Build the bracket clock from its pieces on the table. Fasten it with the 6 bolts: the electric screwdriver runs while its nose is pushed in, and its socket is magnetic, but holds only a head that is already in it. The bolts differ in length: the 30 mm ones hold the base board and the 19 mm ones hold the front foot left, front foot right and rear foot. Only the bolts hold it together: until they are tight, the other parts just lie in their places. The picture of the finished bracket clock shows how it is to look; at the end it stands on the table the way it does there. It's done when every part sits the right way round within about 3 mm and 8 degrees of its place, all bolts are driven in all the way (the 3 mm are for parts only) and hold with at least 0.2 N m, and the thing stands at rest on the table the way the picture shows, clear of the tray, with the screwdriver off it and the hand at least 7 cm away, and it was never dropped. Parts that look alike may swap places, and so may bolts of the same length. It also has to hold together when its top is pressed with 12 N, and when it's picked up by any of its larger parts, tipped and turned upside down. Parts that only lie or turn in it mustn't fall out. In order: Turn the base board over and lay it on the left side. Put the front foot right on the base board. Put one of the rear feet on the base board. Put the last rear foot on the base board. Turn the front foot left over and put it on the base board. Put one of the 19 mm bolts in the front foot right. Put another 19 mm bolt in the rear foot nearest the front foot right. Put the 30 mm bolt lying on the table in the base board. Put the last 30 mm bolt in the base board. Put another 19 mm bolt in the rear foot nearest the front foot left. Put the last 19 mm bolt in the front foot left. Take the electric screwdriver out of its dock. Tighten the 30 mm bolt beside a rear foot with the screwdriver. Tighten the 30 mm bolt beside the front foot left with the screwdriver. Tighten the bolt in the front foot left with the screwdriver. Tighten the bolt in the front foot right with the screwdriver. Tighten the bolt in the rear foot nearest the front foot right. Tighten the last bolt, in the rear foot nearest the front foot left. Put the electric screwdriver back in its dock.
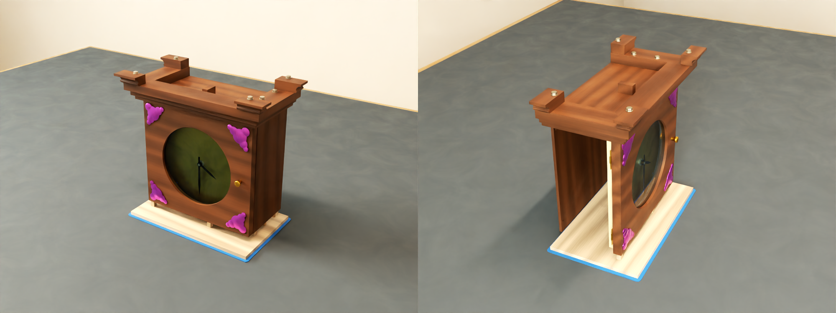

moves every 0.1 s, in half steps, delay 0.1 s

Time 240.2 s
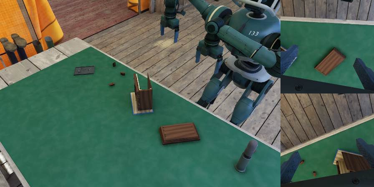C543 R534662548501600500557500418110e559609618 L573662469500600501559500420110e629628424

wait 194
B501498501
B504494502
B506490503
B508487504
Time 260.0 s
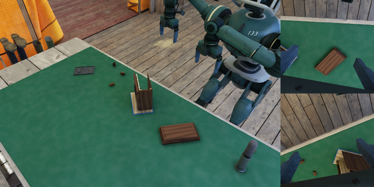C543 R532661548501600500557500418110e557609619 L571662469500600501560501420110e628628424

B511483505
B513480506
B515477507
B516474508
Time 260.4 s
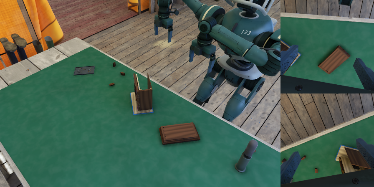C543 R523662550501600500559500419110e548609620 L563662471500600501561500421110e622628427

B518471509
B520469510
B521467510
B522465511
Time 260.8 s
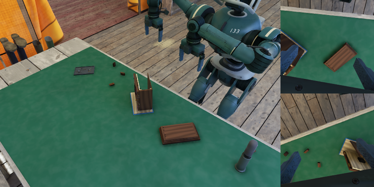C543 R511662551501600500561500421110e532609623 L553662474500600501563500422110e611628432

B523464511
B523463511
B523463512
B524463512
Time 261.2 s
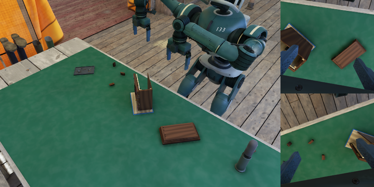C543 R490662554501600501564500423110e512609626 L535662478500600501566500425110e597628437

B524463512
B524463511
B523464511
B522465511
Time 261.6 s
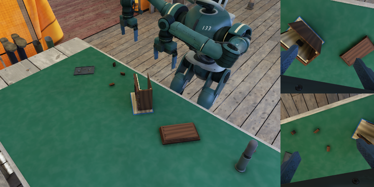C543 R472662555501600501566500425110e490609628 L519662481500600501569500427110e583628442

B520467510
B519469510
B518472509
B517474508
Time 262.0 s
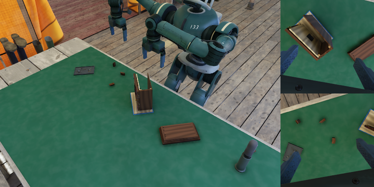C543 R455662556501600501569500427110e471609629 L505662483500600501571500429110e570628447

B515477507
B512480506
B510484505
B508487504
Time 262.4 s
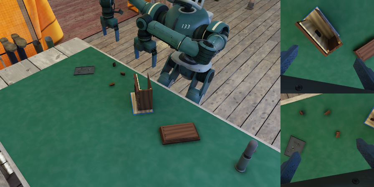C543 R444662556501600501570500429110e458609629 L496662484500600501572500431110e560628449

B506490503
B504494502
hold
hold
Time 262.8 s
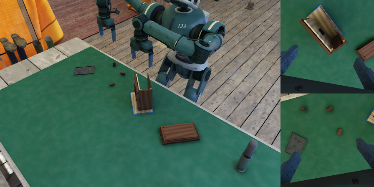C543 R440662556501600501571500429110e452609629 L492662485500600500573500431110e556628451

hold
hold
hold
hold
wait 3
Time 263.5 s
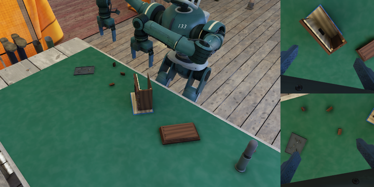C543 R440662555501600501571500429110e452609629 L492662485500600501573500431110e556628450

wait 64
R497500504500504500500
R493498511498508500500
R490498515498510500500
R486498520498514500500e509504519
R485498524498518500500
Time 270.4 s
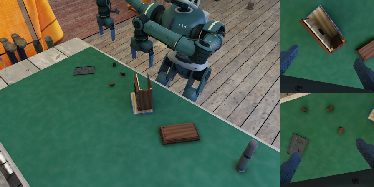C543 R439661558501600500567499426110e452611631 L492662485500600501573500431110e556628450

R484498528496520501500e510514527
R482502533496522499500
R482504533496524497500e510524533
R482506535496526497500e512524533
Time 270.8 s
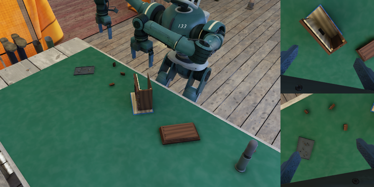C543 R435661564501600496555497417110e454614638 L492662485500600501573500431110e556628450

R484508534496528497500e510530533
R488512532493528495500e508538531
R489518528493528493500
R493520523495528491500e501546524
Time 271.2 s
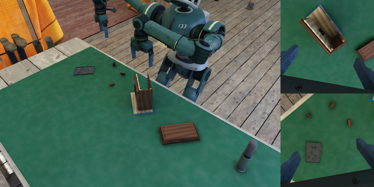C543 R432663571503600491536491407110e456621645 L492662485500600501573501431110e556628450

R496524517494526489500
R497526510494522489500e498550512
R500526502494520489500e493552505
R503526494496520488500e488552500
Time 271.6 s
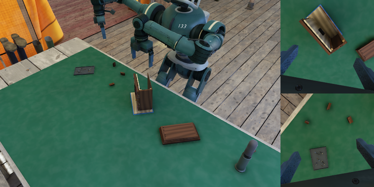C543 R431668575508599486519484403110e456633649 L492662485500600501573500431110e556628450

R506526487498516488500e483550490
R507526479499514490500
R508522471499512492500e477544477
R512516466501508492500e472538469
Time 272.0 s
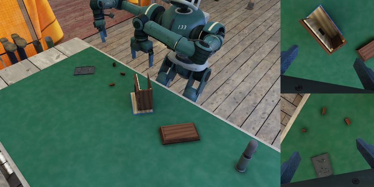C543 R432673573515597481504481402110e453644648 L492662485500600501573501431110e556629451

R513514462503506494500e471528465 Le500498498
R511510460506504497500e473518461
R512502456508504499500e468516454 Le500506502
R513498458506504501500
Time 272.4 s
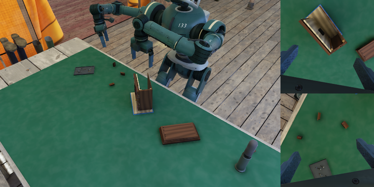C543 R435677564519597482496483402110e447651640 L492662485500600501573500431110e556627450

R513496462508502503500e474500455
R509492464509502507500e476486459 Le500498500
R508494469509502509500e481484462
R507490473509502509500e483488462 Le500504502
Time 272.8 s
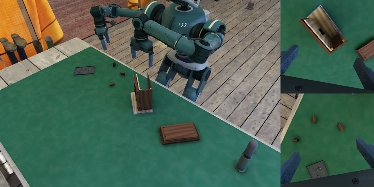C543 R437677556516598488494489401110e441650631 L492662485500600500573500432110e556627450

R507490475507502509500
R505490479507502509500e488484471
R504488481507502509500 Le500498500
R502492488505502509500e493478481
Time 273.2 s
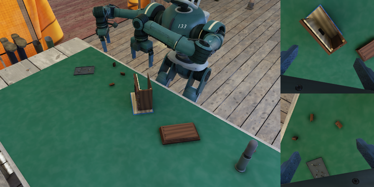C543 R438675551510599494493494400110e437647623 L492662485500600501573500431110e556627450

R501494490505502507500 Le500506502
R501490492503502508500e496478488
R499496494505502505500 Le498506502
R499494496e499484496
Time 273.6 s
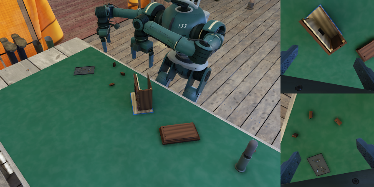C543 R439673548502600499492499400110e436645618 L492662485500600501573500431110e556627450

hold
hold
hold
hold
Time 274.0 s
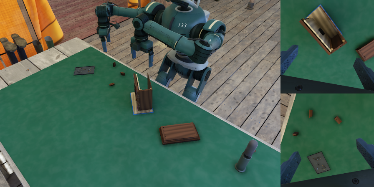C543 R439672547501600500491500400110e436643618 L492662485500600501573500431110e556627450

hold
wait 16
L503504496
L514516482500496500500e523496489
L524530469500486500500e542494480
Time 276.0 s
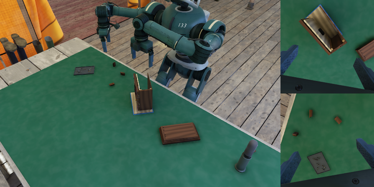C543 R439672547501600500492500400110e436643618 L492662484500600501573500431110e556628450

L534542455500470500500
L540548450500456500500
L538548451500448500500
L536544455500446500500
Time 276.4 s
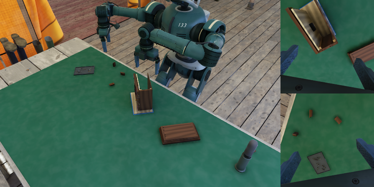C543 R439672547501600500492500400110e436642618 L500671475500600500586500448110e567629445

L537544457500444500500
L535542457500444500500
L535546457500444498500
L535546457500444500500e547514492
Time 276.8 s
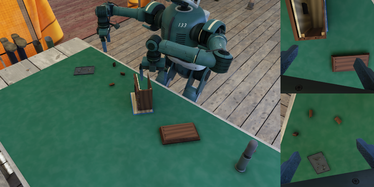C543 R439672547501600500492500400110e436642618 L508680465499600500599501489110e578634441

L537546457500446500500
L537542457500446500500
L533544457500444500500
L531544458500444500500
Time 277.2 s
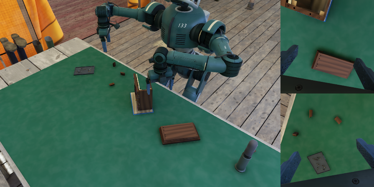C543 R439672547501600500492500400110e436643618 L516691456499600500595501531110e589638439

L533542457500444500500
L535540457498444500500
L533542457500446500500
L532542455500446500500
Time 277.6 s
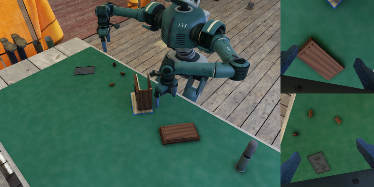C543 R439672547501600500492500400110e436643618 L524700446499600500573501568110e598643439

L533544457500444500500
L533544459500444500500
L533546459500446500500
L531550460500446498500
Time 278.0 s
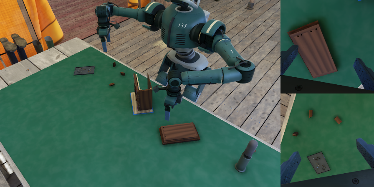C543 R439672547501600500492500400110e436643618 L531710437499600500538500592110e605647439

L531552462498446500500
L530556464498450500500
L526560470500462500500
L519558477500476500500
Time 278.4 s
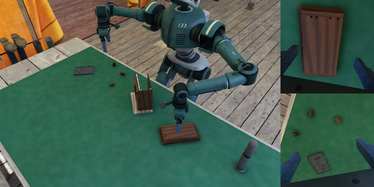C543 R439672547501600500492500400110e436643618 L538721429500600499498501600110e610651440

L511548489500488500500
L503534496
L500518500
hold
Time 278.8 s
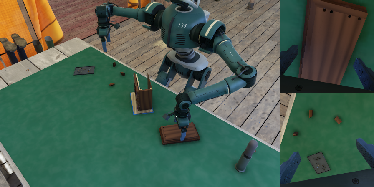C543 R439672547501600500492500400110e436643618 L541732426500600500486500599110e610655441

hold
hold
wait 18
L500504500
L502508500
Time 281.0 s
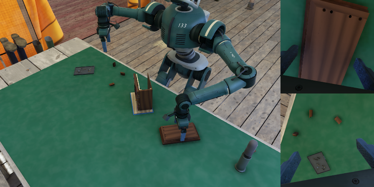C543 R439672547501600500492500400110e436643618 L541733426500600500487500599110e610655441

L502514500
L502516500
L500514500
L500510500
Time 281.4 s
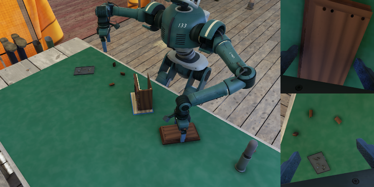C543 R439672547501600500492500400110e436643618 L541735426500600500487500599110e609656441

hold
hold
L500500500500500500460
L500500500500500500460
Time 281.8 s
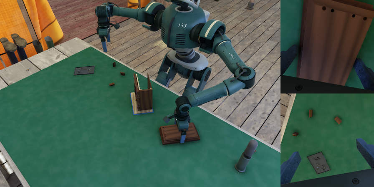C543 R439672547501600500492500400110e436643618 L541737426500600500487500599110e609657441

L500500500500500500460
L500500500500500500460
L500502500500500500490
L500502500500500500490
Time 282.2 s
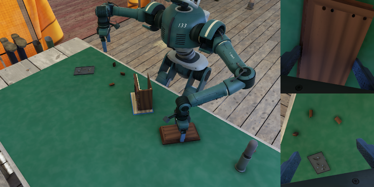C543 R439672547501600500492500400110e436643618 L541737426500600499487501599099e609657441

L500502500500500500490
hold
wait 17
R500500498500500500460 L500500500
R508500487500500498460 L498486502
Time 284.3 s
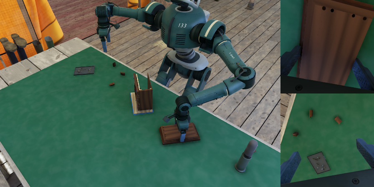C543 R439672547501600500492500400110e436643618 L541737426500600499487501599099e609657441

R521500473497500496460 L496466503502500502500
R534502455492500487460 L488440514506496511500
R547502439486500472460 L478424529511490523500
R552500433481498462460 L469422542519486534500
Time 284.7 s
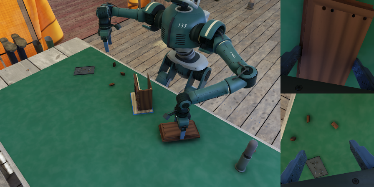C543 R443672541506600497491498400081e435643613 L540730428497600501485499599099e612655441

R553498430478498458460 L464428547524484541500
R554496432478500454460 L462432551528482543500e549486518
R554496434478500454500 L462430551530482542500
R554496434478498454500 L464430551530484542500
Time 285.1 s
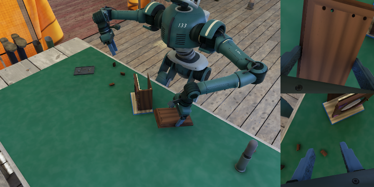C543 R454672526536591483489485402045e433647606 L533714438468593515477477594099e622651444

R552494433476500455500 L467432553532484542500
R552492433476500457500 L465432553533486540500
R550492435476500457500 L465432555533488540500
R552492435478500454500e504542467 L465432555535488540500
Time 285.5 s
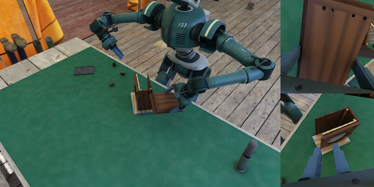C543 R466671512564570469483473405023e433654600 L525699450439573530478448582099e631651449

R552492435478500454500 L465430553535490540500
R552490435476500457500 L464430551537492539500
R550488437476500457500 L462428551537492539500
R549488439478500456500 L462430549537494537500e494510497
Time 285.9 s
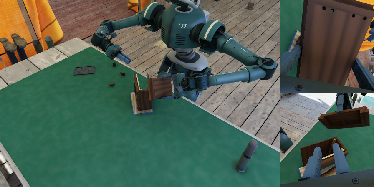C543 R477669497583538460473465410023e435665591 L517684462418542540492423563099e635652451

R547488443478500458500 L464434549537496537500
R546490452482500468500 L464444545530498530500
R545494460489502477500 L461454541521498519500
R541496470494502489500 L462468535512500513500
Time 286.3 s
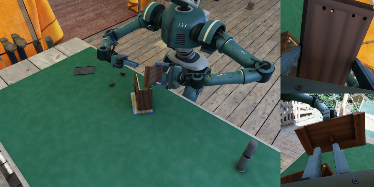C543 R487667485590506457462461416023e440678581 L508670473410508543512409541099e632656450

R534498479497500496500 L467486524505500505500
R521500489 L479494513
R508500497
hold
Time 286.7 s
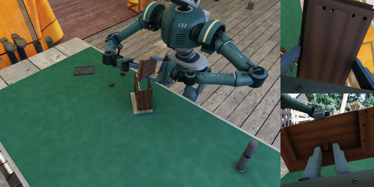C543 R495666479590499457460461417023e443681576 L501665478410501543516408536099e625660447

L500500500
hold
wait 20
R502500500
R510500499
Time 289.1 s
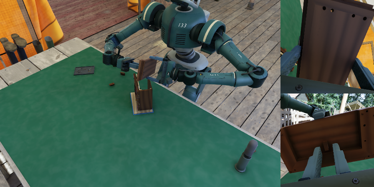C543 R495666480590499456460461417023e443681576 L501665478410501543516408536099e625660447

R518502498
R519502493
R517500492
R513498494
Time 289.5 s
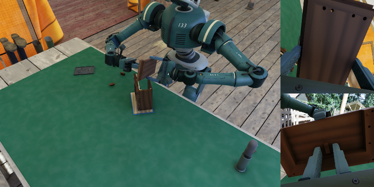C543 R498666478590499456460461417023e444681575 L501665478410501543516408536099e625660447

R508498497
R504498499
hold
R500500500
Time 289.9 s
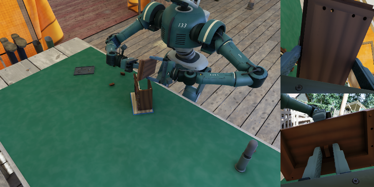C543 R500666478590499456460461417023e444682574 L501665478410501543516408536099e625660447

R500500500500500500477
R500500500
hold
hold
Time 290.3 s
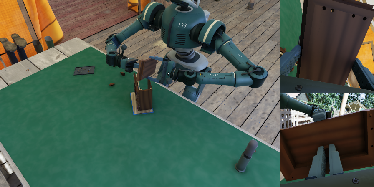C543 R500666478590499457460461417008e444682574 L501665478410501543516408536099e625660447

hold
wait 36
L500500500500500500514
hold
hold
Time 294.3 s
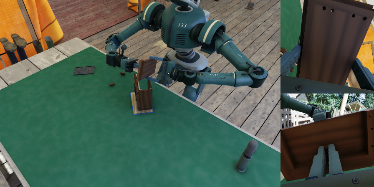C543 R500666478590500456460461417007e444682574 L501665478410501543516408536103e625660447

hold
R492500503500500502500 L508500497
R477502511501500504500e488484514 L524500487
R472506516506500513500 L531510474494506503500
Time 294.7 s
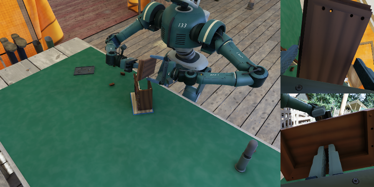C543 R498666478590501456460461417007e444681575 L502665478410501543516408536110e626660447

R480514517512500531500 L521530461479518509500
R488524514516498542500 L508544455468526514500
R491528511516498548500 L501548458464532519500
R494530513517498550500 L497548462462534521500e447526483
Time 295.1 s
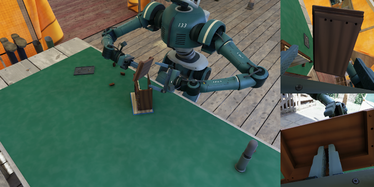C543 R494670482587527458471460413007e439671577 L506672469417502556530417548110e627661448

R496528513517498550500 L497546462463534523500
R496528513518498548500 L497544462467534524500
R496528513518496548500 L495544462469534526500
R494528513518496548500 L495544462471532526500
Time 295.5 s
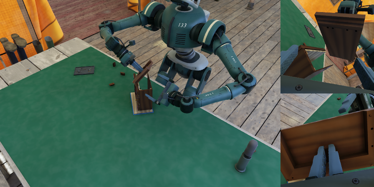C543 R493677484570563466487464407007e436657575 L506683460433506574557440556110e614668444

R494526513518496548500 L495540464477526523500
R494524513520496548500 L496536468486520518500
R493524511520494548500 L496530472493510509500
R491524509520494548500 L495520480
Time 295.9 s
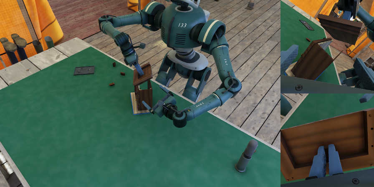C543 R492683487543588480501477403007e438645567 L505691452447507584575459551110e598673443

R491522509520496546500 L499508492498500500500
R491518509518496542500 L500502498
R491516509515496536500
R495518507512496527500
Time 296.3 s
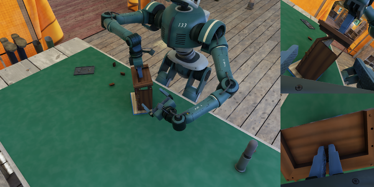C543 R491687489515599493509492401007e444635556 L504693450447508585576460551110e595674444

R499524504508498515500
R500522502
R500512500500500502500
hold
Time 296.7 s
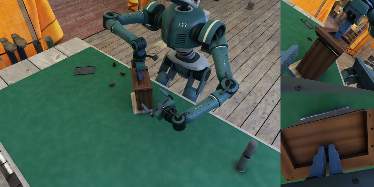C543 R490692490501600500511500401007e447634551 L504693450447508585576459551110e595674444

hold
hold
hold
hold
hold
hold
hold
hold
hold
hold
hold
hold
hold
R500498500
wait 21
R500502500
R500504500
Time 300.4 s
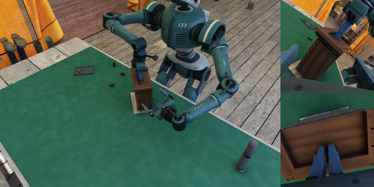C543 R490692490501600499512499401007e447634551 L504693450447508584576459551110e595674444

R500504500
R500504500
R500504500
R500504502
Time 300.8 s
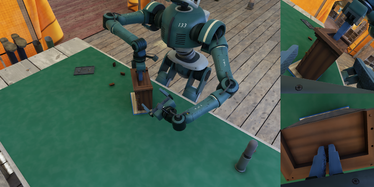C543 R490693490501600499512499401007e447634551 L504693450447508584576459551110e595674444

Re500494500
R500502500
hold
R500502500
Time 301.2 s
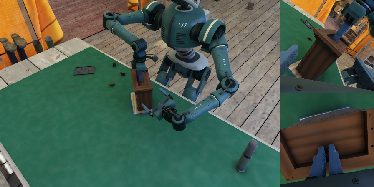C543 R490694490501600499512499401007e447634551 L504693450447508584576459551110e594674444

hold
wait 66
R500500500502500500514
hold
hold
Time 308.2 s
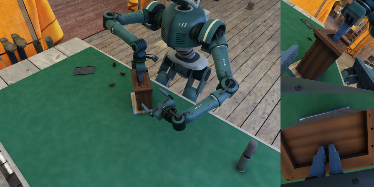C543 R490694490501600500512500401013e447634551 L504693450447508584576459551110e594674444

hold
R498490500
R498470500
R482460514498504500500
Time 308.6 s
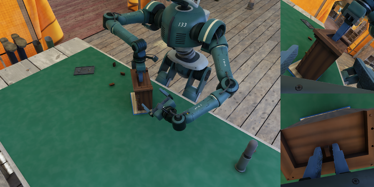C543 R490693490501600500512500401021e448634551 L504693450447508584576459551110e594674444

R455464540500514500500
R433476559500524500500
R426492564500534500500
R424502564500540500528
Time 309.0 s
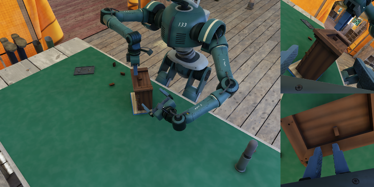C543 R481686497501600499502499400021e442630561 L504693450447508584576459551110e594674444

R424504564502542500500
R424508564502542500500e479502587
R425514562500542500500 Le501498496
R427524560500540500500 L500498500
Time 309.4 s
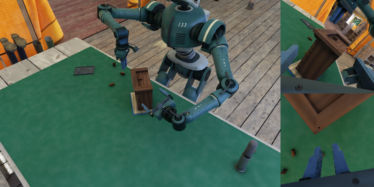C543 R464687512501600499470500404021e435631581 L504693450447508584576459551110e595674444

R429536560500540500500
R435552555502542500500
R442564550502542500500
R453576540500542502500
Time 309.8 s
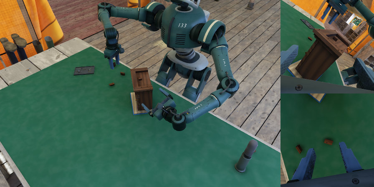C543 R449695525501600499442500419050e433636598 L504693450447508584576459551110e595673443

R464584531500542502500
R474590519500540500500
R485594510500538500500
R493590505500530500500e499528490
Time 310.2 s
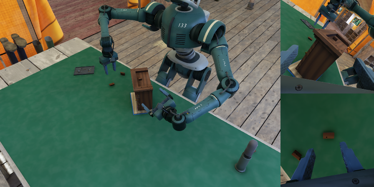C543 R441713532501600499419500441049e433644605 L504693450447508584576459551110e595673443

R496578501498520502500
R498560500498510502500
R500546502500504500500
R500528500
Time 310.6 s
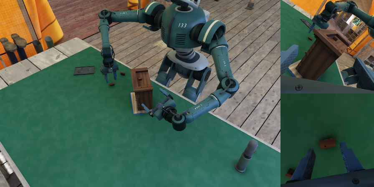C543 R440731532500600499410499455049e433650603 L504693450447508584576459551110e595673443

R500512500
hold
hold
hold
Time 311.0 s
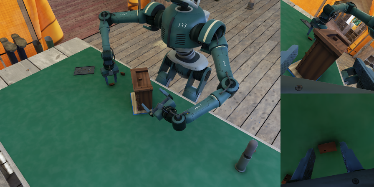C543 R440734532500600499410500456049e433652602 L504693450447508584576459551110e595673443

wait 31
R500504500
R500510502
R500516502
R500518500
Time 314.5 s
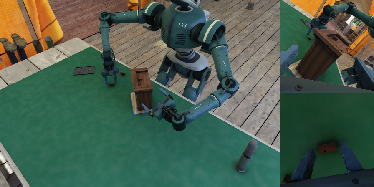C543 R440735532500600499410500456049e433652602 L504693450447508584576459551110e595673443

R500514500
R498508500
R498504500
hold
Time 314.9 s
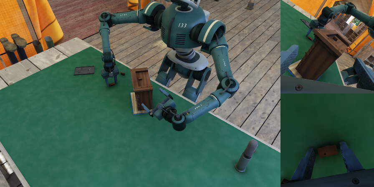C543 R440738533500600499410500456049e433653601 L504693450447508584576459551110e595673443

hold
R500500500500500500460
R500500500500500500460
R500500500500500500460
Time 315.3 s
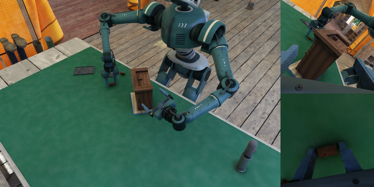C543 R439739533500600499410500456042e433654601 L504693450447508584576459551110e595673443

R500498500500500500463
hold
R500500500
hold
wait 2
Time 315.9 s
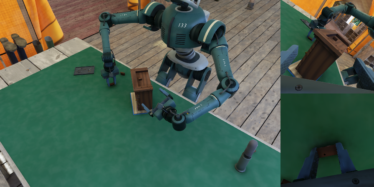C543 R440738533500600499410500456035e433654601 L504693450447508584576459551110e595673443

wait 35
R500498500
R502484500
R504464499500502500500
R511446494500518500500
R521438489500536500500
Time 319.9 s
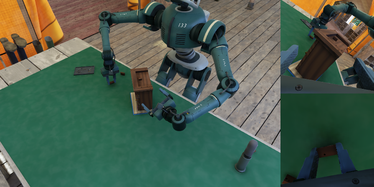C543 R440733532500600499409500458035e433652602 L504693450447508584576459551110e595673443

R526440484500546500500e499474492
R526448482500550500500 Le500502500
R526456482502552500500e498482482
R528456482502552500500
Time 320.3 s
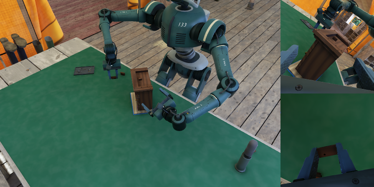C543 R446721529500600499400499492035e433648601 L504694450447508585576459551110e595673443

R530454480500552500500
R532458482500554500500
R532458480500554498500
R530460480500552500500e501478476
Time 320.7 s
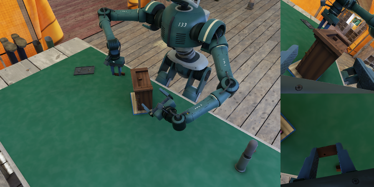C543 R452711524499600499405499533035e433644597 L504693450447508584576459551110e595673443

R532460480500552500500
R532456480500552500500
R532456480500554500500
R534458479500554500500
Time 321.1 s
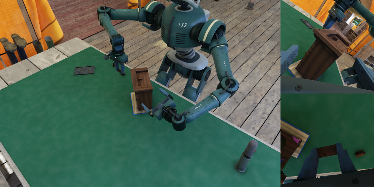C543 R459701520499600499426499567035e433639591 L504693450447508584576459551110e595673443

R534460479500552500500
R531460478500552500500e508472471
R534462479500552498500
R536462479500550498500
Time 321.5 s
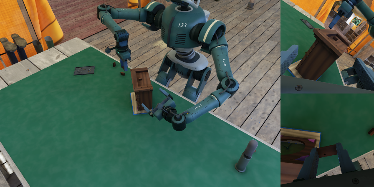C543 R466692515499600500458500591035e434634584 L504693450447508585576459551110e595673443

R538464479500544500500
R539472477500534500500
R528492482500520500500
R513516492
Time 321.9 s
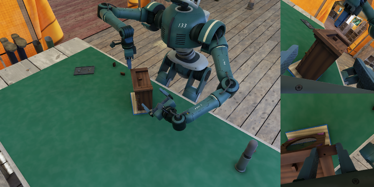C543 R474686510499600500487500599035e437629577 L504693450447508584576459551110e595674443

R504520497
hold
hold
hold
hold
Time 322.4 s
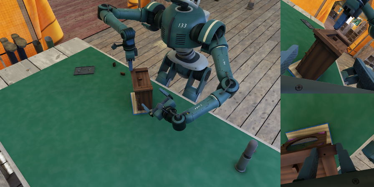C543 R475688510499600500488500599035e437630575 L504693450447508584576459551110e595674443

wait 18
R500504500
R500506500498502500500
R500506500
R500506500
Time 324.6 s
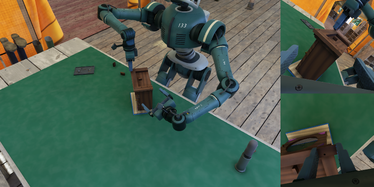C543 R475689510499600499489501599035e437631575 L504693450447508584576459551110e595674443

hold
R500504500
hold
R500502500
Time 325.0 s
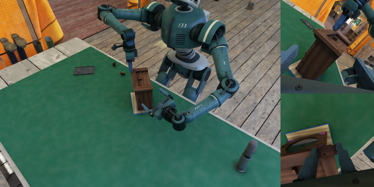C543 R475690510499600499489501599035e437631575 L504693450447508584576459551110e595674443

hold
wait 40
R500500500500500500514
R500500500500500500509
hold
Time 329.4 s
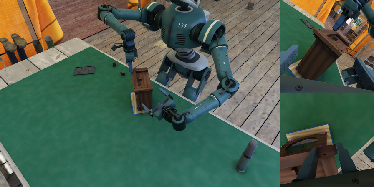C543 R475690510499600499489501599041e437631575 L504693450447508584576459551110e595674443

hold
hold
hold
R500496500
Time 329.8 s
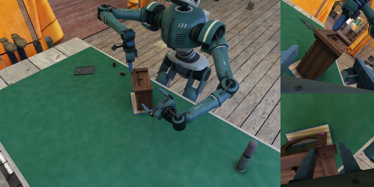C543 R475690510499600499489501599044e437631575 L504693450447508584576459551110e595674443

R500480500
R497466508500498500500
R485474538500490500500
R474492566500480500500
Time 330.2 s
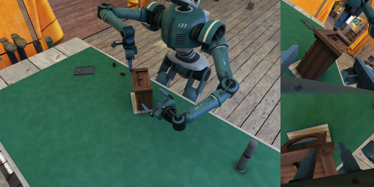C543 R474685511499600499487501599044e437630576 L504693450447508584576459551110e595674443

R468512581502470500500e485510587
R467524585502462500506
R469530585500460500500
R469536585500460500500
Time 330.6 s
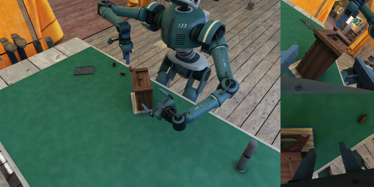C543 R468688527499600499467501594046e434632595 L504693450447508584576459551110e595674443

R470542581502460502500
R472548576502458502500
R473558570502458500500
R474566564502460500500
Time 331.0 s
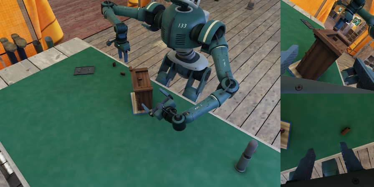C543 R462697545499600499439500580050e436640616 L504693450447508584576459551110e595674443

R479574553500460500500
R486580544500460500500
R490582534500460500500e514516526
R491580525500466500500
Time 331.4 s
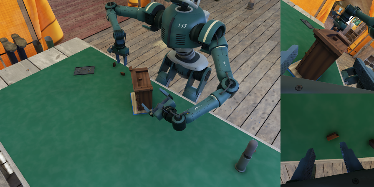C543 R457716558500600499416500554050e441647630 L504693450447508584576459551110e595674443

R494572517500476500500
R497560508500486500500
R498546500
R498532498
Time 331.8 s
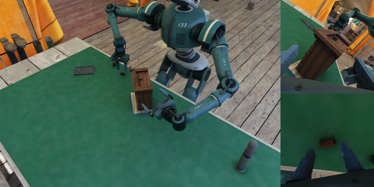C543 R456730561500600499408500540050e441650631 L504693450447508584576459551110e595673443

R500516500
hold
hold
hold
hold
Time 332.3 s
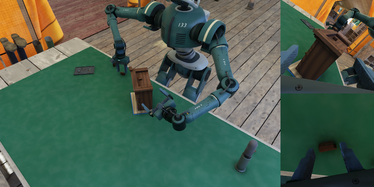C543 R456734561500600499408500540050e440651630 L504693450447508584576459551110e595673443

R500500500500498500500
hold
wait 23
R500506500
R498512500
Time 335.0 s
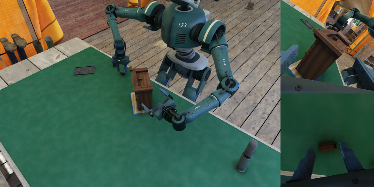C543 R456734561500600499408500539050e440651630 L504693450447508584576459551110e595673443

R498516500
R500516500
R500514500
R500512498
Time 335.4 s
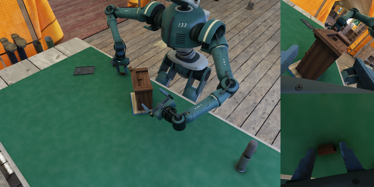C543 R456737561500600499408500539050e440652629 L504693450447508584576459551110e595673443

R500508498
R498506500
hold
hold
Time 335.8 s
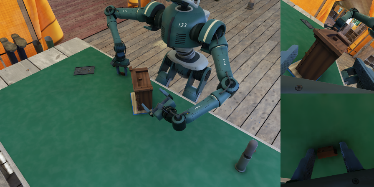C543 R456739561500600499408500539050e440653628 L504693450447508584576459551110e595673443

R500500500500500500460
R500500500500500500460
R500500500500500500460
R500500500500500500463
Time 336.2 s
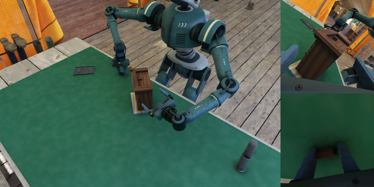C543 R456739561500600499408500539037e440653628 L504693450447508584576459551110e595673443

hold
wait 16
L500500502500500500460
R502484500 L496492515496500501460
R503462496500502500500 L492480531492500503460
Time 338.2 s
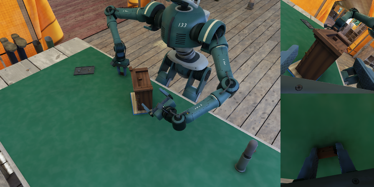C543 R456738561500600499408500539035e440653628 L504693451447508584576460551105e595673443

R508442483497514492500 L490472546477498511460
R514432470494526483500e503478508 L487470554462496517460
R517430463491534475500 L485470552454498520460e531472494
R519436461492540471500e500484502 L484472548450500521461
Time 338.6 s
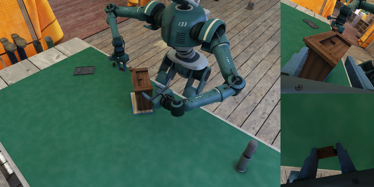C543 R457727557506600496413507548035e441650630 L502688460445518581577474558073e601669443

R521440457494542467500 L486474546448502519500e515476492
R522438455496542466500e495484491 L486466544448506519500
R523442457497540464500 L486472546449508515500e497472490
R522438453499540464500e492484485 L488468544447510515500
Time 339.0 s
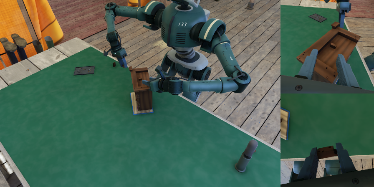C543 R462711547529595485440530574035e440648630 L498680471442542570580514558034e604663441

R523442457503540463500 L490474546449512513500e483466490
R520442455505538463500e491486481 L490468548449514513500
R521444457507536461500 L490474550449516509500e463462493
R520442453509534461500e491486477 L488470546449518509500
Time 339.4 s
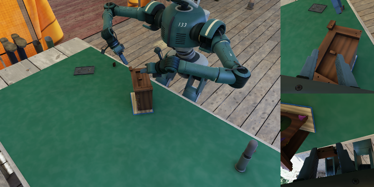C543 R466700538546586477470540587035e439646626 L496675480443559557582539542034e600654439

R522444453511532458500 L488476546450520505500e445458497
R520442451511532458500e490492473 L490472546450522503500
R522446453513530458500 L490476548452522500500e432446505
R524444454516528456500e492506473 L488476548452524500500
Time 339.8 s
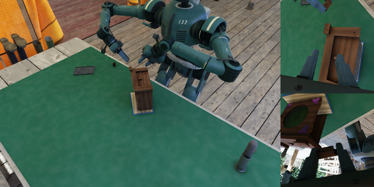C543 R470687528564570468506537593035e437643620 L493668490447575539584554510034e588644438

R524438454517526457500 L486472548453526498500e422432522
R526444454517522459500e492490469 L486476548455526496500
R528454454513516464500 L482486549463522493500e420450539
R531460456511512474500e493490463 L476492550471518496500
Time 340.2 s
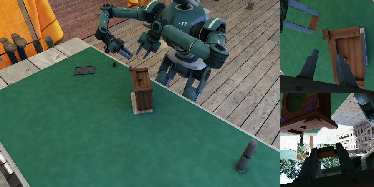C543 R476673516578549462535516592035e435644614 L489662502454587516582549472034e571629443

R534478465506506485500 L478510535483510496500e450486531
R531494476501502496500e497492476 L482518516494504499500
R521506487 L491520505
hold
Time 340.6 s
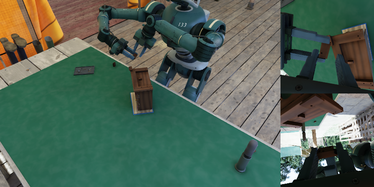C543 R483670510581543461540508591035e433644607 L485664508457590510582543461034e559624449

L500502502
hold
hold
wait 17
L496504501
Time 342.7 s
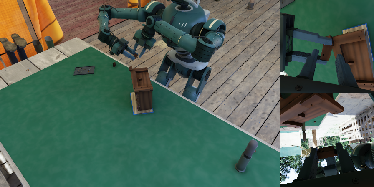C543 R483670510581544461540508591035e433643606 L485665509457590510581543461034e559625449

L492510503
L490516503
L492516503
L494512501
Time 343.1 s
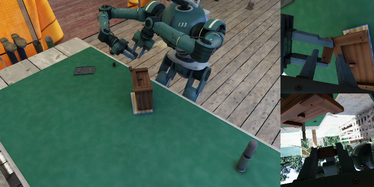C543 R483670510581544461540508591035e433643606 L483667509457590510581543461034e558625450

L494510501
L496506501
hold
L500500500500500500466
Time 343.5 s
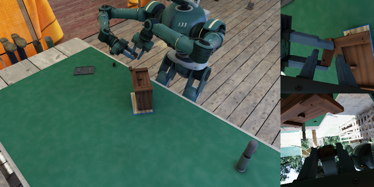C543 R483670510581544461540508591035e433643606 L482669509457590510581543461034e557627450

hold
hold
hold
hold
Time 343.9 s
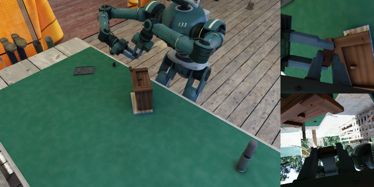C543 R483670510581544461540508591035e433643606 L482669509457590510581543461019e557627450

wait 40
R500500500500500500514
R500500500500500500513
hold
hold
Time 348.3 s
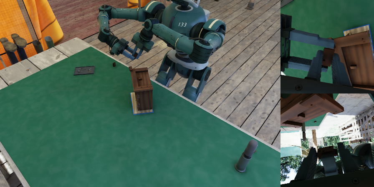C543 R483670510581544461540508591041e433643606 L482669509457590510581543461018e557627450

R493496505 L508504497
R477488513 L521510491500496498500
R463494529502502502500 L533518490503490490500
R455520554505502507500 L536526497505478479500
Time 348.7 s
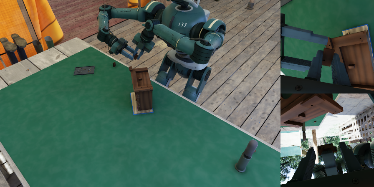C543 R482669510581544461540508591048e433643608 L484670509457590510582543461018e558627449

R453542575510502515486 L535532507506468471500
R454552581517502524500 L532534516504464467500
R456556580520502530500 L528536516502462467500
R456558582523502533500 L526536515500462468500
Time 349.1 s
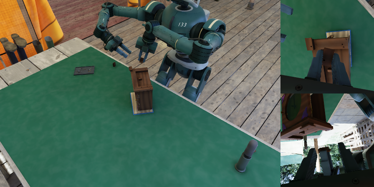C543 R471676525575555463541506591038e437643621 L492677509474596506595526483018e555627450

R455560587523504533500 L522534513500466470500
R453558587523506533500 L517530508499472476500
R453558585523504533500 L513530504498478484500
R454558581523504533500 L506530503499488490500
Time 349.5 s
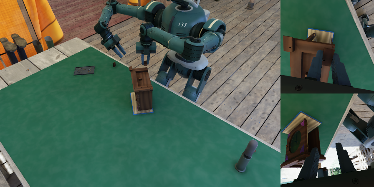C543 R461688544557577472543501590034e443644634 L497684512495600501600505508018e548627455

R456560580521506536500 L502524502499496496500
R456560582521506536500 L500512500
R455558587521506534500
R455558587519506534500
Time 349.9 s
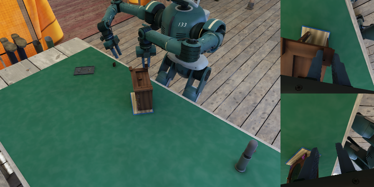C543 R451701563534593483547499588034e450646645 L498689512500600500599500514018e546629456

R457562584519506534500
R460566578519506534500e537510536
R464566567514504528500 Le500494502
R474562550511502519500e518502516
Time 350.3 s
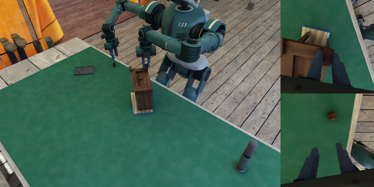C543 R442715581509600496552499586034e459647654 L498689512499600500599501514018e546630456

R482554533506502511500
R492544515
R497530504
hold
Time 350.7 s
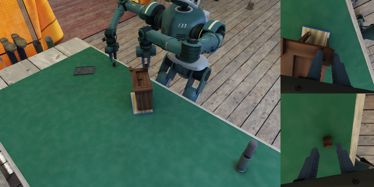C543 R438727589499600500553500585034e462647656 L498689512499600500599501514018e547629456

hold
hold
hold
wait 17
L500504498
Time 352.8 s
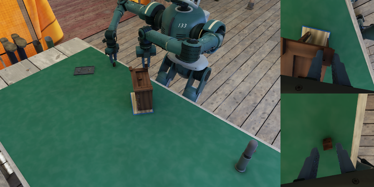C543 R438729589499600500553500585034e461647656 L498689512499600500599501514018e547629456

L500506498
L500506500
L498504500
L498504500
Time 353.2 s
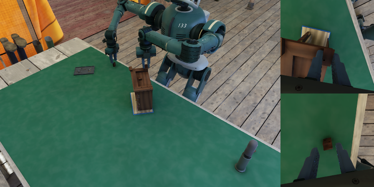C543 R438729589499600501553500585034e461647656 L498690512499600500599501514018e547630456

L500504500
L500504500
L500504500
hold
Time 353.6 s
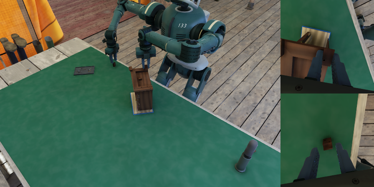C543 R438729589499600500553500585034e461647656 L498691512499600500599501514018e546630456

hold
hold
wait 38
R500502500 L500502500500500500515
R500508502500502500500 L500502500500500500509
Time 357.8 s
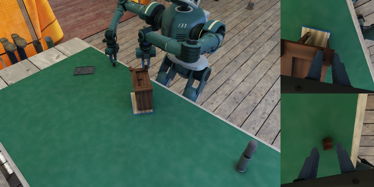C543 R438729589499600500553500585034e461647656 L498691512499600500599501514018e546630456

R500514502
R500516500
R500516500
R500512500
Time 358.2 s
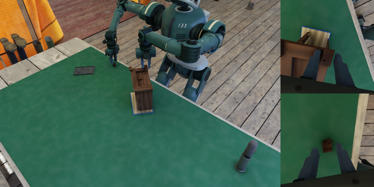C543 R438731589499600500554500584034e460647655 L498691512499600500599501514027e546630456

R500508500
hold
hold
R500500500500500500466
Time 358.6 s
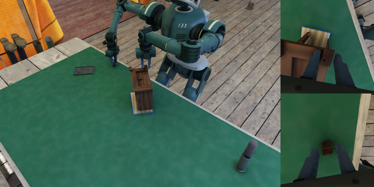C543 R438733589499600501554500584034e459648654 L498691512499600500599501514027e546630456

hold
hold
hold
hold
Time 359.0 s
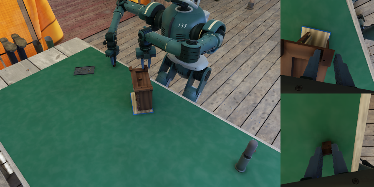C543 R438733589499600501554500584019e459648654 L498691512499600500599501514027e546630456

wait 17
R500498500
R500484500
R501464496 L500498500
R511446476495498491500 L500488500
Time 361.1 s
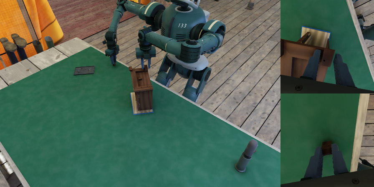C543 R438731589499600501554500584018e460647655 L498691512499600500599500514027e546630456

R522434453491498481500 L498476500
R532430433486496468500 L498466500500492500500
R538432420478494456500 L498458498498482500500
R539438416474492453500 L494456497496472503500
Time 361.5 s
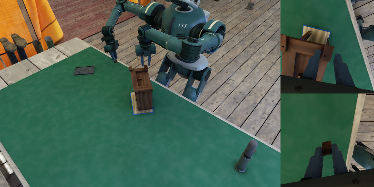C543 R443716578517598492551498586018e458647653 L498685512499600500598501518027e547628456

R541442416474494453500 L490460497496466503507
R543442416474494453500 L488464498496462503500
R543438416474494453500 L488464498498462502500
R544436418472496453500 L486462498498462502500
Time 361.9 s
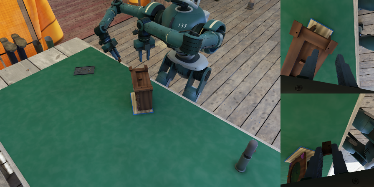C543 R451705561547585477547498588018e450648645 L496677512498600497592503540034e547622458

R542436418472496453500 L484462498497462504500
R538436418472496453500e467498448 L481464496497462504500
R537434416472496453500 L481464496499462504500
R539434414470498456500 L481464496499462504500
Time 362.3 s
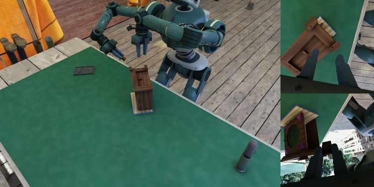C543 R461689541576553463542502591018e442648634 L492668511496600494573507568034e547616461

R541434414470500456500 L481466496497464504500
R544436420472500455500 L479470497497468504500
R545442426474500459500e482522440 L479476497499470504500
R542454434480500468500 L481492494498476502500
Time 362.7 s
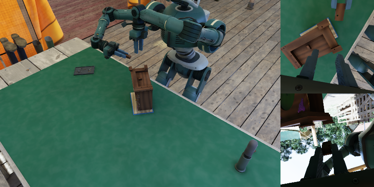C543 R470675522589516457543507590018e437652620 L488661511495599491553510584034e546610465

R541466446487500481500 L485512494498482502500
R537482463495500491500 L490520497500490502500
R531492478 L496520499
R519498489 L500514498
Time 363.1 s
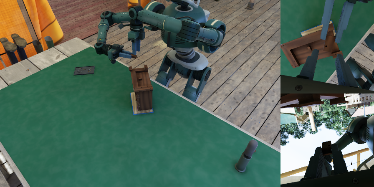C543 R479669512590501456543509590018e434655610 L485663510495599490542511590034e545610467

R508500497
hold
hold
hold
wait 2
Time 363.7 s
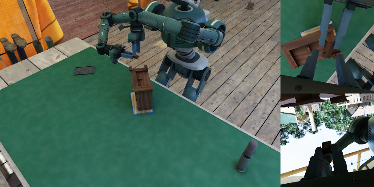C543 R481669511590501456543509590018e434655609 L485664510495599490543511590034e544611466

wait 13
L500506500
L498514498
L497518496
L500516498
L500514498
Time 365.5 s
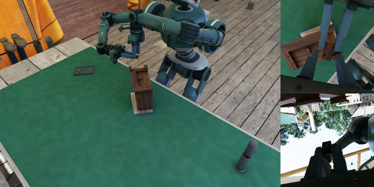C543 R480669511590501456543509590018e434655609 L485667509495599490543511590034e544612466

L500512498
L500508500
hold
hold
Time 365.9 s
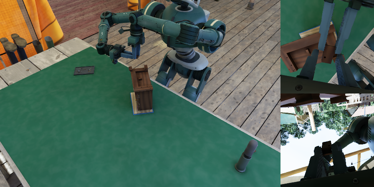C543 R480669511590501456543509590018e434655609 L485669509495599490542511590034e544613465

L498500500500500500466
hold
hold
hold
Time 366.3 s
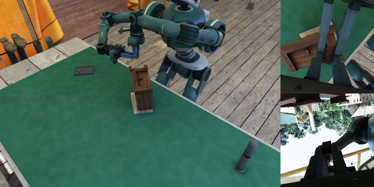C543 R480669511590501456543509590018e434655609 L485669509495599490542511590019e544613465

hold
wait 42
R500500500500500500515
R500500500500500500513
hold
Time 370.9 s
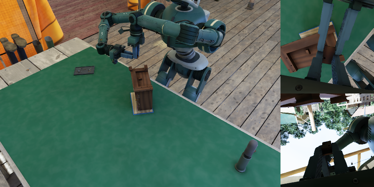C543 R480669511590501456543509590021e434655609 L485669509495599490542511590018e544613465

hold
R496500503 L505500495
R481500509 L520500485500498500500
R466498521 L531502476500490500500
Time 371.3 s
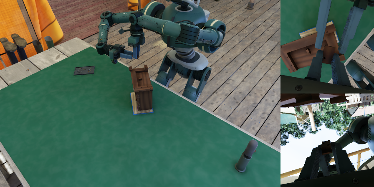C543 R480669511590501456543509590031e434655609 L486669508495599490542511590018e544613465

R453496540 L532508468502472502500e537494477
R447494557e510486547 L526510466504456503500
R450490563 L520508467504450503500
R456488562 L516508468504448501500
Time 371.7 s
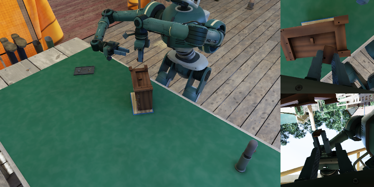C543 R469668521590501456544509589031e436654616 L492671502495599491519510598018e552612460

R463490553 L514510470504448501500
R469490544 L512508470504448501500
R478492533 L512508468502448502500
R484496520 L510508468502448502500
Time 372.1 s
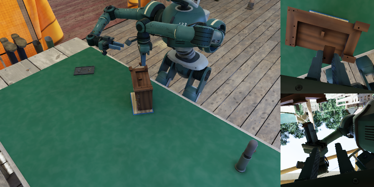C543 R462666533590501456544509589031e439651625 L495673495497600493479506598018e557611456

R491498509 L510510468504448501500
L512510468504448501500
L514510468502448502500
R502500500 L512508468502448502500
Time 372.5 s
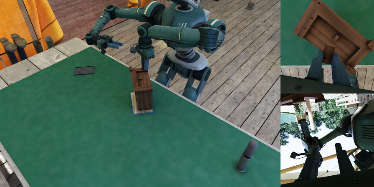C543 R460665534590501456544509590031e439651627 L498675488498600494442504582018e562612453

L512508470504448501500
L512510470504448501500
L512512470502448500500
L510512470502448500500e518496500
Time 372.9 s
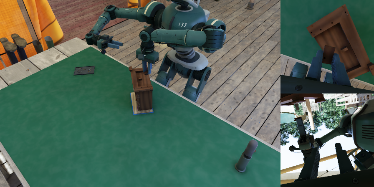C543 R460665534590501456543509590031e439651627 L500677482499600496415501552018e567612451

L510512470502448500500
L512514470502450500500
L512516472502450500500
R500500500 L511522474502452500500
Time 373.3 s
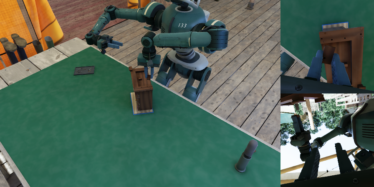C543 R460665534590501456544509590031e439652627 L502680475500600498401501515018e571612450

L509526477502460500500
L508530481502468500500
L503532490500482500500
L501530496500494500500
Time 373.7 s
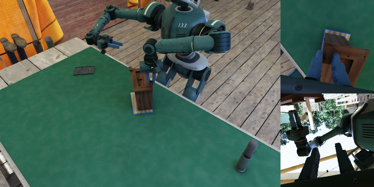C543 R460665534590501456543509590031e439652627 L504686471501600499401501487018e574614448

hold
L500504500
hold
hold
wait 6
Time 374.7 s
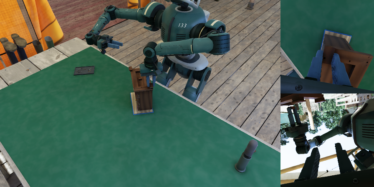C543 R460665534590501456543509590031e439652627 L504689471501600499401501486018e573616448

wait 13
L500502500
L500504500
L500506498
L500506500
L500504500
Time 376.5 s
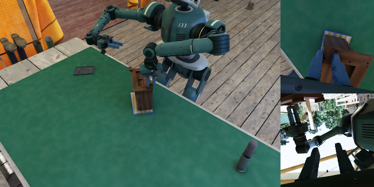C543 R460665534590501456543509590031e439652627 L504690470501600499401501486018e573616447

L500504500
hold
L500502498
hold
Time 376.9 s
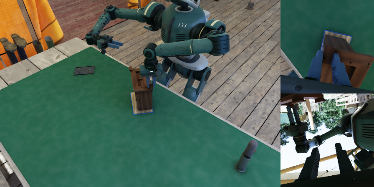C543 R460665534590501456543509590031e439652627 L504691470501600500401501486018e573616447

hold
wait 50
L500502500500500500514
L500502500500500500509
L500500500
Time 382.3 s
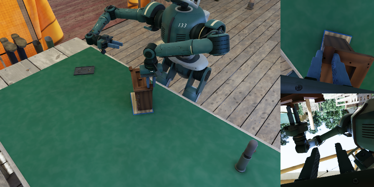C543 R460665534590501456543509590031e439652627 L504691470501600500401501486023e573616447

hold
hold
L502486500
L506468497
L528466484500496500500
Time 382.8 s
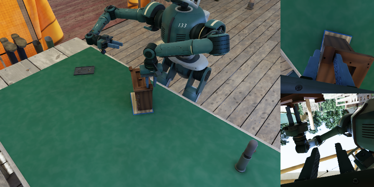C543 R460665534590501456543509590031e439652627 L504690470501600500401501486027e573616447

L560478468500490500500
L581496457500480500500e589500488
Re500494500 L585512455500470500522
L583522455500464500500
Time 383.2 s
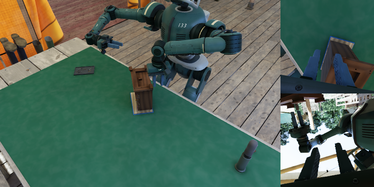C543 R460665534590501456543509590031e439652627 L515685464500600499403500478027e587615446

L583528453500460500500
L583532453500460498500
L585534455500460498500e591556502
L585532455500458500500
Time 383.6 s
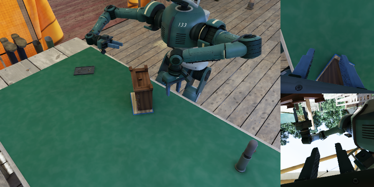C543 R460665534590501456543509590031e439651627 L533691454500600500413500451049e607620444

L585530453500458500500e591568516
L585528453500458498500
L585528453500458498500
L583528453500458498500
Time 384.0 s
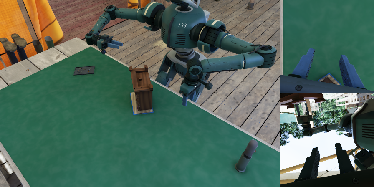C543 R460665534590501456544509590031e439652627 L550697445500600500430500428049e627634448

L583528455500458498500
L585530455500458498500
L585530455500458500500
L585532453500458500500
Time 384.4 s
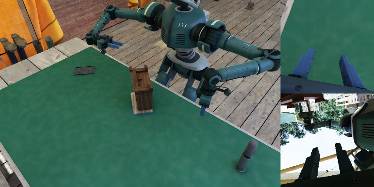C543 R460665534590501456543509590031e439652627 L570704433501600501461501408049e642645456

L582532451498458498500
L582532451498460498500
L583530453500460500500
L585530453500458500500
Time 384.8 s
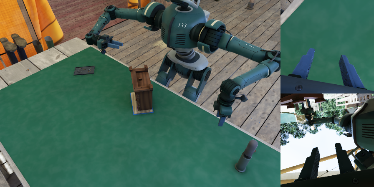C543 R460665534590501456543509590031e439652627 L586710423500600500488501401049e651652465

L585530455500458498500e515518522
L585534455500458498500
L580536451498458500500
L579542455500464500500
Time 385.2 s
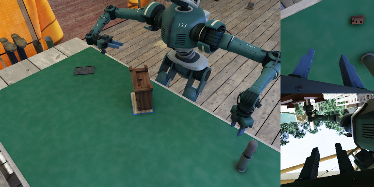C543 R460665534590501456543509590031e439652627 L607718411500600501524501403049e654655470

L573546460500470498500
L560546466498478498500e492484485
L547548476498488500500
L528544486500496500500e486484482
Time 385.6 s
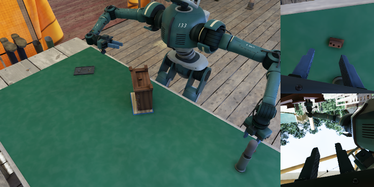C543 R460665534590501456543509590031e439652627 L623728402500600501546501411049e654653468

L511536492
L502524498
L500510500
hold
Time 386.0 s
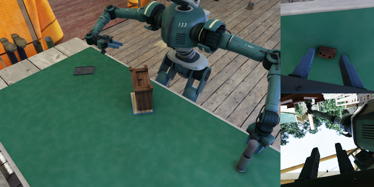C543 R460665534590501456543509590031e439651627 L627736400500600501548501412049e651650465

hold
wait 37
L500504500500498500500
L500510500
L502516500
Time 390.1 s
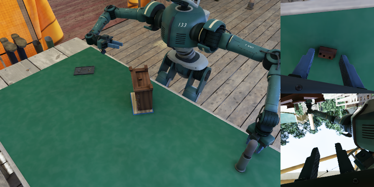C543 R460665534590501456543509590031e439651627 L627736400500600501548501412049e651650465

L502516498
L502512498
L500508500
hold
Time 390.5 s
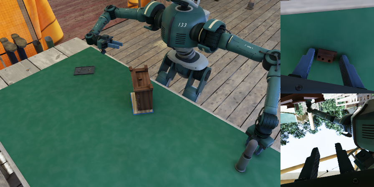C543 R460665534590501456543509590031e439651627 L628740399500600501549501413049e649650463

L500500500
L500500500498500500460
L500500500498500500460
L500500500500500500460
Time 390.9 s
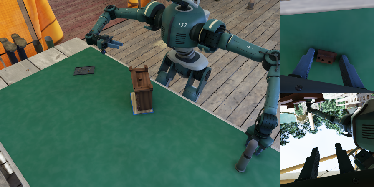C543 R460665534590501456543509590031e439651627 L628740400500600500549500413049e649650463

hold
hold
hold
L500500500500500500460
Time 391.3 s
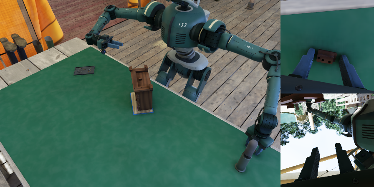C543 R460665534590501456543509590031e439651627 L628740400500600500549500413044e649650463

L500500500500500500464
hold
hold
hold
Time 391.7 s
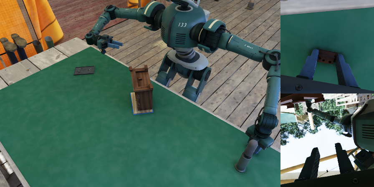C543 R460665534590501456543509590031e439651627 L628740400500600500549500413035e649650463

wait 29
R500500500498500500503 L500500500
R507500489494500503500 L498484502e505494505
R515502476491502505500 L494464503
R520504469479502511500 L473448512503506504500
R518504469468504514500 L449440527507516507500
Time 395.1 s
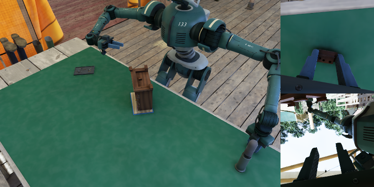C543 R461665533590501456543512589034e439651626 L627737400500600500549500413034e651649465

R516502470462506519500 L434442537510530513500
R515502474458506522500 L427452544513540519500
R517504476458504522500 L427460546515546522500
R517504476458504522500 L431464545513548524500
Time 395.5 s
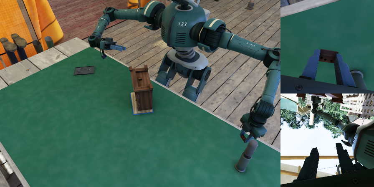C543 R465666525588501453542543580034e438653623 L614724408492599508529510405029e653650468

R517502476459506524500 L433468541512546527500
R515502476459506524500 L432470539510544529500
R515502474461506523500 L432472537508546531500
R515502474461506523500 L432470535506544531500
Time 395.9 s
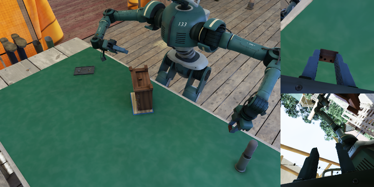C543 R469666521586501450536569562034e437655620 L601717416480596520496520402030e653649467

R515502476461504523500 L432470537504542534500
R515502476459504524500 L432470539502542534500
R515504476459506526500 L432468539501540536500
R515504476461506525500 L430466537501540538500
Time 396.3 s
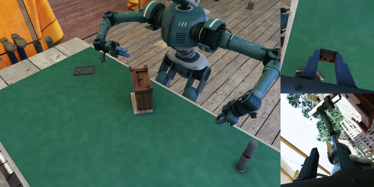C543 R472667515584500446523590537034e437659618 L586710425466588533459518411030e651648465

R515502476461506525500 L432466537499538538500
R515502474461506525500 L432466539497536539500
R515502474461506525500e496510484 L433466541495534541500
R515502476461506527500 L433468541494534543500
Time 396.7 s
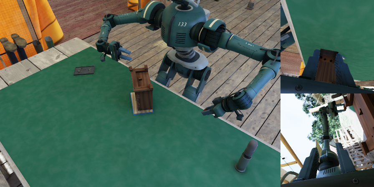C543 R476667509582500442502600502034e437662615 L569702435453575546429498430030e648647461

R515500476463506527500 L432468539492532545500
R515502476463504527500 L434466539492530545500
R515502476461504527500 L434464539492526545500
R515502474461506527500 L432464539490526546500
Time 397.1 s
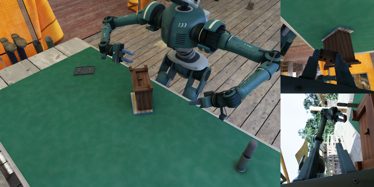C543 R479667504580499440481595474034e436665611 L554694444443560556419469450030e644647458

R515502474463506529500 L432464539488524548500
R515502476463506529500 L434464537488522548500
R515502476463506529500 L434466537486518548500
R515502476463506529500 L434468537486516550500
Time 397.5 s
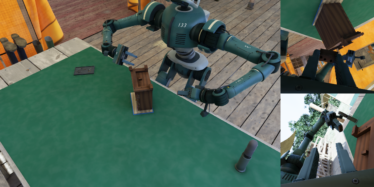C543 R483668498577499437460577450034e437670607 L540686453435543563428437469030e639646454

R515500476463506529500 L436466539486514550500e465494478
R515500476465506529500 L438466538484512550500
R515502478466504531500 L438466536482510551500
R515502476466504531500 L436468537485508552500
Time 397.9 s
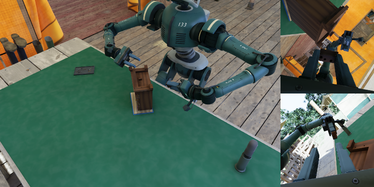C543 R486668493575498434443549434034e438674603 L526679461430524567455412484030e631645449

R517502476465506529500 L431468541484506550500
R519502475467506528500 L425468546486504544500
R521500475473504526500 L429472544490502532500e445510479
R524500471480504519500 L440480538494500519500
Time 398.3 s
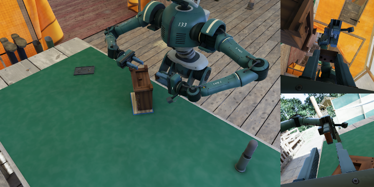C543 R490668487573498432433516428034e440678598 L511672471428505570490401496030e620649444

R527502472487502512500 L456486532497498510500
R523502477 L471494526
R512500486 L484498516
R503500496 L495500507
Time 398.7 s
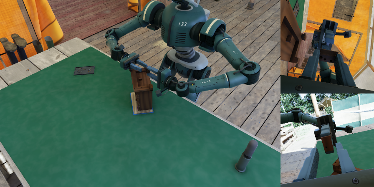C543 R496669482572498431431502428034e441680592 L500669478428500569499400499030e612650441

hold
hold
hold
hold
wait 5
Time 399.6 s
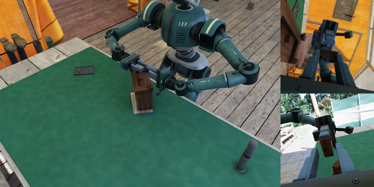C543 R496669481572498431431502428034e441680591 L500669479428500569499400499030e611650441

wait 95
R504500497498502498500
R507500495494504497500
R509500493494504497500
R509500491
R509500493
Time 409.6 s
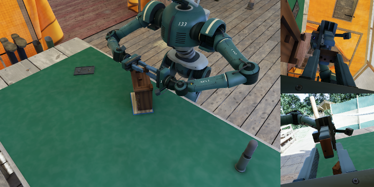C543 R497669480571494429429501429034e442682591 L500669479428500569499400499030e611650441

R505500493
R503498496
hold
hold
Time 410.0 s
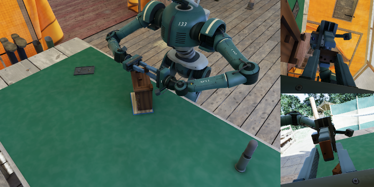C543 R499669479570494429429501429034e443682589 L500669479428500569499400499030e611650441

R500500502500500500466
hold
hold
hold
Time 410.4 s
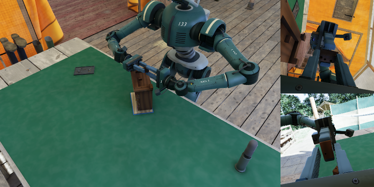C543 R499669479570494429429501429024e443682589 L500669479428500569499400499030e611650441

hold
hold
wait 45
L500500500500500500514
L500500500500500500513
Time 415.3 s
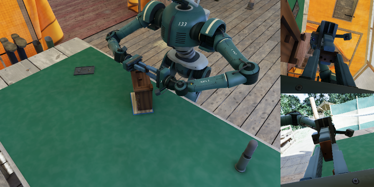C543 R499669479570494429429501429019e443682589 L500669479428500569499400499030e611650441

hold
hold
R496500503 L503500496
R485502510504500501500 L514500486
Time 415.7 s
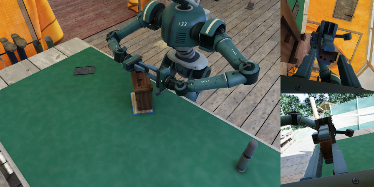C543 R499669479570494429429501429019e443682589 L500669479428500569499400499043e611650441

R476504515511500505500 L529500474
R474508503524500511500 L550496469
R478516489537500517500 L571492469
R483516480545502520500 L585488469
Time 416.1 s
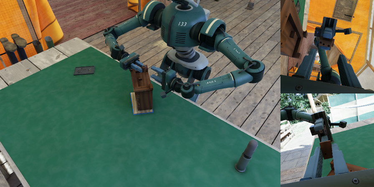C543 R494670480570507429429506430019e439676591 L508668473428500569499400499043e617649443

R485516480547506522500 L589484470
R486516482547508522500 L585482475
R486516484547508522500 L578484478
R486516482547510522500 L566488481
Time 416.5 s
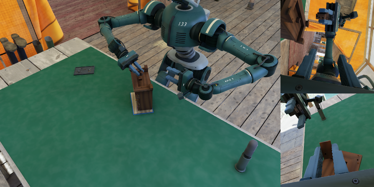C543 R491673476565538434425517436019e434653583 L525666467427500569499400499043e634647450

R486516482546512524500 L552490483
R486516482544514525500e526412438 L539492487
R486514482544516525500 L527496490
R486512482544516527500 L513500494
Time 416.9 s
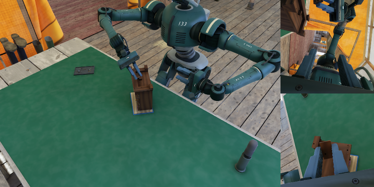C543 R488676472551569448417524450019e437634571 L537663464428500569499400499043e642646456

R484514484542516527500 L504500497
R484514488540516529500
R487514490538518529500
R487514490536518530500
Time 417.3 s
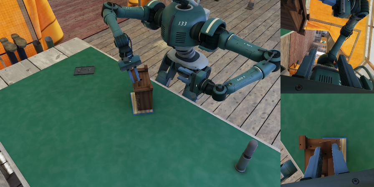C543 R485680468526593472406517470019e447621556 L539663463428500569499400499043e643645457

R487518490534518528500
R489520491527516525500
R491522495521512521500
R494526499514506514500
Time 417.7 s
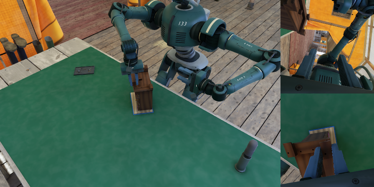C543 R482684466504600494401504486019e461617542 L539663463428500569499400499043e643645457

R496526501507502507500
R498516500
hold
hold
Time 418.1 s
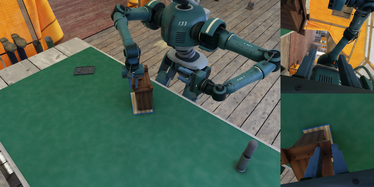C543 R481688466499600498401499488019e464619538 L539663463428500569499400499043e643645457

R500500500
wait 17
R500502500
R500506500500502500500
R500508500
R500506500
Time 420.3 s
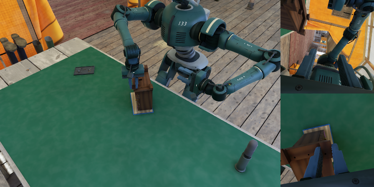C543 R481689466499600498401499488019e464619538 L539663463428500569499400499043e643645457

R500504500
R500504500
hold
R500504500
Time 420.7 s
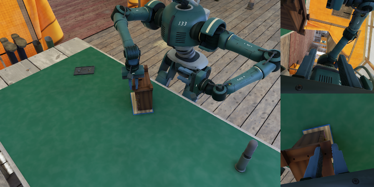C543 R481690465499600498401499488019e464620538 L539663463428500569499400499043e643645457

hold
hold
hold
hold
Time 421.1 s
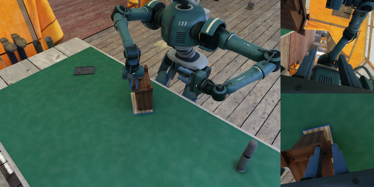C543 R481690465499600498401499488019e464620538 L539663463428500569499400499043e643645457

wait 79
R500502500500500500515
R500502500500500500509
hold
hold
R500488500
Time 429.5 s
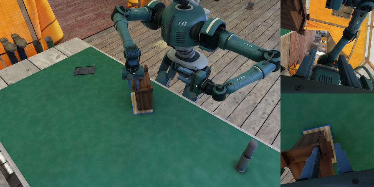C543 R481690465499600498401499488028e464620538 L539663463428500569499400499043e643645457

R498468502
R484462518500504502500
R462474547501508504500
R440492568501518506540e458464564
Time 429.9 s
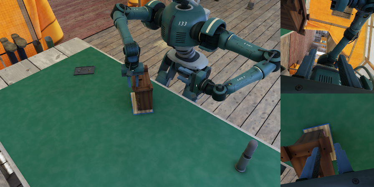C543 R481686466499600498401499489028e463617540 L539663463428500569499400499043e643645457

R431506578499528508540
R434516581498534512540
R436520579498538514540
R437522577498540514539
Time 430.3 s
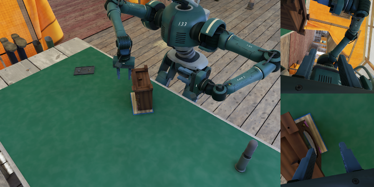C543 R466686483492600498401492509051e454610555 L539663463428500569499400499043e643646457

R437526577496540515500e474490560
R438528579494540517500e460512566
R438526581494540517500e455526570
R438526581492540515500e455536574
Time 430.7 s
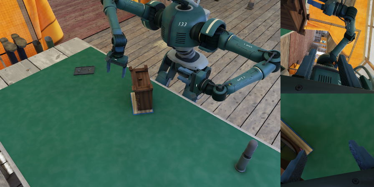C543 R452691501479598499410481539087e447609569 L539663463428500569499400499043e643646457

R438526579490540515500e460544580
R440524578490540515500e464548581
R438524579490538515500e472546580
R435524577488538516500e481546583
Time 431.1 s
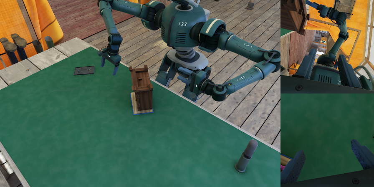C543 R439697518468595500428476566090e438618586 L539663463428500569499400499043e643646457

R435524577486538516500
R435522577484538516500e493550588
R436524579484536516500
R436528581484536516500e510556589
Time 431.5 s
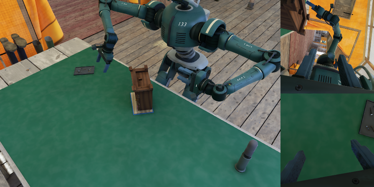C543 R424702536457590500454477586090e435628606 L539663463428500569499400499043e643646457

R438526579482536516500 Le500504500
R437524577480536517500e523542580
R435524575480534517500 Le500494500
R437526575482530514500
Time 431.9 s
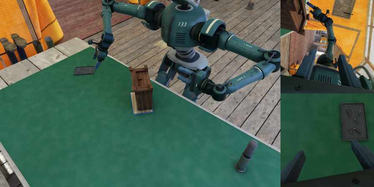C543 R410708553446584501482487597090e438638624 L539663463428500569499400499043e643647457

R437526575482526514500
R445526572487520510500
R452518563493512507500
R462512547497506504500
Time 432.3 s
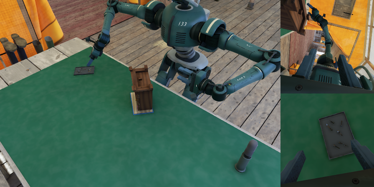C543 R397713570439579503502499600090e445644638 L539663463428500569499400499043e643646457

R472512536
R483508522
hold
hold
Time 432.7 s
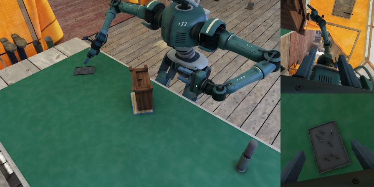C543 R390716578437578503505500600090e448645643 L539663463428500569499400499043e643646457

hold
hold
hold
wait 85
R494504501497502496460
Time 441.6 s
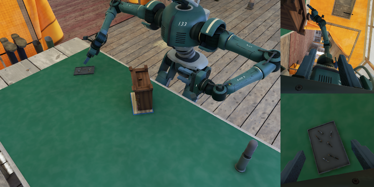C543 R390716578437578503505500600090e448645643 L539663463428500569499400499043e643646457

R482512502494504489460
R474520505495508478460
R472526506492512469460
R472528506491514461460
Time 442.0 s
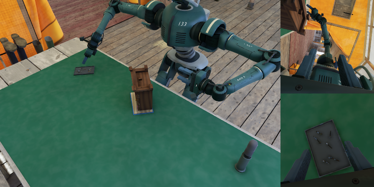C543 R386719579447585503510503599063e447645641 L539663463428500569499400499043e643646457

R471532508490518457460
R473532508492518457462
R476534505493518459500
R480532505495518462500
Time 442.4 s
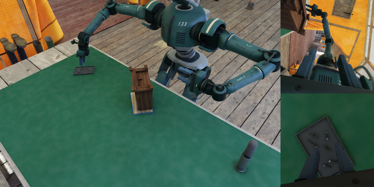C543 R380725581474596502522504597031e441644631 L539663463428500569499400499043e643646457

R486532504498516468500
R492532499497510478500
R498530498499504490500
R500522500
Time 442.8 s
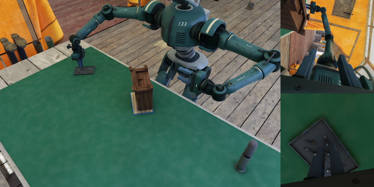C543 R377734581498600500534500594011e436647618 L539663463428500569499400499043e643646457

hold
R500502500
hold
hold
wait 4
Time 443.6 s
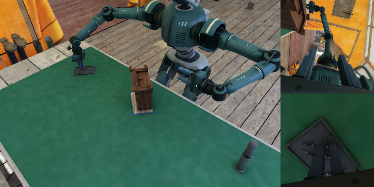C543 R377736581498600501534500594011e435648616 L539663463428500569499400499043e643646457

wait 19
R500502500
R500506500
R500510500
R502514500
R502512500
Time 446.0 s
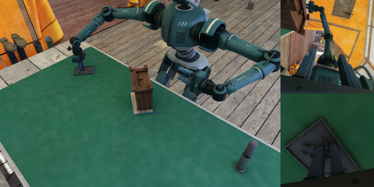C543 R377737581498600501534500594011e435649616 L539663463428500569499400499043e643646457

R500508500
hold
R500502500
R500500500500500498489
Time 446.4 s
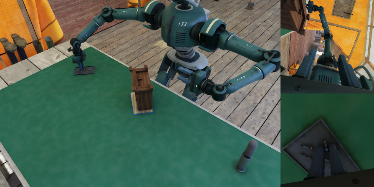C543 R377739581498600501534500594011e435650615 L539663463428500569499400499043e643646457

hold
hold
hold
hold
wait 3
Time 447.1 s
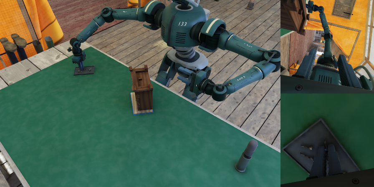C543 R377739581499600500534500594006e435650615 L539663463428500569499400499043e643646457

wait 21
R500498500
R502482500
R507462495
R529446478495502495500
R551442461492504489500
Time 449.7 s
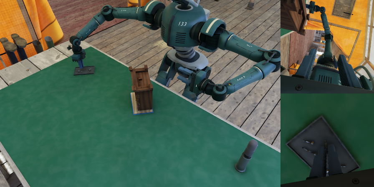C543 R378733580499600500534500594006e436648617 L539663463428500569499400499043e643646457

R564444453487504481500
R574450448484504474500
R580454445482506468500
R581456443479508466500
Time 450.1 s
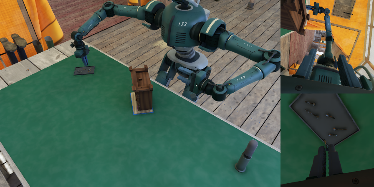C543 R391723571511599492537504593007e438644623 L539663463428500569499400499043e643646457

R581456441479506466500
R582454437481506466500
R583454439481506464500
R583456441481506464500
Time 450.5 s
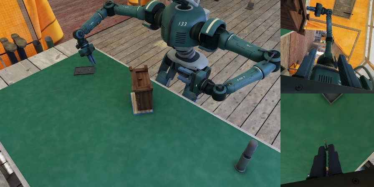C543 R411711556537590475544507590006e438644625 L539663463428500569499400499043e643646457

R581456441481506466500
R579458441481506466500
R577458443481504466500e497500494
R577454443481504466500
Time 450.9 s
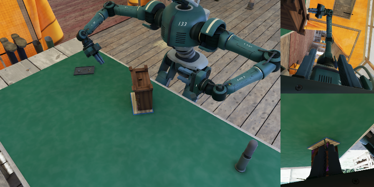C543 R428702544556573461549508587006e439644626 L539663463428500569499400499043e643646457

R577454440483504464500
R577454440483504464500
R577452440483504466500 L500500500
R579452443483504466500
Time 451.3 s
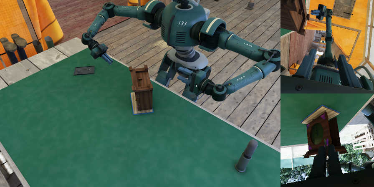C543 R445692530572550451554505584006e438645623 L539663463428500569499400499043e643645457

R581454443483502466500e493508479
R581456443485502466500 Le502506502
R580462445486502470500e492514471
R574468450488502473500 Le502506502
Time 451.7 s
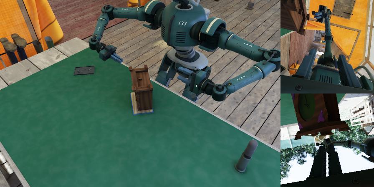C543 R461683519580528446555501583006e436648619 L539663463428500569499400499043e643645457

R563478455492502483500e492508469
R550494465497500490500
R529510478497500496500
R511524491
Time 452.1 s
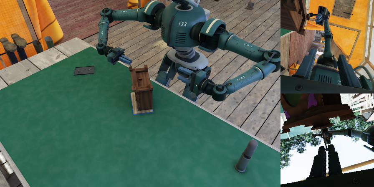C543 R476679509582512445556498583006e434650612 L539663463428500569499400499043e643646457

R502518498
hold
hold
hold
hold
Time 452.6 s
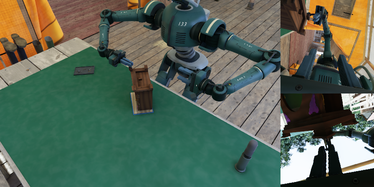C543 R477682508582512444556499583006e434652610 L539663463428500569499400499043e643646457

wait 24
R498504500
R498506502
R500508502
R500506502
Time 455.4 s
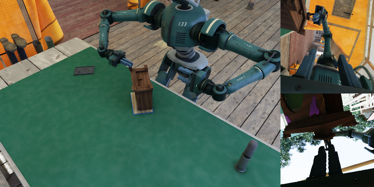C543 R477683508582512444556499583006e434653610 L539663463428500569499400499043e643646457

R500506500
hold
R498504500
hold
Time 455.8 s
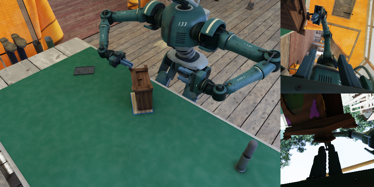C543 R477684508582512444556499583006e434653610 L539663463428500569499400499043e643646457

R500504498
hold
R500502500
hold
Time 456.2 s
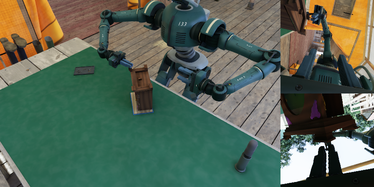C543 R476684508582512444556499583006e434653610 L539663463428500569499400499043e643646457

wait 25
R498500500
R496500499
hold
R496500499
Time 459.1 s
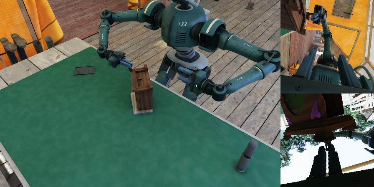C543 R476684508582512444556499583006e434653610 L539663463428500569499400499043e643646457

hold
hold
hold
hold
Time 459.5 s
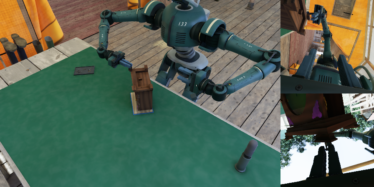C543 R476684508582512444556499583006e434653610 L539663463428500569499400499043e643646457

hold
hold
hold
hold
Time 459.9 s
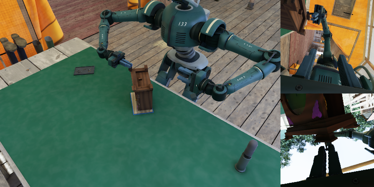C543 R476684508582512444556499583006e434653610 L539663463428500569499400499043e643646457

hold
hold
hold
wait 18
R502500502
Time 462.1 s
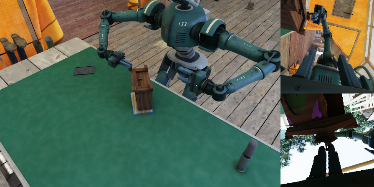C543 R476684508582512444556499583006e434653610 L539663463428500569499400499043e643646457

hold
R502502502
R502502502
hold
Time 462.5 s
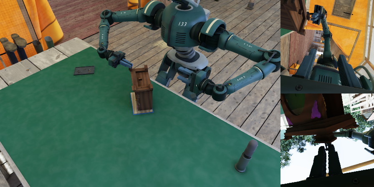C543 R476684508582512444556499583006e434653610 L539663463428500569499400499043e643646457

R502500500
hold
hold
hold
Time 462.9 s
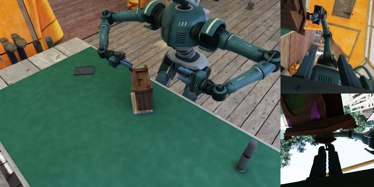C543 R477684508582512444556499583006e434653610 L539663463428500569499400499043e643646457

hold
hold
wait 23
R500504500
R500510500
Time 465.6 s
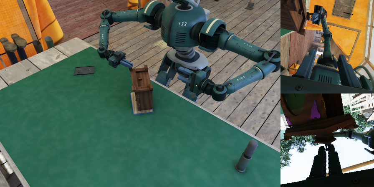C543 R477684508582512444556499583006e434653610 L539663463428500569499400499043e643646457

R500512500
R500510500
R500506502500500500514
R500504502500500500506
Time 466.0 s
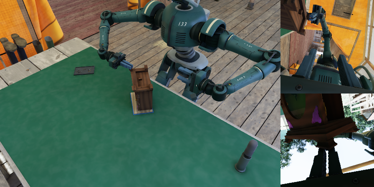C543 R476687509582512444556499583007e434654610 L539663463428500569499400499043e643646457

hold
hold
hold
hold
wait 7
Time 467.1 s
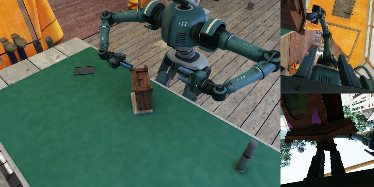C543 R476687509582512444556499583012e434654610 L539663463428500569499400499043e643646457

hold
hold
hold
hold
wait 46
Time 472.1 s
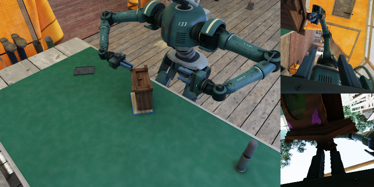C543 R476687509582512444556499583012e434654610 L539663463428500569499400499043e643646457

hold
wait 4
R498488500
R494468503
R479464521497500508500
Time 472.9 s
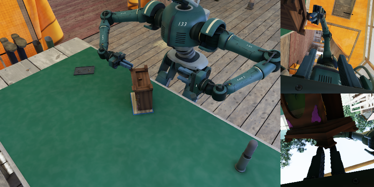C543 R476685509582512444556498583012e434654610 L539663463428500569499400499043e643646457

R454482546491502523500
R439498558487502536500
R435510557486498546500
R436520553484496550500
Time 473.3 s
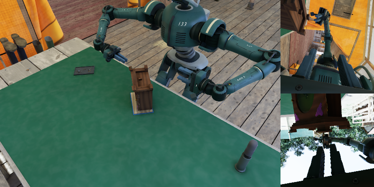C543 R466682519578524442555516582012e437649620 L539663463428500569499400499043e643646457

R436526553485494552500
R437530555487492554500
R439530554489490554500
R441532554491486554500
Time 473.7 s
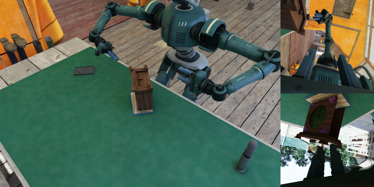C543 R452687531566548442539545581012e441647631 L539663463428500569499400499043e643646457

R441532554491484554500
R441530554493482551500
R441526554495480551500
R439526554497480551500
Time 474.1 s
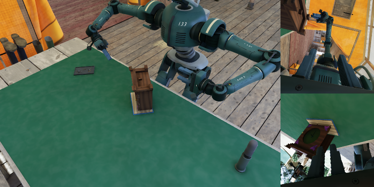C543 R440693541552566445511559580012e445646638 L539663463428500569499400499043e643646457

R437530555499478551500
R437532555503476550500
R435530557505474550500
R435528557506472548500
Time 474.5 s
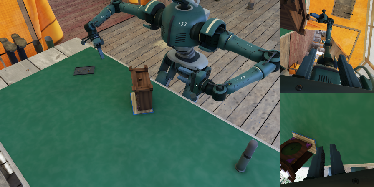C543 R425700555529583453470555578012e449645643 L539663463428500569499400499043e643646457

R437528555510470547500
R439528554512470547500
R441530554514470545500
R439532556516470542500
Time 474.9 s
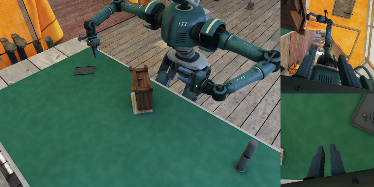C543 R411706568507593464436532570012e452645647 L539663463428500569499400499043e643646457

R437536557517470540500
R442542552517474534500
R451546543511482523500
R464544531508490511500
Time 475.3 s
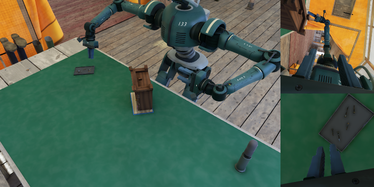C543 R399715579487596474418504557012e453645648 L539663463428500569499400499043e643646457

R482538514503496506500
R495526505
R498512502
hold
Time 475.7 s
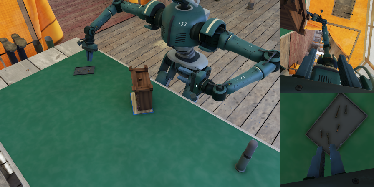C543 R395722582484596476416500554012e452646647 L539663463428500569499400499043e643646457

hold
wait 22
R500502498
R497514496500502500500
R495530493500504500500
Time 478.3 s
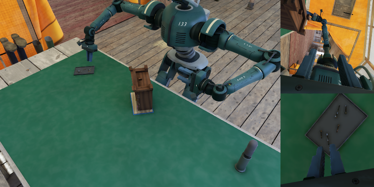C543 R395722582484596476416500554012e452646647 L539663463428500569499400499043e643646457

R494542489500506500500
R494548487500508500500
R493546491500508500500
R495542493500506500500
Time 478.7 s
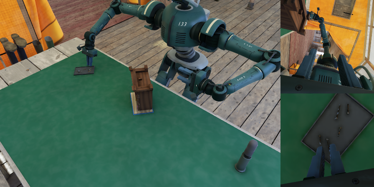C543 R393732580483596477419500559012e449648643 L539663463428500569499400499043e643646457

R497532496
R500520498
R497510494
R493504491
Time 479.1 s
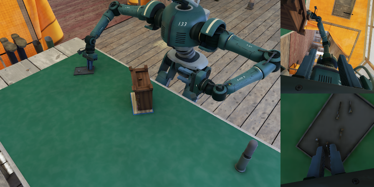C543 R393738579483596477420500560012e447649640 L539663463428500569499400499043e643646457

R491500489
R492500489
R493500491
R493502493
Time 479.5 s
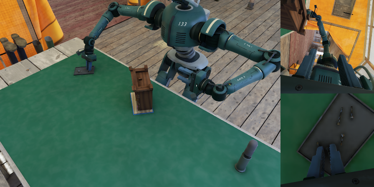C543 R391738577483596477420500560012e445650638 L539663463428500569499400499043e643646457

hold
R498504498
R498504500500500500488
hold
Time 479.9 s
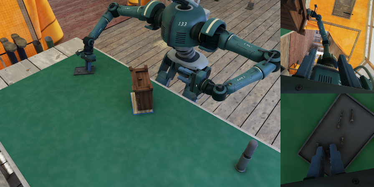C543 R390738576483596477420500560012e445651637 L539663463428500569499400499043e643646457

hold
hold
hold
hold
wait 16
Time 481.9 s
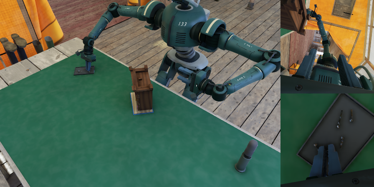C543 R390738576483596477420500560006e445651637 L539663463428500569499400499043e643646457

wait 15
R502492500
R502474500
R498456500
R498448502
R498452500
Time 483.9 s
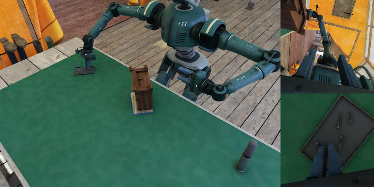C543 R390733576483596477420500560006e446649639 L539663463428500569499400499043e643646457

R500464500
R500478500
hold
R500498500
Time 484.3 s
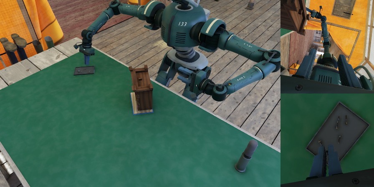C543 R390725576483596477420500560006e447648641 L539663463428500569499400499043e643646457

hold
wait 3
B500496500
B500490500
B500484500
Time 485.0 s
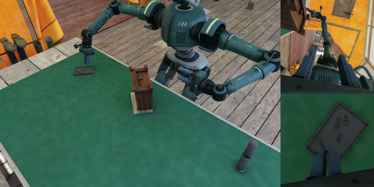C543 R390724576483596477420500560006e447648641 L539663463428500569499400499043e643646457

B500478500
B500474500
B500470500
B500467500
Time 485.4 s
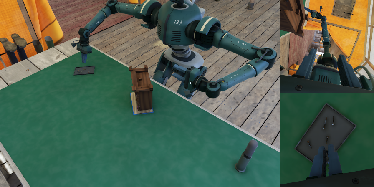C543 R383724583483596477420500560006e440648648 L532663469428500569499400499043e636646464

B500466500
B500466500
B500468500
B500470500
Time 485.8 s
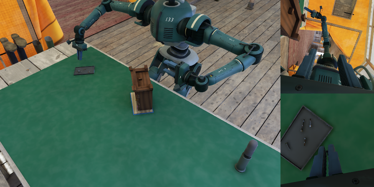C543 R373724593483596477420500560006e430648658 L521663480428500569499400499043e625646474

B500473500
B500478500
B500484500
B500490500
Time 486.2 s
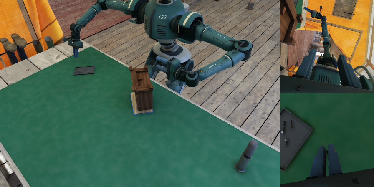C543 R365724601483596477420500560006e421648666 L513663488428500569499400499043e617646482

B500495500
hold
hold
hold
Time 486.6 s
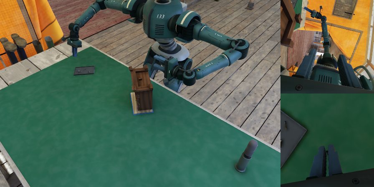C543 R362724604483596477420500560006e419648668 L510663490428500569499400499043e615646484

hold
hold
hold
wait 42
R507498495
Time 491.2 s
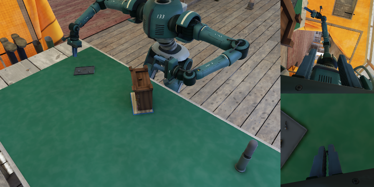C543 R362724604483596477420500560006e419648668 L510663490428500569499400499043e615646484

R522492485
R543486472496498499500
R563480457492492497500
R578476447487488496500
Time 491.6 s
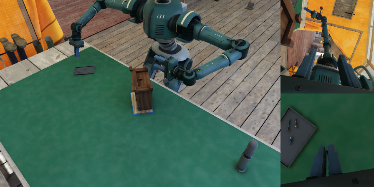C543 R369722599484595475419502559006e420647669 L510663490428500569499400499043e615646484

R585472442479484495500
R589468440473480493500
R589466440471476494500
R589468438471476494500
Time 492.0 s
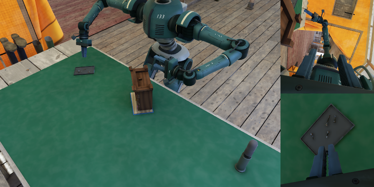C543 R385716588490591460413512549006e423646674 L510663490428500569499400499043e615646484

R589468438469478496500
R589470438469478496500
R587470438467478496500
R586470436467478498500
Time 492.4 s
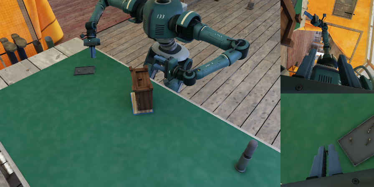C543 R407709573503578438407524526006e425645676 L510663490428500569499400499043e615646484

R585468438467480498500
R585466438467480498500
R586466436466482500500
R586468436466482502500
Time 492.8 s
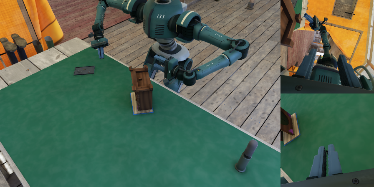C543 R426701559514561422404529505006e423646674 L510663490428500569499400499043e615646484

R585466438466484502500
R580466445468486500500e472518459
R571470454474488499500
R561474460478488501500
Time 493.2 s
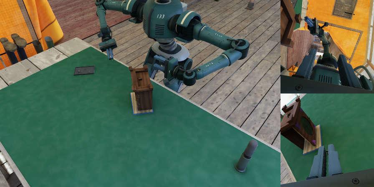C543 R444694546523540411404526487006e418650666 L510663490428500569499400499043e615646484

R558478462478490503500
R561476458474492503500
R567472455470492502500
R572468450468490502500e522616453
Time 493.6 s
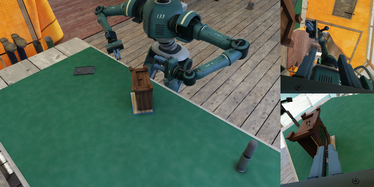C543 R458689537530524408406521475006e416663659 L510663490428500569499400499043e615646484

R580462447466490502500
R582462447464492503500e556630436
R580466449464492505500e572622434
R580470449466494504500
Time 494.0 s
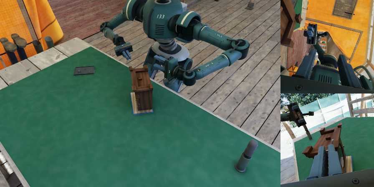C543 R475681526536500407407511464006e423690646 L510663490428500569499400499043e615646484

R584474449472496502500e585592426
R579484453480496501500e588574434
R567496459488498502500
R547512472494498501500e558534468
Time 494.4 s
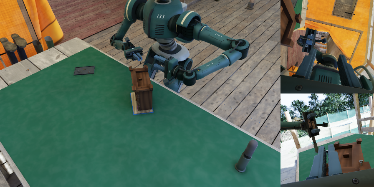C543 R492677515539483410408502460006e442711631 L510663490428500569499400499043e615646484

R524524487
R510522497
R502512500
hold
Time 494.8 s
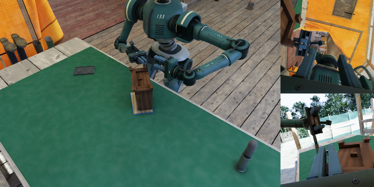C543 R497680512540481410409501460006e450715627 L510663490428500569499400499043e615646484

hold
hold
hold
hold
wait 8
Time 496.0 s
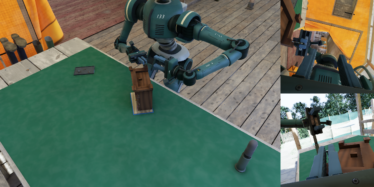C543 R497680512540481410409501459006e450715627 L510663490428500569499400499043e615646484

hold
hold
hold
hold
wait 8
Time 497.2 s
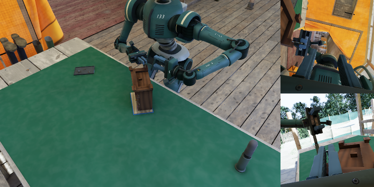C543 R497680512540481410409501459006e450715627 L510663490428500569499400499043e615646484

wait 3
R502506500
R502510500e511504505
R502512500
R502514500
R500516500
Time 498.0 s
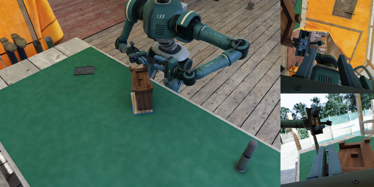C543 R497680512540480410409501459006e451716627 L510663490428500569499400499043e615646484

R500518500
hold
R500518498
hold
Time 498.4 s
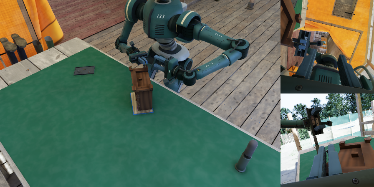C543 R498681512540479411409501459006e451716628 L511663490428500569499400499043e615646484

hold
hold
hold
hold
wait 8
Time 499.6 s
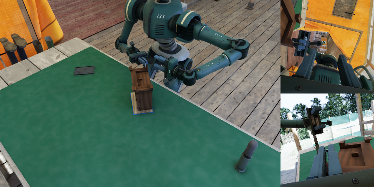C543 R498681512540479411409501459006e451716628 L510663490428500569499400499043e615646484

hold
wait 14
R498514498502500500500
R500512500489500493500
R498508500480500486500
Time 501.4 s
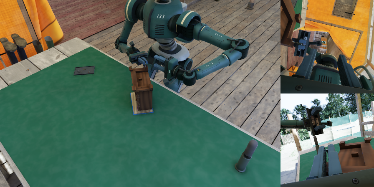C543 R498681512539477411409501459006e451716628 L510663490428500569499400499043e615646484

R496508501487500490500
hold
R500500502
hold
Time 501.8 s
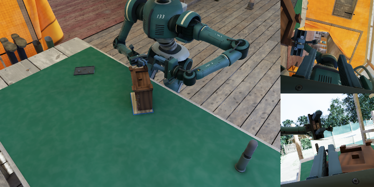C543 R497682513538467413409503459006e447714627 L510663490428500569499400499043e615646484

R500504500
R500506500
hold
R502504500
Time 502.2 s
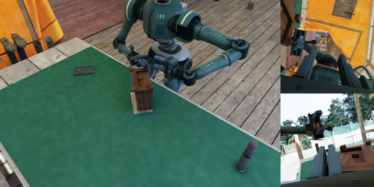C543 R497683513538467413409503459006e447714627 L510663490428500569499400499043e615646484

hold
hold
hold
R500504500
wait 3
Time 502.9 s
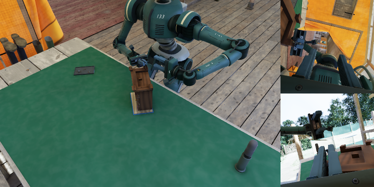C543 R497683513537467414409503459006e447714627 L510663490428500569499400499043e615646484

hold
hold
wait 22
R500506500
R500508500
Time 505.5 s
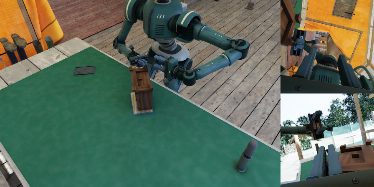C543 R497683513537466414409503459006e447714627 L510663490428500569499400499043e615646484

hold
R500510500
hold
hold
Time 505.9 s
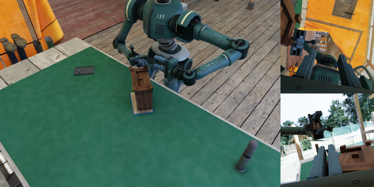C543 R497683513537466414409503459006e447714627 L510663490428500569499400499043e615646484

hold
hold
hold
hold
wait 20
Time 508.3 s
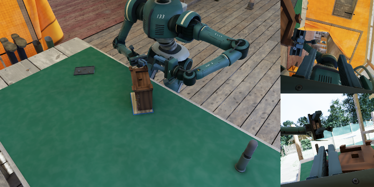C543 R497683513537466414409503459006e447714627 L510663490428500569499400499043e615646484

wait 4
R500508502
hold
R500508502
hold
hold
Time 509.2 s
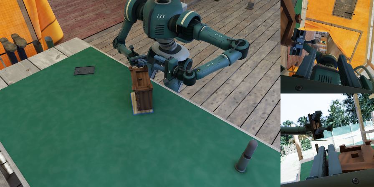C543 R497683513537466414409503459006e447714628 L510663490428500569499400499043e615646484

hold
hold
hold
hold
hold
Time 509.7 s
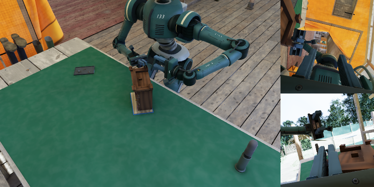C543 R497683513537466414409503459006e447714628 L510663490428500569499400499043e615646484

hold
hold
hold
hold
hold
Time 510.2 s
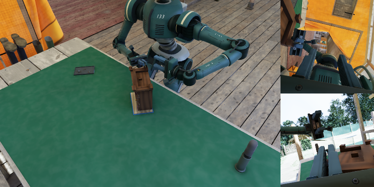C543 R497683513537466414409503459006e447714628 L510663490428500569499400499043e615646484

hold
hold
hold
hold
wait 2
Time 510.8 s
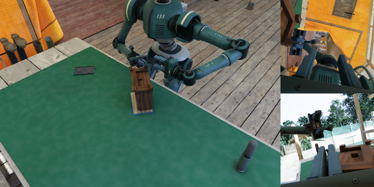C543 R497683513537466414409503459006e447714628 L510663490428500569499400499043e615646484

hold
hold
hold
hold
hold
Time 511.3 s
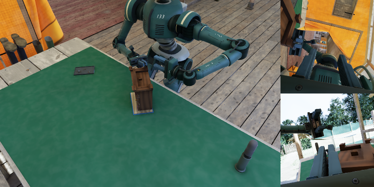C543 R497684513538467413409503459006e447714628 L510663490428500569499400499043e615646484

hold
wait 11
R502500500
hold
hold
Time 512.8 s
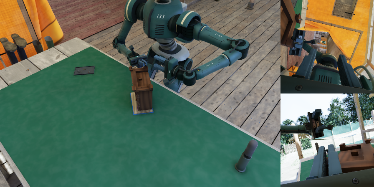C543 R497684513538467413409503459006e447714628 L510663490428500569499400499043e615646484

hold
hold
hold
hold
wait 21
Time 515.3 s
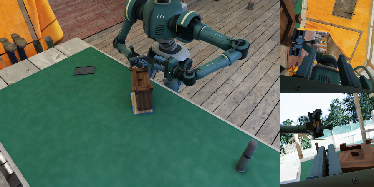C543 R497684513538467413409503459006e447714628 L510663490428500569499400499043e615646484

hold
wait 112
R500500500504500499500
R500500500508500497500
R502498498510500497500
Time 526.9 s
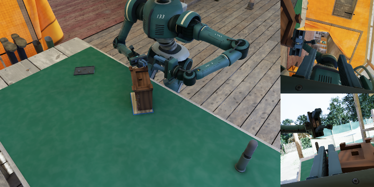C543 R497684513538468413409503459006e447714628 L510663490428500569499400499043e615646484

R502498498508500497500
R500500498
R500500498
hold
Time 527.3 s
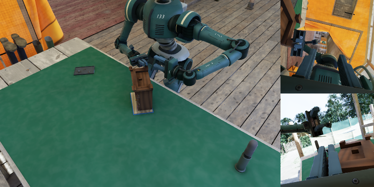C543 R497684513537472411409508460006e450715629 L510663490428500569499400499043e615646484

R500498500
hold
hold
hold
hold
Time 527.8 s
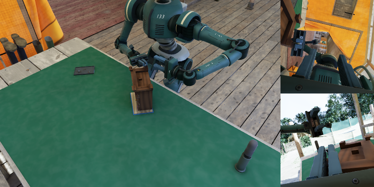C543 R497683512537472411409508460006e450715629 L510663490428500569499400499043e615646484

hold
hold
hold
hold
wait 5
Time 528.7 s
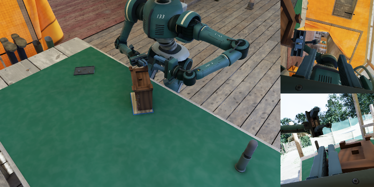C543 R497683512537472411409508460006e450715629 L510663490428500569499400499043e615646484

hold
hold
hold
hold
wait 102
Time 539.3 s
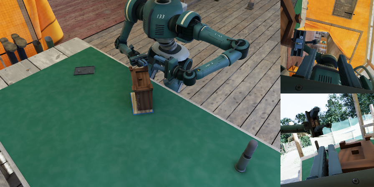C543 R497683512537472411409508460006e450715629 L510663490428500569499400499043e615646484

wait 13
R500498500
R498496500
R498494500
R500492500
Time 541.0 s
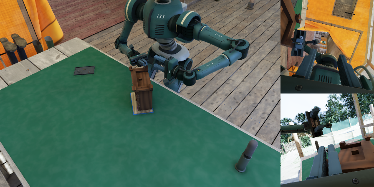C543 R497683512537472411409508460006e451715629 L510663490428500569499400499043e615646484

R500492500
R500492500
R500490500
R502490500
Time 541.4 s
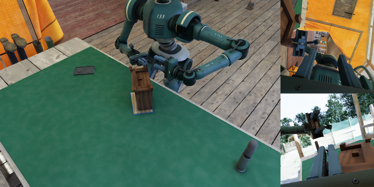C543 R497681512537472411409508460006e451716628 L510663490428500569499400499043e615646484

R502492500
R500496500
hold
hold
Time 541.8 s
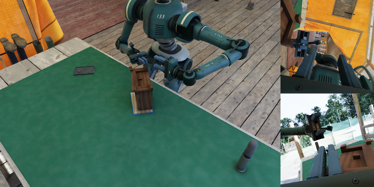C543 R497680512537472411409508460006e452716628 L510663490428500569499400499043e615646484

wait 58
R496496503502500502500
R487490510503500504500e497498508
R472494518505498509500
R457518526515494524500
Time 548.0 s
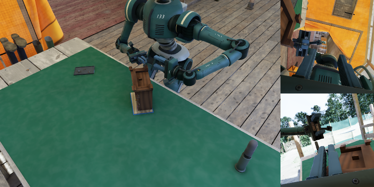C543 R496678513537473411409507460006e452716629 L510663490428500569499400499043e615646484

R448540531523490537500
R450550533526486545500
R454550532526484547500
R454550532526482547500
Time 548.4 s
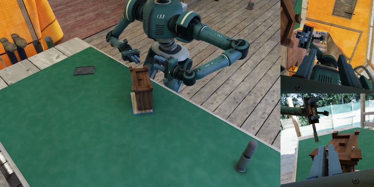C543 R486685520547497412412491453006e431702635 L510663490428500569499400499043e615646484

R452552533526478545500
R452550535526476543500e442400502
R452550535526474543500
R455550538526472543500
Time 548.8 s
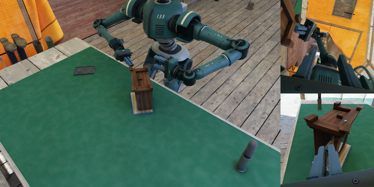C543 R475697527555532423427473437006e413677636 L510663490428500569499400499043e615646484

R453550538524470541500
R453550538523468539500
R453550538525466537500
R453552540527464535500
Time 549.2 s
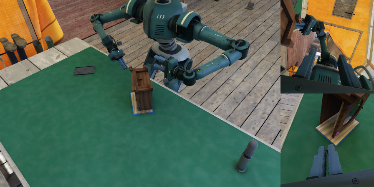C543 R466706535556559441450467420006e409669636 L510663490428500569499400499043e615646484

R451552539526462533500
R450550537526462533500
R452550536528460531500
R452550535528460527500
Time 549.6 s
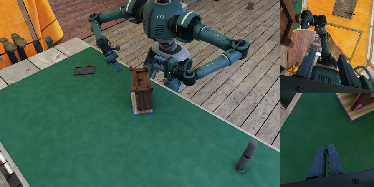C543 R454719544548584474486478403006e408667630 L510663490428500569499400499043e615646484

R454550532525464523500
R459550530520470517500
R467550524516480512500
R482544514509490505500
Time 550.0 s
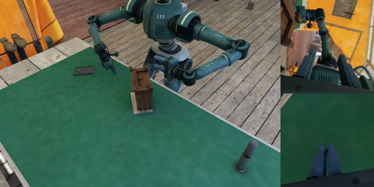C543 R444730551537593503516496401006e407667622 L510663490428500569499400499043e615646484

R493532505
R498516502
hold
hold
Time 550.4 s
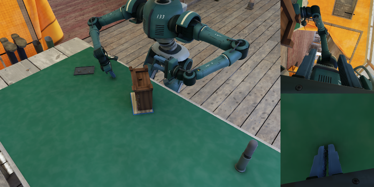C543 R442737553534594508520501402006e408669620 L510663490428500569499400499043e615646484

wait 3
R500502500
R500504500
R500506500
R500506500
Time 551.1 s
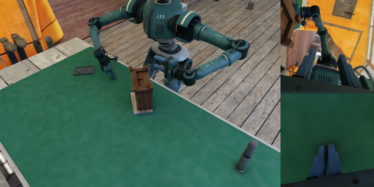C543 R442737554534594508520501402006e408669620 L510663490428500569499400499043e615646484

R500506500
R500504500500500502514
R500502500500500502507
hold
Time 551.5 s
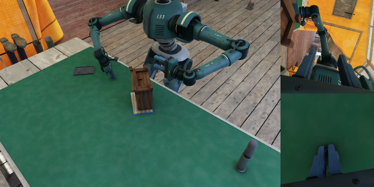C543 R442738554534594508520501402007e408670620 L510663490428500569499400499043e615646484

hold
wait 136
R498484500500502500500
R496462501502504500500e493476505
R484452504508516503500
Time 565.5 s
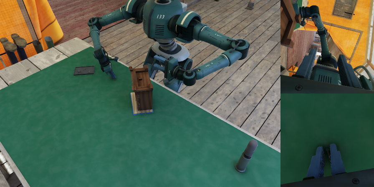C543 R442738554534594508520501402013e408669621 L510663490428500569499400499043e615646484

R469454508519534506503
R461464509525544507500
R459474507527546509495
R461480507528548511500
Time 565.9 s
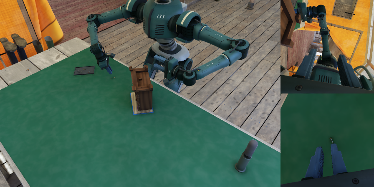C543 R437728555533594511502511401016e406663621 L510663490428500569499400499043e615646484

R461482507526548513500
R461486509526548513500
R461486509524546515500
R461486509524546515500
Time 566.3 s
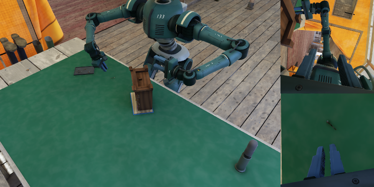C543 R427723556530593519460531413011e406660619 L510663490428500569499400499043e615646484

R459486507524548517500
R459488507524548517500
R459488509524546517500
R459488509523546519500
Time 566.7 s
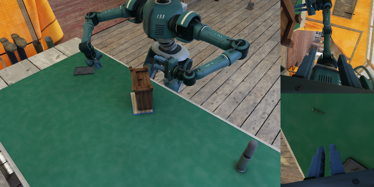C543 R418720558527593526429538440011e406658617 L510663490428500569499400499043e615646484

R459488509523546521500
R459490509523546521500
R457490510523544521500
R457492510521544523500
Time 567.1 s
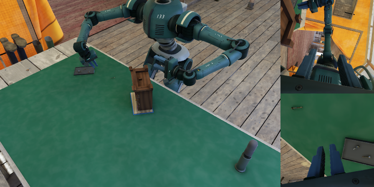C543 R410718560525591533410534472011e405656615 L510663490428500569499400499043e615646484

R457494510521544525500
R457496510521544525500e502486482
R457498510519544524500
R457506510517538522500
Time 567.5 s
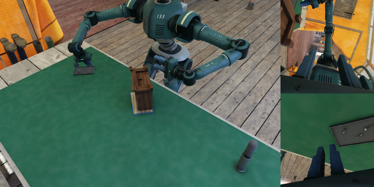C543 R400717562521589541402516514011e406654611 L510663490428500569499400499043e615646484

R459514507515532520500
R470524504510520515500
R486530504505508507500
R496524503500502502500
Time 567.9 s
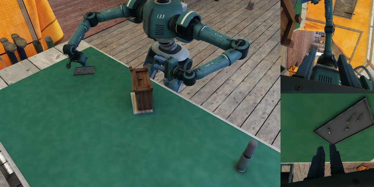C543 R391720564519587546408500538011e407654607 L510663490428500569499400499043e615646484

hold
R500502500
hold
hold
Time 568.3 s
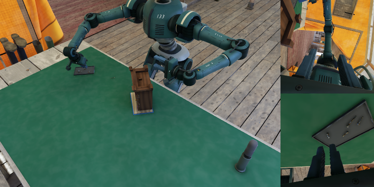C543 R391723564519587546408499539011e407656606 L510663490428500569499400499043e615646484

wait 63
R501512508500502500500
R504526516
R507538523500504500500
R510544527500506500500
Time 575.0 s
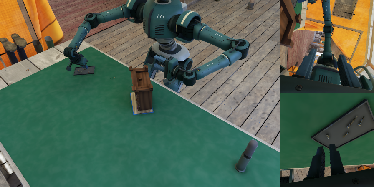C543 R391725566519587546408499540011e407657608 L510663490428500569499400499043e615646484

R507546525500506500500
R505542520500504500500
R504532512
R503524504
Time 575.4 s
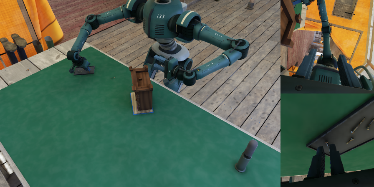C543 R393735571521587545410499543011e407661611 L510663490428500569499400499043e615646484

R502512500
hold
hold
R502504500500500500489
hold
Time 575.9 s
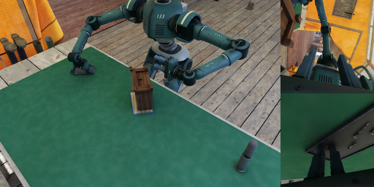C543 R393738571521587545410499544011e407662611 L510663490428500569499400499043e615646484

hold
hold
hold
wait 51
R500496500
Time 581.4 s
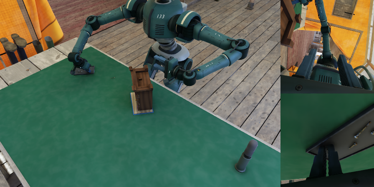C543 R393738571521587545410499544006e407662611 L511663490428500569499400499043e615646484

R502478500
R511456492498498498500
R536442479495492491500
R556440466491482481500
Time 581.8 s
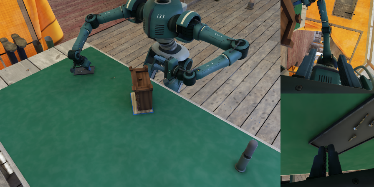C543 R395731570521587544409501542006e406660613 L510663490428500569499400499043e615646484

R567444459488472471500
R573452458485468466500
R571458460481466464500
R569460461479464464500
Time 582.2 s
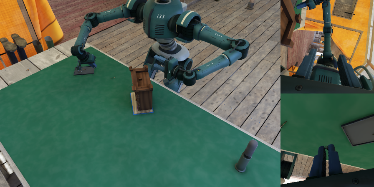C543 R408721562529586541405520524007e406657612 L510663490428500569499400499043e615646484

R571462458477464467500
R573466456476466467500
R571466458475466465500
R571464460474466467500
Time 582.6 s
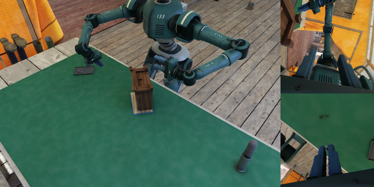C543 R426711552542584535413549489006e407658608 L510663490428500569499400499043e615646484

R573464460472466467500
R575464460470466468500e507502475
R573464458470468470500
R573462456468470472500
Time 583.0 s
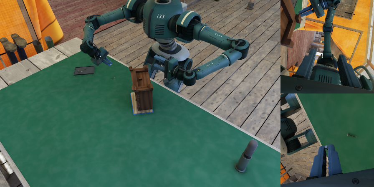C543 R442703543553579530435561455006e408659602 L510663490428500569499400499043e615646484

R573464456466470472500
R571466458464470472500
R571466458464470472500
R573466458464470472500
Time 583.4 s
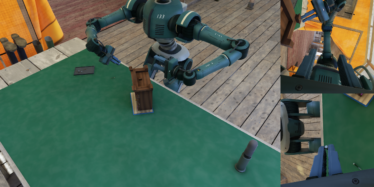C543 R458695534563574523461556427006e411661595 L510663490428500569499400499043e615646484

R575466458462472473500
R573466460460474475500
R573464460459474477500
R575466458459474477500
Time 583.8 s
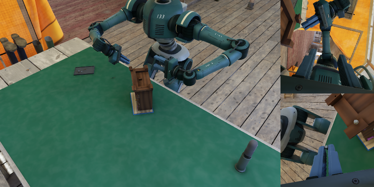C543 R472688526571568518486540409006e416665587 L510663490428500569499400499043e615646484

R579470457461478479500
R577474458465482482500
R569484461474488489500
R556498466487494494500
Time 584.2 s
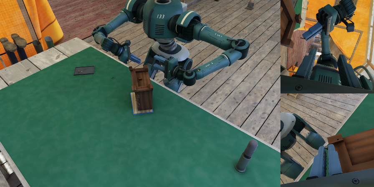C543 R491681516579560512508509401006e423668578 L510663490428500569499400499043e615646484

R534514479494498497500
R513524490
R502516498500500500500
hold
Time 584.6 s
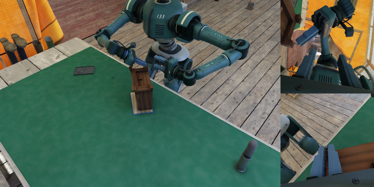C543 R497684512580559511510505401006e428670573 L510663490428500569499400499043e615646484

hold
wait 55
R498500500
R496502501
R496502501
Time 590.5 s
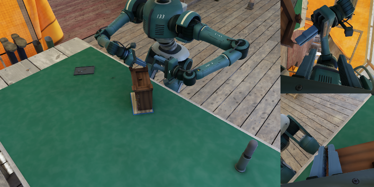C543 R497684512580559511510505401006e428670573 L510663490428500569499400499043e615646484

R498502500
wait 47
R500502500
R500504500
R498504500
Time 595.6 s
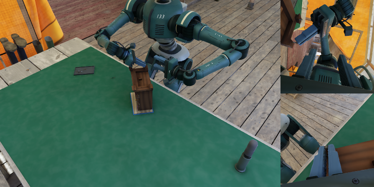C543 R496685512580559511510505401006e428671574 L510663490428500569499400499043e615646484

R498504498
hold
hold
hold
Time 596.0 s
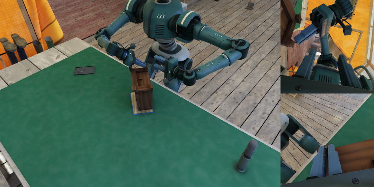C543 R496685512580559511510505401006e428671574 L510663490428500569499400499043e615646484

hold
hold
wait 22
R502500502
hold
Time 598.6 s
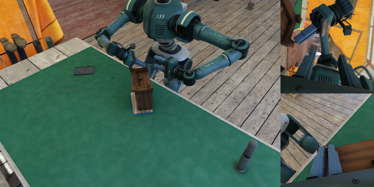C543 R496685512580559511510505401006e428671574 L510663490428500569499400499043e615646484

hold
hold
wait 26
R500506500
R500510500500500500514
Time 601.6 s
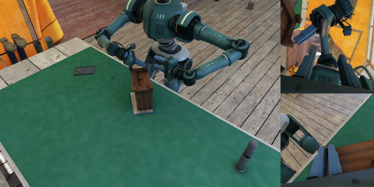C543 R496685512580559511510505401006e428671574 L510663490428500569499400499043e615646484

R500508500500500500506
hold
hold
hold
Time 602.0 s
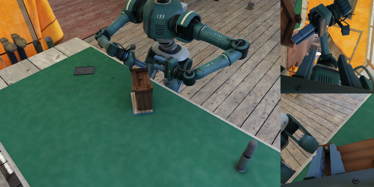C543 R496687512580559511510505401012e428672574 L510663490428500569499400499043e615646484

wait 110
R498490502
R495472505502502502500
R482472514509508507500
R463496529520520517500
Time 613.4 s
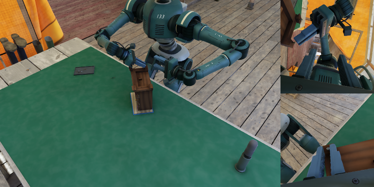C543 R496684512580560511510505401012e427670574 L510663490428500569499400499043e615646484

R454516536527528525500
R460522531530532528500
R467524524530536528500
R469526522528538529500
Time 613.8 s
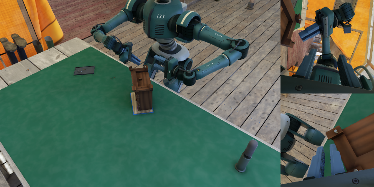C543 R489685518572569509492521403012e420665580 L510663490428500569499400499043e615646484

R467528524528540527500
R467530524526540527500
R469530522524542527500e481472521
R471526522522544527500
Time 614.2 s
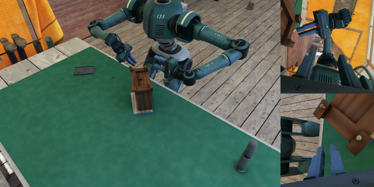C543 R481692524556582505454536419012e415660586 L510663490428500569499400499043e615646484

R471526522519544526500
R469526522518544526500
R468526520515546524500
R468526520511548525500
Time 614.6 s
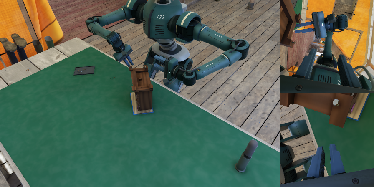C543 R475697528542591502427536442012e412655590 L510663490428500569499400499043e615647484

R471528522509548525500
R469528522509548525500
R468528520507548523500
R466528521505550524500
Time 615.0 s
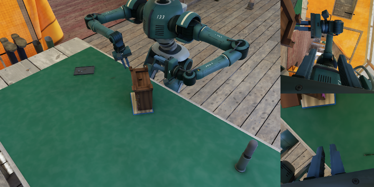C543 R468704534522597498404521480012e410652594 L510663490428500569499400499043e615647484

R468526520503550522500
R471524522501550522500
R471526522497550523500
R470528520495550521500
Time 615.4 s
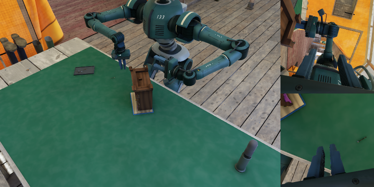C543 R461710538504600495402505518012e409651597 L510663490428500569499400499043e615647484

R468528520493550521500
R471526522491550521500
R471526522488550520500
R468526520486550518500
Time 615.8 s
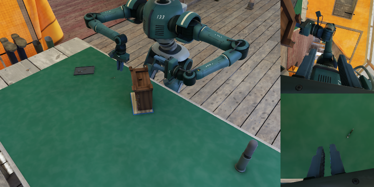C543 R455715542487599492413493550012e408653599 L510663490428500569499400499043e615647484

R470526520484550518500
R472526520483548520500
R472528518480548519500
R472530518478546517500e505524507
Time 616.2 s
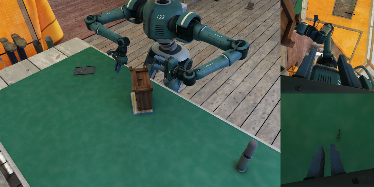C543 R447722547467594489444490582012e408658602 L510663490428500569499400499043e615647484

R472534520480540517500
R474540518482532514500
R480544515487522508500
R489540509494510503500
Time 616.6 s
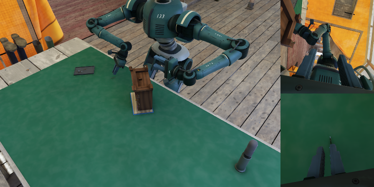C543 R441729551453587488472498596012e409665604 L510663490428500569499400499043e615646484

R496528503498504502500
hold
hold
hold
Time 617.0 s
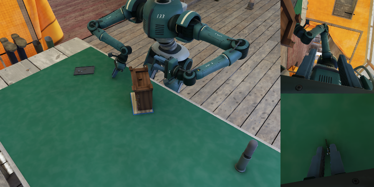C543 R440735552450586488477501597012e410668605 L510663490428500569499400499043e615646484

hold
R500500500
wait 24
R500504500
R500508500
R502512500
R502512500
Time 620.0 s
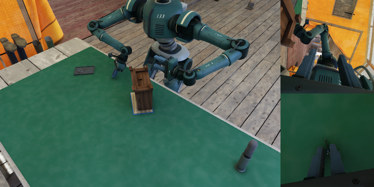C543 R440736552450586488477501597012e410669605 L510663490428500569499400499043e615646484

R500510500
R500506500
hold
hold
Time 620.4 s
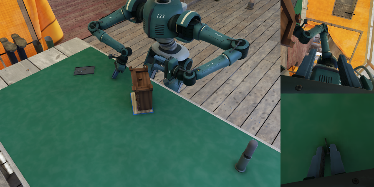C543 R440738552450586488477501597012e411670605 L510663490428500569499400499043e615646484

R500500502500500500488
hold
hold
hold
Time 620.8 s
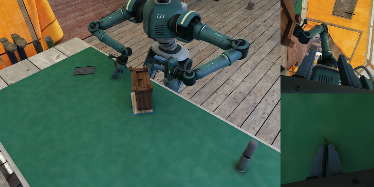C543 R440738552450586488477501597007e411670605 L510663490428500569499400499043e615646484

hold
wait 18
R500486500
R502466500
R502442498497500494500e488468504
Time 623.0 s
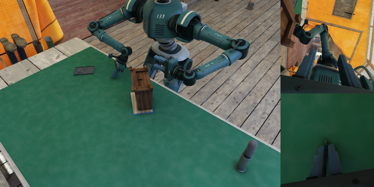C543 R440736553450586488477501597006e411669605 L510663490428500569499400499043e615646484

R503424494495504491500
R508412487489508481500
R514406480484510472500
R519408473483512466500e488456530
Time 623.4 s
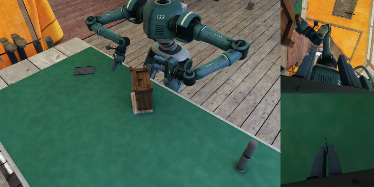C543 R442719550460590484481510598006e407662608 L510663490428500569499400499043e615647484

R526412464483512464500
R532418451483514464500
R537426445485514462500
R540436436487514459500
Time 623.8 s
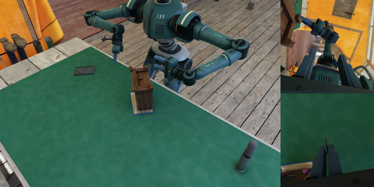C543 R446701543480595476494524597006e406654612 L510663490428500569499400499043e615646484

R543444430487514459500
R546454421489514461500e510498456
R549460415491514461500
R551466415493512459500
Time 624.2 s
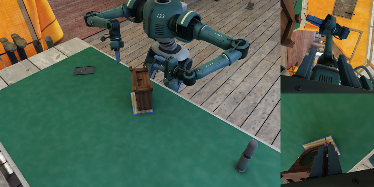C543 R457687526509594467515532594006e407653604 L510663490428500569499400499043e615645484

R553472414495512458500
R553472414495512458500
R551470415497512458500
R549470415499512458500
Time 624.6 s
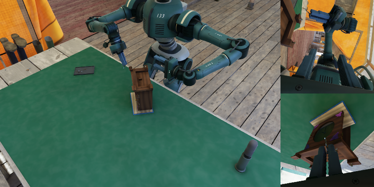C543 R468681507535586462533527590006e412657591 L510663490428500569499400499043e615645484

R551470415501510458500
R551474415501510460500
R551480415503510459500
R550492417503508461500
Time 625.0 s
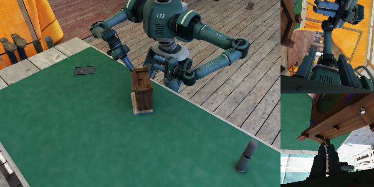C543 R479675488557571459547513587006e421661578 L510663490428500569499400499043e615645484

R546506419504506467500
R538524435503504475500
R527540456500502486500
R513546476
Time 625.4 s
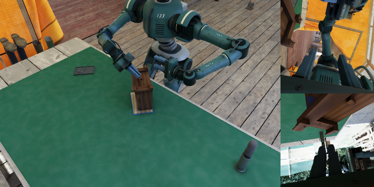C543 R488676473570559459551500586006e433665566 L510663490428500569499400499043e615645484

R505540489500500500500
R502526498
hold
R498502502
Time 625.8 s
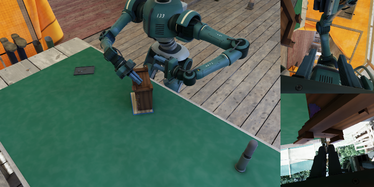C543 R490684470571557458551498586006e437669565 L510663490428500569499400499043e615645484

hold
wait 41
R500502500
R500504500
R500506500
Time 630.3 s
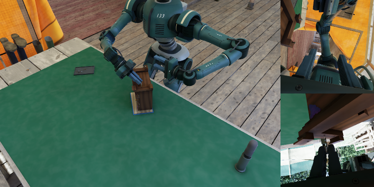C543 R490684470571557458551498586006e437669565 L510663490428500569499400499043e615645484

R500506500
R502504498
R502504500
hold
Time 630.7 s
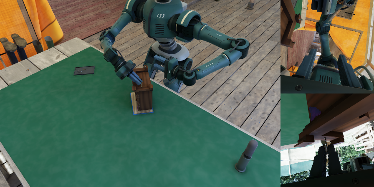C543 R490686470571557458551498586006e437669565 L510663490428500569499400499043e615645484

R498502500
hold
R500502500
hold
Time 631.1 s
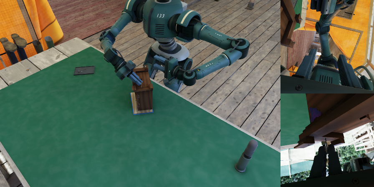C543 R490686470571557458551498586006e437670565 L510663490428500569499400499043e615645484

hold
hold
hold
hold
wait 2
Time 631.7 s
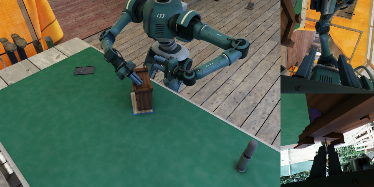C543 R490686470571557458551498586006e437670565 L510663490428500569499400499043e615645484

hold
hold
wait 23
R500504500
R500508500
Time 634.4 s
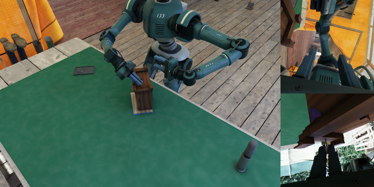C543 R490686470571557458551498586006e437670565 L510663490428500569499400499043e615645484

R500512500
R500512500
R500510500
R500508500
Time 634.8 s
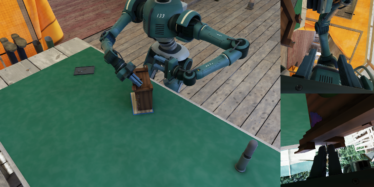C543 R490689470571557458551498586006e437671566 L510663490428500569499400499043e615645484

R500506500500500500514
R500504500500500500506
hold
hold
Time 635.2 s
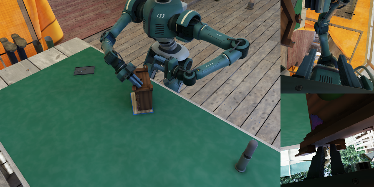C543 R490690470571557458551499586012e437672566 L510663490428500569499400499043e615645484

hold
hold
hold
hold
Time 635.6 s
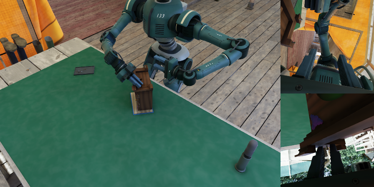C543 R490690470571557458551499586012e437672566 L510663490428500569499400499043e615645484

hold
hold
hold
hold
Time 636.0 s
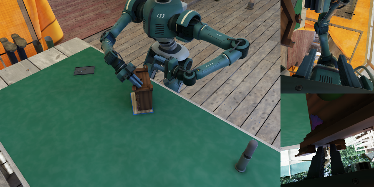C543 R490690470571557458551499586012e437672566 L510663490428500569499400499043e615645484

hold
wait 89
R498486502
R497466504
R475464523499498504500
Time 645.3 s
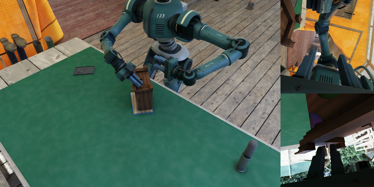C543 R490689470571557458551498586012e437671566 L510663490428500569499400499043e615645484

R446480547495498509500
R427500562494498517500
R422516567491494525500
R424524566490492532500
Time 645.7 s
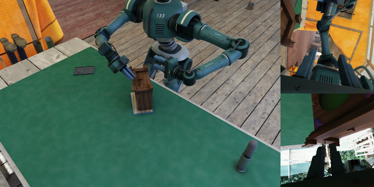C543 R477684481566562457550507586012e427669574 L510663490428500569499400499043e615645484

R424530566491492536500
R424534568493490537500
R424536568493488537500
R422536569495488537500
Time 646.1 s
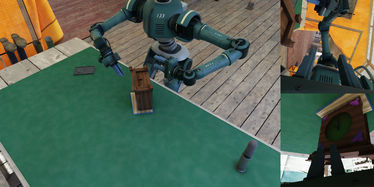C543 R461691496550575456540525588012e416668589 L510663490428500569499400499043e615645484

R422536569497488539500
R422532569497488539500
R424530568497486537500
R424532568499486536500
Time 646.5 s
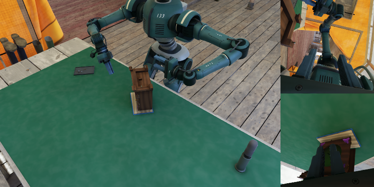C543 R444698511530585457522538590012e410666605 L510663490428500569499400499043e615645484

R422532567501486536500
R424532566503486536500
R426532568505484536500
R424532570505484538500
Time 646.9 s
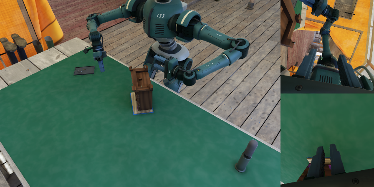C543 R427705526510591460501541591012e407663620 L510663490428500569499400499043e615645484

R423530571507486537500
R422528569509486535500
R422528569509484535500
R422530569511484535500
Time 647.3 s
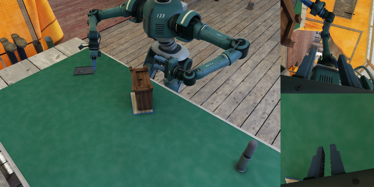C543 R410712542489593465479533592012e407661634 L510663490428500569499400499043e615645484

R424530568513484535500
R424532566514486532500
R424536566514486532500
R426538566514486530500
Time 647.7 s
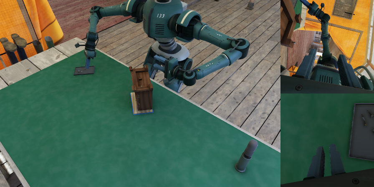C543 R394718557469591471462516591012e409659646 L510663490428500569499400499043e615645484

R430540564511490525500e511490535
R442542552508494517500
R457544540505496509500
R473542526503498504500
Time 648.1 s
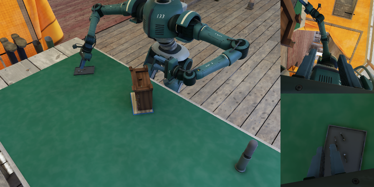C543 R381726568457587475454503589012e412657654 L510663490428500569499400499043e615646484

R489538511500500502500
R498524502
hold
R500500500
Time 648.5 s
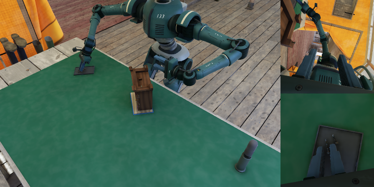C543 R377735572455586476453501588012e412659654 L510663490428500569499400499043e615646484

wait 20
R500502500
R500506500500502500500
R500510500
R500512500
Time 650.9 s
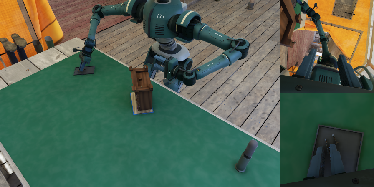C543 R377735572455586476454501589012e412659654 L510663490428500569499400499043e615646484

R500512500
R500510500
hold
hold
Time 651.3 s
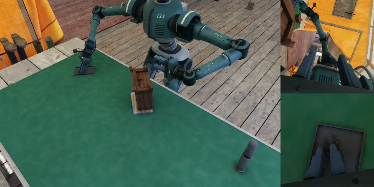C543 R377738572455586476454501589012e412660653 L510663490428500569499400499043e615646484

R502500500500500500488
hold
hold
hold
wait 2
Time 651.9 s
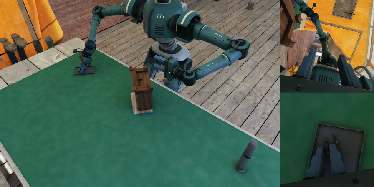C543 R377738572455586476454501589012e412661653 L510663490428500569499400499043e615646484

R500500500
hold
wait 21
R500498500
R502480498
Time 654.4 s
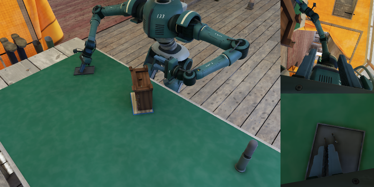C543 R377738572455586476454501589006e412661653 L510663490428500569499400499043e615646484

R507458493
R525444477497502496500
R545438460495504491500
R561444446492508483500
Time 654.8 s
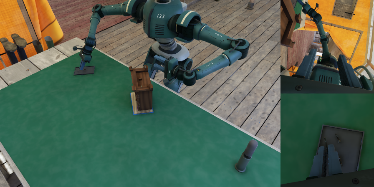C543 R380730570456586476455502589006e412659654 L510663490428500569499400499043e615646484

R571454438489510477500e487498463
R574460436486512474500
R577460438486514470500
R580464435488514467500
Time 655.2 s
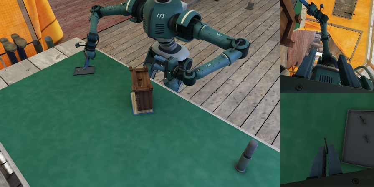C543 R395718557468590471463516591006e410658647 L510663490428500569499400499043e614645484

R580464433488514467500
R578464433490514467500e489506445
R577464438492514467500
R577464438492514467500
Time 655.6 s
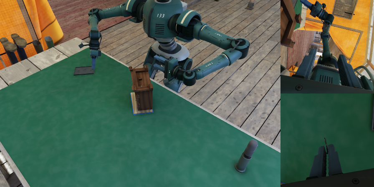C543 R410711544485593466477530592006e407660636 L510663490428500569499400499043e615645484

R576466436492514467500
R576466436494516467500
R579464437496514466500
R579462437498514466500e506504435
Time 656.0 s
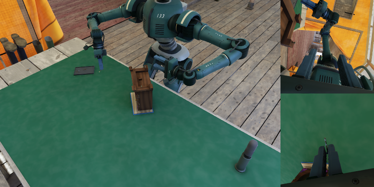C543 R429703528507592460499540592006e407663623 L510663490428500569499400499043e615645484

R579462437498514466500
R579462437500514466500
R580462435499512464500
R580460433502512466500
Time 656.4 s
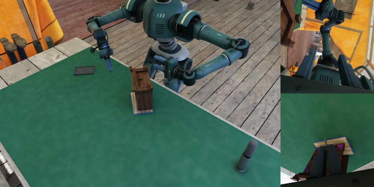C543 R446694514526587458519538590006e409664607 L510663490428500569499400499043e615645484

R580462435504512465500
R578462435504512465500
R577462438504510465500
R577460438506510465500
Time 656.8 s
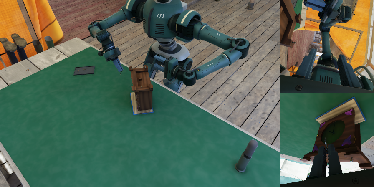C543 R463686500544578457537528589006e415666591 L510663490428500569499400499043e615645484

R576460436507510465500
R576464434507508465500
R574470434508508467500
R572480436508506471500
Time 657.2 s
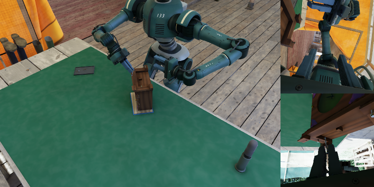C543 R480678485561567457548512587006e424667576 L510663490428500569499400499043e615645484

R571494440507504477500
R557520454504504485500
R536542469
R516544486500502498500
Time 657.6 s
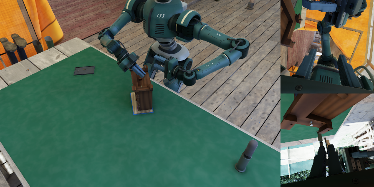C543 R495677473571557459552498585006e436668565 L511663490428500569499400499043e615645484

R505536495
R500522500
hold
hold
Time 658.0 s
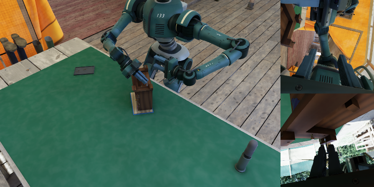C543 R498685471571556458553497585006e439671564 L510663490428500569499400499043e615645484

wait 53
R500502500
R502506500
hold
R500504500
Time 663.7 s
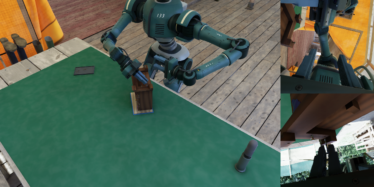C543 R498685471571557458553497585006e439671565 L510663490428500569499400499043e615645484

hold
R498504500
hold
R500502500
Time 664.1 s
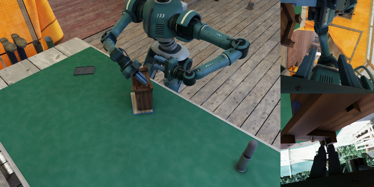C543 R497686471571557458553497585006e439672565 L510663490428500569499400499043e615645484

hold
hold
hold
hold
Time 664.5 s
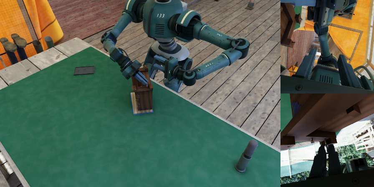C543 R498686471571557458553497585006e439672565 L510663490428500569499400499043e615645484

hold
hold
hold
hold
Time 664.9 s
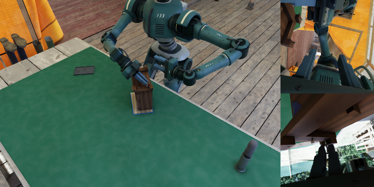C543 R498686471571557458553497585006e439672565 L510663490428500569499400499043e615645484

hold
hold
hold
hold
hold
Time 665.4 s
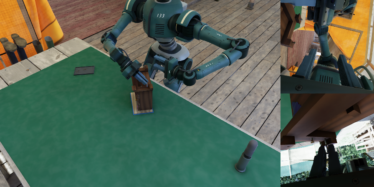C543 R498686471571557458553497585006e439672565 L510663490428500569499400499043e615645484

hold
hold
hold
hold
hold
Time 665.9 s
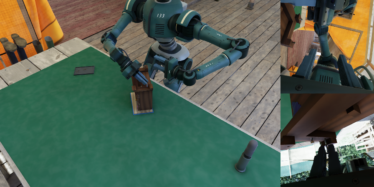C543 R498686471571557458553497585006e439672565 L510663490428500569499400499043e615645484

hold
hold
hold
hold
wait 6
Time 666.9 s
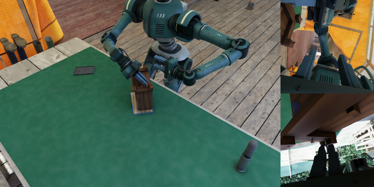C543 R498686471571557458553497585006e439672565 L510663490428500569499400499043e615645484

hold
hold
R500502500
R500506500
R500510500
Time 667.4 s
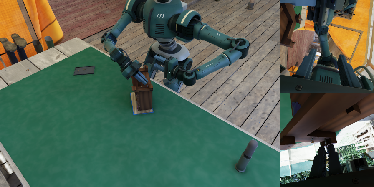C543 R498686471571557458553497585006e439672565 L510663490428500569499400499043e615645484

R500512500
R500512500
R500510500
R500508500500500500514
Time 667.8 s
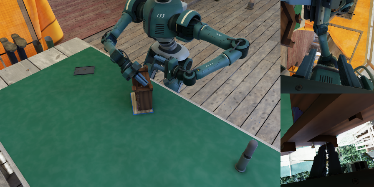C543 R498689471571557458553497585006e439673565 L510663490428500569499400499043e615645484

R500504500500500500506
hold
hold
hold
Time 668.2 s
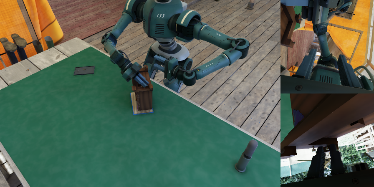C543 R498690471571557458553497585012e439674565 L510663490428500569499400499043e615645484

hold
hold
hold
hold
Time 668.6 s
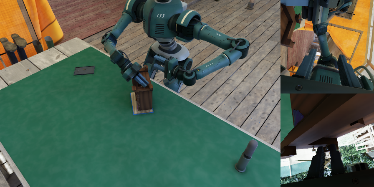C543 R498690471571557458553497585012e439674565 L510663490428500569499400499043e615645484

hold
hold
hold
hold
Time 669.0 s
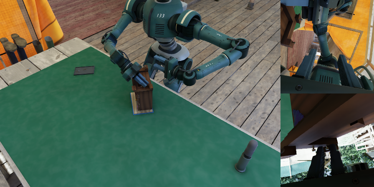C543 R498690471571557458553497585012e439674565 L510663490428500569499400499043e615645484

hold
hold
hold
hold
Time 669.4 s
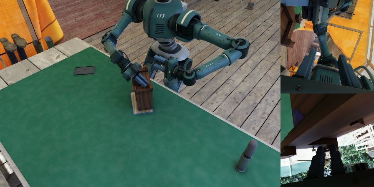C543 R498690471571557458553497585012e439674565 L510663490428500569499400499043e615645484

hold
hold
hold
hold
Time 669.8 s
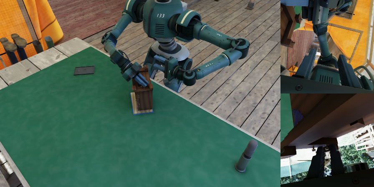C543 R498690471571557458553497585012e439674565 L510663490428500569499400499043e615645484

hold
hold
hold
hold
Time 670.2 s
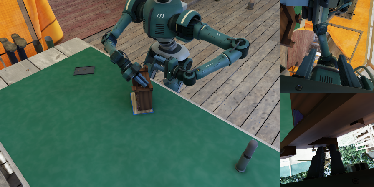C543 R498690471571557458553497585012e439674565 L510663490428500569499400499043e615645484

hold
hold
hold
hold
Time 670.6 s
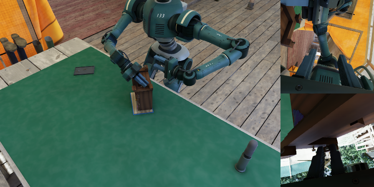C543 R498690471571557458553497585012e439674565 L510663490428500569499400499043e615645484

hold
hold
hold
hold
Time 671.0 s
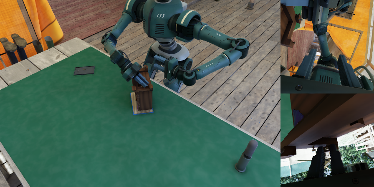C543 R498690471571557458553497585012e439674565 L510663490428500569499400499043e615645484

hold
hold
hold
hold
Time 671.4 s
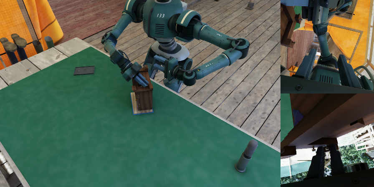C543 R498690471571557458553497585012e439674565 L510663490428500569499400499043e615645484

hold
hold
hold
hold
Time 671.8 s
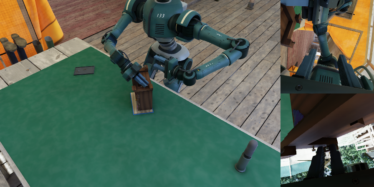C543 R498690471571557458553497585012e439674565 L510663490428500569499400499043e615645484

hold
hold
hold
hold
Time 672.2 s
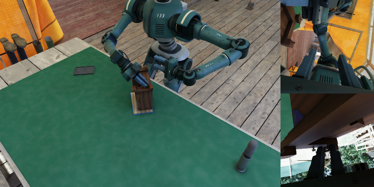C543 R498690471571557458553497585012e439674565 L510663490428500569499400499043e615645484

hold
hold
hold
hold
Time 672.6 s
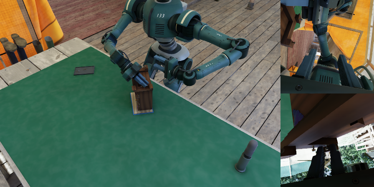C543 R498690471571557458553497585012e439674565 L510663490428500569499400499043e615645484

hold
hold
hold
hold
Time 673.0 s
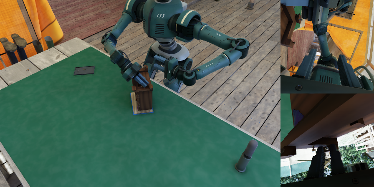C543 R498690471571557458553497585012e439674565 L510663490428500569499400499043e615645484

hold
hold
hold
hold
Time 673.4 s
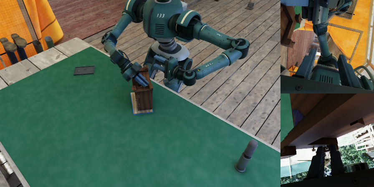C543 R498690471571557458553497585012e439674565 L510663490428500569499400499043e615645484

hold
hold
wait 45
R498494500
R496474503
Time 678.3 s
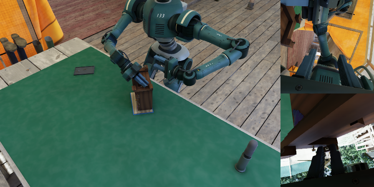C543 R498689471571557458553497585012e439674565 L510663490428500569499400499043e615645484

R485462512498500502500
R460468535495498507500
R437484555491498511500
R423500562486498520500
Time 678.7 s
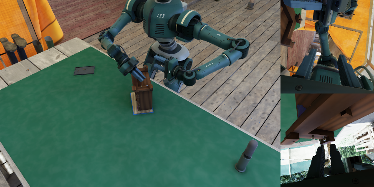C543 R493683475570558457552500585012e434671568 L511663490428500569499400499043e615645484

R422514565484496528500
R422522567482492535500
R422528565481492539500
R419528563483490539500
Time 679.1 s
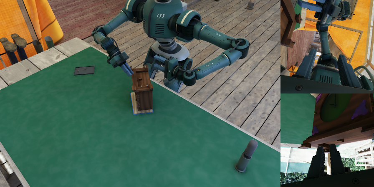C543 R474686491556566451546524585012e421671584 L510663490428500569499400499043e615645484

R418528565485490540500
R416528565485490540500
R416528565487490540500
R416528565489488542500
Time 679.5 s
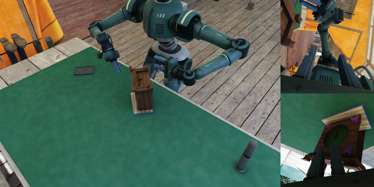C543 R458691503541574446532544584012e412670602 L510663490428500569499400499043e615645484

R416526565489488542500
R418524565491488541500
R418524565496488543500
R418522565498486543500
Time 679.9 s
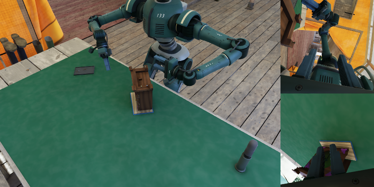C543 R438697520518579442504558581012e408667621 L510663490428500569499400499043e615645484

R418524567498486543500
R416524567499488542500
R414524566501488542500
R412524566501486542500
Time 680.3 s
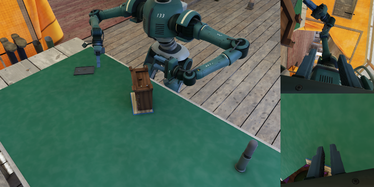C543 R420702535497581442477556580012e408663639 L510663490428500569499400499043e615645484

R412524568503486542500
R414524568507488541500
R416524565507488541500
R418526567509488541500
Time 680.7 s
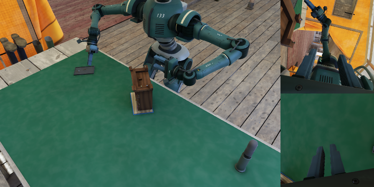C543 R401707550477580444453542578012e412658654 L510663490428500569499400499043e615645484

R418528569511488541500
R418534567513490541500
R421542563513490539500
R431552557512492531500
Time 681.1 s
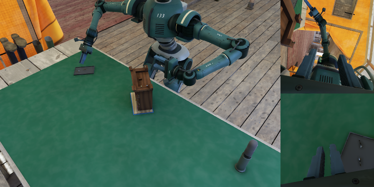C543 R383715565458574448436517575012e417654664 L510663490428500569499400499043e615645484

R444558550511494523500
R462564533506498515500
R478562519503500510500e494516489
R491550509
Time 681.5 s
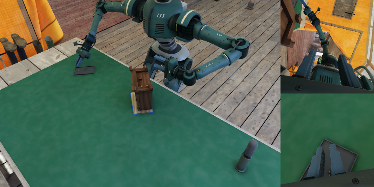C543 R372728574449570451432502573012e418655666 L510663490428500569499400499043e615645484

R496532503
R500518502
hold
hold
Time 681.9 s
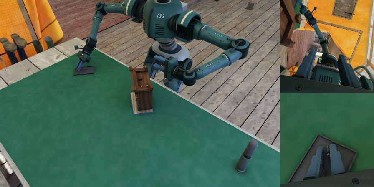C543 R372734575448570451432501573012e417658664 L510663490428500569499400499043e615645484

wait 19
R502502500
R502506500
R500510500
R500512500
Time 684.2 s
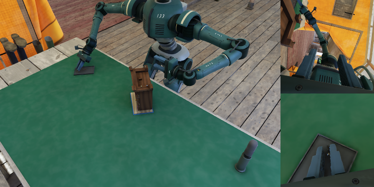C543 R372735575448570451432501573012e417658663 L510663490428500569499400499043e615645484

R502512500
R502510500
hold
R500502500
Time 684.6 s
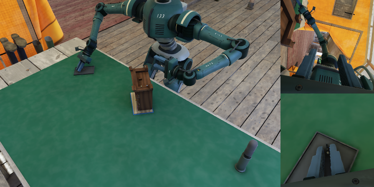C543 R372737575448570451432501573012e417659663 L510663490428500569499400499043e615645484

R500502500500500500488
hold
hold
hold
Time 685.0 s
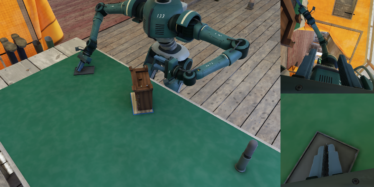C543 R372737574448570451432501573006e417659663 L510663490428500569499400499043e615645484

hold
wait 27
R500496500 L504500499
R502478498 L520496497
R511454491498502498500 L542492495
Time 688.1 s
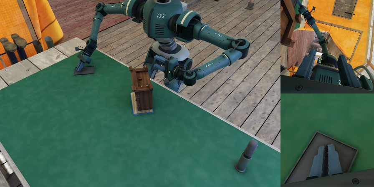C543 R372736575448570452432501574006e417659663 L511663490428500569499400499043e615645484

R531440474497502496500 L567488489
R549440459497504490500 L583486487
R562446448494506483500 L589484486
R571456442493508477500 L585484489
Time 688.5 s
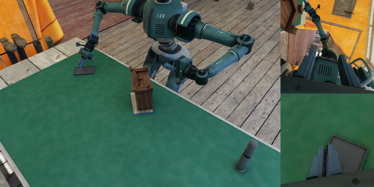C543 R380724568451572451434506575006e417656664 L527660488427500569499400499043e623644492

R575460438490510473500 L575486490
R576462436490512469500 L563490492
R580464435492514467500e479514450 L548492494
R580464435494514467500 L532494496e510502515
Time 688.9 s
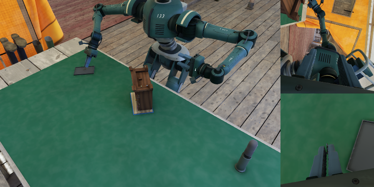C543 R396715554463578449444525579006e414659658 L542658485427500569499400499043e630643501

R579466437494514467500 L516498498
R577468440496514466500
R577466440496516466500
R577468438498516466500e488514423
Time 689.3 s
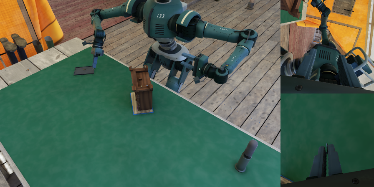C543 R414707541478583449462540583006e410663644 L545657485428500569499400499043e631643504

R577466438498516466500
R577466438500516468500 L500500500
R581466437500516468500
R580466435502516467500e506508408
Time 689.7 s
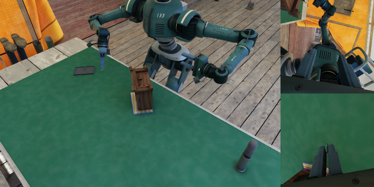C543 R428701529491586450482548586006e408667626 L545657485428500569499400499043e631642503

R580466435502516467500
R581466437504516467500
R581466439506516467500
R583464441506516467500
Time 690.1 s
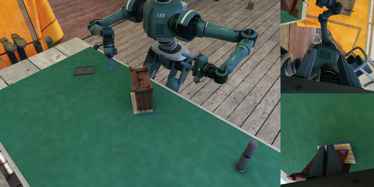C543 R448692513509588453508547588006e411669605 L545657485428500569499400499043e631642503

R583462441506516469500
R581462443508516469500
R579462441510516468500
R579464439510516468500
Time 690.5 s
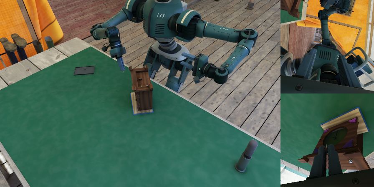C543 R464685501523587455527538588006e418668586 L545657485428500569499400499043e631642503

R579464439512516470500
R577464442512516470500
R579468441512514470500
R579474441512514472500
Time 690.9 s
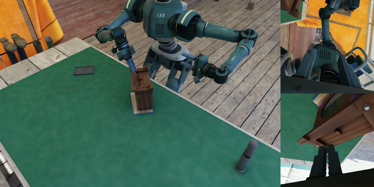C543 R484677486540583461547519586006e430665570 L545657485428500569499400499043e631642503

R579486439511512478500
R573500442510508483500
R557524454505506489500
R536542469501504494500
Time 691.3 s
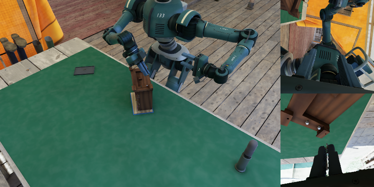C543 R500675473550579465555503584006e444662558 L545657485428500569499400499043e631642503

R516544484
R503534494
R498520500
R498506500
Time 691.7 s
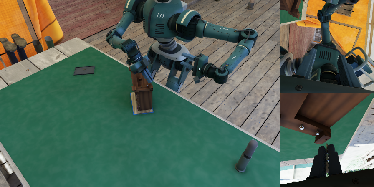C543 R504683470551578464556502583006e449665556 L545657485428500569499400499043e631642503

hold
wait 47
R500502500
R500506500
R500506500
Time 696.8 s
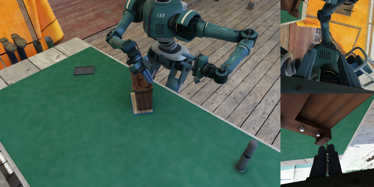C543 R503684470551578464556502583006e449665556 L545657485428500569499400499043e631642503

R500506500
hold
R500504500
hold
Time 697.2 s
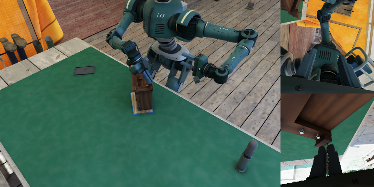C543 R503685470551578464556502583006e449666556 L545657485428500569499400499043e631642503

R500504500
hold
R500504500500500500500
hold
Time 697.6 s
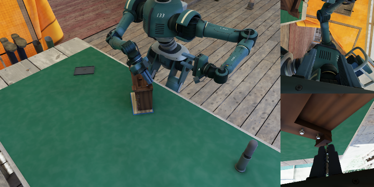C543 R504685470551578464556502583006e449666556 L545657485428500569499400499043e631642503

hold
hold
hold
hold
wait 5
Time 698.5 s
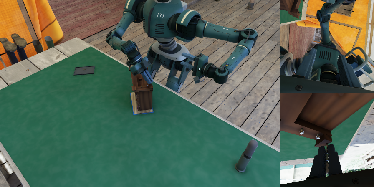C543 R504685470551578464556502583006e449666557 L545657485428500569499400499043e631642503

hold
hold
hold
hold
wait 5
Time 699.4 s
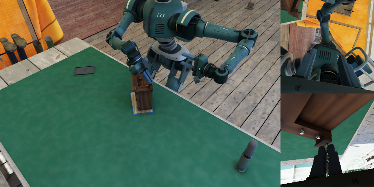C543 R504685470551578464556502583006e449666557 L545657485428500569499400499043e631642503

hold
hold
hold
hold
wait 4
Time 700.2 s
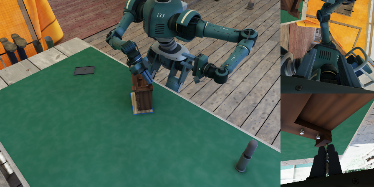C543 R504685470551578464556502583006e449666557 L545657485428500569499400499043e631642503

hold
hold
R498504500
R498504502
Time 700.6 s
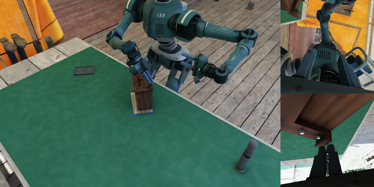C543 R504685470551578464556502583006e449666557 L545657485428500569499400499043e631642503

hold
R498504500
hold
hold
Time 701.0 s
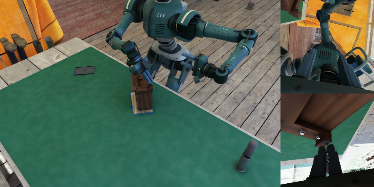C543 R503685471551578464556502583006e448667557 L545657485428500569499400499043e631642503

hold
hold
hold
hold
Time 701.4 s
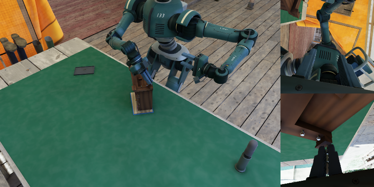C543 R503686470551578464556502583006e448667557 L545657485428500569499400499043e631642503

hold
hold
hold
hold
hold
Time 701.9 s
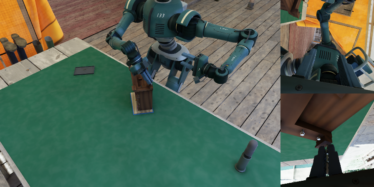C543 R503685470551578464556502583006e449667557 L545657485428500569499400499043e631642503

hold
hold
hold
hold
hold
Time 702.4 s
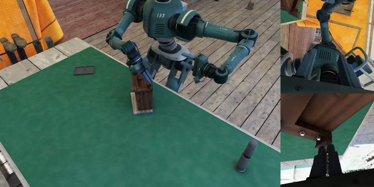C543 R503685470551578464556502583006e449667557 L545657485428500569499400499043e631642503

hold
hold
hold
hold
hold
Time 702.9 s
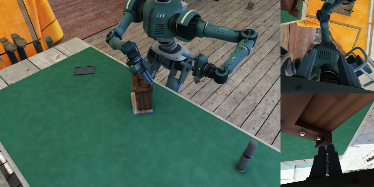C543 R503685470551578464556502583006e449667557 L545657485428500569499400499043e631642503

hold
hold
hold
hold
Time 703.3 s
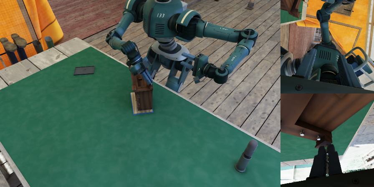C543 R503685470551578464556502583006e449667557 L545657485428500569499400499043e631642503

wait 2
R500502500
R500506500
R500510500500500500515
R500506500500500500506
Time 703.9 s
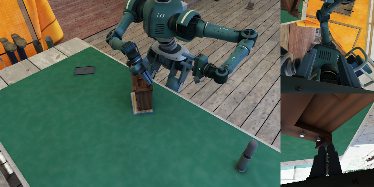C543 R503686470551578464556502583006e449667557 L545657485428500569499400499043e631642503

hold
hold
hold
hold
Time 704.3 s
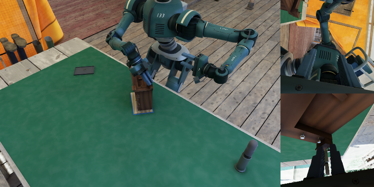C543 R503687470551578464556502583012e449667557 L545657485428500569499400499043e631642503

hold
hold
hold
hold
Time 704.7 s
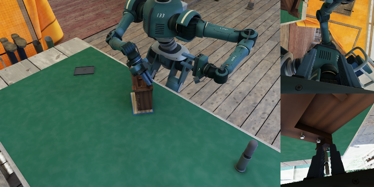C543 R503687470551578464556502583012e449667557 L545657485428500569499400499043e631642503

hold
hold
hold
hold
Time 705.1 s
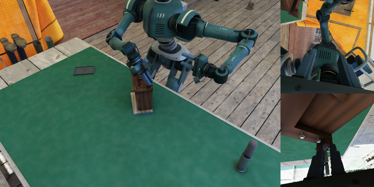C543 R503687470551578464556502583012e449667557 L545657485428500569499400499043e631642503

hold
hold
hold
hold
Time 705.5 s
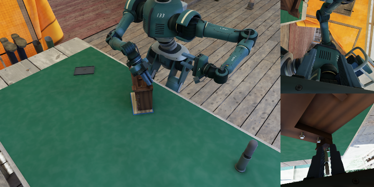C543 R503687470551578464556502583012e449667557 L545657485428500569499400499043e631642503

hold
hold
hold
hold
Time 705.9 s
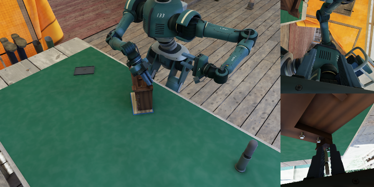C543 R503687470551578464556502583012e449667557 L545657485428500569499400499043e631642503

hold
hold
hold
hold
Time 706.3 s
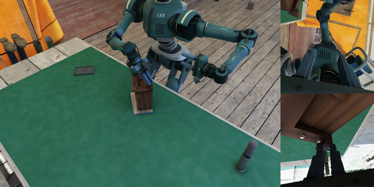C543 R503687470551578464556502583012e449667557 L545657485428500569499400499043e631642503

hold
hold
hold
hold
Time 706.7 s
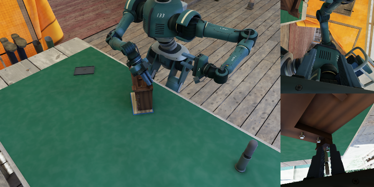C543 R503687470551578464556502583012e449667557 L545657485428500569499400499043e631642503

hold
hold
hold
hold
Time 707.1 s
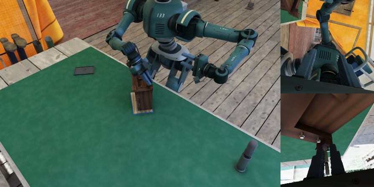C543 R503687470551578464556502583012e449667557 L545657485428500569499400499043e631642503

hold
hold
hold
hold
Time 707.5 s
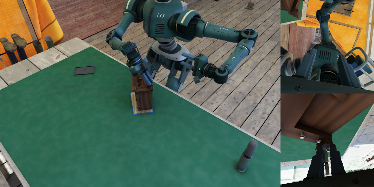C543 R503687470551578464556502583012e449667557 L545657485428500569499400499043e631642503

hold
hold
hold
hold
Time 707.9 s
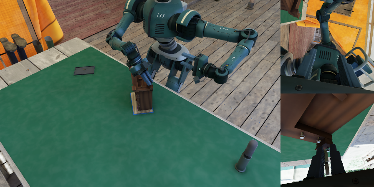C543 R503687470551578464556502583012e449667557 L545657485428500569499400499043e631642503

hold
hold
hold
hold
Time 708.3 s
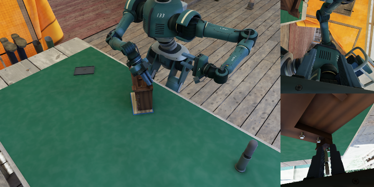C543 R503687470551578464556502583012e449667557 L545657485428500569499400499043e631642503

hold
hold
hold
hold
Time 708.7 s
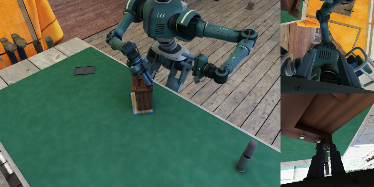C543 R503687470551578464556502583012e449667557 L545657485428500569499400499043e631642503

hold
hold
hold
hold
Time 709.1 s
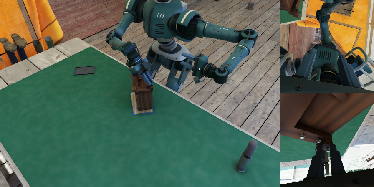C543 R503687470551578464556502583012e449667557 L545657485428500569499400499043e631642503

hold
hold
hold
hold
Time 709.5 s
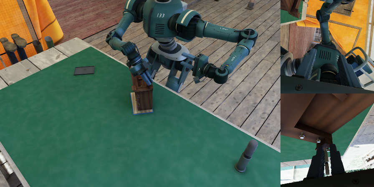C543 R503687470551578464556502583012e449667557 L545657485428500569499400499043e631642503

hold
hold
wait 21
R500490500
R498472502
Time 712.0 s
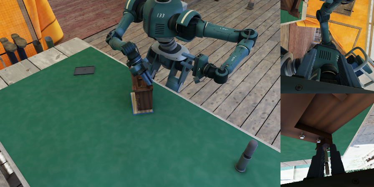C543 R503687470551578464556502583012e449667557 L545657485428500569499400499043e631642503

R489454509498496502500
R471442526493488507500
R455450540488478514500
R438478552484468520500
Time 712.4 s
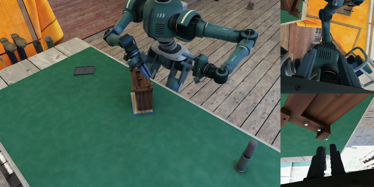C543 R499676474550579464550507586012e445663557 L545657485428500569499400499043e631642503

R435500555481460525500
R440512550479456525500
R445520545481454525500
R449522545481454525500
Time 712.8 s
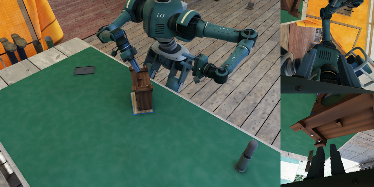C543 R486676486546582467519528594012e433663565 L545657485428500569499400499043e631642503

R451522545481454525500
R451522543483454522500
R451522541483454522500
R451524539483454522500
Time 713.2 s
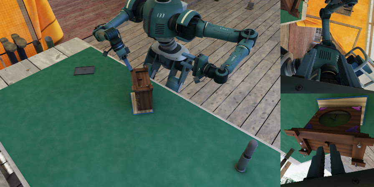C543 R475681495542586470480541589012e425664574 L545657485428500569499400499043e631642503

R451524541485454522500
R451522543485454522500
R451522545485452522500
R449524543487452522500
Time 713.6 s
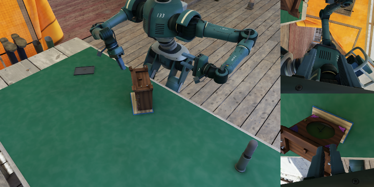C543 R465685503537589472448545573012e419665583 L545657485428500569499400499043e631642503

R449526543486452520500e479510543
R451526543486450520500
R451524543486450520500
R449522541488450520500
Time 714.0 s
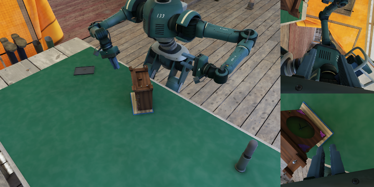C543 R453691514532592476417539539012e414667593 L545657485428500569499400499043e631643503

R449524543490450519500
R449526545490450517500
R451526545490450517500
R451524543490448517500
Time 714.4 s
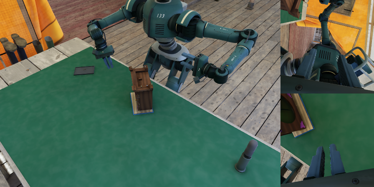C543 R442697524527594480404528501012e410667603 L545657485428500569499400499043e631643503

R451524541492448517500
R453524542492448515500
R453524542494448515500
R451522541494448515500
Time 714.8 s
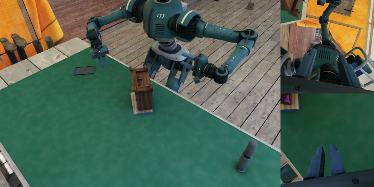C543 R433701532523596483407517466012e408667614 L545657485428500569499400499043e631643503

R449522541494448515500
R449522541494448515500
R451524541496448515500
R449524543498446514500
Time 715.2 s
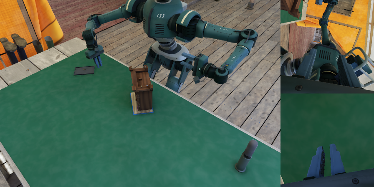C543 R421707543518598487430503429012e407665623 L545657485428500569499400499043e631643503

R447524543498446512500
R449522541498448512500
R449522541498446512500
R447522541499446510500
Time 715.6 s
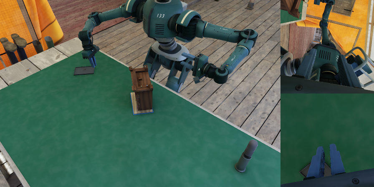C543 R410712553512599491464496407012e407664631 L545657485428500569499400499043e631643503

R447524541501446510500
R449524541501446510500
R449526543501446510500
R447528543501446510500
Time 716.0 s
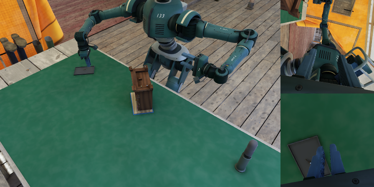C543 R398717562508600496505495400012e408663637 L545657485428500569499400499043e631643503

R443532546503448510500
R440540550503452508500
R444546550503460506500
R455546540503474504500
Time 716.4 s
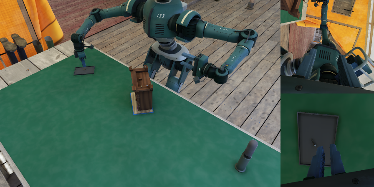C543 R385726573502600499542498409012e409662642 L545657485428500569499400499043e631643503

R467542528500486502500
R484538514500494502500
R495530505
R500516500
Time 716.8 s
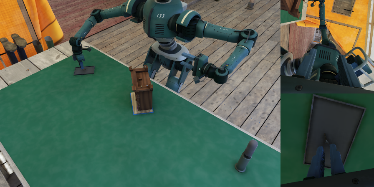C543 R379735578501600501550500414012e410664644 L545657485428500569499400499043e631643503

hold
hold
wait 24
R502504500
R502510500
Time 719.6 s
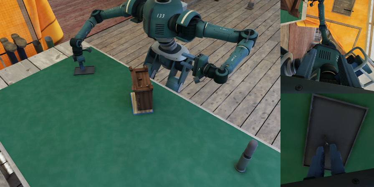C543 R379736578501600500550500414012e410664644 L545657485428500569499400499043e631643503

R502514500
R502514500
R502510500
hold
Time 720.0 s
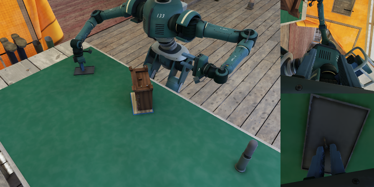C543 R380738578501600500550500413012e410665643 L545657485428500569499400499043e631643503

R500502500
R500500500500500500488
R500500500
hold
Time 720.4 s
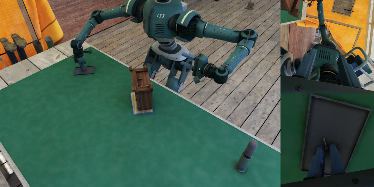C543 R380739578501600501550500413007e410666643 L545657485428500569499400499043e631643503

hold
hold
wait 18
R500490500
R504472497
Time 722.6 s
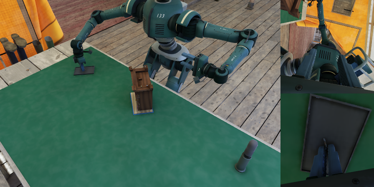C543 R380739578501600501550500413006e410666643 L545657485428500569499400499043e631643503

R514452486498508498500
R536442465497520492500
R548442449496534488500
R549454445496544484500
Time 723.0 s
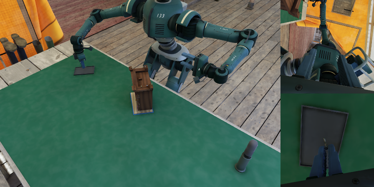C543 R385728573504600498541497409006e410663643 L545657485428500569499400499043e631643503

R546466448496550482500
R542474454497552480500
R541478456499550480500
R541480458499550480500
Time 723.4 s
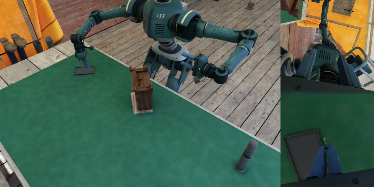C543 R395721562516598492503492400006e409664638 L545657485428500569499400499043e631643503

R541480458501552480500
R541480458503550477500
R541478456505550477500
R540478454505550477500
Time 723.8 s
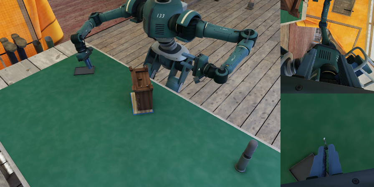C543 R403717553526596486469495405006e408666633 L545657485428500569499400499043e631643503

R541480456507548475500
R541480458509548475500
R541480460511548474500e499500478
R541480460512546472500
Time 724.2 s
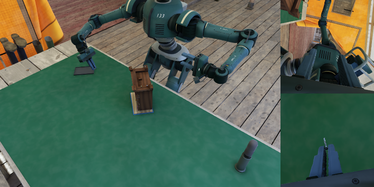C543 R412712543537591480436509423006e408668627 L545657485428500569499400499043e631643503

R541478458512546472500
R541478456514546472500
R541478456516544470500
R541478456516542470500
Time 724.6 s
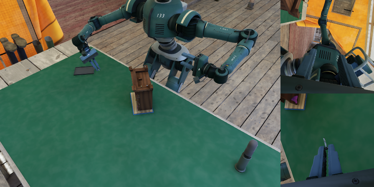C543 R421707534547584474418531452006e408668621 L545657485428500569499400499043e631642503

R539480457518542469500
R539480457520540469500
R539480459522538469500
R539480459522538469500
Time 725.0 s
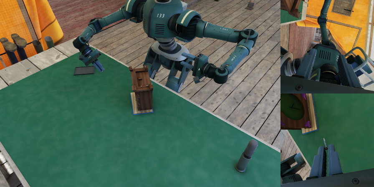C543 R431702523558575468419558489006e409670615 L545657485428500569499400499043e631642503

R541480458524538467500
R541478458524536467500
R539478459526534466500
R539478459528534464500
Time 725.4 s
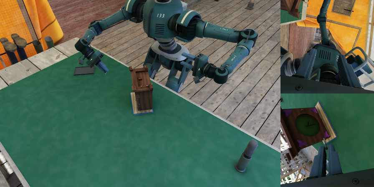C543 R439697514567565463438576522006e411672608 L545657485428500569499400499043e631642503

R539478459528532464500
R539478459528530464500
R539478459530528464500
R539478459532526464500
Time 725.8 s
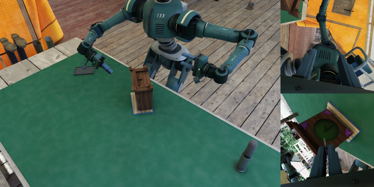C543 R448692504574554459469581550006e413673602 L545657485428500569499400499043e631642503

R539478459532526464500
R539480457532524464500
R539480457531522462500
R539478457533520461500
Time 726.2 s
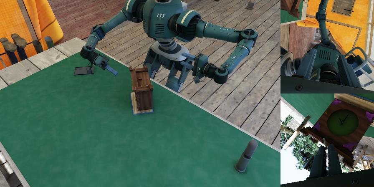C543 R456688495580542457502570572006e417674594 L545657485428500569499400499043e631642503

R539478459535520461500
R539478459535518461500
R541480460535516461500
R541480458535514461500
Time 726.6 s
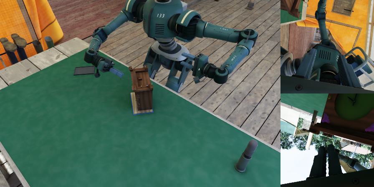C543 R465684485584529455531543585006e421675586 L545657485428500569499400499043e631642503

R540478454535512461500
R544476448534510463500
R547480445528508468500
R549490445521504477500
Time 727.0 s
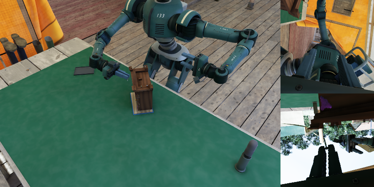C543 R474679475587516453546509588006e428675577 L545657485428500569499400499043e631642503

R539504457512502486500
R521520477
R507524493
R502514498
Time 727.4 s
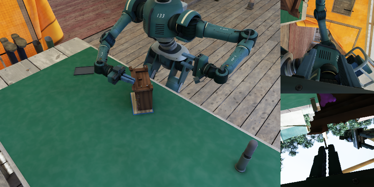C543 R481681467588512453547497588006e436674568 L545657485428500569499400499043e631642503

hold
hold
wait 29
R502502500
hold
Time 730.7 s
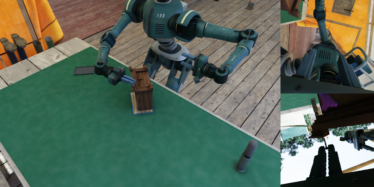C543 R481682467588512453547498588006e437675568 L545657485428500569499400499043e631642503

R502504498
hold
hold
R500500500
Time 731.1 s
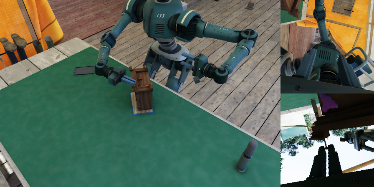C543 R482683467588512453547498588006e437675568 L545657485428500569499400499043e631642503

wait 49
R502500500
R502500498
R502502498
hold
R502504500
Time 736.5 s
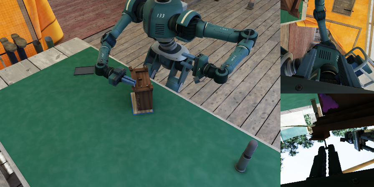C543 R482683466588512453547498588006e438675567 L545657485428500569499400499043e631642503

hold
R500502500
hold
hold
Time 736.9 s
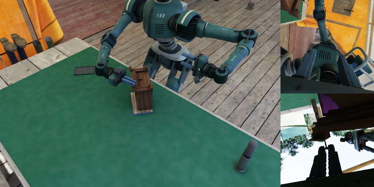C543 R482683466588512453547498588006e438675567 L545657485428500569499400499043e631642503

hold
hold
hold
hold
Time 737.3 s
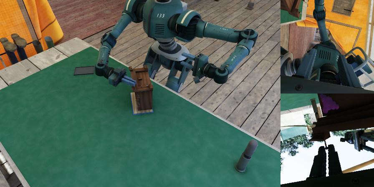C543 R482683466588512453547498588006e438675567 L545657485428500569499400499043e631642503

hold
hold
hold
hold
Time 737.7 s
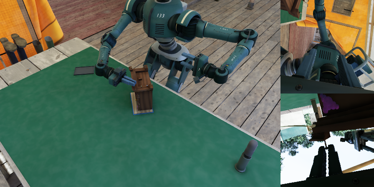C543 R482683466588512453547498588006e438675567 L545657485428500569499400499043e631642503

hold
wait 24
R498502500
hold
hold
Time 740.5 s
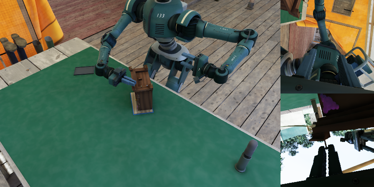C543 R482683466588512453547498588006e438675567 L545657485428500569499400499043e631642503

hold
hold
hold
hold
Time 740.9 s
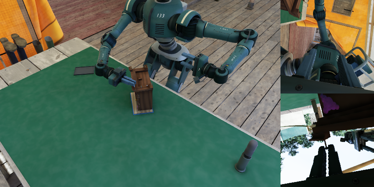C543 R482683466588512453547498588006e438675567 L545657485428500569499400499043e631642503

hold
hold
hold
hold
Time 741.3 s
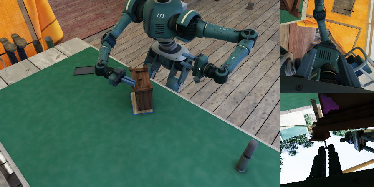C543 R482683466588512453547498588006e438675567 L545657485428500569499400499043e631642503

hold
hold
hold
hold
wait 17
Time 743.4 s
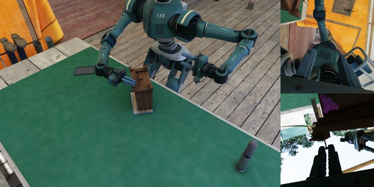C543 R482683466588512453547498588006e438675567 L545657485428500569499400499043e631642503

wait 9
R498502500
hold
hold
hold
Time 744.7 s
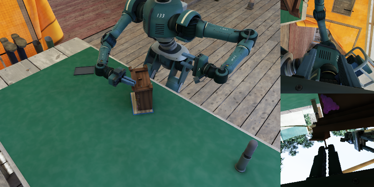C543 R482683466588512453547498588006e438675567 L545657485428500569499400499043e631642503

hold
hold
hold
hold
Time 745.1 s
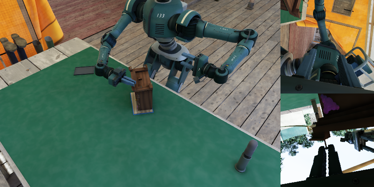C543 R482683466588512453547498588006e438675567 L545657485428500569499400499043e631642503

hold
hold
hold
hold
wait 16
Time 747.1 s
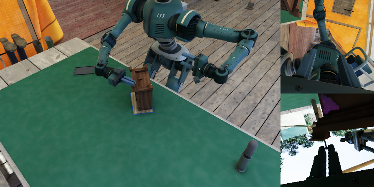C543 R482683466588512453547498588006e438675567 L545657485428500569499400499043e631642503

hold
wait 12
R498500502
hold
R498500500
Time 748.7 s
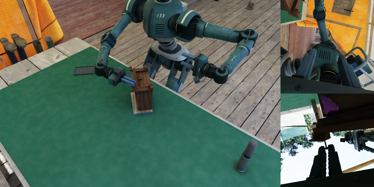C543 R482683467588512453547498588006e438675568 L545657485428500569499400499043e631642503

hold
hold
hold
hold
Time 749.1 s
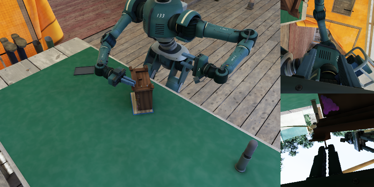C543 R481684467588512453547498588006e437675568 L545657485428500569499400499043e631642503

hold
hold
hold
hold
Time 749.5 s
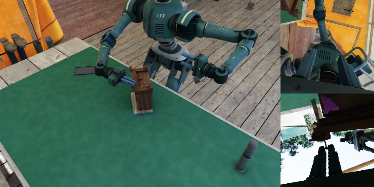C543 R481683467588512453547498588006e437675568 L545657485428500569499400499043e631642503

hold
hold
hold
hold
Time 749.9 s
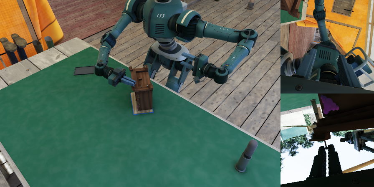C543 R481683467588512453547498588006e437675568 L545657485428500569499400499043e631642503

hold
hold
hold
hold
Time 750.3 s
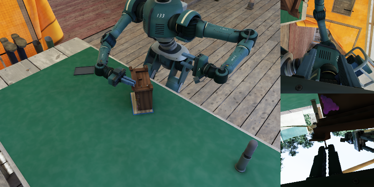C543 R481683467588512453547498588006e437675568 L545657485428500569499400499043e631642503

hold
hold
hold
hold
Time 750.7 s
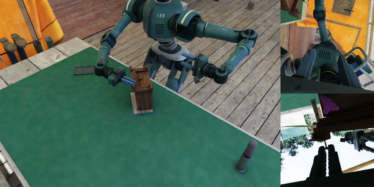C543 R481683467588512453547498588006e437675568 L545657485428500569499400499043e631642503

hold
hold
hold
hold
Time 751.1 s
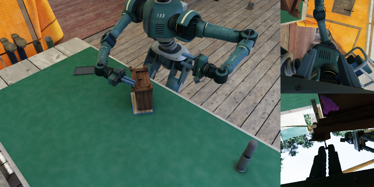C543 R481683467588512453547498588006e437675568 L545657485428500569499400499043e631642503

hold
hold
hold
hold
hold
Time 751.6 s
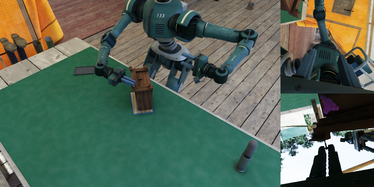C543 R481683467588512453547498588006e437675568 L545657485428500569499400499043e631642503

hold
hold
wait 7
R502500500
hold
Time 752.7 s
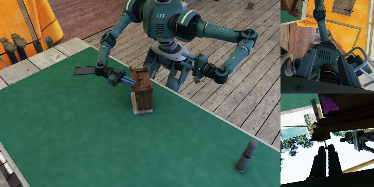C543 R481683467588512453547498588006e437675568 L545657485428500569499400499043e631642503

R504502499
hold
hold
hold
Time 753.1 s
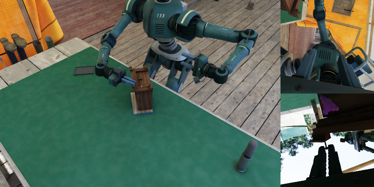C543 R482684467588512453547498588006e438675568 L545657485428500569499400499043e631642503

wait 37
R502504500
R502508500
R500510500
R500510500500500500514
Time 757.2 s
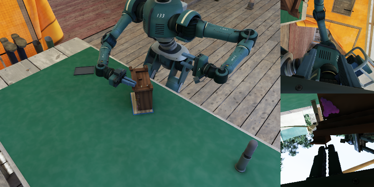C543 R482685467588512453547498588006e438676567 L545657485428500569499400499043e631642503

R500508500500500500506
hold
hold
hold
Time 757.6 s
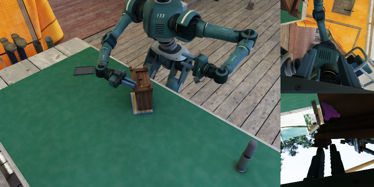C543 R482686467588512453547498588012e438676567 L545657485428500569499400499043e631642503

hold
hold
hold
hold
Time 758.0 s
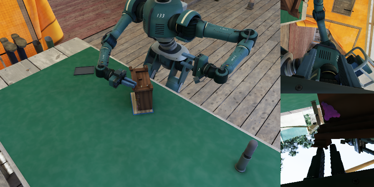C543 R482686467588512453547498588012e438676567 L545657485428500569499400499043e631642503

hold
hold
hold
hold
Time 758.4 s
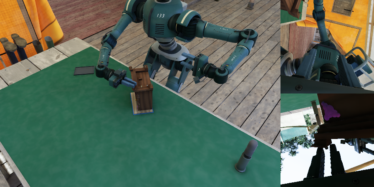C543 R482686467588512453547498588012e438676567 L545657485428500569499400499043e631642503

hold
hold
hold
hold
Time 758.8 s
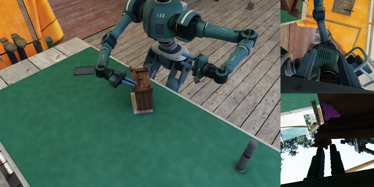C543 R482686467588512453547498588012e438676567 L545657485428500569499400499043e631642503

hold
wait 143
R500498500
R500484500
R498464502
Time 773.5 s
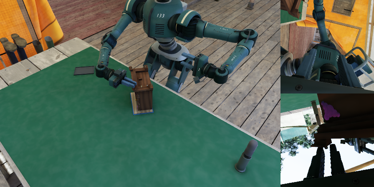C543 R482686467588512453547497588012e438676567 L545657485428500569499400499043e631642503

R498438502
R500418502
R500410502
R500410500
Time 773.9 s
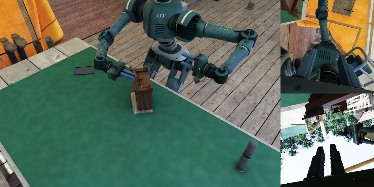C543 R482671467588512453547498588012e435671568 L545657485428500569499400499043e631642503

R500418500
R500430500
R498446498
R498462498
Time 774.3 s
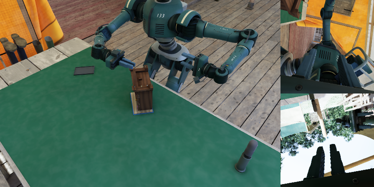C543 R482654467588512453547498588012e431662567 L545657485428500569499400499043e631642503

R500480500
hold
R500498500
hold
hold
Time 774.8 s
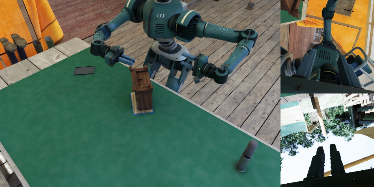C543 R482650467588512453547498588012e431659566 L545657485428500569499400499043e631642503

hold
B500501500
B500504500
B500510500
B500516500
B500521500
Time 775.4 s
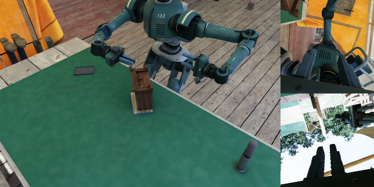C543 R482650466588512453547498588012e432659565 L546657484428500569499400499043e632642502

B500525500
B500528500
B500531499
B500534499
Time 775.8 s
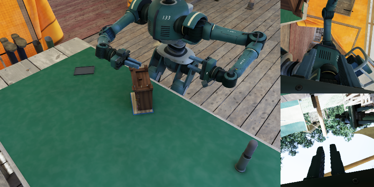C543 R490650459588512453547498588012e440659557 L553657478428500569499400499043e640642495

B500536500
B500535500
B500534500
B500533500
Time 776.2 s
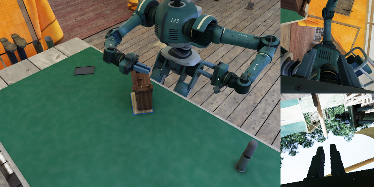C543 R502650447588512453547498588012e451659547 L566657465428500569499400499043e651642484

B500531500
B500527499
B500522499
B500518500
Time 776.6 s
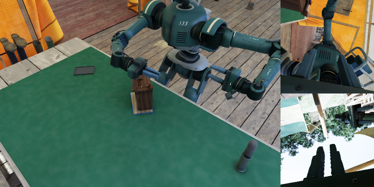C543 R512650438587512453548498588012e461659537 L575657456428500569499400499043e661642474

B500513500
B500507500
hold
hold
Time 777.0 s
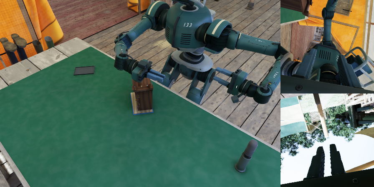C543 R516650434587512453548498588012e465659533 L580657452428500569499400499043e665642470

hold
hold
hold
hold
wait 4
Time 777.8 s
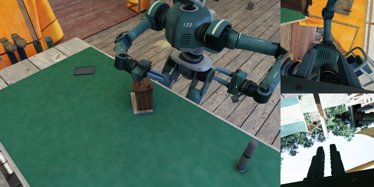C543 R516650434587512453548498588012e465659533 L579657452428500569499400499043e665642470

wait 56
L501502496500500500515
L507506479497500496500
L513510458491500491500
L518518439481500480500
L523526426470500470500
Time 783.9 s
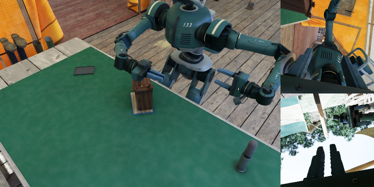C543 R516650434587512453548498588012e465659533 L581658447428504569496400502058e664642468

L526530422465500462500
L526530422463500461500
L526528422461500461500
L526526422461500461500
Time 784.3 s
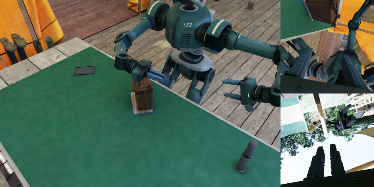C543 R516650434587512453548498588012e465659533 L586664430434539564471408526058e658642460

L528526420460500459500
L528526420460500459500
L528524420460500459500
L530522417461500461500
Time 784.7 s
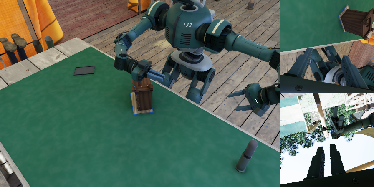C543 R516650434587512453548498588012e465659533 L592669415448570549449428548058e651642453

L532520417461500461500
L534520417460502459500
L534522417460502459500
L532522419463500463500
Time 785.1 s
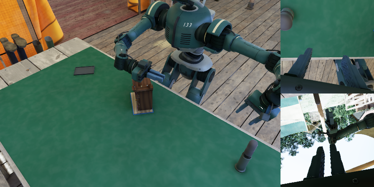C543 R516650434587512453548498588012e465659533 L599674395477595522431468565058e643642447

L529522426472500471500e476492485
L524526438479500479500
L515530462
L508528481495502495500
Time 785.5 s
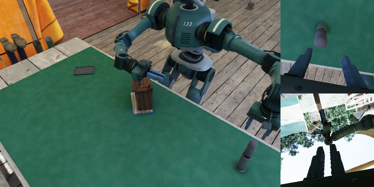C543 R516650434587512453548498588012e465658533 L605679379498600502427498569058e638641443

L503516494
L500506498498500500500
hold
hold
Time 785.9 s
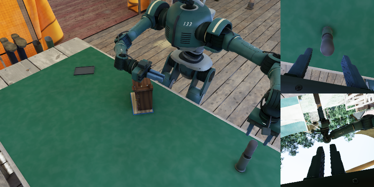C543 R516650434587512453548498588012e465659534 L606683377500600499428501569058e637642443

hold
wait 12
L500504500
L500520500
L502538500
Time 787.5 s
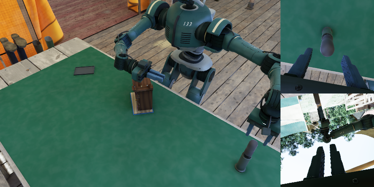C543 R516650434587512453548498588012e465659534 L606684377500600499428501569058e637642443

L502552500
L500560500
L500562500
L500558500
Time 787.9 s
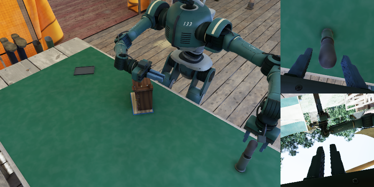C543 R516650434587512453548498588012e465659534 L606694377500600499428501569058e638644443

L502546500
L500532502
L498522502
L498514500
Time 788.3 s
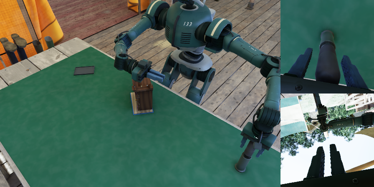C543 R516650434587512453548498588012e465659534 L606705377500600499428501569058e638646444

hold
hold
L502500500500500500460
L502500500500500500460
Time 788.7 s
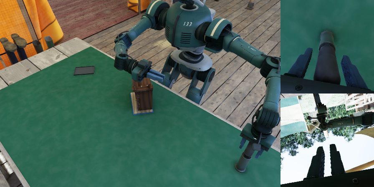C543 R516650434587512453548498588012e465659534 L606706377500600499428501569058e638646444

L500500500500500500460
L500500500500500500460
L500500500500500500463
hold
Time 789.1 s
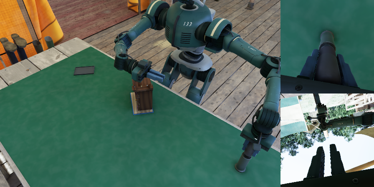C543 R516650434587512453548498588012e465659534 L606706377500600499428501569034e638646444

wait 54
R500494500 L500494500
R500480500e500480500 L500480500e500478500
R500466500 L500464500e500460500
R500454502e500454500 L500450500e500450500
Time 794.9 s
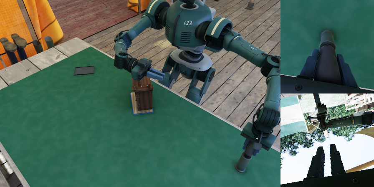C543 R516647434587512453548498588012e465657533 L606704377500600500428500569034e638644444

R500450502e500448500 L500444500e500446500
R500440500e500438500 L498436500e500440500
R500436500e502434500 L498432500e500436500
R498436500e502434502 L500434500e500434500
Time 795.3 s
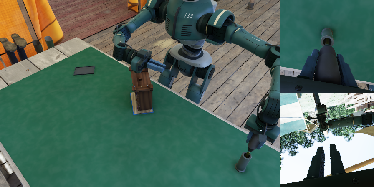C543 R516636434588512453547498588012e465645533 L606693377500600499428500569034e638632444

R498440500e504438501 L500438500e500438500
R500446502e506444503 L500444500e498446500
R500456502e506454503 L500454500e498456500
R500468500e508466503 L500468500e500468500
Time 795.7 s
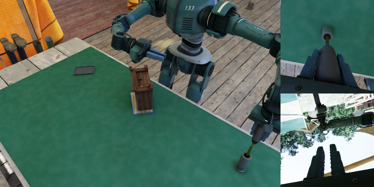C543 R516622434588512453547498588012e464632533 L606678377500600499428500569034e638619444

R500484500e508480503 L500482502
Le500492500
Re504498501
Le500508500
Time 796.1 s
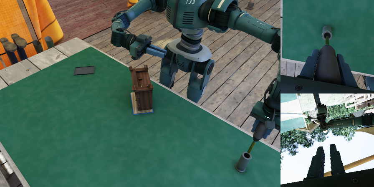C543 R516619434587512453548498588012e465628533 L606676377500600499428500569034e638613444

Re502494502
L500498500e500508500
Re502494502
Le500508500
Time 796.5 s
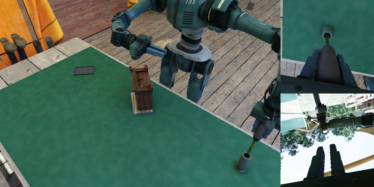C543 R516619434587512453548498588012e465628533 L606675377500600499428500569034e638613443

Re502494502
Le500508502
Re502494502
hold
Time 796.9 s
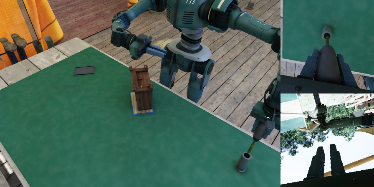C543 R516619434587512453548498588012e465628533 L606675377500600499428500569034e638613443

R499496504 L496494503
R490510517 L484496516
R478514533502500502500 L467490528
R465526553505500509500 L445484545
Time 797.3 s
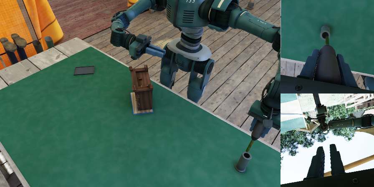C543 R514620436587512453548497588012e464628535 L604675379500600499428501569034e639612444

R456534568508500515500 L429480558
R452538579511500523500 L424478566
R450540583516498528500 L424480568
R450542583516498532500 L427480572
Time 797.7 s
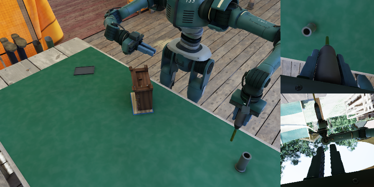C543 R504627452584527454548498587012e453628548 L589671392500600499428501569034e641612445

R452544583516498532500 L425480572
R452542583518500532500 L421478571
R454542583518500532500 L418478569
R452542581518498532500 L418478567e461490479
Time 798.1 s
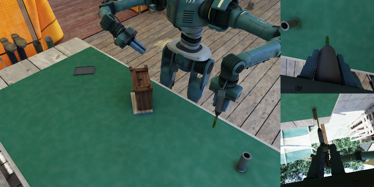C543 R494637470575553459549498587012e444622564 L572667408500600499428501569034e638612443

R448542579518498532500e483474557 L420480569
R446540580519500534500 L422480569e450492476
R444542584519500534500 L423480571
R444538584516498532500 L423480571
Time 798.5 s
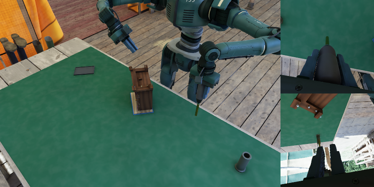C543 R483645488559574468550499587012e440615578 L554662423500600499428501569034e629611439

R444542584518498532500 L423482571e431490479
R442538584518500532500e499492555 L420480569
R442540584518500532500 L422480569
R444540584518500532500 L423482571
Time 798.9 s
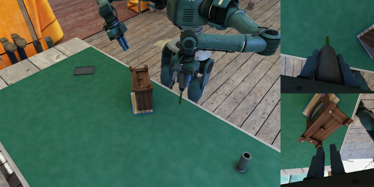C543 R470654507539590479550499587012e439611591 L537659438500600499428501569034e613608434

R446538582518500532500 L423482573e411486496
R448536583518500532500e506492550 L423480571
R448534583518498532500 L420478569
R448532581516498528500 L420478569
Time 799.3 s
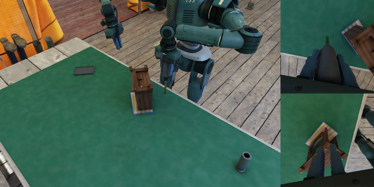C543 R458662525515598492550499587012e440611603 L520655454500600499428501569034e594605433

R452536579513500523500 L426486566
R458530566508500515500 L433490557
R467524553505500509500 L446500549
R475516540 L464510533
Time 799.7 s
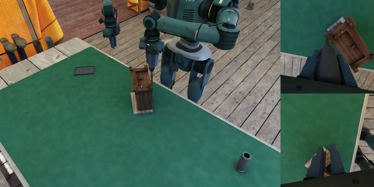C543 R449670541501600500550500587012e443611615 L504652468500600499428501569034e574602437

R482510529 L478516519
R492506515 L489512508
R499502504
hold
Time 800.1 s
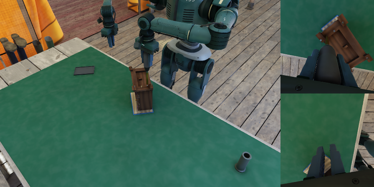C543 R445672546500600501550500587012e445611621 L500655472500600499428501569034e567604439

hold
hold
R500500500
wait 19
L500502500
L500506500
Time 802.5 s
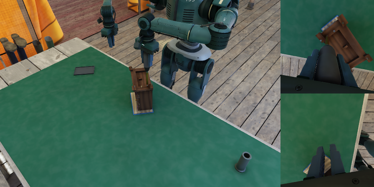C543 R445672546500600501550500587012e445611621 L500655472500600499428501569034e567604439

L500510500
L500510500
L500508500
L500508500
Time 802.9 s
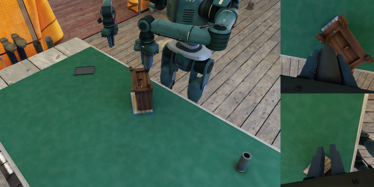C543 R445672546500600501550500587012e445611621 L500657471500600499428501569034e567605439

L500508500
L500510500
hold
hold
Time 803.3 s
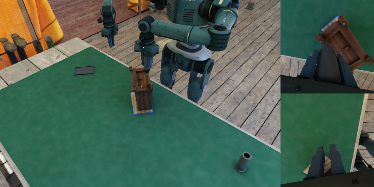C543 R446672546500600501550500587012e445611621 L500658471500600499428501569034e567605439

L500508500
hold
L500510500
hold
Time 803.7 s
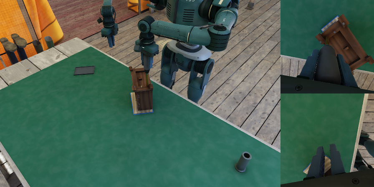C543 R446672546500600501550500587012e445611621 L500659471500600499428501569034e567605439

hold
L500508500
L500510500
hold
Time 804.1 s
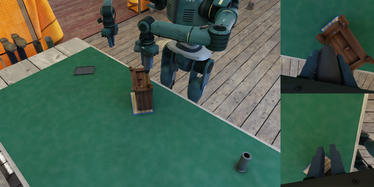C543 R446672546500600501550500587012e445611621 L500659471500600499428501569034e567605439

hold
hold
L500510500
hold
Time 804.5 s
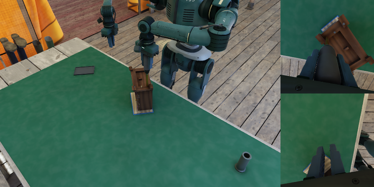C543 R446672546500600501550500587012e445611621 L500659471500600499428501569034e567606439

hold
L500510500
hold
hold
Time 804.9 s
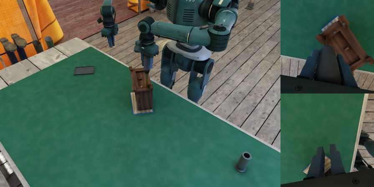C543 R446672546500600501550500587012e445611621 L500659471500600499428501569034e567606439

hold
L500510500
hold
hold
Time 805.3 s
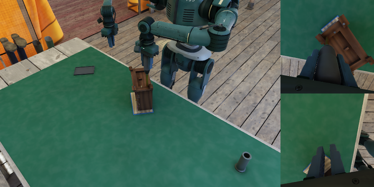C543 R446672546500600501550500587012e445611621 L500659471500600499428501569034e567606439

L500510500
hold
hold
L500510500
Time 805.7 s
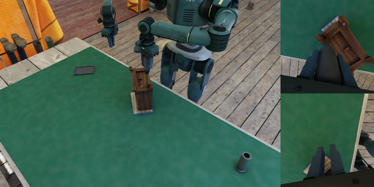C543 R446672546500600501550500587012e445611621 L500660471500600499428501569034e567606439

hold
hold
L500510500
hold
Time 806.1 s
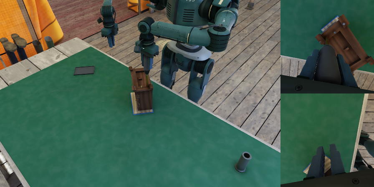C543 R446672546500600501550500587012e445611621 L500660471500600499428501569034e567606439

hold
L500510500
hold
L500512500
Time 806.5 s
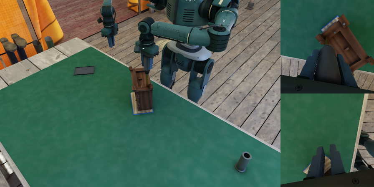C543 R446672546500600501550500587012e445611621 L500660471500600499428501569034e567606439

hold
hold
hold
hold
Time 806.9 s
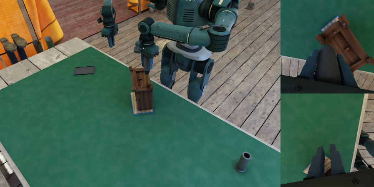C543 R446672546500600501550500587012e445611621 L500660471500600499428501569034e567606439

hold
hold
hold
L500510500
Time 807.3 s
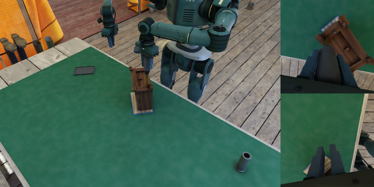C543 R446672546500600501550500587012e445611621 L500660471500600499428501569034e567606439

hold
hold
L500510500
hold
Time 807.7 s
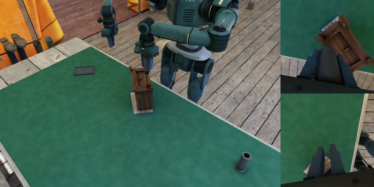C543 R446672546500600501550500587012e445611621 L500660471500600499427501569034e567606439

L500512500
hold
hold
L500510500
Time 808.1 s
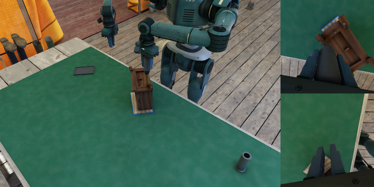C543 R446672546500600501550500587012e445611621 L500660471500600499428501569034e567606439

hold
hold
Le498572502
Re500500500
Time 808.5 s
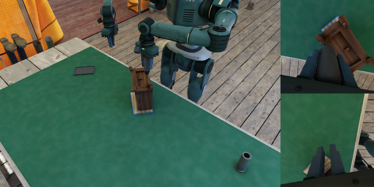C543 R446672546500600501550500587012e445611621 L500660471500600499428501569034e567606439

Le500528502
L500510500
L500496500
L500476500
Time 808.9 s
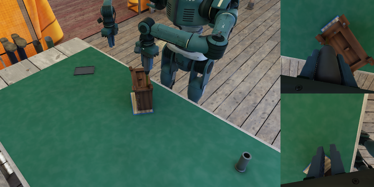C543 R446672546499600501550500587012e445611621 L500660471500600499428501569034e567615439

L486468498
L467464494
L461482497
L469504498
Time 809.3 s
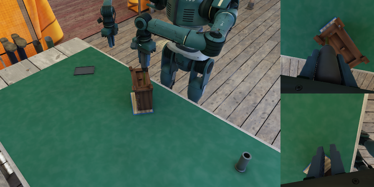C543 R446672546500600501550500587012e445611621 L495654471500600499428501569034e564612441

L484510498
hold
L500500500
hold
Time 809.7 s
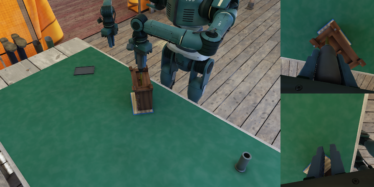C543 R445672546500600501550500587012e445611621 L492656470500600499428501569034e560612442

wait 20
L500500500
L500504500
L500508500
L500510500
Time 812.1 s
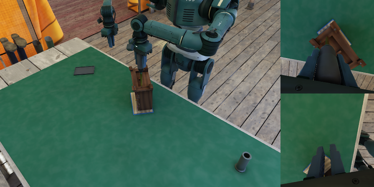C543 R445672546500600501550500587012e445611621 L492656470500600499428501569034e560612442

L500512502
L500512502
L500512500
L500510500
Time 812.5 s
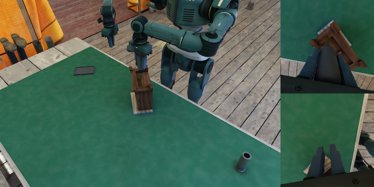C543 R446672546500600501550500587012e445611621 L492658471500600499428501569034e561613442

hold
L500508500
L500510500
hold
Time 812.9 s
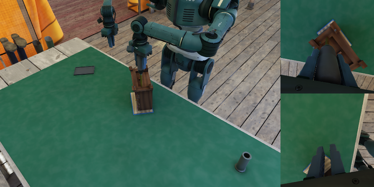C543 R446672546500600501550500587012e445611621 L492658470500600499428501569034e560613442

hold
L500510500
hold
L500510500
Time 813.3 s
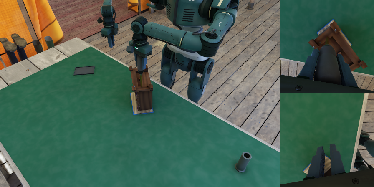C543 R446672546500600501550500587012e445611621 L492659470500600499428501569034e560613442

hold
L500510500
hold
hold
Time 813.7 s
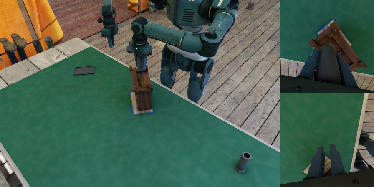C543 R446672546500600501550500587012e445611621 L492659470500600499428501569034e560613442

L500510500
hold
L500510500
hold
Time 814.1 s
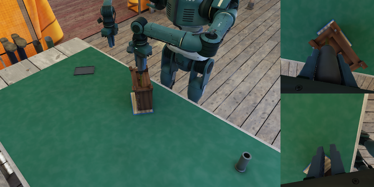C543 R446672546500600501550500587012e445611621 L492659470500600499428501569034e560614442

L500510500
hold
L500510500
hold
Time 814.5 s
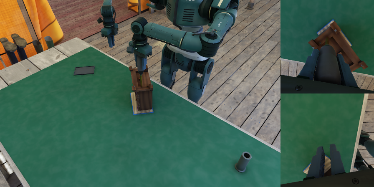C543 R446672546500600501550500587012e445611621 L492659470500600499428501569034e560614442

L500510500
hold
L500510500
hold
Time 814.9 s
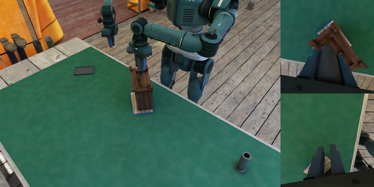C543 R446672546500600501550500587012e445611621 L492659470500600499428501569034e561614442

L500510500
hold
L500510500
hold
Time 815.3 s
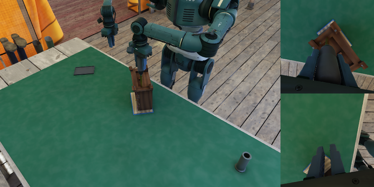C543 R446672546500600501550500587012e445611621 L492660470500600499428501569034e561614442

L500510500
hold
L500510500
hold
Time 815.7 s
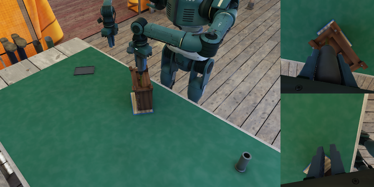C543 R446672546500600501550500587012e445611621 L492660470500600499428501569034e561614442

L500510500
hold
L500510500
hold
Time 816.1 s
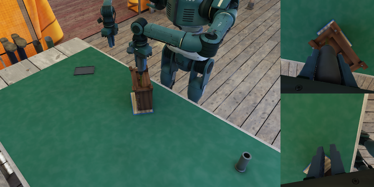C543 R446672546500600501550500587012e445611621 L492660470500600499428501569034e561614442

L500510500
hold
L500510500
hold
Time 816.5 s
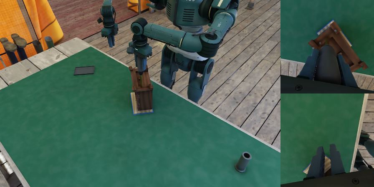C543 R446672546500600501550500587012e445611621 L492660470500600499428501569034e561614442

L500512500
hold
L500510500
hold
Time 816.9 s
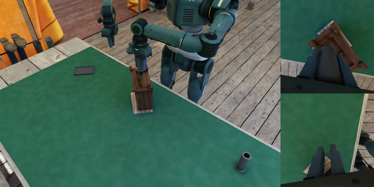C543 R446672546500600501550500587012e445611621 L492660470500600499428501569034e561614442

hold
hold
L500510500
hold
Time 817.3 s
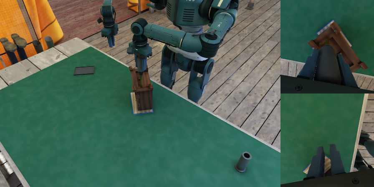C543 R446672546500600501550500587012e445611621 L492660470500600499427501569034e561614442

hold
hold
hold
hold
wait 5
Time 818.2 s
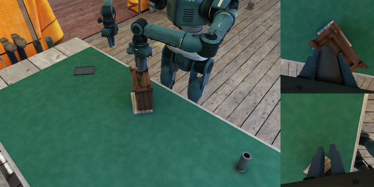C543 R446672546500600501550500587012e445611621 L492660470500600499428501569034e561614442

hold
hold
hold
hold
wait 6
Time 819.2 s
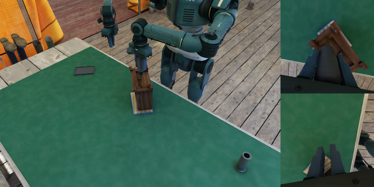C543 R446672546500600501550500587012e445611621 L492660470500600499428501569034e561614442

hold
hold
hold
hold
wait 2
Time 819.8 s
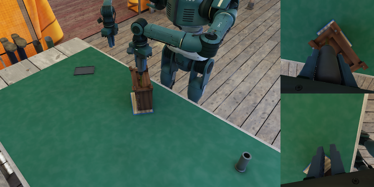C543 R446672546500600501550500587012e445611621 L492660470500600499428501569034e561614442

hold
hold
hold
hold
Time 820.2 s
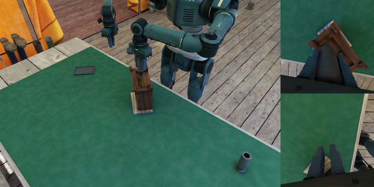C543 R446672546500600501550500587012e445611621 L492660470500600499428501569034e561614442

hold
hold
hold
hold
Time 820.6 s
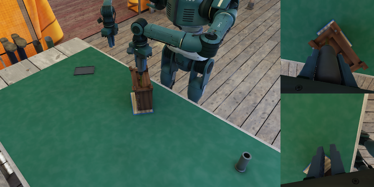C543 R446672546500600501550500587012e445611621 L492660470500600499428501569034e561614442

hold
hold
hold
hold
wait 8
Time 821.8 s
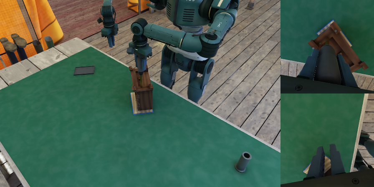C543 R446672546500600501550500587012e445611621 L492660470500600499428501569034e561614442

hold
hold
hold
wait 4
L500504500
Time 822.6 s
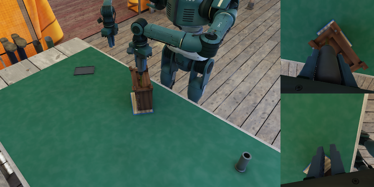C543 R446672546500600501550500587012e445611621 L492660470500600499428501569034e561614442

L500490500
L494472499
L483456496
L473452493
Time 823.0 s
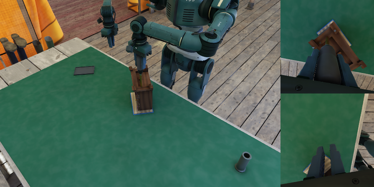C543 R445672546500600501550500587012e445611621 L491656470500600499428501569034e560613443

L464470491498500500500
L464488491
L477504493
L489510495
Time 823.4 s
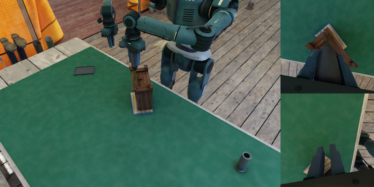C543 R445672546500600501550500587012e445611621 L484651468500600499428501569034e554609446

hold
hold
hold
hold
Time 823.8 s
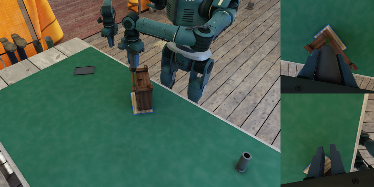C543 R445672546500600501550500587012e445611621 L483653468500600498428501569034e554609447

L500498500
hold
hold
hold
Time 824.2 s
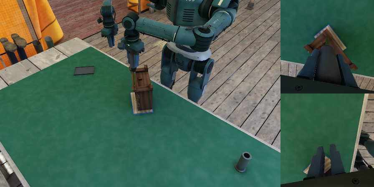C543 R445672546500600501550500587012e445611621 L483653468500600498428501569034e554609447

hold
hold
hold
hold
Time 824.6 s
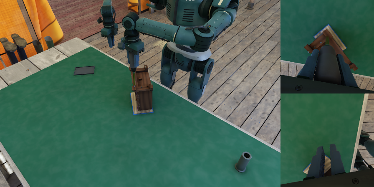C543 R445672546500600501550500587012e445611621 L483653468500600498428501569034e554609447

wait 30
L500500500
L498504502
L498508502
L498510502
L500510500
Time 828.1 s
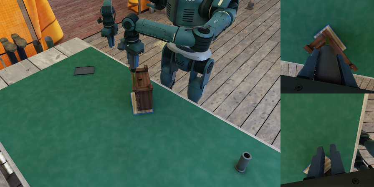C543 R445672546500600501550500587012e445611621 L483654468500600498428501569034e553610447

L500510500
L500510500
L500510500
hold
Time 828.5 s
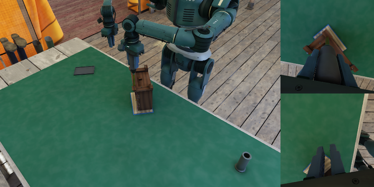C543 R446672546500600501550500587012e445611621 L483655468500600498428501569034e553611447

L500510500
hold
hold
hold
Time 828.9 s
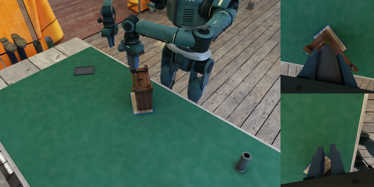C543 R446672546500600501550500587012e445611621 L483656468500600498428501569034e553611447

hold
L500510500
hold
hold
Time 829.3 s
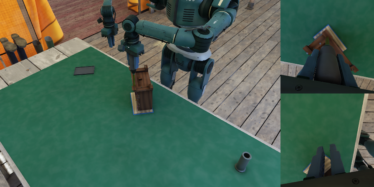C543 R446672546500600501550500587012e445611621 L483656468500600498428501569034e553611447

hold
L500510500
hold
hold
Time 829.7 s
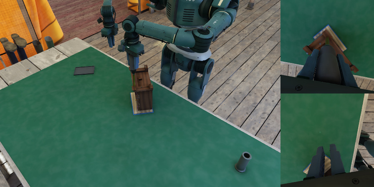C543 R446672546500600501550500587012e445611621 L483656468500600498428501569034e553611447

hold
L500510500
hold
hold
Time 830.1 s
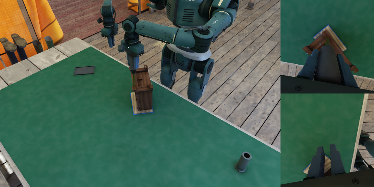C543 R446672546500600501550500587012e445611621 L483656468500600498428501569034e553611447

hold
L500510500
hold
hold
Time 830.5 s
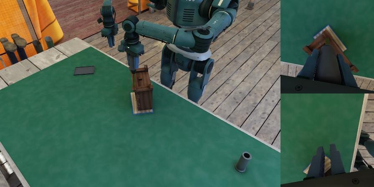C543 R446672546500600501550500587012e445611621 L483656468500600498428501569034e553611447

hold
L500510500
hold
hold
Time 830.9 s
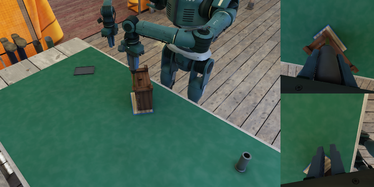C543 R446672546500600501550500587012e445611621 L483656468500600498428501569034e553611447

hold
L500510500
hold
hold
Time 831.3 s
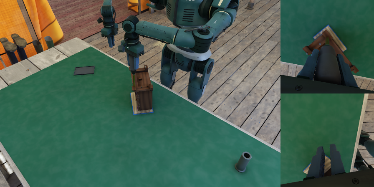C543 R446672546500600501550500587012e445611621 L483657468500600498428501569034e553611447

hold
hold
L500510500
hold
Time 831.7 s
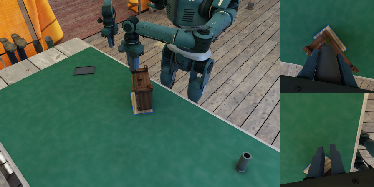C543 R446672546500600501550500587012e445611621 L483657468500600498428501569034e553611447

hold
hold
hold
L500510500
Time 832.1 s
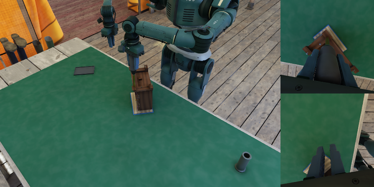C543 R446672546500600501550500587012e445611621 L483657468500600498428501569034e553611447

hold
hold
hold
hold
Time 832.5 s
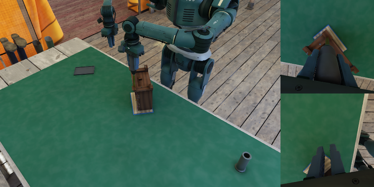C543 R446672546500600501550500587012e445611621 L483657468500600498428501569034e553611447

L500510500
hold
hold
hold
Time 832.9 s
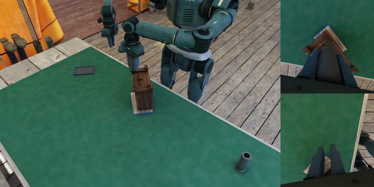C543 R446672546500600501550500587012e445611621 L483657468500600498428501569034e553612447

L500510500
hold
hold
hold
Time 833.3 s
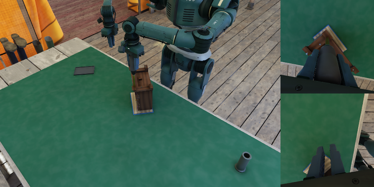C543 R446672546500600501550500587012e445611621 L483657468500600498428501569033e554612447

hold
hold
hold
hold
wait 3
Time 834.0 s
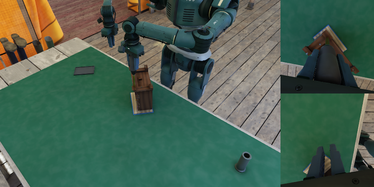C543 R446672546500600501550500587012e445611621 L483657468500600498428501569033e553612447

hold
hold
L500508500
L500492502
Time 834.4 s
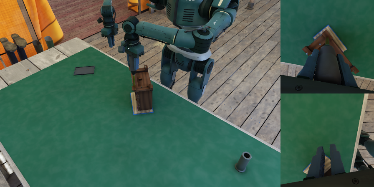C543 R446672546500600501550500587012e445611621 L483657468500600498428501569033e553612447

L499474508
L495464537
L489460572
L488472592
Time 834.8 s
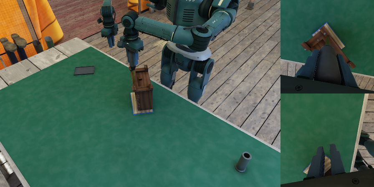C543 R445672546500600501550500587012e445611621 L482652474500600499428501569033e552609448

L489482598
L489490598
L489492598
L489498586
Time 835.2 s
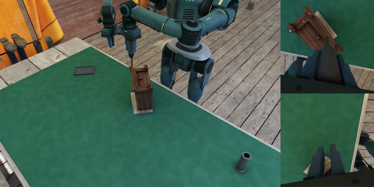C543 R445672546500600501550500587012e445611621 L479649495500600498428501569033e543607456

L491506572
L494516547502500502500
L495522525
L497516510
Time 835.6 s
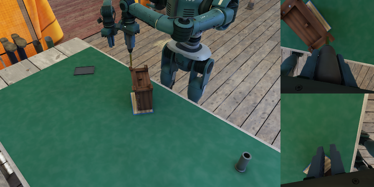C543 R445672546500600501550500587012e445611621 L478651509499600499428500569033e536607463

hold
hold
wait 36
L502500500
L502504500
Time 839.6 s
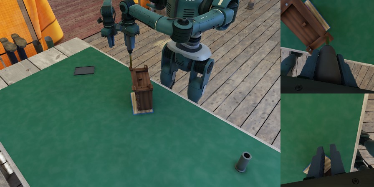C543 R445672546500600501550500587012e445611621 L477652510499600499428500569033e536609464

L502508500
L500508500
L500506500
L500506500
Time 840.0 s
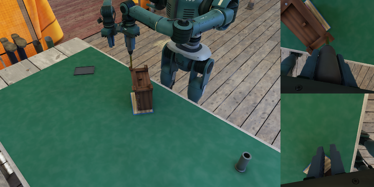C543 R445672546500600501550500587012e445611621 L478654510499600499428500569033e536609463

L500508500
hold
L502506502
L502506502
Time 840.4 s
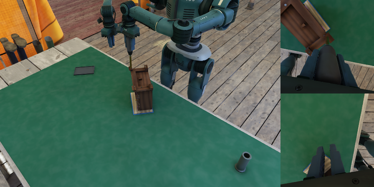C543 R445672546500600501550500587012e445611621 L477655509498600498428500569033e536610463

L502508502
hold
hold
hold
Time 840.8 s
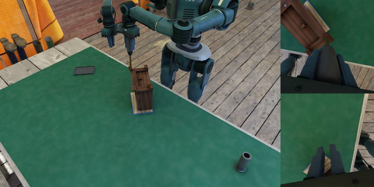C543 R446672546500600501550500587012e445611621 L477655509498600498428500569033e536610463

L504508501
hold
hold
L502506502
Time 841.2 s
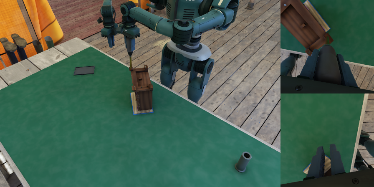C543 R446672546500600501550500587012e445611621 L477655509498600499428500569033e536610463

hold
L502508502
hold
hold
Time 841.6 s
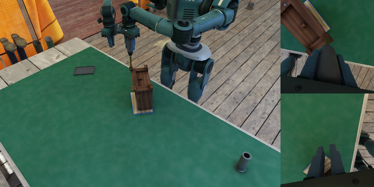C543 R446672546500600501550500587012e445611621 L477656509498600499428500569033e536610463

hold
L500508502
hold
hold
hold
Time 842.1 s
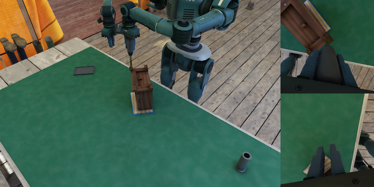C543 R446672546500600501550500587012e445611621 L478656509499600498428500569033e536610463

hold
L500508502
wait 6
L500510502
hold
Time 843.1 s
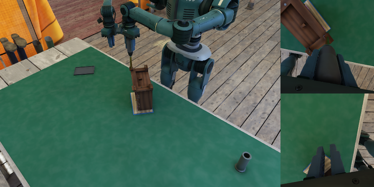C543 R446672546500600501550500587012e445611621 L478656509499600498428500569033e536610464

L500508502
hold
hold
hold
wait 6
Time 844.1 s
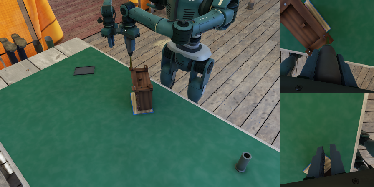C543 R446672546500600501550500587012e445611621 L478656509499600498428501569033e536610464

hold
hold
hold
hold
hold
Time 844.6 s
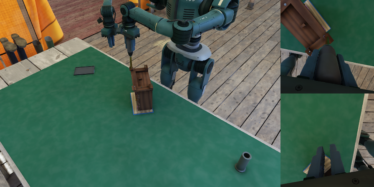C543 R446672546500600501550500587012e445611621 L478656509499600498428501569033e536610464

hold
hold
hold
hold
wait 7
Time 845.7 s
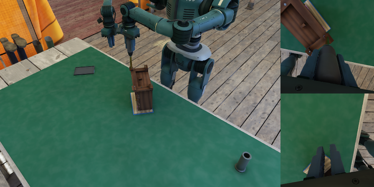C543 R446672546500600501550500587012e445611621 L478656509499600498428501569033e536610464

hold
hold
Le504450497
hold
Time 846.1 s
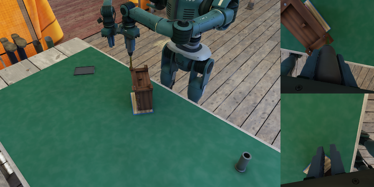C543 R446672546500600501550500587012e445611621 L478656509499600498428501569033e536610464

hold
hold
L500508502
hold
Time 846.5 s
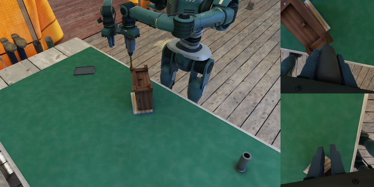C543 R446672546500600501550500587012e445611621 L478656510499600499428500569033e537604463

hold
L500508500
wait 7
L500510500
hold
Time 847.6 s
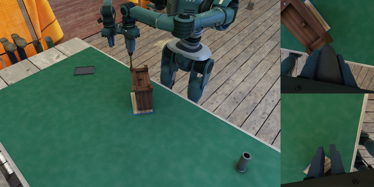C543 R446672546500600501550500587012e445611621 L478656510499600499428500569033e537604463

L500508500
hold
hold
hold
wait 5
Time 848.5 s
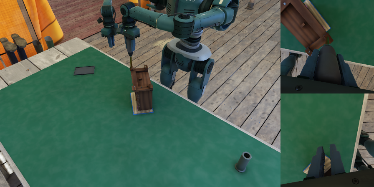C543 R446672546500600501550500587012e445611621 L478656510499600499428500569033e537604463

hold
hold
hold
hold
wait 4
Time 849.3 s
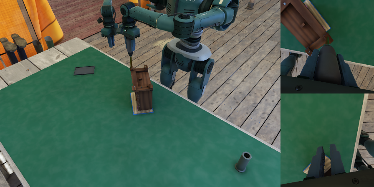C543 R446672546500600501550500587012e445611621 L478656510499600499428500569033e537604463

hold
hold
hold
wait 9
Le500488502
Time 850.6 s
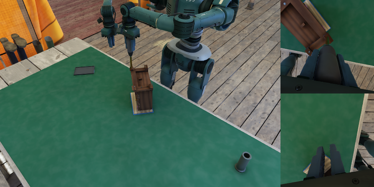C543 R446672546500600501550500587012e445611621 L478656510499600499428500569033e537604463

hold
hold
hold
hold
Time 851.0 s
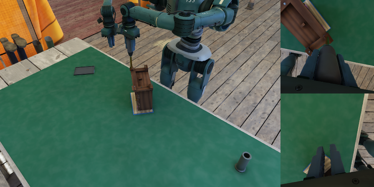C543 R446671546500600501550500587012e445612621 L478656510499600499428500569033e537602463

hold
hold
hold
hold
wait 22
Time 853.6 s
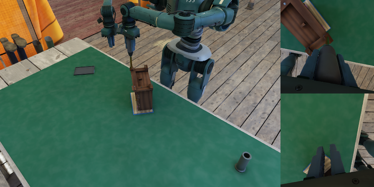C543 R446672546500600501550500587012e445612621 L478656510499600499428500569033e537602463

hold
hold
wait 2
Le498496500
hold
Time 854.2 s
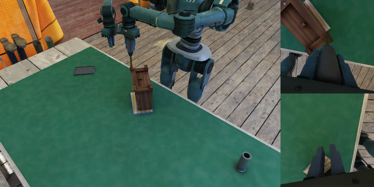C543 R446672546500600501550500587012e445612621 L478656510499600499428500569033e537602463

hold
hold
hold
hold
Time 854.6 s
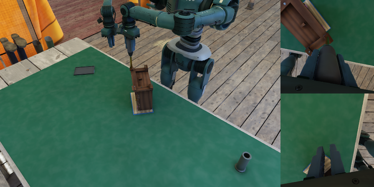C543 R446672546500600501550500587012e445611621 L478656510499600499428500569033e537601463

hold
hold
L500510500
hold
L500508500
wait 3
L500510500
hold
L500508500
hold
hold
L500510500
hold
L500508500
hold
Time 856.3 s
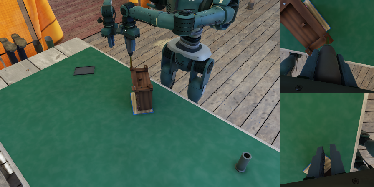C543 R446672546500600501550500587012e445611621 L478656510499600499428500569033e537601463

hold
L500510500
hold
hold
L500508500
hold
hold
hold
hold
L500510500
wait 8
L500508500
hold
hold
hold
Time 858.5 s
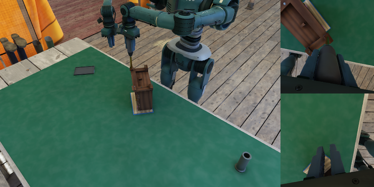C543 R446672546500600501550500587012e445611621 L478656510499600499428500569033e537601463

L500510500
hold
hold
L500508500
hold
hold
L500510500
hold
hold
L500508500
hold
hold
hold
L500510500
hold
hold
L500508500
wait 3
L500510500
hold
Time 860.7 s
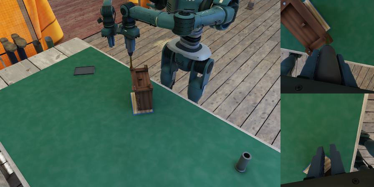C543 R446672546500600501550500587012e445611621 L478656510499600499428500569033e537601463

hold
hold
hold
hold
hold
hold
hold
hold
hold
hold
hold
hold
hold
hold
hold
hold
hold
hold
L500512500
L500510500
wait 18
Le500496502
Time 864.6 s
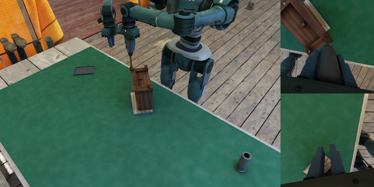C543 R446672546500600501550500587012e445611621 L478656510499600499428500569033e537601463

hold
hold
hold
hold
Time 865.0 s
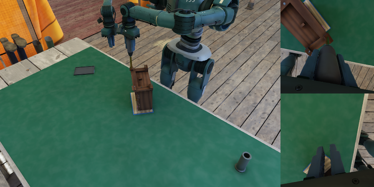C543 R446672546500600501550500587012e445612621 L478656510499600499428500569033e537600464

hold
hold
hold
hold
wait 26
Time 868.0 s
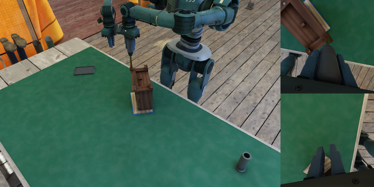C543 R446672546500600501550500587012e445612621 L478656510499600499428500569033e537600464

hold
hold
hold
hold
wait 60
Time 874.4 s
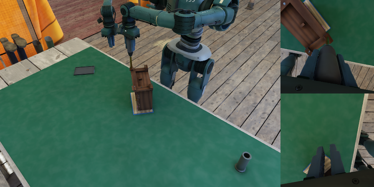C543 R446672546500600501550500587012e445612621 L478656510499600499428500569033e537600464

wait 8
L500508500
L500506500
L500504500
hold
hold
L500506500
L500504500
hold
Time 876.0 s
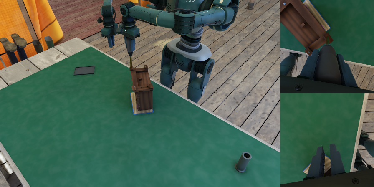C543 R446672546500600501550500587012e445612621 L478656510499600499428500569033e537599464

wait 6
L500504500
hold
R501504494500498498538
R507510479501496490500
R513516464501492478500
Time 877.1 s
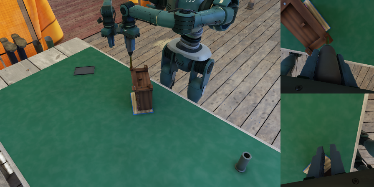C543 R446672546500600501549500587012e445612621 L478656510499600499428500569033e537599464

R519520457499486464500
R523520459498482454500 L500504500
R523518459495480450500
R523516457493480448500
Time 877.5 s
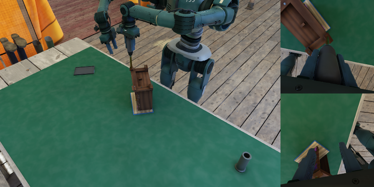C543 R449675538520598501541490591046e442614611 L478656510499600499428500569033e537599464

R523516457493482448500
R523514457491484449500
R523514457489484449500
R525514456487486449500
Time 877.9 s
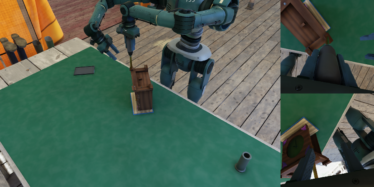C543 R454679527561580503519482596050e440622598 L478656510499600499428500569033e537599464

R525512458485488447500
R525512458485488447500
R525510458485490449500
R525512460486494453500
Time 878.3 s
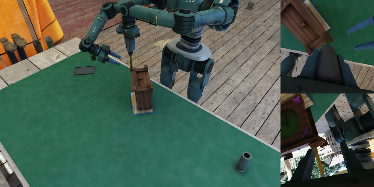C543 R460682518587550504502488599050e442633581 L478656510499600499428500569033e537599464

R526514466487496459500
R527514474488496469500
R526516484494498483500
R523514493499500494500
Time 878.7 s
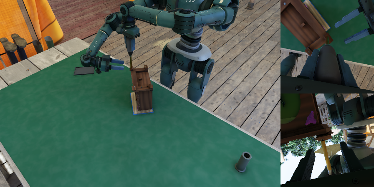C543 R466685510598521504496499600050e450644566 L478656510499600499428500569033e537599464

R512508498
hold
hold
R500500500
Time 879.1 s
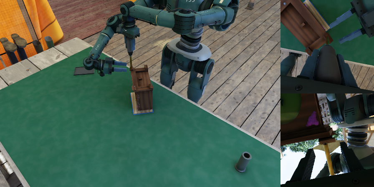C543 R469687509598518504496500600050e451645565 L478656510499600499428500569033e537599464

hold
hold
hold
hold
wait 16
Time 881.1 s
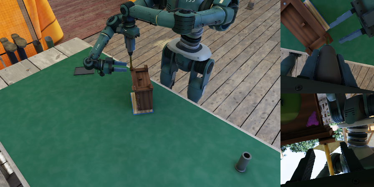C543 R469687509598519504496500600050e451645566 L478656510499600499428500569033e537599464

hold
hold
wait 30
R502502500
R506504501502500500500
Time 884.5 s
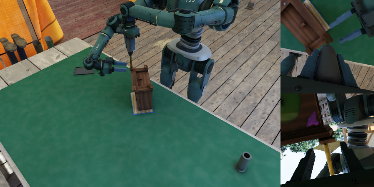C543 R469687509598519504496500600050e451645566 L478656510499600499428500569033e537599464

R508504503
R510504503
R512504502
R516504502
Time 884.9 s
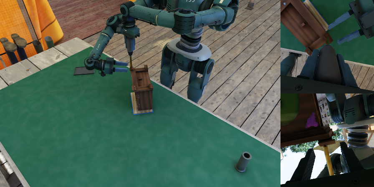C543 R470688510598519504496499600050e451646567 L478656510499600499428500569033e537599464

R516504502
R514502502
R510502501
R508502499
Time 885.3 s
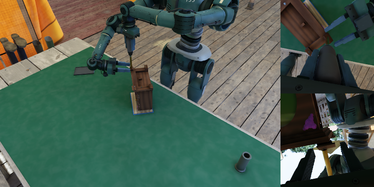C543 R474688510598518504496499600050e451647569 L478656510499600499428500569033e537599464

R508502499
R508502499
hold
hold
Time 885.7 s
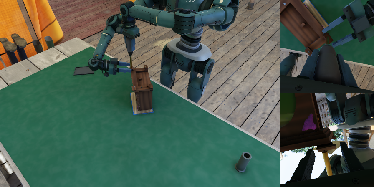C543 R476689510598518504496499600050e451647570 L478656510499600499428500569033e537599464

hold
hold
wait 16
R500500500500502500460
R500500500500502500460
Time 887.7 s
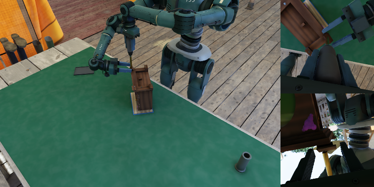C543 R476689510598518504496499600050e451647570 L478656510499600499428500569033e537599464

R500500502500500500460
R500500500500500500462
hold
hold
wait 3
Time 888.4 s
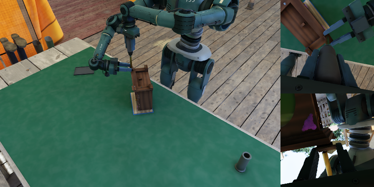C543 R476689510598519504497499600035e450647571 L478656510499600499428500569033e537599464

hold
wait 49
L500502500
L502498500
L502494500
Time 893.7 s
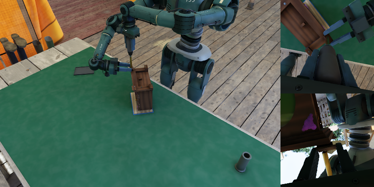C543 R476689510598519504497499600035e450647571 L478655510499600499428500569033e537599464

L502492500
L500490500
L500488500
L500486498
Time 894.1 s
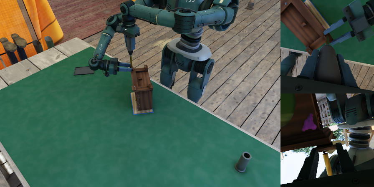C543 R476689510598518504497499600035e450647571 L478654510499600499428500569033e537599464

L502482500
L504480501
L504478501
L502478500
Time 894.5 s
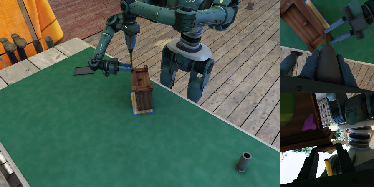C543 R476689510598518503497499600035e450647571 L478650510499600499428500569033e538597464

L502480500
L504482501
L504484501
L502486500
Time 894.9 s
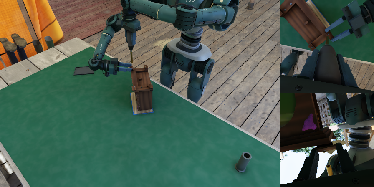C543 R476689510598518503497499600035e450647571 L479646510499600499428500569033e538595464

hold
L500496500
hold
hold
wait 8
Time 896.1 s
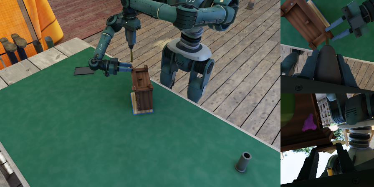C543 R476689510598518504497499600035e450647571 L479645510499600499428500569033e538594464

hold
hold
hold
hold
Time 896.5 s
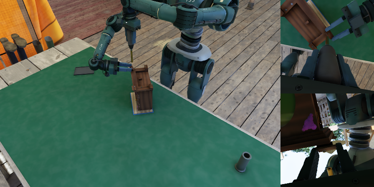C543 R476689510598518504497499600035e450647571 L479645510499600499428500569033e538594464

hold
hold
hold
hold
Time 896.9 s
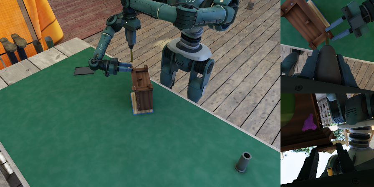C543 R476689510598518504497499600035e450647571 L479645510499600499428500569033e538594464

hold
hold
hold
hold
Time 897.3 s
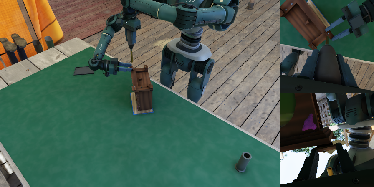C543 R476689510598518504497499600035e450647571 L479645510499600499428500569033e538594464

hold
hold
hold
hold
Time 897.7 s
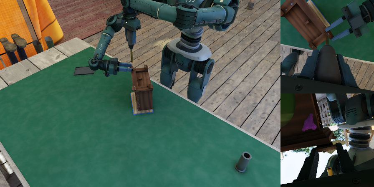C543 R476689510598518504497499600035e450647571 L479645510499600499428500569033e538594464

hold
hold
hold
hold
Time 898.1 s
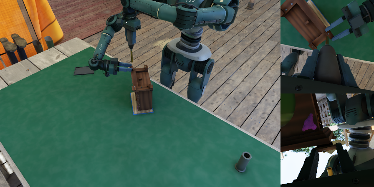C543 R476689510598518504497499600035e450647571 L479645510499600499428500569033e538594464

hold
hold
hold
hold
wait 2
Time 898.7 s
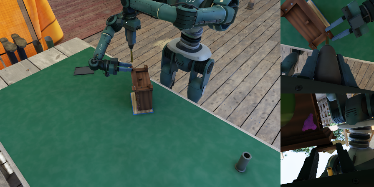C543 R476689510598518504497499600035e450647571 L479645510499600499428500569033e538594464

hold
hold
hold
hold
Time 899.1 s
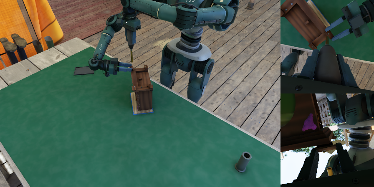C543 R476689510598518504497499600035e450647571 L479645510499600499428500569033e538594464

hold
hold
hold
hold
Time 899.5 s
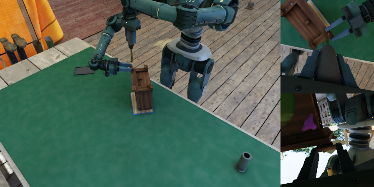C543 R476689510598518504497499600035e450647571 L479645510499600499428500569033e538594464

hold
hold
hold
hold
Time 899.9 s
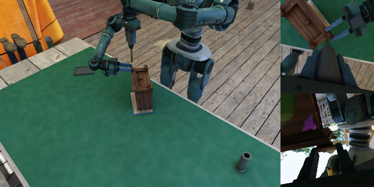C543 R476689510598518504497499600035e450647571 L479645510499600499428500569033e538594464

hold
hold
hold
hold
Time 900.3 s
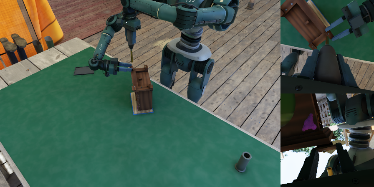C543 R476689510598518504497499600035e450647571 L479645510499600499428500569033e538594464

hold
hold
hold
hold
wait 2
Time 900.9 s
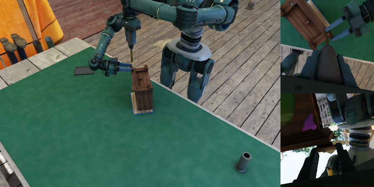C543 R476689510598518504497499600035e450647571 L479645510499600499428500569033e538594464

hold
R500496500
R500494500
R500492500
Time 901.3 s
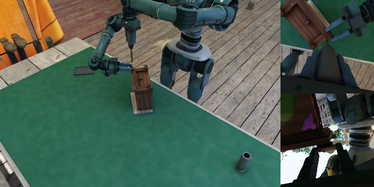C543 R476688510598518504497499600035e450647571 L479645510499600499428500569033e538594464

R500492500500500502500
R500494500499500506500
R500498500499498510500
R500496500498496518500
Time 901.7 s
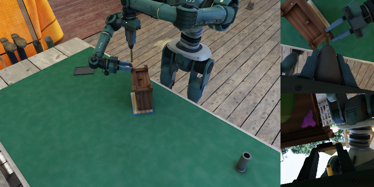C543 R476687510598521503497499600035e449646572 L479645510499600499428500569033e538594464

R500496500497496525500
R500498500497496527500
R498498500498496529500
R500498500498496529500
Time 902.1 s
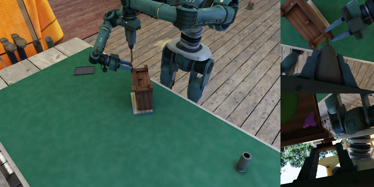C543 R476686510592539506493500600035e446641575 L479645510499600499428500569033e538594464

R500498500498496529500
R498498498498496529500
R498500498498496529500
R500502500497496527500
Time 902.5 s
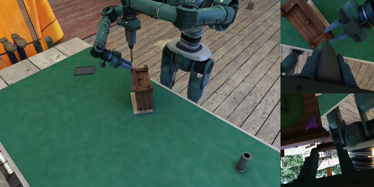C543 R476686510581559508490500600035e444635577 L479645510499600499428500569033e538594464

R500502502497496525500e493472507
R498502502498498518500
R498500500500500512500
hold
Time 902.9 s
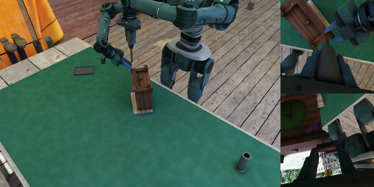C543 R476686510570571509488499599035e442630579 L479645510499600499428500569033e538593464

hold
hold
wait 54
R502502500
R502504500
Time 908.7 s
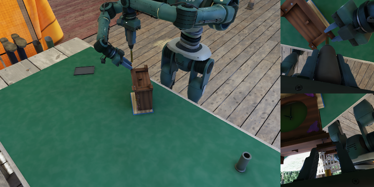C543 R476686510569572509489499599035e442629579 L479645510499600499428500569033e538593464

R500504500
R500504500
R502504500
R500504500
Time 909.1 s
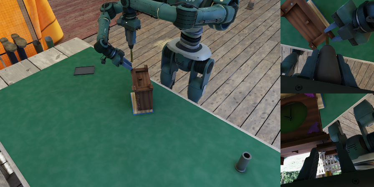C543 R476687510569572509489499599035e442630579 L479645510499600499428500569033e538593464

hold
R500502500
hold
hold
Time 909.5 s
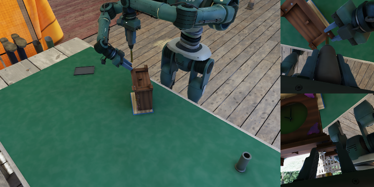C543 R476688510569572509489499599035e442630578 L479645510499600499428500569033e538593464

hold
hold
hold
hold
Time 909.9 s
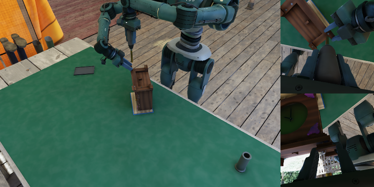C543 R476688510569572509489499599035e442630578 L479645510499600499428500569033e538593464

hold
hold
hold
hold
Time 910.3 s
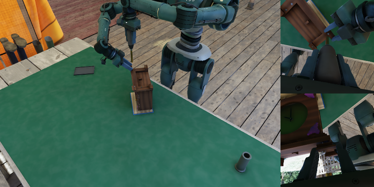C543 R476688510569572509489499599035e442630578 L479645510499600499428500569033e538593464

hold
hold
hold
hold
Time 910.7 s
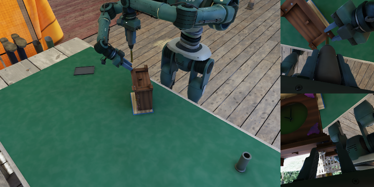C543 R476688510569572509489499599035e442630578 L479645510499600499428500569033e538593464

hold
hold
hold
hold
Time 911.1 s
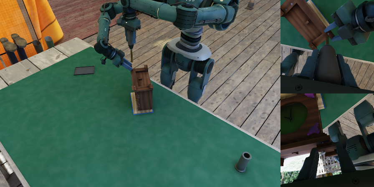C543 R476688510569572509489499599035e442630578 L479645510499600499428500569033e538593464

hold
hold
hold
hold
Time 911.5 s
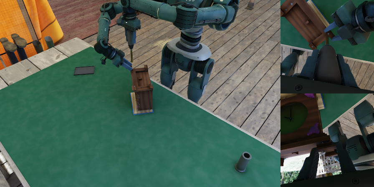C543 R476688510569572509489499599035e442630578 L479645510499600499428500569033e538593464

hold
hold
hold
hold
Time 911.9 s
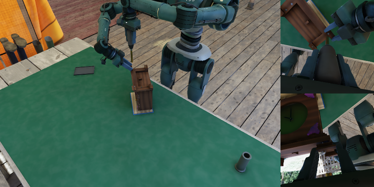C543 R476688510569572509489499599035e442630578 L479645510499600499428500569033e538593464

hold
hold
hold
hold
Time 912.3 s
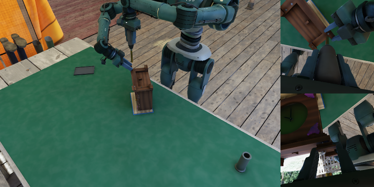C543 R476688510569572509489499599035e442630578 L479645510499600499428500569033e538593464

hold
hold
hold
hold
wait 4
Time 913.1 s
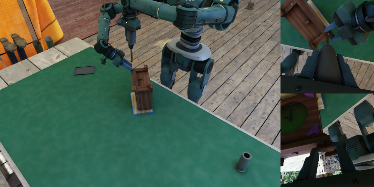C543 R476688510569572509489499599035e442630578 L479645510499600499428500569033e538593464

hold
hold
hold
hold
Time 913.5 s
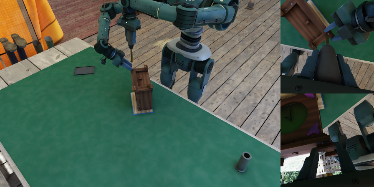C543 R476688510569572509489499599035e442630578 L479645510499600499428500569033e538593464

hold
hold
hold
hold
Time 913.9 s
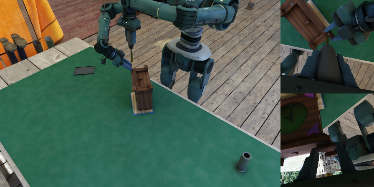C543 R476688510569572509489499599035e442630578 L479645510499600499428500569033e538593464

hold
hold
hold
hold
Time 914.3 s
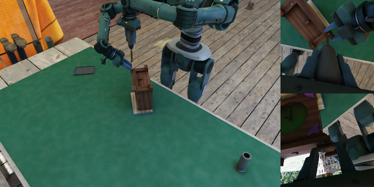C543 R476688510569572509489499599035e442630578 L479645510499600499428500569033e538593464

hold
hold
hold
hold
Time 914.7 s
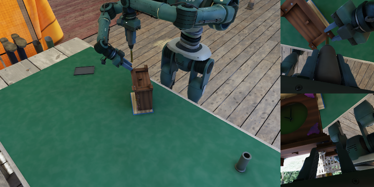C543 R476688510569572509489499599035e442630578 L479645510499600499428500569033e538593464

hold
hold
hold
hold
R500502500
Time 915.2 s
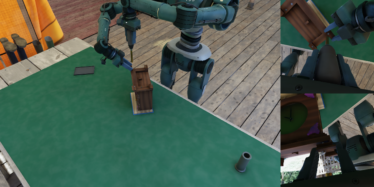C543 R476688510569572509489499599035e442630578 L479645510499600499428500569033e538593464

hold
R500504502
R500504502
R500504500
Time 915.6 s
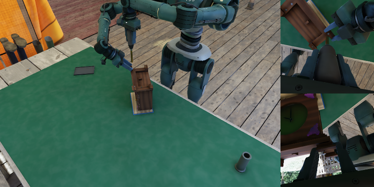C543 R476688510569572509489499599035e442630578 L479645510499600499428500569033e538593464

hold
R500504500
hold
hold
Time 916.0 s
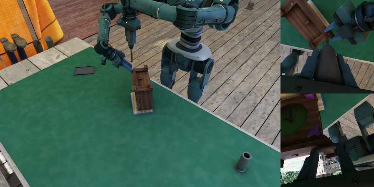C543 R476689510569572509489499599035e442631578 L479645510499600499428500569033e538593464

hold
hold
hold
hold
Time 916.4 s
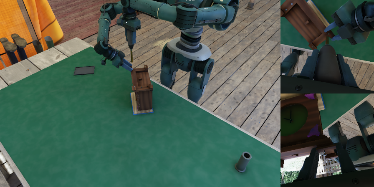C543 R476689510569572509489499599035e442631578 L479645510499600499428500569033e538593464

hold
hold
hold
hold
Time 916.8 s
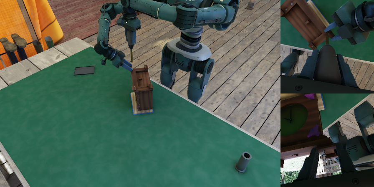C543 R476689510569572508489499599035e442631578 L479645510499600499428500569033e538593464

hold
hold
hold
hold
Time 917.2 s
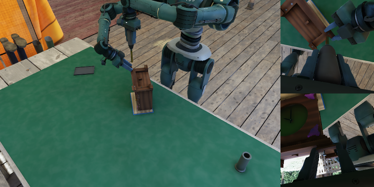C543 R476689510569572508489499599035e442631578 L479645510499600499428500569033e538593464

hold
hold
hold
hold
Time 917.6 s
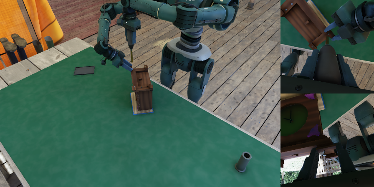C543 R476689510569572508489499599035e442631578 L479645510499600499428500569033e538593464

hold
hold
hold
hold
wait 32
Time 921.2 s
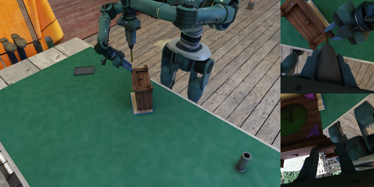C543 R476689510569572508489499599035e442631578 L479645510499600499428500569033e538593464

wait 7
L496506501
L494512499
L492516497
L492516497
L496518501
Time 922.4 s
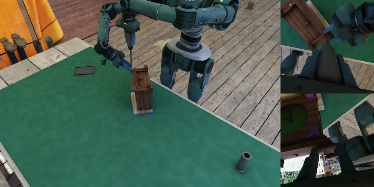C543 R476689510569572508489499599035e442631578 L478648510499600499428500569033e538595464

L500518502
L500516502
L500510500
L500504500
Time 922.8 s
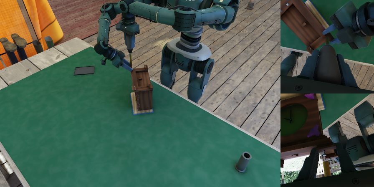C543 R476689510569572508489499599035e442631578 L477652510499600499428500569033e537597464

hold
hold
hold
hold
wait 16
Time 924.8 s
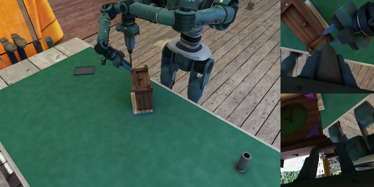C543 R476689510569572508489499599035e442631578 L477653510499600499428500569033e537597464

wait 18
L500500500
L500504500
L500506500
L500508500
L500508500
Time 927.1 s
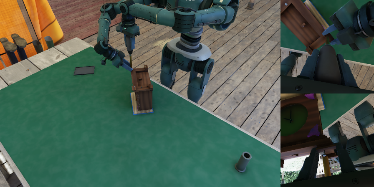C543 R476689510569572509489499599035e442631578 L477654510499600499428500569033e537598464

L500508500
L500510500
hold
R500500500500498500500
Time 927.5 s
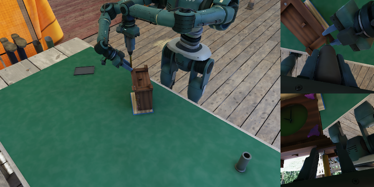C543 R476689510569572508489499599035e442631578 L478655510499600499428500569033e537598464

hold
L500506500
L500506500
L500508500
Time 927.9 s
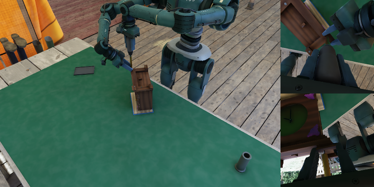C543 R476689510569572509488499599035e442631578 L478655510500600499428500569033e537598464

hold
hold
hold
L500508500
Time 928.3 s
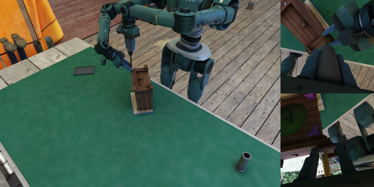C543 R476689510569572509488499599035e442631578 L478655510499600499428500569033e537599464

hold
hold
hold
L498508500
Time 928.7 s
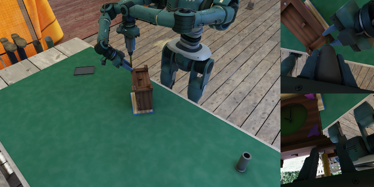C543 R476689510569572509488499599035e442631578 L478656510499600499428500569033e537599464

hold
hold
L500508500
hold
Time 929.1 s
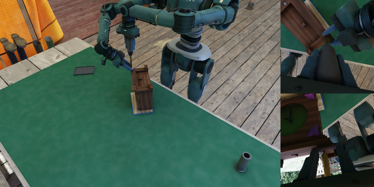C543 R476689510569572509488499599035e442631578 L478656510500600499428501569033e537599464

hold
hold
hold
L500508500
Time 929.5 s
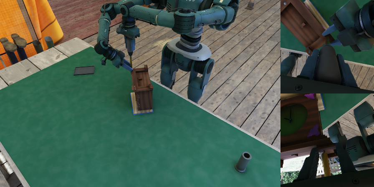C543 R476689510569572509488499599035e442631578 L478656510499600499428500569033e537599464

hold
hold
L498508500
hold
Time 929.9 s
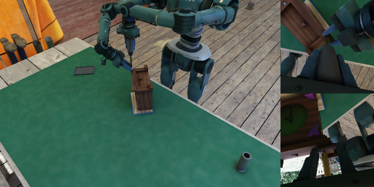C543 R476689510569572509488499599035e442631578 L478656510499600499428500569033e537599464

L500508500
L500508500
hold
hold
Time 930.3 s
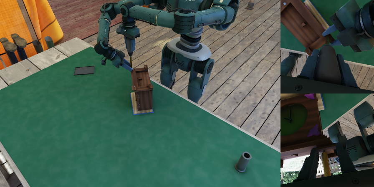C543 R476689510569572509488499599035e442631578 L478656510499600499428500569033e537599464

L500508500
hold
hold
L498508500
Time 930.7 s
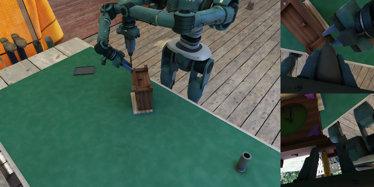C543 R476689510569572509488499599035e442631578 L478656510499600499428500569033e537599464

hold
L500508500
L500508500
hold
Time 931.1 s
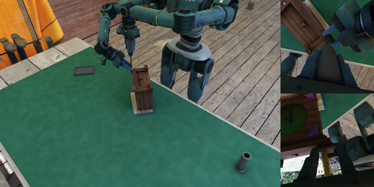C543 R476689510569572509488499599035e442631578 L478657510500600499428501569033e537599464

hold
L500510500
hold
hold
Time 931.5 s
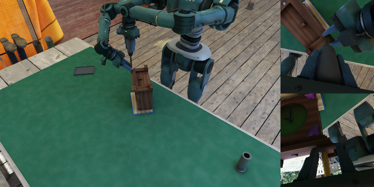C543 R476689510569572509488499599035e442631578 L478657510499600499428500569033e537599464

hold
hold
hold
hold
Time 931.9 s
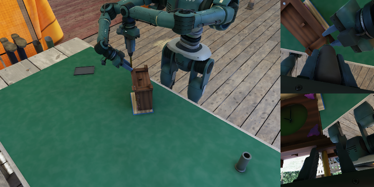C543 R476689510569572509488499599035e442631578 L478657510499600499428500569033e537599464

hold
hold
L498508500
hold
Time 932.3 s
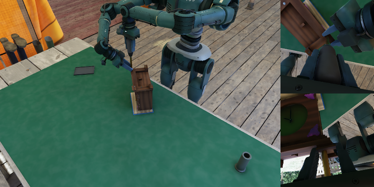C543 R476689510569572509488499599035e442631578 L478657510499600499428500569033e537599464

L500508500
L500508500
hold
hold
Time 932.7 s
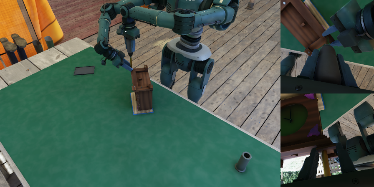C543 R476689510569572509488499599035e442631578 L478657510500600499427500568033e537599464

hold
L500508500
hold
hold
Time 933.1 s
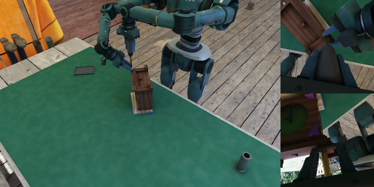C543 R476689510569572509488499599035e442631578 L478657510499600499428500569033e537599464

hold
hold
hold
hold
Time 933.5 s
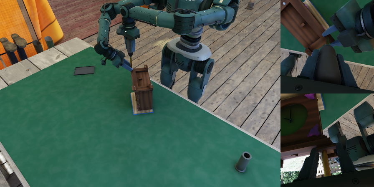C543 R476689510569572509488499599035e442631578 L478657510499600499428500569033e537600464

hold
hold
hold
hold
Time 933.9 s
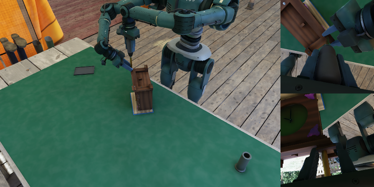C543 R476689510569572509488499599035e442631578 L478657510499600499428500569033e537600464

hold
hold
hold
hold
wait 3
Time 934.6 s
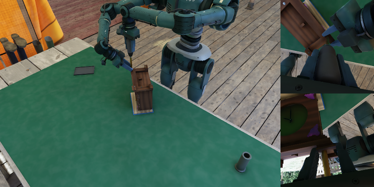C543 R476689510569572509488499599035e442631578 L478657510499600499428500569033e537600464

hold
hold
hold
hold
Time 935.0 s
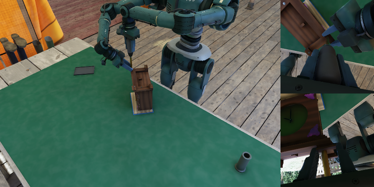C543 R476689510569572509488499599035e442631578 L478657510499600499428500569033e537600464

hold
hold
hold
hold
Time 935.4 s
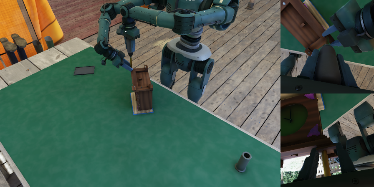C543 R476689510569572509488499599035e442631578 L478657510499600499428500569033e537600464

hold
hold
hold
hold
hold
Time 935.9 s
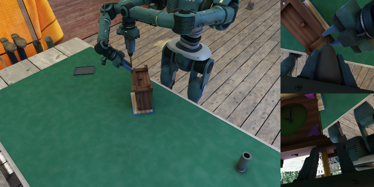C543 R476689510569572509488499599035e442631578 L478657510499600499428500569033e537600464

hold
hold
hold
hold
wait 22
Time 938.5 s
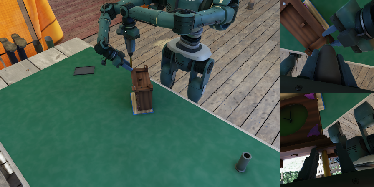C543 R476689510569572509488499599035e442631578 L478657510499600499428500569033e537600464

hold
hold
hold
hold
hold
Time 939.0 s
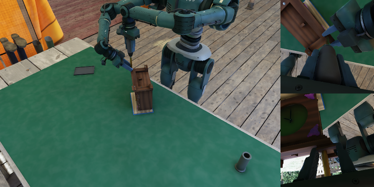C543 R476689510569572509488499599035e442631578 L478657510499600499428500569033e537600464

hold
hold
hold
hold
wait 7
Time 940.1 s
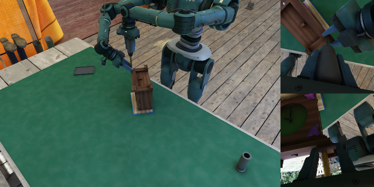C543 R476689510569572509488499599035e442631578 L478657510499600499428500569033e537600464

hold
hold
hold
hold
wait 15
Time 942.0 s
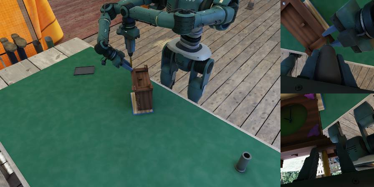C543 R476689510569572509488499599035e442631578 L478657510499600499428500569033e537600464

hold
hold
hold
hold
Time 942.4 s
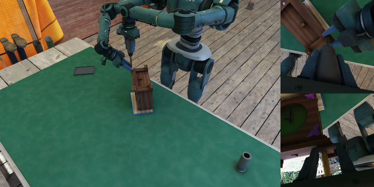C543 R476689510569572509488499599035e442631578 L478657510499600499428500569033e537600464

hold
hold
hold
hold
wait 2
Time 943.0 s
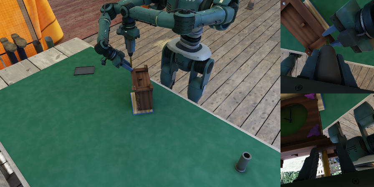C543 R476689510569572509488499599035e442631578 L478657510499600499428500569033e537600464

hold
hold
hold
hold
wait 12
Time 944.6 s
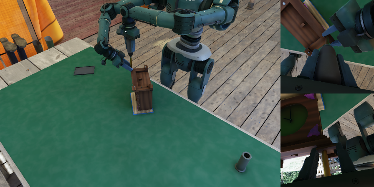C543 R476689510569572509488499599035e442631578 L478657510499600499428500569033e537600464

hold
hold
hold
hold
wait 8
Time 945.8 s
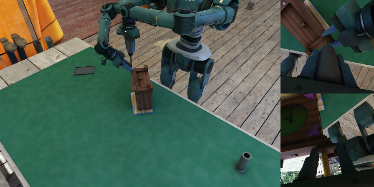C543 R476689510569572509488499599035e442631578 L478657510499600499428500569033e537600464

hold
hold
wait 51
R500500500500500500514
R500502500500500500511
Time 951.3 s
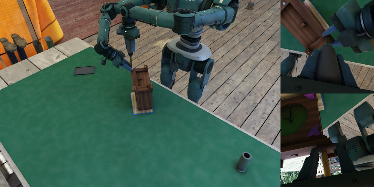C543 R476689510569572509488499599035e442631578 L478657510499600499428500569033e537600464

hold
hold
hold
L500500500
L498488500
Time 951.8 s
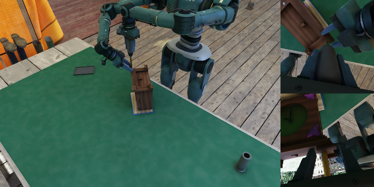C543 R476689510569572509488499599046e443631578 L478657510499600499428500569033e537600464

R496496501 L506476501
R490488499 L519460504
R486478498500502498500 L539462505
R485470496499500496500 L555474507500500498500
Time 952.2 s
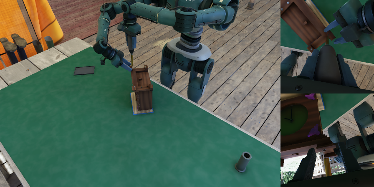C543 R474687510569572509488499599046e442630578 L480651510499600499428500569033e538597463

R506474499501500492500 L560484508
R537484505502500486500 L558492509
R554494509504500481500 L552500509
R557498507504500481500 L541506507
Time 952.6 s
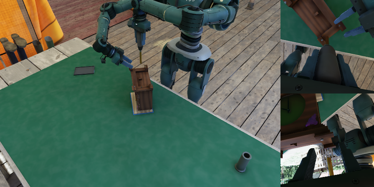C543 R478683510575566509488499599046e442630579 L493649512500600499428501569033e544594457

R553504507502498484500 L525512503
R545506506502498486500 L512516500
R537506505502500488500 L506514501
R531508504
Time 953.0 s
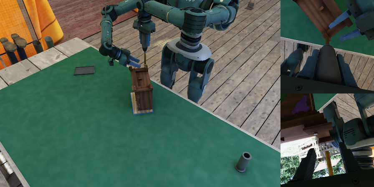C543 R489684512582556511487499599046e443634579 L498652513500600499428501569033e546595455

R525508503499500496500
R519508504500500498500
R510506503
hold
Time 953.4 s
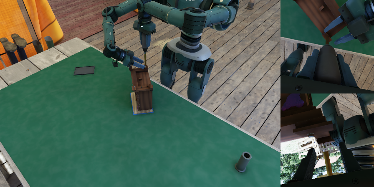C543 R494685512583554511487499599046e444636579 L498652513500600499428501569033e546595455

hold
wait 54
R502502500
R510506501
R516508502
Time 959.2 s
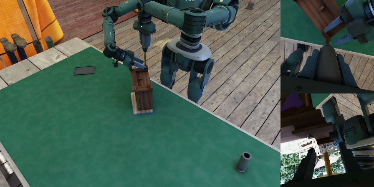C543 R494686512583554511488499599046e444637579 L498652513500600499428501569033e546595455

R516508502
R514508500
R510508501
R508506503
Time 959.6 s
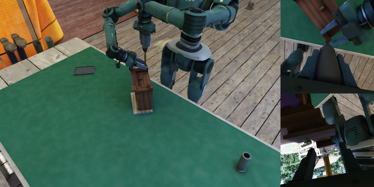C543 R498688513583554511487499599046e445638579 L498652513500600499428501569033e546595455

R508504503
R506504501
hold
hold
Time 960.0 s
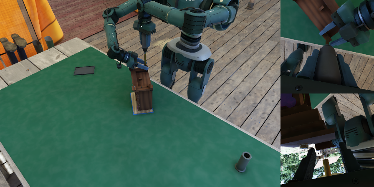C543 R499689513583554511488499599046e445638579 L498652513500600499428501569033e546595455

R500500500500500500460
R500500500500500500460
R500498500500500500460
hold
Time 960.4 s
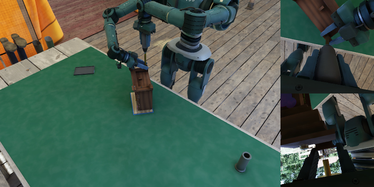C543 R499689513583554511488499599035e445638579 L498652513500600499428501569033e546595455

hold
hold
hold
hold
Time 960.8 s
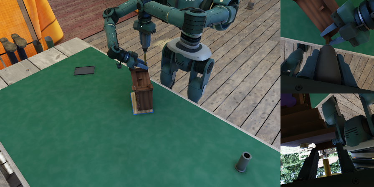C543 R499688513583554511488499599035e445638579 L498652513500600499428501569033e546595455

hold
hold
hold
hold
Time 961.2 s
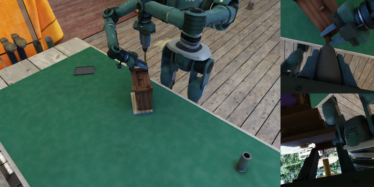C543 R499688513583554511488499599035e445638579 L498652513500600499428501569033e546595455

hold
hold
hold
hold
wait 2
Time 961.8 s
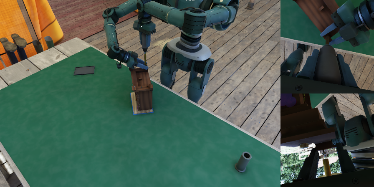C543 R499688513583554511488499599035e445638579 L498652513500600499428501569033e546595455

hold
hold
hold
hold
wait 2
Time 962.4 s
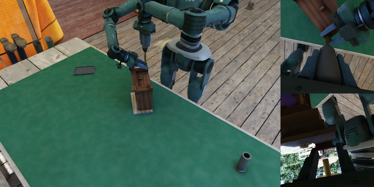C543 R499688513583554511488499599035e445638579 L498652513500600499428501569033e546595455

hold
hold
hold
hold
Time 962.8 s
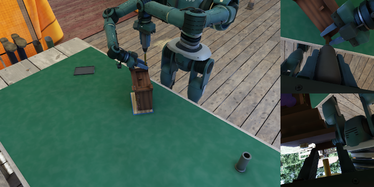C543 R499688513583554511488499599035e445638579 L498652513500600499428501569033e546595455

hold
hold
hold
hold
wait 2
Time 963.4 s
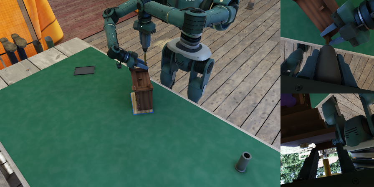C543 R499688513583554511488499599035e445638579 L498652513500600499428501569033e546595455

hold
hold
hold
hold
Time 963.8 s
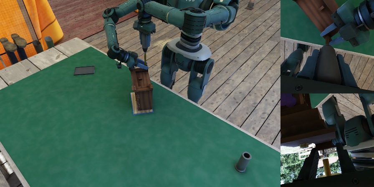C543 R499688513583554511488499599035e445638579 L498652513500600499428501569033e546595455

hold
hold
hold
hold
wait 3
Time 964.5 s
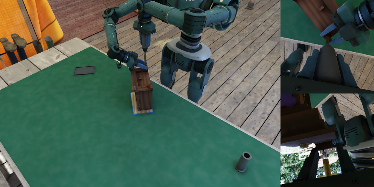C543 R499688513583554511488499599035e445638579 L498652513500600499428501569033e546595455

hold
hold
hold
hold
hold
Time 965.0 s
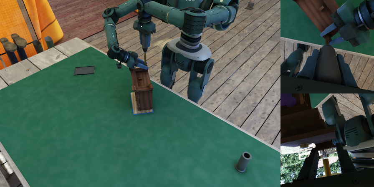C543 R499688513583554511488499599035e445638579 L498652513500600499428501569033e546595455

hold
hold
hold
hold
hold
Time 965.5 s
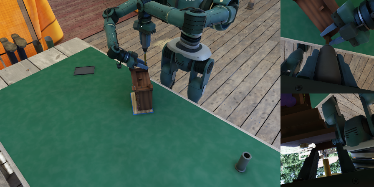C543 R499688513583554511488499599035e445638579 L498652513500600499428501569033e546595455

hold
hold
hold
hold
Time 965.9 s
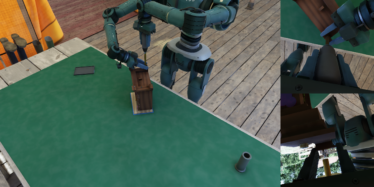C543 R499688513583554511488499599035e445638579 L498652513500600499428501569033e546595455

hold
hold
hold
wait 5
R500502500
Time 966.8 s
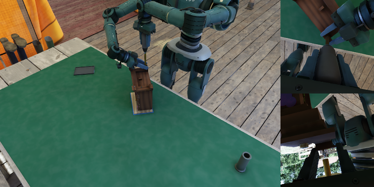C543 R499688513583554511488499599035e445638579 L498652513500600499428501569033e546595455

hold
R500502502
R500502502
hold
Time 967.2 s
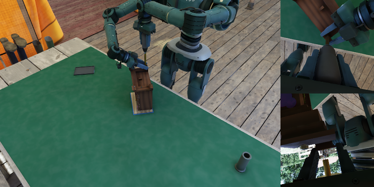C543 R499689513583554511488499599035e445638579 L498652513500600499428501569033e546595455

hold
hold
hold
hold
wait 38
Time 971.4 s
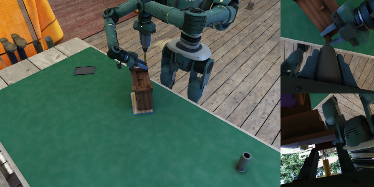C543 R499689513584554511488499599035e445639579 L498652513500600499428501569033e546595455

hold
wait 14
L500500500
L498504498
L498506498
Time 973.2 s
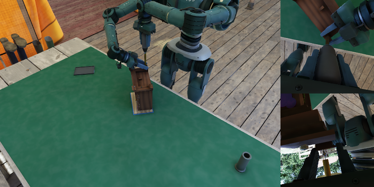C543 R499689513584554511488499599035e445639579 L498652513500600499428501569033e546595455

L500506500
L500506500
L500508500
L500508500
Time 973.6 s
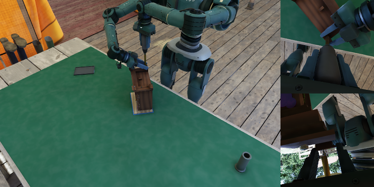C543 R499689513584554511488499599035e445639579 L498654512500600499428501569033e546596455

L500510500
hold
hold
hold
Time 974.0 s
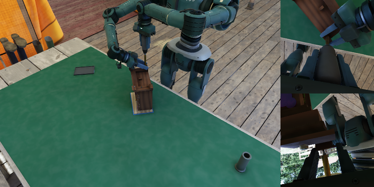C543 R499689513583554511488499599035e445638579 L498655513500600499428501569033e546597454

L500504500
L500506500
hold
L500506500
L500508500
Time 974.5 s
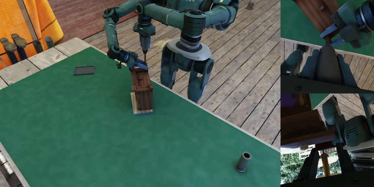C543 R499689513583554511488499599035e445639579 L498655512500600499428501569033e546597454

hold
hold
hold
hold
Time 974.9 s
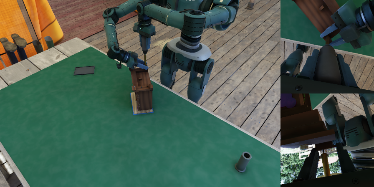C543 R499689513583554511488499599035e445639579 L498655512500600499428501569033e546597454

L500508500
hold
hold
hold
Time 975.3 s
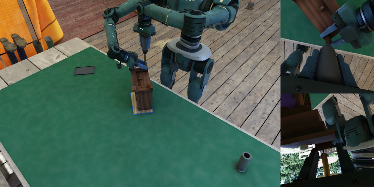C543 R499689513583554511488499599035e445639579 L498656512500600499428501569033e546597454

hold
hold
L500508500
hold
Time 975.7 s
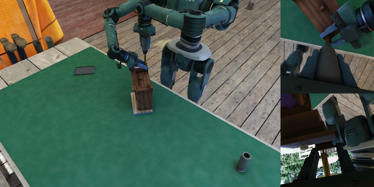C543 R499689513583554511488499599035e445639579 L498656512500600499428501569033e546597454

hold
hold
L500508500
hold
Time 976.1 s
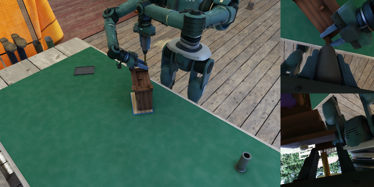C543 R499689513583554511488499599035e445639579 L498656512500600499428501569033e546597454

hold
hold
hold
L500508500
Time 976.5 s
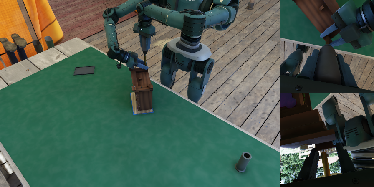C543 R499689513583554511488499599035e445639579 L498656512500600499428501569033e546597454

hold
hold
hold
L500508500
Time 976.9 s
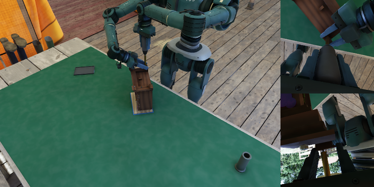C543 R499689513583554511488499599035e445639579 L498656512500600499428501569033e545597454

hold
hold
hold
L500508500
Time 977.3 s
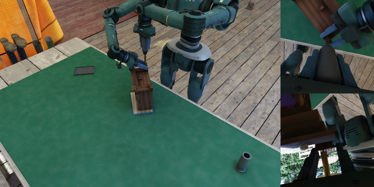C543 R499689513583554511488499599035e445639579 L498656512500600499428501569033e545597454

hold
hold
hold
L500508500
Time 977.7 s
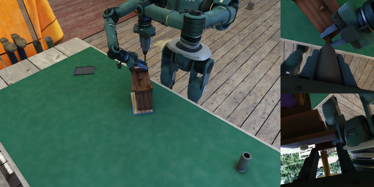C543 R499689513583554511488499599035e445639579 L498657512500600499428501569033e545597454

hold
hold
hold
hold
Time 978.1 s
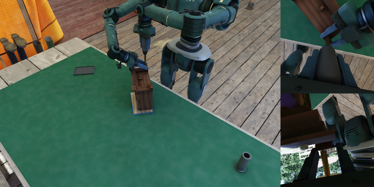C543 R499689513583554511488499599035e445639579 L498657512500600499428501569033e545598454

L500508500
hold
hold
hold
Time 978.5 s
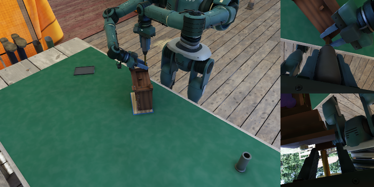C543 R499689513583554511488499599035e445639579 L498657512500600499428501569033e545598454

hold
L500508500
hold
hold
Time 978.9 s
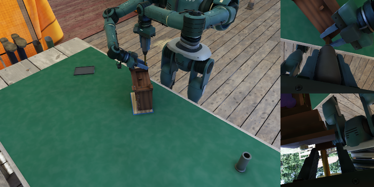C543 R499689513583554511488499599035e445639579 L498657512500600499428501569033e545598454

hold
hold
hold
hold
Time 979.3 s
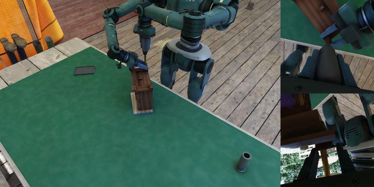C543 R499689513584554511488499599035e445639579 L498657512500600499427501569033e545598454

hold
hold
hold
Le497530496
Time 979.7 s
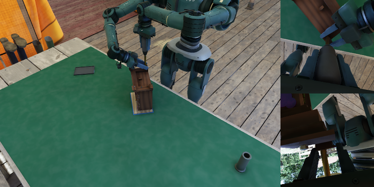C543 R499689513584554511488499599035e445639579 L498657512500600499428501569033e545598454

L500508500
hold
hold
hold
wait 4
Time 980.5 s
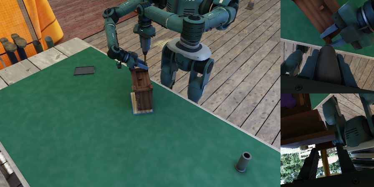C543 R499689513583554511488499599035e445638579 L498657512500600499428501569033e545601454

hold
hold
hold
hold
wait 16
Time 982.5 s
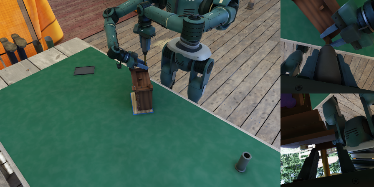C543 R499689513583554511488499599035e445638579 L498657512500600499428501569033e545601454

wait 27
R500502500500500500514
R500502500500500500511
hold
hold
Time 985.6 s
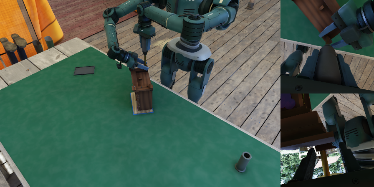C543 R499689513583554511488499599046e445638579 L498657512500600499428501569033e545601454

hold
R492494497 L500496498
R479486495 L500478498
R471478482500500502500 L503468479
R473474461501500504500 L508460453
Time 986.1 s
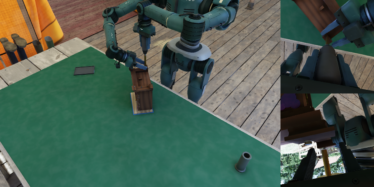C543 R496687512583554511488499599046e445638579 L498655512500600499428501569033e545600454

R482478438499500506500 L515468429
R490484423499500508500 L515482417
R499488417499500510500 L515490413
R504492419499500510500 L517494413
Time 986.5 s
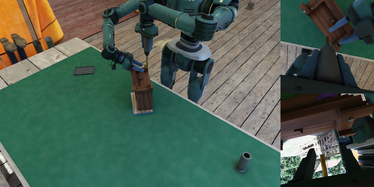C543 R493682498581558511488499599046e446635568 L501649496500600499428501569033e555598447

R507494418499500510500 L517496417
R511496416497500510500 L516496423
R514500422497502508500 L513500432
R517502429497502508500 L511508444
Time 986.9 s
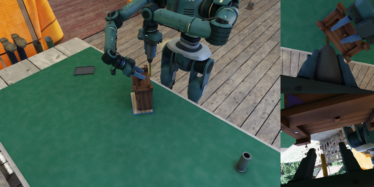C543 R494681480576564510487499599046e454632550 L504648478500600499428501569033e567599440

R521506443499500508500 L507514461
R523512457499500506500 L505518479
R521516473 L503514494
R519516491 L500506500
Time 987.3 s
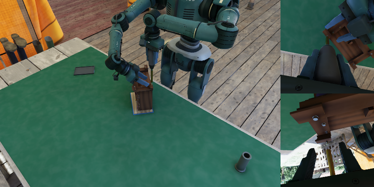C543 R499683468573568510488499599046e463631537 L506652471500600499428501569033e572601437

R514512500
hold
hold
hold
hold
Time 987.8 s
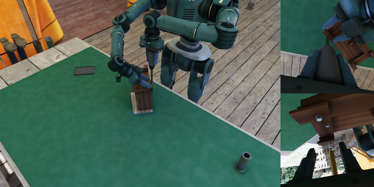C543 R501685468573568510488499599046e465632536 L506652471500600499428501569033e573602437

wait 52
L500502500
L500506500
L500506500
L500504500
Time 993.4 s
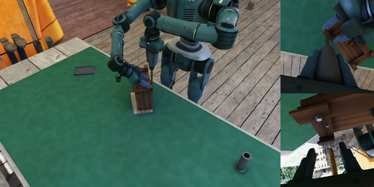C543 R501685468573568510488499599046e465632536 L506653471500600499428501569033e572602437

L500506500
L500506500
L500506500
L500508500
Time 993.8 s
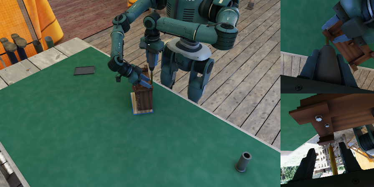C543 R501685468573568509488499599046e465632536 L506654471500600499428501569033e572603437

hold
L500508500
hold
hold
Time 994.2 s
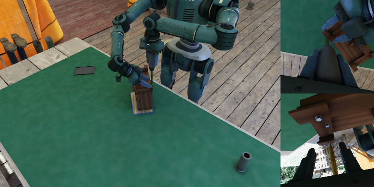C543 R501685468573568509488499599046e465632536 L506655471500600499428501569033e572603437

hold
L500508498
hold
hold
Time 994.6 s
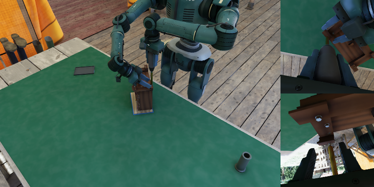C543 R501685468573568509488499599046e465632536 L506655471500600499428501569033e572603437

L502508500
hold
hold
L500506500
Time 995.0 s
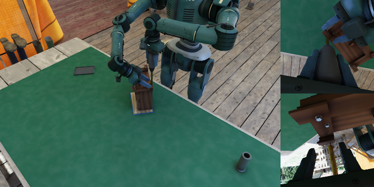C543 R501685468573568509488499599046e465632536 L506656471500600499428501569033e573603437

R500500500 L500508500
hold
L500508498
hold
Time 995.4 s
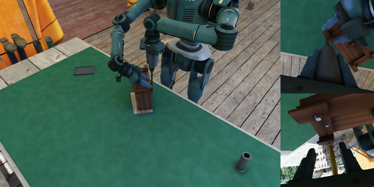C543 R501685468573568509488499599046e465632536 L506656471500600499428501569033e572604437

hold
L500508500
hold
L500508500
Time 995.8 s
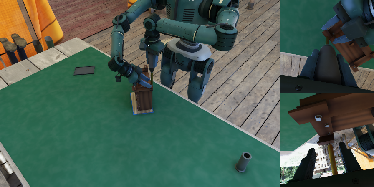C543 R501685468573568509488499599046e465632536 L506656471500600499428501569033e572604437

hold
hold
L500510500
hold
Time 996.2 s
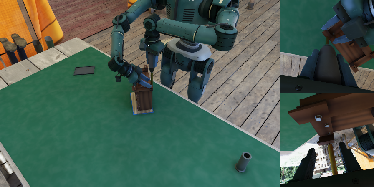C543 R501685468573568509488499599046e465632536 L506656471500600499428501569033e572604437

hold
hold
hold
hold
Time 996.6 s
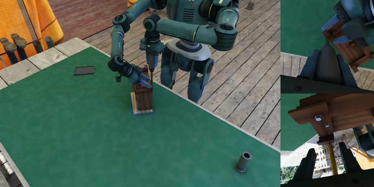C543 R501685468573568509488499599046e465632536 L506656471500600499428501569033e572604437

hold
L500508498
hold
hold
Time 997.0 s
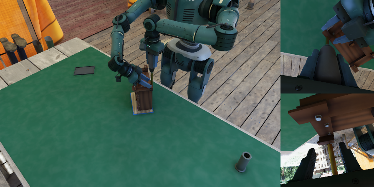C543 R501685468573568509488499599046e465632536 L506656471500600499428501569033e572604437

L500508500
hold
L500510500
hold
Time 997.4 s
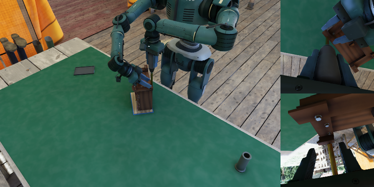C543 R501685468573568509488499599046e465632536 L506657471500600499428501569033e572604437

hold
hold
hold
hold
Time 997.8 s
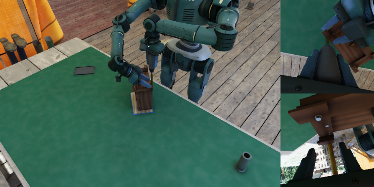C543 R501685468573568509488499599046e465632536 L506657471500600499428501569033e572604437

hold
hold
L500510498
hold
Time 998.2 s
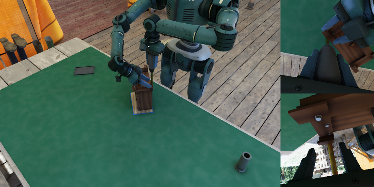C543 R501685468573568509488499599046e465632536 L506657471500600499428501569033e572604437

hold
hold
hold
hold
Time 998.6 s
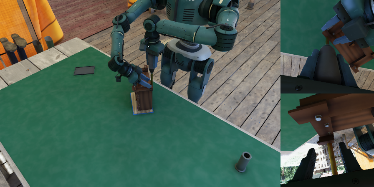C543 R501685468573568509488499599046e465632536 L506657471500600499428501569033e572604437

L500508500
hold
hold
hold
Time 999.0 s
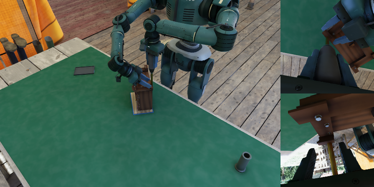C543 R501685468573568509488499599046e465632536 L506657471500600499427501569033e572604437

hold
L500510498
hold
hold
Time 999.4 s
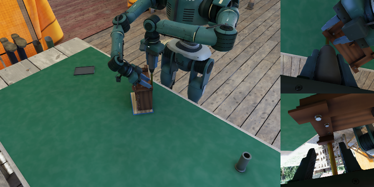C543 R501685468573568509488499599046e465632536 L506657471500600499428501569033e572604437

Le494590503
Re498500500 L500508500
hold
L500506498
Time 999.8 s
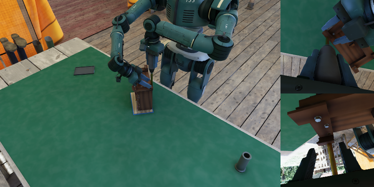C543 R501684468573568509488499599046e464633537 L506657471500600499428501569033e571615437

L500508500
L500508500
hold
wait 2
L500510498
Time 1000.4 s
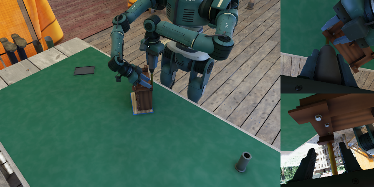C543 R501685468573568509488499599046e465632536 L506657471500600499428501569033e572614437

hold
hold
L500508500
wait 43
R486490500 L502494498
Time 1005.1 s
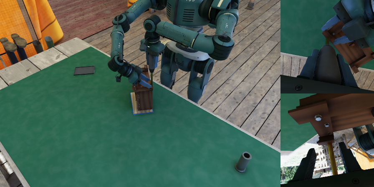C543 R501685468573568509488499599046e465632536 L506657471500600499428501569033e572614437

R468480504 L507476493
R451476527499500506500 L529474474
R443480556498500514500 L552476453
R439486577497500523500 L569488441
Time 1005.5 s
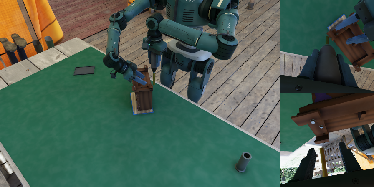C543 R493681472570570509488499599046e461630539 L510653467500600499428501569033e575613436

R441492586498500529500 L572500436
R439494591498500531500 L572508434
R437494591496500531500 L570512434
R439494589496500531500 L570514434
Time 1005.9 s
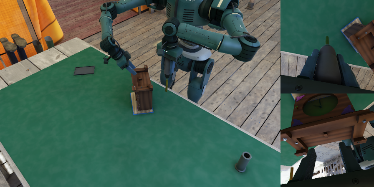C543 R480678491554584507489499599046e446623559 L526654452500600499428500569033e594613433

R441494588498500531500 L572514434
R441496588498498531500 L572512432
R441496590496498533500 L572514432
R440496593496500533500 L572514434498500500500
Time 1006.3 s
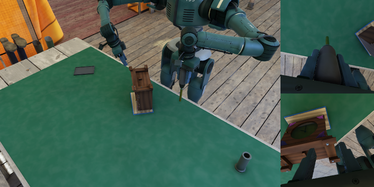C543 R467677511532595504489500599046e439615580 L542657437500600499428500569033e613614434

R440496595498500531500 L572514434
R441498592498500531500 L572512434
R443498590498500529500e514484595 L572510434
R452498579499500522500 L570512434
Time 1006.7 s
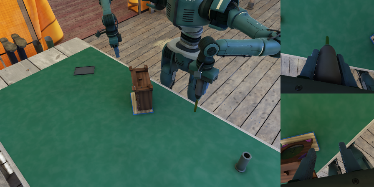C543 R454676531508600501489500599046e440611602 L558661423500600499428501569033e628614439

R462496565500500514500 L570514432
R473498552501498508500 L572514432
R479498537 L572514434
R489498522500500500500 L572514434
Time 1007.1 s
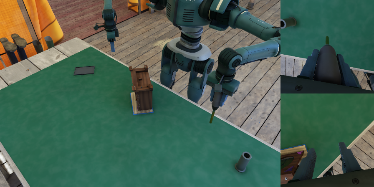C543 R447676544499600500489500599046e444610618 L571664409500600499428501569033e638613443

L572514434
L574514434
L574514434
L572516434
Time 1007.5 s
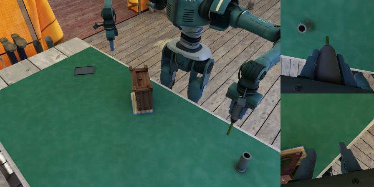C543 R446675546499600500489500599046e445610621 L590668393500600499428500569033e642613446

L566520437
L555522444
R498500500 L544522454
L528524470
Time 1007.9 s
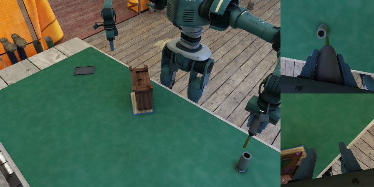C543 R446675546499600500489500599046e445610621 L603673380500600499428500569033e640614445

L514524486
L505516495
hold
hold
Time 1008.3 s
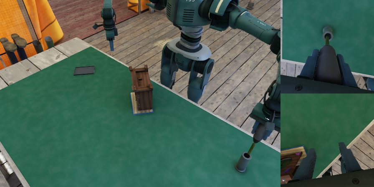C543 R445675546499600500489500599046e445610621 L607677376500600499428501569033e638615444

hold
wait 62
L500500500
L500508500
L498520502
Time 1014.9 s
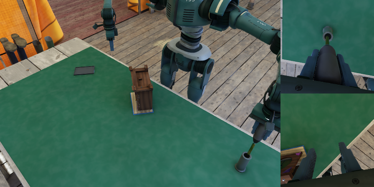C543 R445675546499600500489500599046e445610621 L607677376500600499428501569033e638615444

L498540502
L498558498e489508495
L500566498
L500564500
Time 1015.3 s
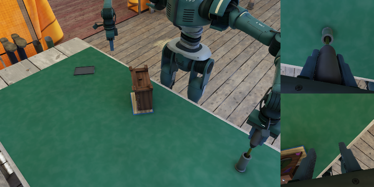C543 R445675546499600500489500599046e445610621 L606688376500600499428501569033e637617443

L500564502
L498562502
L500548500
L500530500
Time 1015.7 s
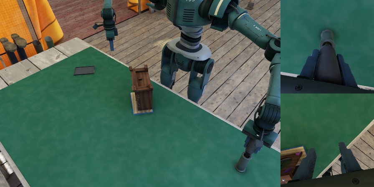C543 R445675546499600500489500599046e445610621 L606702377500600499428501569033e633622442

L500516500
L500510500
hold
L500502500
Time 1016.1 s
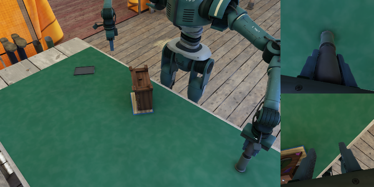C543 R445675547499600500489500599046e445610621 L606706377500600499428501569033e632624441

hold
hold
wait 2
L500500498500500500523
hold
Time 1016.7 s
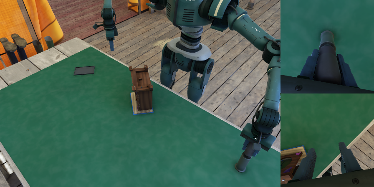C543 R445675547499600500489500599046e445610621 L606706377500600499428501569033e632624441

hold
hold
hold
hold
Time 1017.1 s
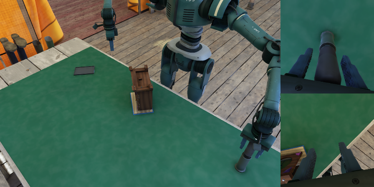C543 R445675547499600500489500599046e445610621 L606706376500600499428501569056e631624441

L500496502
L500484502
L500468500
L500456502
L500448502
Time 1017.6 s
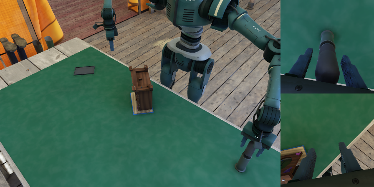C543 R445675547499600500489500599046e445610621 L606703377500600499428501569056e633622442

L500440500
L498432498
L498430498
L498434500
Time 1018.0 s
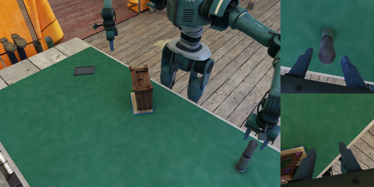C543 R445675547499600500489500599046e445610621 L606690377500600499428501569056e637618443

L500450500
L500468500
L500486502
hold
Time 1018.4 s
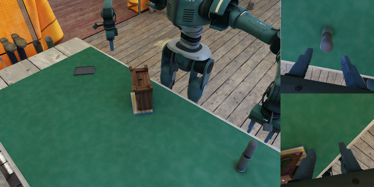C543 R445675547499600500489500599046e445610621 L606678377500600499428501569056e638615444

hold
hold
hold
hold
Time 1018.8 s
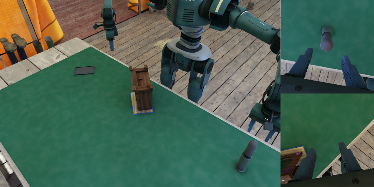C543 R445675547499600500489500599046e445610621 L606678377500600499428501569056e638615444

hold
hold
hold
hold
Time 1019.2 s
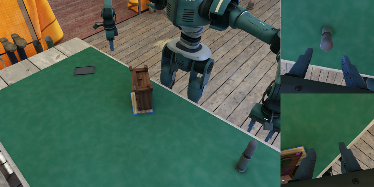C543 R445675547499600500489500599046e445610621 L606678377500600499428501569056e638615444

done
